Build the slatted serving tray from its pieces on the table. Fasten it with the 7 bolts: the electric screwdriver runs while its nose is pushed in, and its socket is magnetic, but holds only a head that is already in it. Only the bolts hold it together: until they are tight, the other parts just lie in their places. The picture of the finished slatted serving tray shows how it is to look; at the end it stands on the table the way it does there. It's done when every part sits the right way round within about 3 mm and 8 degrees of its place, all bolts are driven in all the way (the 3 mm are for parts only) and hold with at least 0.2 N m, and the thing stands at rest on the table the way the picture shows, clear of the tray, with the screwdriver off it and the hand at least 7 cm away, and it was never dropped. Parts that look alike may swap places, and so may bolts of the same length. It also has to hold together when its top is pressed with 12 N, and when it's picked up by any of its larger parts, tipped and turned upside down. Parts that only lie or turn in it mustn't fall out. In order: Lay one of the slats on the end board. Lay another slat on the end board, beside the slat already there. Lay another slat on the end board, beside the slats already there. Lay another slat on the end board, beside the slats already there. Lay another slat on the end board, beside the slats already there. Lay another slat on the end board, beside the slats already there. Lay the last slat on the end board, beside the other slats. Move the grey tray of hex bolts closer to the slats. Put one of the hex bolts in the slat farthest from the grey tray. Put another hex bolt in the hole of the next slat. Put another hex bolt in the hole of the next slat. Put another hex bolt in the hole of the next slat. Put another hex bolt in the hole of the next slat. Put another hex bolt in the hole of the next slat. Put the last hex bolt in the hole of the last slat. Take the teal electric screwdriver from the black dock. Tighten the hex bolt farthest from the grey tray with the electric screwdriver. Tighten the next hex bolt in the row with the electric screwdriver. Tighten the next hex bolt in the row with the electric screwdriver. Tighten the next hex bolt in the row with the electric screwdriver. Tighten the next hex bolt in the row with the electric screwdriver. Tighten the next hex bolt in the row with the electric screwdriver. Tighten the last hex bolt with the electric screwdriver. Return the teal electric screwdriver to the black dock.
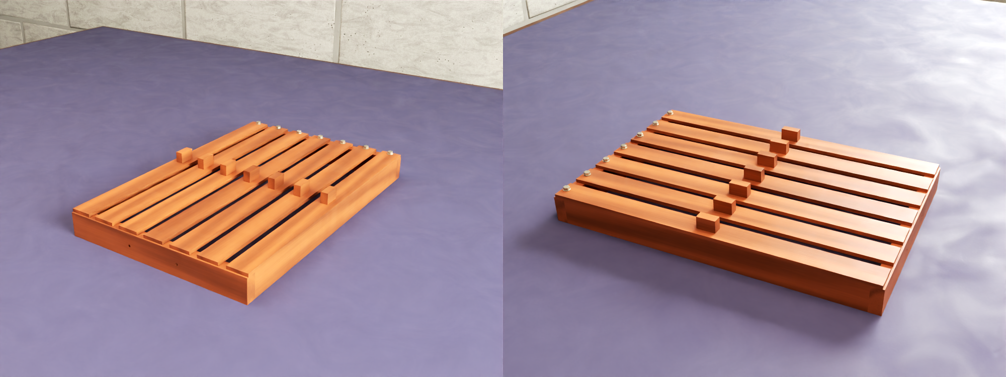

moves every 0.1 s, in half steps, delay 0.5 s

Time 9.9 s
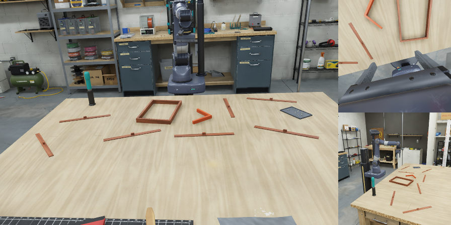C524 R525595676500600500400500509110e521529760

R499500502
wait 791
R503502499500498500500
R508508498500492500500
R519522494500484500493
R532536490500474500500
R541544488500468500488
R544546485500466500500
R544546485498464499494
R545550488498464499500
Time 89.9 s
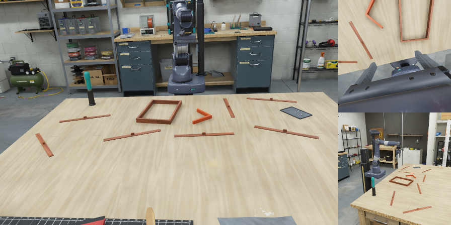C524 R527596676500600500400500505110e521529760

R544550490500464500495
R546550486501464498500
R547550484501466498494
R549552485500464500500
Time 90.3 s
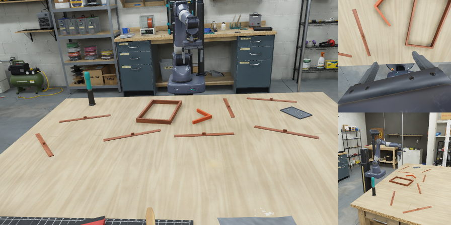C524 R536606672499600500402499481092e523530755

R549550485498464499494
R549550485498464499500
R546550486498464499494
R547550489500464500500
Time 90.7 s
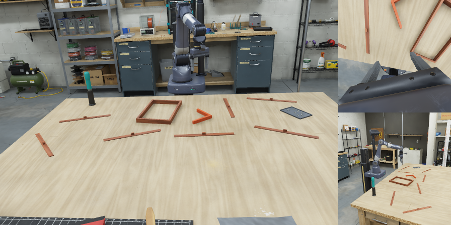C524 R546617670500600501411500455081e527532749

R547548489500464500494
R545546488499464497500
R545548488499464497494
R548548487500464500500
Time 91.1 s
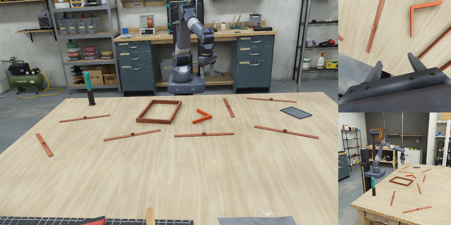C524 R557628666499600500426500432069e532536741

R546548486500464500494
R543548487500464500500
R546548486498464499495
R546548486498464499500
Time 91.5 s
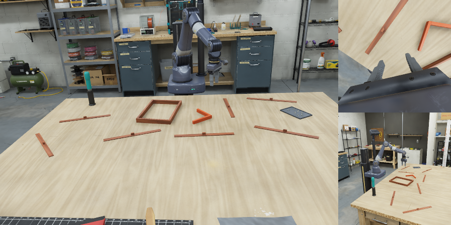C524 R567639663500600500448500415057e538540733

R542552486499466497496
R535556489501472498500
R523552494500482500500
R509538500498492499500
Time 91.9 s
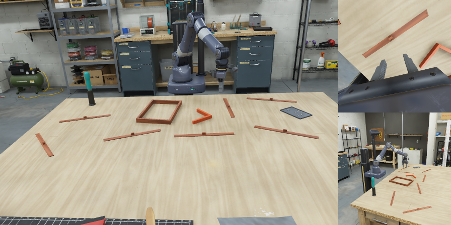C524 R578650660499600501473500404045e545547726

R501522503
hold
hold
hold
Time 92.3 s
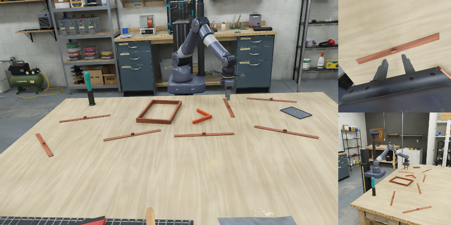C524 R587662657499600501496501400040e552555719

R497498501
hold
hold
hold
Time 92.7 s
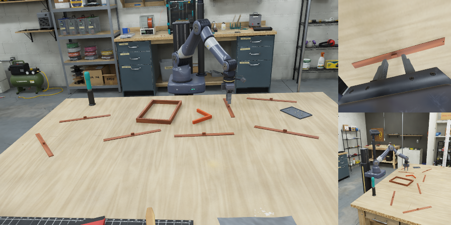C524 R587667657500600500498500400040e554558717

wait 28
R499500502
R499506502
R501514503
R501524503
R502528501
R500522500
R499512502
R499504502
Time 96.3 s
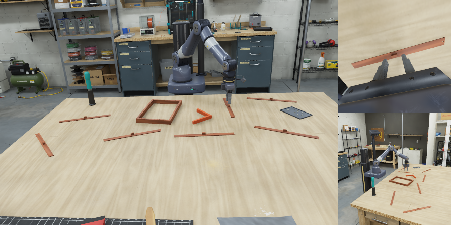C524 R587667657500600500498500400040e554558717

hold
hold
R499498502500500500460
hold
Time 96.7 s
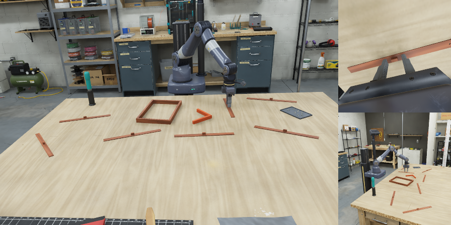C524 R588673657500600500498500400040e555561715

hold
hold
hold
hold
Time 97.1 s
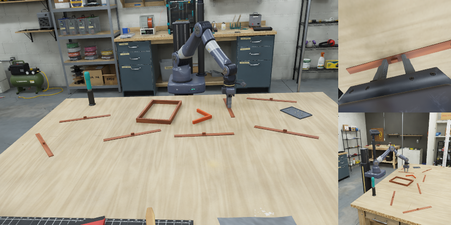C524 R588674657500600500498500400040e555561715

hold
hold
hold
hold
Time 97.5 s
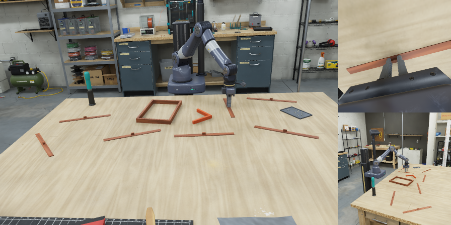C524 R588674657500600500498500400017e555561715

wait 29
R497488501
R497476501
R493452501500504500500
R486428501500508500500
R472426501500518500500
R460446503500530500500
R453470502500536500500
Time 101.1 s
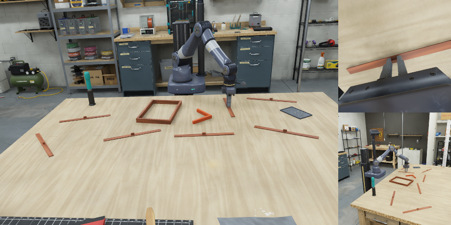C524 R588672657500600500498500400016e555561715

R449486502500536500500
R449496502500536500500
R450498500500536500500
R447500501502538501500
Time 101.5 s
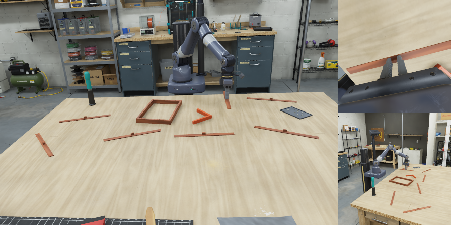C524 R584659657500600500488500401016e551555719

R446500503500538500500
R449498502499536502500
R451498503499536502500
R449500502500538500500
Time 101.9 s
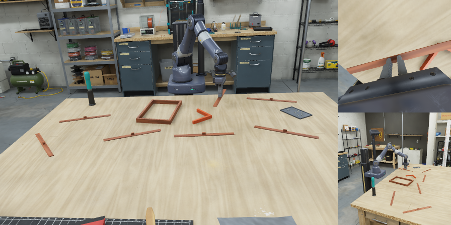C524 R573656657500600500461500408016e545550721

R449500502500538500500
R450498500500538500500
R452498501500536500500
R450498500500536500500
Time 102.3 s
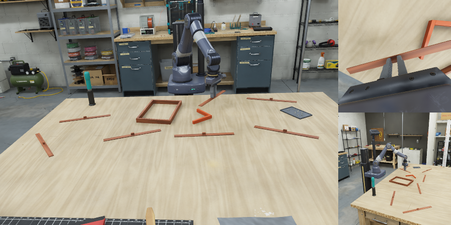C524 R562656657499600500437500422016e540548722

R450496500500536500500
R451496503500538500500
R450498505499538502500
R451498503499536502500
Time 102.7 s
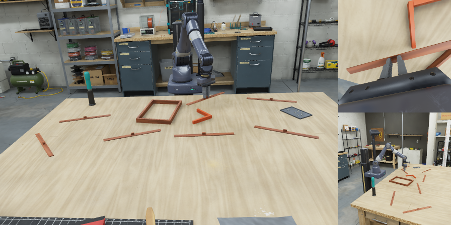C524 R552657657500600500417500444016e535547722

R449498502500536500500
R449500502500536500500
R447500501500538500500
R449498502500536500500
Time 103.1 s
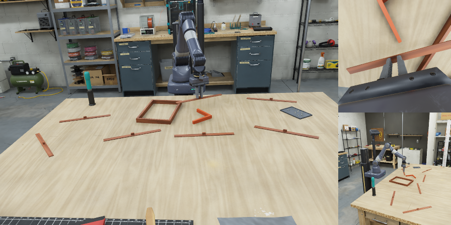C524 R541656657500600501405500469016e530546723

R449498502500536500500
R452498501500536500500
R452498501500538500500
R449498502499538502500
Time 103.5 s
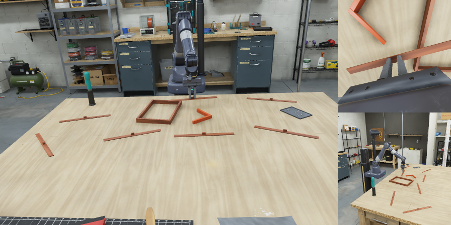C524 R530656657500600500400500496016e525545723

R448500504499538502500
R450500505500536500500
R451498503500536500500
R451498503500536500500
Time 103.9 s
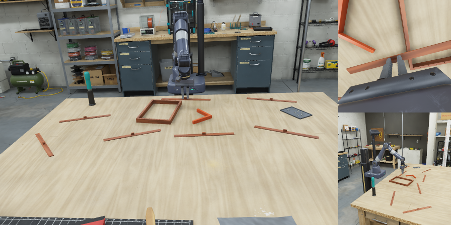C524 R519656657500600501403500524016e520545723

R452500501500536500500
R453498500500536500500
R451498499500538500500
R450498500499538502500
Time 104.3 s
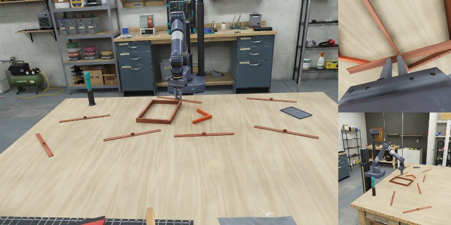C524 R508656658500600501414500550016e516545723

R449498502499536502500
R451496503500536500500
R451496503500536500500
R450498500500538500500
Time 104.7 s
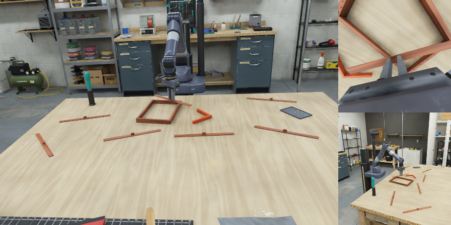C524 R498656657500600501431500572016e511546723

R450500500500538500500
R451500503499536502500
R452500504499536502500
R451500503500536500500
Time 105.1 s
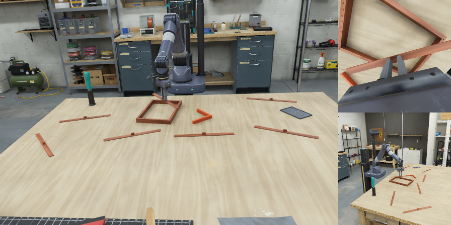C524 R487656657500600500454500589016e506547723

R451500503500536500500
R449500502500538500500
R452500501500536500500
R456514501499532502500
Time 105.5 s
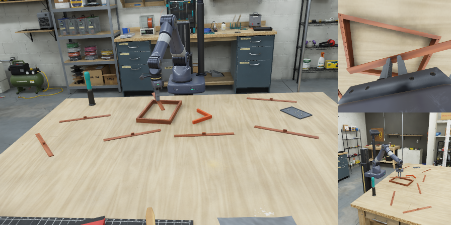C524 R476656657500600500480500598016e501548722

R467532503499526502500
R478536502500518500500
R490532502
R497520501
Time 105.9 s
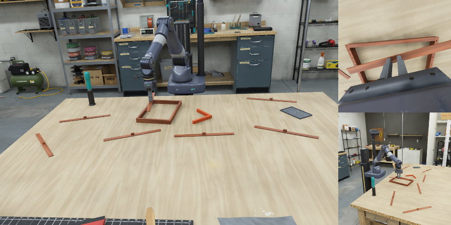C524 R465656657500600501508499600016e496550721

hold
hold
hold
hold
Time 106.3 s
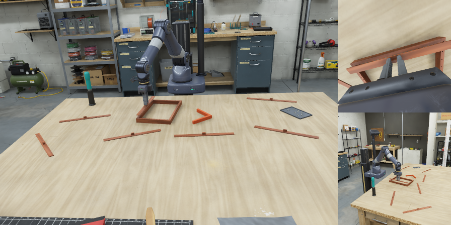C524 R459663657500600501525499597016e491555719

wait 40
R499500502
R497504501
R495508502
R495510502
R497508501
R501504503
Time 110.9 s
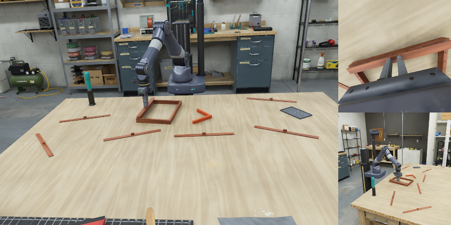C524 R459665657500600501525499597016e490556718

R501502503
hold
R501500503
hold
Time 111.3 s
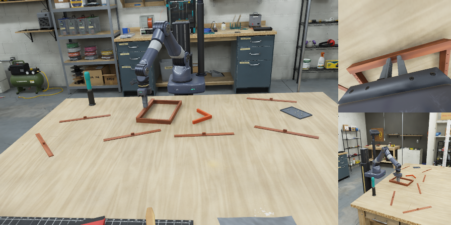C524 R458667657500600501525499597016e489557717

hold
R500500504
hold
R501500503
R502500501
R501500498
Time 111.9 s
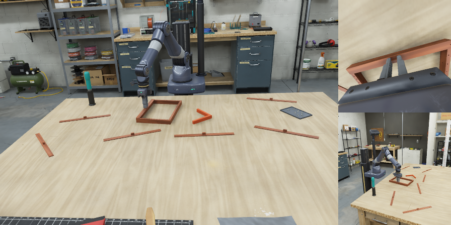C524 R458667658500600500525500597016e489557717

hold
R501498498
R501496498500500500515
R500496500500500500513
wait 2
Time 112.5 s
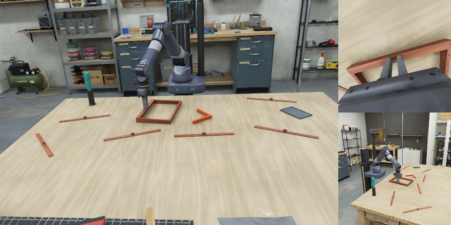C524 R458667658500600500525500597016e489557717

hold
hold
hold
hold
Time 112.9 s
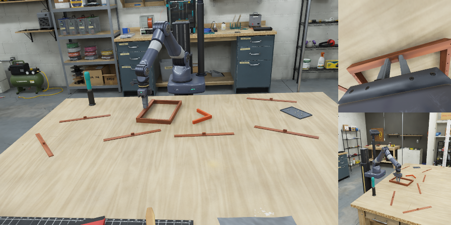C524 R458667657500600501525499597029e489557717

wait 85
R501488503
R505474503
R525456504498496499500
R550448509500490500500
R578462510500482500500
R601484511500478500500
R607496512500476500500
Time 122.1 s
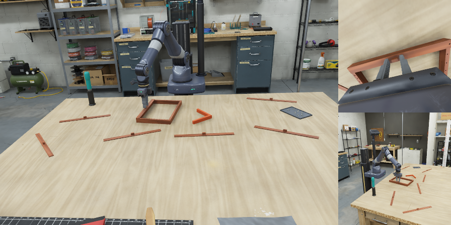C524 R458665657500600501525499597029e489557717

R606496514500476500500
R611494514500474500500
R612494512500474500500
R609498513501476498500
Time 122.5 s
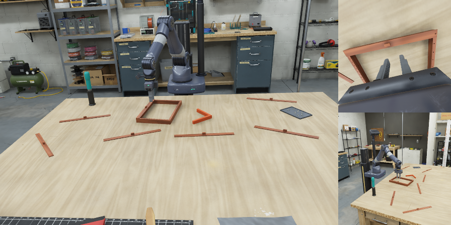C524 R471657659500600500515500599029e496550722

R610500511501476498500
R608498510499476497500
R609498513499476497500
R606498514500476500500
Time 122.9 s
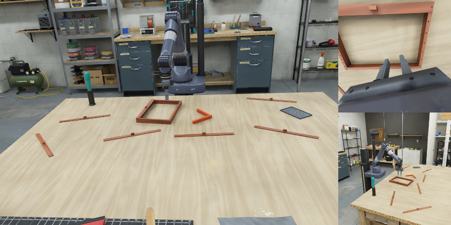C524 R495656662499600500497500600029e508544725

R606496514500476500500
R606496514501476498500
R608500515501476498500
R610500515501476498500
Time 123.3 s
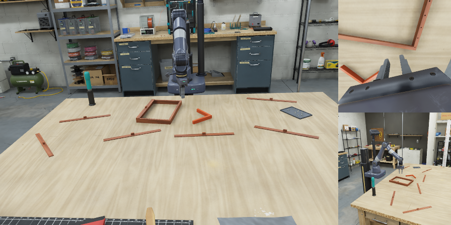C524 R519656664500600500478500598029e518542728

R606500514499476497500
R610498511499476497500
R608498510500476500500
R605496511500476500500
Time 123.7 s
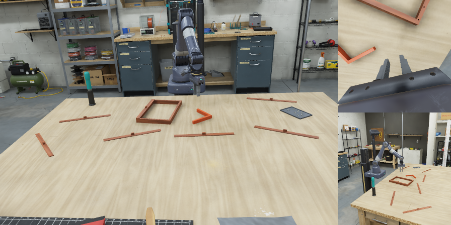C524 R542656667499600500461499592029e529541729

R604496513501476498500
R604496513501476498500
R606498514501476498500
R606498514499476497500
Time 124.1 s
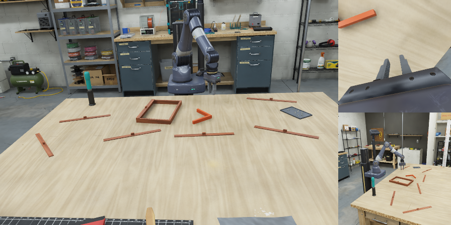C524 R566656670500600500445500583029e539543730

R605498511498476499500
R607494512500476500500
R605494511501476498500
R607494512501474498500
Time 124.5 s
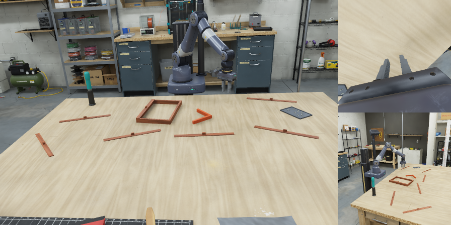C524 R590655673499600500430499572029e550546730

R605496511500476500500
R601498511498478499500
R590500510499480497500
R567498506501484498500
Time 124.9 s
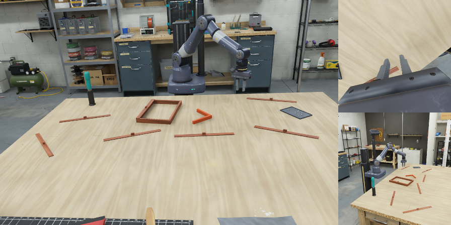C524 R613655676499600500418499558029e562553729

R541498504501490498500
R521496502
hold
hold
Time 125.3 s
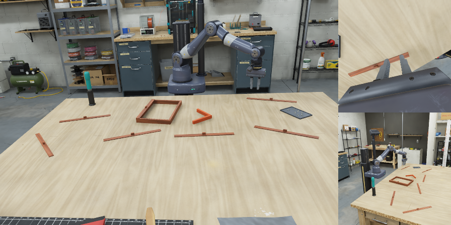C524 R636654678499600500410499543029e575563729

hold
hold
hold
B500507500
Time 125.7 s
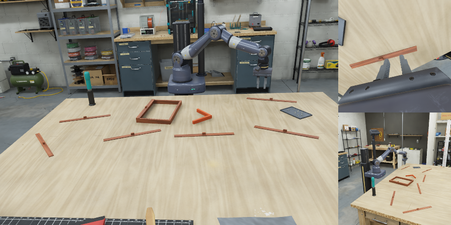C524 R644654679500600501407499537029e581570728

B500521499
B500534499
R502502501 B500538499
B500531500
B500516500
hold
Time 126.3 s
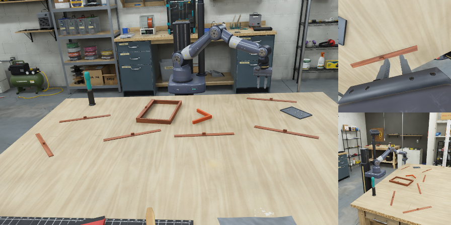C524 R646654678500600500407500537029e581570728

hold
hold
hold
hold
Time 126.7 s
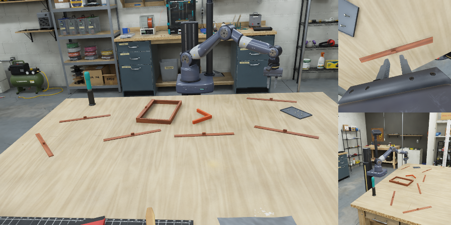C524 R661655677500600501407499537029e596570727

hold
hold
hold
hold
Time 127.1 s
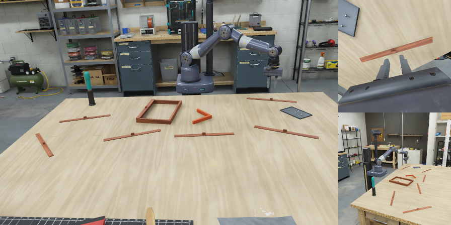C524 R660654677500600501407500537029e596569727

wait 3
R499500502500500500505
R500510500
R500524500500500500510
R500542500
R502552501
R499544502
R499528502498500499500
R497510501
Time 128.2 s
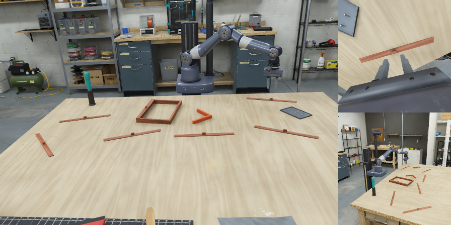C524 R660656677500600501407500537039e597570727

hold
hold
hold
hold
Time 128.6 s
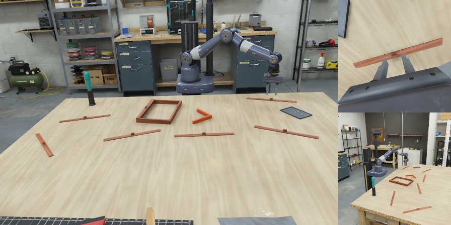C524 R660666677500600501407499537040e599574725

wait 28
R499500502
R501506503
R501514503
R501524503
R501528503
R501522503
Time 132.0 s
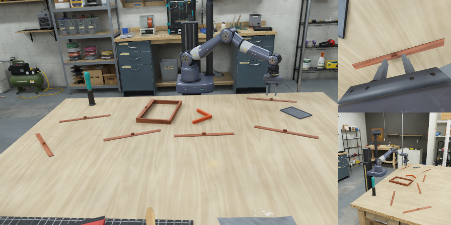C524 R660667677500600500407500537040e599575725

R499512502
hold
R499500502
R499500502500500500460
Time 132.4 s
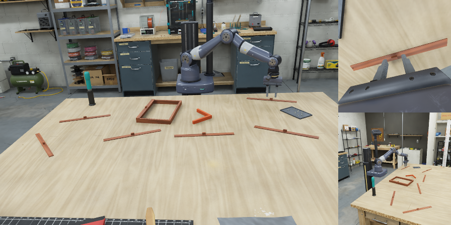C524 R661670677500600500407500537040e600576725

hold
R497498501
hold
hold
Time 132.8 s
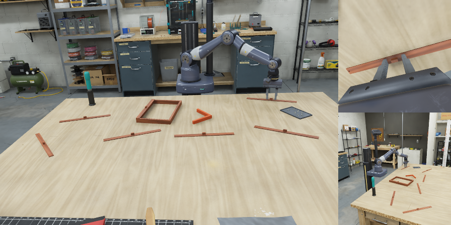C524 R661674677500600500407500537040e601578724

hold
hold
hold
hold
hold
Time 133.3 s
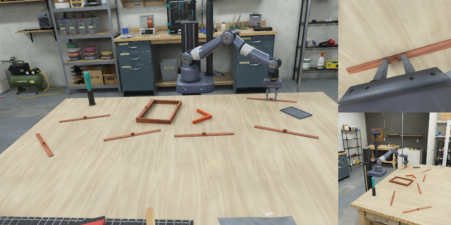C524 R661674677500600500407500537040e601578724

hold
hold
hold
hold
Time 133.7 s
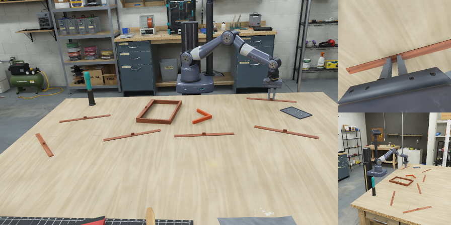C524 R661674677500600500407500537016e601578724

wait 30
R499486502
R497472501
R491446500500498500500
R480424499500496500500
R452424497500488500500
R419444495499480502500
R402470493500476500500
R394488491502474501500
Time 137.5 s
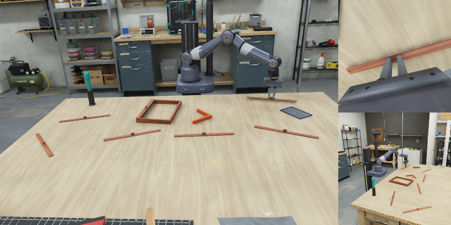C524 R661671677500600500407500537016e600577725

R389498491501474503500
R394500491499474502500
R391500492500472500500
R390500489500472500500
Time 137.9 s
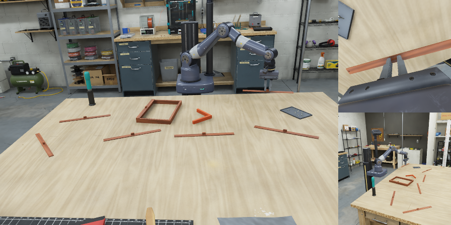C524 R651657676500600500404500529016e592564727

R390498489499474502500
R391498492499474502500
R390498493502474501500
R391500492502474501500
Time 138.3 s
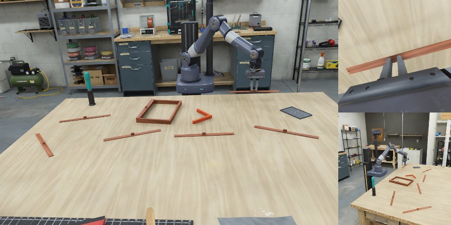C524 R628656674500600500400500509016e579554728

R389500491499472502500
R389498491499472502500
R389498491499474502500
R389502486500474500500
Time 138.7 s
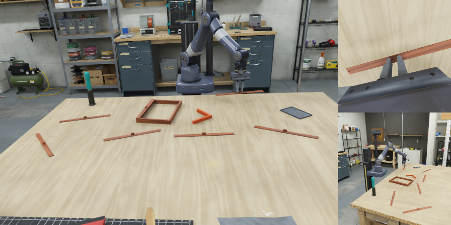C524 R604656671500600500401500489016e567547728

R389500486500474500500
R389496491499474502500
R388496493499472502500
R388500490499472502500
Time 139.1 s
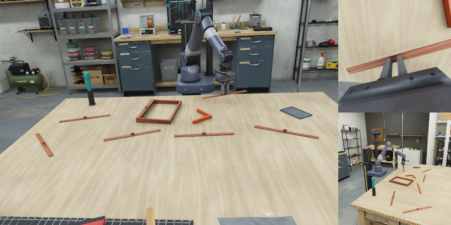C524 R581656669500600500405500468016e556543728

R391500492499474502500
R395498494499474502500
R394496491500474500500
R392496490500472500500
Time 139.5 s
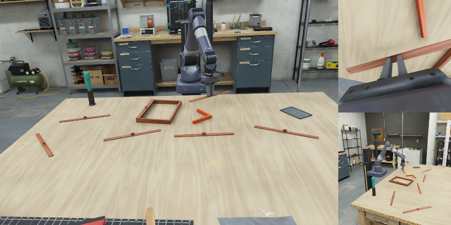C524 R557656666500600500413500450016e545541728

R394496491499472502500
R394496491499474502500
R392498490499474502500
R389500491501472503500
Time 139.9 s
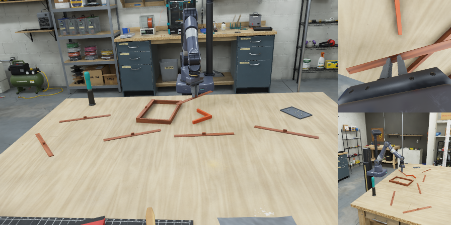C524 R533656663500600500425500434016e535541727

R389502491501472503500
R393502493500474500500
R394500491500474500500
R393500488499474502500
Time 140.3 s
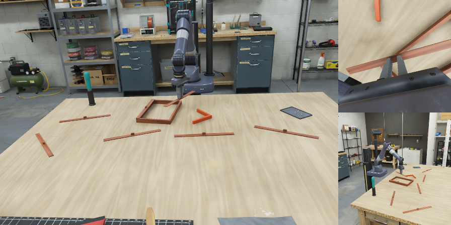C524 R510656661500600499440500420016e525543725

R414516491499478502500
R441534496499484502500
R469538499
R488530501
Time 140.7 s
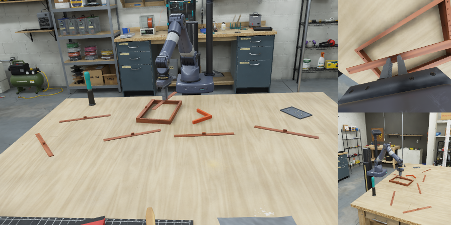C524 R486656658500600500458500409016e514548722

R498520499
hold
hold
hold
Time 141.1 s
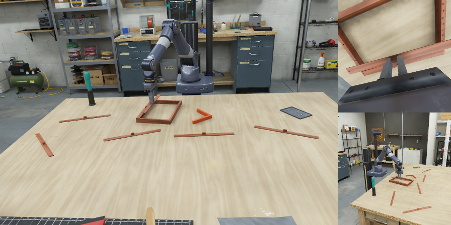C524 R467660656500600500474500404016e503556718

hold
hold
hold
hold
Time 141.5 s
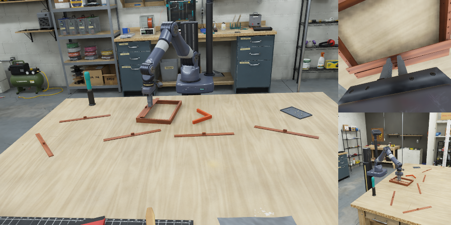C524 R466665656499600500474500403016e502558716

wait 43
R499502502501498498500
R501508503
R501510503
R502508501
R500504500
R500502500
hold
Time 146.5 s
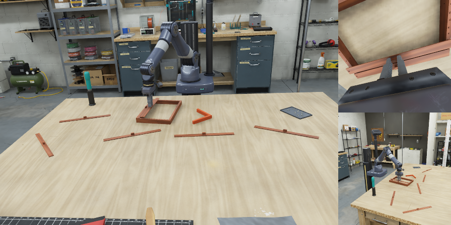C524 R466665656500600500475500403016e502559716

R499500502
R500500500502498501500
R500500500
R500500500
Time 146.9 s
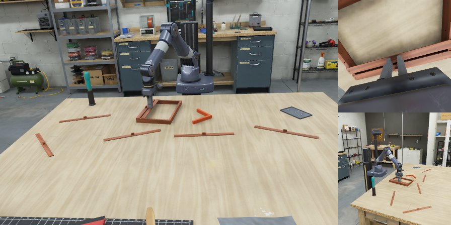C524 R466667656500600500475500403016e501560715

R498500499
R499500497
hold
R502500501
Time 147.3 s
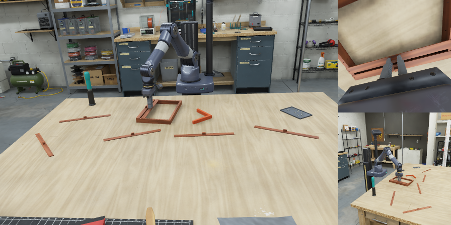C524 R466667655500600501475501403016e501560715

R501500503
hold
R500500504
hold
R500498504500500500515
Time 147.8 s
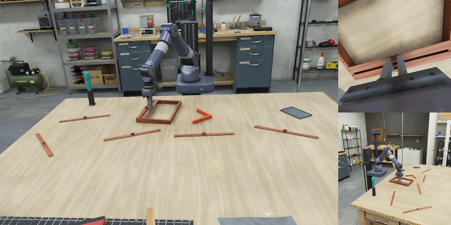C524 R465667655500600501475501403016e501560714

R501496503500500500513
R501496503
hold
hold
R500498500
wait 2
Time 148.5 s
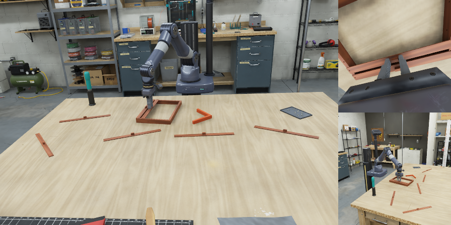C524 R465667655500600501475501403029e501560715

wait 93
R501496503
R502484501
R505470496498504499500
R519458481498510495500
R536460462498518492505
R553476444497526489500
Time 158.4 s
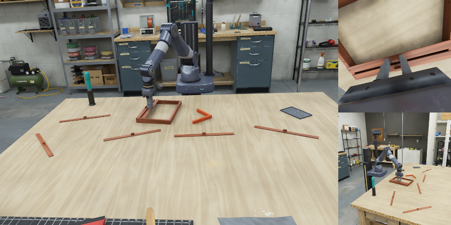C524 R465667655500600501475501403029e501560715

R564494432494532486500
R567502425492534485500
R568502423491534486500
R566500427490534488500
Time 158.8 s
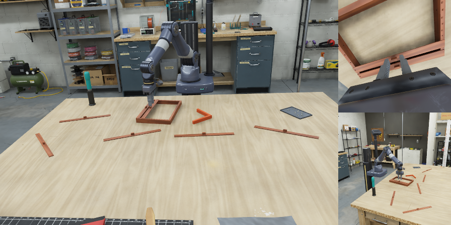C524 R468660652502600500470500404029e502558716

R566498427489534487500
R567498425488534489500
R569500426488534489500
R566500427488534489500
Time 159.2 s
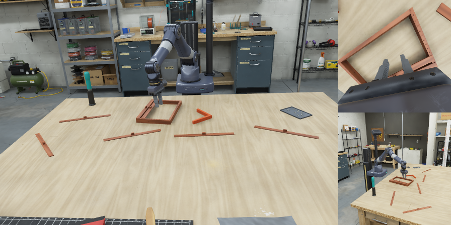C524 R482659637511599494448501414034e506562710

R565500426487534491503
R561502428486534492500
R559504427484534492500
R561504424484534492500
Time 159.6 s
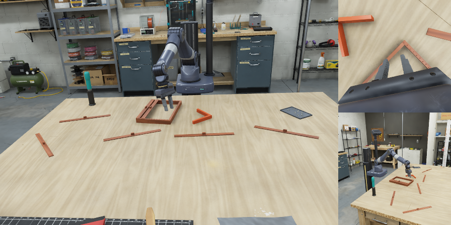C524 R497659621517597483428500430034e511566704

R559500423485534494500
R560498421484534496500
R560498421482534495500
R558498425483534498500
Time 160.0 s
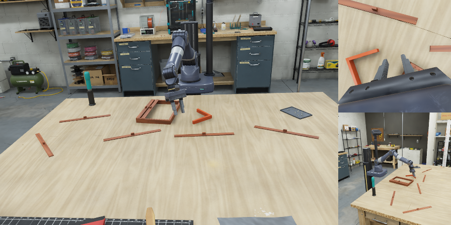C524 R511660605517594470413500451037e518571699

R559500427483534498500
R552510437485530499500
R538522450488524501500
R520528470493514501500
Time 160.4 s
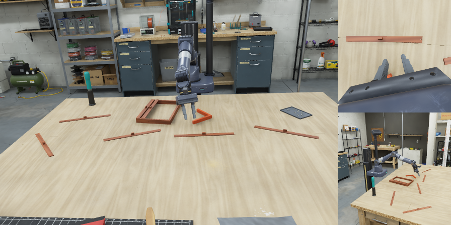C524 R525661587511589456403500475037e526578693

R506524489
R497512501
hold
hold
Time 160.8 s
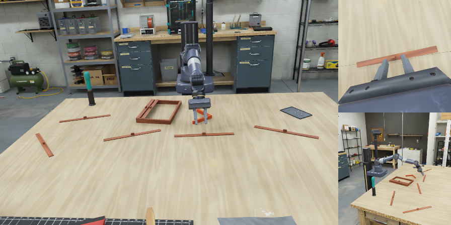C524 R537662572501583445400500499037e535590688

hold
hold
R499498502
hold
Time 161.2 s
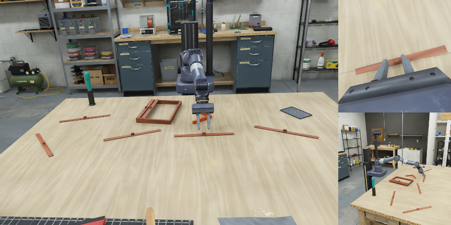C524 R539667570498582443400500503037e538598686

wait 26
R499502502
R498508499
R498514499
R497518501
R499518502
R499514502
R499508502
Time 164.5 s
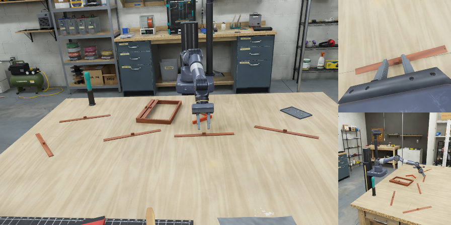C524 R539667570498582443400500503037e538598686

hold
hold
R499498502500502500462
hold
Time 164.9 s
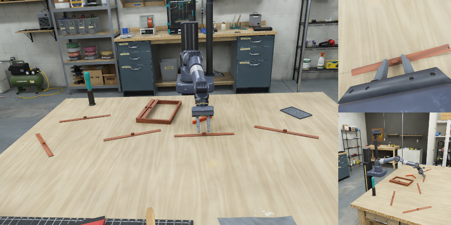C524 R538671569498582443400500503037e538601685

hold
hold
hold
hold
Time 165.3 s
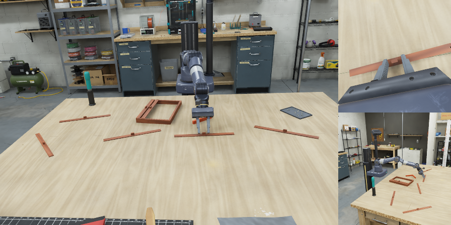C524 R538672569498582443400500503037e538602685

hold
hold
hold
hold
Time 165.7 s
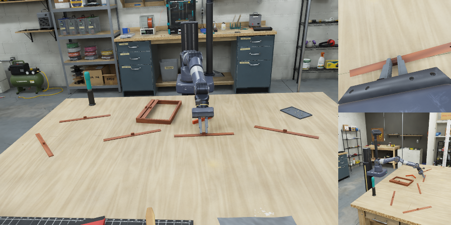C524 R538672569498582443400500504017e538602685

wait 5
R501488503
R500476504
R502450508
R504426514500504500500
R511422535500514500500
R516438559500526500500
R523460571500530500500
R524482574500532500500
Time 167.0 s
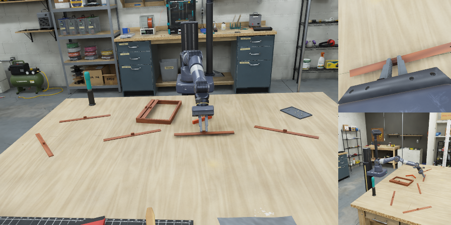C524 R538669570498582443400500504016e538600685

R527496573500532500500
R528498571502532501500
R527498573502534501500
R526498579500536500500
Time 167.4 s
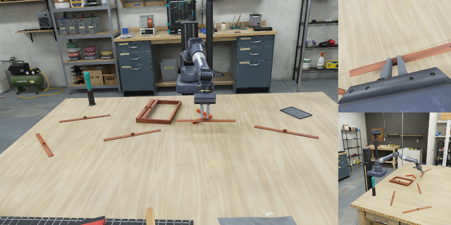C524 R541655578490582443401500517016e541582691

R527500580500536500500
R531500582500536500500
R531500582501536498500
R528498583501536498500
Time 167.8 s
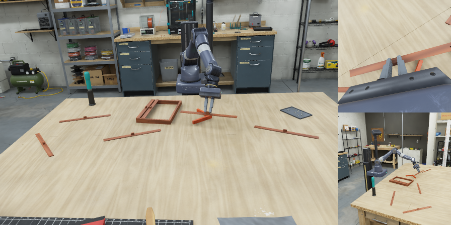C524 R547654594477582447408499540016e548569699

R528500583502536501500
R528502583502536501500
R525514577500534500500
R520530565501528498500
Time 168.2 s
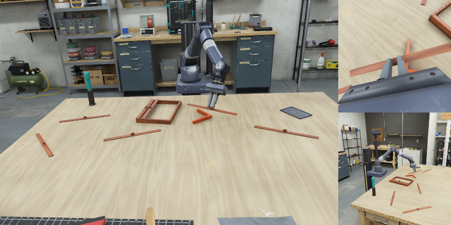C524 R553654612463581455422500563016e555561706

R514542546501518498500
R508542527500510500500
R504538514500506500500
R502534508
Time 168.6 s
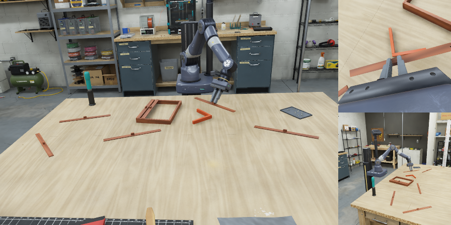C524 R560654629453581466441500581016e561557712

R500530504
R499528502
R499524502
R497518501500502500519
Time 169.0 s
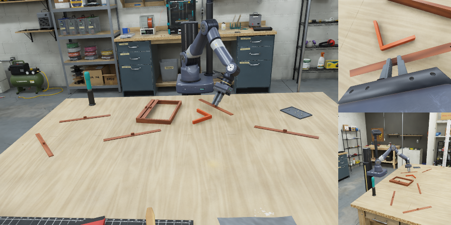C524 R562663638449581472452500588016e565559712

R497512501
hold
R499498502
hold
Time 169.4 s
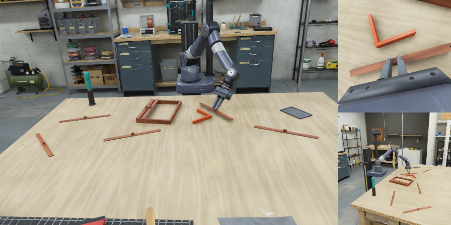C524 R563670638449582473452500588016e567562710

hold
hold
hold
hold
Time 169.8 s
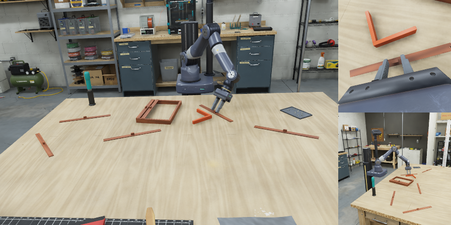C524 R563672638449581473453499588035e567564708

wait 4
R499488502
R499474502
R499452502503500495500
R499436502507500488504
R499444502511500479500
R498468504515500472500
R497486501517500468500
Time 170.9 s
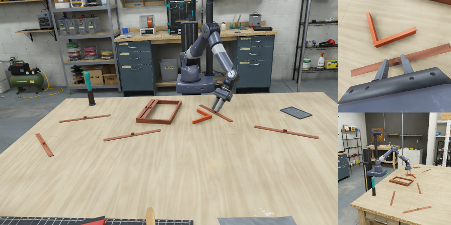C524 R563671638449581473453500588035e567564709

R497498501516500466500
R499504502516500466500
R501506503517500468500
R502514501516500470500
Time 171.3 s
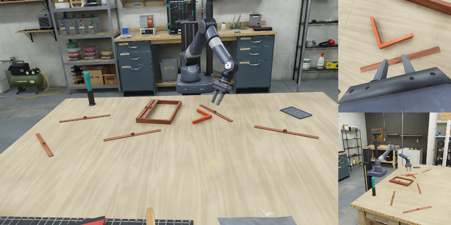C524 R563660639458588479453499588039e563557713

R500522500513500471500
R499528502510500481500
R498530504506500489500
R499518502
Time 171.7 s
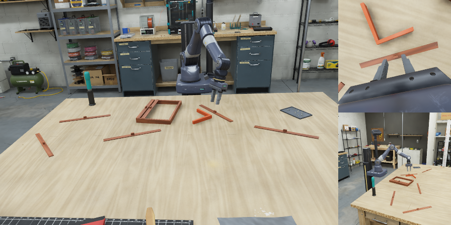C524 R563660639482598491453500588039e555555712

hold
hold
hold
hold
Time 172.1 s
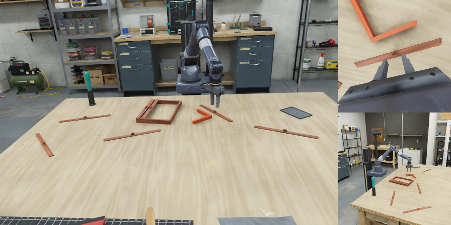C524 R563665639499600500452499588039e550558708

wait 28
R499500502
R499504502
R499510502
R501520503
R501528503
R498524504
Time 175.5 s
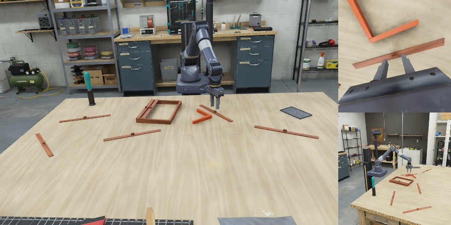C524 R563667639500600500453499588039e550560707

R496516503
R499508502
R499502502
hold
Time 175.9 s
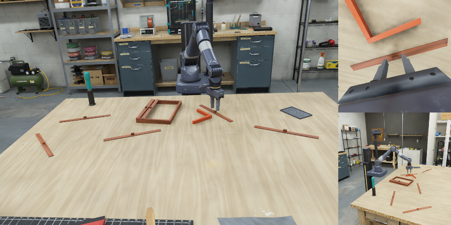C524 R563670639500600500453499588039e550561706

R499498502500500500460
R499498502
hold
hold
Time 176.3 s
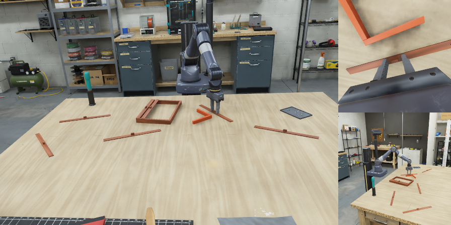C524 R563674639500600501453499588039e550563704

hold
hold
hold
hold
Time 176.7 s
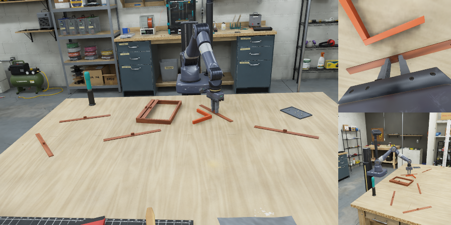C524 R563674639500600501452499588020e550563704

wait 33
R499494502
R499482502
R496464503
R491442504500502500500
R476430507500506500500
R449434511500512500500
R423450513500518500500
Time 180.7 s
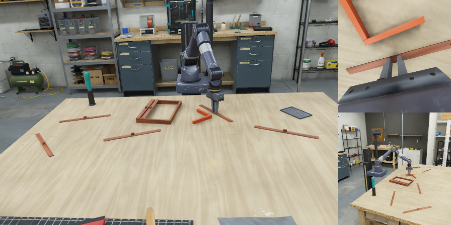C524 R563673639500600501453499588016e550563704

R406472515500522500500
R397488515500524500500
R399498514500524500500
R400500517500524500500
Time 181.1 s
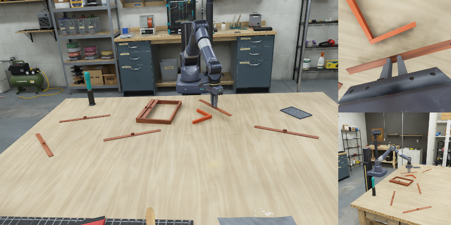C524 R561663639500600500454499589016e548557709

R400498517501522503500
R398498518501522503500
R397498520500524500500
R398498521500524500500
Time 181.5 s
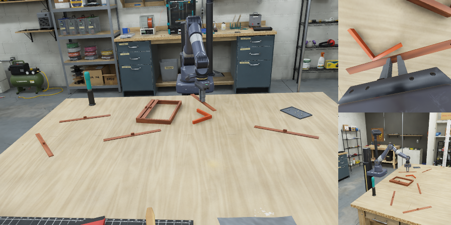C524 R542656642500600500469500595016e539552713

R404498519500524500500
R404498519499524502500
R399498519499524502500
R403498516500522500500
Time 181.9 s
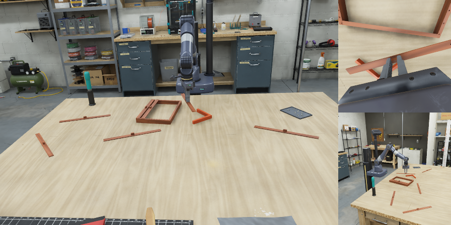C524 R520656645500600501486499599016e529551715

R405498517500524500500
R416506517500522500500
R438526514502514501500
R463540510501508503500
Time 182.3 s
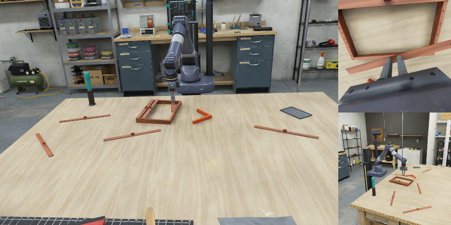C524 R498656649500600501504499600016e519551716

R483538507499504502500
R495526504
R501512503
hold
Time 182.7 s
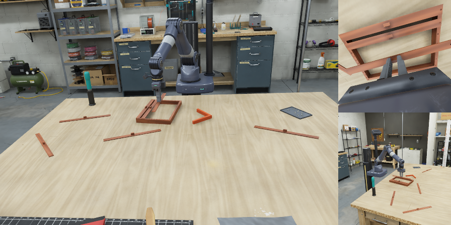C524 R478656652501600501522499598016e509554717

hold
hold
hold
hold
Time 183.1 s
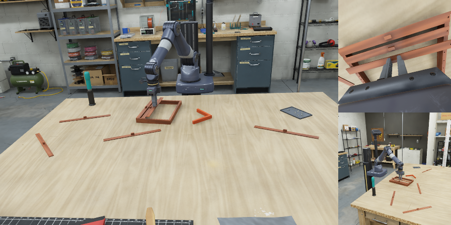C524 R473664653500600501525499597016e505558715

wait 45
R500502500
R498506499
R500510500
R500510500
R501506503
R499502502
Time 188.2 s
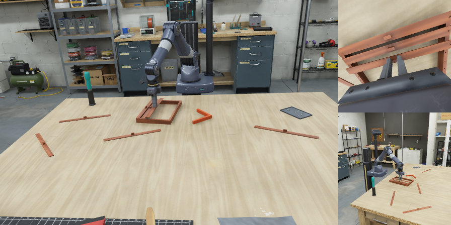C524 R473665653500600501525499597016e505558715

R499502502
R499502502
R500502504
hold
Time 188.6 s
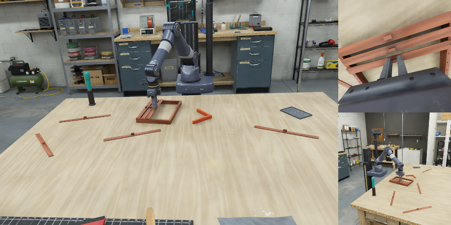C524 R473667653500600501525499597016e505559714

R502502505
hold
R502502505
R500502504
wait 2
R499500502
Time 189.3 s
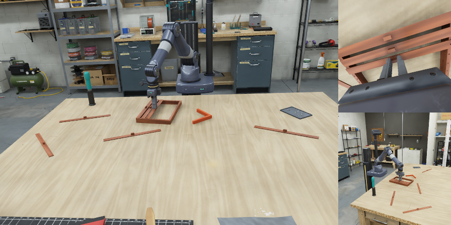C524 R473667653500600500525499597016e505559714

hold
hold
R499500502500500500515
R499500502500500500513
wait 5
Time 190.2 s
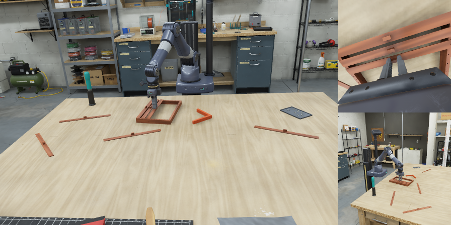C524 R473667653500600501525499597021e504559714

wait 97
R500490500
R500478500
R505464496499496502500
R511450488500488504500
R516452474502478505500
R520472463502470508500
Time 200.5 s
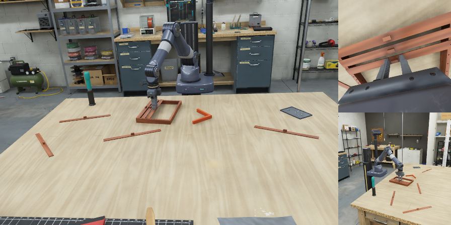C524 R473667653500600501525499597029e504559714

R523488458502466510500
R524494456501464512500
R522494455499464511500
R523494458499466511500
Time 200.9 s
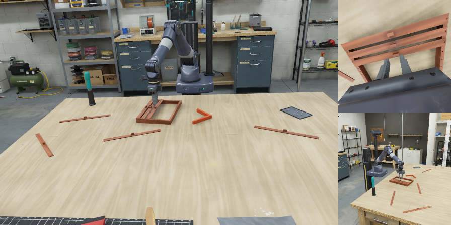C524 R474659651498600501519500598029e507556715

R524494459497466510500
R524496456497466510500
R523496458497466510500
R524494456495466509500
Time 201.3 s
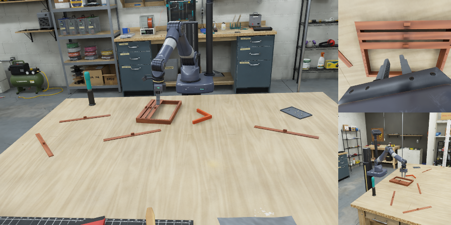C524 R479656642490600500493499600029e511558712

R524494456495466509500
R526494455495466509500
R526494455494466508500
R525494452494466508500
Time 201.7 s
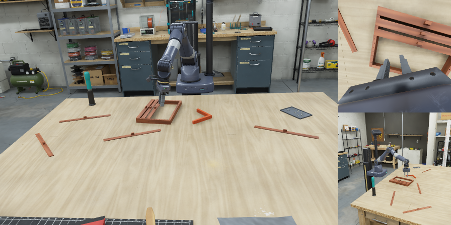C524 R484655632484599496468499595029e515560708

R519496460494470506500
R515496472495478504500
R508496486496488503500
hold
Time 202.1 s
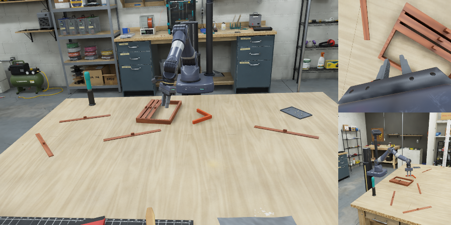C524 R490655622479597488445499583029e519563705

hold
hold
hold
hold
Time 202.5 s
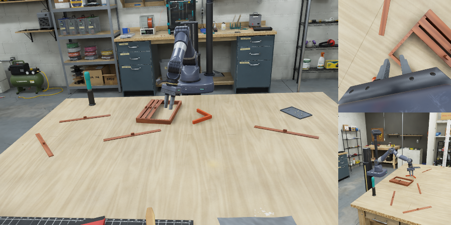C524 R494654614479596480430499571029e522565702

B500499500
B500493500
B500483500
B500471500
B500460501
B500450501
B500444500
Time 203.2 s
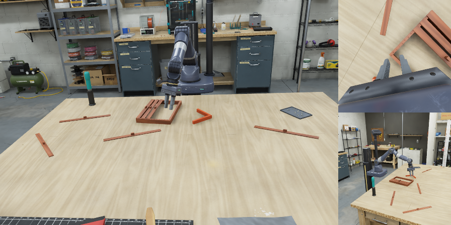C524 R494654614479596480429499570029e522565702

B500439500
B500436501
B500436501
B500436501
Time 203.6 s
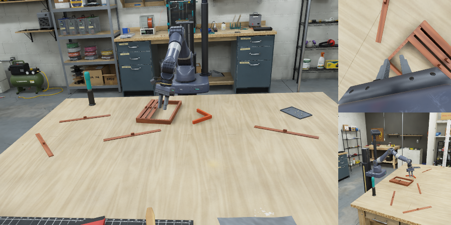C524 R482654615478595480429499570029e510565703

B500441500
B499446500
B499453501
B500464501
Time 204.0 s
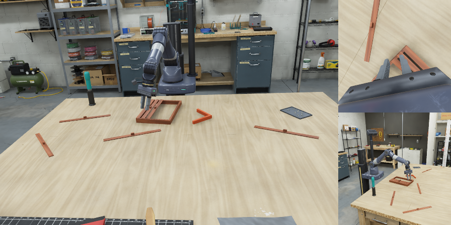C524 R457654617479596480429499570029e484565706

B500475500
B500487500
hold
hold
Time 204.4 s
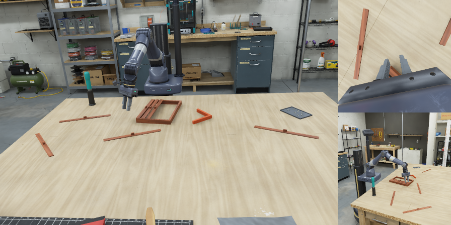C524 R431654619479596480429499570029e459565708

hold
hold
hold
hold
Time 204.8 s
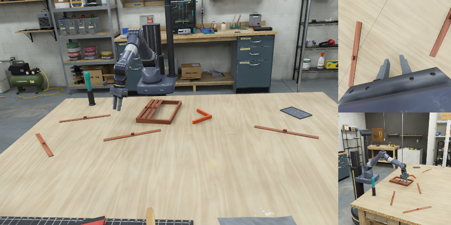C524 R419654620479596479428499570029e447565709

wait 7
R502500496499496502500
R507500490497492501505
R513504480496484503500
R518506466494474506500
R525508457493468505500
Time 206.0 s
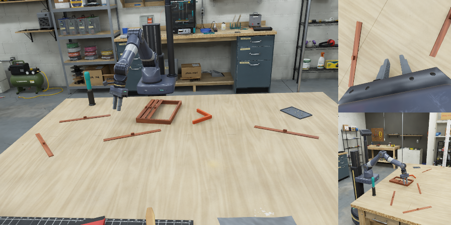C524 R420654620479596479428499570029e447565709

R528504452491466504500
R527506453490466506500
R527504453488466505500
R528504456489466503500
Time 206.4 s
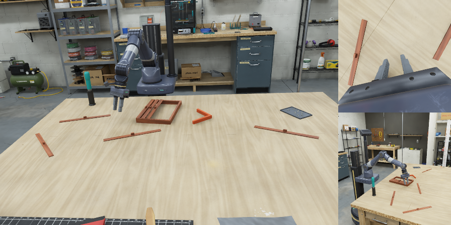C524 R422655617479595476422499563034e448566709

R529504454490464502503
R530504457490466502500
R528504456490466502500
R528504456488466501500
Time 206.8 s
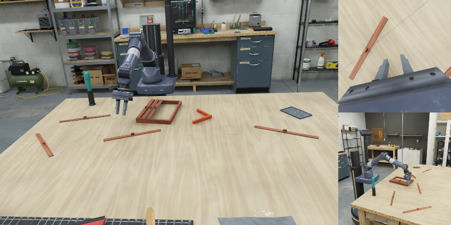C524 R428657607483592465409499542034e449570705

R528506456488466501500
R529504459488468501500
R532504458489466499500
R531512460490468497500
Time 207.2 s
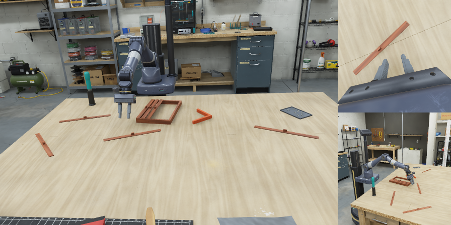C524 R434658597492589455401499517037e450576702

R526526464490472497500
R518532475492480498500
R506528489
R501518498
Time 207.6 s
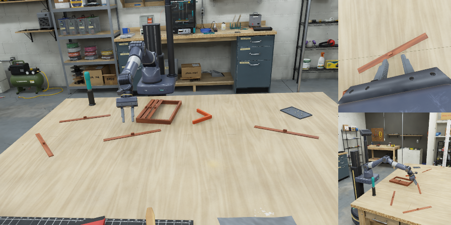C524 R441659587504585448400499491037e450583698

R499508502500500500500
hold
hold
hold
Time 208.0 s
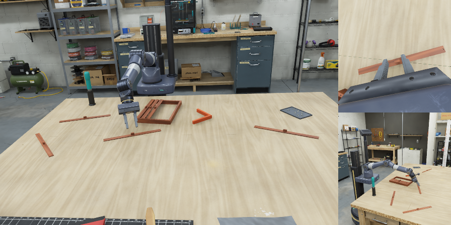C524 R446665580515582445404500473037e449596694

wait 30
R499504502
R499512502
R496516503
R496516503
R498516504
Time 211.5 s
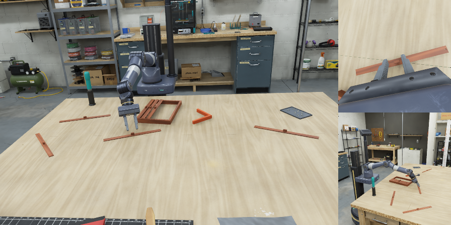C524 R446667580515582445404500473037e449598694

R501512503
R501504503
hold
hold
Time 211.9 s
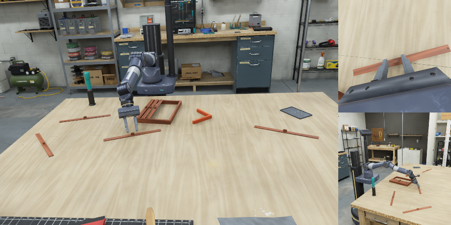C524 R445670580515582445404500473037e448599693

R499498502500500500462
hold
hold
hold
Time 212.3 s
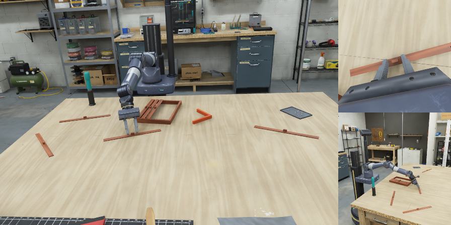C524 R445672580515582445404500473037e448601693

hold
hold
hold
hold
hold
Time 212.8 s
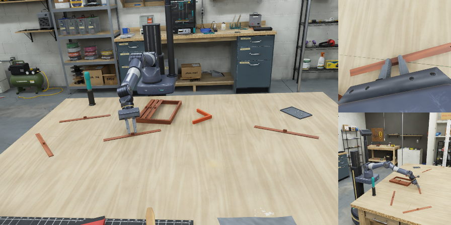C524 R445672580515582445404500473017e448601693

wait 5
R501494503
R501484503
R501468503
R499442506500504500500
R496426512500512500500
R491428525500522500500
R488446535500530500500
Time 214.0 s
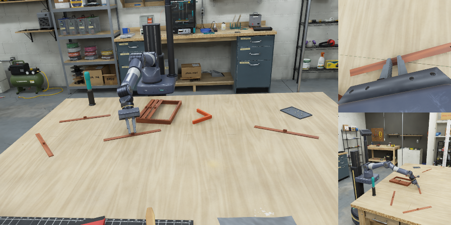C524 R445672580515582445404500473016e448600693

R488468539500536500500
R487486541500536500500
R488494544500536500500
R489496542500536500500
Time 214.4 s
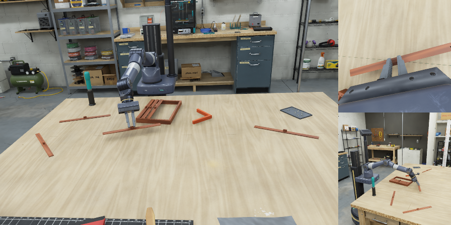C524 R445661581513582444403500477016e449592695

R486498543500536500500
R486500543500536500500
R486500543500536500500
R486498543500536500500
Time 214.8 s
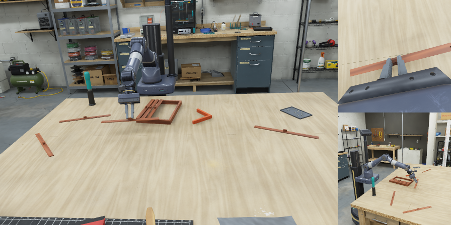C524 R442654589499582443400500502016e452576702

R484498543502536501500
R486496543502538501500
R488498544500538500500
R490498544500536500500
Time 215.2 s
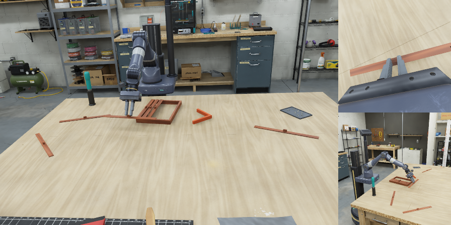C524 R440654598483582445404500529016e455568706

R489500546500536500500
R489498546500536500500
R489498546500536500500
R489500546500538500500
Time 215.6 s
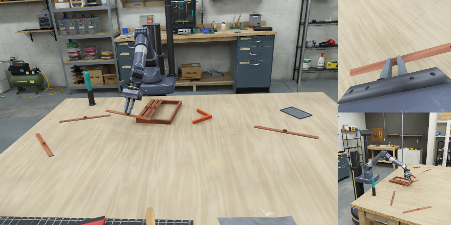C524 R436653607469582452416499554016e458564709

R489502546500536500500
R491508547500536500500
R492522545500534500500
R492536541500530500500
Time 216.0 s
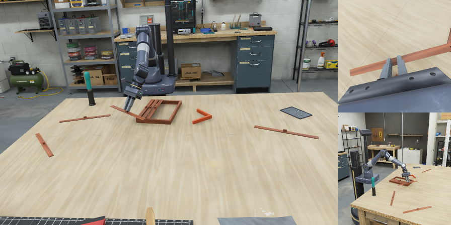C524 R434653616457582461433500574016e460561711

R494540528501522498500
R498542517501514498500
R498536508
R500532504500502500500
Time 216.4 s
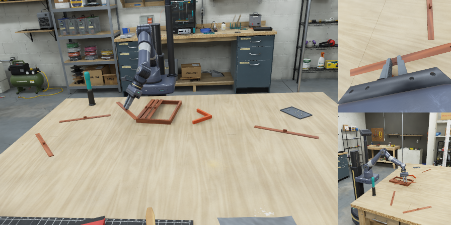C524 R432654626448582474456500590016e462560712

R498528504
R499526502
R499520502
R501516503500500500519
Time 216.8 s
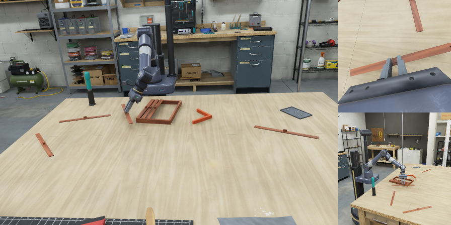C524 R431663632445582484472500596016e462564709

hold
hold
hold
hold
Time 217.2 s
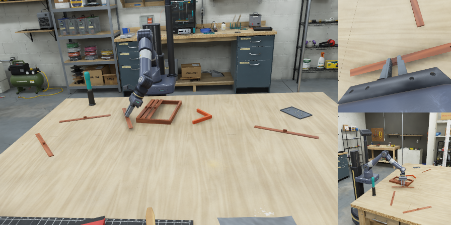C524 R430670632445582485473500596016e462567706

hold
hold
hold
hold
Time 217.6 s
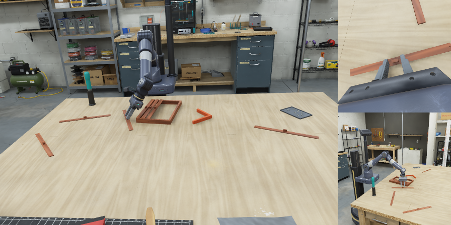C524 R431672633444582485473500596035e462568706

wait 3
R499494502
R500482500
R498466499501500498500
R499446502502500492500
R498440504505500482504
R498456504508500472500
R499480502509500466500
R502492501508500464500
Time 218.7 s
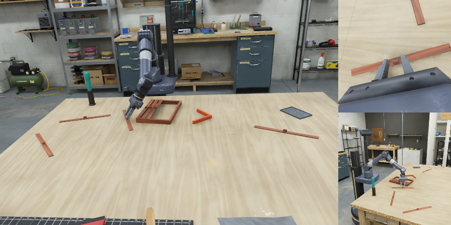C524 R431670632445582485473500596035e462568706

R502500501508500464500
R501504503510500464500
R503510504510500464500
R503518504507500465500
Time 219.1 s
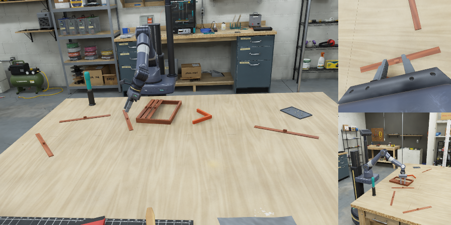C524 R430660633455589488473499596039e459562711

R503526504505500473500
R500530504504500484500
R501526503
hold
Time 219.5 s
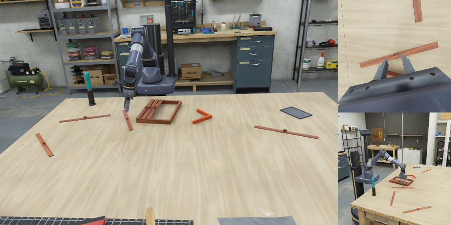C524 R431660633480598495473499596039e452563710

hold
hold
hold
hold
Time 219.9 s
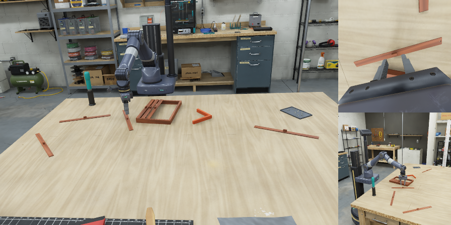C524 R431665633500600500473500596039e447568707

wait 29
R499500502
R499506502
R499514502
R500524500
R500528500
R500524500
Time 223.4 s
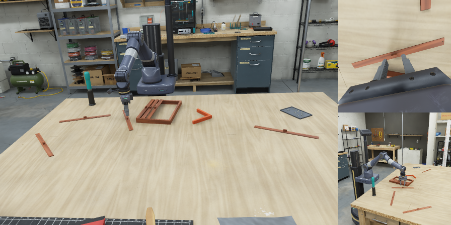C524 R431667633500600500473500596039e446569707

R497514501
hold
R499500502
R501500503500500500460
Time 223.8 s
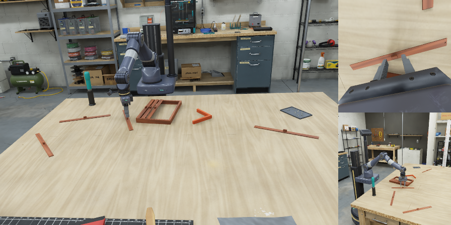C524 R431670633500600500473500596039e446571706

hold
hold
R500498500
hold
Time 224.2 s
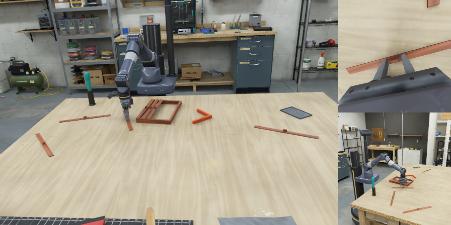C524 R431674633500600500473500596039e446573705

hold
hold
hold
hold
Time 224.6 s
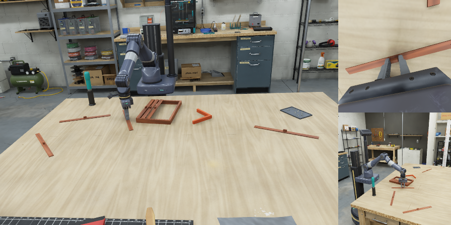C524 R431674633500600500473500596020e446573705

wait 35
R499494502
R501482503
R503464504500502500500
R512438504500504500500
R525422509500508500500
R550432520500516500500
R575454529500524500500
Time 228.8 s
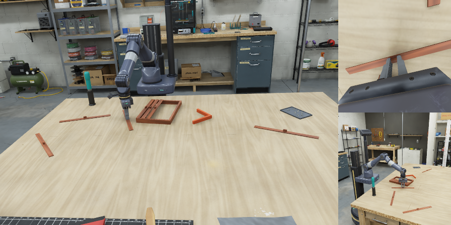C524 R431674633500600500473500596016e446573705

R594474537500528500500
R599492539500530500500
R601500540501530498500
R601500540501530498500
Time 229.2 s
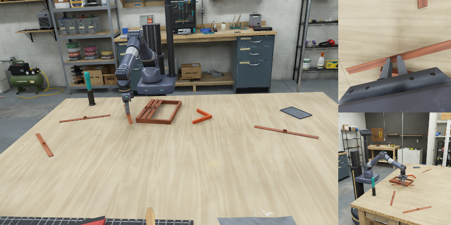C524 R434662634500600500476500597016e448566709

R599498539500530500500
R589504536500528500500
R572524527501522498500
R545540517501512498500
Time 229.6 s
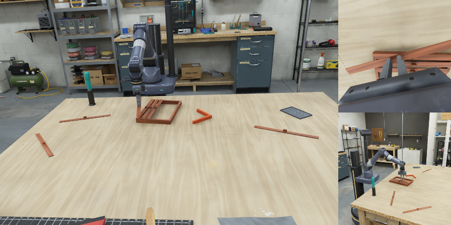C524 R453656641499600500496500600016e458557715

R520538509501506498500
R505526503498502499500
R499512502
hold
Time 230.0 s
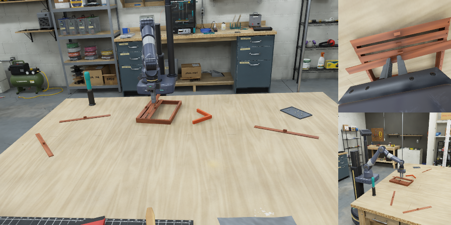C524 R474656649499600500519500598016e468552720

hold
hold
hold
hold
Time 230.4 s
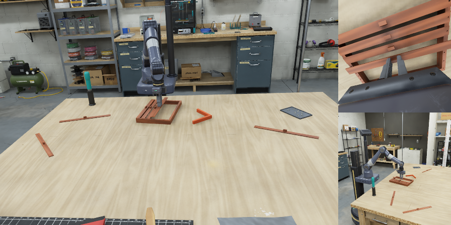C524 R480664651500600500525500597016e471554718

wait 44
R499502502
R500506504501500498500
R500508504
R499508502501500498500
R499506502
R499502502
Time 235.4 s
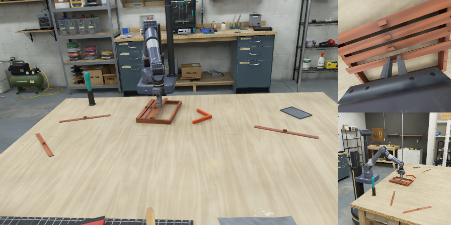C524 R480665651500600500525500597016e471554718

R499502502
hold
R499502502
R498502499
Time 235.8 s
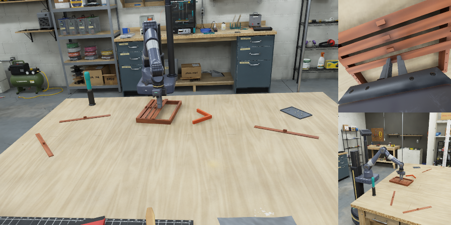C524 R481667652501600501525499597016e471555717

hold
hold
hold
hold
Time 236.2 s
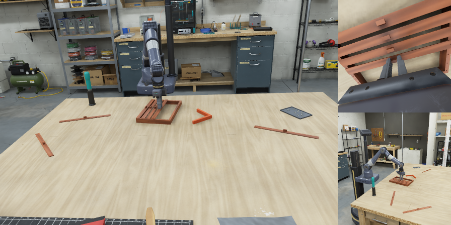C524 R481667652501600500525499597016e471556717

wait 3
R498500504
hold
R499498502500500500514
R499496502500500500513
hold
R499498502
hold
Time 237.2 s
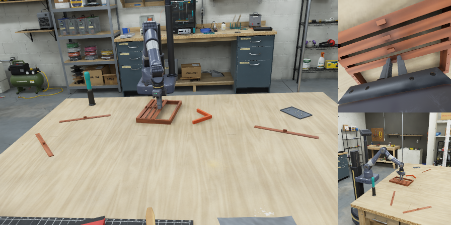C524 R480668651501600501525499597016e471556716

hold
hold
hold
hold
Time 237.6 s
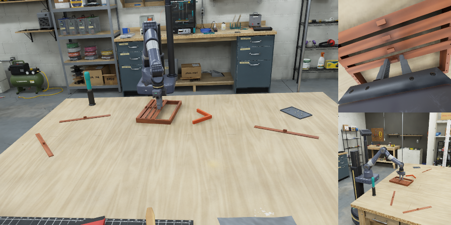C524 R480667651501600501525499597029e471556717

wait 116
R499488502
R498476499
R502458488498502495500
R509446475498504487500
R515454458493506478500
R521472443490508472500
R524486434489510469500
R526490434490510468500
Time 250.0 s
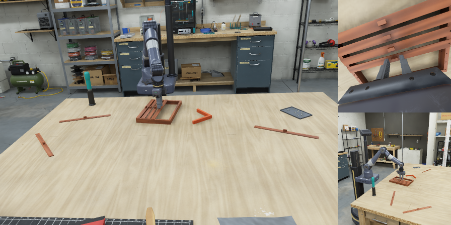C524 R480665651501600501525499597029e470555717

R524488434487510468500
R522488437486510470500
R517490452490508476500
R509494471492506485500
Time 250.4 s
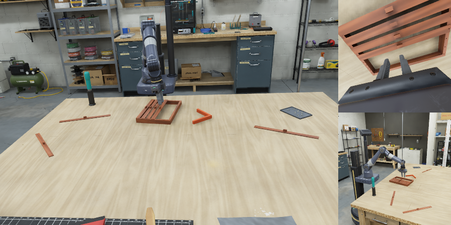C524 R484656642515599496529499596029e468555717

R505496487
R502498496499500497500
hold
hold
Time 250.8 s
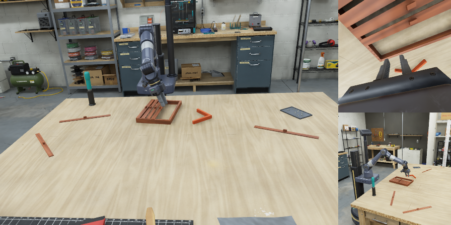C524 R490654628537592487536499593029e465561711

hold
hold
B500501500
B500506500
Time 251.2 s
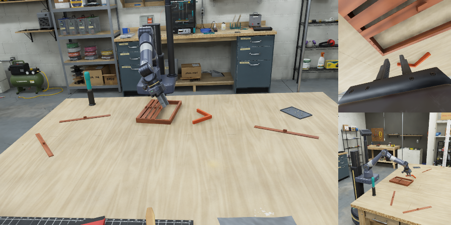C524 R491653623543589483538499593029e464564709

B500514500
B500523500
B500532500
B500540500
B500548499
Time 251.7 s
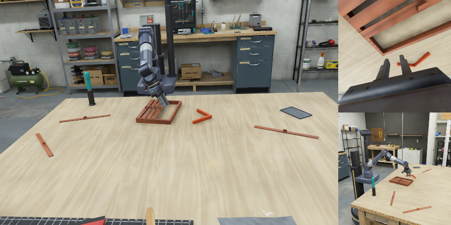C524 R491654623543589483538499593029e464564709

B500553499
B500559500
B500563500
B500566499
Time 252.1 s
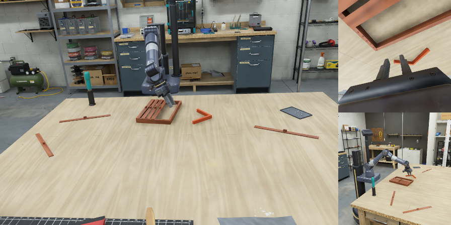C524 R503653622543589483538499593029e473564708

B500568499
B500570500
B501568500
B501568500
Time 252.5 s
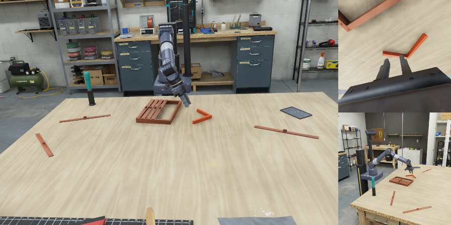C524 R527654620543589483538499593029e496564706

B500566499
B500561499
B500555500
B500549500
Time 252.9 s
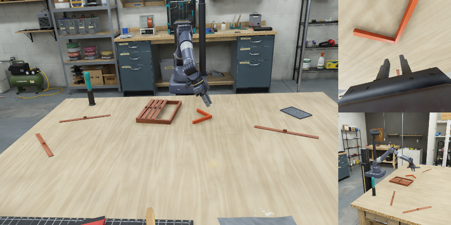C524 R556654617543589483538499592029e525564704

B500542500
B500535500
B500526500
B500518500
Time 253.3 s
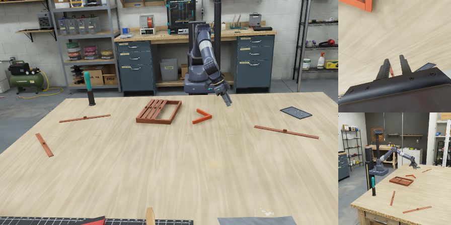C524 R584654615543589483538499592029e553564701

B500509500
hold
hold
hold
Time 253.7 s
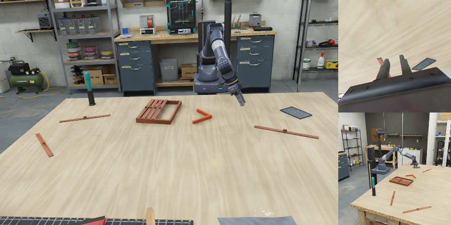C524 R601654613543589483538499592029e572564699

hold
hold
hold
hold
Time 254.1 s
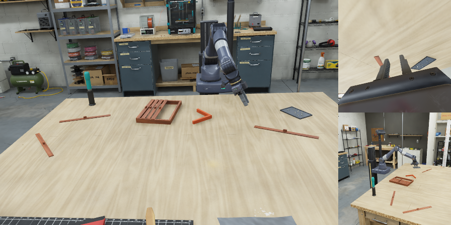C524 R604654613543589483538499592029e577564699

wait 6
R501500494497502496500
R505504482496502491505
R509510466492504485500
R513516450489508478500
R515518438486510472500
R518518432484510471503
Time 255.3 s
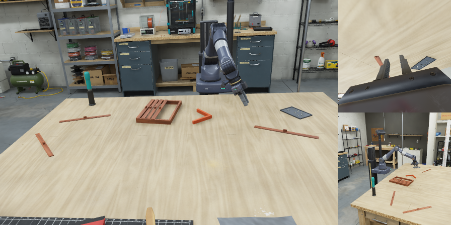C524 R604654613543589483538499592029e577564699

R518516432484510471500
R515516433484512471500
R511524442485510474500
R508532455486508479500
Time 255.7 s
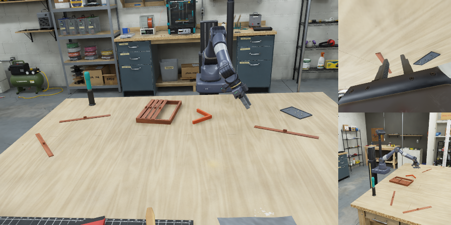C524 R606656606551583477541499591034e575569695

R505534473490506488500
R502526492496502495500
R502512501
hold
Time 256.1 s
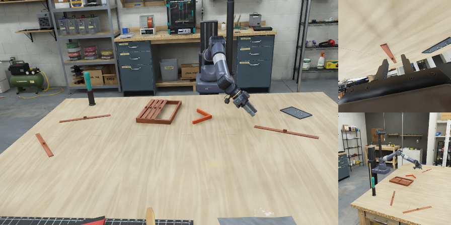C524 R610660591565567465548499588037e573583687

hold
hold
hold
hold
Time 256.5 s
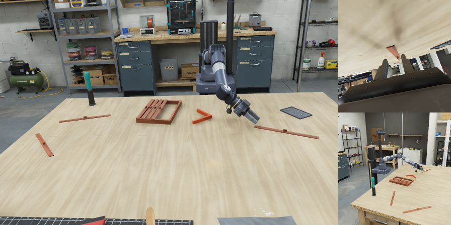C524 R612667584570558458551500586037e572593684

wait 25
R499504502
R499512502
R499518502
R499518502
R499516502
R499512502
R499506502
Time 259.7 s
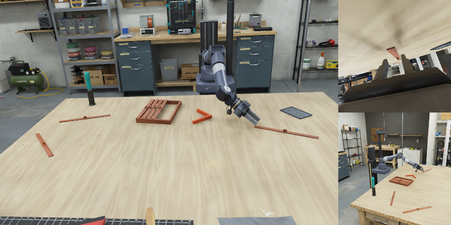C524 R612668584570558458551500586037e572594683

hold
R499498502500502500462
hold
hold
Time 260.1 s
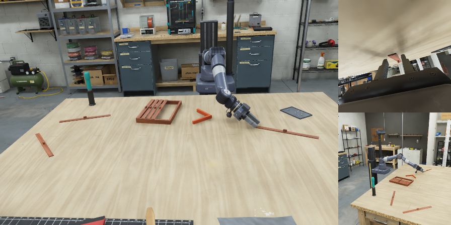C524 R612673584570558458551500586037e572597683

hold
hold
hold
hold
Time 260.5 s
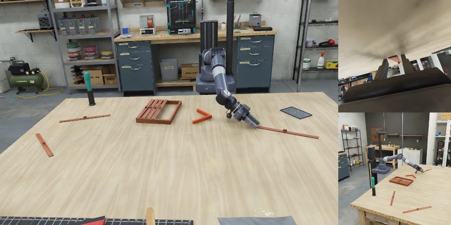C524 R612674584570558458552500586034e572597682

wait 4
R499496502
R496484503
R493474510
R477472531
R460478554
R444486570
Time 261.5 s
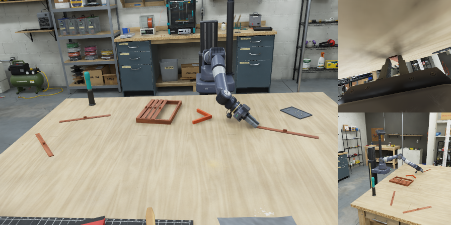C524 R612674584570558458552500585021e573597683

R436494581500498500500
R435498583
R438500582
R437500584
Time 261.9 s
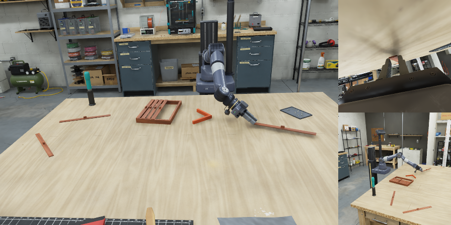C524 R608669588570557457552500585021e571591684

R437500584
R437498584
R437496584
R435496583
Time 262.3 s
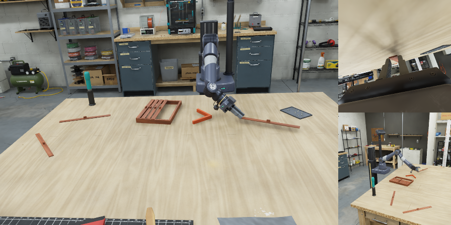C524 R595668605570557457552500586021e564578691

R432498584
R433498582
R440502579
R454514561
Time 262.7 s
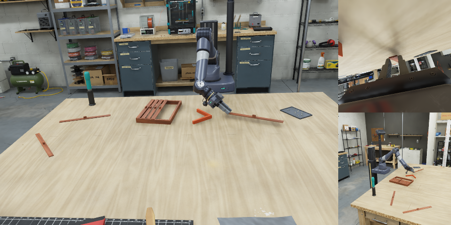C524 R581668623570557457552500586021e555569698

R469524540
R488524518
R497520505500500500515
R500510500
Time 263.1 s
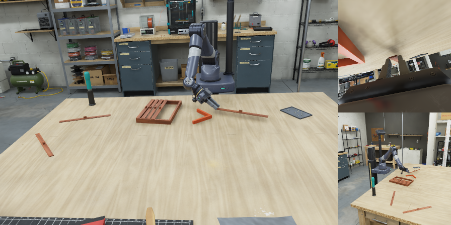C524 R566667641570557457552500586021e546563706

hold
hold
R499500502
hold
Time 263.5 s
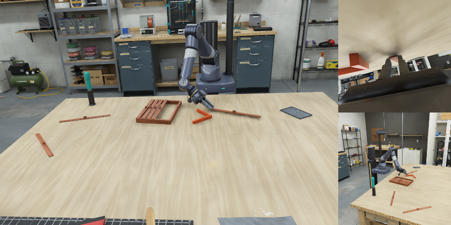C524 R561672648570557458551500586021e539564708

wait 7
R502492501
R500478500
R502456501500498500500
R504432500503494504500
R511430497505486507500
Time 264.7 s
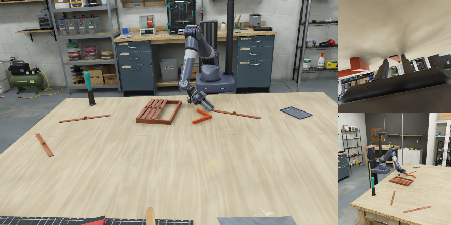C524 R561673648570557458552500586036e539565707

R517446493507476513500
R522468493508470515500
R522486493507468517500
R522498493506468519504
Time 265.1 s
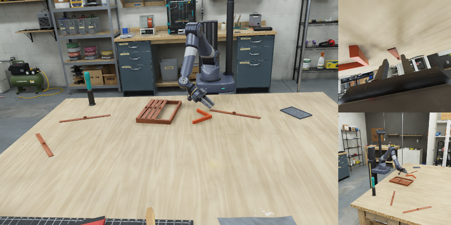C524 R561667648570558459551500586036e540561710

R523504494504468518500
R524504493504470518500
R523504492503470520500
R523504492501468519500
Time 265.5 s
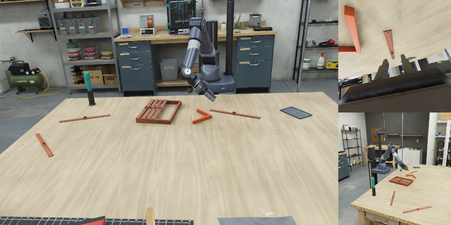C524 R565657646570567475534500594036e547555713

R520502492500468518500
R518502492499468520500
R517502489499468520500
R517502489497470519500
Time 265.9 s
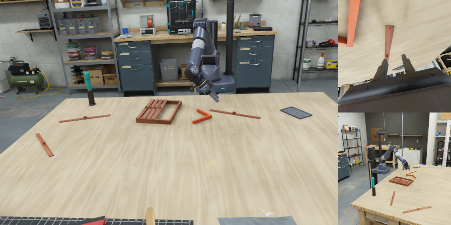C524 R570657644564577493511500599040e552556709

R518502492495470518500
R519502490495468518500
R517502489493468517500
R517502489492468519500
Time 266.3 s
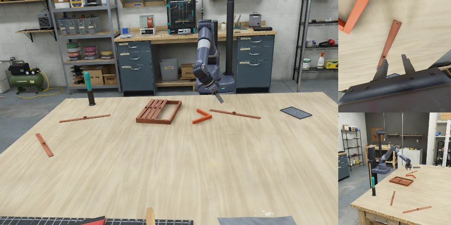C524 R574658642552585507487500599040e559558705

R517502489491470518500
R517502489490470515500
R519502490490468515500
R521500486489468517500
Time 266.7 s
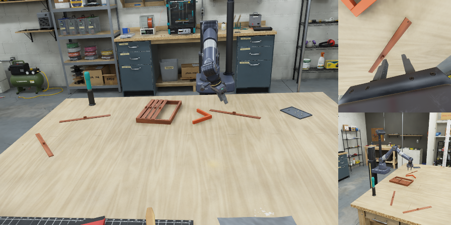C524 R578659640537592515464500593040e565560703

R519500485487470516500
R517500484486470513500
R517500484486470513500
R517504484484470512500
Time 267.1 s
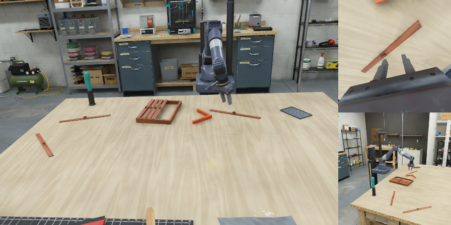C524 R582660637522596515443500582040e571560701

R516516488485470510500
R512526490489478508500
R506530497494490503500
R502520501
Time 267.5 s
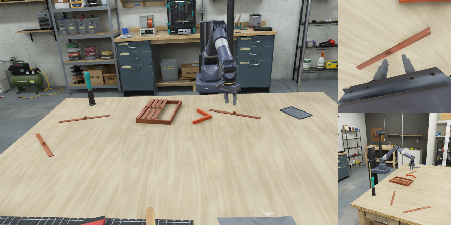C524 R586660633508599509425500566040e577560702

R501508503
R499500502500500500500
hold
hold
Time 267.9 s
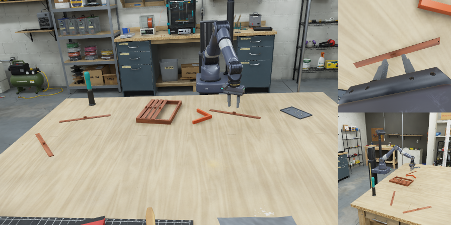C524 R590665630500600501414500552040e582561702

hold
hold
hold
hold
hold
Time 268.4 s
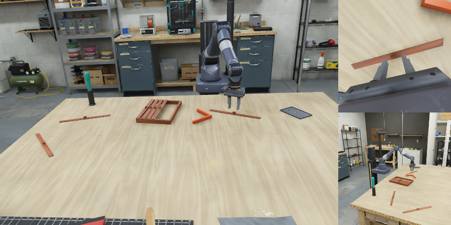C524 R590667630500600501414500551040e582562701

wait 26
R501502503
R502508501
R504518502
R503526504
R501524503
R502518501
R500510500
hold
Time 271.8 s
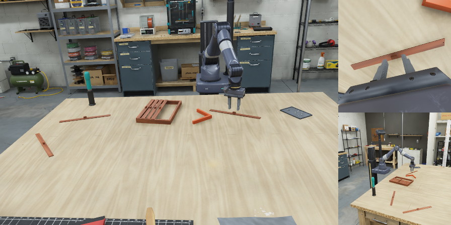C524 R590668630500600501414500551040e582562700

hold
R499498502500500500460
hold
hold
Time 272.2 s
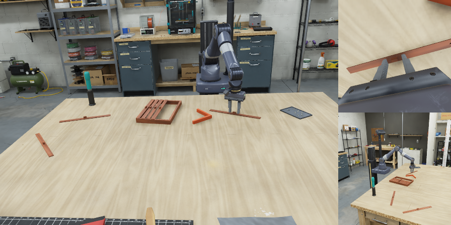C524 R591673630500600501414500551040e583565698

hold
hold
hold
hold
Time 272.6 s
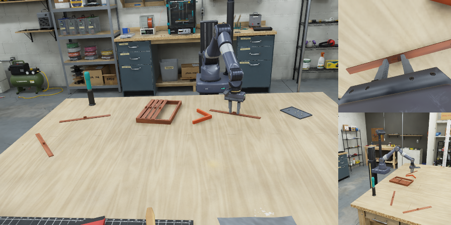C524 R591674630500600501414500551031e583565698

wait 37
R499494502
R499484502
R496468503
R491444504500502500500
R478428507500508500500
R450432512500518500500
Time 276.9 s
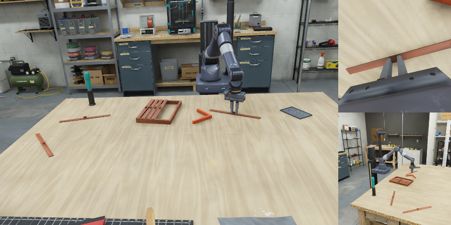C524 R591674630500600501414500551016e583565698

R424450519500526500500
R406472523500532500500
R400490521500536500500
R400500521500536500500
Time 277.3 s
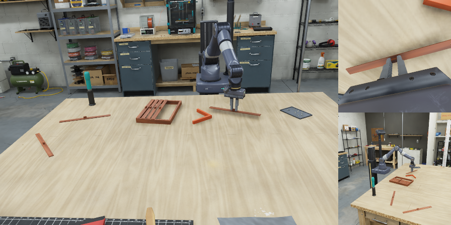C524 R590667631500600501414499552016e582562701

R399500523500536500500
R402498522500536500500
R401498520500536500500
R399498519502536501500
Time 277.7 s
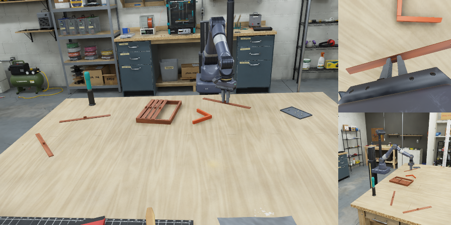C524 R575656634500600500425500566016e575555707

R398498521501536503500
R398496521499536502500
R400496521500534500500
R398498521500536500500
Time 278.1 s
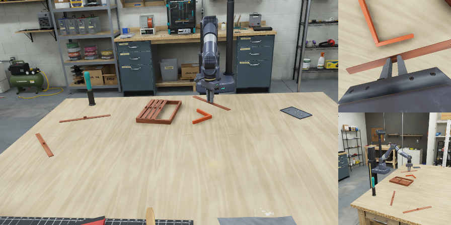C524 R553656638501600500446500584016e565553709

R401500520500536500500
R403498521500536500500
R399498523500536500500
R403498521499536502500
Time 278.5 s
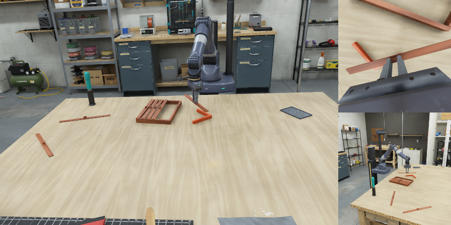C524 R532656641501600500471500596016e554554710

R408504519501534503500
R432522513502524501500
R454538509500516500500
R479536505
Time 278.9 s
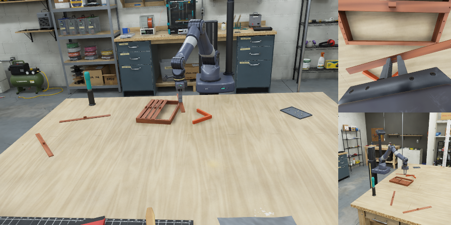C524 R510656645502600501498500600016e544558712

R494526503499502502500
R501514503
hold
hold
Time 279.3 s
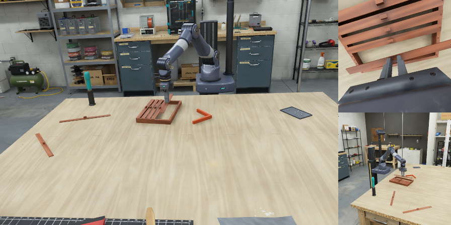C524 R491658649501600501522499598016e534564712

hold
hold
hold
hold
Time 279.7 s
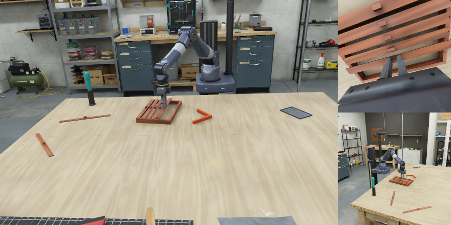C524 R488664649501600500525499597016e531567710

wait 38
R501500503
R501504503
R499508502
R499510502
R501508503
R501506503
R502504501
hold
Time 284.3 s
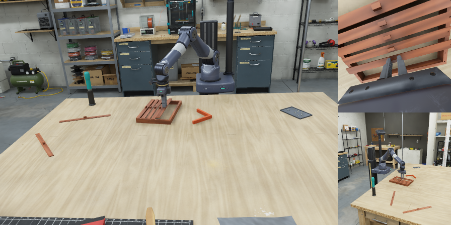C524 R488665650501600500525499597016e531567710

R502502501
hold
R500502500
hold
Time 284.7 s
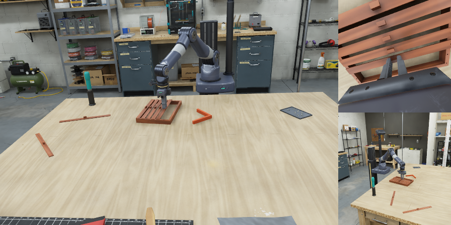C524 R488667650501600500525500597016e531568710

R500502500
hold
hold
hold
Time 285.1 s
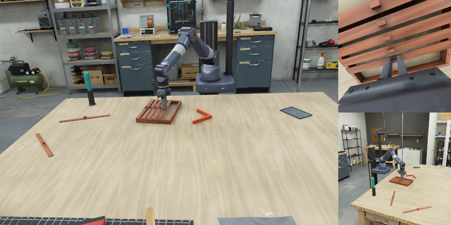C524 R488667649501600500525500597016e531568710

hold
R501502503
hold
R501500503
R501498503500500500514
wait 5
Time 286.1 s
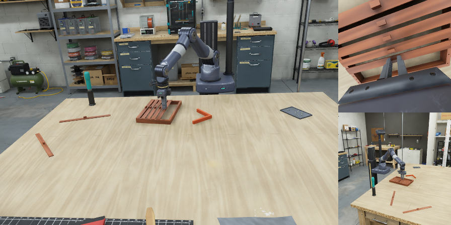C524 R488667649501600500525499597016e531568710

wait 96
R502494501
R501484503
R501466503
R499448502
R500444500
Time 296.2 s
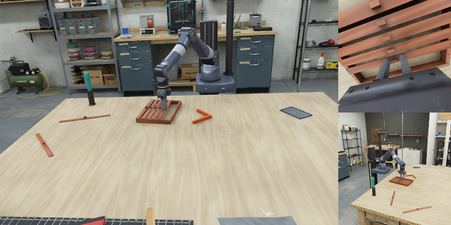C524 R488667649501600501525499597030e531568710

R502456501
R502472501
R501488503
hold
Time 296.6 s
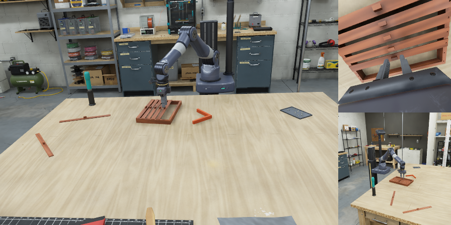C524 R488662650501600501525499597030e531567711

hold
hold
hold
B500498500
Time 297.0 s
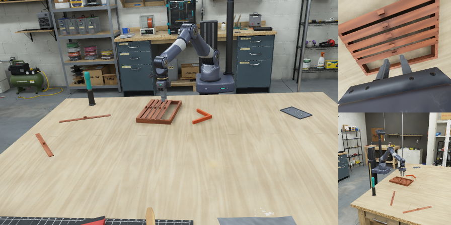C524 R488654649501600500525499597030e533563713

B500488500
B500472500
B500460500
B500459500
B501468500
B501484500
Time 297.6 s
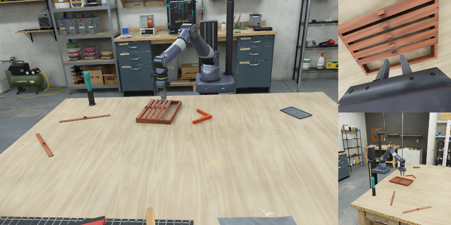C524 R487654650501600501525499597030e533563713

hold
hold
hold
hold
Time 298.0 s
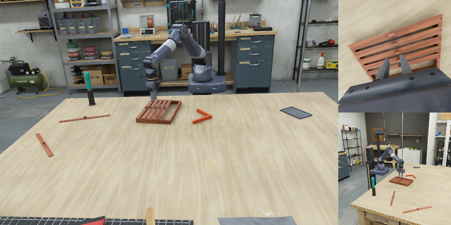C524 R470655651501600501525499597030e518563714

hold
hold
hold
hold
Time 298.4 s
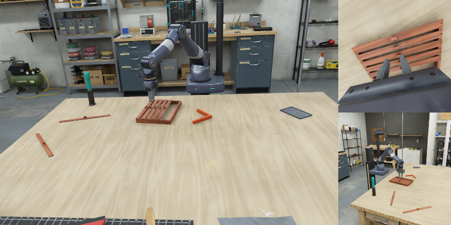C524 R469654651501600501525499597030e514563714

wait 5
R492500502501498503500
R480500503502496505503
R460504503502494513500
R436506505504490522500
R418508506506486528500
R409510506505484532500
R407510505504482531500
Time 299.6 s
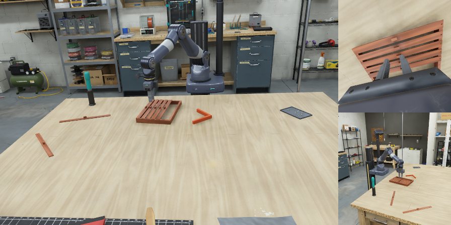C524 R468654651500600501524499597030e514563714

R406510506503482533504
R408508503502484535500
R409508501502484535500
R404508501500482534500
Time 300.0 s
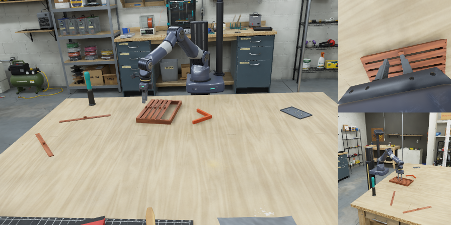C524 R455656652486599503517499599033e511567713

R407504500498482533500
R406506502498482533500
R404506501497482535500
R413514501496484532500
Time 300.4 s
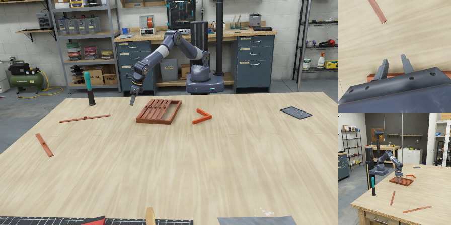C524 R435659652462593502505500600037e507572712

R427524502494486528500
R453528502495490518500
R478530502497496510500
R495520502
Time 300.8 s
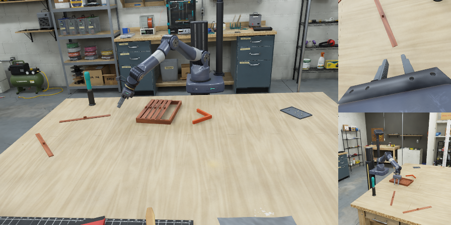C524 R414661652441581496491499600037e501579712

hold
hold
hold
hold
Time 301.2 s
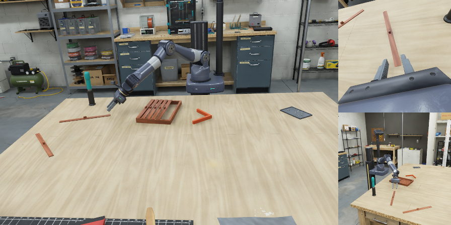C524 R399666652428568487482500598037e495588713

hold
hold
hold
hold
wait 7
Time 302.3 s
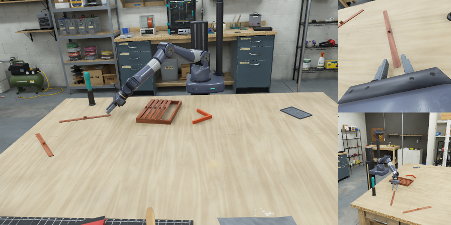C524 R398669652427567486481500598037e494590712

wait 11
R502502501
R502508501500498500500
R500512500
R499516502
R501518503
R501514503
R501506503
hold
hold
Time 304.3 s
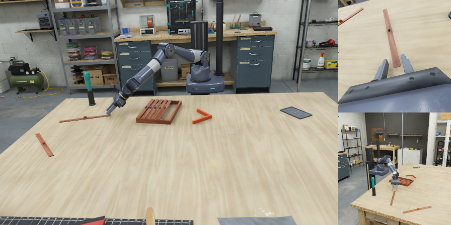C524 R398670651427567486481500598037e494591712

R502498501500500500462
hold
hold
hold
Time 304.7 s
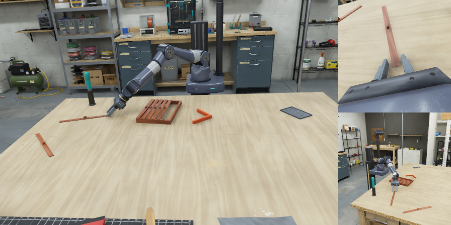C524 R398674652427567486481500598037e493593712

R501498503
hold
hold
hold
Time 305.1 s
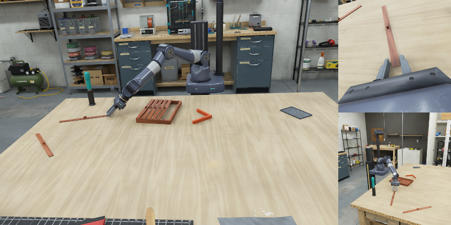C524 R398674652427567486481500598025e493593712

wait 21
R502492501
R502480501
R503460499
R508434498500496500500
R520418492500490500500
R539420482501478498500
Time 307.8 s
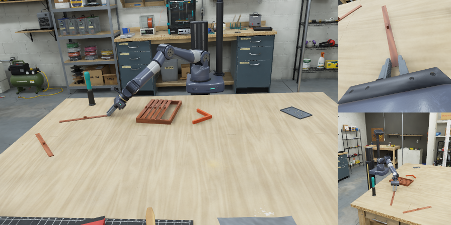C524 R398674652427567486480500598021e493593712

R551440473501470498500
R557466469501466498500
R559486470501464498500
R560492469499464497500
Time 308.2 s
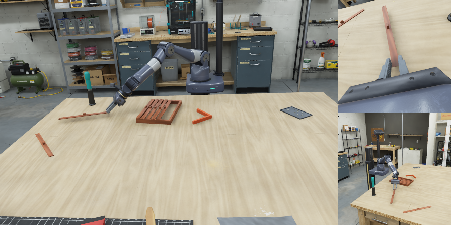C524 R398666651427567485479500598021e495587713

R559496470499466497500
R555498473501468498500
R551496477501470498500
R548496478501472498500
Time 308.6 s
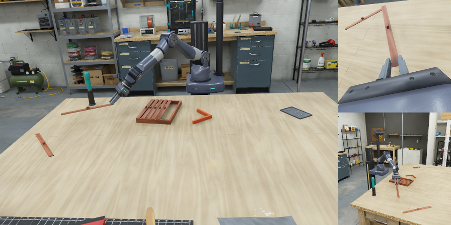C524 R408653646433568471460499592021e500574716

R545496479501474498500
R545496479501474498500
R545496479503472499500
R550494479503472499500
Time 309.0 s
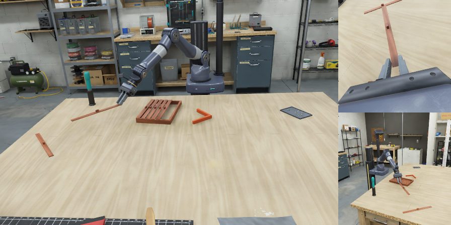C524 R421653640443569455438500578021e504568718

R555494477501470498500
R561496476501468498500
R563500475503464499500
R562498472503464499500
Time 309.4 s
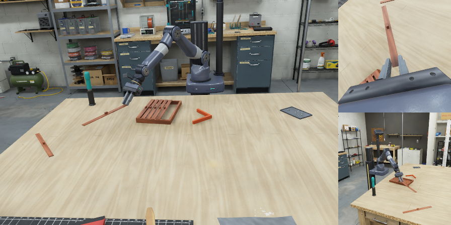C524 R431652635454570446424500564021e506565719

R562496472501464498500
R562496472501464498500
R561498476502464501500
R561496476502464501500
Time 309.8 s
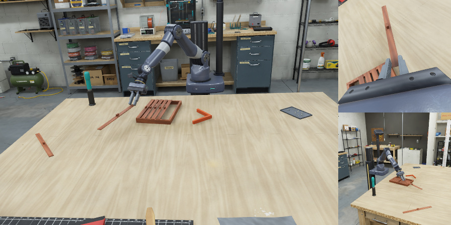C524 R443652630468572438411500546021e508563719

R562494477503464499500
R559494479503466499500
R553496481501470498500
R540498485500478500500
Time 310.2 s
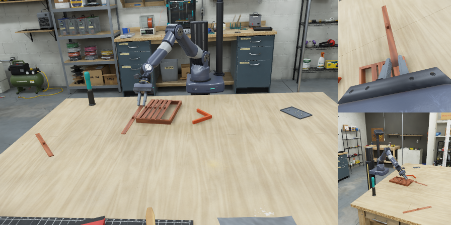C524 R456651623486573433402500520021e510563718

R524498493500486500500
hold
hold
hold
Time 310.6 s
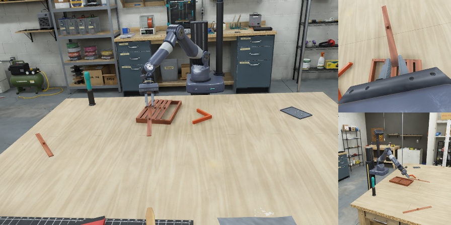C524 R469651618504574433400500493021e512564715

hold
hold
hold
B500496500
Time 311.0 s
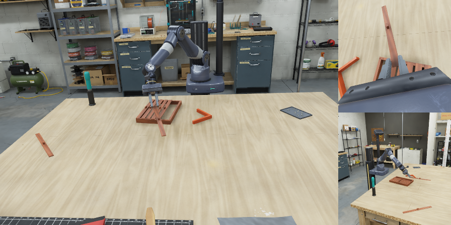C524 R475651616512575435402500482021e512565714

B500489500
B500482500
B500475499
B500468499
B500462500
B500456500
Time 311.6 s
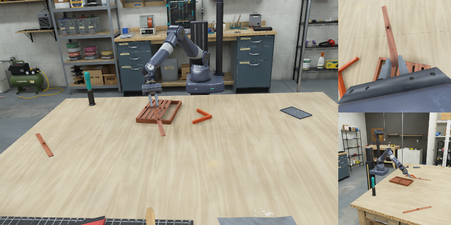C524 R474651616512575434402500482021e512565714

B500450499
B500445499
B500440499
B499437499
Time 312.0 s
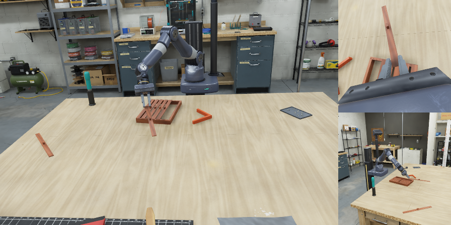C524 R462651617512575434402500482021e501565715

B499435499
B500431499
B500430499
B500427499
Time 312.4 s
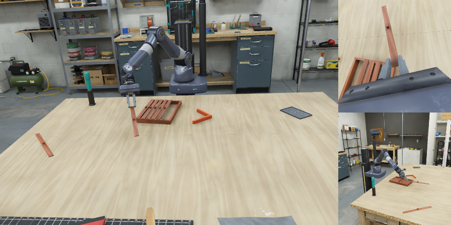C524 R439651620512575434402500482021e480565717

B500428499
B500429499
R504498502 B500429499
B500431499
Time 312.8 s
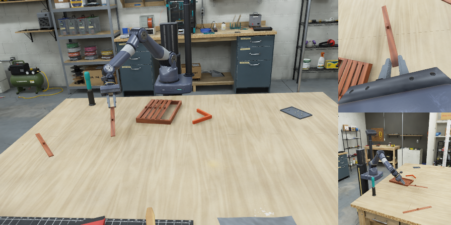C524 R410651623511575434401500483021e451565720

B500434499
B499437499
B499441499
B500446499
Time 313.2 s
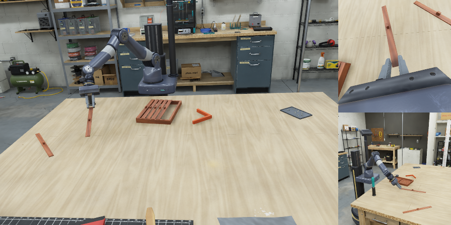C524 R378651626511575434401500483021e420565723

R502498501 B500451499
B500456499
B500462499
B500469500
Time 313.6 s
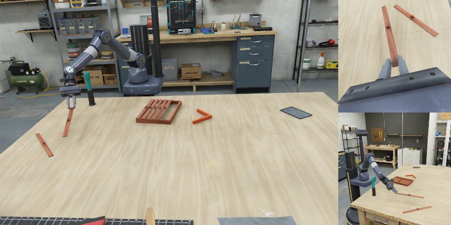C524 R349651630511575434401500483021e391565727

B500475500
B500482500
B500490500
hold
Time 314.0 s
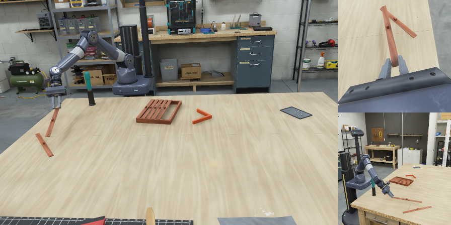C524 R328651632511575434401500484021e368565729

hold
hold
hold
hold
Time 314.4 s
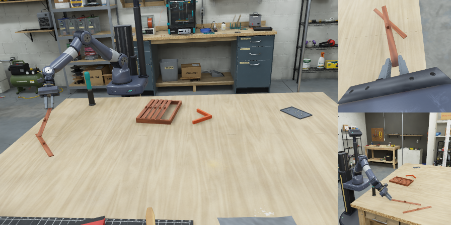C524 R318651633511575434401500484021e357565730

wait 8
R492500498
R480502494
R477516492500498500500
R479528493
R486534497
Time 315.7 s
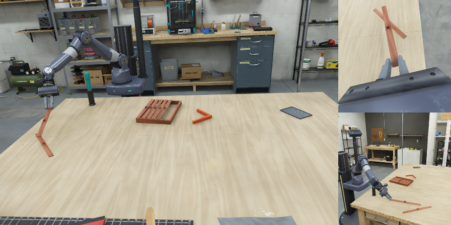C524 R318651633511575434401500484021e357565730

R496530500
R502528501
R504528502
R501526503
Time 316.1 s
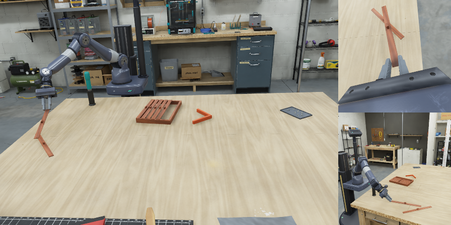C524 R314653632512575435402500483021e354568729

R501522503
R501512503
hold
hold
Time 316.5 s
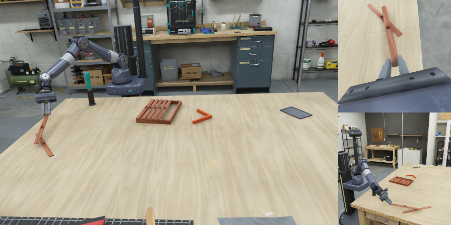C524 R313660631512575434401500483021e352573727

hold
hold
hold
hold
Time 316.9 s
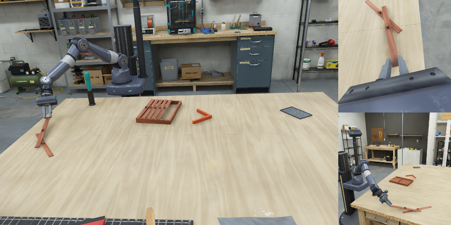C524 R313665631512575434401500483021e351576726

R502498501500496500500
R504498502500494500500
R505498503498494499500
R506498501498494499500
R506498501500492500500
R505498503499488502500
R507498504499486502500
R510498503500484500500
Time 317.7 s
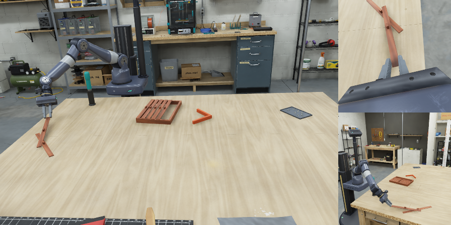C524 R313665631513575435402500480021e351576726

R512498504500482500500
R511498506500482500500
R509496505498482499500
R509496505498482499500
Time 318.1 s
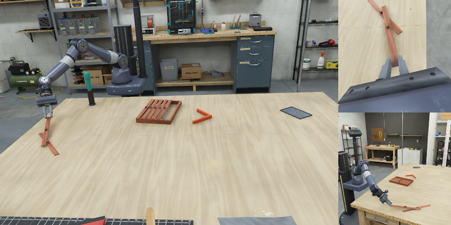C524 R315665632518574436404500473021e350577726

R509500505500482500500
R511500506500482500500
R512498504500482500500
R511498506500482500500
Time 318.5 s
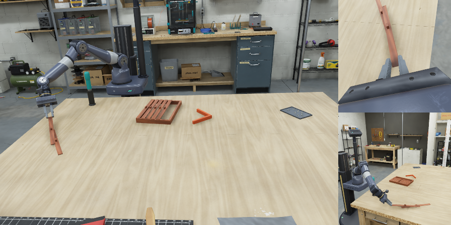C524 R317665632526575439408500460021e349579725

R511498506500482500500
R508496506500482500500
R508498506500482500500
R508498506498482499500
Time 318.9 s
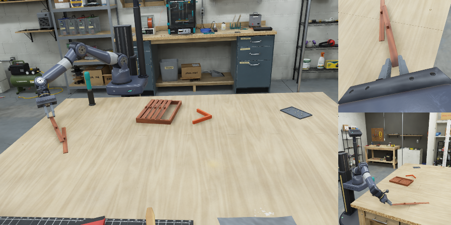C524 R319665633535574443415500448021e347583725

R508498506498484499500
R509498509500482500500
R509498509500482500500
R510498507500482500500
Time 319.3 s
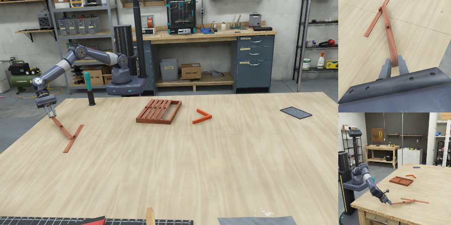C524 R321665634542575449423500437021e346586724

R510498507500482500500
R509498509500482500500
R510498512500482500500
R515498519500484500500
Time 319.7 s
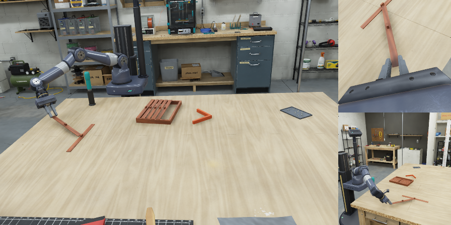C524 R322665635549574454432500427021e345590723

R522500532500486500500
R524498540500490500500
R525496543
R525498543
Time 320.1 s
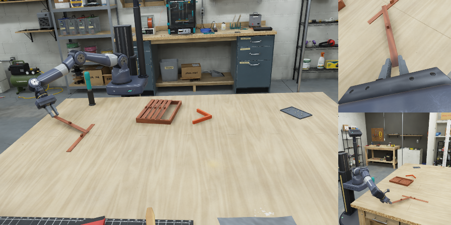C524 R324665637555575462442500418021e344595721

R527498544
R526498545
R526498545
R526498545
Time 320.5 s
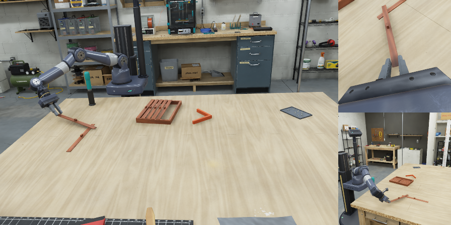C524 R328665644558575467450500413021e345591723

R525498543
R524494540
R522486535
R516470522
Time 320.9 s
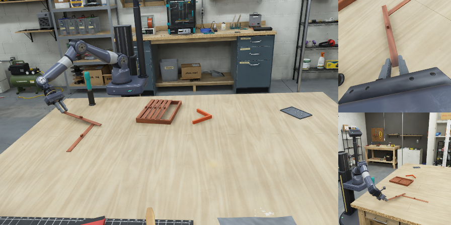C524 R333665653558575467450500413021e347579727

R504448505
R497442494
R498454492
R498472495
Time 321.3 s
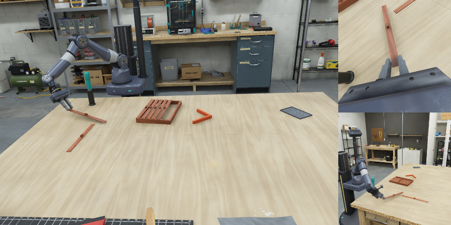C524 R338664662558575467450500414021e350570731

R498486499
hold
hold
R502500501
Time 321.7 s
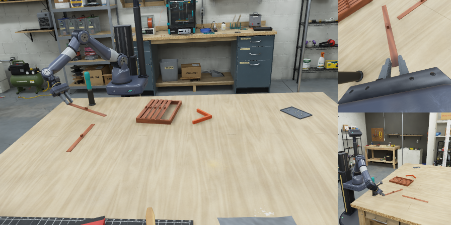C524 R339654663558575467450500413021e352564734

hold
hold
hold
hold
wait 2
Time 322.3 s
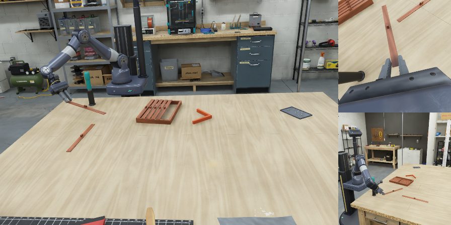C524 R339652662558575467450500413021e353563735

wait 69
R499500502497506496500
R498506504497512494500
R495516504495520493500
R494526506493526492500
R494538506493526492500
R495544504496522495500
R496542503497514496500
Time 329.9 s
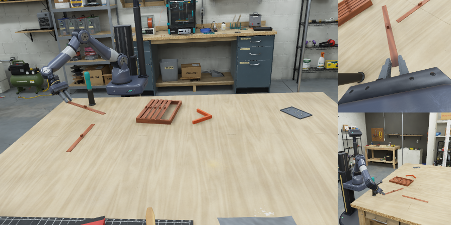C524 R339652662558573464447500415021e353563735

R499536502496506498500
R502532501
R501528503500502500500
R499524502
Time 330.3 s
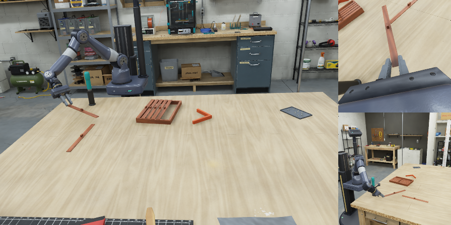C524 R338659663555568451433500425021e351563737

R501524503
R501522503
R501518503500500500515
hold
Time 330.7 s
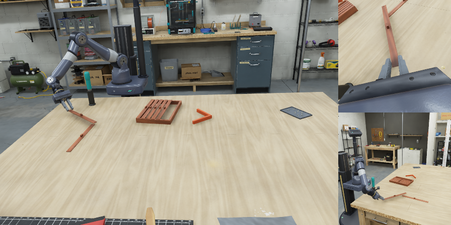C524 R337667663553567448430500429021e348567736

R502502501
hold
hold
hold
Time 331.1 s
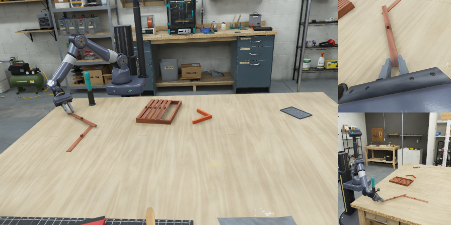C524 R337673663553567448429500429021e347570734

hold
hold
hold
hold
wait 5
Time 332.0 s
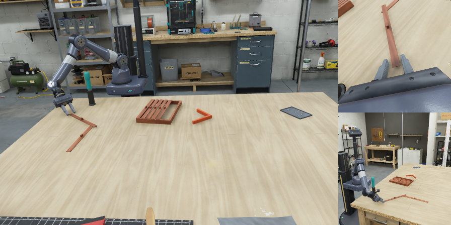C524 R337674663553567448429501429036e346571734

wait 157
R499496502
R499486502
R500472500
R506448494501504503500
R512428486503508504500
R528436469504516505500
R544460451508526506500
R553482442511532508500
R557498444511534508500
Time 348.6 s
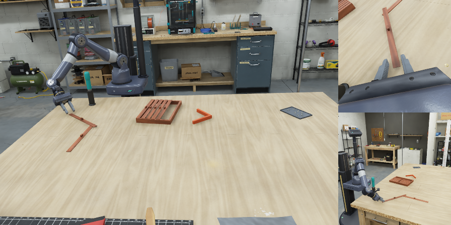C524 R337670663553567448429501429036e347570735

R557506444512534507500
R553508447512534507500
R551506448512532507500
R546504452512528504500
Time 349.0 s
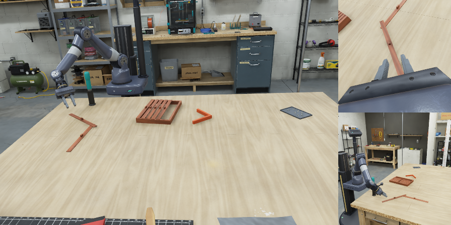C524 R344658655541572444419500441036e357559736

R540504458510526503500
R539504462508524502500
R537502465508522502500
R533502468509520500500
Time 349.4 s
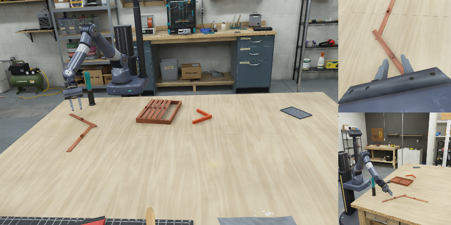C524 R356660642522579443407500464036e370555731

R534504470509520500500
R535504469509522500500
R536502467509524500500
R537504465509524500500
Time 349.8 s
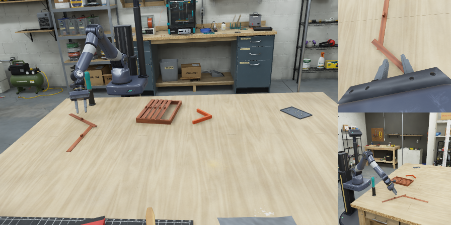C524 R365661633510584446402500482036e379556726

R538512463510524498500
R538522463508524498500
R527528476505516498500
R512528490
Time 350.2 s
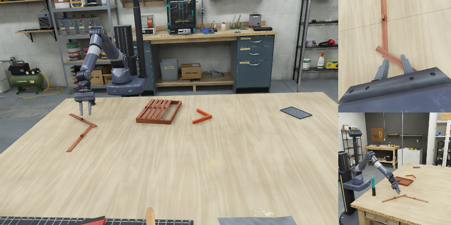C524 R373662626501587451400500497036e386559721

R503516499
hold
hold
hold
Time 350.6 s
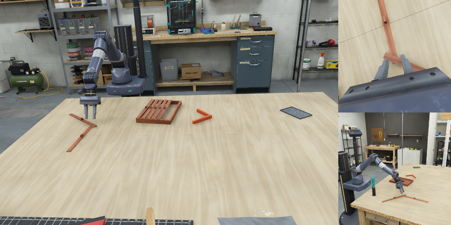C524 R381666618494590458401500515036e392566715

hold
hold
hold
hold
hold
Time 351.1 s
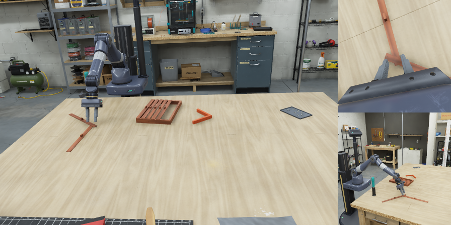C524 R382669617493591458401500516036e393569712

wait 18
R499500502
R498506504
R496514503
R495518502
R497518501
R499514502
R499510502
hold
R501510503500500500464
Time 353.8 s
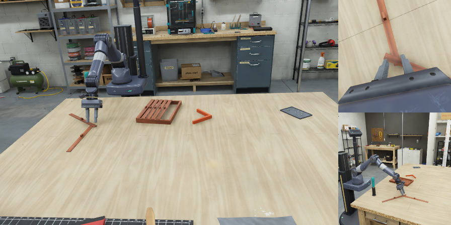C524 R382671617493591458401500516036e393570712

hold
hold
hold
R498510504503500499500
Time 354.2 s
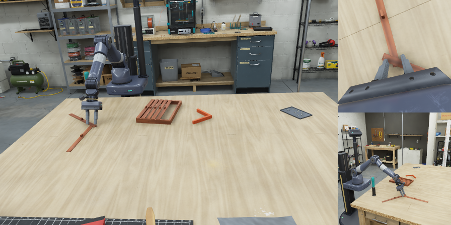C524 R381673617493590458401500516036e393572711

hold
hold
R496510503
hold
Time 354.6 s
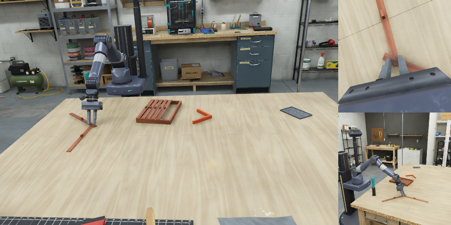C524 R381673617493590457401500516016e393571711

hold
hold
hold
hold
hold
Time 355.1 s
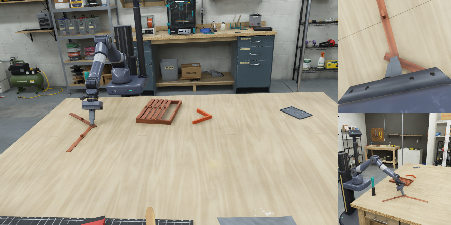C524 R382673617494591458401500515000e393572711

R496510503502500501514
R496510503502500501512
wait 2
R500510504500500500515
R500508504
R500504504502500501521
R501496503
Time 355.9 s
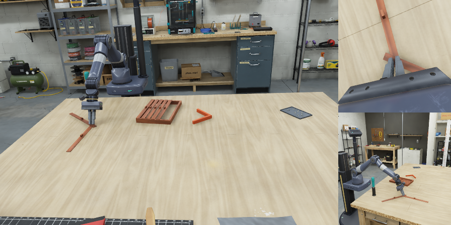C524 R381673617493591458401500516010e393572711

R499484502
R499472502
R498472504
R498484504
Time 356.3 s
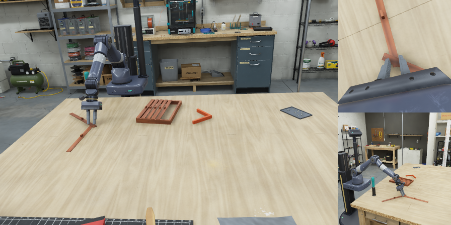C524 R381673617493590458401500516029e393572711

hold
hold
hold
hold
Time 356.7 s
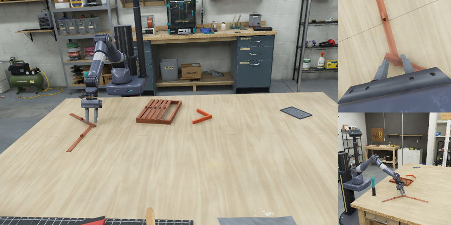C524 R381669617493591459401499516038e393570712

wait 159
R499496502
R499488502
R499476502
R500464500
R502462501
R504490502
R504528502
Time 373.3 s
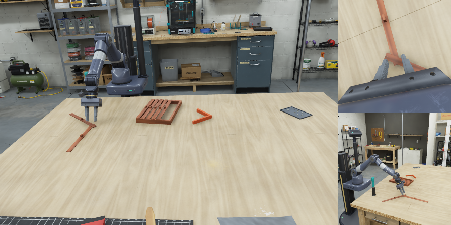C524 R381668617493591459401499516038e393569713

R502542501
R502528501498502499500
R501514503
hold
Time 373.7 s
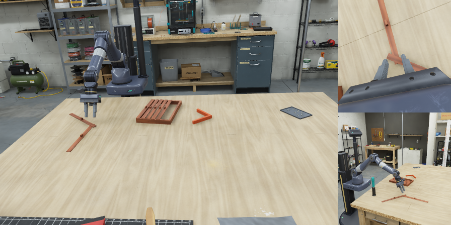C524 R381661617493591458401499516038e393566715

hold
hold
hold
hold
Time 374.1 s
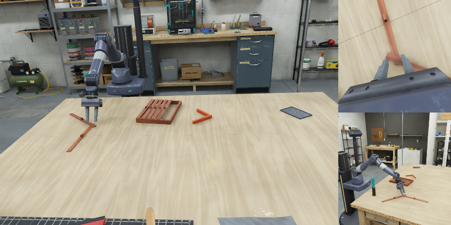C524 R382669617493591458401500516038e393569713

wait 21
R499500502
R497508501
R497514501500498500500
R497518501
R497518501
R497514501
R498508504
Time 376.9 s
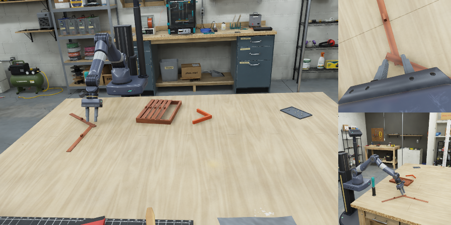C524 R382669617493591458401500516038e393569712

hold
hold
R498508504503500499462
hold
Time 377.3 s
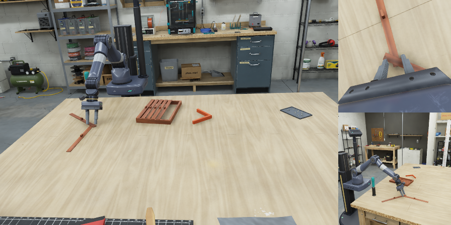C524 R381673617493591458401500516038e393571711

R501508503501500498500
R503508504
hold
R498508504
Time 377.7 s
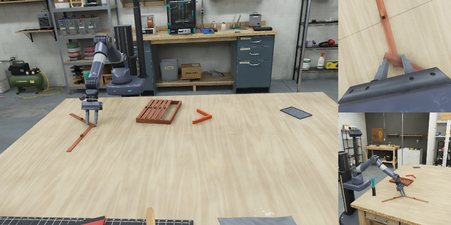C524 R381673617493590458401499515037e393572711

hold
hold
hold
hold
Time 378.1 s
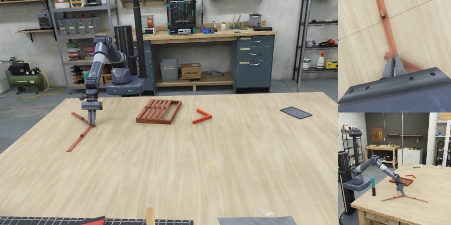C524 R381673617493590458401500515003e393572711

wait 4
R498508504500500500514
R498508504500500500512
hold
hold
R496508503502500501514
R496506503
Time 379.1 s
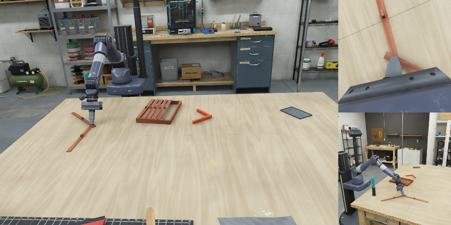C524 R381673617494591458401500515000e393572711

R496502503502500501524
R494492503
R498480504
R499472502
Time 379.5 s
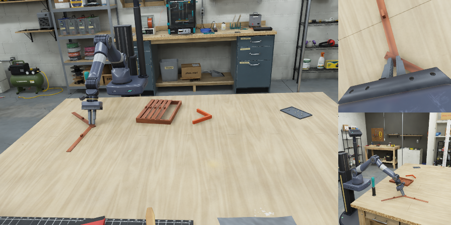C524 R382673617494590458401500515011e393571711

R500474500
R500484500
hold
hold
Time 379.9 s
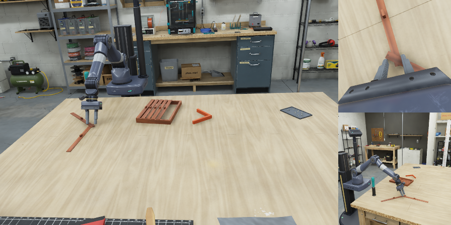C524 R381672617493591459401500515037e393571711

hold
hold
hold
hold
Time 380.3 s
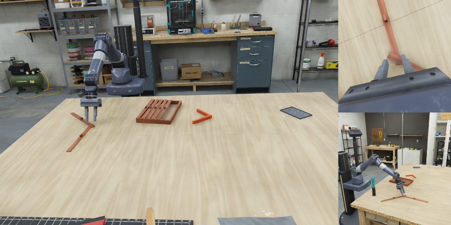C524 R381668617493591459401500515037e393569713

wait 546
R499494502
R499482502
R497468505501504498500
R489454512505510498500
R480456521510518498500
R472474531515524497500
R470494536517528493500
R467500537517530493500
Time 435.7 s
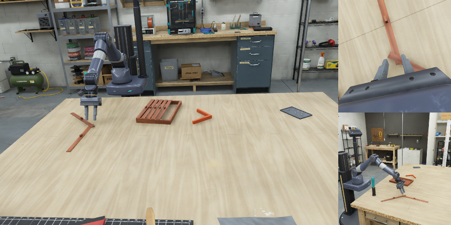C524 R381666617493591459401500516037e393568713

R467500537517530493500
R469502538515530492500
R469504538516530491500
R471502537516528491500
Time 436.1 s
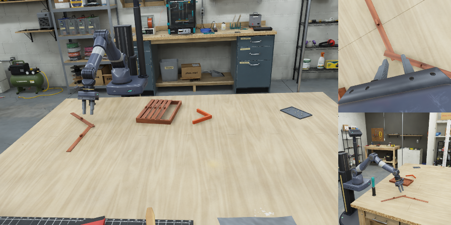C524 R376659622490594468405500530037e392565716

R472500535515528490500
R472500535513530489500
R473506533513528489500
R474518532511526488500
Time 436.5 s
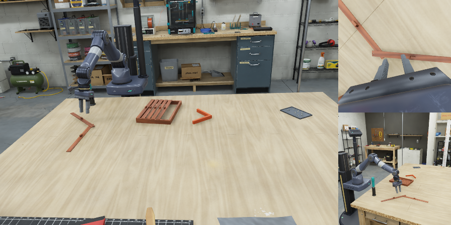C524 R369659630490598482414500551037e389565716

R482528525509520491500
R491528513505510496500
R497520505
hold
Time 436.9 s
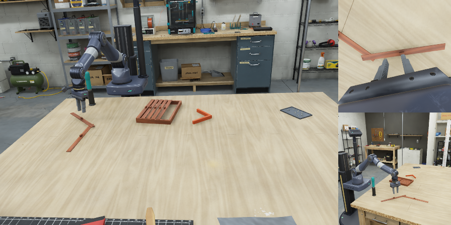C524 R363660637495600495427500569037e385567716

R501502503
hold
hold
hold
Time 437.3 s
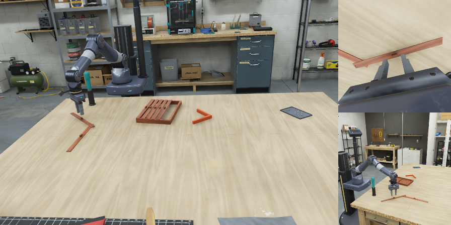C524 R360665641500600500436500577037e381570715

hold
hold
hold
hold
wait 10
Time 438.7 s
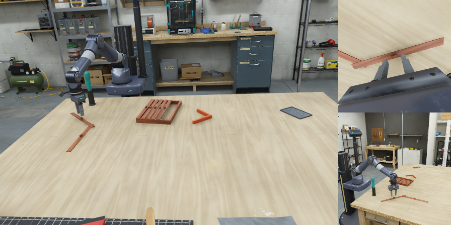C524 R360666641500600500436500577037e380570714

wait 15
R500504500
R500512500
R500524500
R499528502
R501524503
R501516503
R501508503
hold
hold
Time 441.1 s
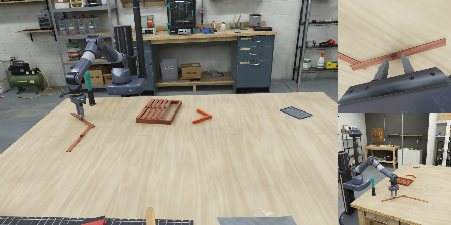C524 R360669641500600500436500577037e380572713

R500496500500500500462
hold
hold
hold
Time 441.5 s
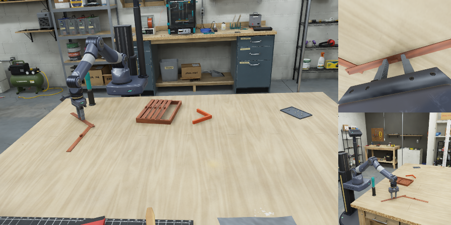C524 R360674641500600500436500577037e380574712

hold
hold
hold
hold
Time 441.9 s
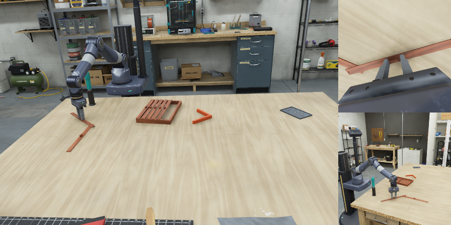C524 R360673641500600500436500577028e380574712

hold
hold
hold
hold
hold
hold
hold
hold
hold
hold
hold
R499500502
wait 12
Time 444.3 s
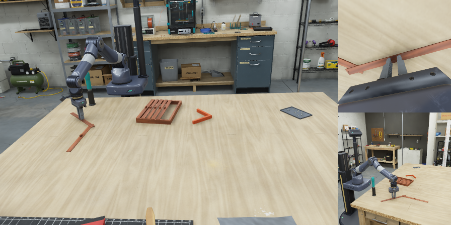C524 R360673641500600501436500577016e380574712

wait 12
R499496502
R499486502
R501470503
R508444502500496500500
R521428500500490500500
R543432500500480500500
R564452503500470500500
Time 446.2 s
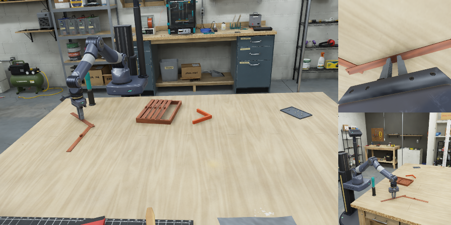C524 R360673641500600501436500577016e380574712

R574476506500466500500
R576492507500464500500
R577500505500462500500
R579500506500464500500
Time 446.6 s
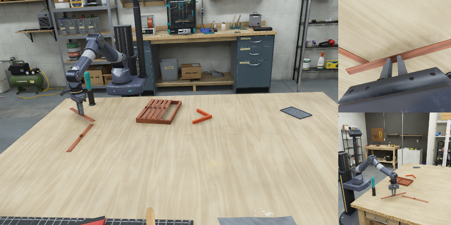C524 R362663641500600500433500574016e382568715

R580498507500464500500
R580496507500462500500
R581498505500462500500
R581498505500464500500
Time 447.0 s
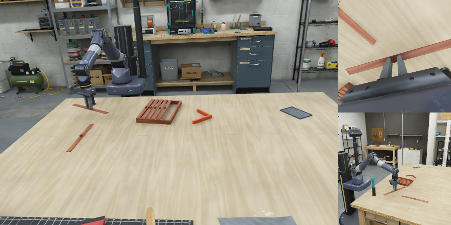C524 R377656642499600500417499556016e390563718

R579498506500464500500
R579496506500464500500
R578496503500464500500
R578496503500464500500
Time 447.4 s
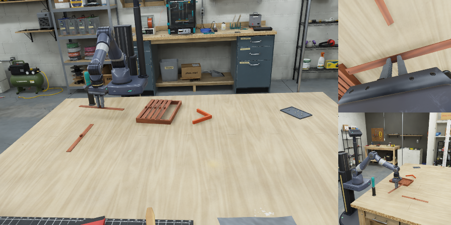C524 R394657643499600500405499531016e398560719

R575496504501464498500
R577496505501464498500
R579498506500464500500
R577500505498464499500
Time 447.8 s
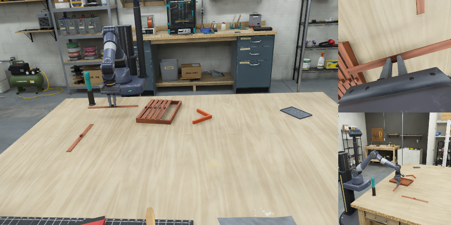C524 R412657644498600500400498503016e407560719

R574498506498464499500
R574498506500464500500
R579498506500464500500
R580500504500464500500
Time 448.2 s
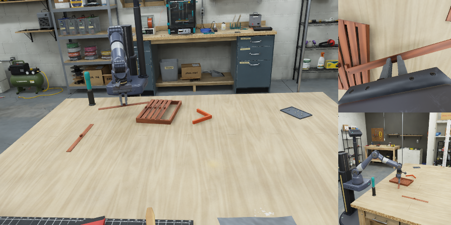C524 R429656644499600500403499475016e415561719

R578496503498464499500
R575496499498464499500
R574496501500464500500
R578498503500464500500
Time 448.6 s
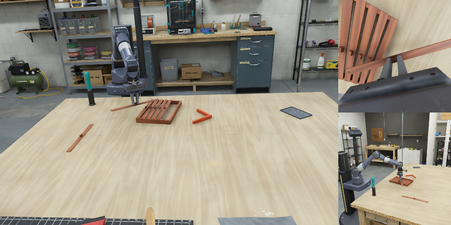C524 R446656645498600500413498450016e423563720

R579498506498464499500
R576498507499464497500
R577498505501464498500
R572500505500464500500
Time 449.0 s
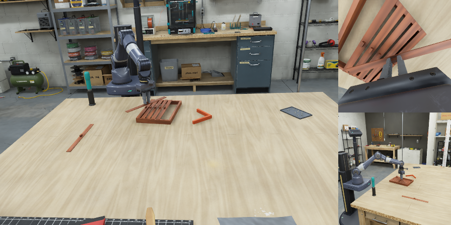C524 R463656646498600499430498428016e432568719

R559518504498470499500
R546536504498480499500
R523538503500490500500
R507530504
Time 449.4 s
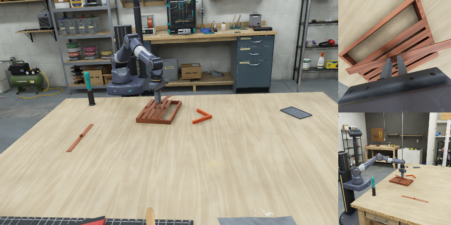C524 R481656646499600498453498412016e441575719

R499514502
hold
hold
hold
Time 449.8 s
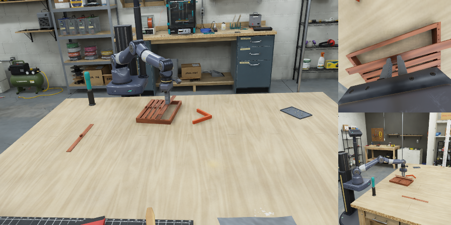C524 R494660647499600498473498404016e448586718

hold
hold
hold
hold
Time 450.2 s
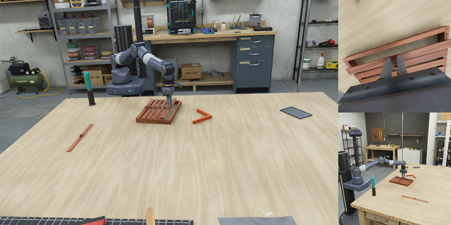C524 R495664647499600498474498403016e449588717

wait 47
R497502501
R498508499500498500500
R500510500
R500508500
hold
R499502502
hold
R498500504
R498500504
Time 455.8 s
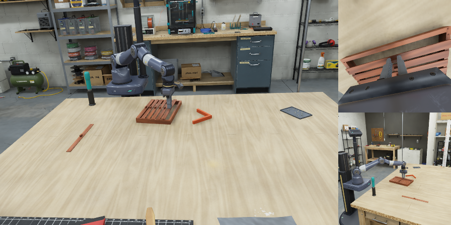C524 R495666647499600499475498403016e450590717

R499500506
hold
R500502504
R498502504
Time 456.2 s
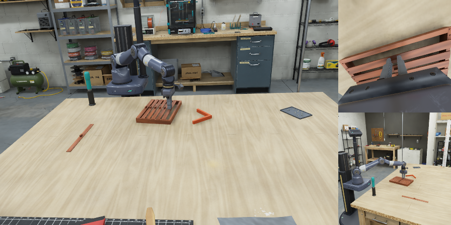C524 R496667647499600498475498403016e450590717

hold
hold
R499502502
hold
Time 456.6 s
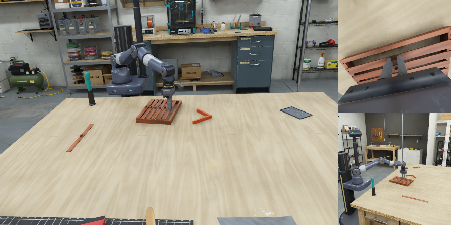C524 R496667647499600498475498403016e450589717

R498502499
R498500499
R497498501501498498514
R499498502500498500513
hold
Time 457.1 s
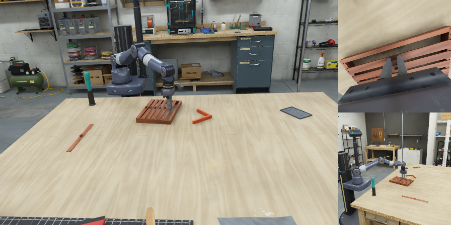C524 R495667647499600499475498403016e450589717

hold
hold
hold
hold
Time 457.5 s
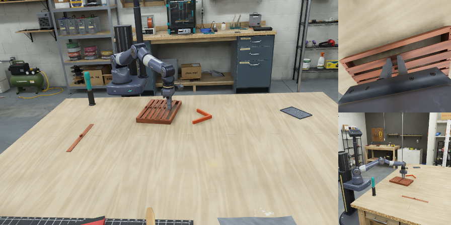C524 R495667647499600499475499403022e449590717

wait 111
R497492501
R497482501
R497464501
R499444502
R499440502
R498456504
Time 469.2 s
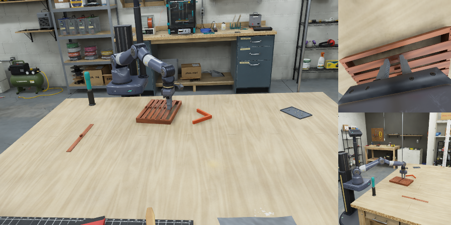C524 R495667647499600499476499403029e450590717

R498474504
hold
hold
hold
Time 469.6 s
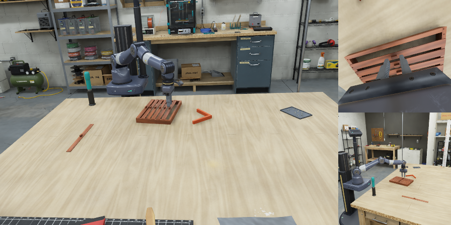C524 R495660647499600499476499403029e449587717

hold
R499498502
B500501500
B501510501
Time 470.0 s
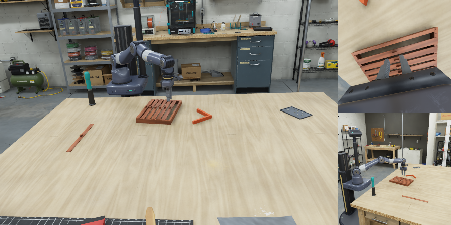C524 R495654647499600499476499403029e449585718

B501524503
B502536504
B502538505
B502530504
B501515502
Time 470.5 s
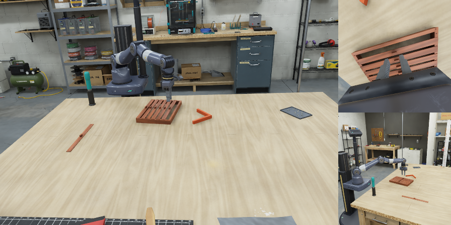C524 R495654647499600499476499403029e449586718

hold
hold
hold
hold
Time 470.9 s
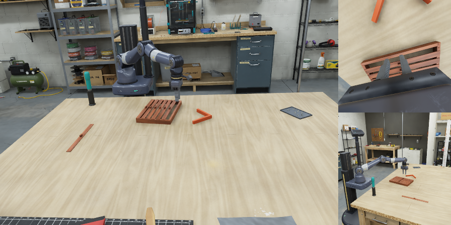C524 R511655646499600499477499403029e463586716

hold
hold
hold
hold
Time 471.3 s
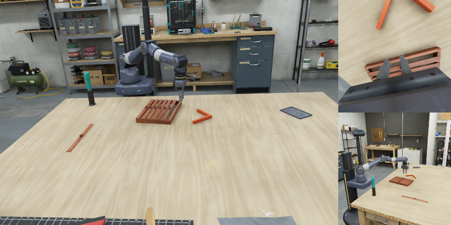C524 R514654646499600499477499403029e466585716

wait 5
R495498502
R483498498499504497500
R466500496499512497500
R443500492498518495500
R423502491498524492504
R406502486496530491500
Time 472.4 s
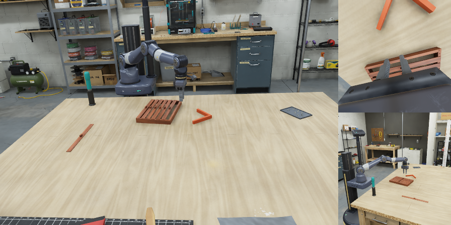C524 R514654646499600499477499403029e467586716

R398502482496532491500
R393502479496534491500
R394502482495532493500
R390504482495532493500
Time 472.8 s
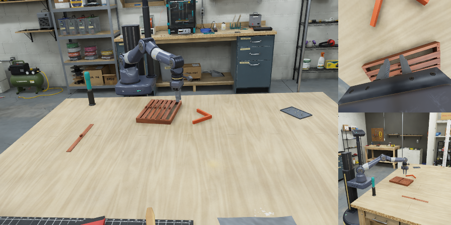C524 R508655645501600498470499405029e462580716

R391506483495534493500
R394506482492534494500
R397504481492532494500
R397506481492532494500
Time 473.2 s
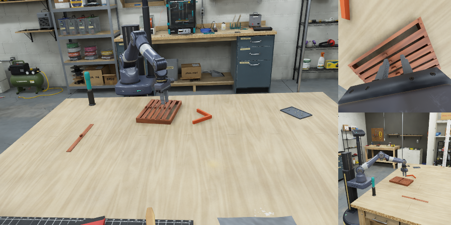C524 R486656640507600495448499415033e449569716

R392508481492534494504
R396506483491534495500
R398506482490532497500
R399504480490532497500
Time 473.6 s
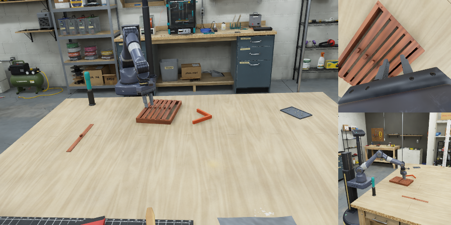C524 R463658635511599488428499431033e437562717

R393504479490534497500
R395504480490532497500
R393504479490532497500
R389504479490534497500
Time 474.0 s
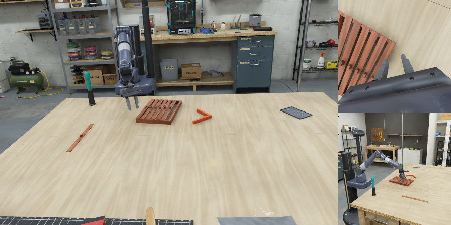C524 R440659631511597479413500451037e426560716

R388504481489534499500
R388504481490534502500
R396508483490532502500
R414518486491526500500
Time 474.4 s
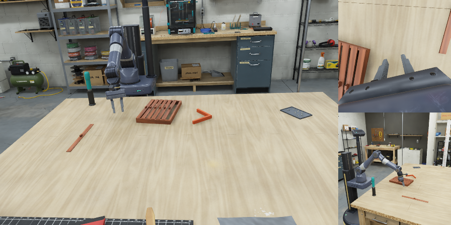C524 R418661626508595470404499473037e416561716

R437524491493520501500
R470528497
R491524500
hold
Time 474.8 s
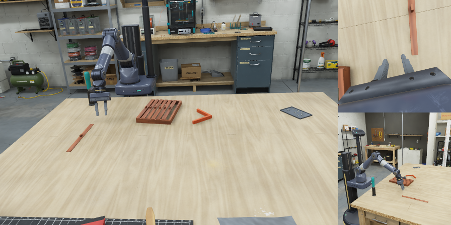C524 R394662621500593462400500499037e406564714

hold
hold
hold
hold
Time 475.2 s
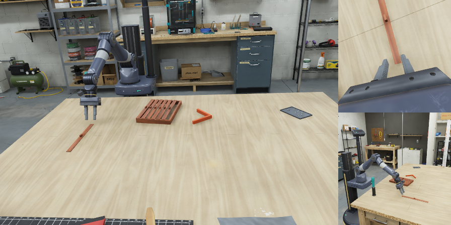C524 R380667618495591458401500513037e400568712

hold
hold
hold
hold
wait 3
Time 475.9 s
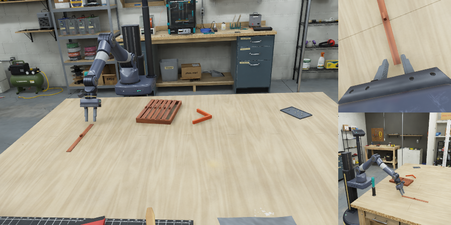C524 R380669618494591458401500513037e400569712

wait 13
R499500502
R497506501
R496512500
R497516501
R497518501
R500516500
R498510499
hold
hold
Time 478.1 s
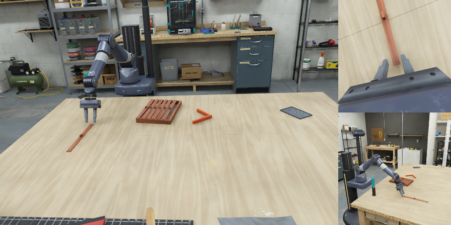C524 R380671618494591458401500513037e400570711

R501498503500502500462
hold
R501498503500500500500
hold
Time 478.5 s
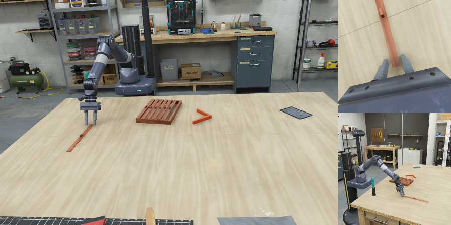C524 R379674618494591458401500513037e399572710

hold
hold
hold
hold
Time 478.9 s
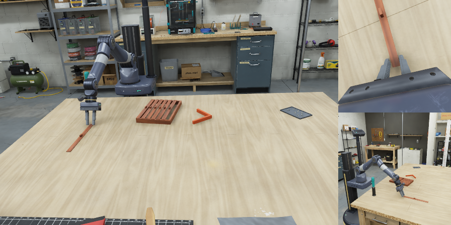C524 R379674618494591458401500514023e399572710

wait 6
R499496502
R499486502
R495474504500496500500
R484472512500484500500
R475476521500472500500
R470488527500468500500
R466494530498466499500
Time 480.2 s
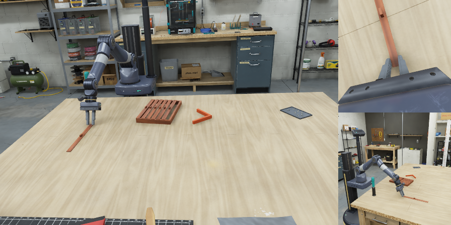C524 R379674618494591459401500514021e399572710

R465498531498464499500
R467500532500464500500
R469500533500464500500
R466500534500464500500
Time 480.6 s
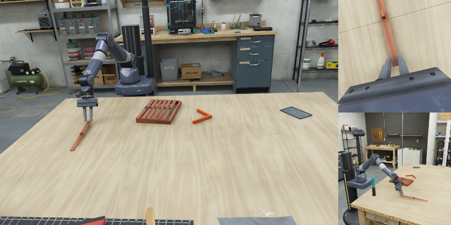C524 R375669621500591458400500499021e397569713

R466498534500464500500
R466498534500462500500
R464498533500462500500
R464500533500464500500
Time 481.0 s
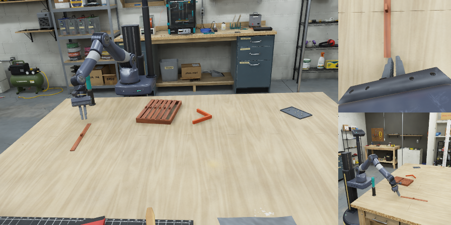C524 R368669627511591459404500473004e390568716

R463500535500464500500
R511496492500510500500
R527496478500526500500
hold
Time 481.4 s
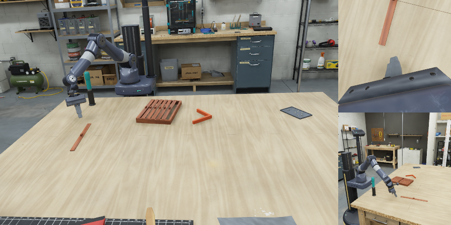C524 R361669634523591464415500447000e382570718

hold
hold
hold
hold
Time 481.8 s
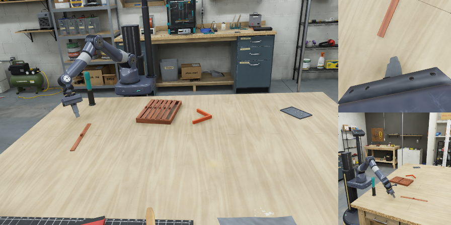C524 R359669636526590466419500441000e378572719

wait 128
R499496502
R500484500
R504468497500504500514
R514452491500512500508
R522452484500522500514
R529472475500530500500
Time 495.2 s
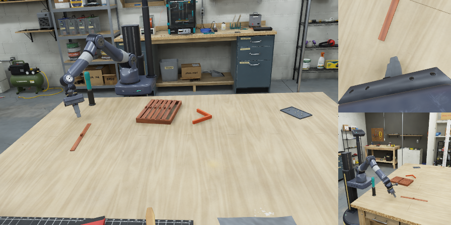C524 R359669636525591465418500442000e380571718

R532496470500534500515
R535508469500536500500
R536508471500538500508
R536506471500538500500
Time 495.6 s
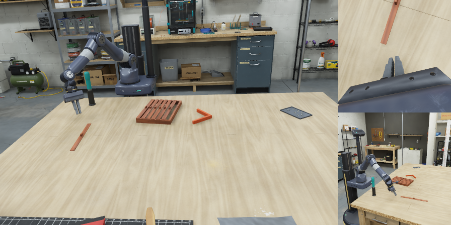C524 R361661634522591464415500448006e382567720

R534508470500538500508
R533522472499534502500
R527530478499528502500
R515532490500516500500
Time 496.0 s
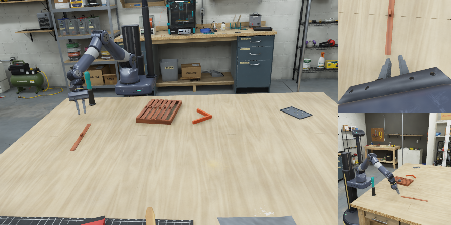C524 R368661627512591460404500472026e389565719

R504526497
R499514502
R499502502
hold
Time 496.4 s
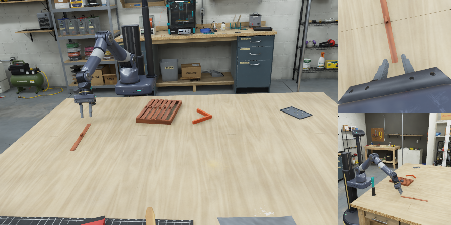C524 R375665621501591458400499498038e395566715

hold
hold
hold
hold
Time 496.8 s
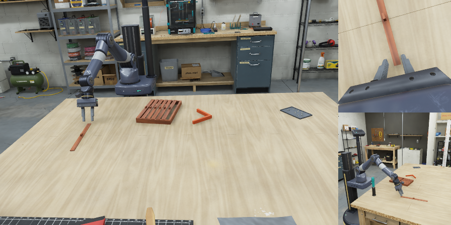C524 R376669620499591458400500502038e397569713

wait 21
R499502502
R497508501
R497514501
R497518501
R499518502
R499512502
R502506501
hold
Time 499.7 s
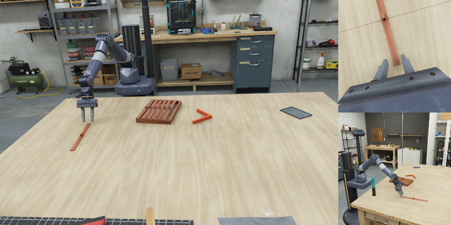C524 R376670620499591458400500502038e396570712

hold
R499498502500500500462
hold
hold
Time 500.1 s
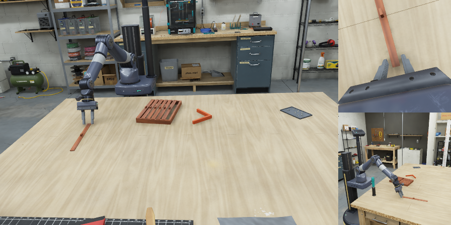C524 R375674620499591458400500502038e396572711

hold
hold
hold
hold
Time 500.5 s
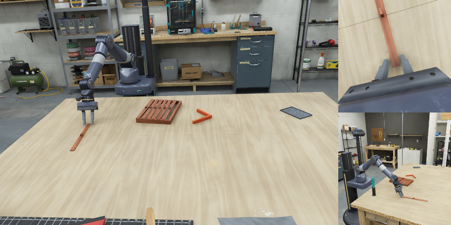C524 R376674620499591458400500502030e396572711

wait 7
R501488503
R500476504498498499500
R491472509498488499500
R482476517500474500500
R476486524500468500500
R475492525500464500500
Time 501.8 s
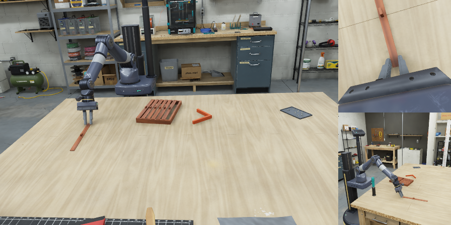C524 R376674620499591458400500502021e396572711

R472496526500464500500
R472498526500464500500
R475498525500464500500
R475498525500464500500
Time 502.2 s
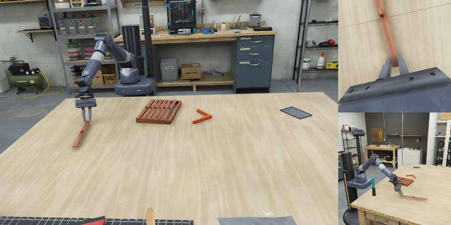C524 R374670622503591458400500493021e394569713

R474500527500466500500
R474500527500464500500
R475498525500464500500
R475496525500464500500
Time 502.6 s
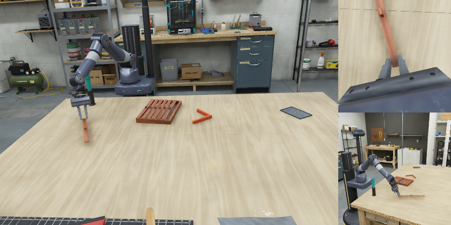C524 R368669627514591460406500466021e388569716

R476498528500466500500
R473498529500466500500
R472498531500464500500
R473500529500464500500
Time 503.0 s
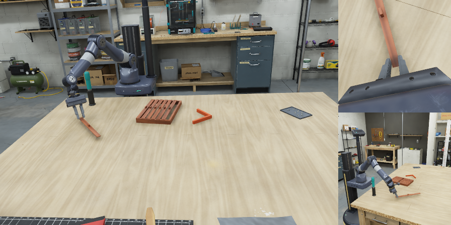C524 R362669632524591466418500442021e382572717

R473498529500464500500
R473500529501464498500
R475510525500470500500
R482522520500476500500
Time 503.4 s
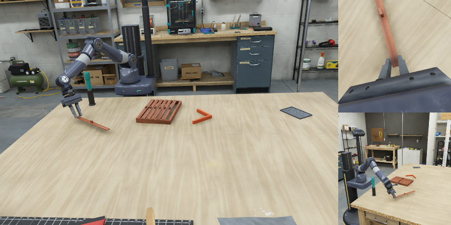C524 R357669638532591474437500423021e377575717

R489524512500486500500
R495520504500494500515
R499510502
R502502501
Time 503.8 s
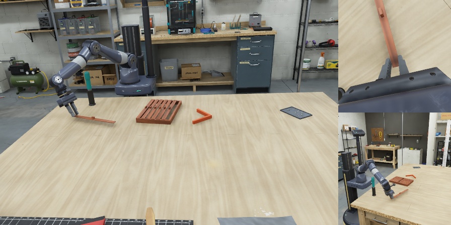C524 R350669644539591484460501408021e371581717

hold
hold
hold
hold
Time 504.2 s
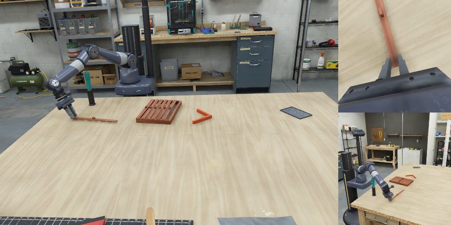C524 R348674646541591489472501404025e369587716

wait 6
R501494503
R499482502
R499466502500502500500
R504444500499506502500
R512436499501514503500
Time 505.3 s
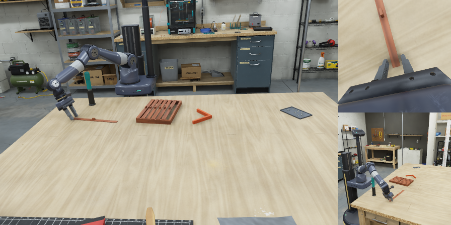C524 R348674646541591489472501404036e369587716

R519444494502524505500
R523464492504530509500
R523482492504532509500
R523492492505534507504
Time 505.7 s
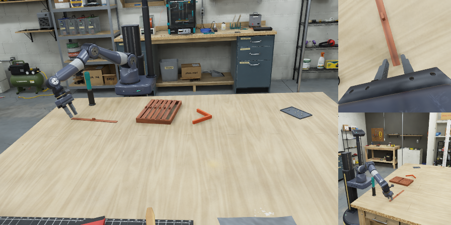C524 R348669646540591488471501404036e369585717

R523498492505534507500
R524500490505534507500
R523500494505534507500
R525500495508534506500
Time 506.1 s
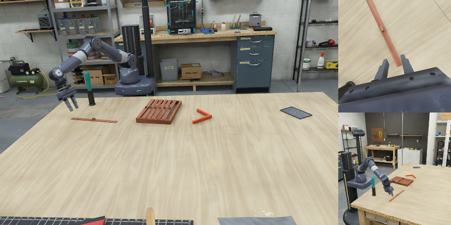C524 R352659645533593483453500411036e374573720

R525500495508534506500
R526502494508534506500
R523500494506534506500
R522500496507532504500
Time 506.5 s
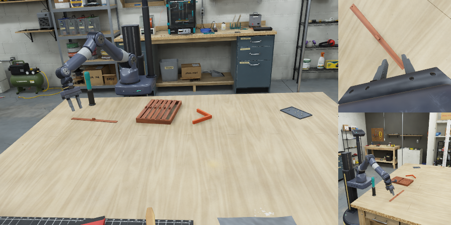C524 R356659642523595479432500427040e380567721

R522500496509532505500
R523500494509534505500
R524498493510534503500
R523498494508534502500
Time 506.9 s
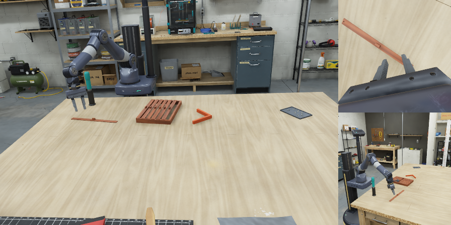C524 R362660641513597480415500447040e386564720

R524500497508534502500
R524500497509534500500
R525502495509534500500
R527502496509534500500
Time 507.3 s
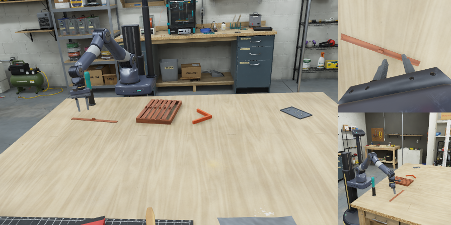C524 R367660640505599484405500470040e391563719

R527500496510532498500
R525506495510532498500
R523516494508530498500
R520526497505526498500
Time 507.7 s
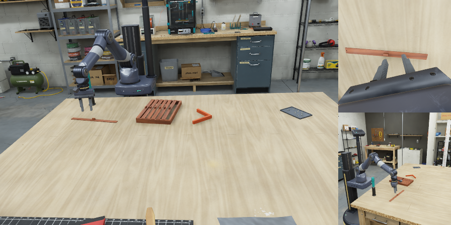C524 R372660638500600491400500496040e395564717

R511530501503514499500
R504522500
R500510500500500500500
hold
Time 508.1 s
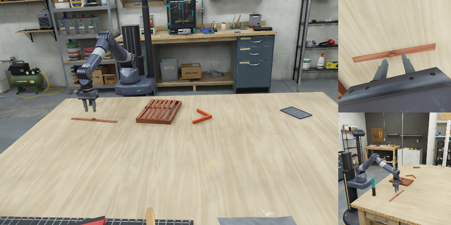C524 R378662637499600498402500520040e398567713

hold
hold
hold
hold
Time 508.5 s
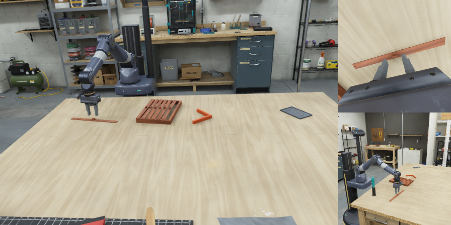C524 R380667636500600500404500529040e399571710

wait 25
R501504503
R499516502
R498526504
R498530504
R500526504
hold
R501502503
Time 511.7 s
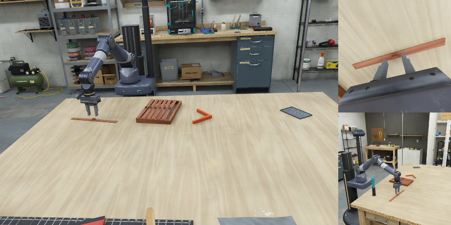C524 R380668636499600500404499529040e399571710

R502498501500500500460
hold
R499498502
hold
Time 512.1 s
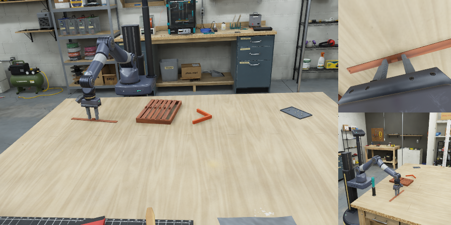C524 R380674637499600500404499529040e398574709

hold
hold
hold
hold
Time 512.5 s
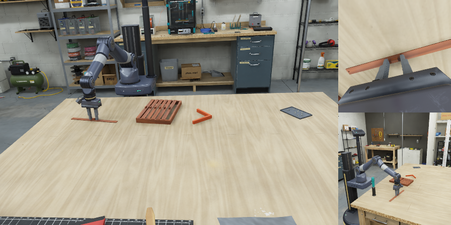C524 R380674637499600500404499529028e399574709

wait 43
R499494502
R501482503
R504464502500498500500
R511438501500496500500
R524424502500490500500
R552434505500480500500
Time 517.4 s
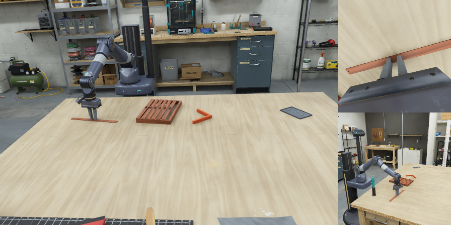C524 R380674637499600500404499529016e398574709

R579454506501472498500
R594476507500466500500
R600490508500464500500
R600496508500462500500
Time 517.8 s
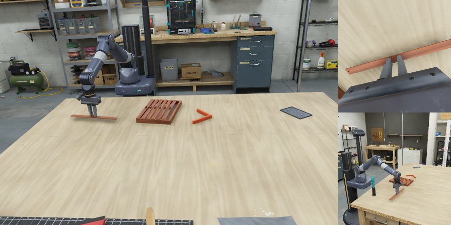C524 R381667637499600500404499527016e399570711

R597498509500462500500
R596498511501464498500
R596498508501464498500
R595498505500464500500
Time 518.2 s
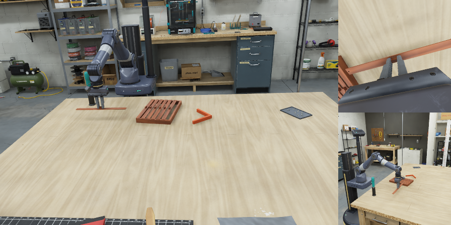C524 R396656638499600500400499508016e408563715

R596498503498464499500
R599498505498464499500
R596500506500466500500
R596500506500464500500
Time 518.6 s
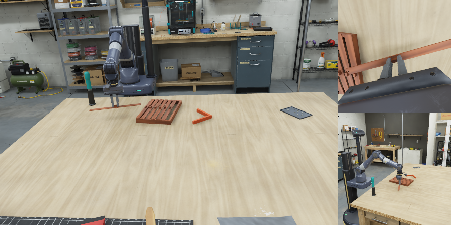C524 R417656640499600500402499480016e418560716

R596498508501464498500
R595498510501464498500
R596498508498464499500
R596498508498464499500
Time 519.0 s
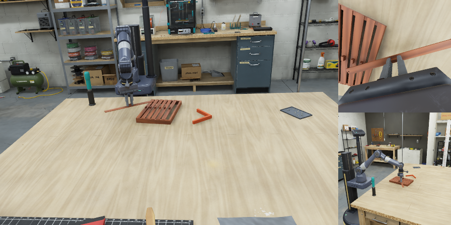C524 R439656641499600500411499454016e428560717

R596498508500462500500
R595498505500462500500
R596498506499464497500
R594500507499464497500
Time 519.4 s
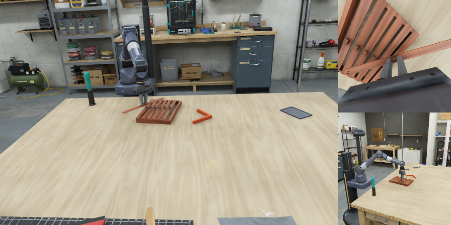C524 R460656642499600500427500432016e438563717

R587506508500466500500
R567524506500474500500
R546538504499484497500
R519536503499492497500
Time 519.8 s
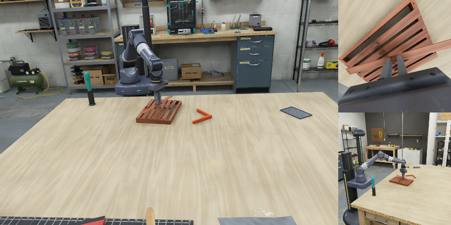C524 R481656644499600500449499414016e449568717

R503526504
R498512504
hold
hold
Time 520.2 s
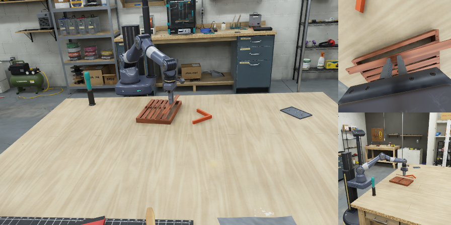C524 R500659645499600500471500404016e459577716

hold
hold
hold
hold
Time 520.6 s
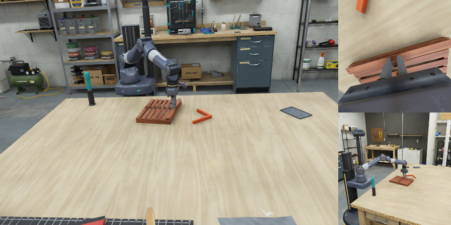C524 R502665645500600500475500403016e461580715

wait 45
R498502499
R500506500
R500510500
R499508502
R499504502
R499502502
hold
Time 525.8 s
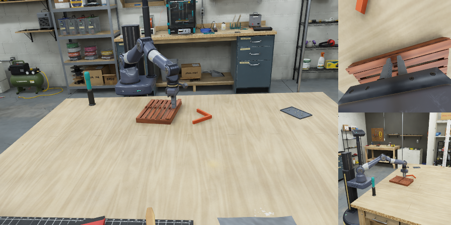C524 R502666645500600500475500403016e461580715

R500500504
R500502504
R500502504
R500502504
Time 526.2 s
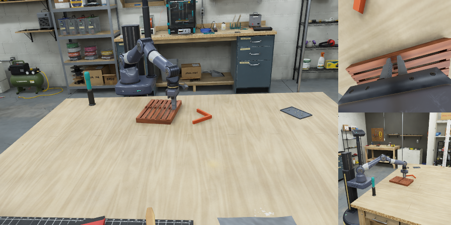C524 R503667645500600499474499403016e461581714

R499504506
hold
R499504506
R500502504
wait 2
R499500502
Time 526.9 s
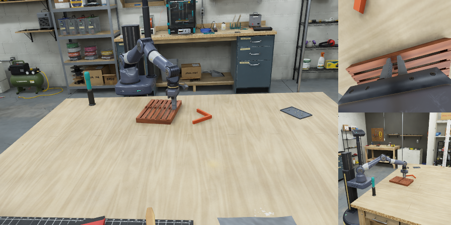C524 R503667645500600499475499403016e461581714

hold
R499498502500500500514
hold
hold
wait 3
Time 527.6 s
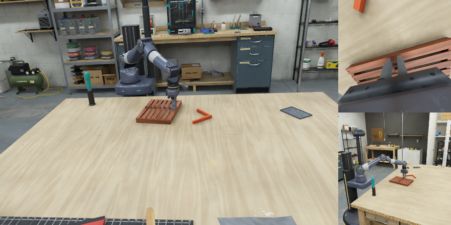C524 R503668645500600499474500403017e461581715

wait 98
R499492502
R499480502
R497466501500504500500
R492450498500512500500
R487446495500522500500
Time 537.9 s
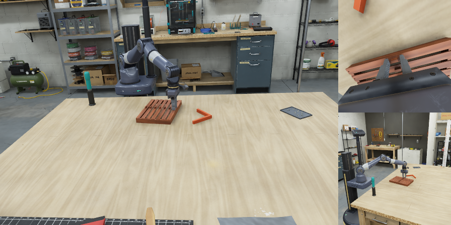C524 R503668645500600500474500403030e461581715

R482460495500530500500
R480478494500536500500
R480488494500536500500
R482490495500534500500
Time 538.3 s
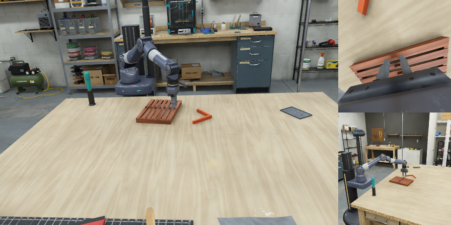C524 R503663645500600500472500404030e461580715

R484492496500528500500
R488494496500518500500
R494496499500508500500
hold
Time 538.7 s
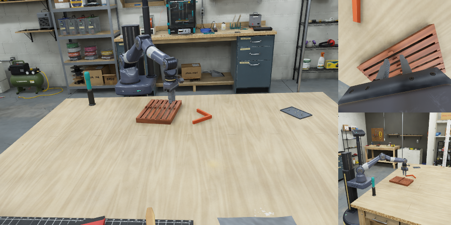C524 R499656644500600500450500413030e458576716

hold
hold
hold
hold
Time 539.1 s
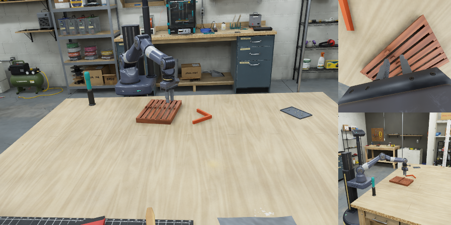C524 R496654642500600500436500423030e457576715

B500503500
R499498502 B500508500
B500514500
B500520500
B500527500
B500533500
B500538501
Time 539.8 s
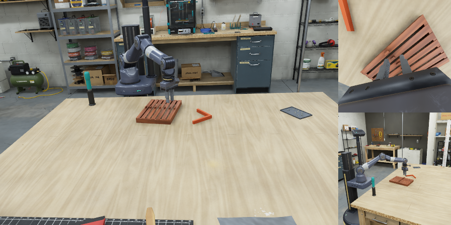C524 R497654642500600500436500423030e457576715

B500543501
B500548500
B500553500
B500557501
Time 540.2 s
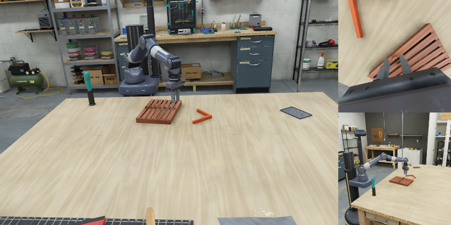C524 R507654641500600500436500423030e466576714

B500561501
B500563500
B500567500
B500569501
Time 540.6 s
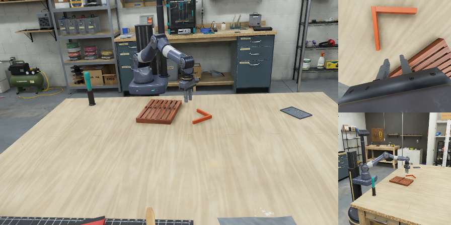C524 R527654640500600500436500423030e484576713

B500571501
B500573501
B500572501
B500574500
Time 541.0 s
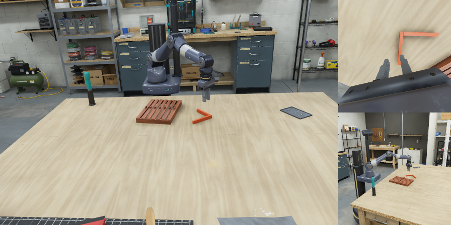C524 R554654637500600500436500423030e511576710

B500574500
B500572501
B500571501
B500568501
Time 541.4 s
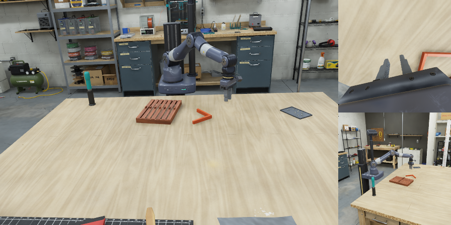C524 R585654635500600500436500423030e541576708

B500566500
B500563500
B500561501
B500557501
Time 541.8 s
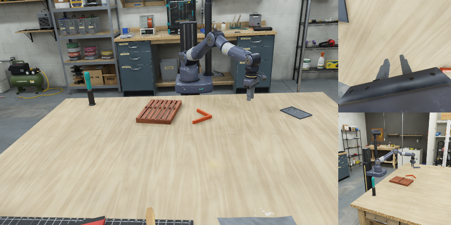C524 R618654632500600500436499423030e574576705

B500553500
B500548500
B500542501
B500537501
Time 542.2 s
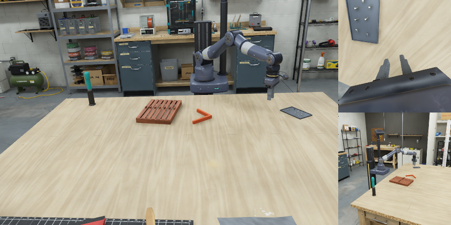C524 R646654630500600500436500423030e602576702

B500532500
B500525500
B500519500
B500513500
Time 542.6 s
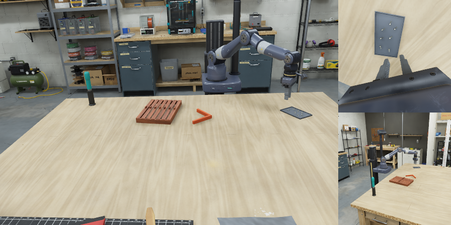C524 R668654628500600500437500423030e626576701

B500507500
hold
hold
hold
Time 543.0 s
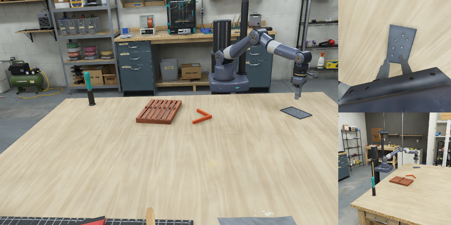C524 R681654627500600500437500423030e640576699

hold
hold
hold
hold
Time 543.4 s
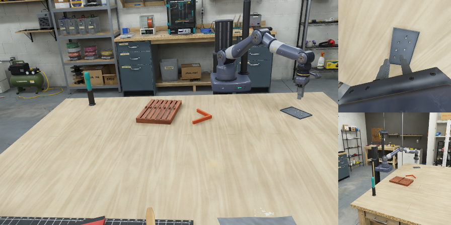C524 R684654627500600500437500423030e643576699

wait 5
R499498502500500500508
R496500500500504500500
R492504498500510500518
R488508496500516500500
R487512495500520500521
R487514495500522500500
R487514495500522500520
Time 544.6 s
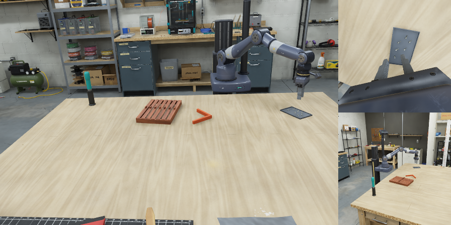C524 R684654627500600500436500423038e644576699

R488514493500522500500
R486514492500522500520
R488512493498520499500
R487514495498522499519
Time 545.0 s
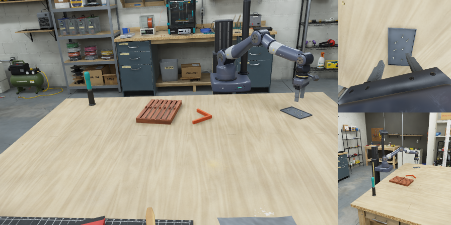C524 R682657626499600500427500431067e643577698

R487522495500520500500
R487532495500518500500
R491534495500512500500
R496526500
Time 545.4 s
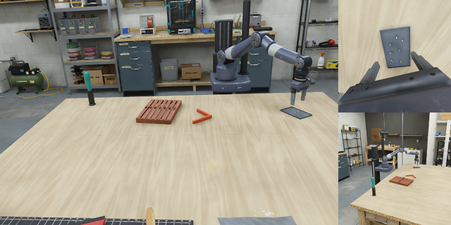C524 R679660624499600500417500445095e642579697

R497516501
hold
hold
hold
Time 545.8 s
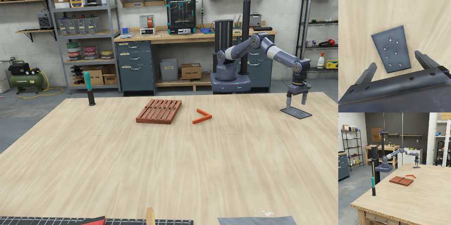C524 R677666622499600500410499457110e641581695

hold
hold
hold
hold
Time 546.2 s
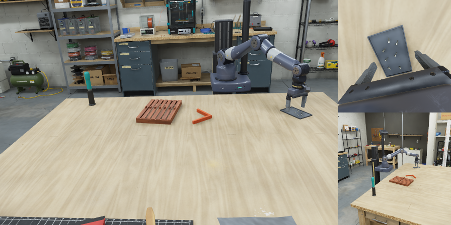C524 R677670622499600500409499458110e641583694

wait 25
R501504503
R504514502
R504522500
R503524499
R502518501
hold
hold
R497496501500500500460
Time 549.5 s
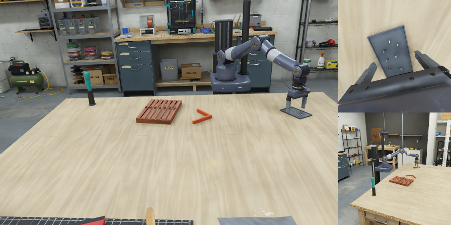C524 R677672622499600500409499457110e642584694

R497498501500500500460
R497498501500500500460
R498498504500500500460
R498498504500500500490
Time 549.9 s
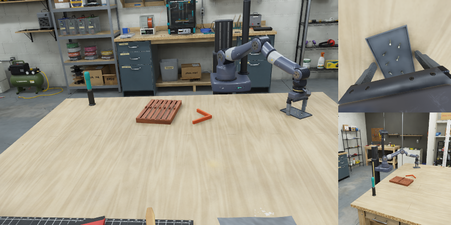C524 R678675622499600500409499458110e642587693

R498498504500500500490
R498498504500500500490
hold
hold
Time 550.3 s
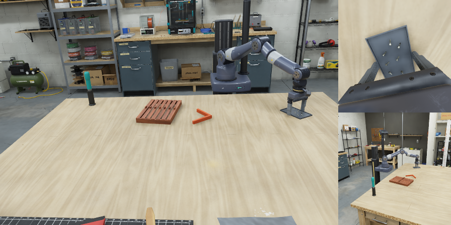C524 R678675622499600500409499458096e642587693

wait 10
R496490503
R496480503500502500500
R485468510498508499500
R463464523498518499500
R443466535500528500500
R435478540500534500500
R433488544500536500500
R430492546500536500500
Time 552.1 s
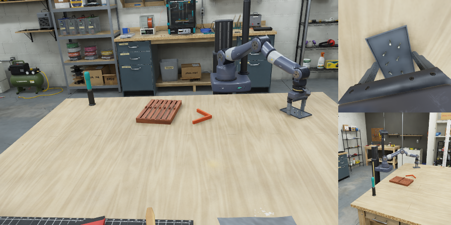C524 R677674622499600500409499459095e642586693

R431492545500534500500
R429494544500536500500
R430494542500536500500
R431494545500536500500
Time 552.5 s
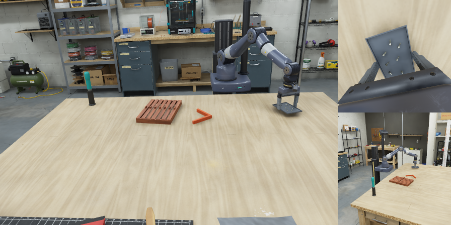C524 R665670629499600500402499480095e636573698

R432492547500536500500
R432492547503536499500
R431492545503536499500
R429492544500536500500
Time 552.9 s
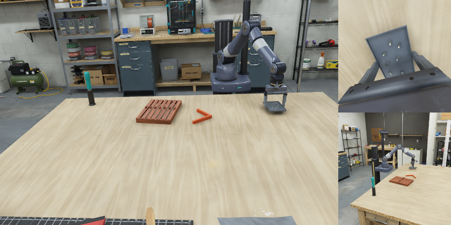C524 R650670639500600500400500507095e628562703

R428492545499536502500
R429494544500534500500
R429494544500534500500
R430494546500536500500
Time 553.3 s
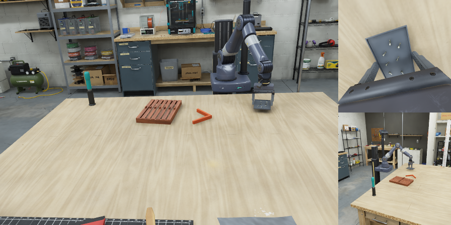C524 R635670648500600500406500534095e621554708

R432492547500536500500
R432492547502536501500
R433492546502536501500
R434494547500536500500
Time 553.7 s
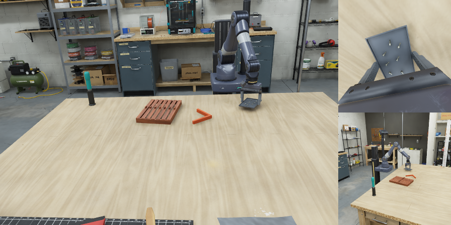C524 R619670657500600500419500559095e613548712

R432494547500536500500
R432494547500536500500
R431494545500536500500
R431492545500536500500
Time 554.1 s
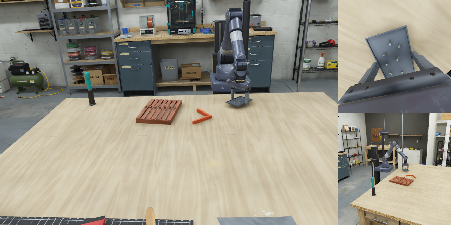C524 R604670667500600500438500579095e605544717

R432492543499534502500
R431494545499534502500
R431494545500536500500
R432494543500536500500
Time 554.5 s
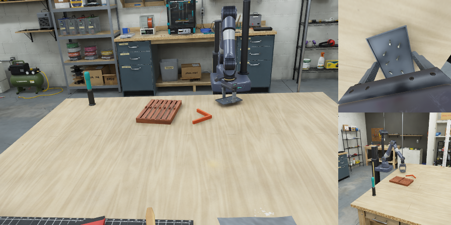C524 R589670677500600500462500593095e598541722

R445500534502528501500
R462514525502520501500
R479522514500510500500
R493518505
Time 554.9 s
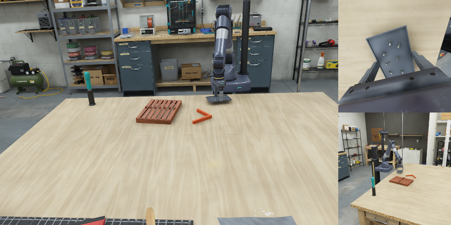C524 R574670686500600500489500599095e590539727

R499514502500500500514
hold
hold
hold
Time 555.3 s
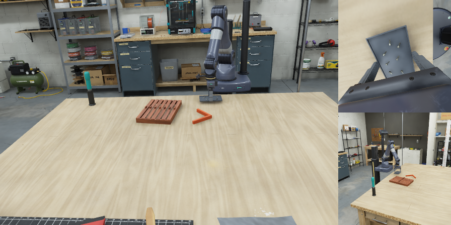C524 R564673692500600500508500600095e584540729

hold
hold
hold
hold
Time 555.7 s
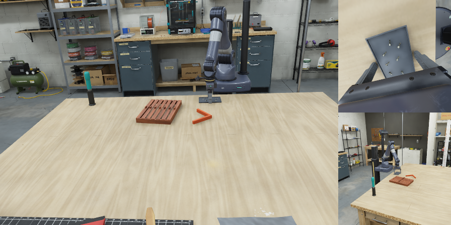C524 R563675692500600500509500600109e582542727

R500500500
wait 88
R499492502
R499478502
R500458500501504503496
R498436499502508505500
R494434499501514512485
R490452497502522517500
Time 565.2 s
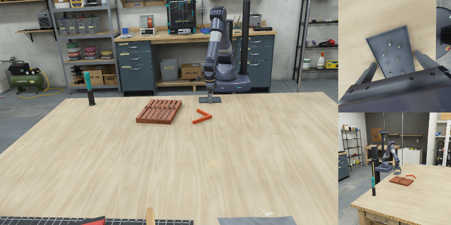C524 R563675692500600500509500600109e582542727

R491472495507526522487
R489490494508528523500
R488500496508528523487
R490504497508528523500
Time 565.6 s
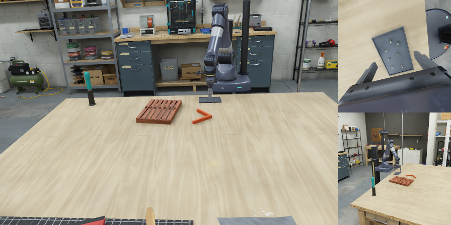C524 R563665692497600501513500599101e586537733

R490504497508528523486
R490504497511528522500
R492502498512528520487
R494502499512528520500
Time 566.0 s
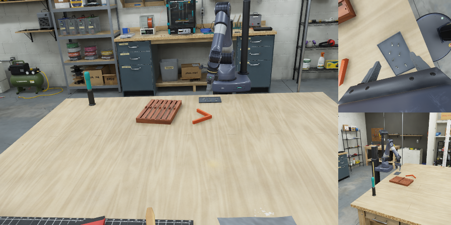C524 R561660691481598507532499595079e591535736

R493502501515528519487
R493504501516528517500
R493504501516528517487
R494502499517528518500
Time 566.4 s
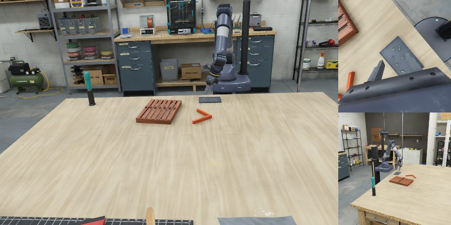C524 R558660690468593520552499586057e592538729

R496500500518528517487
R496502500518528514500
R497502501517526511492
R497500501516520508500
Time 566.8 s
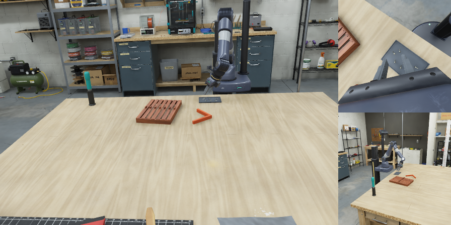C524 R557661690461585537569500573035e592543720

R497498501511514506500
hold
hold
hold
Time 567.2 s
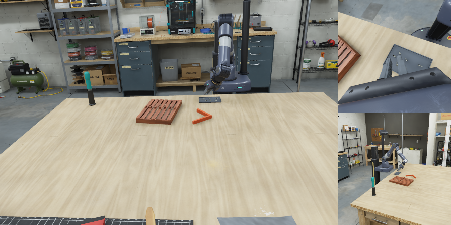C524 R556662690462574555582500557013e591551710

hold
hold
hold
hold
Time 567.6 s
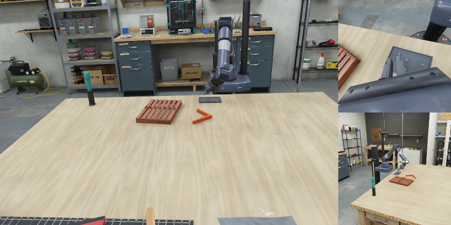C524 R556661690464569563587500549012e589556705

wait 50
R501500503
R501508503
R502518501500498500500
R501532498500496500500
R499540497500494500500
R498536499
R499528502
R501520503
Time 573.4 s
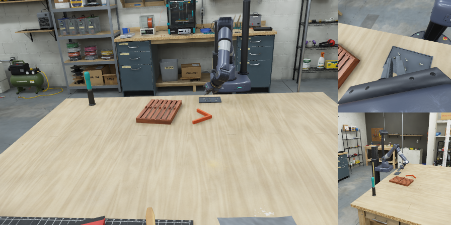C524 R556663690464569563587500550012e589556705

R501512503
R500506500
hold
hold
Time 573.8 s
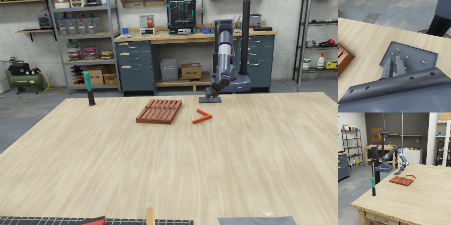C524 R556670689462569562585500552012e589561701

R501498503500500500488
hold
R499500502
hold
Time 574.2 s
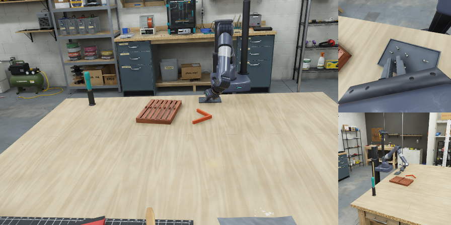C524 R556673689462569562585500552012e588563699

hold
hold
hold
hold
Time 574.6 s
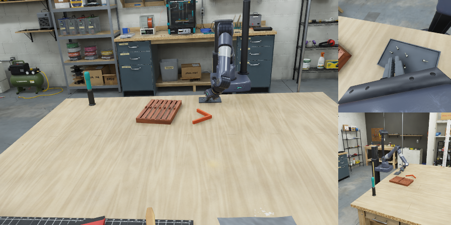C524 R556673689462569562585500552006e588563699

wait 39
R499494502
R500482500
R497460501498500499500
R492436502495502497500
R476428507489506494500
R452442509481512490500
R436468509475514487500
R429490510471516487500
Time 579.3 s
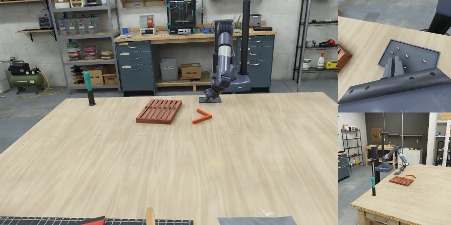C524 R556671689462569562585500552006e589562700

R430502508470516488500
R427504504470516488500
R427504504470516488500
R427504504469516490500
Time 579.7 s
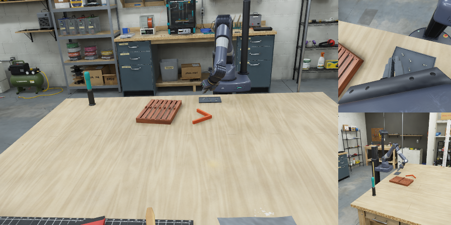C524 R550658690468576557587500548006e586552711

R427502504468514492500
R426502506468514492500
R426502508468516492500
R424500507467518494500
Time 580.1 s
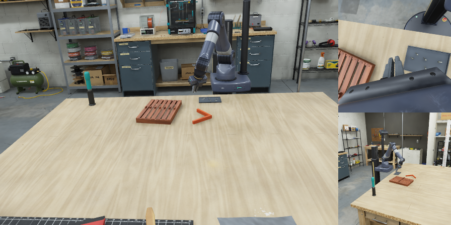C524 R535658691483589542593500537006e576548720

R426498506466516496500
R424498507466516496500
R425498505468516496500
R423498504467516498500
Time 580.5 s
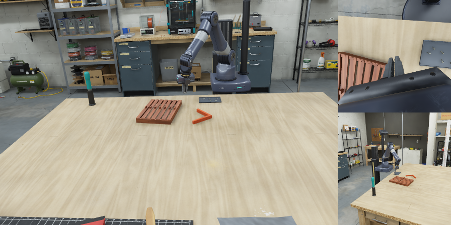C524 R519659692494597522596500526006e566548727

R426498503467516498500
R426498503469516499500
R423498504468516501500
R425496505467516503500
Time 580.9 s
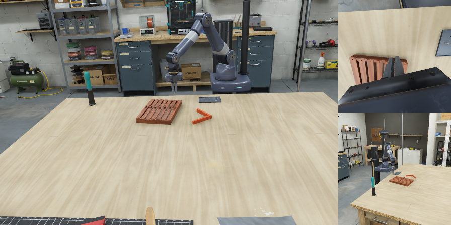C524 R502659693501600497599500514006e557549735

R429504505469514504500
R439518504473512504500
R460530503481510501500
R480532503490506502500
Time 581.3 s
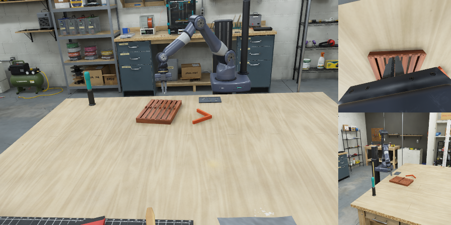C524 R486659693501596473600499502006e547554741

R496524503
hold
hold
hold
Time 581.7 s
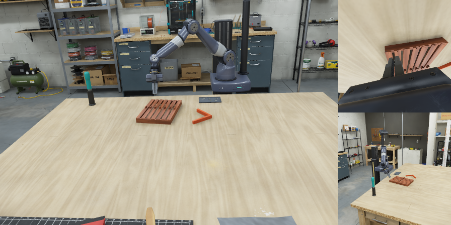C524 R470660694496588452600500491006e538561746

hold
hold
hold
hold
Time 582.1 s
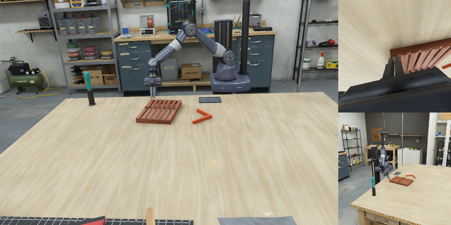C524 R468666694494586449599500489006e535564746

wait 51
R502500501
R499502502499500502500
R498504504498500504500
R499504502
R500504500
R502502501
R502502501
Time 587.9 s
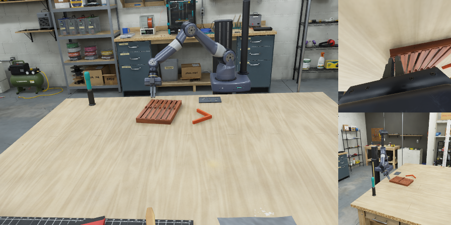C524 R468666694494586449599500489006e535564746

hold
R502500501
hold
hold
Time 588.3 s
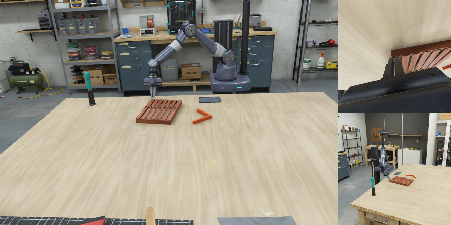C524 R467667695493585448599501489006e535565746

R503500499
hold
hold
R502502501
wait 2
R504504502
hold
R504506502
hold
R504508502
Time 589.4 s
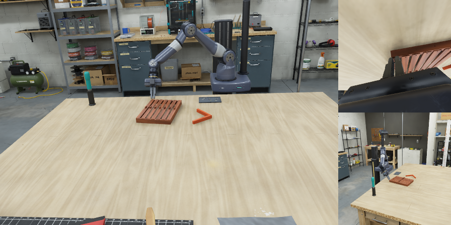C524 R467667695493585448599502489006e535565746

hold
hold
hold
hold
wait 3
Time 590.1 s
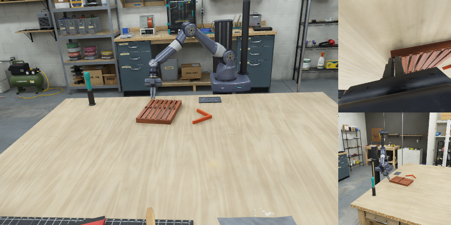C524 R467667695492585447599502489006e535565746

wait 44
R504506502
R504504502
R502500501
R502498501
R500496500
R501494498
R501496498
R502500501
R502502501
R502502501
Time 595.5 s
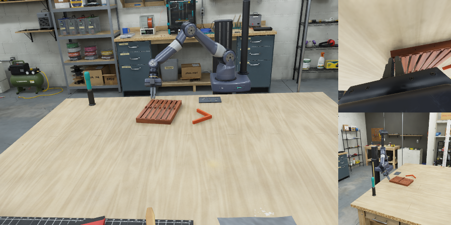C524 R467667695493585448599501489006e535565746

hold
R502500501
R500500500
hold
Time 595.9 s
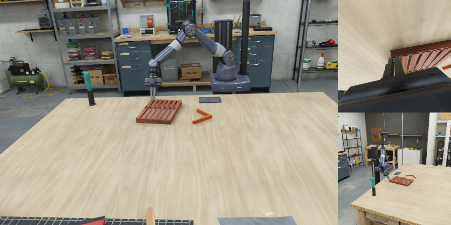C524 R467667695493585448599501489006e535565746

R503500499
hold
R502500501
hold
hold
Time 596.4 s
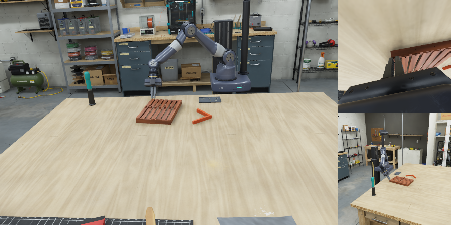C524 R467667695493585448599501489006e535565746

hold
R502500501
hold
R503502499
hold
R503502499
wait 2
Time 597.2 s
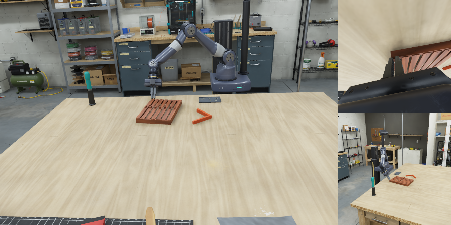C524 R467668695493585448599501489006e534565746

hold
hold
hold
hold
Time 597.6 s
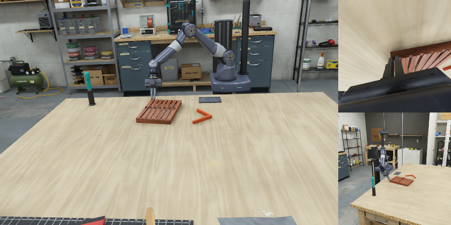C524 R468668694493585448599501489006e534565746

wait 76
R502498501500500500514
R502498501500500500506
hold
R502490501
R502478501
R513460500504498500500
R532448499512496499500
R556458496521492500500
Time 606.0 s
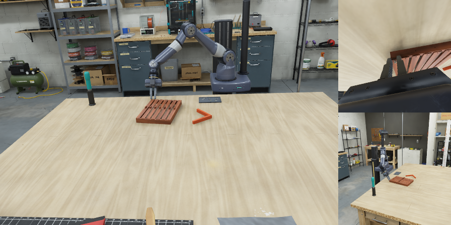C524 R468668694493585448599501489014e534565746

R576484493529488497500
R584500491533486497500
R585504493535486498500
R585504493534486500500
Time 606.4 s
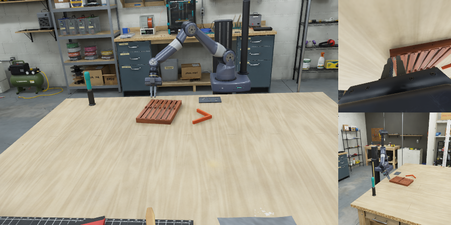C524 R469664695493586449599501489012e537562746

R583506492534486500500
R583504492534486500500
R583502492534488500500
R583502492533488502500
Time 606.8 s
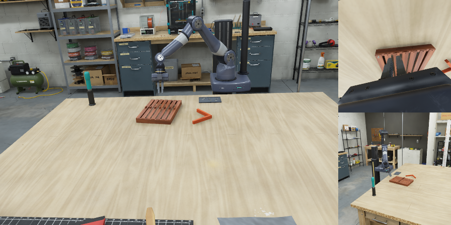C524 R483659693497594466600502498012e547554742

R582506494532486504500
R582506494534486504500
R580502495534488504500
R580502495534488504500
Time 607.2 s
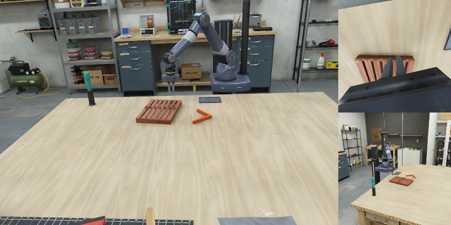C524 R501660692499600491600502508012e556549736

R582502496533486506500
R582502496532486508500
R581500498532488508500
R582500496532488508500
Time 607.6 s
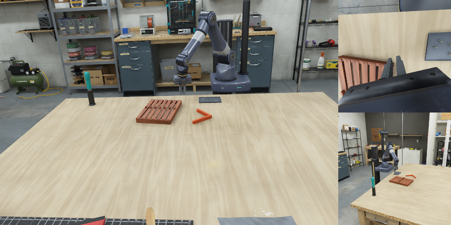C524 R519661691495599516598502519012e566548728

R582500491531488510500
R577500491531488510500
R568500491529488509500
R551500493521492507500
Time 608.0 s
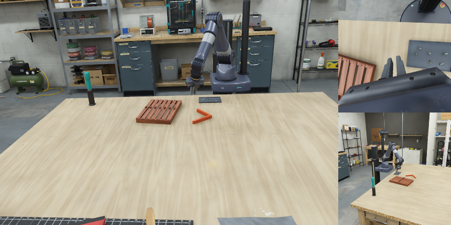C524 R537662690487591539596501529012e575549719

R534500496513494505500
R516498500507498504500
R506500501
hold
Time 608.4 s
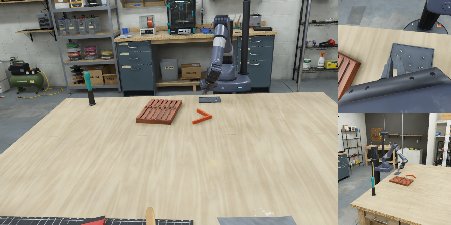C524 R555662688476578558593501538012e585553709

hold
R499498502
hold
hold
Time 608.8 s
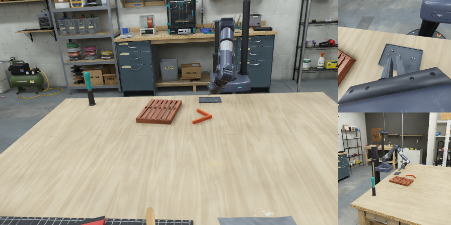C524 R563662687469569565591501542012e591557703

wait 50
R501504503
R501512503
R501526503
R500538504
R502540505
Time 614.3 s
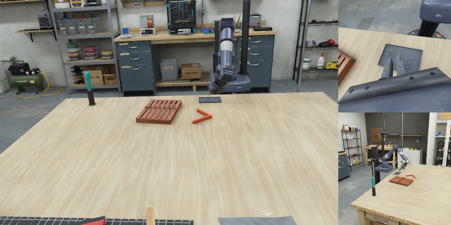C524 R563662687469569565591501542012e591557703

R503532504
R502522501
R500514500
R499508502
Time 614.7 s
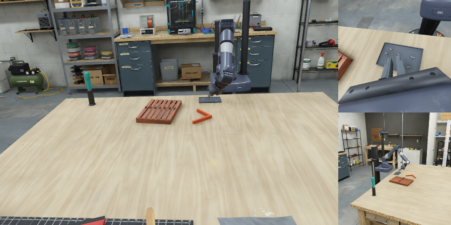C524 R563666687469569565591500542012e591559702

hold
hold
R499500502500500500488
hold
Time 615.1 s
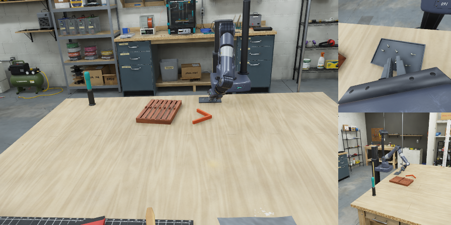C524 R563672688469569565591501542012e591563699

hold
hold
hold
hold
hold
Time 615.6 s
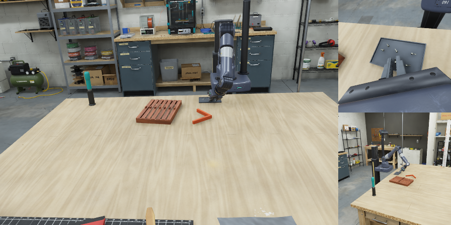C524 R563673688469569566591500542007e590564698

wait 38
R499498502
R501488503
R499472502498500499500
R494448503496502498500
R482430504493504496500
R462436507486506492500
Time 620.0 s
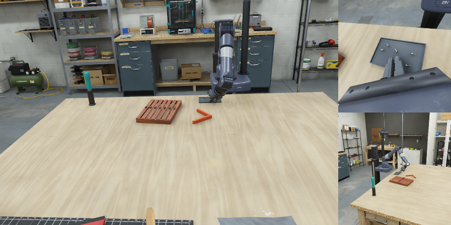C524 R563673688469569566591500542006e590564698

R442454510476510490500
R431478511472514489500
R427494509469514490500
R428502507469512490500
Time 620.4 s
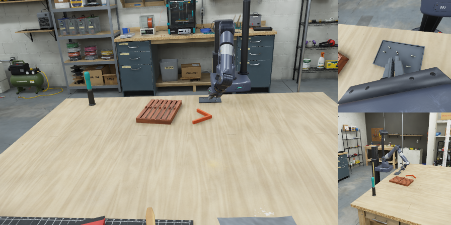C524 R563667688470570565591500542006e591560701

R429502505468512492500
R427504504468512492500
R428504507468512492500
R428504507467514494500
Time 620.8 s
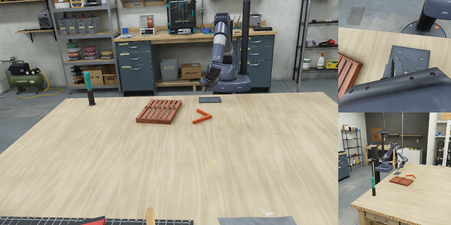C524 R552657689480581555594500535006e584550714

R426504506466514496500
R426502503466514496500
R425500501466512496500
R424498502467514498500
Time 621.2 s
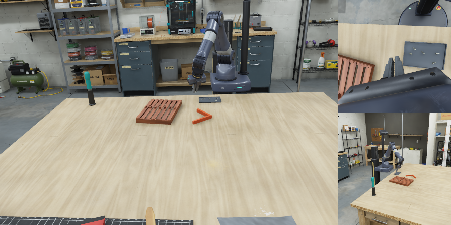C524 R536658690491593535597500526006e575547722

R422500506467514498500
R423498504467512498500
R425498505466512500500
R424496507466514500500
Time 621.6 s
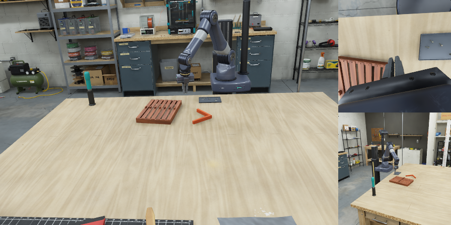C524 R520659691498599512599500515006e566546730

R424496507466514500500
R422494506467514503500
R424498507469514504500
R433514507471512503500
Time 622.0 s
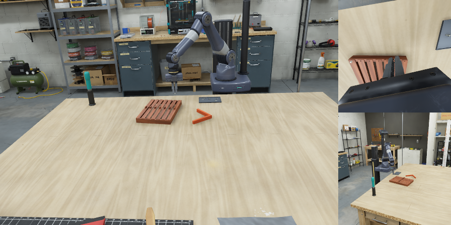C524 R503659691501599487600500506006e557548737

R450530505478508502500
R474532502487504502500
R493526501
R504514500
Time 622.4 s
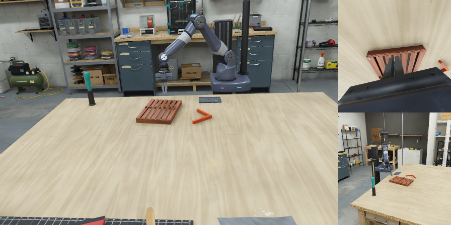C524 R486658692499593463600500495006e548553743

R504504500
hold
hold
hold
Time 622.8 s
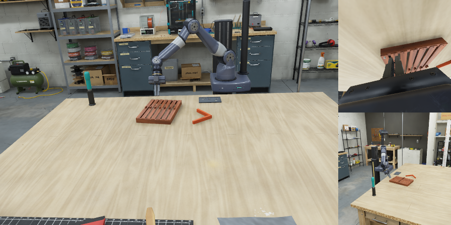C524 R475663693495585448599499489006e539560746

hold
hold
hold
hold
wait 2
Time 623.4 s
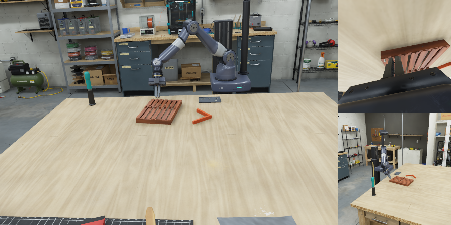C524 R475665693494585448599500489006e539560746

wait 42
R500500500500500504500
R500502500501500507500
R500504500500500509500
R500504500498500508500
hold
R502500501
hold
R502500501
hold
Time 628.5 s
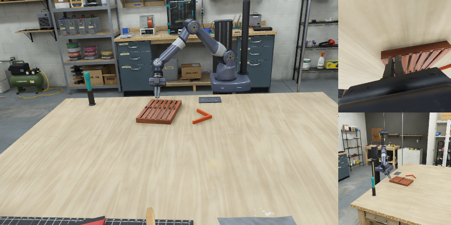C524 R475666693491585448599504489006e539560745

R500502500
hold
R501500498
hold
R503500499
hold
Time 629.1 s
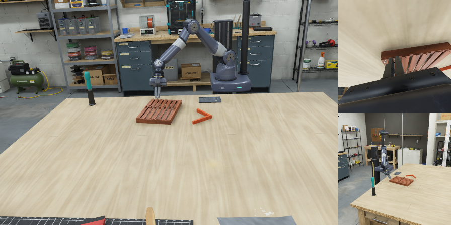C524 R475667693489584447599506489006e539560745

R502502501
hold
R502502501
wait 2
R503504499
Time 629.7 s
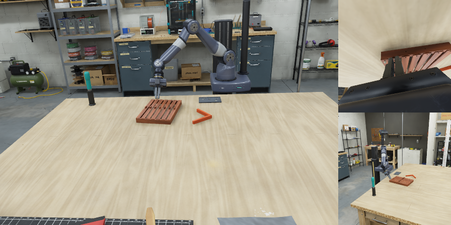C524 R475667693489584447599506489006e539560745

R503506499
hold
R502508501
hold
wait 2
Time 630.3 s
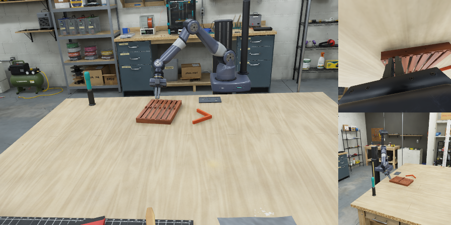C524 R475667693489584447599506489006e539560745

hold
hold
hold
hold
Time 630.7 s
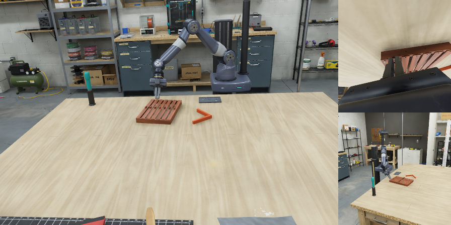C524 R475667693489584447599506489006e539560745

hold
hold
hold
hold
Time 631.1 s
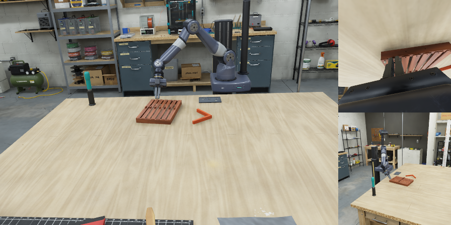C524 R475667693489584447599506489006e539560745

hold
hold
hold
hold
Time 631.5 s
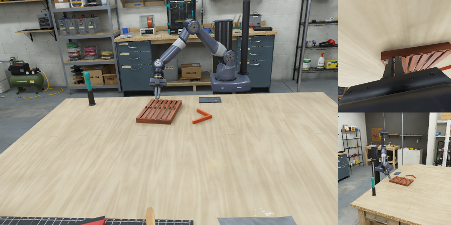C524 R475667693489584447599506489006e539560745

hold
hold
hold
hold
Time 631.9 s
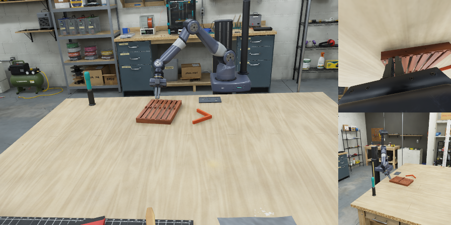C524 R475667693489584447599506489006e539560745

hold
hold
hold
hold
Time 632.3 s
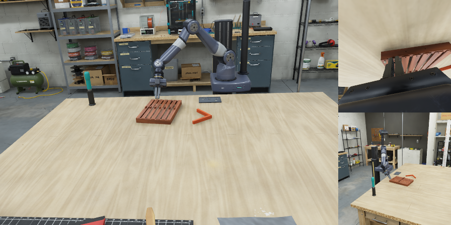C524 R475667693489584447599506489006e539560745

hold
hold
hold
hold
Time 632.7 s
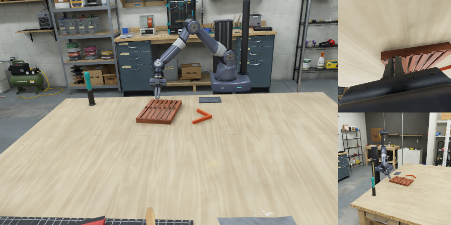C524 R475667693489584447599506489006e539560745

hold
hold
hold
hold
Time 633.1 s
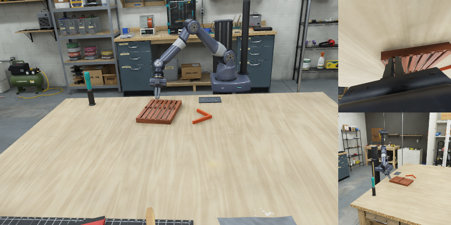C524 R475667693489584447599506489006e539560745

hold
hold
hold
hold
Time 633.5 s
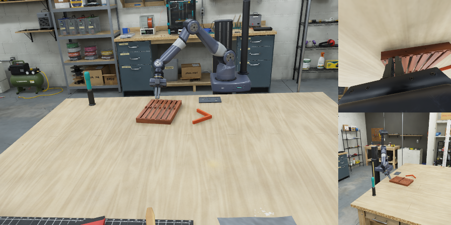C524 R475667693489584447599506489006e539560745

hold
hold
hold
hold
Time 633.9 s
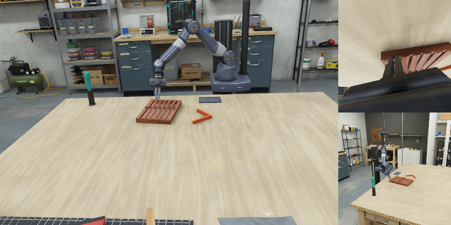C524 R475667693489584447599506489006e539560745

hold
hold
hold
hold
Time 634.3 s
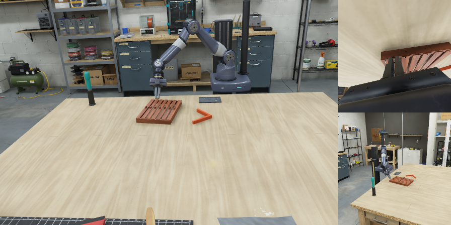C524 R475667693489584447599506489006e539560745

hold
hold
hold
hold
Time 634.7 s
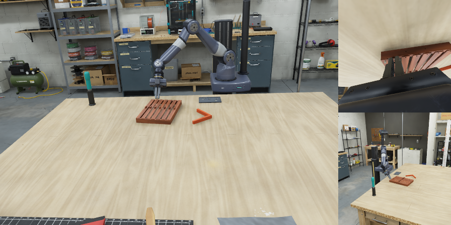C524 R475667693489584447599506489006e539560745

hold
hold
hold
hold
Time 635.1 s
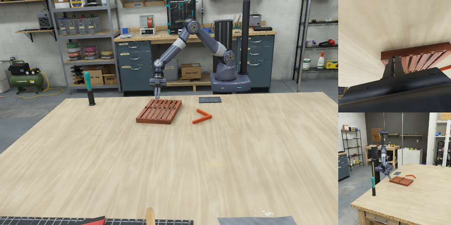C524 R475667693489584447599506489006e539560745

hold
hold
hold
hold
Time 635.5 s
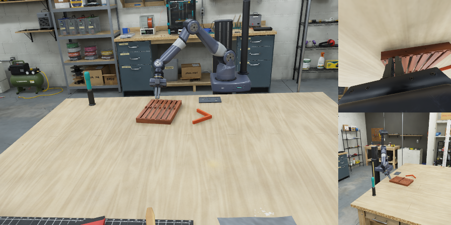C524 R475667693489584447599506489006e539560745

hold
R502506501503500499500
R502504501
R502500501
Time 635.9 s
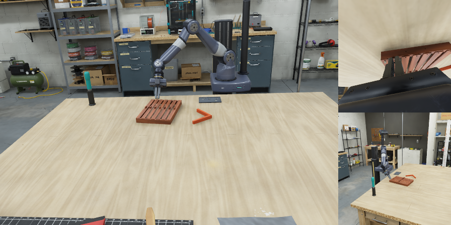C524 R475667693489584447599506489006e539560745

R502498501503500499500
R502496501
R501494498502500501500
R501498498
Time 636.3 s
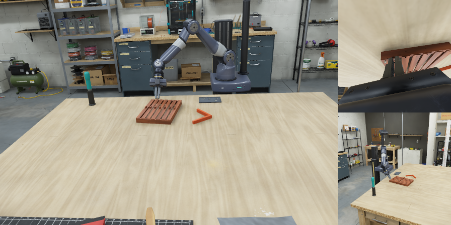C524 R475667693489584447599506489006e539560745

hold
R502502501
hold
R501500503
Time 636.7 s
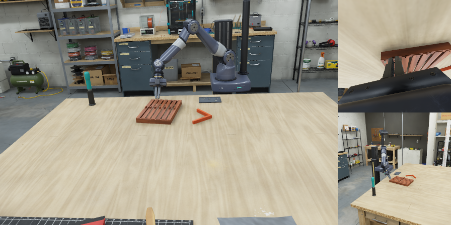C524 R475667693490585448599505489006e539560745

R499500502
R500500500
hold
R503500499
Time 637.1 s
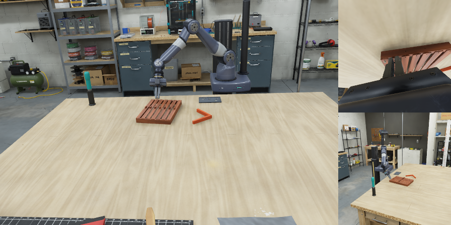C524 R475667693489585449599506489006e539560745

hold
hold
R502502501
hold
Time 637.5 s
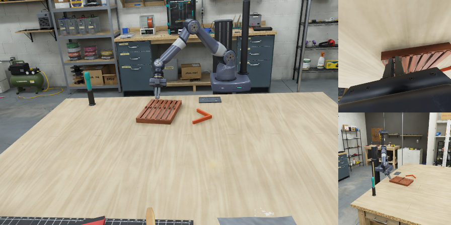C524 R475667693489585449599506489006e539560745

hold
R503502499
hold
R503504499
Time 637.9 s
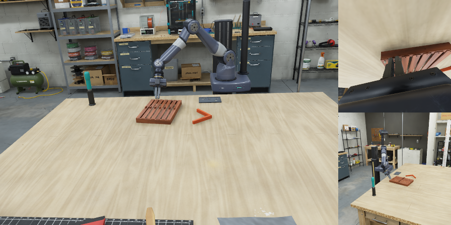C524 R475667693489585449599506489006e539560745

hold
R502500501
R502500501
hold
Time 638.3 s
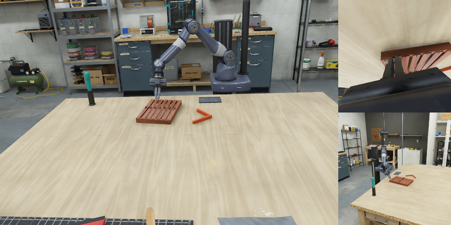C524 R475667693489585448599506489006e539560745

hold
hold
hold
hold
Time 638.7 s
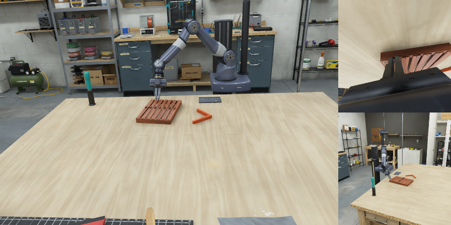C524 R475668692489585449599506489006e539560745

hold
hold
hold
hold
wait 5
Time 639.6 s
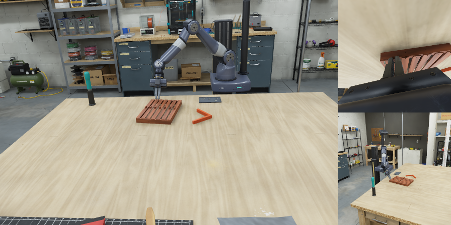C524 R475668693489585449599506489006e539560745

hold
hold
hold
hold
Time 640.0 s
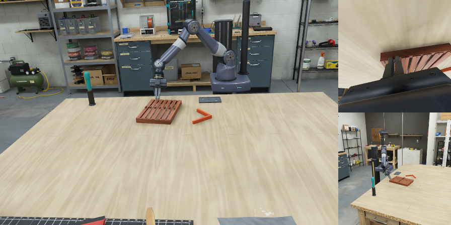C524 R475668693489585449599506489006e539560745

hold
hold
hold
hold
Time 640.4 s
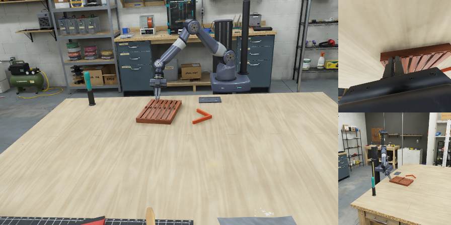C524 R475668693489585449599506489006e539560745

hold
hold
hold
hold
hold
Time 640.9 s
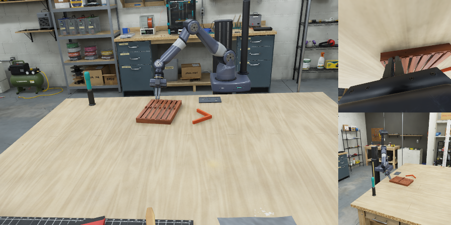C524 R475668693489585449599506489006e539560745

hold
hold
hold
hold
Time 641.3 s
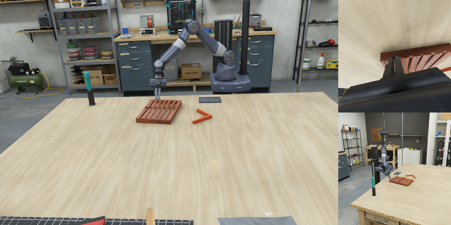C524 R475668693489585449599506489006e539560745

hold
hold
hold
hold
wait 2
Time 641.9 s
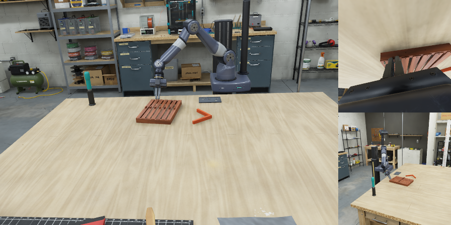C524 R475668693489585449599506489006e539560745

hold
hold
hold
hold
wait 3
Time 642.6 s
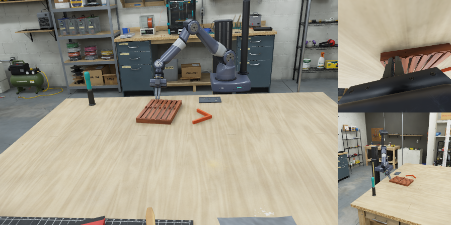C524 R475668693489585449599506489006e539560745

hold
hold
hold
hold
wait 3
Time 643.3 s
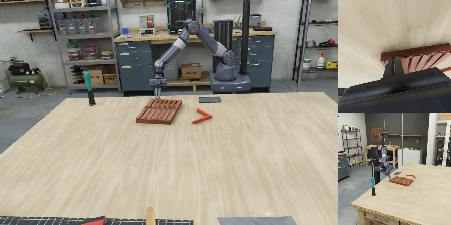C524 R475668693489585449599506489006e539560745

hold
hold
hold
hold
hold
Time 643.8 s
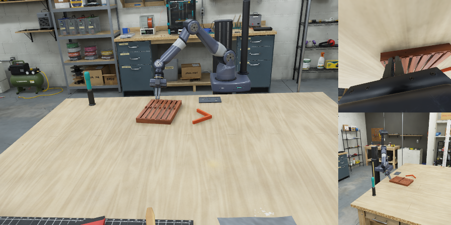C524 R475668693489585449599506489006e539560745

hold
hold
hold
hold
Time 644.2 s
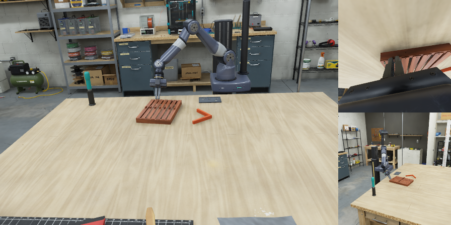C524 R475668693489585449599506489006e539560745

hold
hold
hold
hold
hold
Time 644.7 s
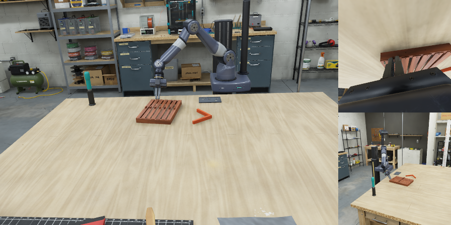C524 R475668693489585449599506489006e539560745

hold
hold
hold
hold
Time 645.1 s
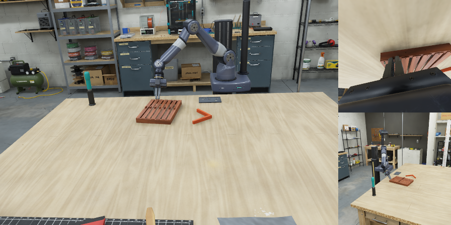C524 R475668693489585449599506489006e539560745

hold
hold
hold
hold
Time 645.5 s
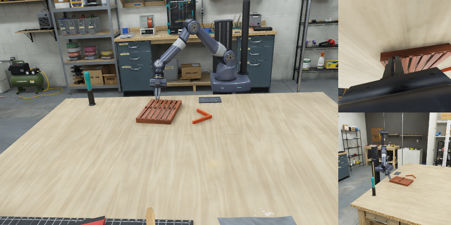C524 R475668693489585449599506489006e539560745

hold
hold
hold
hold
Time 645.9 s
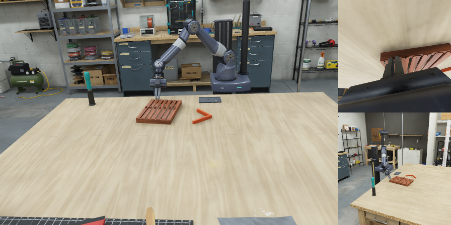C524 R475668693489585449599506489006e539560745

hold
hold
hold
hold
hold
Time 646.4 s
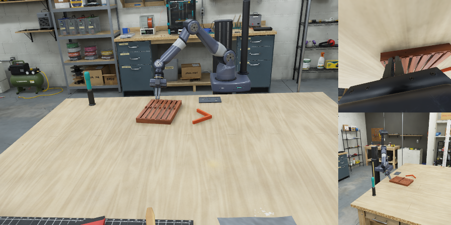C524 R475668693489585449599506489006e539560745

hold
hold
hold
hold
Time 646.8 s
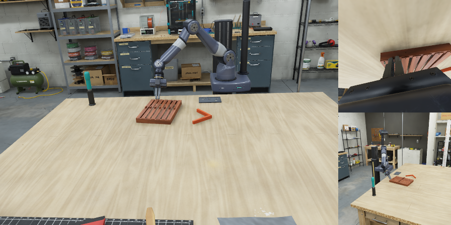C524 R475668693489585449599506489006e539560745

hold
hold
hold
hold
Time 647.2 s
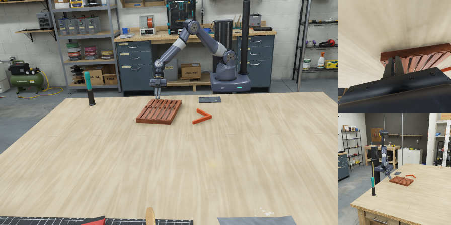C524 R475668693489585449599506489006e539560745

hold
hold
hold
hold
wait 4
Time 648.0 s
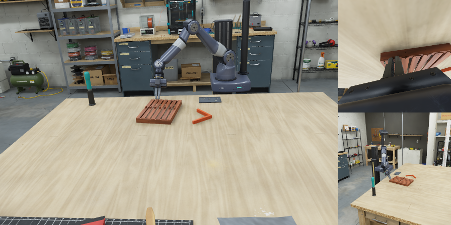C524 R475668693489585449599506489006e539560745

hold
hold
hold
hold
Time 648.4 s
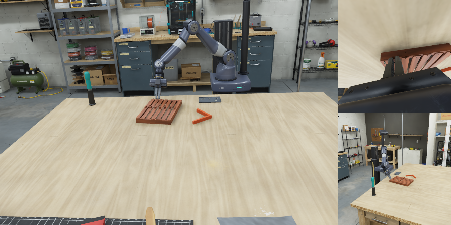C524 R475668693489585449599506489006e539560745

hold
hold
hold
hold
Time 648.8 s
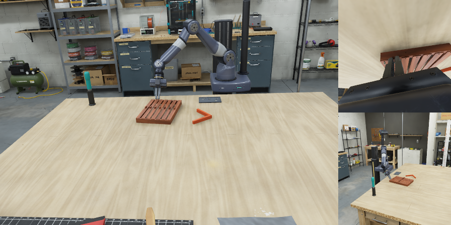C524 R475668693489585449599506489006e539560745

hold
hold
hold
hold
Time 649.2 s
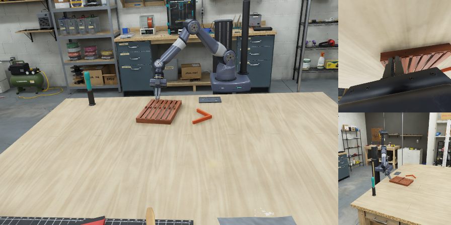C524 R475668693489585449599506489006e539560745

hold
hold
hold
hold
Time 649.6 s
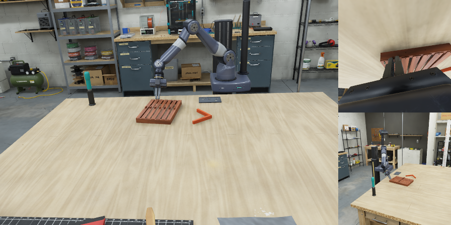C524 R475668693489585449599506489006e539560745

hold
hold
hold
hold
hold
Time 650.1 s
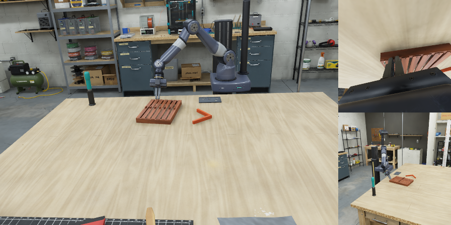C524 R475668693489585449599506489006e539560745

hold
hold
hold
hold
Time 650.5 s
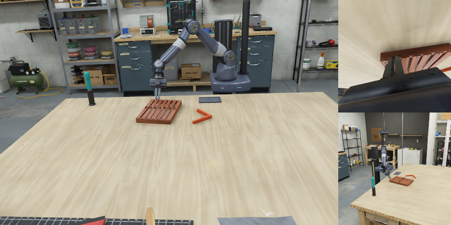C524 R475668693489585449599506489006e539560745

hold
hold
hold
hold
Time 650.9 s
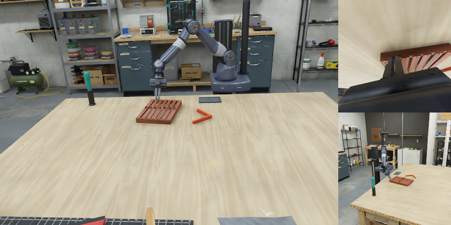C524 R475668693489585449599506489006e539560745

hold
hold
hold
hold
hold
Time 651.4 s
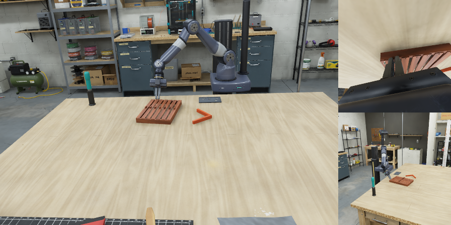C524 R475668693489585449599506489006e539560745

hold
hold
hold
hold
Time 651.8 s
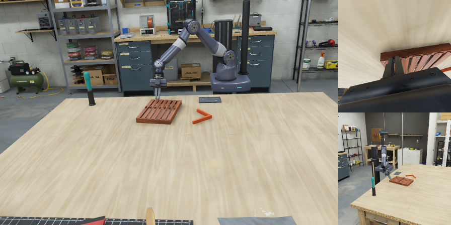C524 R475668693489585449599506489006e539560745

hold
hold
hold
hold
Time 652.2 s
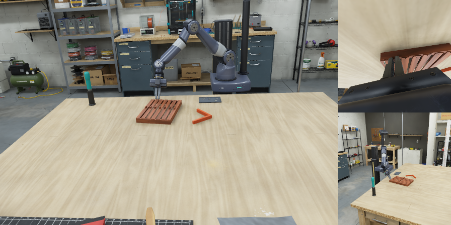C524 R475668693489585449599506489006e539560745

hold
hold
hold
hold
hold
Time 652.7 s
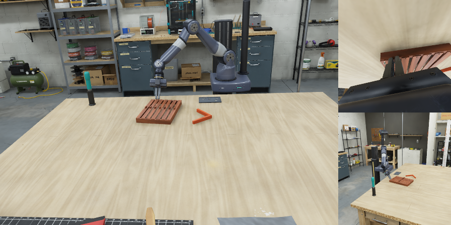C524 R475668693489585449599506489006e539560745

hold
hold
hold
hold
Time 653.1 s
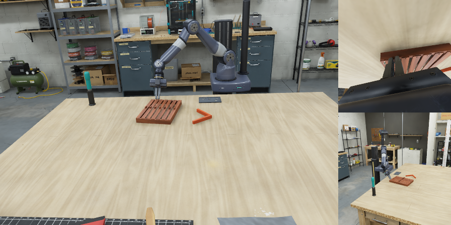C524 R475668693489585449599506489006e539560745

hold
hold
R502500501500500500515
R502500501500500500506
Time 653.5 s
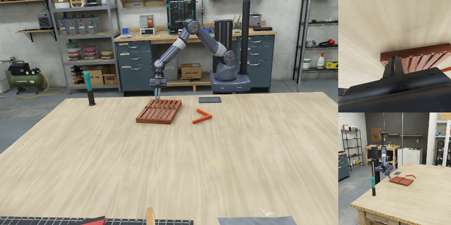C524 R475668693489585449599506489006e539560745

hold
hold
hold
hold
hold
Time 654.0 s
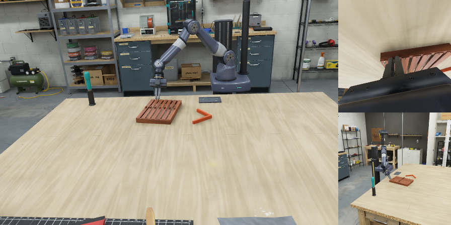C524 R475668693489585449599506489009e539560745

hold
R500496500
R500488500
R502476501
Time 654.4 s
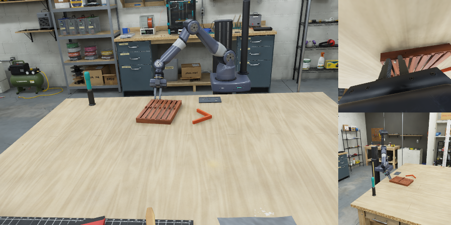C524 R475668693489585449599506489021e539560745

R513460500504498500500
R529448502512494499500
R547462500519488499500
R563484502526484498500
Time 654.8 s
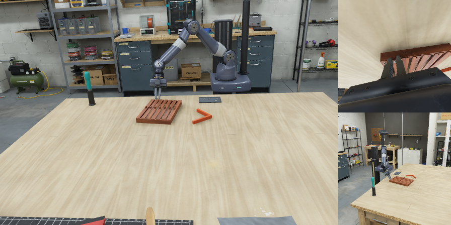C524 R475668693489585449599506489012e539560745

R570502501530482498500
R572506500530482498500
R574506501530482498500
R573504503531482501500
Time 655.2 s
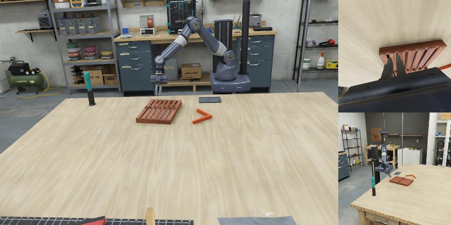C524 R478660693490587452599506491012e544555745

R571504504530482503500
R572504505530482503500
R572504505532482504500
R569502503531482505500
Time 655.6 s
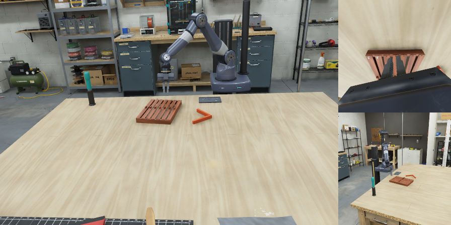C524 R492659693496595470600506505012e552550742

R567502502530482507500
R566504504528484506500
R566504504528484506500
R566502504529484509500
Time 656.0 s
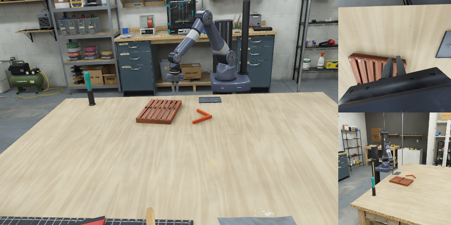C524 R508660694497600492598505520012e560546737

R566502504528484511500
R568502505528482511500
R569502503530482512500
R567500502527484512500
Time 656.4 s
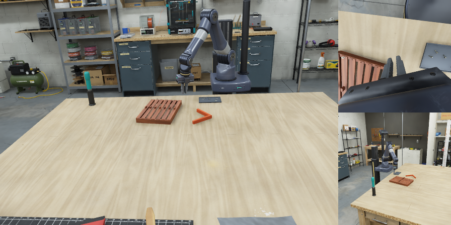C524 R522661695491599514594504533012e569544731

R568500500526484514500
R564500498526484514500
R562500499526484514500
R556500501524486515500
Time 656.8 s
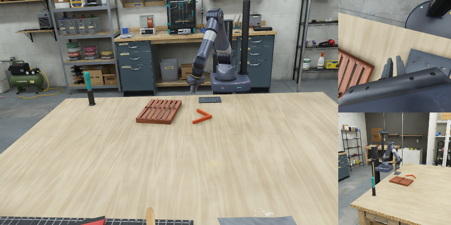C524 R537662696480592533589502546012e577544724

R545500501517490511500
R531500501511494508500
R515498501
R504500500502498501500
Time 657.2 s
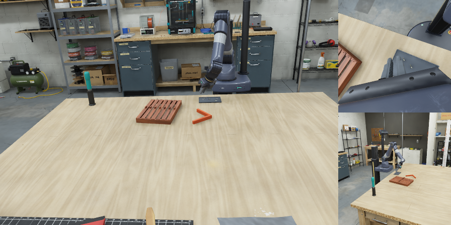C524 R551662695465581548582501557012e587547716

hold
hold
hold
hold
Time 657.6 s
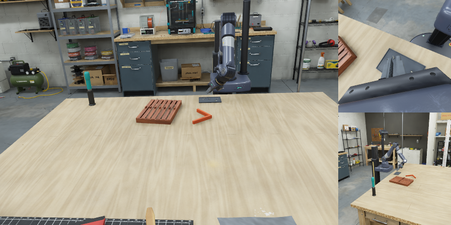C524 R561662695454570555577501564012e595550710

hold
hold
hold
hold
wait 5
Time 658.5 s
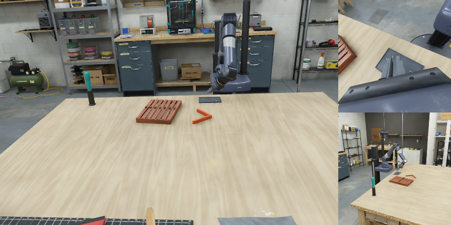C524 R562662695453569555576501565012e596551710

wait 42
R501502503
R501510503
R501524503501498498500
R501538503
R501542503500498500500
R501536503
R501522503498498499500
R500514500
R500510500
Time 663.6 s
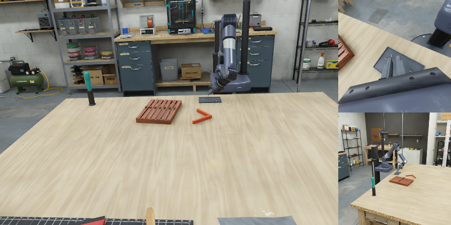C524 R562665695453569555576500565012e596552708

hold
R499502502500500500500
R499502502500500500488
hold
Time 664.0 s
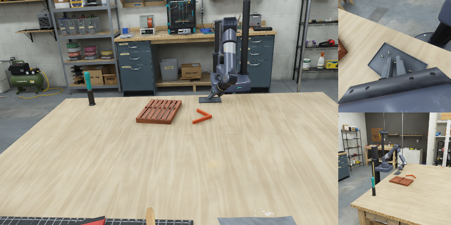C524 R562672696452569554575500566012e595557703

hold
hold
hold
hold
hold
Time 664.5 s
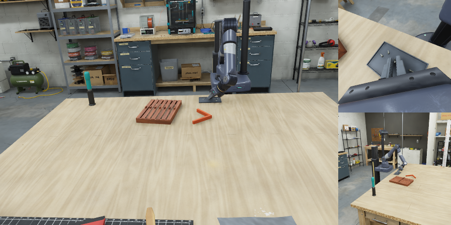C524 R562673696452569554575500566011e595558703

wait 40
R499500502
R499490502
R499476502
R495450502498502499500
R488432501496504495500
R472436501487510491500
R453452502481514485500
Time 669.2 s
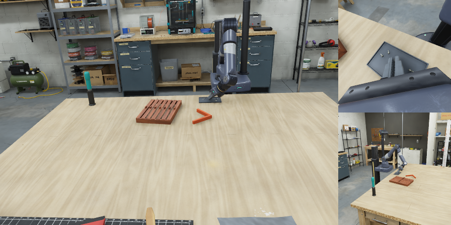C524 R562673695452569554575500566006e595558703

R442474503477518483500
R440492502477518483500
R441500500476518485500
R442502498474518486500
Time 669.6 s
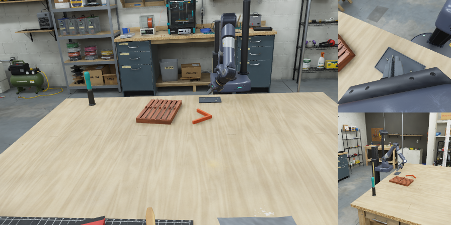C524 R561662695455572553576500565006e595551710

R442504498473518488500
R442502498473518488500
R440500497473518488500
R439500499472520489500
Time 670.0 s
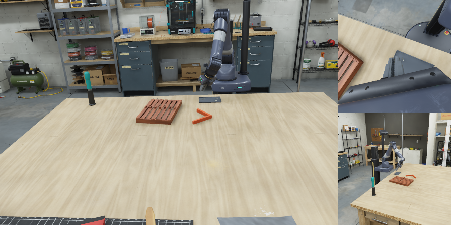C524 R548657695472585545584499554006e586544721

R439502499472520489500
R440502497471518491500
R437500496470518493500
R437500498470518493500
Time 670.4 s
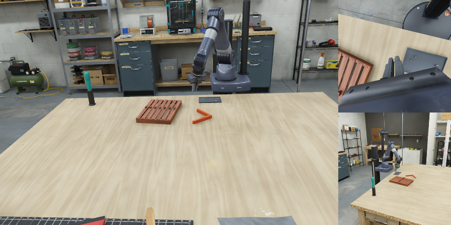C524 R536658695487595529591500542006e578543727

R436500497470518493500
R438498494471518496500
R438498494470518497500
R438498497470518497500
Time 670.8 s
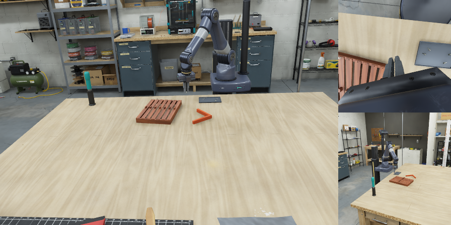C524 R522658694497600509596500528006e569543733

R437498496470520497500
R435498495470520500500
R434498496470518502500
R437498498470518502500
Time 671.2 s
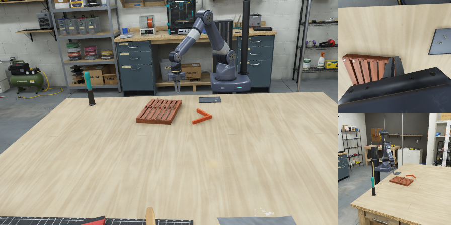C524 R508658693502599487599500514006e561546737

R445512498474516502500
R455528499478514502500
R476532498487508502500
R491528500
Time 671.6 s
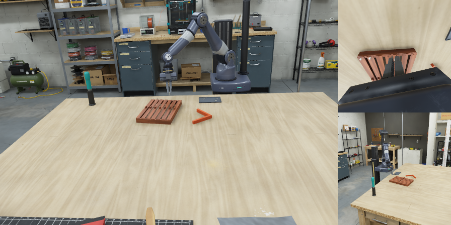C524 R494658691500594465600500500006e553549742

R500516500
hold
hold
hold
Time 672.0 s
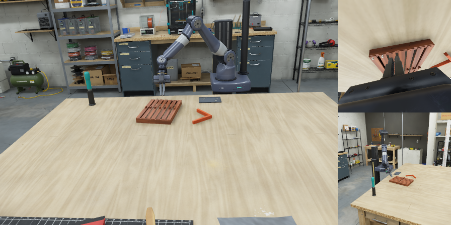C524 R483662691495586449599499489006e545554745

hold
hold
hold
hold
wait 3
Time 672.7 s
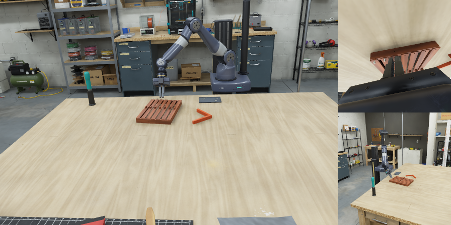C524 R482665691494585448599500489006e543557744

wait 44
R502502501
R500506500497500501500
R499506502
R499504502499500502500
hold
R503502499
hold
hold
hold
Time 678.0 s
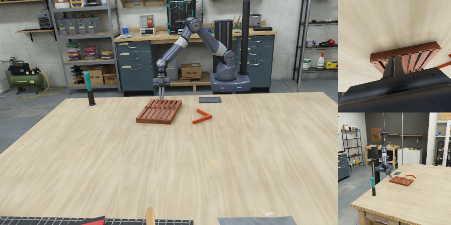C524 R482666691494585447599500489006e542557744

R500502500
hold
R503502499
hold
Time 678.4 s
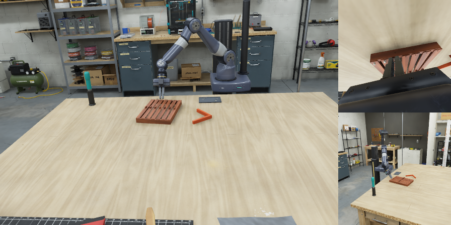C524 R482667691493585447599501489006e542558744

R502504501
hold
hold
R503498499
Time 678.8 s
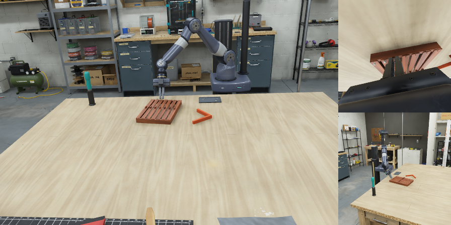C524 R482667691494585447599501489006e542558744

hold
R503500499
hold
R502502501
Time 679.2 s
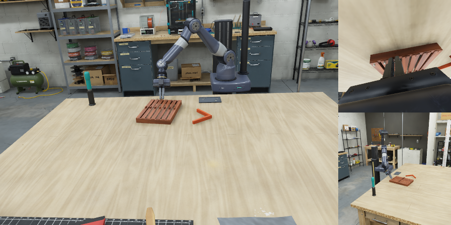C524 R482668691494585447599501489006e542558744

R502502501
R502502501
hold
hold
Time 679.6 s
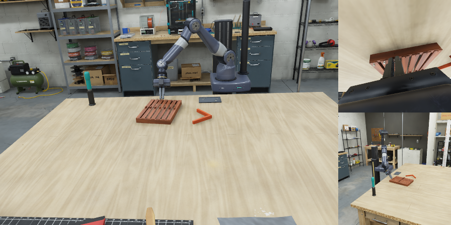C524 R482667690493585447599501489006e542558744

hold
hold
hold
hold
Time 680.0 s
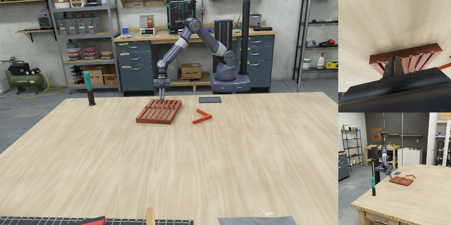C524 R483668690493585447599501489006e541558744

hold
hold
hold
hold
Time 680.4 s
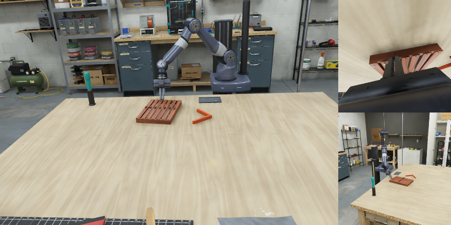C524 R483668690493585447599501489006e541558744

hold
hold
hold
hold
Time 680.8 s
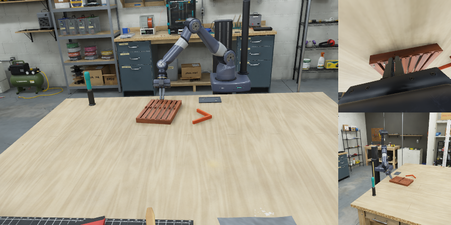C524 R483668690493585447599501489006e541558744

hold
hold
hold
hold
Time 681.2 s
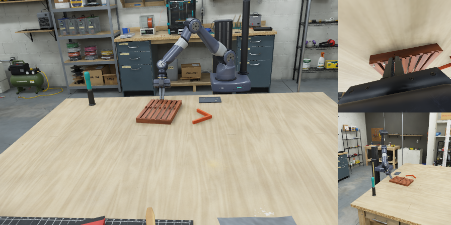C524 R483668690493585447599501489006e541558744

hold
hold
hold
hold
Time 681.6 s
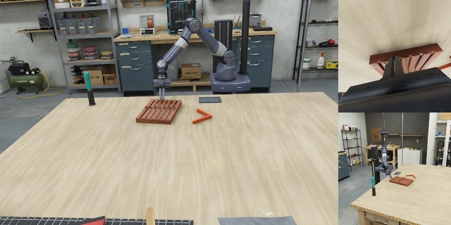C524 R483668690493585447599501489006e541558744

hold
hold
hold
hold
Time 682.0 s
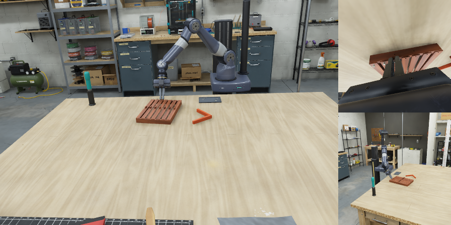C524 R483668690493585447599501489006e541558744

hold
hold
hold
hold
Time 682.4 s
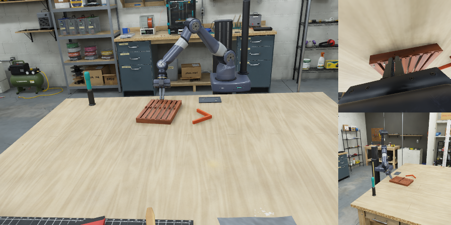C524 R483668690493585447599501489006e541558744

hold
hold
hold
hold
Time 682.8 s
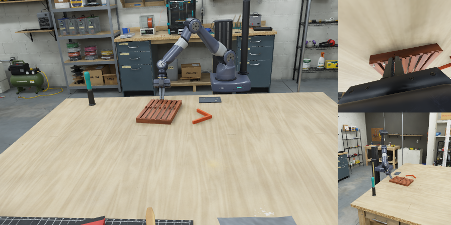C524 R483668690493585447599501489006e541558744

hold
hold
hold
hold
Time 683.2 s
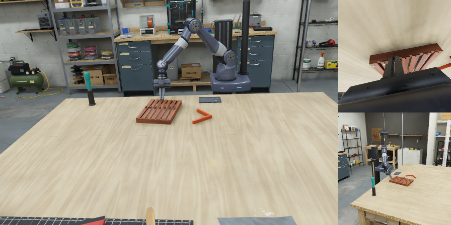C524 R483668690493585447599501489006e541558744

hold
hold
hold
hold
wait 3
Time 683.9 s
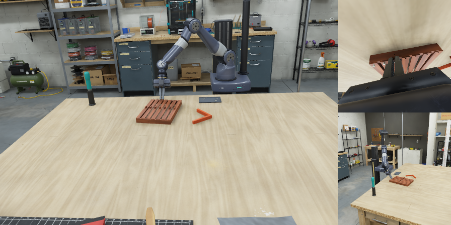C524 R483668690493585447599501489006e541558744

hold
hold
hold
hold
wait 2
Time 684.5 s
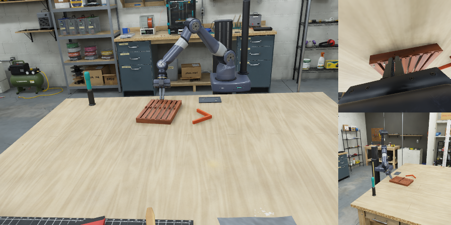C524 R483668690493585447599501489006e541558744

hold
hold
hold
hold
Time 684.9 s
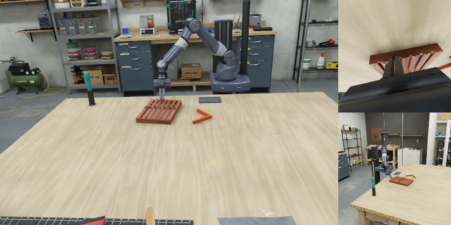C524 R483668690493585447599501489006e541558744

hold
hold
hold
hold
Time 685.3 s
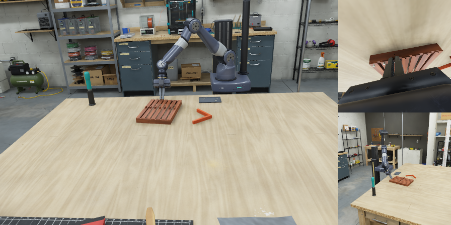C524 R483668690493585447599501489006e541558744

hold
hold
hold
hold
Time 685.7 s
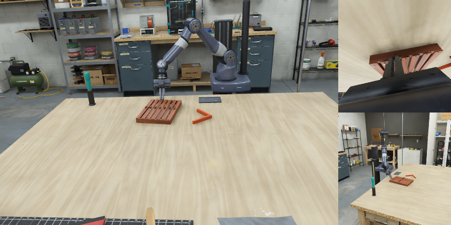C524 R483668690493585447599501489006e541558744

hold
hold
hold
hold
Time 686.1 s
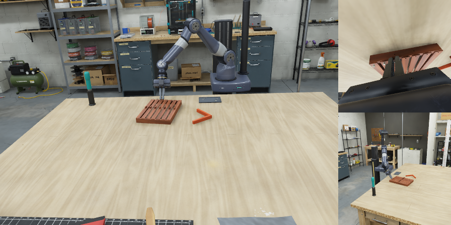C524 R483668690493585447599501489006e541558744

hold
hold
hold
hold
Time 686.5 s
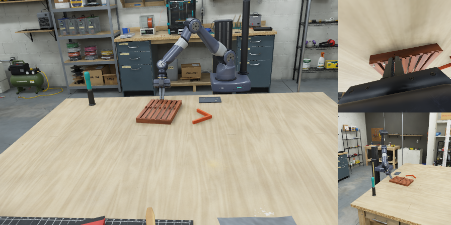C524 R483668690493585447599501489006e541558744

hold
hold
hold
hold
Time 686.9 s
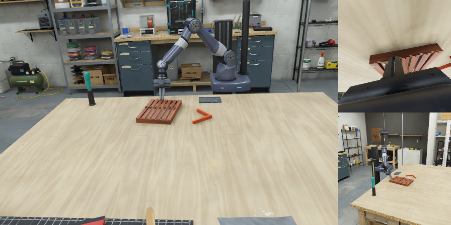C524 R483668690493585447599501489006e541558744

hold
hold
hold
hold
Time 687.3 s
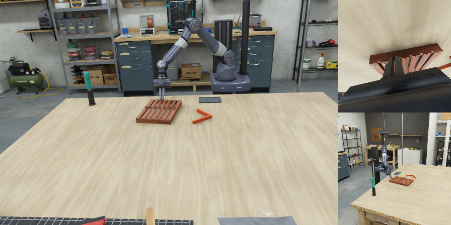C524 R483668690493585447599501489006e541558744

hold
hold
R502498501500500500515
R502498501500500500506
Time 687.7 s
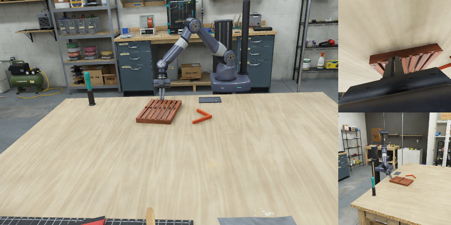C524 R483668690493585447599501489006e541558744

hold
hold
R500496500
R500486500
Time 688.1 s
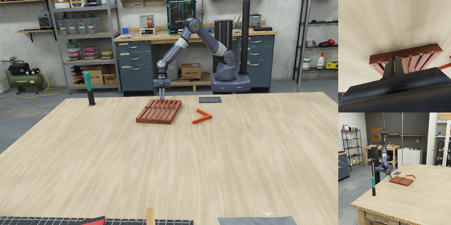C524 R483668690493585447599501489006e541558744

R504472500502498501500
R517456502507494499500
R532452504515490497500
R546468507523486499500
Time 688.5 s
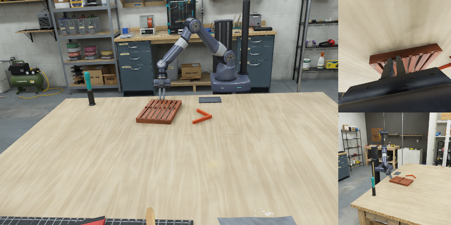C524 R483668691493585447599501489012e541558744

R556492510528482499500
R561504510530480500500
R561506510531480501500
R560504507531480501500
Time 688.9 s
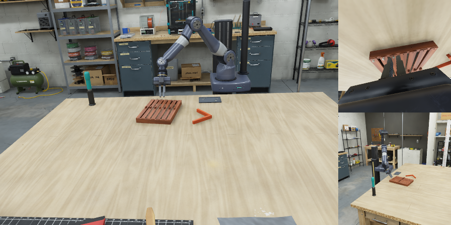C524 R484663691495586449600501491012e545555744

R560506507531480501500
R557504508529480504500
R557502508529480504500
R557502508528480506500
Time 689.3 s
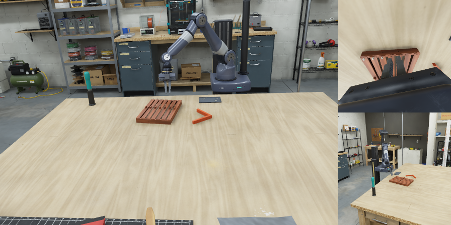C524 R495659693500594467600501503012e552549742

R559504509530480507500
R557502508529480509500
R556502505529480509500
R554502506528482511500
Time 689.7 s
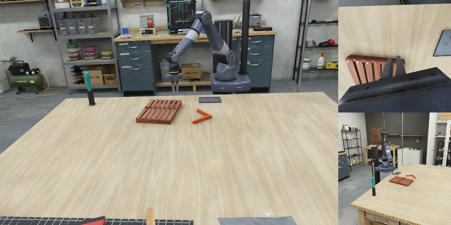C524 R508660694501599489598501519012e559547738

R554500506528482511500
R555500507527480512500
R554502506526480514500
R554502506526480514500
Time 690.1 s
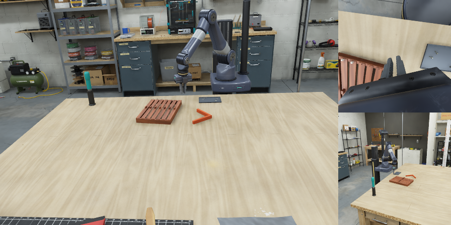C524 R520661696495599511594501533012e567545733

R554502506526480514500
R551500507526482516500
R553500508525482518500
R549498506523480517500
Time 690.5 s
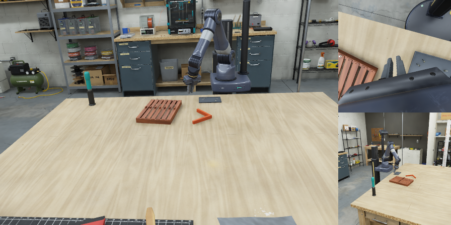C524 R532661697484594530588500547012e574544727

R546498504520482518500
R533498502515488515500
R521500502511492508500
R508498502505496503500
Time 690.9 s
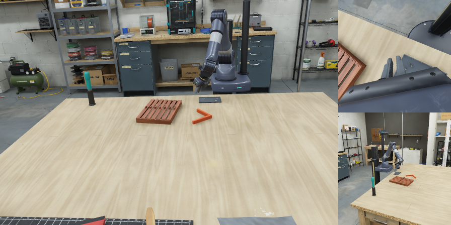C524 R543662699467583544580500560012e583546720

hold
hold
hold
R502500501
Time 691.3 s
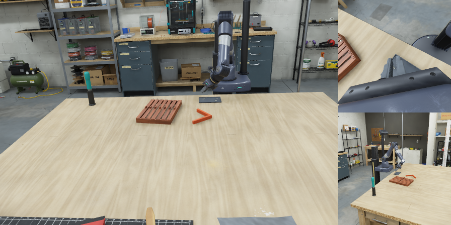C524 R553661699451571550572501570012e591548714

hold
hold
R499500502
hold
hold
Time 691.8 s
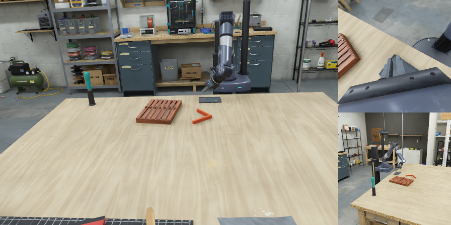C524 R554661699449569551571500571012e593549713

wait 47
R500506500
R502514501
R502528501500498500500
R501540503
R501538503500498500500
R499530502
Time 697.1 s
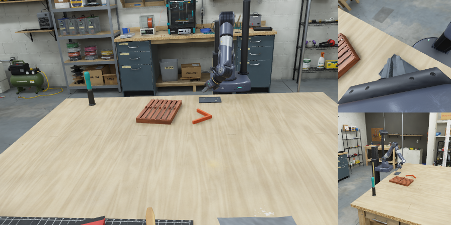C524 R554662699449569551571500571012e593549713

R499522502
R500514500
R502508501
hold
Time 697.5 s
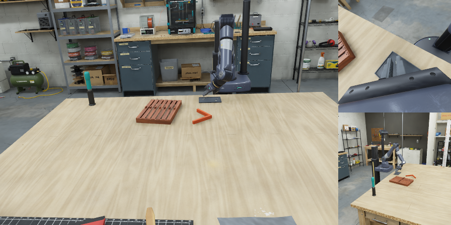C524 R554669699448569551570500571012e592552709

hold
R499500502500500500488
hold
hold
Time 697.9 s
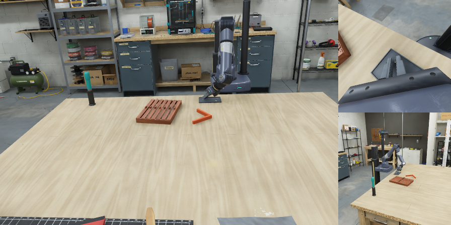C524 R554673699448569550570500572012e591556705

hold
hold
hold
hold
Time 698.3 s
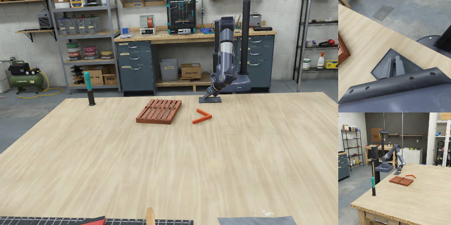C524 R554673699448569550570500572006e592556705

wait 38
R500490500
R500478500
R496456500496502498500
R491434500496504495500
R478434499490508490500
R465452497483516484500
R456474497480520482500
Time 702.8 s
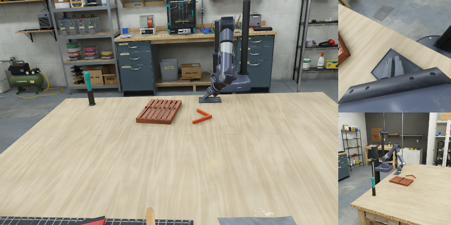C524 R554672699448569550570500572006e592555705

R455492499478520482500
R454500498475520482500
R453502495474520484500
R454502493474518486500
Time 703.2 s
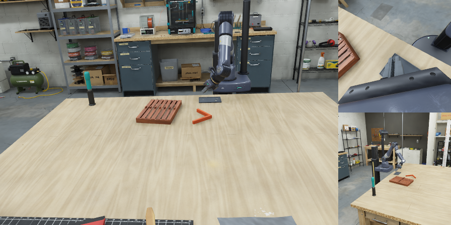C524 R552661699453573549572500570006e591547715

R453502495474520486500
R451500494474520486500
R454500493473520488500
R455502492472520489500
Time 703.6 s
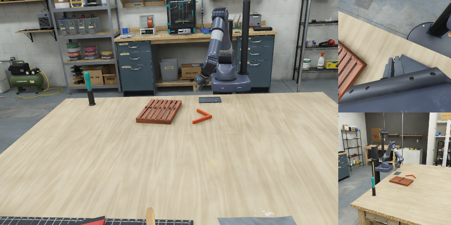C524 R542658698471586542582499557006e583543724

R451502490472520489500
R451502490473520490500
R450502491471520491500
R452502492470520493500
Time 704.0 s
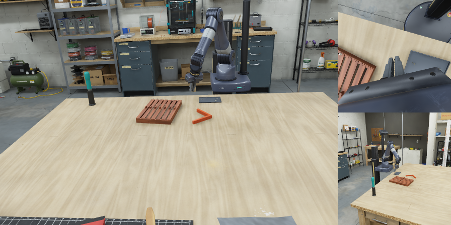C524 R532658697487595527590500545006e575543729

R451500494471520496500
R451498494471520496500
R447496492471520496500
R446496491470520497500
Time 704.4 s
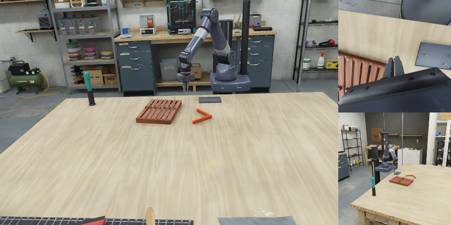C524 R522659694498600508595500530006e568544734

R446496494469520499500
R446494494470520500500
R446494494470520500500
R452506492472518501500
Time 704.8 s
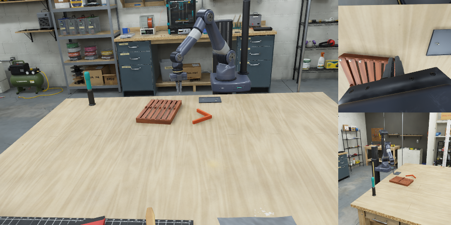C524 R511659692503599486599500516006e561545738

R458524494476516503500
R473534495485512503500
R489530499
R498518499
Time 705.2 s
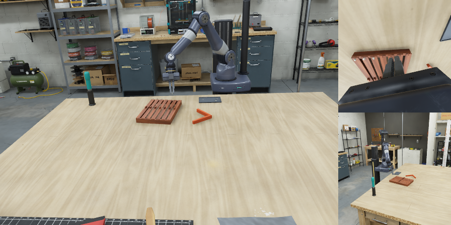C524 R499658691501593464600500501006e554548742

R503508499
hold
hold
hold
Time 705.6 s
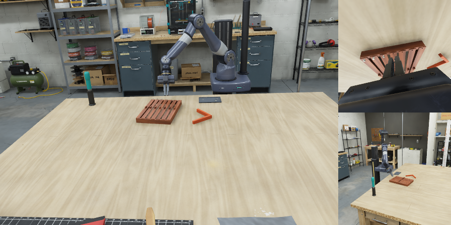C524 R490662689495586449599499489006e548552744

hold
hold
hold
hold
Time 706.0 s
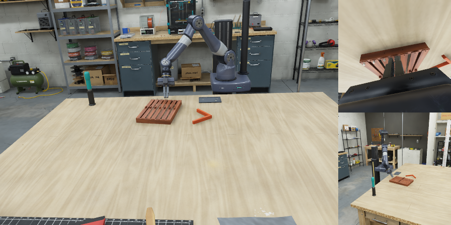C524 R490665689494585448599500489006e546554743

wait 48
R500500500498500499500
R500504500
R502506501498500499500
R502504501
R502504501
hold
hold
R502500501
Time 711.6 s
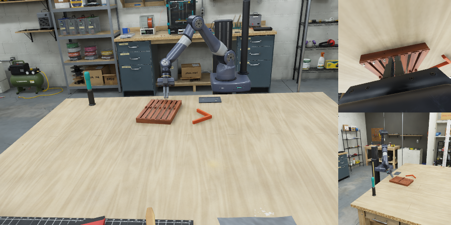C524 R490666689495585448599499489006e546554743

hold
R500500500
hold
R503500499
hold
R502500501
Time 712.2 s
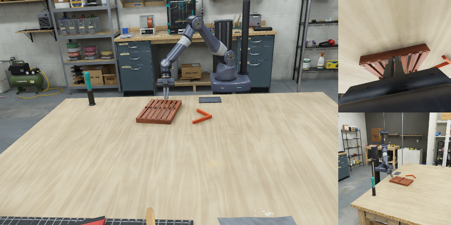C524 R490667689495585447599499489006e545555743

R502502501
hold
hold
R500502500
hold
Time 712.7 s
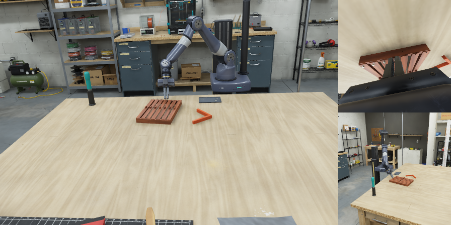C524 R490667689495585447599499489006e545555743

R500502500
hold
hold
hold
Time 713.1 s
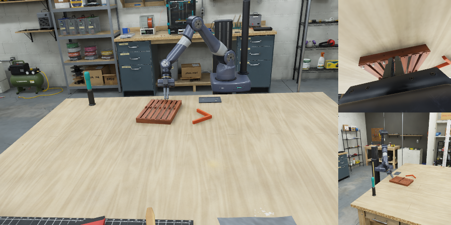C524 R490667689495585447599499489006e545555743

hold
hold
hold
hold
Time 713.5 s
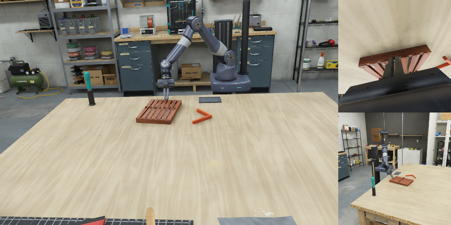C524 R490668689495585447599499489006e545555743

hold
hold
hold
hold
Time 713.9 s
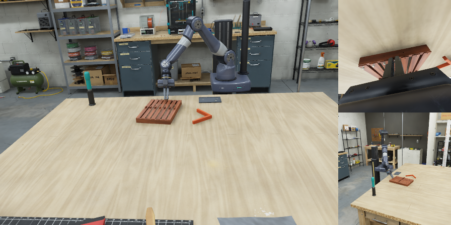C524 R490668689495585447599499489006e545555743

hold
hold
hold
hold
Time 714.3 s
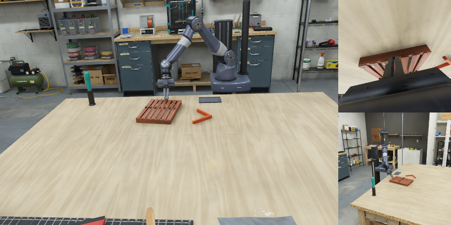C524 R490668689495585447599499489006e545555743

hold
hold
hold
hold
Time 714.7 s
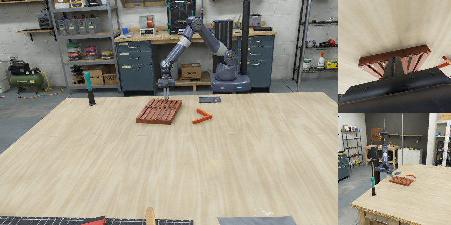C524 R490668689495585447599499489006e545555743

hold
hold
hold
hold
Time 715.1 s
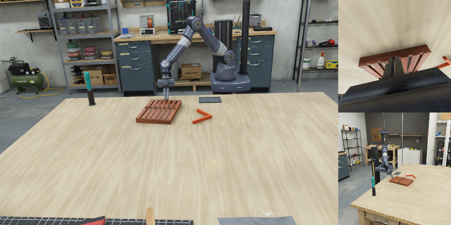C524 R490668689495585447599499489006e545555743

hold
hold
hold
hold
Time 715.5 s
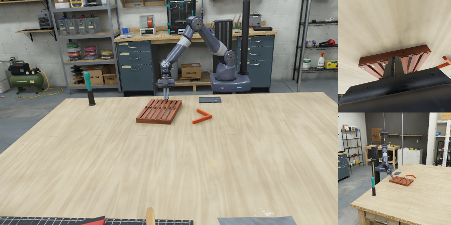C524 R490668689495585447599499489006e545555743

hold
hold
hold
hold
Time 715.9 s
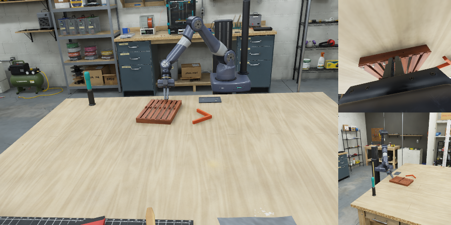C524 R490668689495585447599499489006e545555743

hold
hold
hold
hold
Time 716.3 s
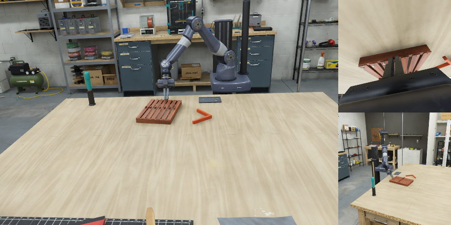C524 R490668689495585447599499489006e545555743

hold
hold
hold
hold
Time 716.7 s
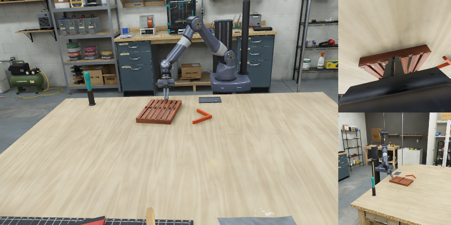C524 R490668689495585447599499489006e545555743

hold
hold
hold
hold
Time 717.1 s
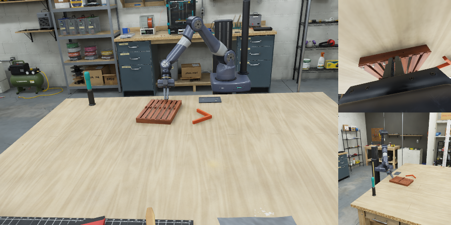C524 R490668689495585447599499489006e545555743

hold
hold
hold
hold
hold
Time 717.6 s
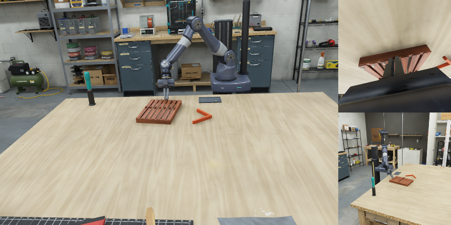C524 R490668689495585447599499489006e545555743

hold
hold
hold
hold
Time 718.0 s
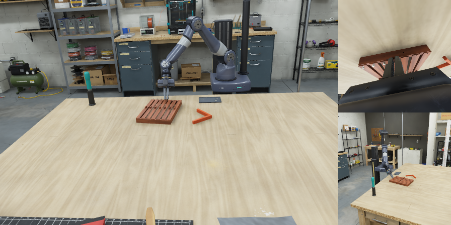C524 R490668689495585447599499489006e545555743

hold
hold
hold
hold
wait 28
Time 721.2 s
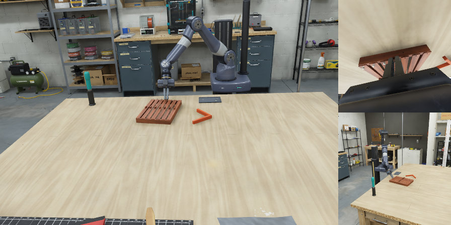C524 R490668689495585447599499489006e545555743

hold
hold
hold
hold
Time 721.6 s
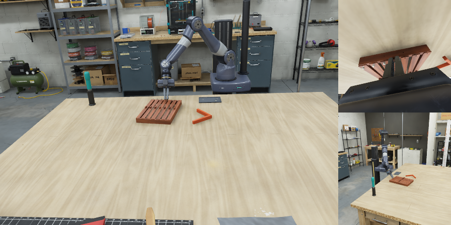C524 R490668689495585447599499489006e545555743

hold
hold
hold
hold
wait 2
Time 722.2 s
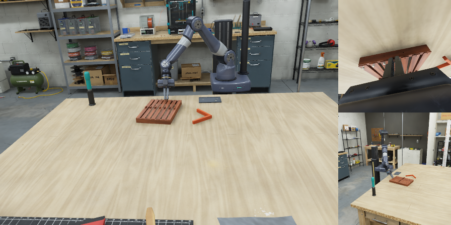C524 R490668689495585447599499489006e545555743

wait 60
R502500501500500500514
R502500501500500500506
hold
hold
R500496500
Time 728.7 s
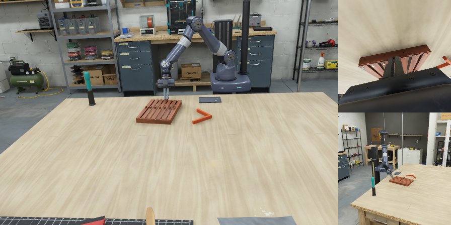C524 R490668689495585447599499489006e545555743

R500486500
R504472500500498500500
R512458502505494498500
R525450504513488498500
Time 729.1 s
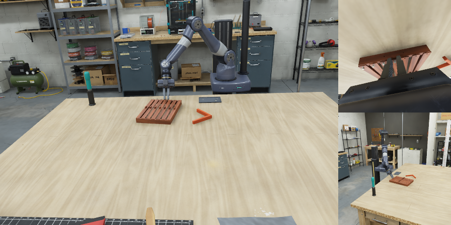C524 R490668689495585447599499489012e545555743

R537466504521480500500
R543490505524476502500
R546502504525474500500
R545504506527474501500
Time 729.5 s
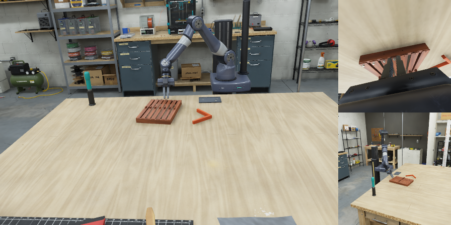C524 R490665689495585447599499489012e546554743

R542504506526476502500
R545504506525476504500
R544504507525476504500
R543504509526474507500
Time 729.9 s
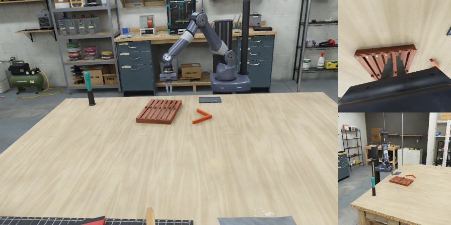C524 R497659689501591459600499502012e552549743

R543504509525474509500
R543504509525474509500
R541504508525474509500
R540504506524476510500
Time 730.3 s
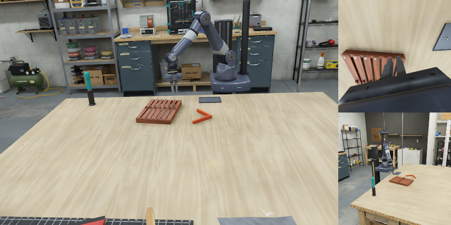C524 R506660691506597478598499521012e557547739

R540504506523476512500
R537504504520474513500
R539502503520474513500
R539498503521476516500
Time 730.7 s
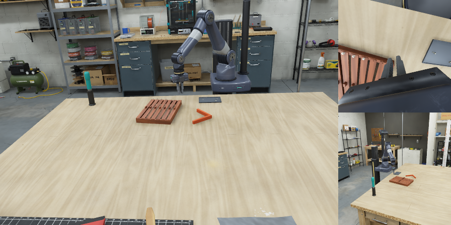C524 R516661693502600498592499539012e563546735

R541498504520476518500
R540500506518474517500
R537500504518474517500
R533498502517476518500
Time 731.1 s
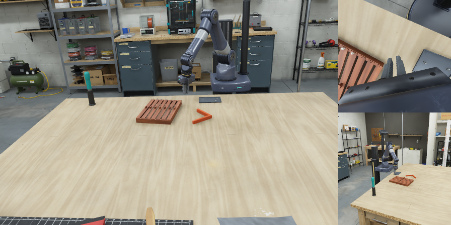C524 R524662694491599514583499556012e569544731

R536498501516476520500
R539498503516474520500
R538498500514474521500
R537500499513476523500
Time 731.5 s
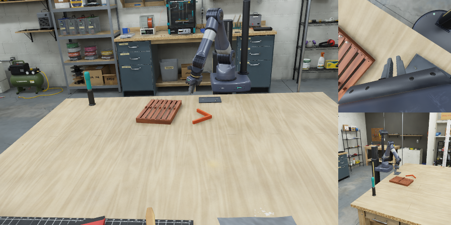C524 R532662695475594525571500571012e577543727

R534500500511476522500
R532500499509476521500
R527500501509480516500
R518500500507488513500
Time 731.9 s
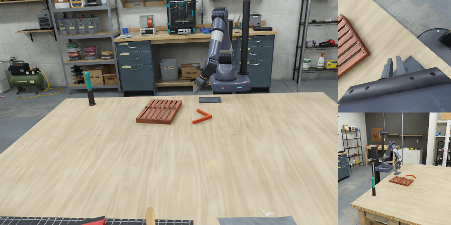C524 R540661695457585530556499583012e585543723

R509498500502494505500
hold
R499500502500500500500
hold
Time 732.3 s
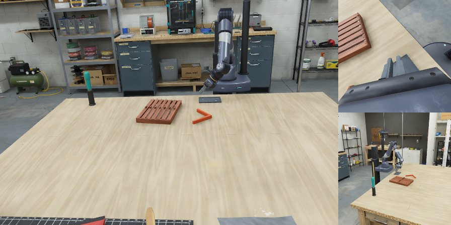C524 R548661694438574526540501592012e593544719

hold
hold
hold
hold
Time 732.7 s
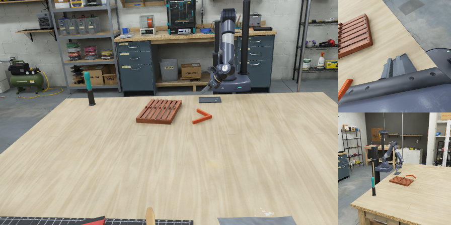C524 R550661694432569524534500594012e596545717

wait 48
R501508503
R501518503
R502534501
R502544501500502500500
R502538501
R501526503
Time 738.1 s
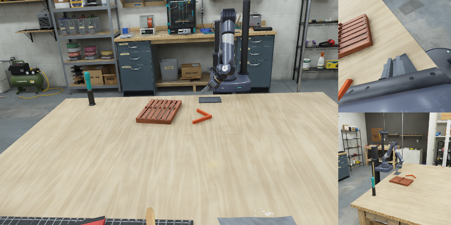C524 R550661694432569525534500594012e596545717

R499518502
R499514502
hold
R500502500
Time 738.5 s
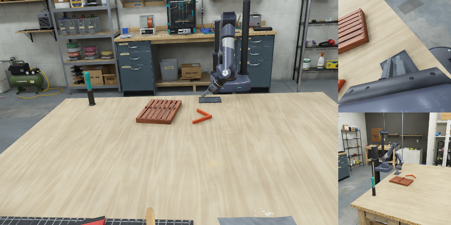C524 R551669695432569525535500594012e595549711

hold
R499500502500500500488
hold
hold
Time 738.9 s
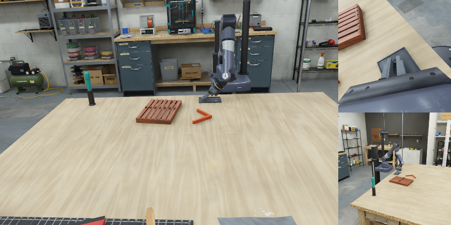C524 R551673695432569525535500594012e595553708

hold
hold
hold
hold
hold
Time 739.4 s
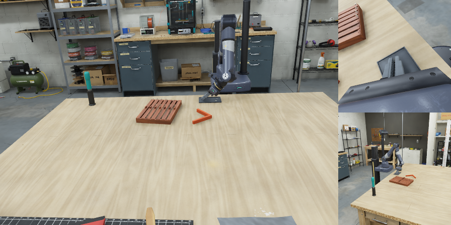C524 R551673694432569525535500594006e595553708

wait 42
R499492502
R499480502
R497458501499502497500
R492434502498504495500
R483434502495512488500
R474450502492520482500
R468470501490524481500
R468488501488524480500
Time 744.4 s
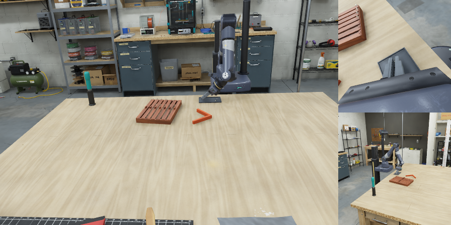C524 R551671695432569525535500594006e595551709

R468498501486524479500
R468500501484524478500
R469502499484524480500
R470502497485524481500
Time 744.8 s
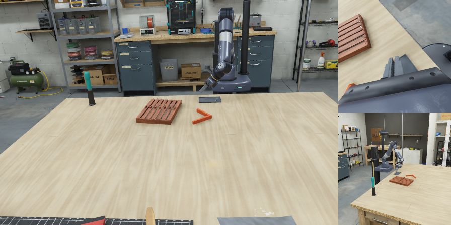C524 R547659695441576528543500590006e592542722

R470502497483526482500
R470502497482526483500
R468502496480524482500
R466502496480524482500
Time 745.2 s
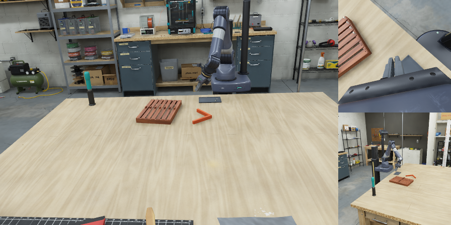C524 R540657695460587529559500581006e585541727

R466500496481526485500
R466500496480526487500
R466500496477524488500
R468500496476524490500
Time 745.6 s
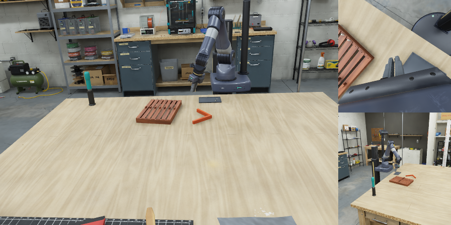C524 R534658694478594524573500568006e578541729

R466500496476526490500
R465500493476526490500
R465500493475524491500
R464498495474524493500
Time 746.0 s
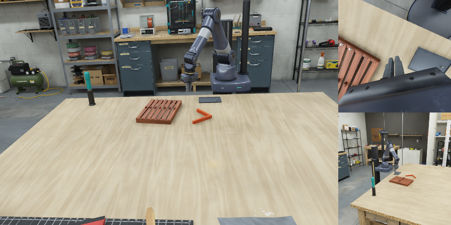C524 R526658693493599512585499553006e571543732

R464498495476524494500
R463500494475526496500
R464500492475526496500
R463498494474524498500
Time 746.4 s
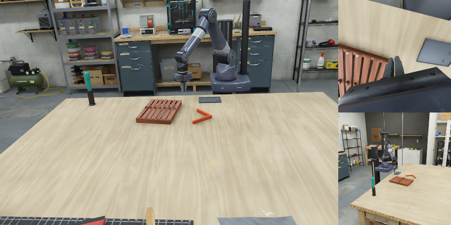C524 R519659691502600495593500536006e565544736

R463496494475524500500
R460496494475526500500
R463506494475524500500
R467524494478520502500
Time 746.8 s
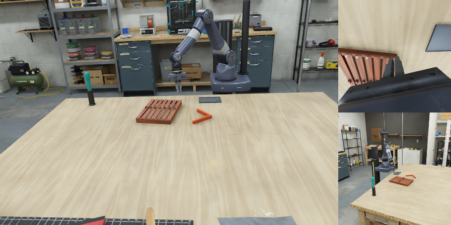C524 R511659689505597476598500518006e560545739

R477534497486514501500
R489530499
R497520501
hold
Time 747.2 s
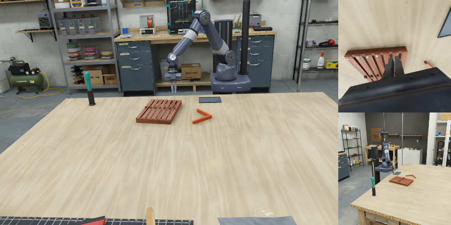C524 R503658688500591458600500499006e556547742

hold
hold
hold
hold
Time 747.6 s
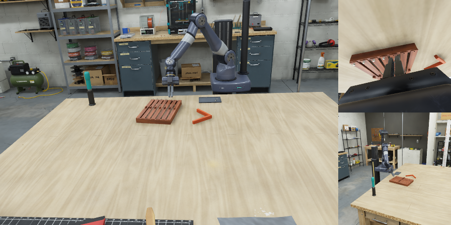C524 R497664687495585448599499489006e550551742

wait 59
R500500500
R500502500
R500506500499500502500
R500506500
hold
R500500500
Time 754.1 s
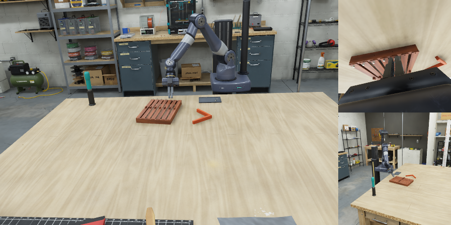C524 R497665687495585448599500489006e550551742

R500500500
R501502503
hold
hold
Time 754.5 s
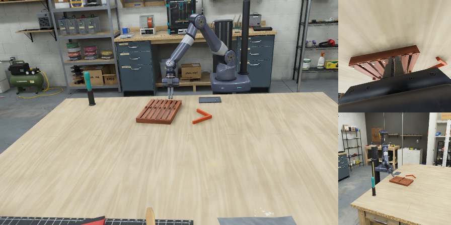C524 R497666687494585448599500489006e549552742

R501500498
hold
hold
R502500501
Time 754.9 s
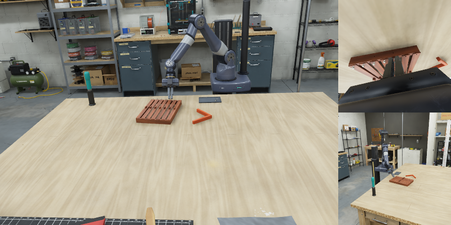C524 R497667687494585448599500489006e549552742

hold
hold
hold
R502500501
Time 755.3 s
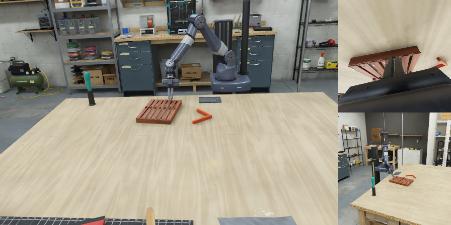C524 R497667686494585448599500489006e549552742

hold
R502502501
R502502501
R502502501
hold
R502500501
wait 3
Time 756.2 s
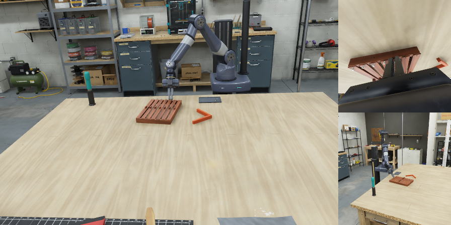C524 R497668687494585448599500489006e549552741

hold
hold
hold
hold
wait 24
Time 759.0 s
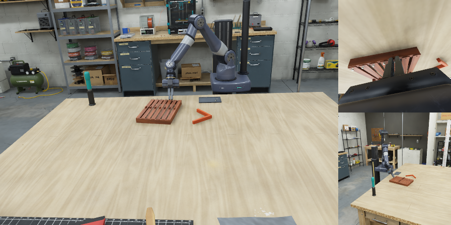C524 R497668687494585448599500489006e549552741

hold
hold
hold
hold
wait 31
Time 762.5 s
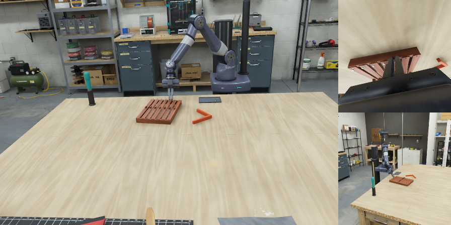C524 R497668687494585448599500489006e549552741

hold
hold
hold
hold
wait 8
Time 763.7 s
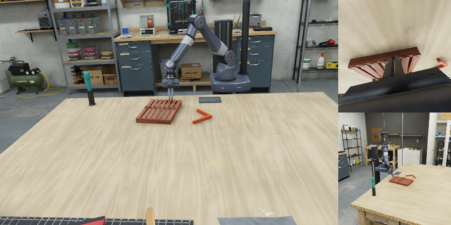C524 R497668687494585448599500489006e549552741

hold
hold
hold
hold
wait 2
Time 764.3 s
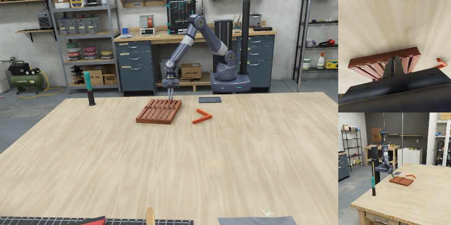C524 R497668687494585448599500489006e549552741

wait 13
R500500500500500500514
R500500500500500500506
hold
hold
R502498501
R502488501
R500476500
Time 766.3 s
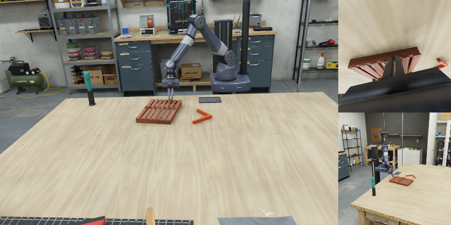C524 R497668687494585448599500489012e548553741

R504462500501492503500
R513454500502482508500
R518462500503474511500
R521478500503468511500
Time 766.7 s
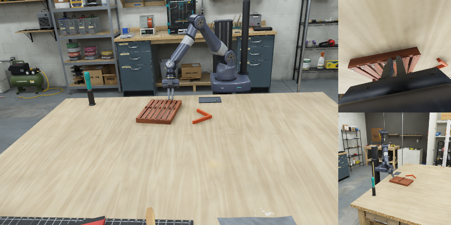C524 R497668687494585448599500489012e548553741

R522492498503464511500
R524498497502464513500
R523500499501464512500
R522500498501464512500
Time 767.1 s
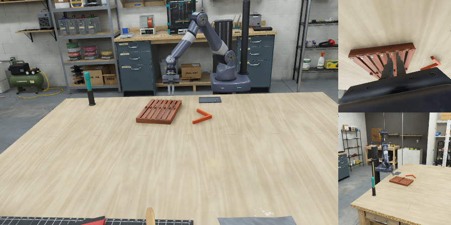C524 R499660687495585448600504498012e553549743

R522500498501464512500
R522500498501464512500
R522500498499466511500
R523502499499464511500
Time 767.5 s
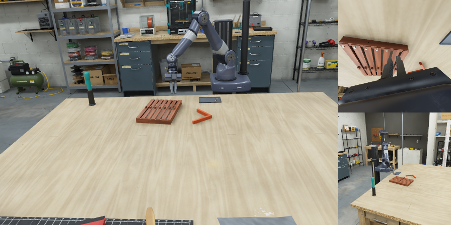C524 R504658686501586449596513524012e555547744

R522502501499464511500
R522500501499464511500
R521500500499464511500
R522500498498464512500
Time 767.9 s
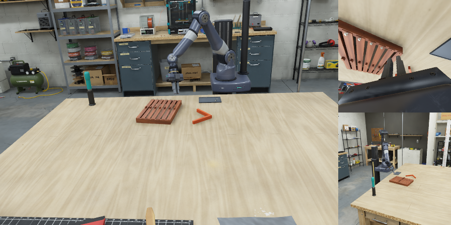C524 R508658686507587451585521549012e556547743

R522500498496464512500
R523500499497466510500
R522502501497464510500
R522502501495464509500
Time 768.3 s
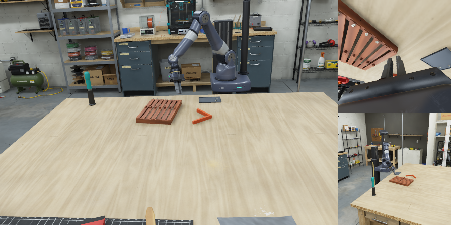C524 R513659686513587453566528569012e556547742

R521502500495466509500
R521500500495464509500
R521500500495464509500
R521500500494464508500
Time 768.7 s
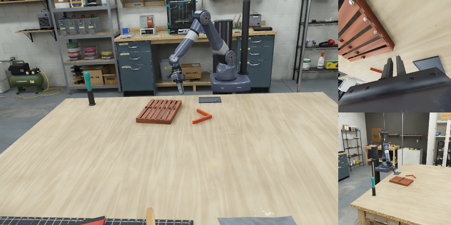C524 R518659685519587455543534584012e557546742

R523500499493464510500
R521500500493464510500
R522500501494464508500
R521502502494466508500
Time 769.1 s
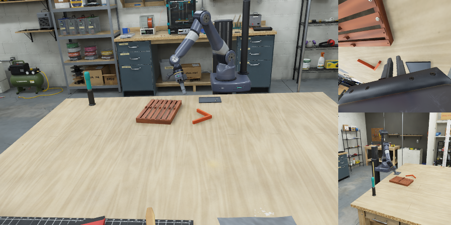C524 R522659685524587457516540590012e557547741

R520502501492464507500
R521502500492464507500
R521502500492466507500
R522502501490464506500
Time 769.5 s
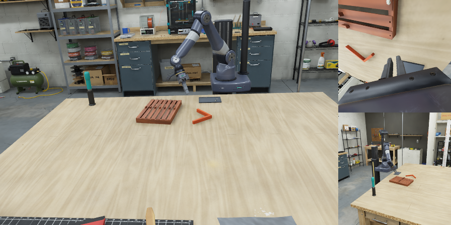C524 R526660685530587460488545589012e557547740

R521502500490464506500
R521500500490466506500
R522498501490466506500
R522498501490464506500
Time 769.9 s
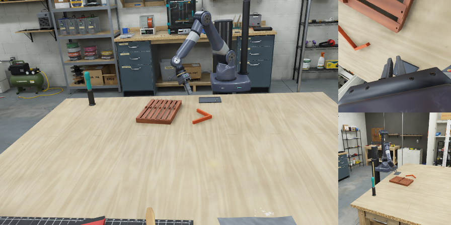C524 R531660685535586464463548579012e557547738

R522500501488464505500
R521500500488466505500
R521500500488466505500
R521500500488464505500
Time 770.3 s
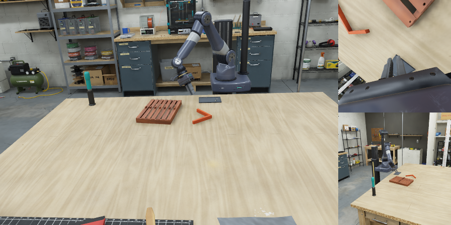C524 R535661685541585467442552563012e558548737

R521500500488464505500
R521500500487466502500
R522500501487466502500
R521500502487466502500
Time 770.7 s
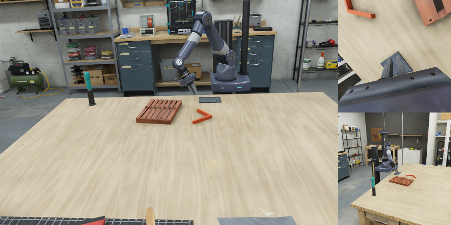C524 R540661685545584472426553540012e558548736

R521500502486464501500
R520500501486466501500
R521500500486466501500
R521500500486466501500
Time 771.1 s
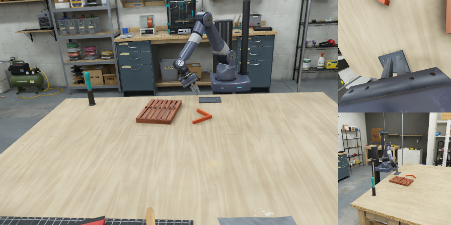C524 R544661685550583476417554514012e559548734

R521500500486466501500
R521500500484466500500
R519498499484466500500
R520498501485466499500
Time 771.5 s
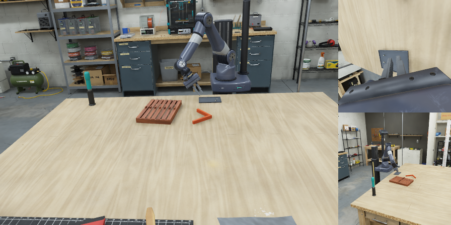C524 R549661685555582482416553485012e559549732

R520500501485466499500
R520502501485466499500
R521500502485466499500
R521500502483466498500
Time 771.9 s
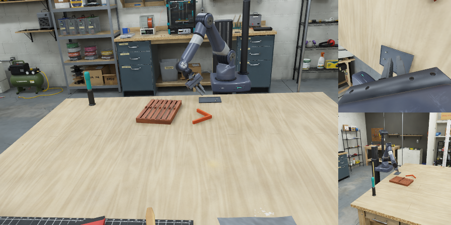C524 R553661685558580487423549458012e560550730

R520498501483468498500
R520498501484468496500
R520500501484468496500
R520500501482466495500
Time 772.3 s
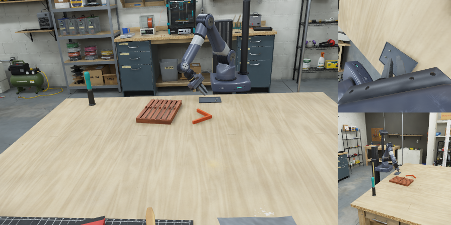C524 R557661685562578494438543435012e560551728

R520498501482466495500
R518498500482468495500
R520500501482468495500
R520502501483468493500
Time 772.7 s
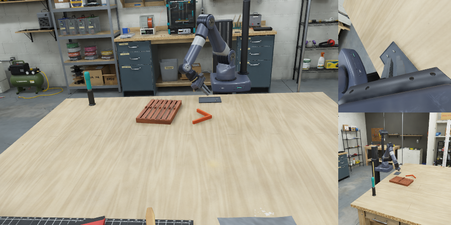C524 R562661685565576500458535417012e561552725

R518502500483468493500
R518500500481468492500
R520498501481468492500
R519498503483470493500
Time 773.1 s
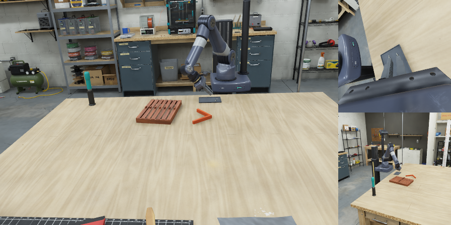C524 R566661685567574506482524405012e562553723

R515498501486474492500
R512500502488480493500
R508500502493488496500
hold
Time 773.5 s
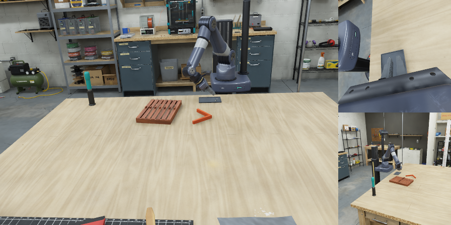C524 R570662686569572513507511401012e563554720

R500498500500498500500
hold
hold
R501500503
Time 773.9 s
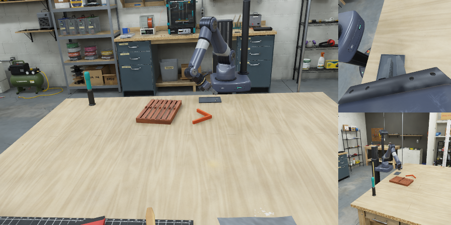C524 R573662686569570518525501403012e564555718

hold
hold
hold
hold
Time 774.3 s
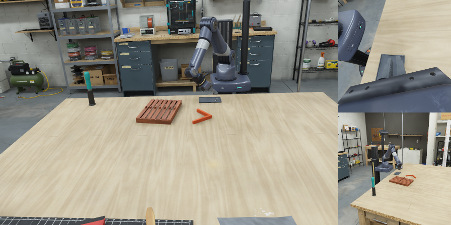C524 R573662686569570519526500404012e565555717

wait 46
R500502500
R500510500500502500500
R502520501500504500500
R501532503500508500500
R500540500500510500500
R498536499
R499526502500504500500
R499516502
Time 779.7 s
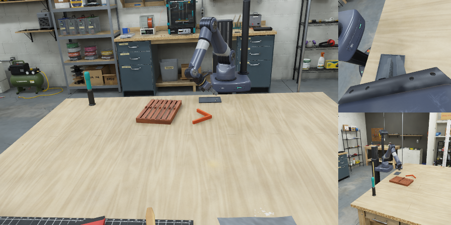C524 R573663686569570519526501403012e564556717

R501510503
R500506500
hold
hold
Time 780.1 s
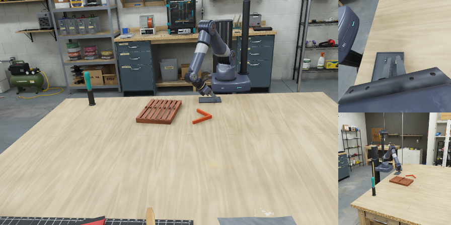C524 R573670686570569515521501402012e561560715

R502500501499500502488
hold
hold
hold
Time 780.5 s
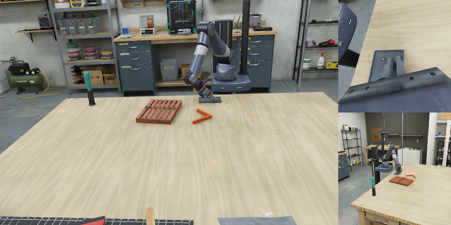C524 R573673686571569515520501402012e560562714

hold
hold
hold
hold
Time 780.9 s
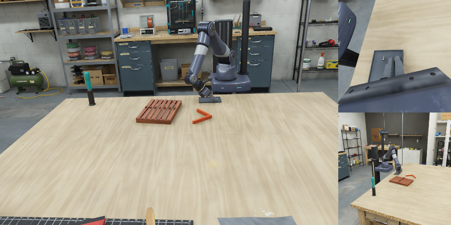C524 R573673686570570514520500402006e560561714

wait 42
R499498502
R501490503
R501478503
R499456502503504499500
R492436502506510501500
R488440501512520504500
R487456500515526506500
R485472499517530507500
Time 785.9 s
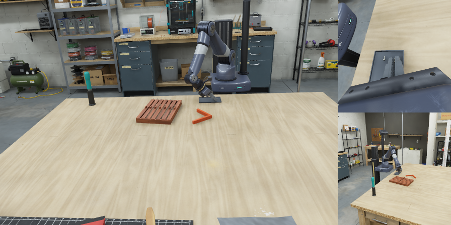C524 R573672686570570514520500402006e561561714

R485482499518532505500
R485490499518532505500
R482496500518530505500
R484498500518532505500
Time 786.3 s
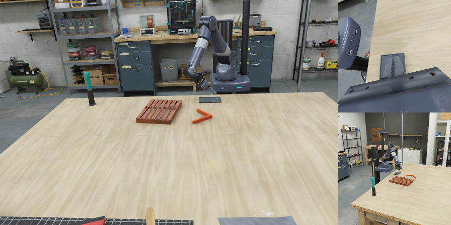C524 R571660686570571511509507401006e564554720

R484500500518532505500
R484500500516532504500
R484500500516532504500
R484500500516532504500
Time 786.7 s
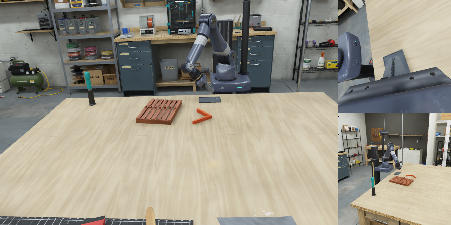C524 R567657685568573504484520403006e564551724

R482500500517532502500
R484500500517532502500
R484500500517534502500
R484500500515534501500
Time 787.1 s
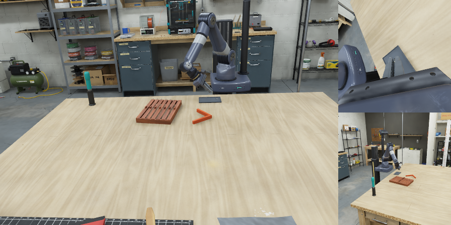C524 R564657685566575497461531413006e564550727

R482498500516532500500
R483498498516532500500
R483500498516534500500
R484500500515534501500
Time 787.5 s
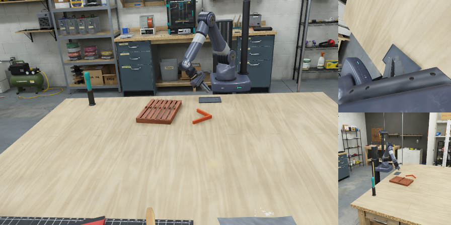C524 R560657685563577491441540430006e563548729

R483500502514532499500
R484500500514532499500
R482502500514534499500
R484500500514534499500
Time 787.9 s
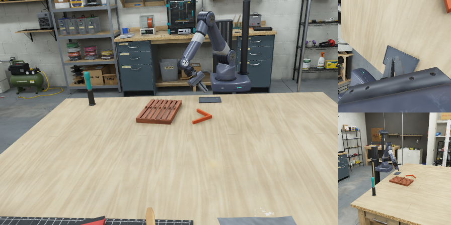C524 R556657684560579485426548453006e562548731

R481500501513532498500
R482498500514534496500
R482498500514534496500
R484500500514534496500
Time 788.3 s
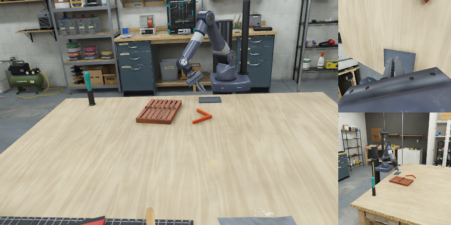C524 R552657684556581480417552479006e562547733

R483500502514534496500
R481498501514534496500
R482498500512534495500
R484500500512534495500
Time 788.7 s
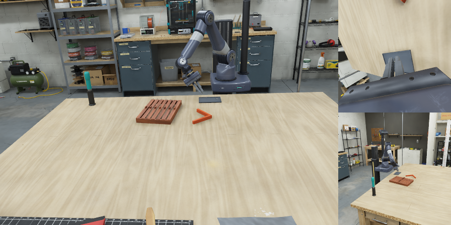C524 R548657684552582475417555506006e562546735

R484500500512534495500
R484502500512534495500
R484502500510534494500
R484500500510534494500
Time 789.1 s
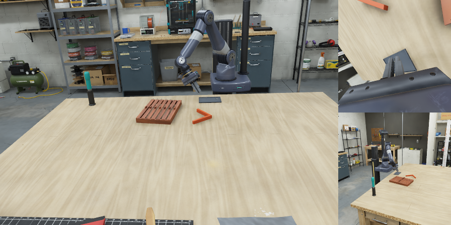C524 R544657684547583470423555533006e561546736

R481500501510534494500
R481500501511534492500
R481498501509536491500
R482498500508534493500
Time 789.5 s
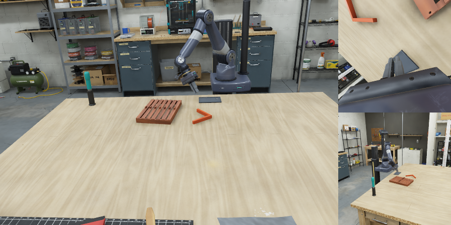C524 R541658684542584466437554556006e561545737

R482498500508536493500
R482500500508534493500
R483500502509534491500
R483500502507534490500
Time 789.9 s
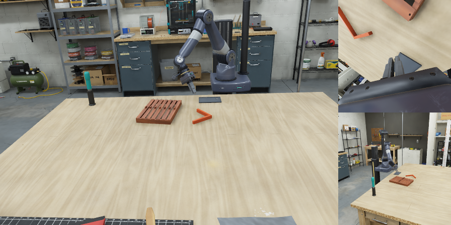C524 R537658684538585462457552574006e561545739

R481498501506534492500
R481498501506534492500
R481498501507536490500
R481500501506534489500
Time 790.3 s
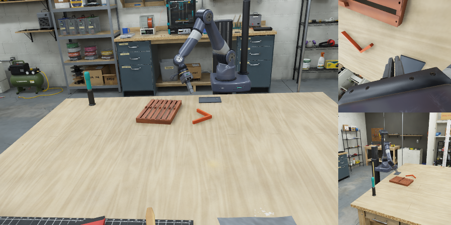C524 R533658684532585459482548586006e561545740

R482500500505534491500
R482500500505534491500
R481498501506536489500
R480498503504536488500
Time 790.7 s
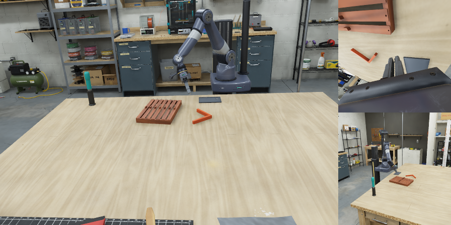C524 R528658684526586456509543590006e560545741

R483498502503534490500
R483498502503534490500
R483500502504534488500
R481500501504534488500
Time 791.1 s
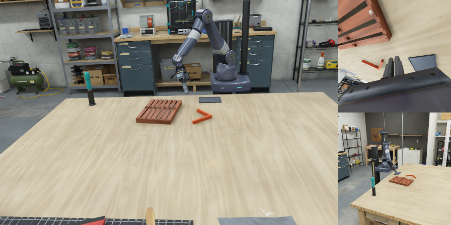C524 R524658684521586453535538586006e560545741

R481500501503536490500
R481498501501536489500
R483498502501534489500
R481500501502534488500
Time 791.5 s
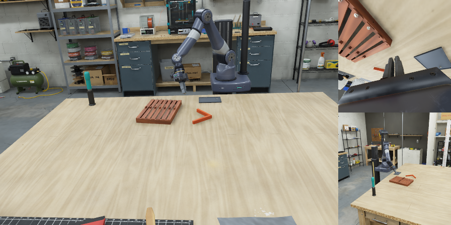C524 R520658684515586451559531574006e559544742

R481498501501534489500
R481498501499536488500
R483498502499534488500
R483500502499534488500
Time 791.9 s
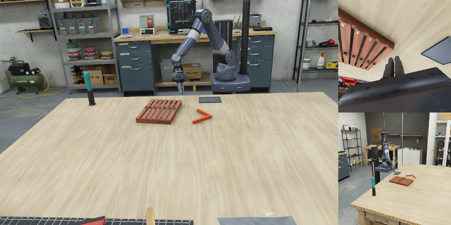C524 R516658684510586449579524556006e559545743

R483500502499536488500
R483500502498534487500
R481502501498534487500
R482512500498532487500
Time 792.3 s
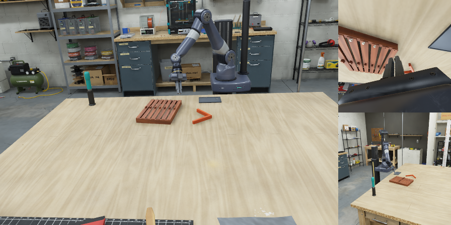C524 R512658684504586448593516533006e559545743

R484526500498530490500
R488532501499520493500
R496530500499508497500
R500522500
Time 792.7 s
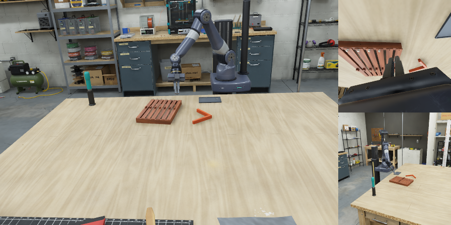C524 R508658685498585447600507507006e558545743

hold
hold
hold
hold
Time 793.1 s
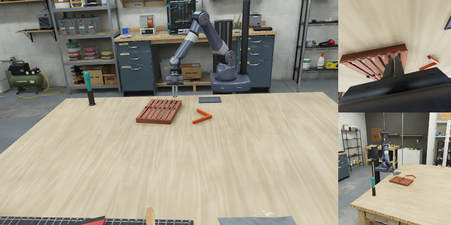C524 R505663685495585447599500489006e555548742

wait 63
R500500500
R502502501
R502504501
R502504501499500502500
R502502501
R502502501
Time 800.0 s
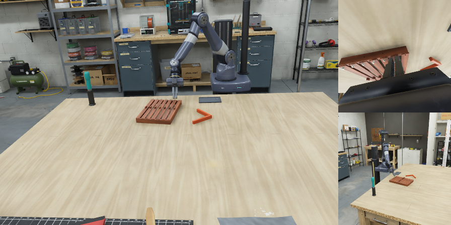C524 R505665685494585447599500489006e553549741

hold
hold
hold
R500500500
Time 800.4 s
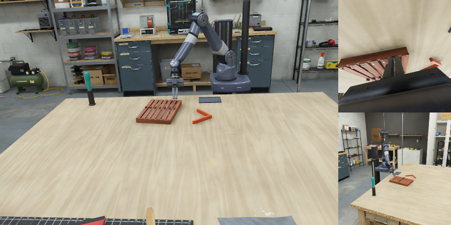C524 R505666685494584447599500489006e553549741

hold
hold
R502500501
hold
R502502501
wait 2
R501498503
R499500502
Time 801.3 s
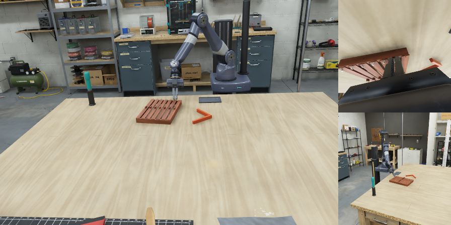C524 R505667685494584447599500489006e553550741

hold
R500502500
hold
R502502501
hold
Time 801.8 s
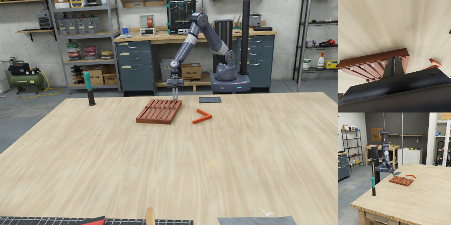C524 R505667685494584447599500489006e552550741

hold
hold
hold
hold
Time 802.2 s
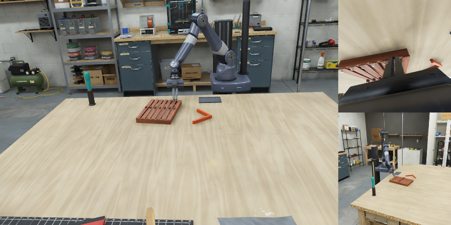C524 R505668685494584447599500489006e552550740

hold
hold
hold
hold
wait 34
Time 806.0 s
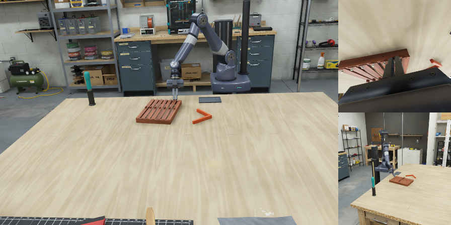C524 R505668685494584447599500489006e552550740

hold
hold
hold
hold
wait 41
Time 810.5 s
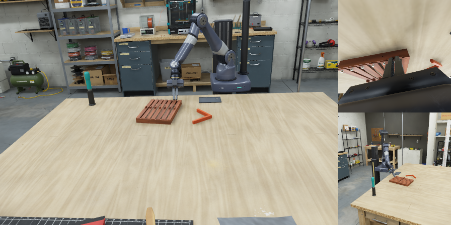C524 R505668685494584447599500489006e552550740

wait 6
R500498500502500501514
R500498500502500501506
R502498501500500500500
hold
hold
R500490500
R499476502
R504462502503492499500
R511450501504482500500
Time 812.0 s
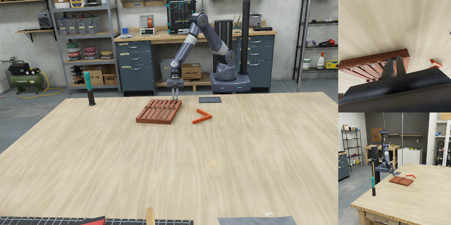C524 R505668685494585447599501489012e552550740

R517460502507474499500
R522480505509468500500
R523496503511464501500
R523502503511464501500
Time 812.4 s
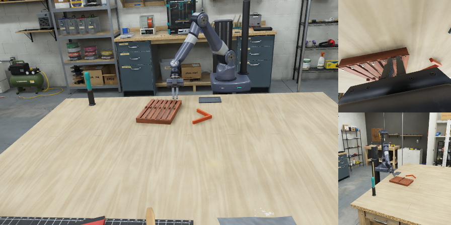C524 R505666685494585447599501489012e553549741

R520504504511464501500
R522502505510462503500
R522502505510464503500
R520502506510464503500
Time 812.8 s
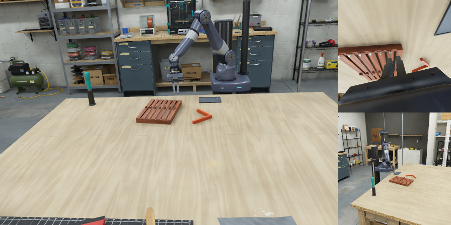C524 R508658686503587451600501507012e557546743

R520502506509464505500
R520500506509464505500
R520500506509464505500
R518502505508466506500
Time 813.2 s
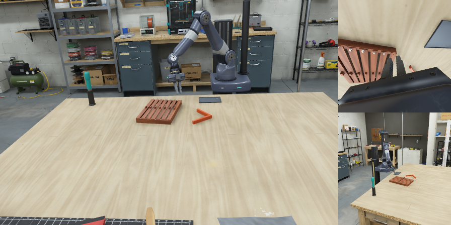C524 R512659686514591461594501535012e557547741

R518502505507464508500
R520502506507464508500
R518502505505464507500
R518500505505464507500
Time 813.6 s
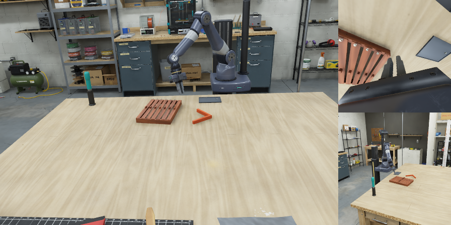C524 R517659688520594472581501559012e557547739

R515500506507464508500
R515500506506464510500
R516500504504464509500
R516500504502464508500
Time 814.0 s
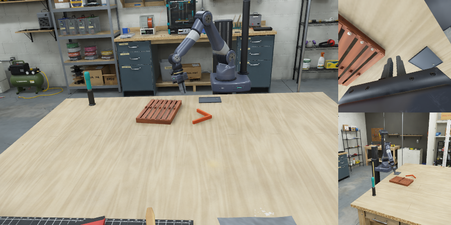C524 R520660689521596483562501578012e559547736

R516500504502464510500
R516500504502464510500
R516502504502466510500
R515502501502464510500
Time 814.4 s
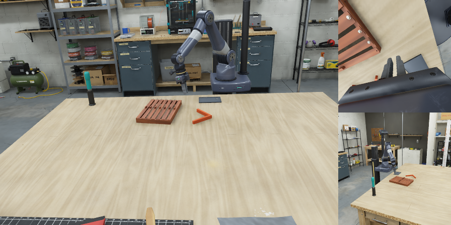C524 R524660690518598492538500592012e562546735

R514500503502464510500
R513500500499464511500
R515500501497464510500
R515500501497464510500
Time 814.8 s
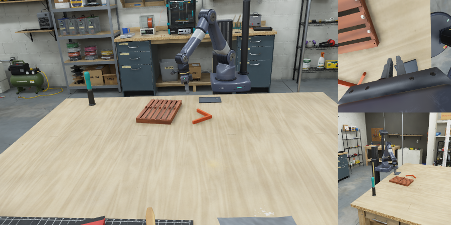C524 R527660691512599498512501599012e566545734

R515502501497464510500
R515502501497466510500
R516500500497466510500
R515500501495464509500
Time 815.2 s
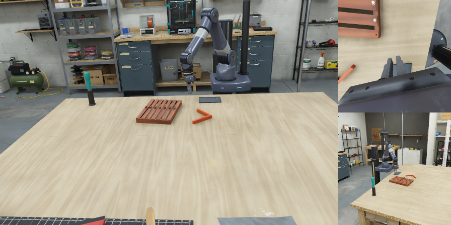C524 R530661691505600501485500599012e569543734

R515502501494462508500
R516500500494464508500
R514500499494464508500
R514500499494464508500
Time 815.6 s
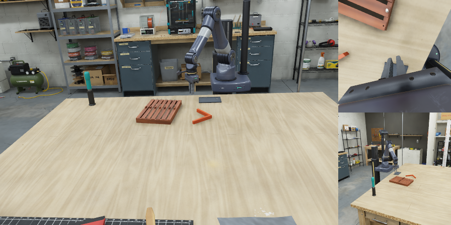C524 R533661691497600498459500591012e573541735

R516500500492464507500
R519500499492464507500
R519498499492464507500
R519498499491464504500
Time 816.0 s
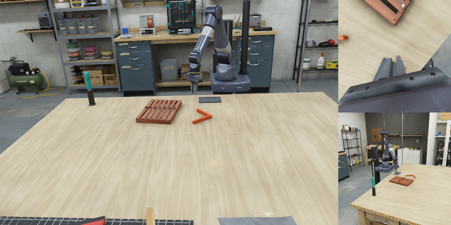C524 R537661691492599493435500576012e577539737

R519498499489464503500
R517500498489466503500
R517500498491466504500
R519502499492464502500
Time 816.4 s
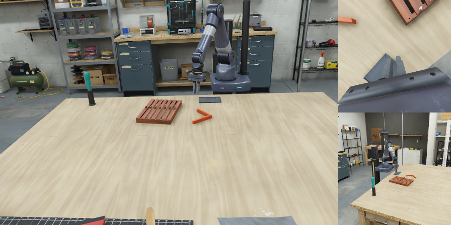C524 R540662690490598485417500556012e579537739

R519502499490464502500
R516500500490464502500
R518500500490464502500
R521500500489464499500
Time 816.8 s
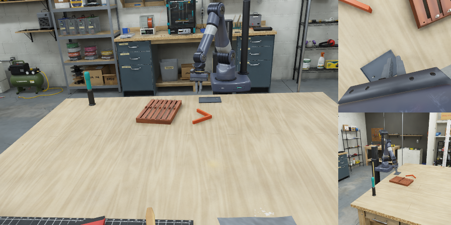C524 R544661690492596475405501532012e580536742

R521502500489464499500
R520502501489464499500
R522500501490464497500
R522498501490464497500
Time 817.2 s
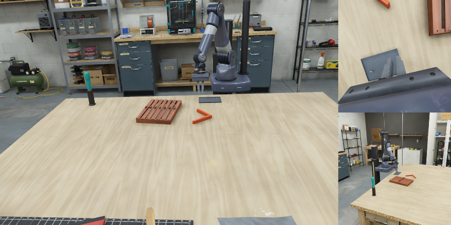C524 R548662690498594467400500505012e580535743

R522498501490464497500
R522500501491462495500
R521500502491462495500
R521498502489464494500
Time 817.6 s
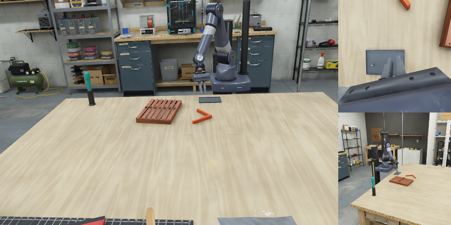C524 R553662690509591460402500478012e578536743

R521498502492466494500
R522500505492464494500
R522500505492462494500
R523500503493464492500
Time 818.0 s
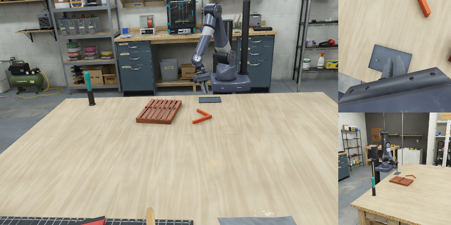C524 R558662690523588459412500453012e575537743

R522500501494464490500
R523500503494464490500
R522500505495464493500
R523498508496464491500
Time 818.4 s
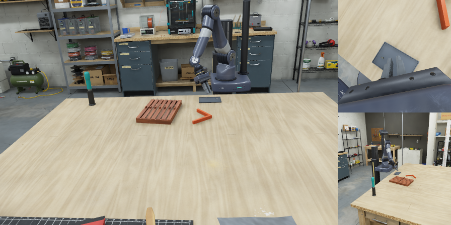C524 R562662690538584461428500431012e571539741

R521498507497464489500
R521498507497464489500
R519498508496466491500
R519500510498464490500
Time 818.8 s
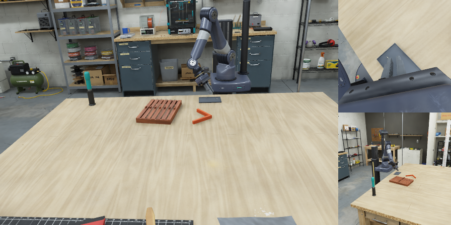C524 R567662691553579470450500414012e568542737

R516500508500468491500
R513500505499476493500
R510500503500486496500
hold
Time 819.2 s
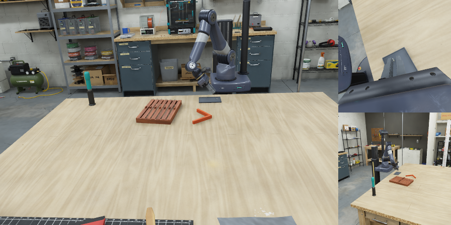C524 R572662692565574484475500403012e565546732

hold
R499498502
hold
hold
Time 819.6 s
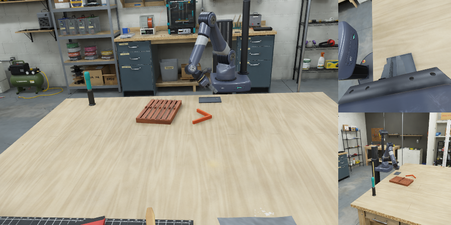C524 R575662694571570499498500400012e564549727

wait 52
R500504500
R500512500498498499500
R500524500498496499500
R502538501500494500500
R502542501
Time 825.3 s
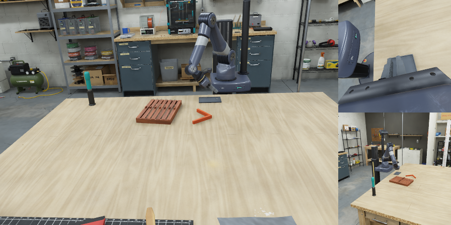C524 R575662694572569501500501400012e564549727

R502534501499496502500
R499522502499498502500
R499514502
R499508502
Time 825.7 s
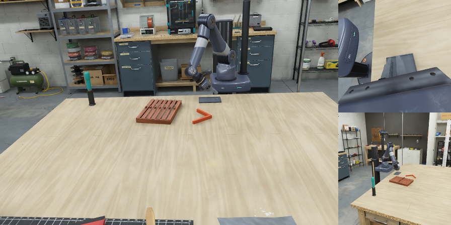C524 R575666694572569502502500400012e562551725

hold
hold
R502500501500500500488
hold
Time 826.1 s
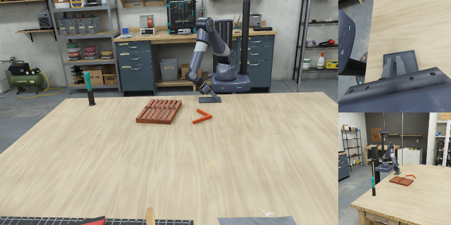C524 R575672694572569503505500400012e559556721

hold
hold
hold
hold
hold
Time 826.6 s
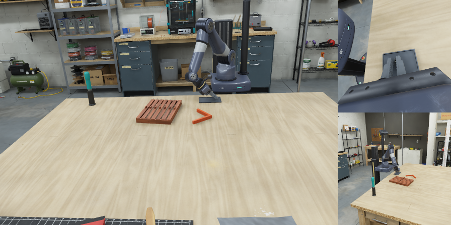C524 R575673694572569503505500400009e559557720

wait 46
R500494500
R500482500
R500464500502502501500
R496440498506508501500
R492432498511516501500
R488446498514524503500
R485468499516528504500
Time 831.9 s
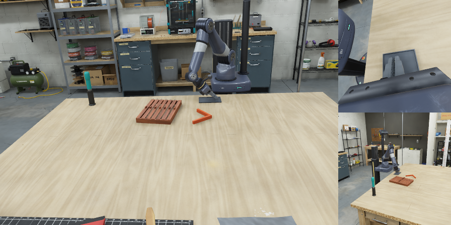C524 R575673694572569503505500400006e559557721

R483480498519532503500
R483490498519532503500
R484494496519532503500
R486498497519530503500
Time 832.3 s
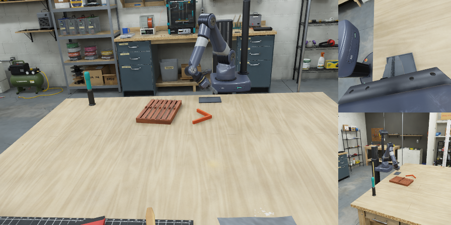C524 R574661694571570502498504400006e564549726

R485500499519530503500
R483502498517532502500
R483500498517532502500
R483500498518532500500
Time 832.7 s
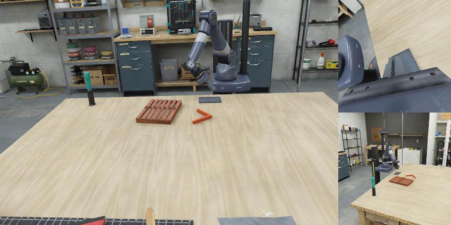C524 R571657693569573495475517405006e566546731

R483500498518532500500
R483500498516532500500
R486500497516532500500
R486500497516534500500
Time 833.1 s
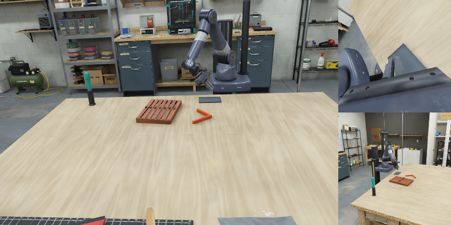C524 R567657692565575490453529417006e566545733

R486500497516534500500
R483500498516532500500
R483500498517532498500
R483500498515534497500
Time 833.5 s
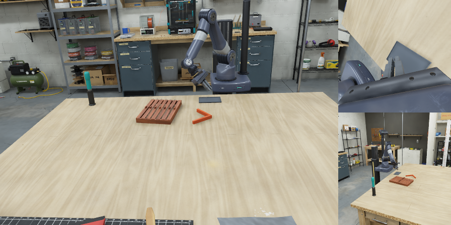C524 R564657692562577484435539435006e565544735

R483500498515534497500
R483500498515534497500
R483500498514532496500
R483500498514532496500
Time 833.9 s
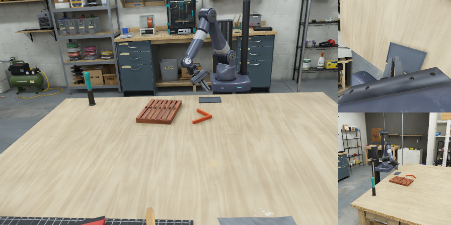C524 R560657691557579479421546459006e566543736

R483500498514534496500
R484500496514534496500
R483500498514534496500
R481500497514534496500
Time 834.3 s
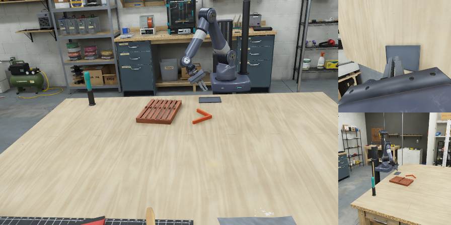C524 R556657690553581474415551486006e565543738

R483500498512534495500
R483500498512534495500
R482500500513534493500
R483500498511534492500
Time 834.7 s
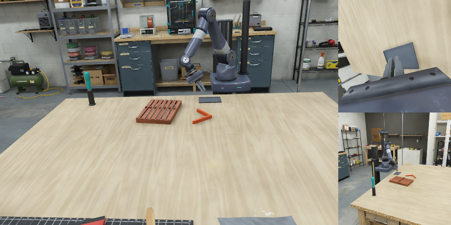C524 R553657689549582470417554513006e565543739

R483500498511534492500
R483500498510534494500
R483500498510534494500
R485500499511534492500
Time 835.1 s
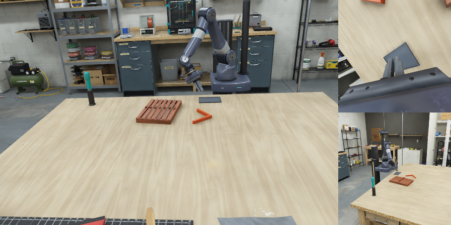C524 R549657688543584466426554539006e565542740

R483498498509534491500
R481498497509536491500
R483500498509536491500
R484500496508534493500
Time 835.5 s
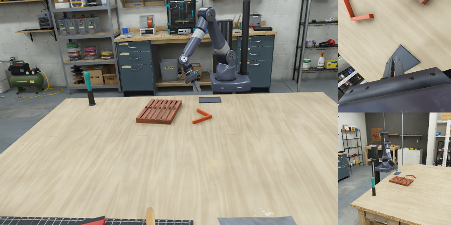C524 R545658688539584463442554561006e565542741

R485500499506534492500
R485498499507534490500
R483498498507534490500
R481498497507534490500
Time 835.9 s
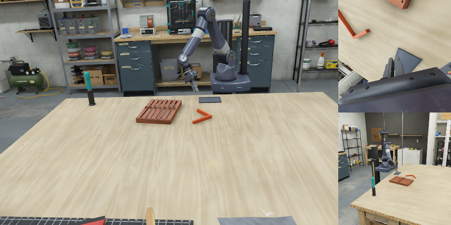C524 R541657687534585460464551578006e565542741

R482500500506536489500
R482500500506536489500
R482500500506534489500
R483500498505534491500
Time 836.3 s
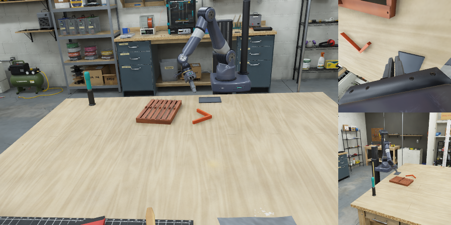C524 R537658686528586457489548587006e565542742

R483500498505534491500
R483498498506534489500
R482500500504534488500
R482500500504534488500
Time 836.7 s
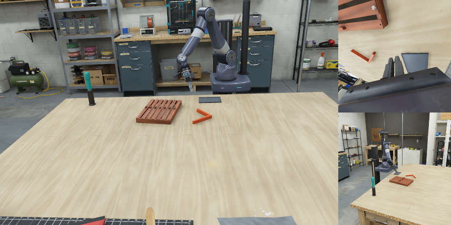C524 R533658686523586454516543589006e564542743

R483498498504536488500
R483498498503536490500
R483500498501534489500
R483500498502534488500
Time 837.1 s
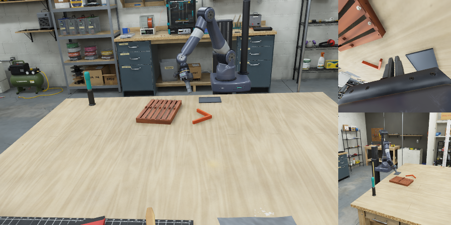C524 R529658685518586453542537583006e564542743

R483500498502534488500
R483500498501534489500
R482498500499536488500
R482498500499536488500
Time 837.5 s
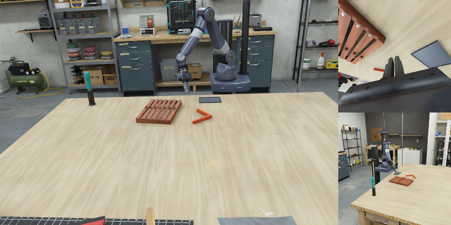C524 R525658685512586451566530569006e563542743

R482498500499536488500
R483500498499534488500
R483500498499534488500
R482500500499534486500
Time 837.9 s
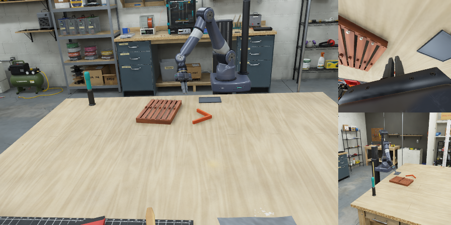C524 R522658684507586450584522550006e563542743

R482500500498534487500
R483506498498532487500
R488520498499530488500
R489530499498524492500
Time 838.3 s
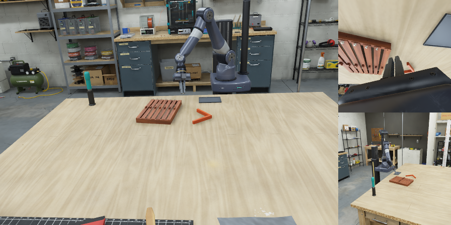C524 R518658684502586448596514526006e562543743

R496532500497514496500
R496524503
R499512502
hold
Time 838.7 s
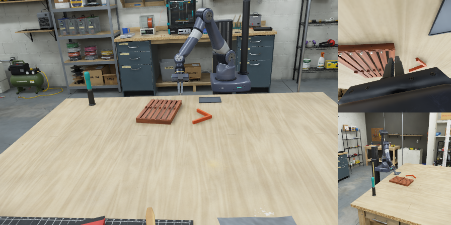C524 R514658683497585448600504500006e561543743

hold
hold
hold
hold
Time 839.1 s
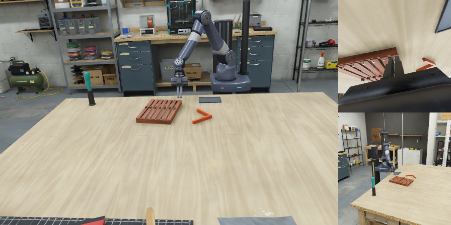C524 R512665683494585447599500489006e557546740

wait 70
R504502500501500503500
R504504500502500508500
R504504500502500510500
R503504499
hold
hold
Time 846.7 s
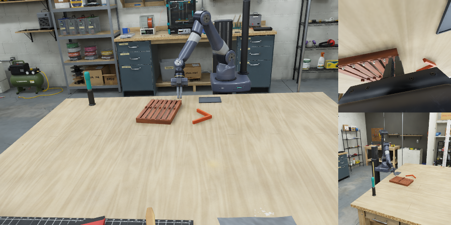C524 R512665683494585447599500489006e557547740

R502500501
R502502501
hold
R500502500
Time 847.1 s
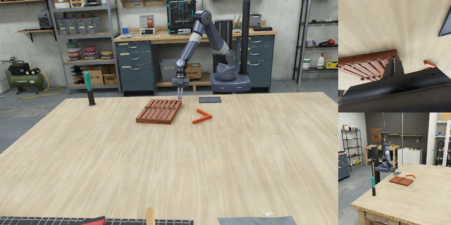C524 R513666683490585448599505489006e558546739

hold
R501502498
hold
R500504500
hold
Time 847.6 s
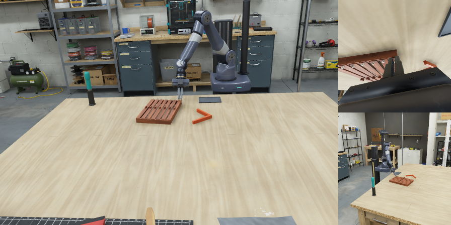C524 R513667683490585448599505489006e558547739

hold
hold
R499498502
hold
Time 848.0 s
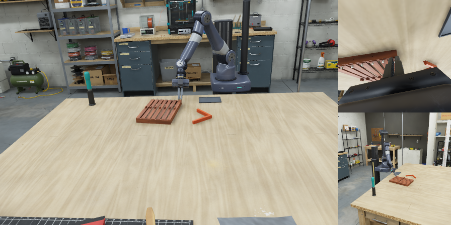C524 R513667683490585448599505489006e558547739

R499500502
R499502502
hold
R500502500
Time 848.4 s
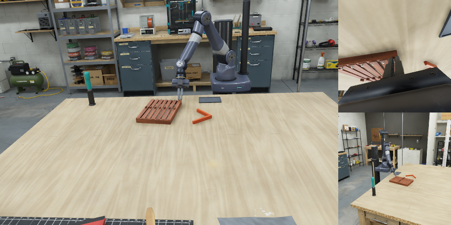C524 R513667683490585448599505489006e557547739

hold
hold
R502500501
hold
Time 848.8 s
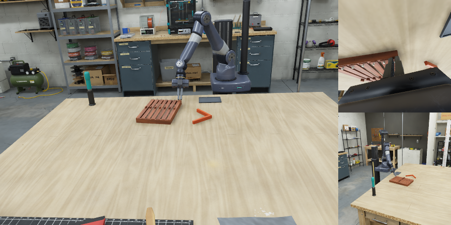C524 R512668683490585448599505489006e557547739

hold
hold
hold
hold
hold
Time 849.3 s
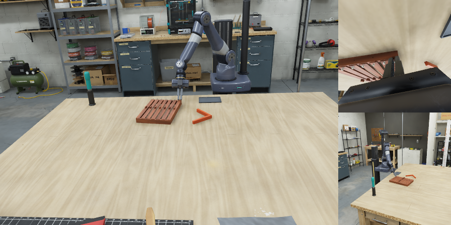C524 R512668683490585448599505489006e557547739

hold
hold
hold
hold
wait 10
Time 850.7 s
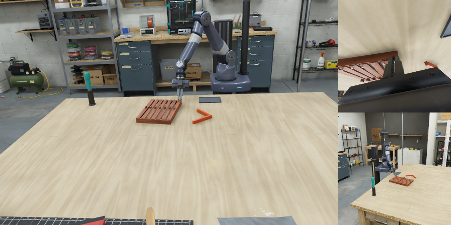C524 R512668683490585448599505489006e557547739

hold
hold
hold
hold
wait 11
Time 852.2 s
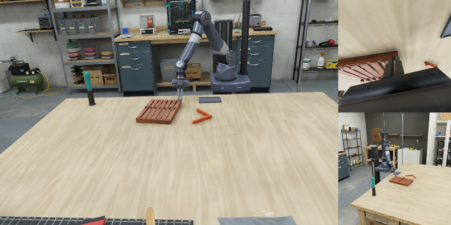C524 R512668683490585448599505489006e557547739

hold
hold
hold
hold
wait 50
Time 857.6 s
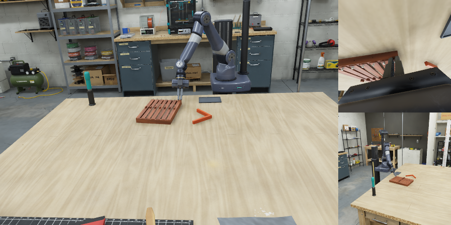C524 R512668683490585448599505489006e557547739

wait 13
R500498500500500500515
R500498500500500500506
hold
hold
R502498501
R501486503
R501472503500498500500
R499450502503494499500
R495432502504486500500
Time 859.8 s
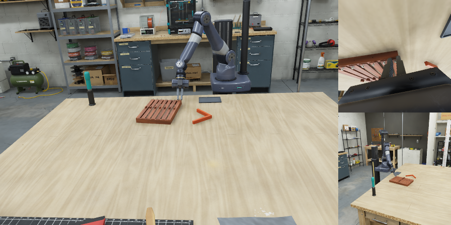C524 R512668683490585448599505489012e557547739

R490434506509476500500
R485450510512470499500
R483464511514468499500
R483468511515466501500
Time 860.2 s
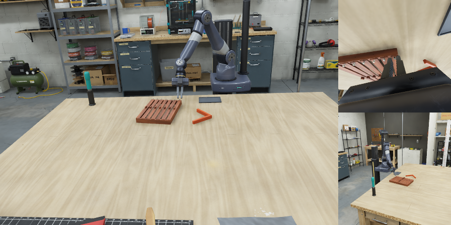C524 R512664683491585448599505490012e558546740

R485470510512466502500
R485470510512466502500
R484468512514468503500
R483468511513468505500
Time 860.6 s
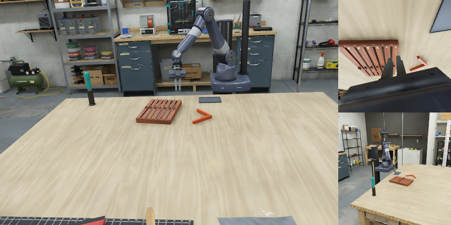C524 R510651685500589453599505509012e563542744

R483468511513466505500
R483470511513466505500
R483470511511466506500
R480470512510466507500
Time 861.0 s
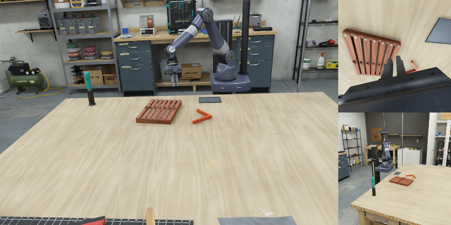C524 R506645687509593464594504534012e561543744

R480470512511468508500
R481468510511466508500
R479468509510466510500
R479470509508468511500
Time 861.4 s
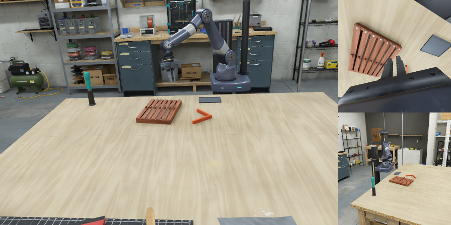C524 R502638689513596476582503557012e560544743

R479470509508466511500
R478470511508466511500
R478468511508466511500
R479468509507468513500
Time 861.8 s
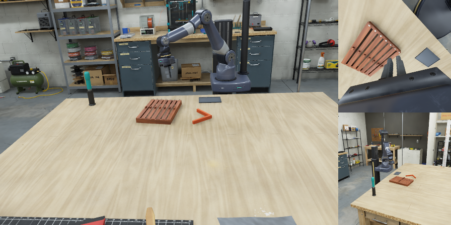C524 R497631692511599487565503576012e559545741

R477468508507468513500
R477468508504466514500
R477468508504466514500
R479466509504466514500
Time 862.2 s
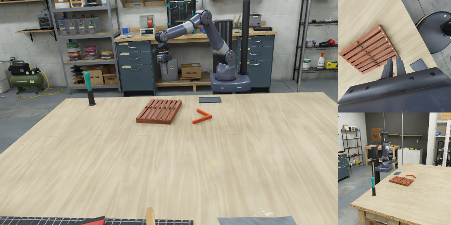C524 R492625694505600495543502590012e558546741

R479466509502466513500
R477464508501466514500
R478466507500468516500
R481468506500468513500
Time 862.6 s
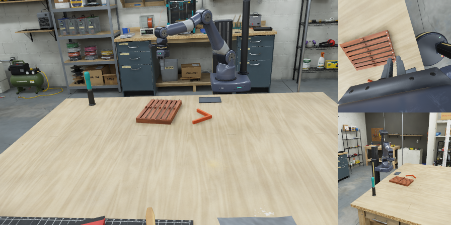C524 R487618695496600499519502598012e559545741

R481468506498466512500
R477466506497466514500
R477466506497468514500
R479468505498468512500
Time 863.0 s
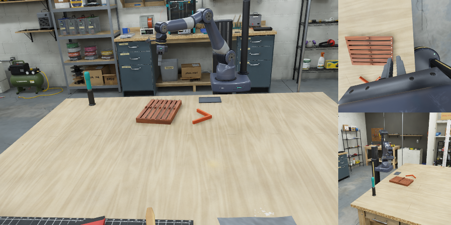C524 R482611697486599499493500600012e561544742

R484472505496474512500
R492482502496484507500
R496492503498492504500
hold
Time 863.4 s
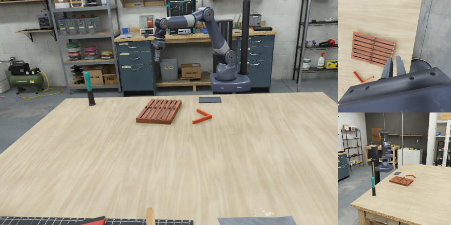C524 R477604698478597492468500595012e563542745

R500498500
hold
hold
hold
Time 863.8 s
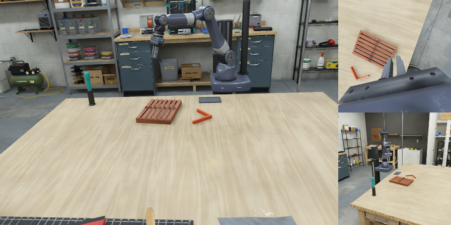C524 R474599698473595486453500588012e564540747

B500497500
B500490500
B500480500
B500470499
B500461499
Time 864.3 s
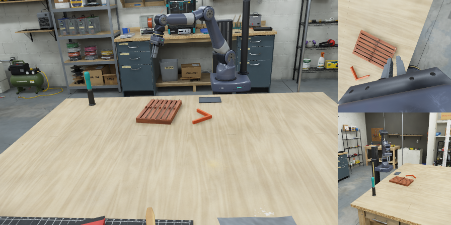C524 R474599698473595486452500588012e564540747

B500453499
B501446500
B501442499
B500436499
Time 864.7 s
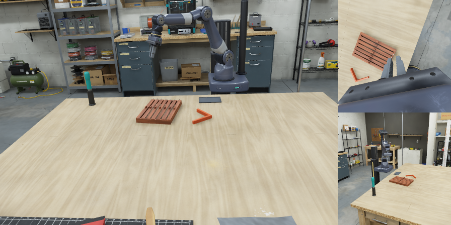C524 R468598699473595486453499588012e560540748

B500434499
B500432499
B500432499
B500432499
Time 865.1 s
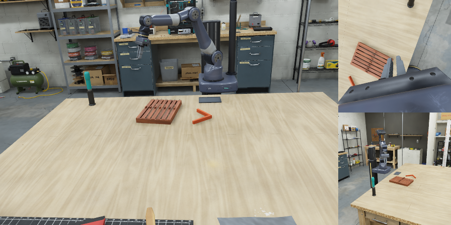C524 R447599701473595486453500588012e540540749

B501433499
B501439499
B500443499
B500451499
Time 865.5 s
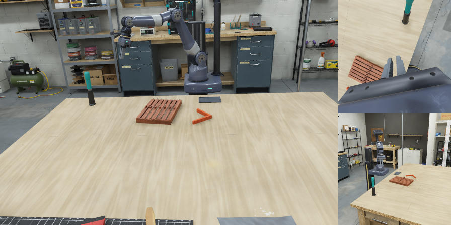C524 R417599704473595486453500588012e512540752

B500457499
R504498500 B500465500
B500475500
B500484500
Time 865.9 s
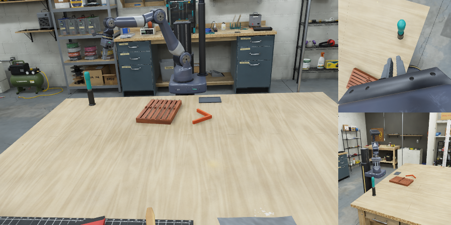C524 R389599706473595486453500588012e483540754

hold
hold
hold
hold
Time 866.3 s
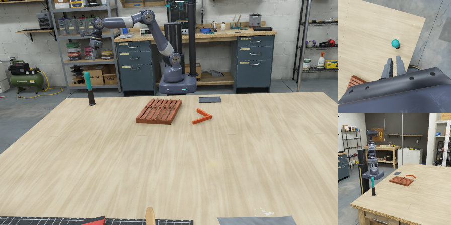C524 R372599708473595486453500588012e464540756

hold
hold
hold
hold
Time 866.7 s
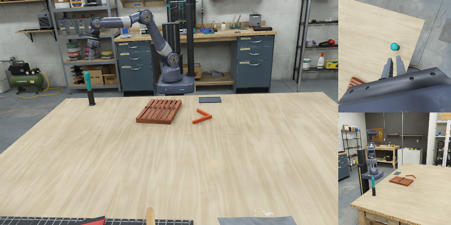C524 R370599708473595486453500588012e460540756

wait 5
R502500501500500500513
R500502500
R498506499500500500526
R496510498
R496512498500500500523
R495518497
R490524497500500500514
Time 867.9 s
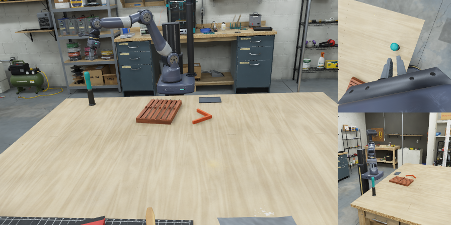C524 R370599708473595486453500588018e460540756

R487538495
R484546492
R488542493
R491530495
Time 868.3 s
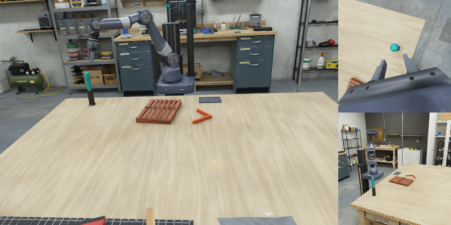C524 R369601708473595486453500588052e459541756

R496514498
R500504500
hold
hold
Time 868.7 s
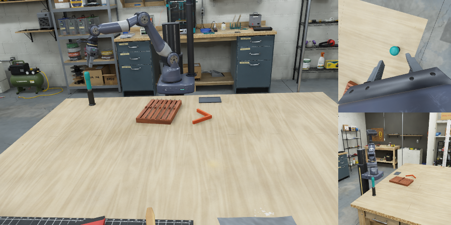C524 R365610706473595486453500588062e456543754

hold
hold
hold
hold
hold
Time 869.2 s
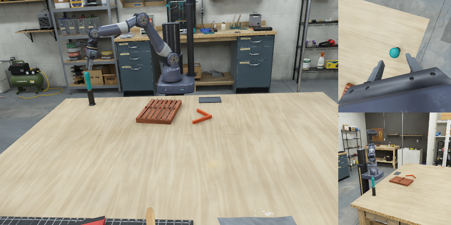C524 R364613706473595486453500588062e454545753

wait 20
R500502500
R496512498
R490528497
R485548494
R481560492
R481560492
R485550494
R491536495
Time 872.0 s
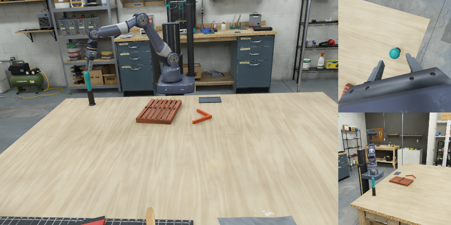C524 R364615706473595486453500588062e454545753

R495524497
hold
R500500500
R502498501499500502460
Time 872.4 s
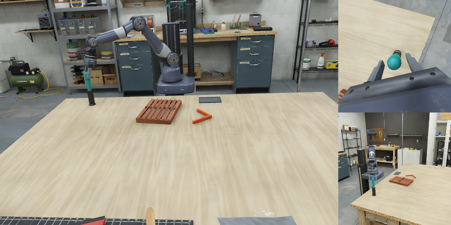C524 R360628704473595486453500588062e448549750

R502498501499500502460
R502498501500500500460
R500498500500500500460
R502498501500500500460
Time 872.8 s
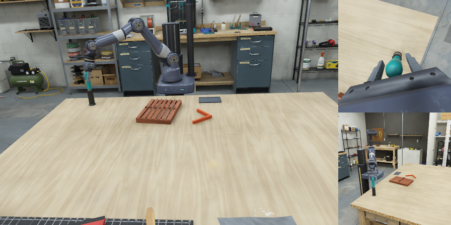C524 R358632703473595486453500588062e446552749

R502498501500500500465
hold
hold
hold
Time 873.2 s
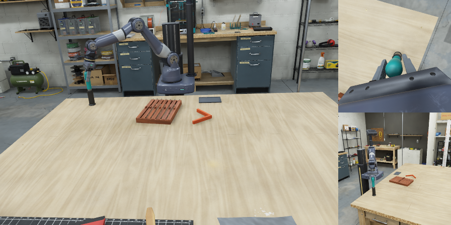C524 R358632703473595486453500588039e446552749

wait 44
R502488501
R502474501
R502448501
R504422502
R504406502
R502400501
R522416498500498500500
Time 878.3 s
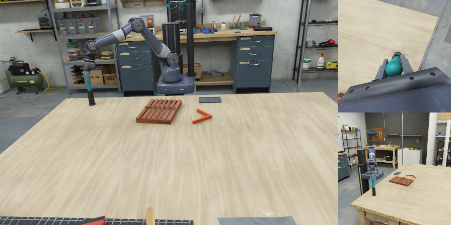C524 R358632703473595486453500588034e446552749

R548444494500496500500
R577468491499494502500
R599490489498492499500
R609504488500490500500
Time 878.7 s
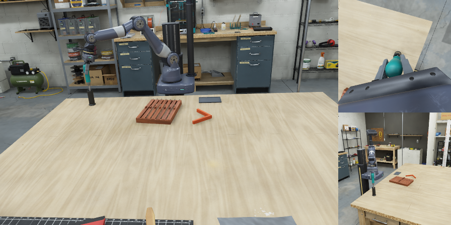C524 R359617703473595486453500588034e449549751

R610508486501490498500
R607508487501492498500
R604506488500492500500
R606506489500492500500
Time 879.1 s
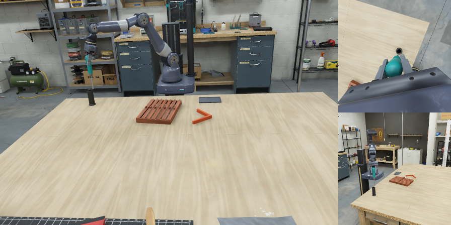C524 R368604702473595485451500587034e457543753

R609508490501490498500
R610508489499490497500
R608508489498492499500
R606506489500492500500
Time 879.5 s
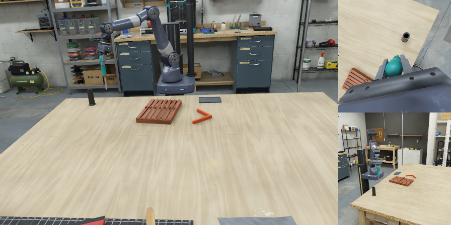C524 R391606699474595483445499584034e474534758

R608506485501490498500
R607508482501490498500
R606508484500492500500
R605508486498492499500
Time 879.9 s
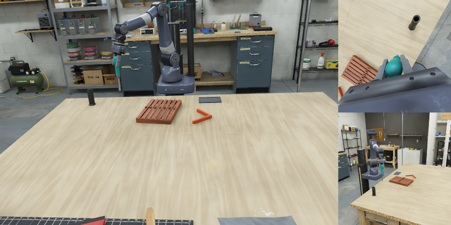C524 R415609697475595482440500580034e487530765

R607510487499490497500
R592520488501492498500
R571532490500494500500
R541536495
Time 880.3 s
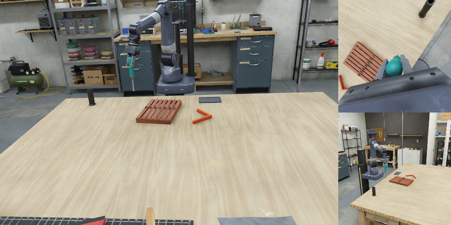C524 R438611694476595480435499576034e497528772

R519532499
R504520500
hold
hold
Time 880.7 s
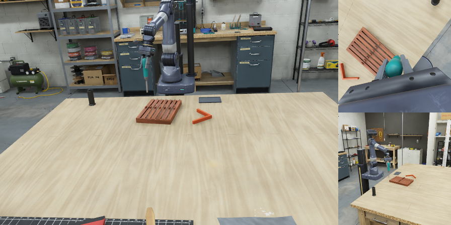C524 R460614692477595479430499571034e501528778

hold
R500498500
hold
hold
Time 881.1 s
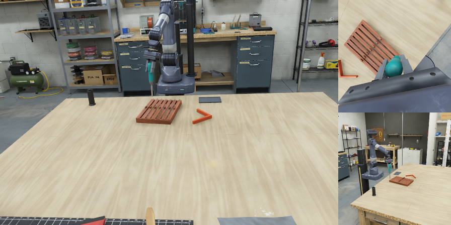C524 R466621691477595478429499571034e500528777

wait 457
R502500501
R508504502
R515510501
R518512500
R513514500
R506512501
R501508503
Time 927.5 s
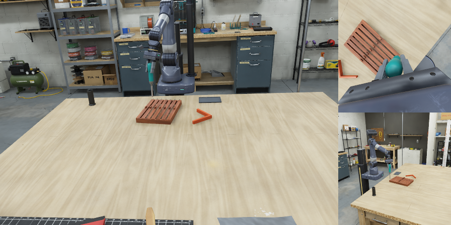C524 R466621691478595478429500571034e500528777

R496502503
hold
R496498503
hold
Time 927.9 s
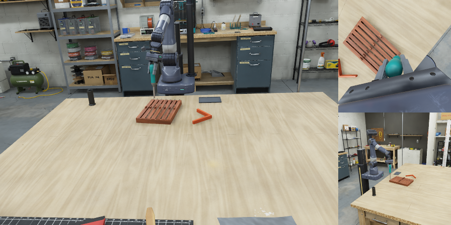C524 R469624691477595478429499571034e500528776

R497498501
R497498501
hold
R499496502
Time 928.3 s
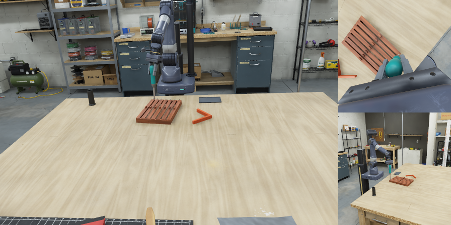C524 R469625691478595478429500571034e500528775

R500492500
R500488500
R496484500
R488480501
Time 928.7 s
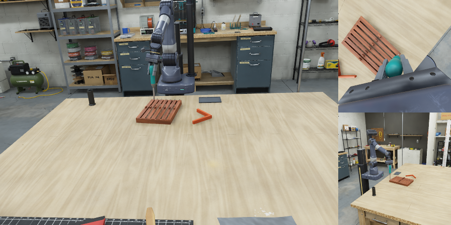C524 R468626691478595478429500571034e500528775

R485482499
R487488500
hold
hold
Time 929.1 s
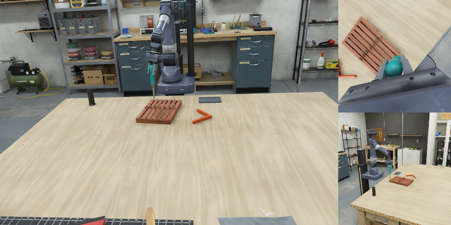C524 R468624691478595478429499571034e500528776

hold
hold
hold
hold
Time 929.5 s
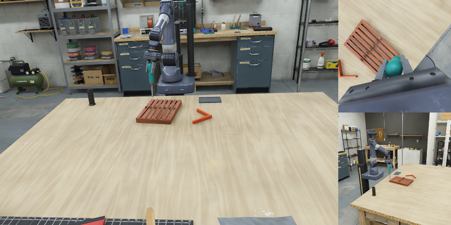C524 R466621691478595478429500571034e500528777

hold
hold
hold
hold
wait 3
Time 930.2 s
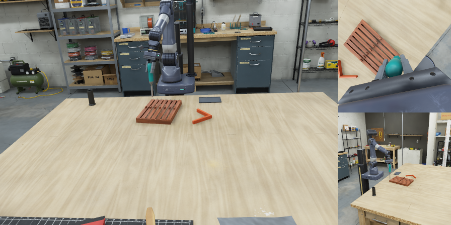C524 R466621691477595478429500571034e500528777

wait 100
R502502501
R505508503
R504508505
R503506506
R503504504
R502502501
R499502502
hold
hold
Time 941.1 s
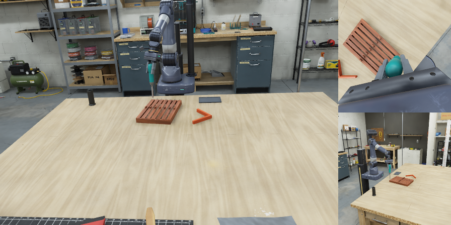C524 R466623691477595478429500571034e500528776

hold
R500500500
hold
hold
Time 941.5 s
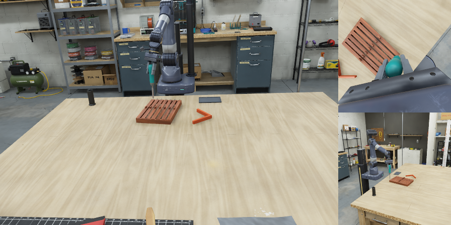C524 R467624692478595478429500571034e500528776

R499498502
hold
hold
hold
hold
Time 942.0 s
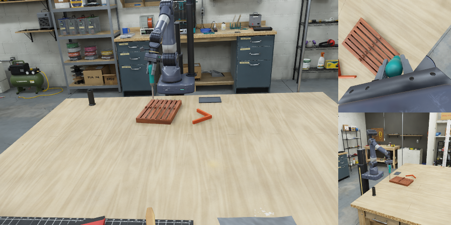C524 R467624692477595478429500571034e500528776

hold
hold
hold
hold
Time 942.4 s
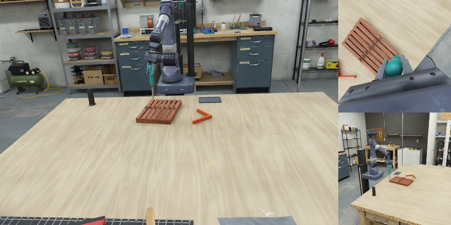C524 R467624692477595478429500571034e500528776

hold
hold
hold
hold
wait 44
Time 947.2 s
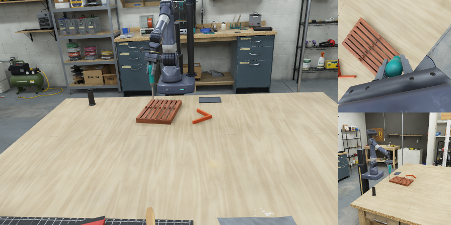C524 R467624692477595478429500571034e500528776

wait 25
R497500501
hold
R499502502
R500502500
R500504500
R500504500
R499504502
R499506502
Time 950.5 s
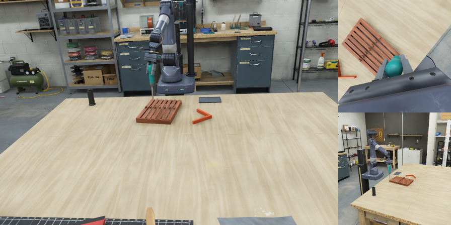C524 R466624692478595478429500571034e500528776

R499508502
hold
R499506502
hold
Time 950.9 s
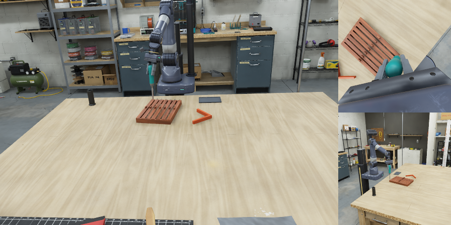C524 R466625692477595478429499570034e500528775

R500508500
hold
hold
R499506502
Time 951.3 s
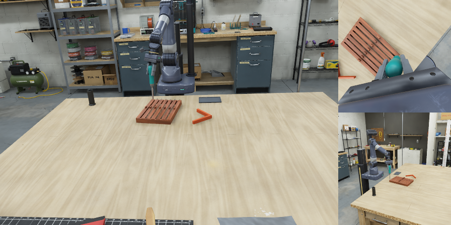C524 R466626692477595478429500571034e500528775

hold
hold
hold
R499508502
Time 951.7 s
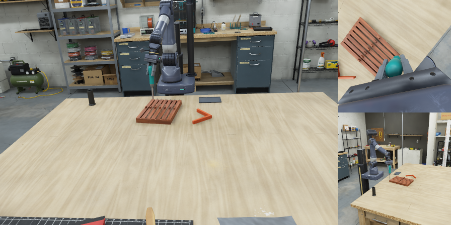C524 R466626692477595478429499570034e500528775

hold
hold
hold
hold
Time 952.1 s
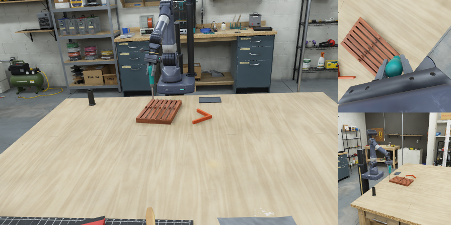C524 R466626692477595478429500570034e500528775

R497508501
hold
hold
hold
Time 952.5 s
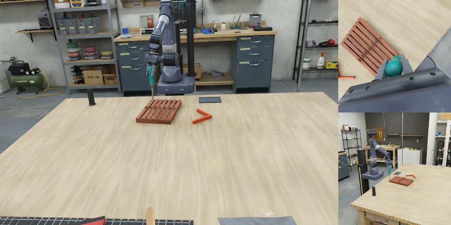C524 R466626692477595478429500570034e500528775

hold
hold
hold
hold
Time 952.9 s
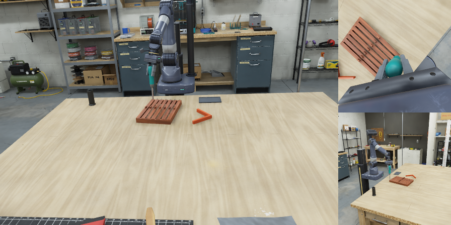C524 R466627692478595478429500570034e500528775

R500506500
hold
hold
R499508502
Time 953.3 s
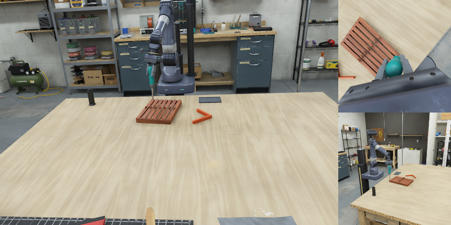C524 R466627692478595478429500571034e500528775

hold
hold
hold
hold
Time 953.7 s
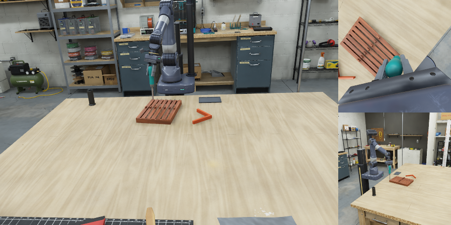C524 R466627692477595478429500570034e500528775

hold
hold
hold
hold
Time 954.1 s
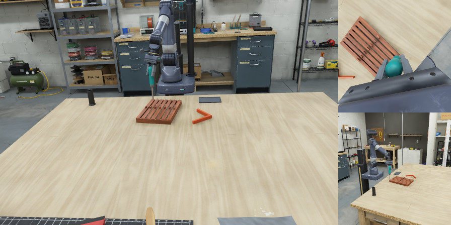C524 R466627692478595478429500570034e499528775

hold
R499504502
R500500500
R506498494505500503500
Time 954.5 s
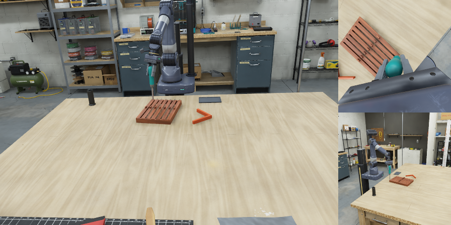C524 R466627692477595478429500570034e499528775

R516500483512500511500
R525504475517500516500
R529506470520500518500
R532508470522498518500
R532508470521498520500
R534510470519500519500
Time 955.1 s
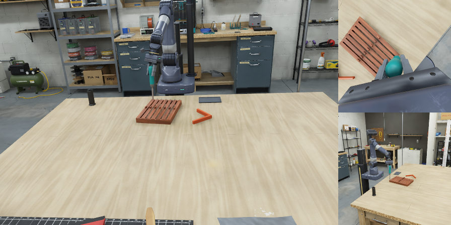C524 R467626691475595480429496570034e499528774

R533512472517500518500
R527502476513500514500
R516484483
R502474501495500493500
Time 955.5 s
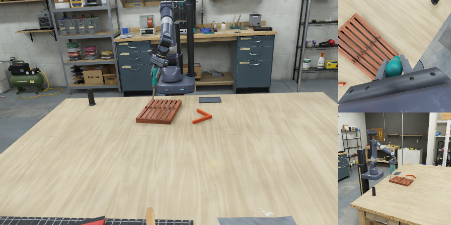C524 R474627684460592495431474568034e499530761

R488478518486500484500
R478482529478500477500
R476482532477500474500
R477482531476500476500
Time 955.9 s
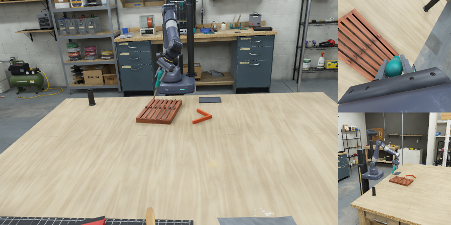C524 R480629678449586506436457564034e503533747

R477484531478500477500
R480486528481500481500
R485488519486502488500
R493492510492502494500
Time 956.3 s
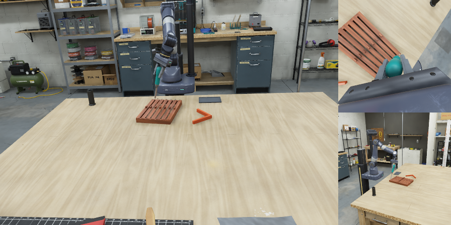C524 R477625682462592495431475568034e501530757

R496494503
hold
hold
hold
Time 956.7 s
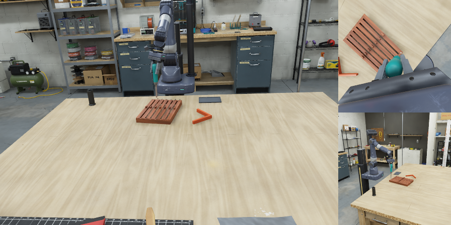C524 R473622688477595481429497570034e500528773

hold
hold
hold
hold
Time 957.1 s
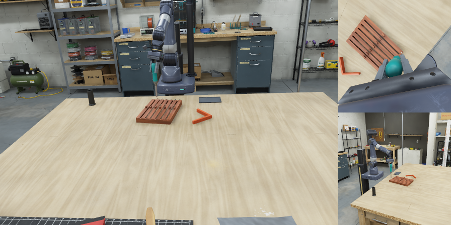C524 R472621689479595479429500571034e500528776

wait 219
R503502504
R506510506
R508512506
R506510506
R504506505
R503504504
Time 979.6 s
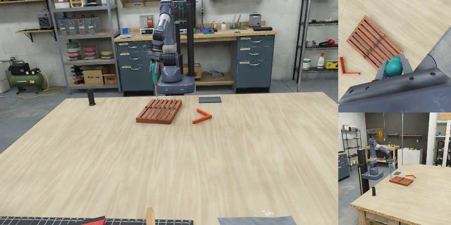C524 R472621689479595479429500571034e500528775

R500502500
hold
R499500502
hold
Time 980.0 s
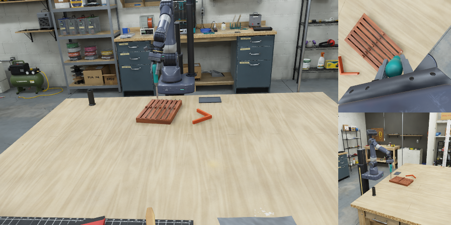C524 R474624690479595479429500571034e500528775

R501502503
hold
hold
hold
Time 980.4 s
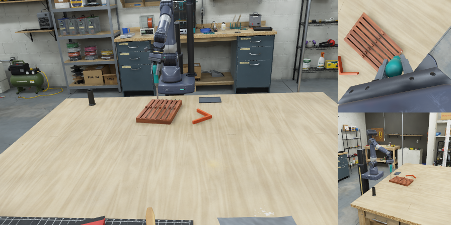C524 R474624690479595479429500570034e500528775

hold
R499502502
hold
hold
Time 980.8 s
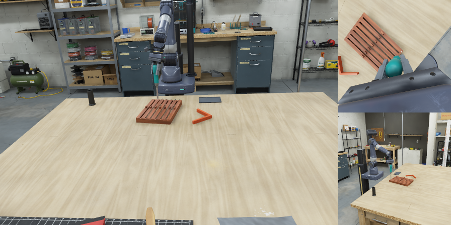C524 R474624690478595478429500570034e500528776

hold
hold
hold
hold
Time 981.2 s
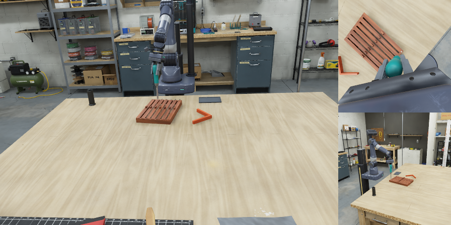C524 R474624690479595478429500570034e500528776

hold
hold
hold
hold
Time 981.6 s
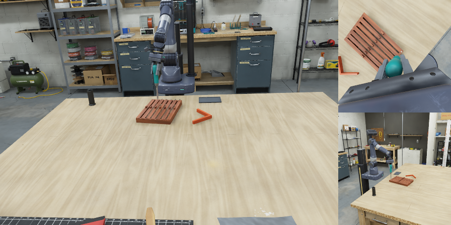C524 R474624690479595478429500570034e500528776

hold
hold
hold
hold
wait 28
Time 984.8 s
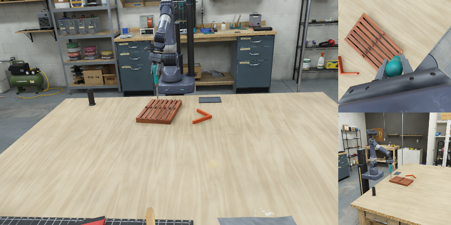C524 R474624690479595478429500570034e500528776

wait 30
R500502500
R500504500
hold
R499504502
R497506501
hold
hold
R499506502
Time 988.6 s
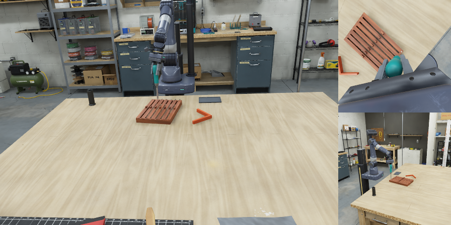C524 R474625690478595479429500570034e500528775

hold
R501504503
R501504503
R499506502
R499508502
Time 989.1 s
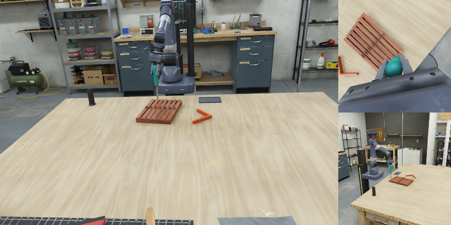C524 R474625690479595479429500570034e500528775

hold
R500508500
hold
hold
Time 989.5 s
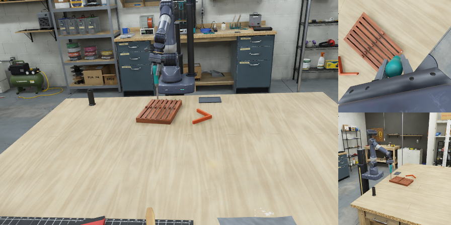C524 R474625690478595478429500570034e500528775

R501506503
hold
R499506502
hold
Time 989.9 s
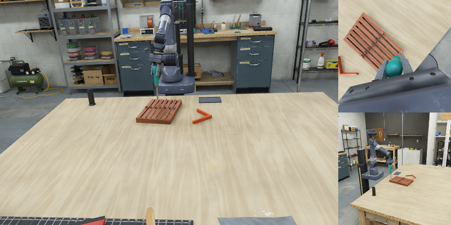C524 R474626690478595478429500570034e500528775

R499508502501500498500
hold
hold
hold
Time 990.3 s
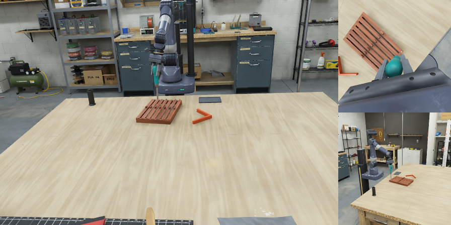C524 R474626690478595478429500570034e500528775

hold
R500508500
hold
hold
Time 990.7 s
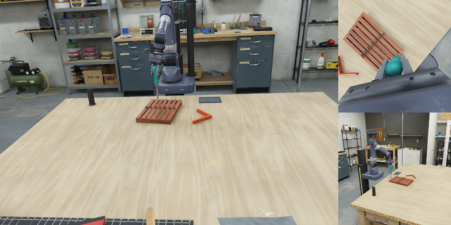C524 R474626690479595478429500570034e500528775

hold
hold
hold
hold
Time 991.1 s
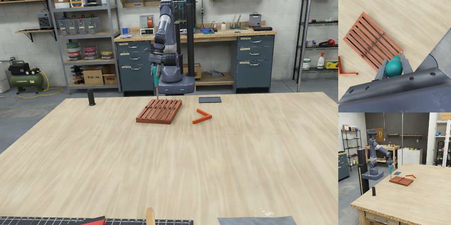C524 R474626690479595478429500570034e500528774

hold
hold
hold
R499508502
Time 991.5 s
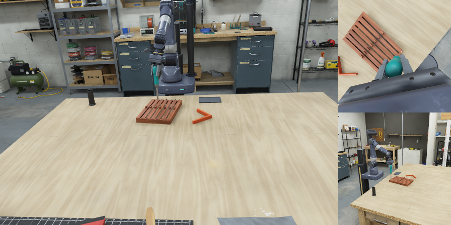C524 R474627690479595478429500570034e500528774

hold
hold
hold
hold
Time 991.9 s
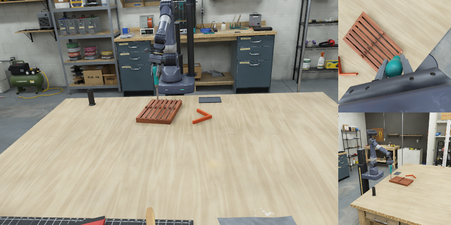C524 R474627690479595479429500570034e500528774

hold
hold
hold
hold
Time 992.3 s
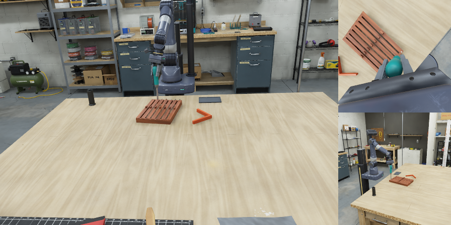C524 R474627690479595478429500570034e500528774

hold
hold
hold
hold
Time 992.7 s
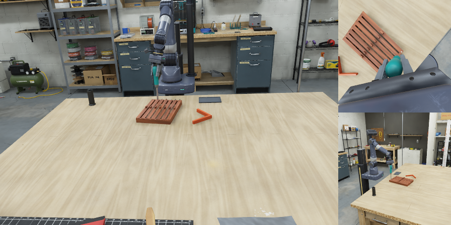C524 R474627690479595478429500570034e500528774

R500504500
R500498500
R505496496504500502500
R515500485509500509500
R524504476518500514500
R529508470520500518500
R533510468520500518500
R533512468519500519500
R531514467520500518500
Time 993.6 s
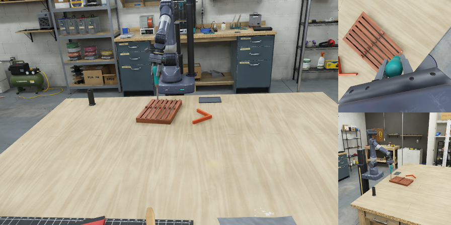C524 R475626689477595480429497570034e500528774

R529516470520498518500
R525508475514498512500
R519490481506500506500
R506478497496500495500
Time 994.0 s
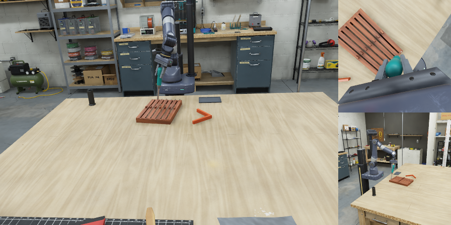C524 R481627682462592495431475568034e501530760

R493476517485500485500
R483480532478500477500
R479482534476500476500
R480482533476500478500
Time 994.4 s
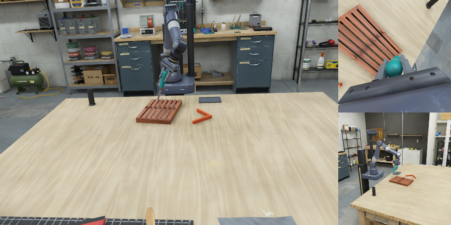C524 R487629676451587507435458564034e505534745

R479482534476500478500
R480482530479500480500
R485486519487500486500
R493490510492500494500
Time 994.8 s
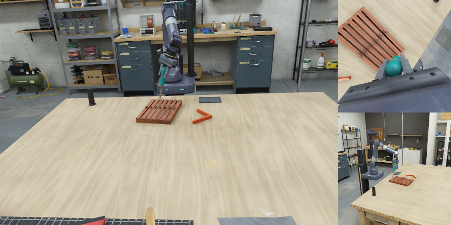C524 R486625680462592496431474568034e503531754

hold
R499498502
hold
hold
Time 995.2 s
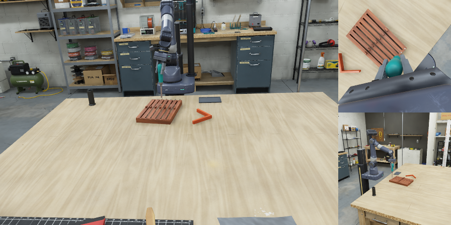C524 R481622686477595481429497570034e500528772

R499498502
hold
hold
hold
hold
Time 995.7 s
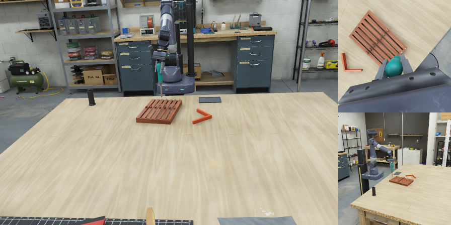C524 R481621687479595479429500570034e500528775

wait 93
R498502508
R497508514
R498510517
R499512515
R499510511
R500508504
R501504498
hold
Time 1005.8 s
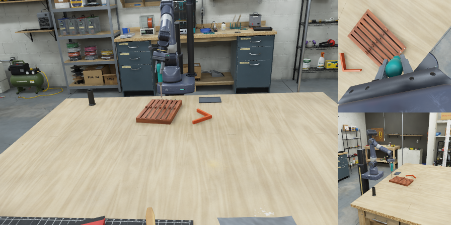C524 R481623689479595479429500570034e500528776

R501498498
R501496498
hold
R499498497
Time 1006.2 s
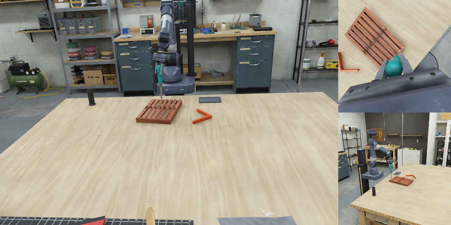C524 R480625691479595479429500570034e500528777

hold
hold
R499494502
R498490504
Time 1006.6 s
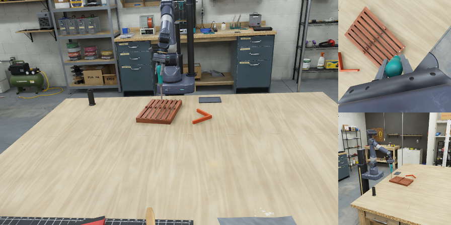C524 R481625690479595479429500570034e500528776

R498484499
R500480491
R502482488
R502488488
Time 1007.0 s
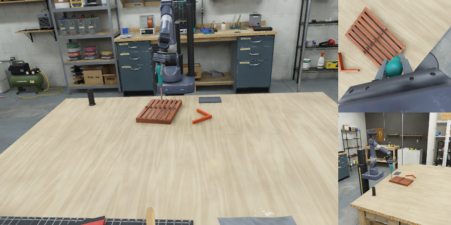C524 R481626690479595479429500570034e500528775

R499492493
R499496497
hold
hold
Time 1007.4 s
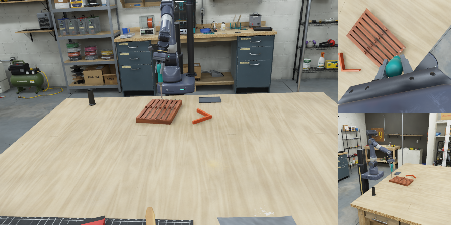C524 R481623689479595479429500570034e500528776

hold
hold
hold
hold
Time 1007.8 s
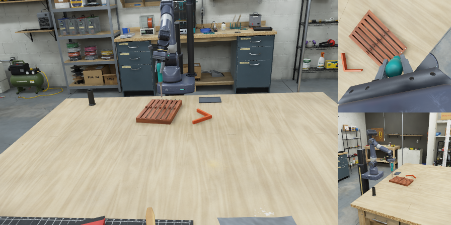C524 R481621687479595479429500570034e500528775

hold
hold
hold
hold
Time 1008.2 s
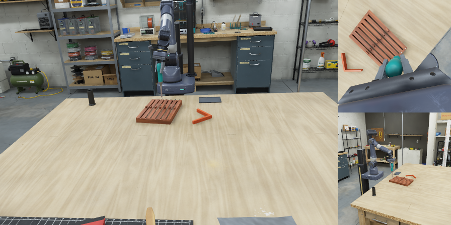C524 R481621687479595479429500570034e500528775

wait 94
R499500502
R502506505
R502512508
R502510505
R501506503
hold
R500502500
hold
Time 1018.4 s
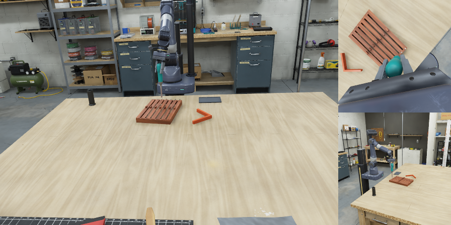C524 R481622687479595479429500570034e500528775

R502500501
hold
R499502502501500498500
hold
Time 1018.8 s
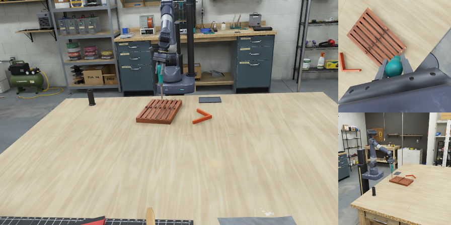C524 R481624688479595479429500570034e500528775

hold
hold
hold
hold
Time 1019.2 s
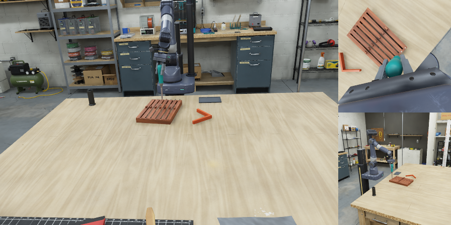C524 R482624688478595478429500570034e500528775

hold
hold
hold
hold
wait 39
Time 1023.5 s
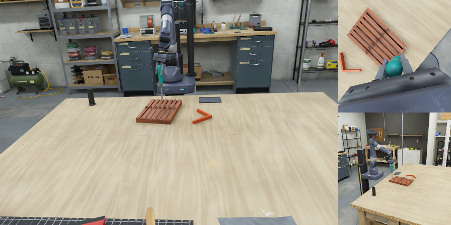C524 R481624688479595478429500570034e500528775

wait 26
R500502500
hold
hold
R500504500
hold
R500504500
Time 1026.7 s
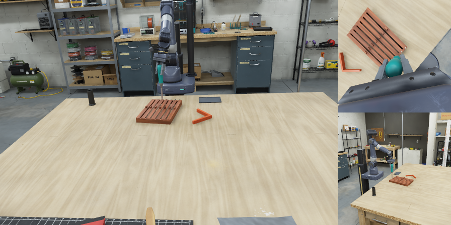C524 R481624688479595478429500570034e500528775

hold
R498506499
hold
hold
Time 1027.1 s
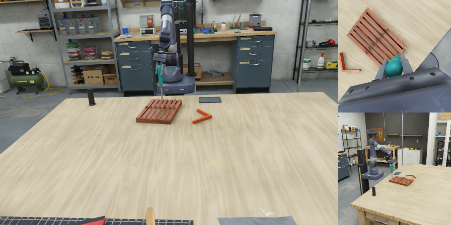C524 R482625688479595479429500570034e500528774

R499506502
R499504502
R499506502
R499506502
R499506502
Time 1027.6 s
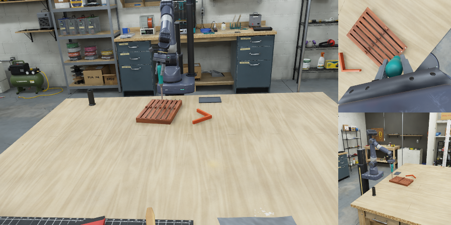C524 R481625688478595479429499570034e500528774

R500508500
hold
hold
R499506502
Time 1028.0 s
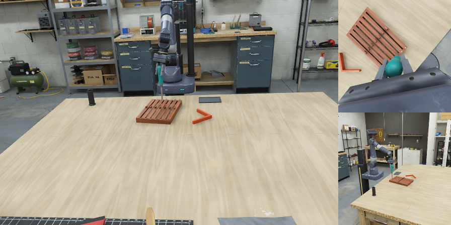C524 R481626688479595479429500570034e500528774

hold
hold
hold
R500508500
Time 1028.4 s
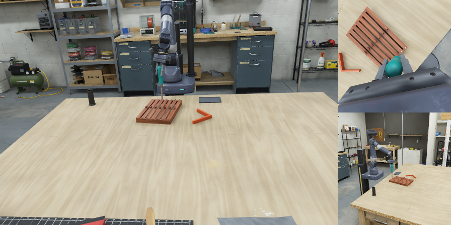C524 R481626688479595479429500570034e500528773

hold
hold
R499506502
hold
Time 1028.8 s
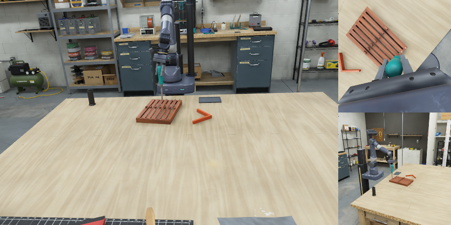C524 R481626688479595478429500570034e500528774

hold
hold
R500506500
hold
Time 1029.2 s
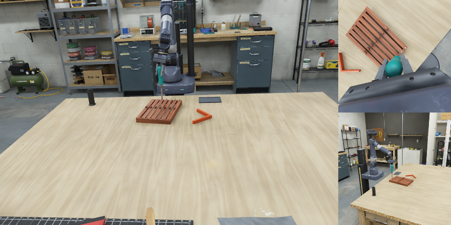C524 R481626688479595479429500570034e500528773

hold
hold
hold
R500508500
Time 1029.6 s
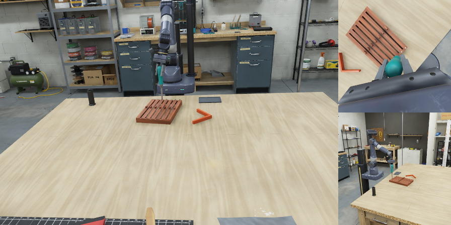C524 R481626688479595478429500570034e500528773

hold
hold
R499506502
hold
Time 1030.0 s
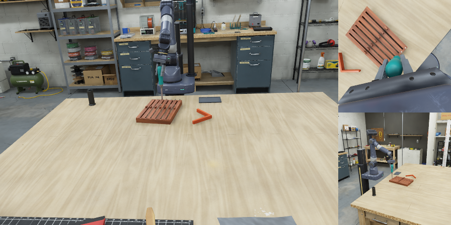C524 R481626688479595479429500570034e500528773

hold
hold
hold
hold
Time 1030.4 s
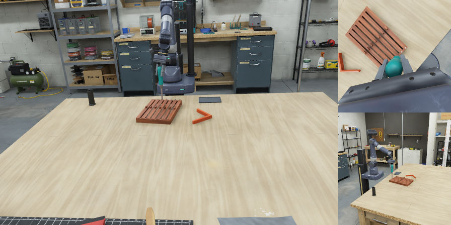C524 R482627688479595479429500570034e500528773

R500508500
hold
hold
hold
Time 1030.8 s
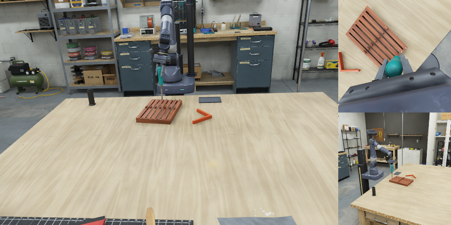C524 R481627688479595478428500569034e500528773

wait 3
R500502500
R500498500
R507498495504500505500
R520500484512500511500
R528506474518500517500
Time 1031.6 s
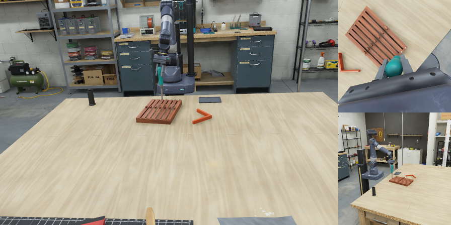C524 R481627688479595479429500570034e500528773

R530508469520500518500
R533510468520500518500
R532512470520500518500
R530514469518500517500
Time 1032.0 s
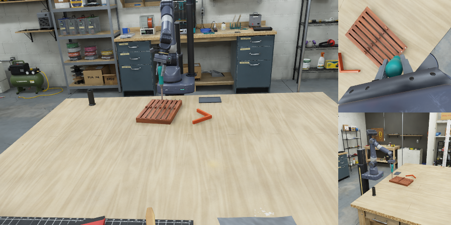C524 R483626687476595481429496570034e500528772

R528516469518500517500
R522506476514500512500
R515488485
R502476501493500492500
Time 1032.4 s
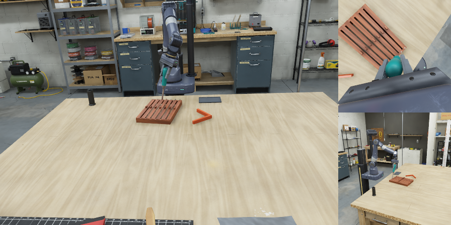C524 R489627680461592496431473568034e503530757

R490476519483500484500
R481480531477500479500
R479482532476500476500
R479482532476500476500
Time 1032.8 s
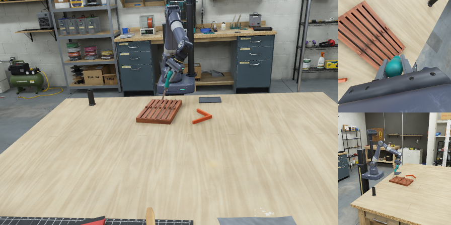C524 R495629674450586508436457563034e508536742

R478480533476500476500
R482480529480500482500
R487486520486500488500
R493492510492500494500
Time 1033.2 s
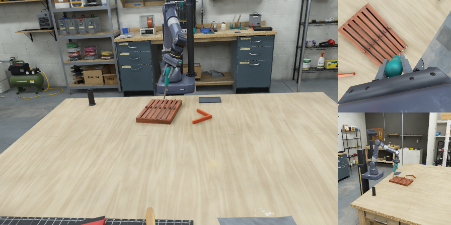C524 R493625678462592496431475568034e505532752

hold
hold
hold
R499498502
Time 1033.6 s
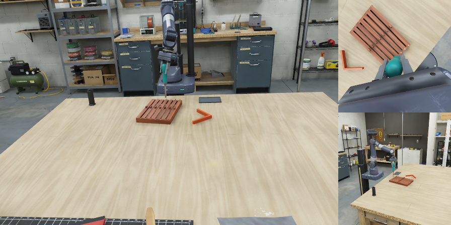C524 R489622684477595481429497570034e501528770

hold
hold
hold
hold
hold
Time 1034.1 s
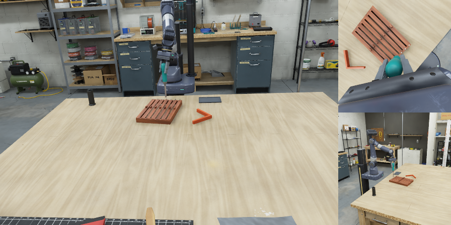C524 R488621685479595479429500570034e500528774

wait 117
R497498501
R492506502
R487514507
R489516508
R494514506
R499508502
R502502501
R504500500
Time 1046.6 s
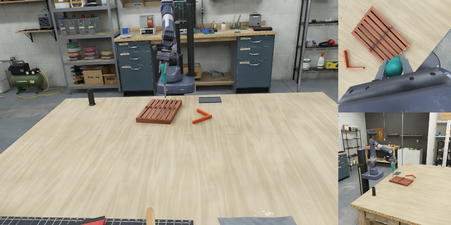C524 R487623685479595479429500570034e500528773

hold
R502498501
R502496501
hold
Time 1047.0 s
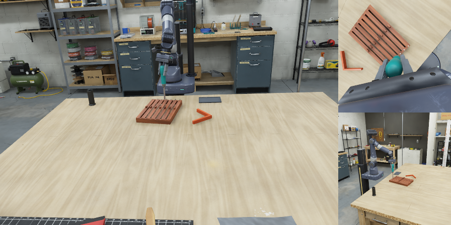C524 R486625686479595478429500570034e500528773

hold
R497490501
R497484501
R503480499
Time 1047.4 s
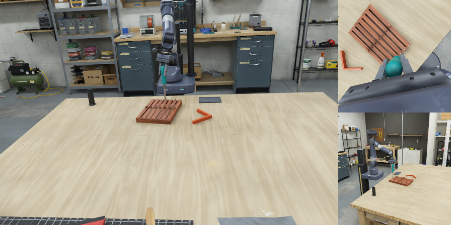C524 R487626686478595479429500570034e500528772

R511480497
R509486496
hold
hold
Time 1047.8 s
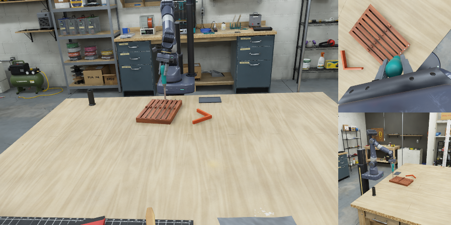C524 R487624686478595479429500570034e500528773

R499498502
hold
hold
hold
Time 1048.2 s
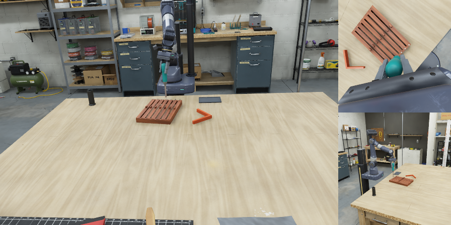C524 R488621685478595479429500570034e500528774

hold
hold
hold
hold
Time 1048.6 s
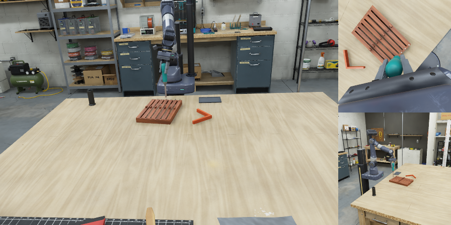C524 R488622685478595479429500570034e500528774

hold
hold
hold
hold
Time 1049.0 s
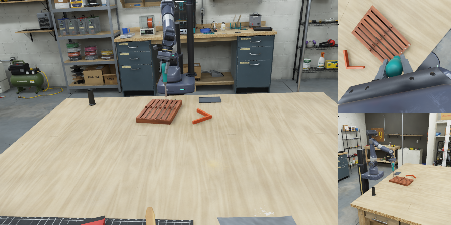C524 R488622685478595479429500570034e500528774

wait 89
R496500503
R492508507
R488514510
R492516507
R496512503
R500506500
R502500501
R502498501
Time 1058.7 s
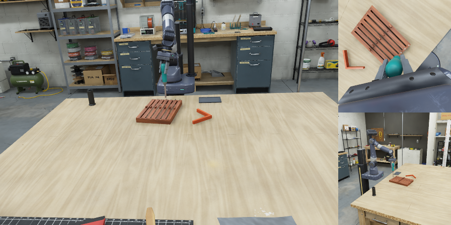C524 R487622686479595479429500570034e500528774

R502498501
R502500501
hold
R500498500501500498500
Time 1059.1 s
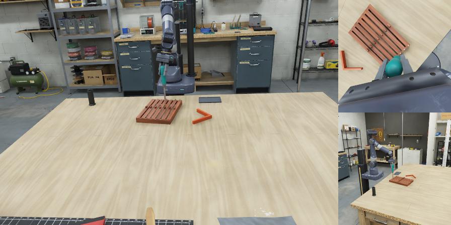C524 R486626686479595478429500570034e500528773

R500496500
R499488502
R500480500
R507478495
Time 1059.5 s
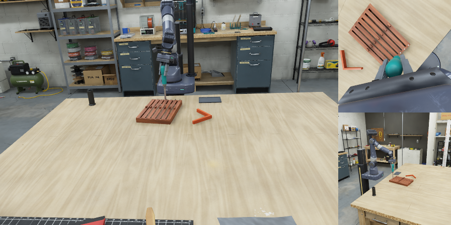C524 R487626686478595478429500570034e500528773

R510482494
R504490497
hold
hold
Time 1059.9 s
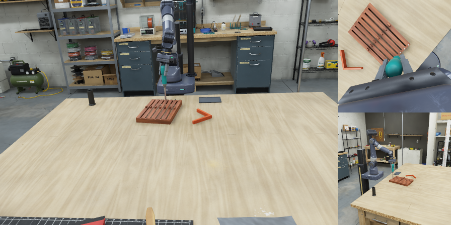C524 R487625686479596479429500570034e500528773

hold
hold
hold
hold
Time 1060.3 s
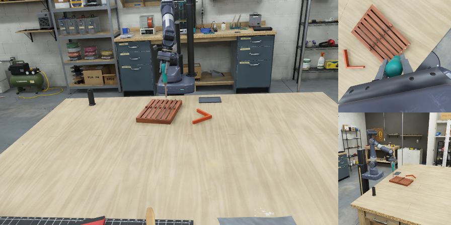C524 R488622685479595479429500570034e500528774

hold
hold
hold
hold
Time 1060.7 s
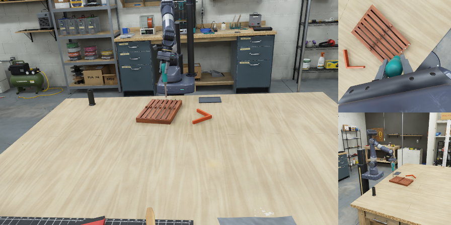C524 R488622685479595479429500570034e500528774

hold
hold
hold
hold
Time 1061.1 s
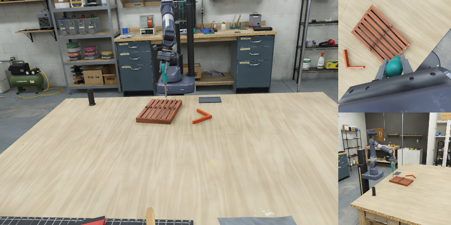C524 R488622685479595479429500570034e500528774

hold
hold
hold
hold
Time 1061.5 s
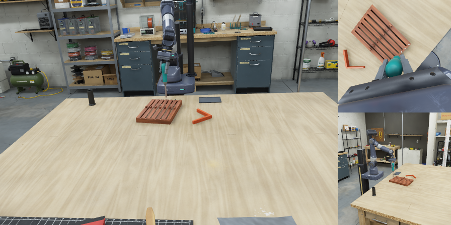C524 R488622685479595479429500570034e500528774

hold
hold
hold
hold
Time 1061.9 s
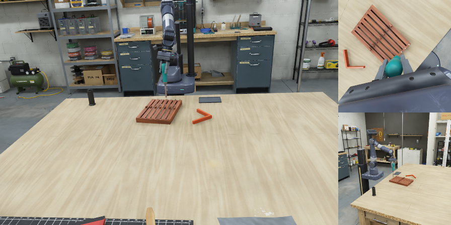C524 R488622685479595479429500570034e500528774

hold
hold
hold
hold
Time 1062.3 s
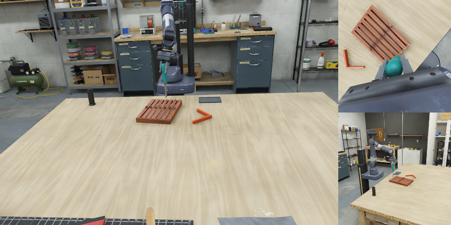C524 R488622685479595479429500570034e500528774

hold
hold
hold
hold
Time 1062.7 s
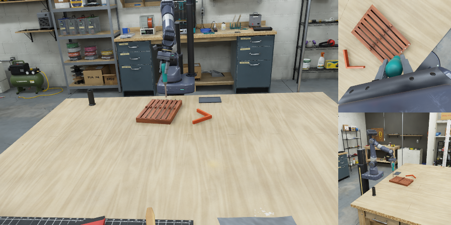C524 R488622685479595479429500570034e500528774

hold
hold
hold
hold
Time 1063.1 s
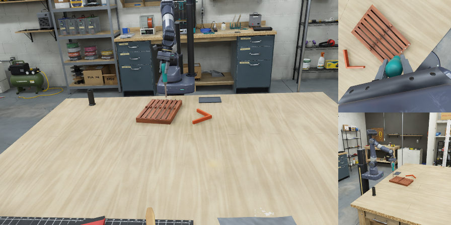C524 R488622685479595479429500570034e500528774

hold
hold
hold
hold
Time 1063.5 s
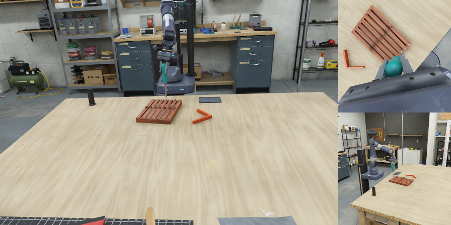C524 R488622685479595479429500570034e500528774

hold
hold
hold
hold
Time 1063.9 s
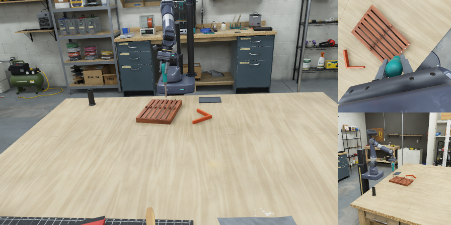C524 R488622685479595479429500570034e500528774

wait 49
R502500501
R504506502
R505510503
R503508504
R501506503
R499504502
hold
R499500502
hold
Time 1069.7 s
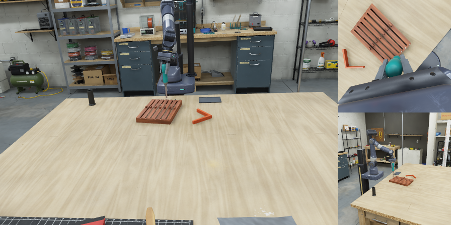C524 R489623686479595479429500570034e500528773

hold
R499502502
hold
hold
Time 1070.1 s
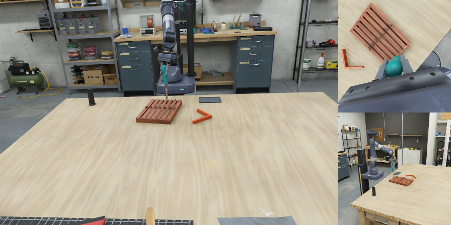C524 R489624686479595479429500570034e500528773

hold
hold
hold
hold
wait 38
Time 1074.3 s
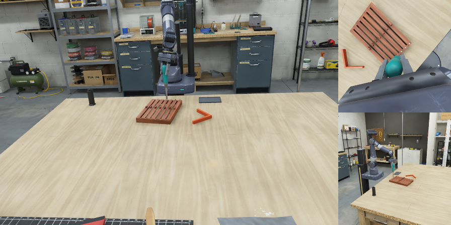C524 R489624686479595479429500570034e500528773

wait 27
R500500500
R500498500
R500496500
hold
hold
hold
hold
hold
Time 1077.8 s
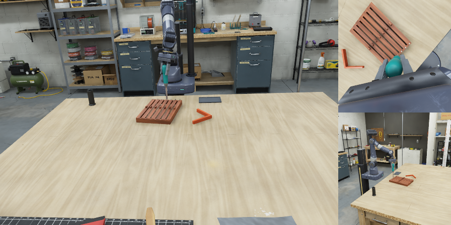C524 R489624686479595479429500570034e500528773

R499496502
R497492501
R496486500
R494484499
R495486497
R496492498
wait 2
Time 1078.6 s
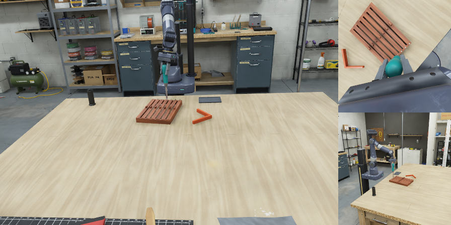C524 R489624686479595479429500570034e500528773

hold
hold
hold
hold
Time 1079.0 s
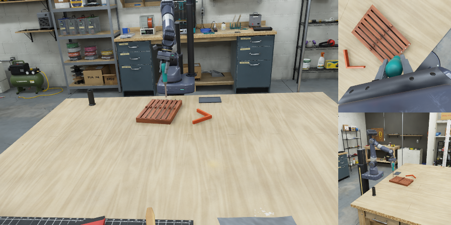C524 R488621685479596479429500570034e500528774

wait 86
R500500500
R504506502
R504512505
R504510502
R500508500
R499504502
R499502502
hold
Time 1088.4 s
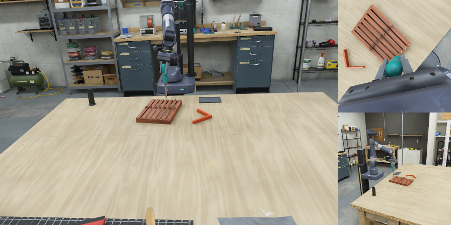C524 R489623685479595479429500570034e500528773

hold
R499502502
hold
hold
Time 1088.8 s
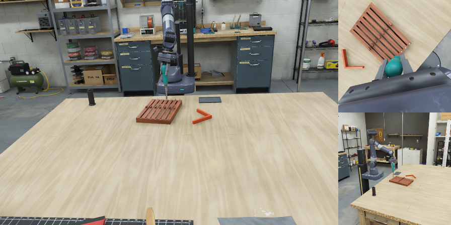C524 R489624686479595479429500570034e500528772

hold
hold
hold
hold
hold
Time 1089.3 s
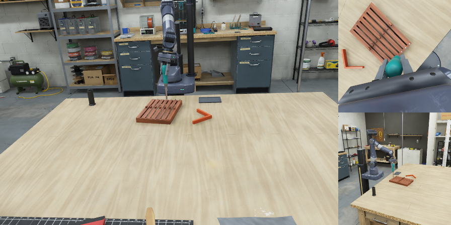C524 R489625686479595479429500570034e500528772

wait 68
R497504501
hold
hold
R499506502
hold
hold
hold
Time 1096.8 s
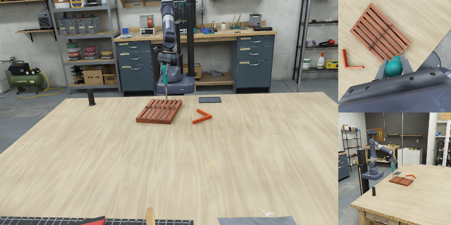C524 R489625686479595479429500570034e500528772

R500506500
R500508500
hold
R499508502
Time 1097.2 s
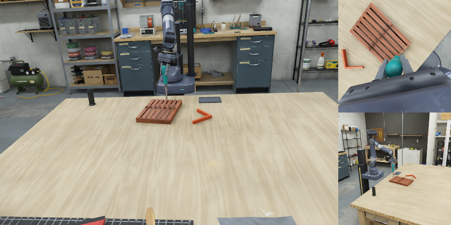C524 R489625686479595478429500570034e500528772

R500508500
R498508499
hold
R503510504
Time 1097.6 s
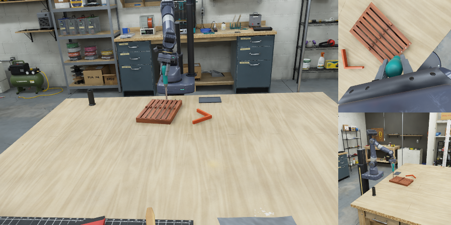C524 R489625685479595479429500570034e500528772

hold
hold
R497510501
hold
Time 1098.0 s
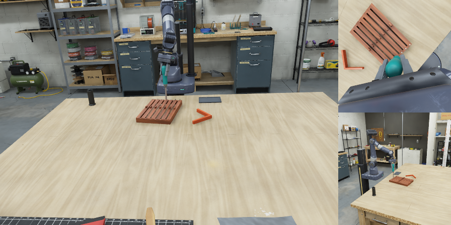C524 R489626685478595478429499570034e500528772

hold
hold
R497512501
hold
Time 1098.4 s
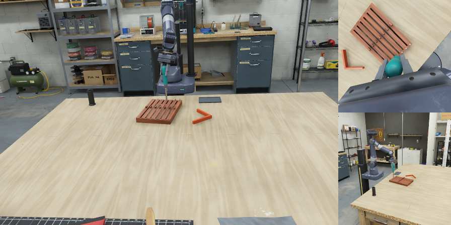C524 R489626685478595478429500570034e500528772

hold
hold
R497514501
hold
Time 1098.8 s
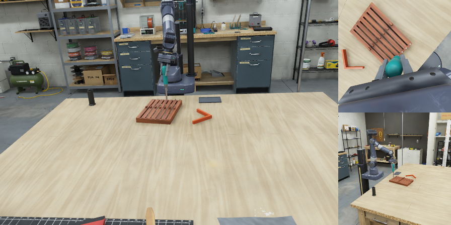C524 R489626685478595478429500570034e500528772

R501498498500500500500
R500498496496500498500
R496502498
hold
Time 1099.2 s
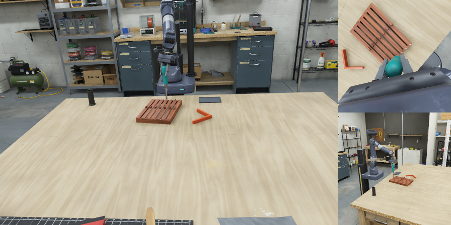C524 R489626685478595478429500570034e500528772

hold
hold
hold
hold
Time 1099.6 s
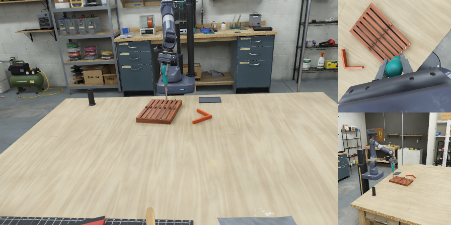C524 R489625686478595479429499570034e501528772

hold
hold
hold
hold
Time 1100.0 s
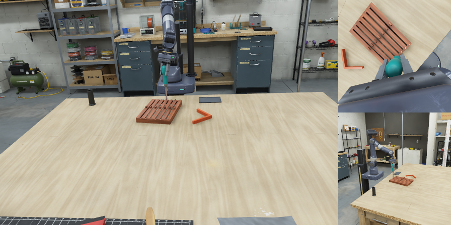C524 R489625686479595479429500570034e500528772

hold
hold
hold
hold
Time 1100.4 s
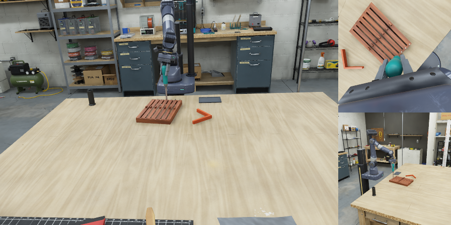C524 R489625686479595479429500570034e500528772

hold
hold
hold
hold
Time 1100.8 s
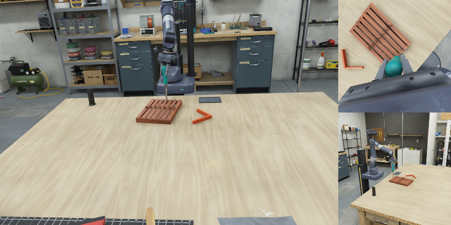C524 R489625686479595479429500570034e500528772

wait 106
R499500502
R499502502500500500500
hold
hold
R500504500
hold
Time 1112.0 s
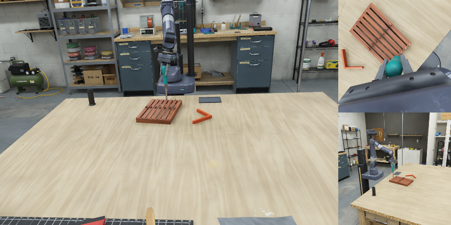C524 R489625686479595479429500570034e500528772

R500506500
R499506502
R499506502
R499506502
R500506500501502498500
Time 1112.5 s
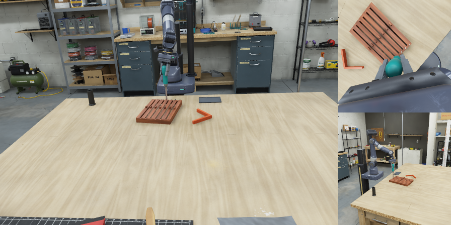C524 R489625686479595478429500570034e500528772

hold
R500506500
hold
R499506502
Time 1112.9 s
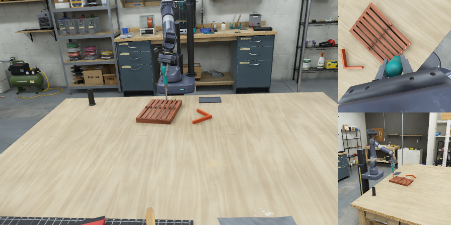C524 R489626686478595478428500570034e500528772

hold
hold
hold
R502506501
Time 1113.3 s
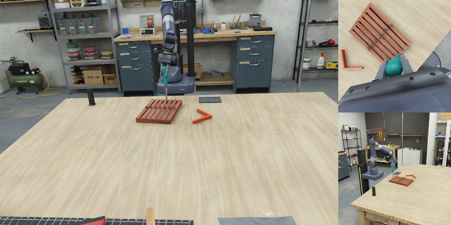C524 R489626686478595479429499570034e501528771

hold
hold
hold
R499506502499500497500
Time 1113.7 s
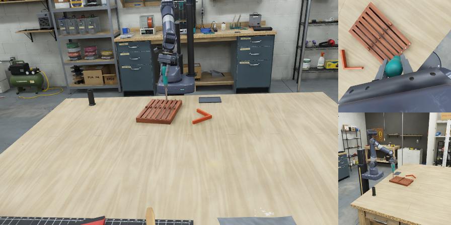C524 R489626686478595479429500570034e500528771

hold
hold
hold
hold
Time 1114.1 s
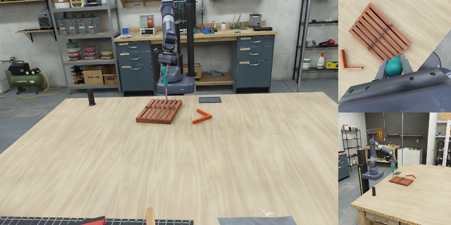C524 R489626686478595479429499570034e501528771

hold
hold
hold
hold
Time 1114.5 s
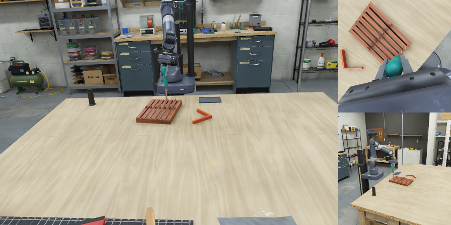C524 R489627686478595478429500570034e500528771

R499506502
hold
R502506501
hold
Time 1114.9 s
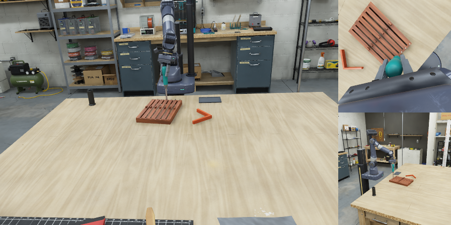C524 R489627686478595479429500570034e500528771

hold
hold
R500506500
hold
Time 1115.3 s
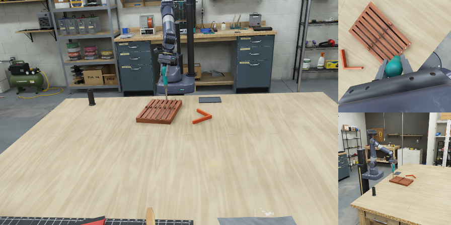C524 R489627686479595478429500570034e500528771

hold
hold
R500506500
hold
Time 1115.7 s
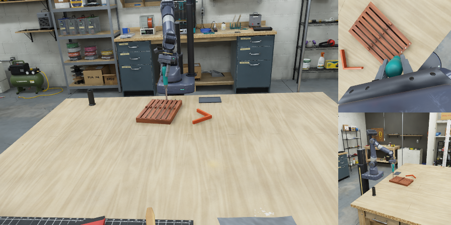C524 R489627686478595478429500570034e501528771

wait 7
R500502500
R500496500
R508496493505500503500
R518500483510500510500
R527504471517500516500
R529506468518500517500
R531508467517500518500
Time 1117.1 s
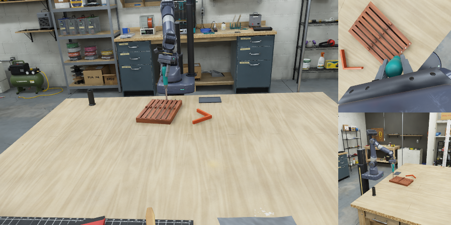C524 R489627686478595479429500570034e501528771

R533510468517500518500
R530512469517500518500
R529514470517500518500
R524502476511500513500
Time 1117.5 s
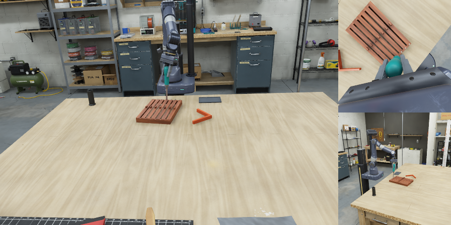C524 R492626682471595487429488570034e502529763

R517484484503498504500
R504476502493500492500
R489480521484500483500
R479482532478500477500
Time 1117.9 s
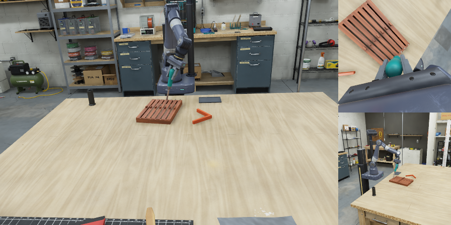C524 R499628676456590502433466566034e508534746

R477482535476500476500
R478484533476500476500
R477482531476500478500
R481484526480500482500
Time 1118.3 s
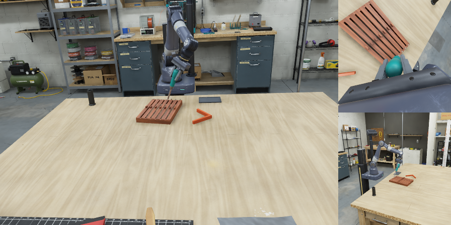C524 R503627672452588505435461565034e511536742

R490488519488500489500
R494492511494500494500
hold
hold
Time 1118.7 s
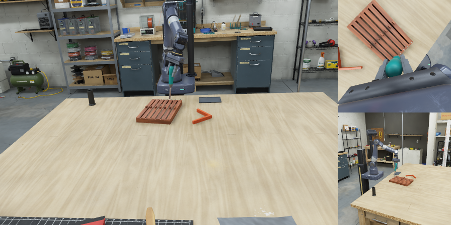C524 R499624679469594489430485569034e504530760

hold
hold
hold
hold
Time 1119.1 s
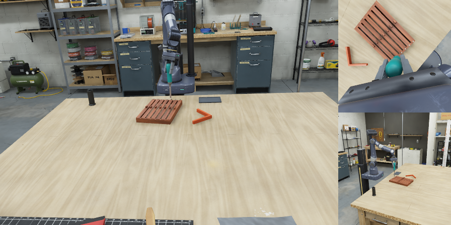C524 R496622683478595479429500570034e501528771

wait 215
R504502497
R510506494
R512510490501500498500
R511512492
R506510497
R501506503
R498502504
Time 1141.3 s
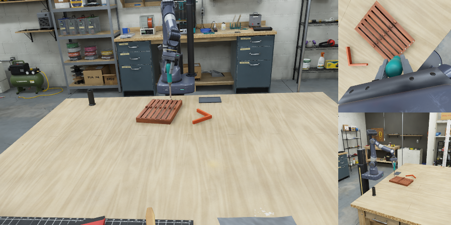C524 R496622683478595479429500570034e501528771

R498500504
R497498505
hold
R496496503
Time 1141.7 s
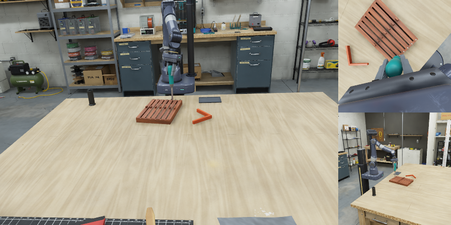C524 R498625681479595479429500570034e502529767

hold
hold
hold
R500492500
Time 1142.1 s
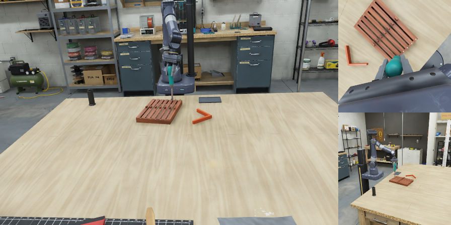C524 R498626682479595479429500570034e502529768

R500484500
R494480503
R486480509
R487484507
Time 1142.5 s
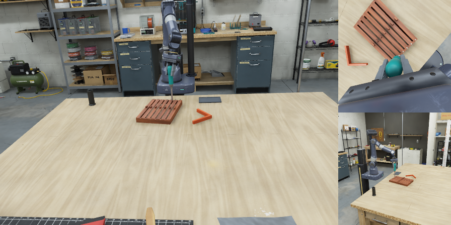C524 R498625682479595479429500570034e502529768

hold
R499496502
hold
hold
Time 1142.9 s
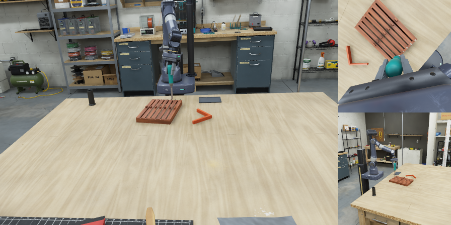C524 R497623682479595479429500570034e501528769

hold
hold
hold
hold
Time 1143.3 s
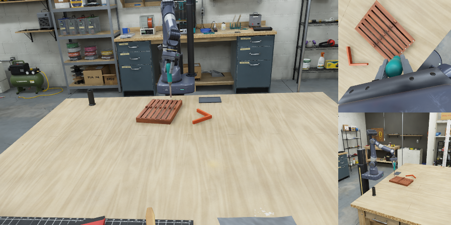C524 R496621683479595479429500570034e501528771

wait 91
R499500502
R501508503
R503512504
R503510504
R501506503
R499504502
hold
R499500502
hold
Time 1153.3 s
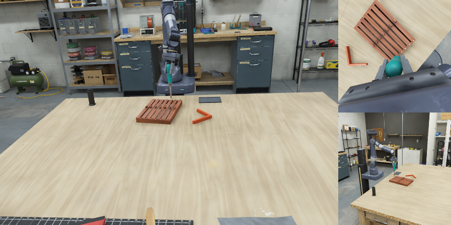C524 R496623683479595479429500570034e501528770

hold
R500498500
hold
hold
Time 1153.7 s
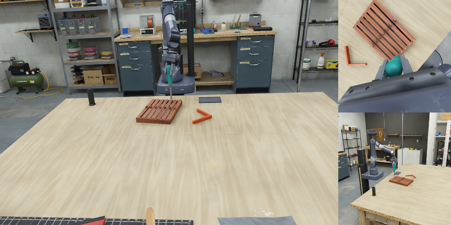C524 R496624683479595479429500570034e501528770

hold
hold
hold
hold
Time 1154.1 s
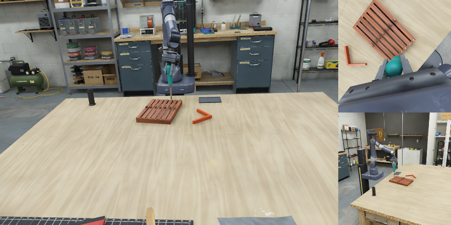C524 R496625683479595479429500570034e501528770

hold
hold
hold
hold
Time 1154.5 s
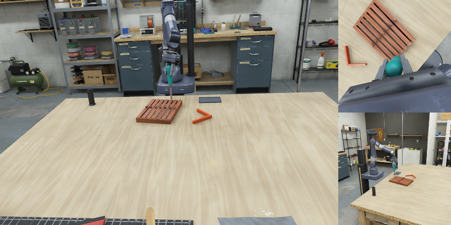C524 R497625683479595479429500570034e501528770

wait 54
R499496502
R499494502
hold
R499498502
R499500502
R499502502
R500502500
R500502500
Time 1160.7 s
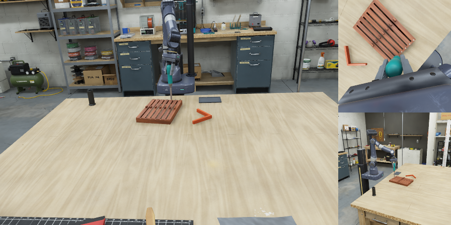C524 R496624683479595479429500570034e501528770

R500502500
R499504502498500499500
R499506502
R499506502
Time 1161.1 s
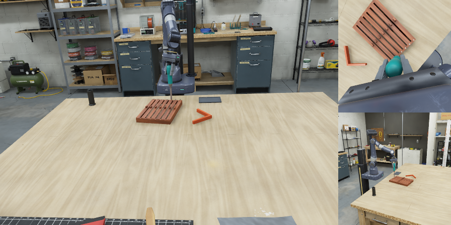C524 R496625684479595479429500570034e501528770

R500508500
hold
R500508500
hold
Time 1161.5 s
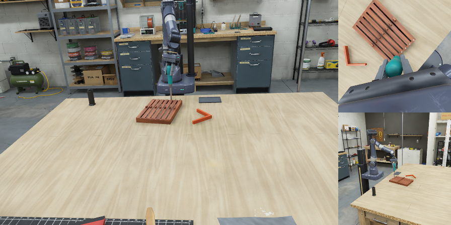C524 R496625684479595479429500570034e501528770

hold
hold
hold
hold
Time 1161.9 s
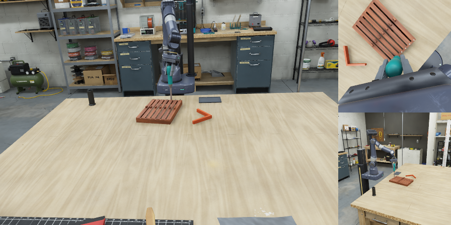C524 R497626684479595479429500570034e501528769

hold
R500508500
hold
R499508502
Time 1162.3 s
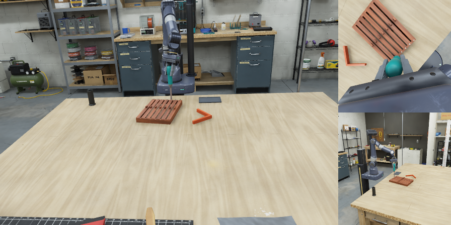C524 R497626684478595479429499570034e501528769

hold
hold
hold
hold
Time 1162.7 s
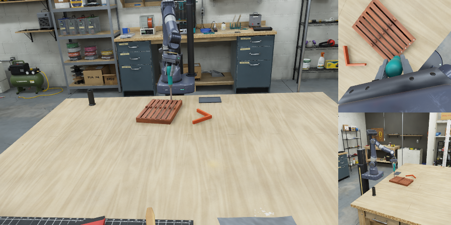C524 R497626684478595479429499570034e501528769

hold
hold
hold
R497508501
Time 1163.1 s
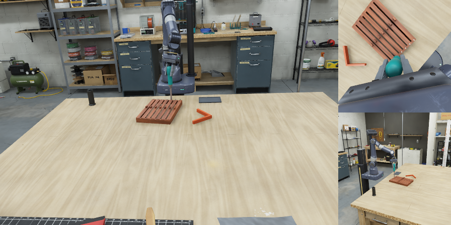C524 R497626684478595479429500570034e501528769

hold
hold
R500506500
hold
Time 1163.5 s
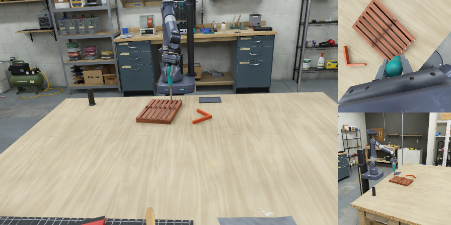C524 R497626684478595479429500570034e501528769

hold
hold
hold
R499508502
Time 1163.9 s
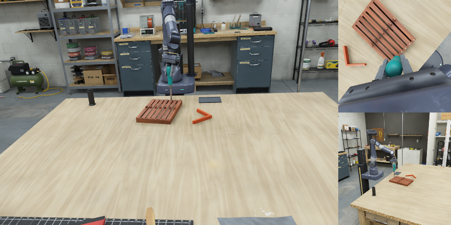C524 R496627684479595479429500570034e501528769

hold
hold
hold
hold
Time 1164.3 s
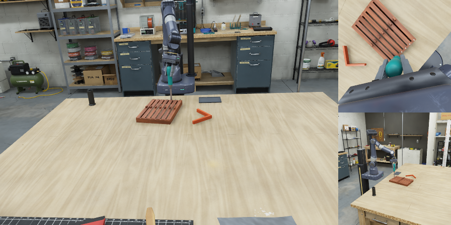C524 R497627684479595479429500570034e501528769

hold
hold
hold
hold
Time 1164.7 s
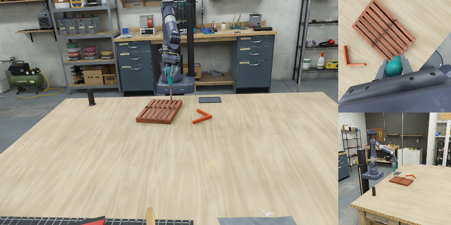C524 R497627684479595478429500570034e501528769

hold
R500502500
R500498500
R506498494504500505500
R516500483510500510500
R525502475517500516500
R529504470519502519500
R533508468519500519500
R533510468519500519500
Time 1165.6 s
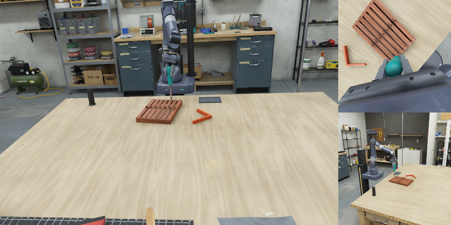C524 R497626683478595479429499570034e501528769

R530512469519500519500
R528512469517500518500
R523500474511498513500
R517484482
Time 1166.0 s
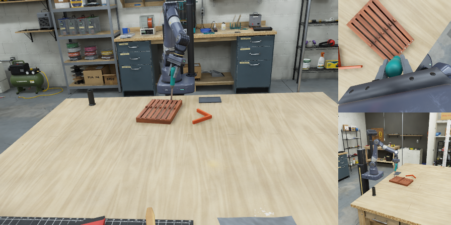C524 R502627678465593492431480569034e505531757

R504476502493500492500
R489480521484502483500
R479482532478500477500
R476482532476500476500
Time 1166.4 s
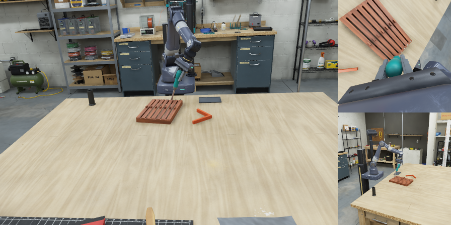C524 R509629671451587507436458564034e513537740

R475480534476500476500
R476478532476500476500
R480482528480500482500
R487486520486500488500
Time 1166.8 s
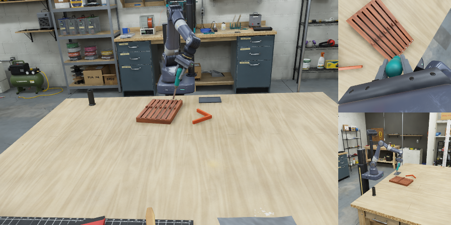C524 R509626672458591500433469567034e512536743

R494492511
hold
R497498501500500500500
hold
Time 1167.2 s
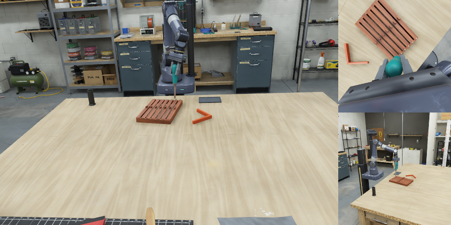C524 R504622679475595483429494570034e504530761

R499498502
hold
hold
hold
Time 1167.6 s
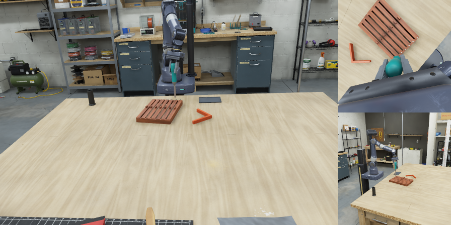C524 R503621681479595479429499570034e502529768

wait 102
R503504504
R506510506
R506512506
R504508505
R503504504
R501502503
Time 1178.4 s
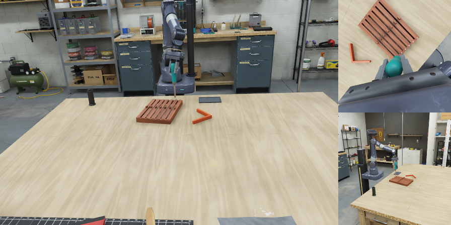C524 R503621681479595479429500570034e502529768

R500502500
hold
R499500502
hold
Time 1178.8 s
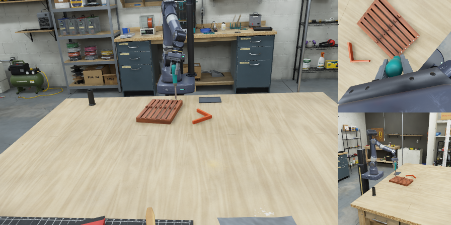C524 R504624681479595479429500570034e502529768

hold
hold
hold
hold
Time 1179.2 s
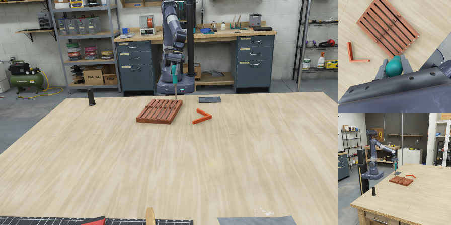C524 R505624681479595479429499570034e503529767

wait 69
R500496500
hold
R497496501
hold
hold
R499502502
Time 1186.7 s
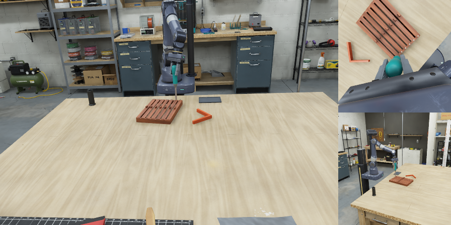C524 R505625682479595479429500570034e502529767

hold
R499502502
R499502502
R499504502
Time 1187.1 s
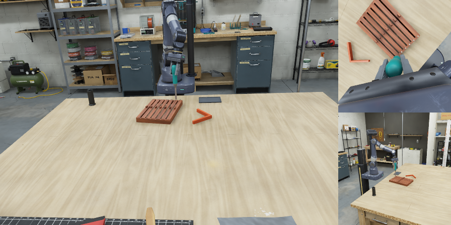C524 R504624682479595479429500570034e502529767

R499506502
R500506500
R500506500
R500506500
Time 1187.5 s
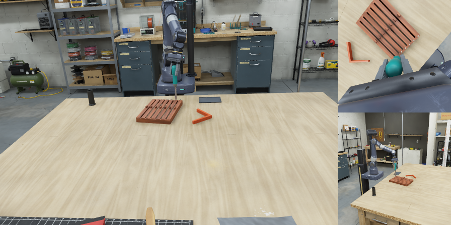C524 R504625682479595479429500570034e502529767

R499508502
hold
R499508502
hold
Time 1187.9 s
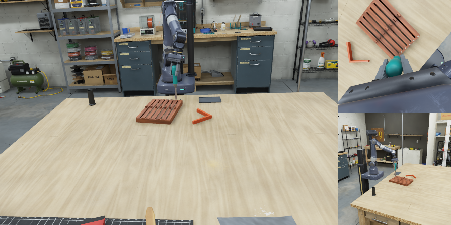C524 R504625682478595479429500570034e503529767

hold
R500506500
hold
hold
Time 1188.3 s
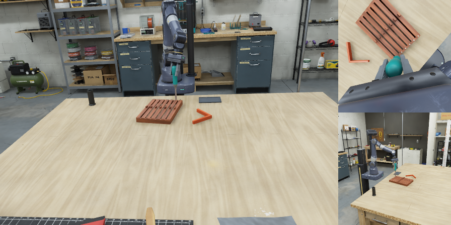C524 R504626682478595479429499570034e503529767

R499508502
hold
hold
R498508499
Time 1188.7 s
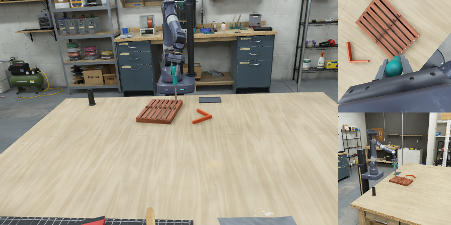C524 R505626682478595479429499570034e503529767

R497508501
hold
hold
R499508502
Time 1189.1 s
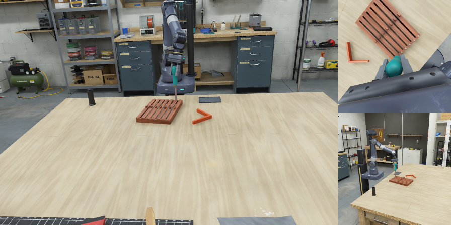C524 R505626682478595479429499570034e503529766

hold
hold
hold
hold
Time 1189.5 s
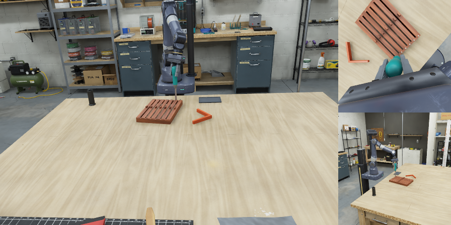C524 R504626682478595479429500570034e503529766

hold
hold
hold
hold
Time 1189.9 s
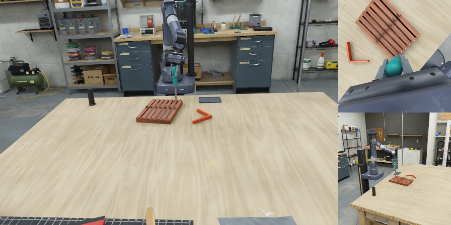C524 R504627682478595479429500570034e503529766

hold
hold
hold
hold
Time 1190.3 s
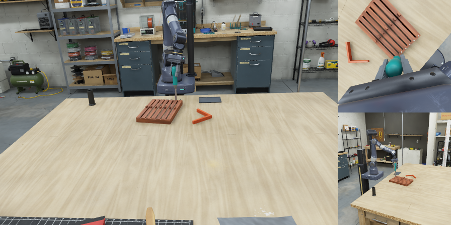C524 R504627682478595479429500570034e503529766

R500508500
hold
hold
hold
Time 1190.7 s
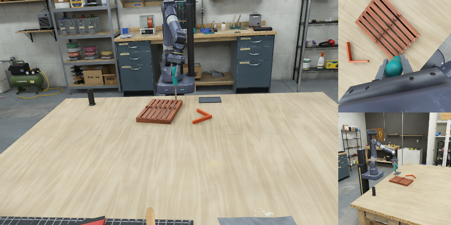C524 R504627682478595478428500570034e503529766

hold
hold
hold
R499504502
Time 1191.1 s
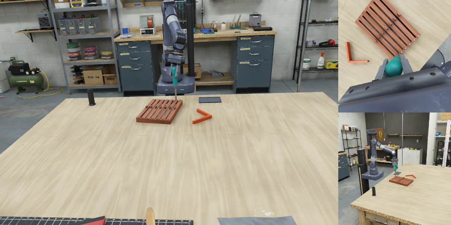C524 R505627682478595479429499570034e503529766

R500500500
R502496496502500501500
R511498488508500506500
R521502477514502512500
R529504470518502517500
R531506467519500519500
R531508467519498519500
R531510467517500518500
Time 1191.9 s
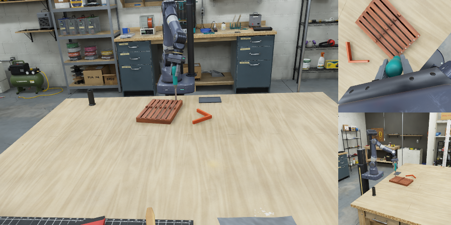C524 R505626681478595479428498570034e503529766

R529512470517500518500
R527508476516500517500
R519492481
R511478492498498499500
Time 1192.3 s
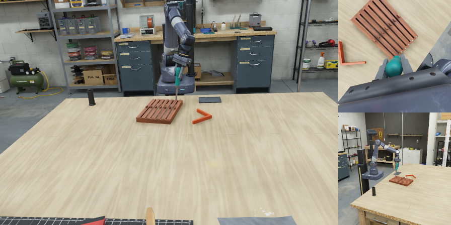C524 R510627676465593493431479569034e509532751

R495478513489500487500
R483482527482500479500
R475482534476500476500
R477480535476500476500
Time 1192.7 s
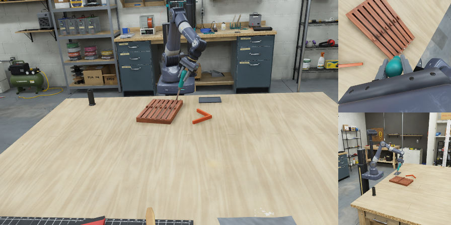C524 R517629669451587506435459564034e517540736

R478480533476500478500
R478482529477500479500
R484486521485500485500
R491490513491500491500
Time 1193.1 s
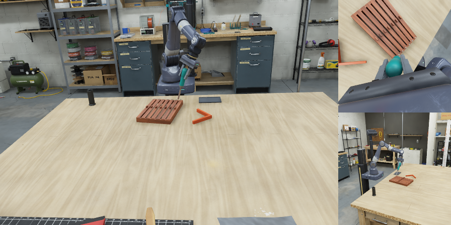C524 R517626670458591500432469567034e514536742

R496494507
hold
hold
hold
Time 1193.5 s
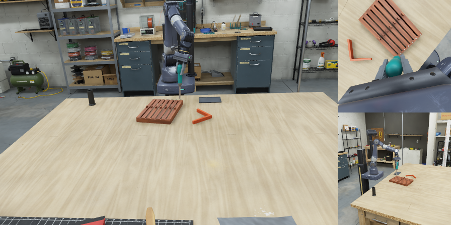C524 R512622677475595482429494570034e505530761

hold
hold
hold
hold
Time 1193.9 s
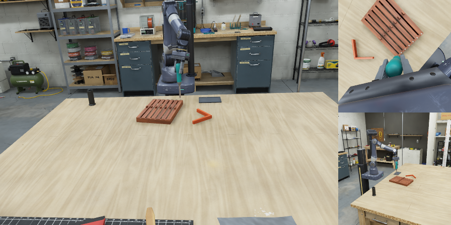C524 R511621679479595479429500570034e504529765

hold
hold
hold
hold
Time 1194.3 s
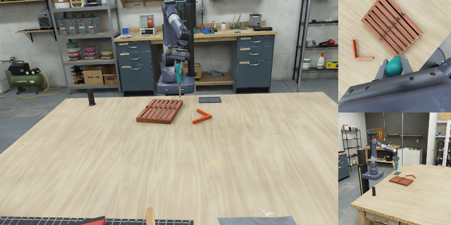C524 R511621679479595479429500570034e504529765

hold
R499498502
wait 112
R496502507
R492510514
R492514514
R495514509
R499510502
R503504499
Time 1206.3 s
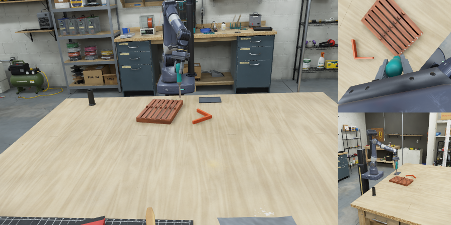C524 R511621679479595479429500570034e504529765

hold
R501498498
R501498498
hold
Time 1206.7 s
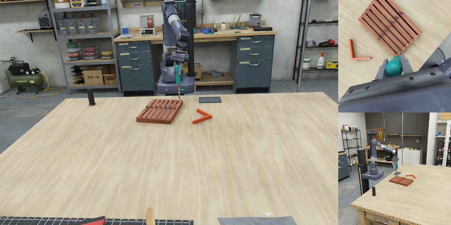C524 R510624681479595479429500570034e503529766

hold
hold
R499494502
R499490502
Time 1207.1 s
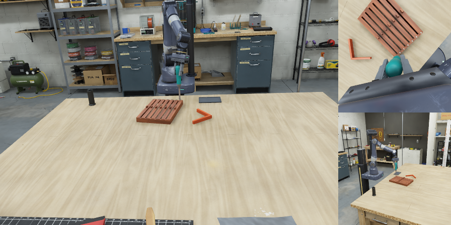C524 R510625681479595479429500570034e504529765

R498486499
R500480496
R504480493
R506484492
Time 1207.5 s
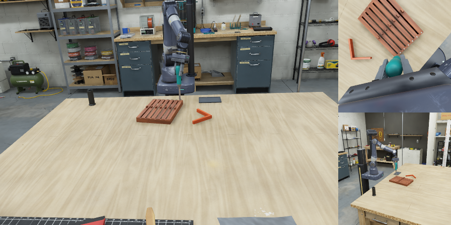C524 R511625680479595479429500570034e504529765

hold
R501496498
hold
hold
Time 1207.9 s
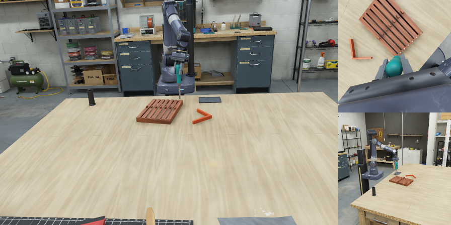C524 R511623680479595479429500570034e504529766

hold
hold
hold
hold
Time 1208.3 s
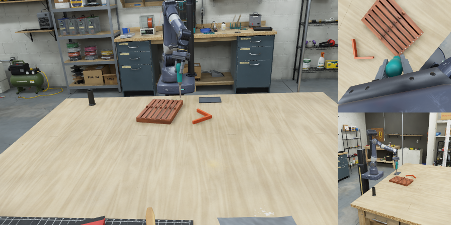C524 R512621679479595479429500570034e504529765

hold
hold
hold
hold
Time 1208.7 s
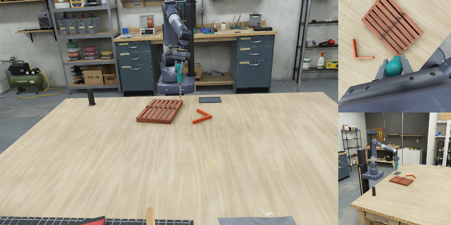C524 R512621679479595479429500570034e504529765

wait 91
R501502503
R502508505
R501512507
R500510504
R499504502
R500500500
R500500500
R500500500
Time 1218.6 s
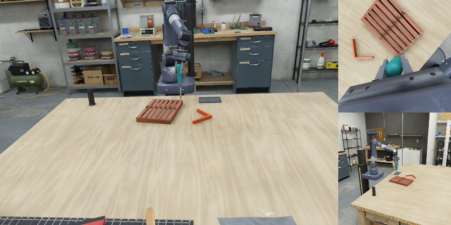C524 R512623679479595479429500570034e504529765

R499500502
R497500501
hold
hold
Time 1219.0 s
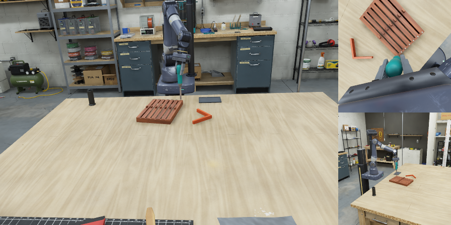C524 R512624679479595479429500570034e504529764

hold
hold
hold
hold
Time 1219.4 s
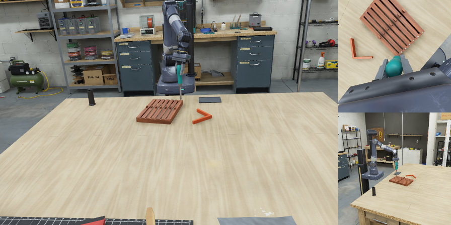C524 R512624679479595479429500570034e504529764

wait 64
R500500500
R500502500
hold
R500504500498500499500
hold
R500504500
hold
R500506500
hold
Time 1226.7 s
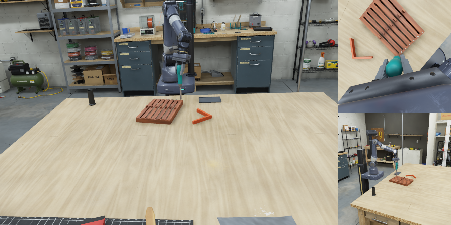C524 R512624679479595479429499570034e504529764

hold
R500504500
R497504501
R500506500
R500506500
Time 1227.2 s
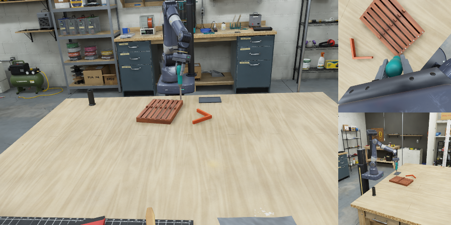C524 R512625679479595479429500570034e504529764

R500506500
hold
R500508500
hold
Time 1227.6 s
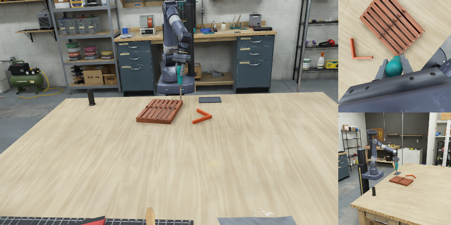C524 R512625679479595479429500570034e504529764

hold
R500506500
hold
R500508500
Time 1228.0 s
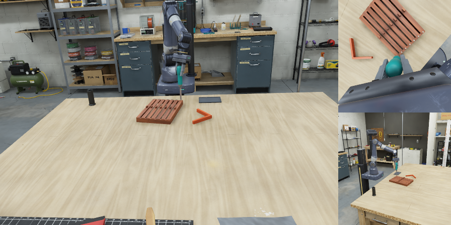C524 R512626679479595479429500570034e505529763

hold
hold
hold
R497508501
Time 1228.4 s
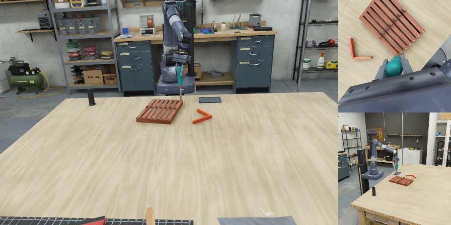C524 R512626679478595479429499570034e505529763

R499508502
hold
hold
hold
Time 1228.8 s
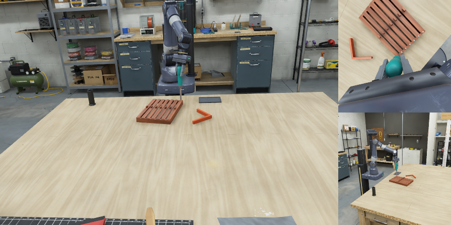C524 R512626679478595479429499570034e505529763

hold
hold
hold
hold
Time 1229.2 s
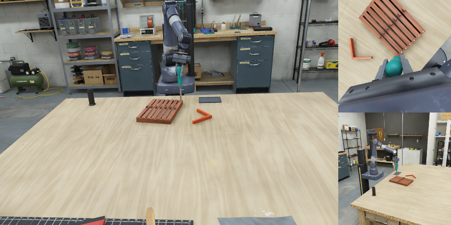C524 R512626679479595478429500570034e505529763

R500508500
hold
hold
hold
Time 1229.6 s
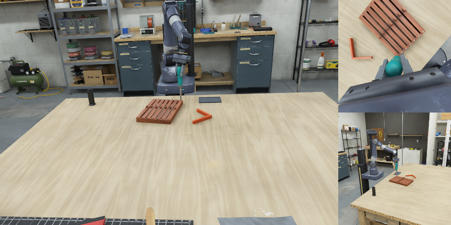C524 R512626679479595478429500570034e505529763

hold
hold
R498506499
hold
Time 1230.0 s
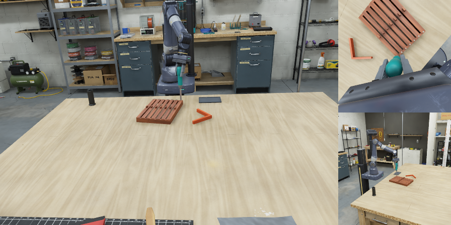C524 R512627679479595479429500570034e505529763

hold
R500506500
hold
hold
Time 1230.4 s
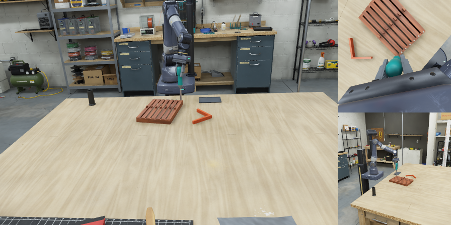C524 R512627679478595479429500570034e505529763

hold
hold
hold
hold
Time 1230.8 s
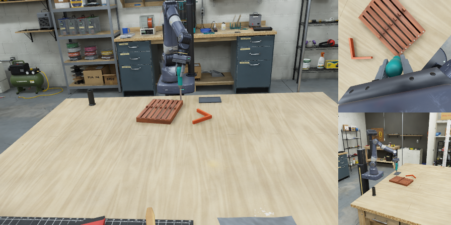C524 R512627679479595479429500570034e505529763

hold
R500500500
R496496503
R487498511491500491500
R474500523485500485500
R466502530479502480500
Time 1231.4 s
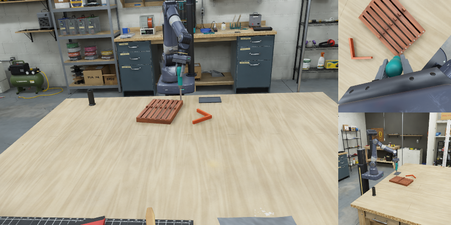C524 R512627679479595479429500570034e505529763

R464508533477502479500
R463512535477500479500
R466514534479500480500
R470516531481500481500
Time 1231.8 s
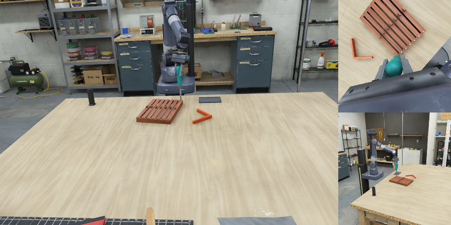C524 R511626681483595475429505570034e504529766

R474512527485500485500
R481494519
R491474509504500502500
R511466488513500509500
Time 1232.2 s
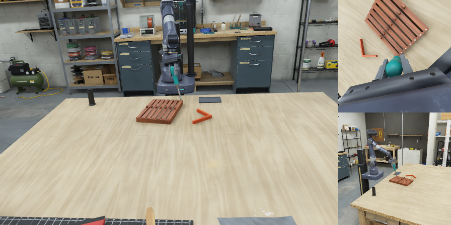C524 R503628688500591458432530567034e500528781

R527464471518500517500
R536462462523500521500
R540458460524500524500
R540456458524500524500
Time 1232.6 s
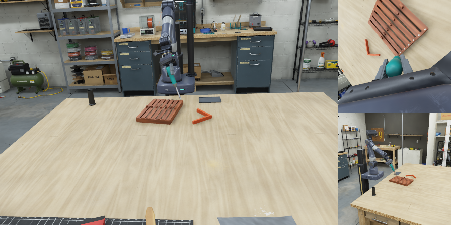C524 R499628693508587451435542563034e502529790

R537458461522500523500
R528470469516500517500
R518480483508500511500
R508490493504500505500
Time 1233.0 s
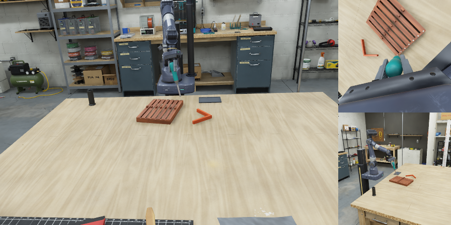C524 R505620687495593464431523568034e500528785

hold
hold
hold
hold
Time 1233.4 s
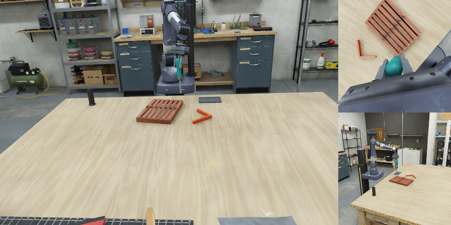C524 R512613679480595478429501570034e502528770

hold
hold
hold
hold
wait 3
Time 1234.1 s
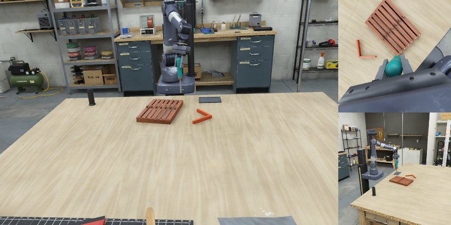C524 R512612679479595479429500570034e503529768

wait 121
R489494503
R474492506
R450490512500502500500
R428488516500506500500
R409484517500506500500
R399482519500506500500
R398480518499506502500
R396480517499506502500
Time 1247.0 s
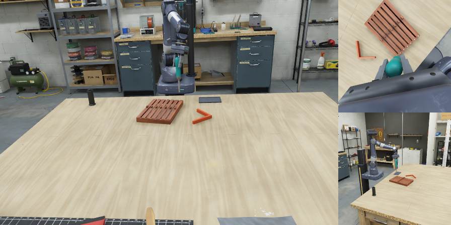C524 R509611680479595479429500570034e503528769

R398480516499506502500
R394480516500506500500
R393482518500506500500
R393484518499508502500
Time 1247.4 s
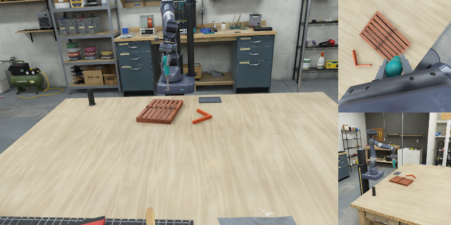C524 R489609683478596480432500574034e501528775

R392484519501508503500
R395484519502506501500
R392488519500506500500
R393490518499506502500
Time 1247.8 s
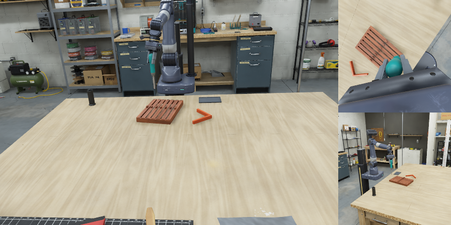C524 R467605686478596480435501576034e500528777

R392492519499506502500
R393496518499506502500
R395498519501506503500
R395500519502506501500
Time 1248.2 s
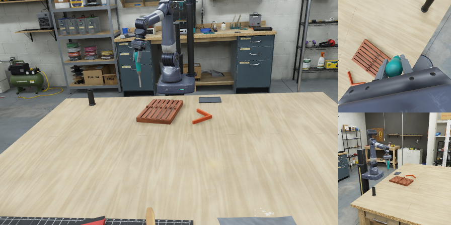C524 R444602690477596482439500579034e498528773

R395500519500506500500
R398500518499506502500
R398500516499506502500
R398502516499508502500
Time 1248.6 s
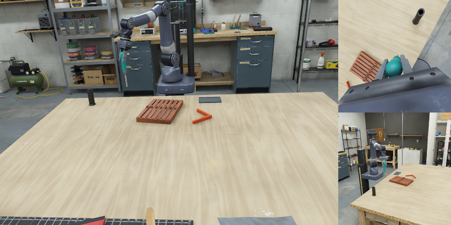C524 R421601694476595482443501582034e491529767

R398504518500508500500
R399504519502506501500
R400504517501506503500
R400506517499506502500
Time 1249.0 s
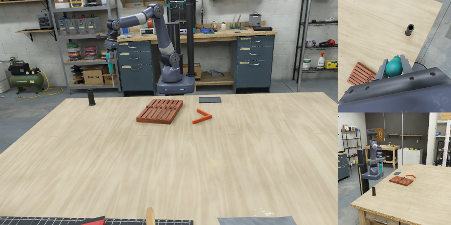C524 R398601697475595484446500584034e480532760

R416514514499504502500
R435526511499504502500
R463544505
R489560503
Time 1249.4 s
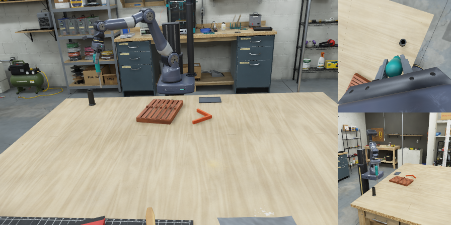C524 R376603701474596485451500587034e464539755

R502568501
R503568499
R503560499
R502546501
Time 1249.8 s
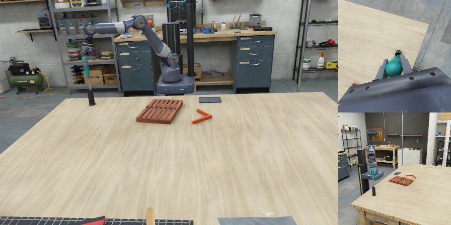C524 R358608703473595486454500589034e450548751

R504532502
R503522499
R503516499
R502514501500500500528
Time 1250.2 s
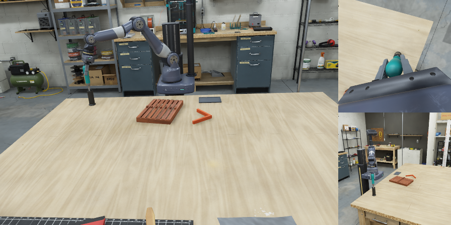C524 R358623703473595486454500589034e447550750

R500510500
hold
hold
hold
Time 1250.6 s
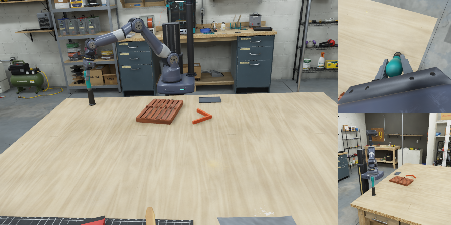C524 R358631703473595486454500589034e446552749

hold
hold
hold
hold
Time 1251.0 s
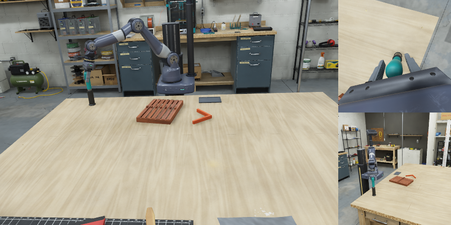C524 R358632703473595486454500589061e445553749

hold
R502498501
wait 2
R504496502
R505488503
R507476504
R512458507
R518440509
R523426512
R525420513
R522424514
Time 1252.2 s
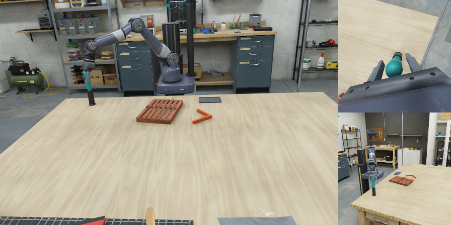C524 R358631703473595486454500589062e446552749

R517442511
R512458507
R509474505
hold
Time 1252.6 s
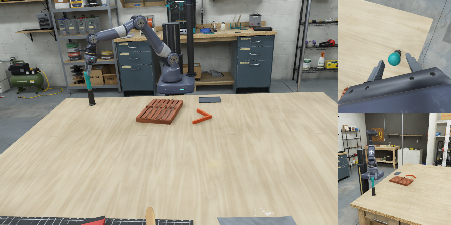C524 R361620705473595486454500589062e451547752

hold
hold
hold
hold
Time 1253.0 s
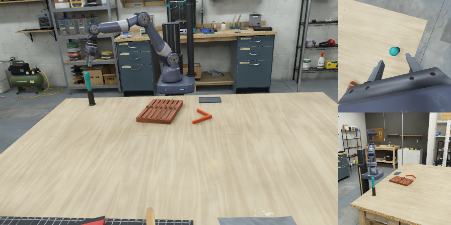C524 R365607707473595486454500589062e456543755

hold
hold
hold
hold
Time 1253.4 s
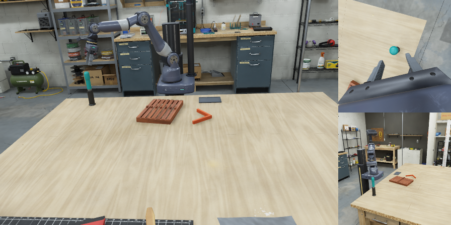C524 R365605708473595486454500589062e456543755

hold
hold
hold
hold
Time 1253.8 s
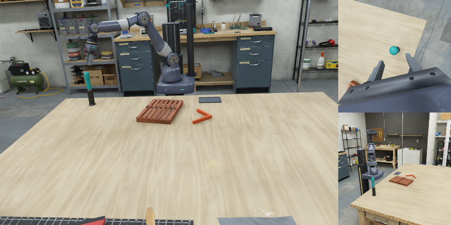C524 R365605707473595486454500589062e456543755

hold
hold
hold
hold
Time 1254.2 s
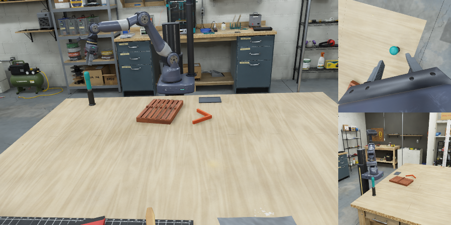C524 R365605707473595486454500589062e456543755

done
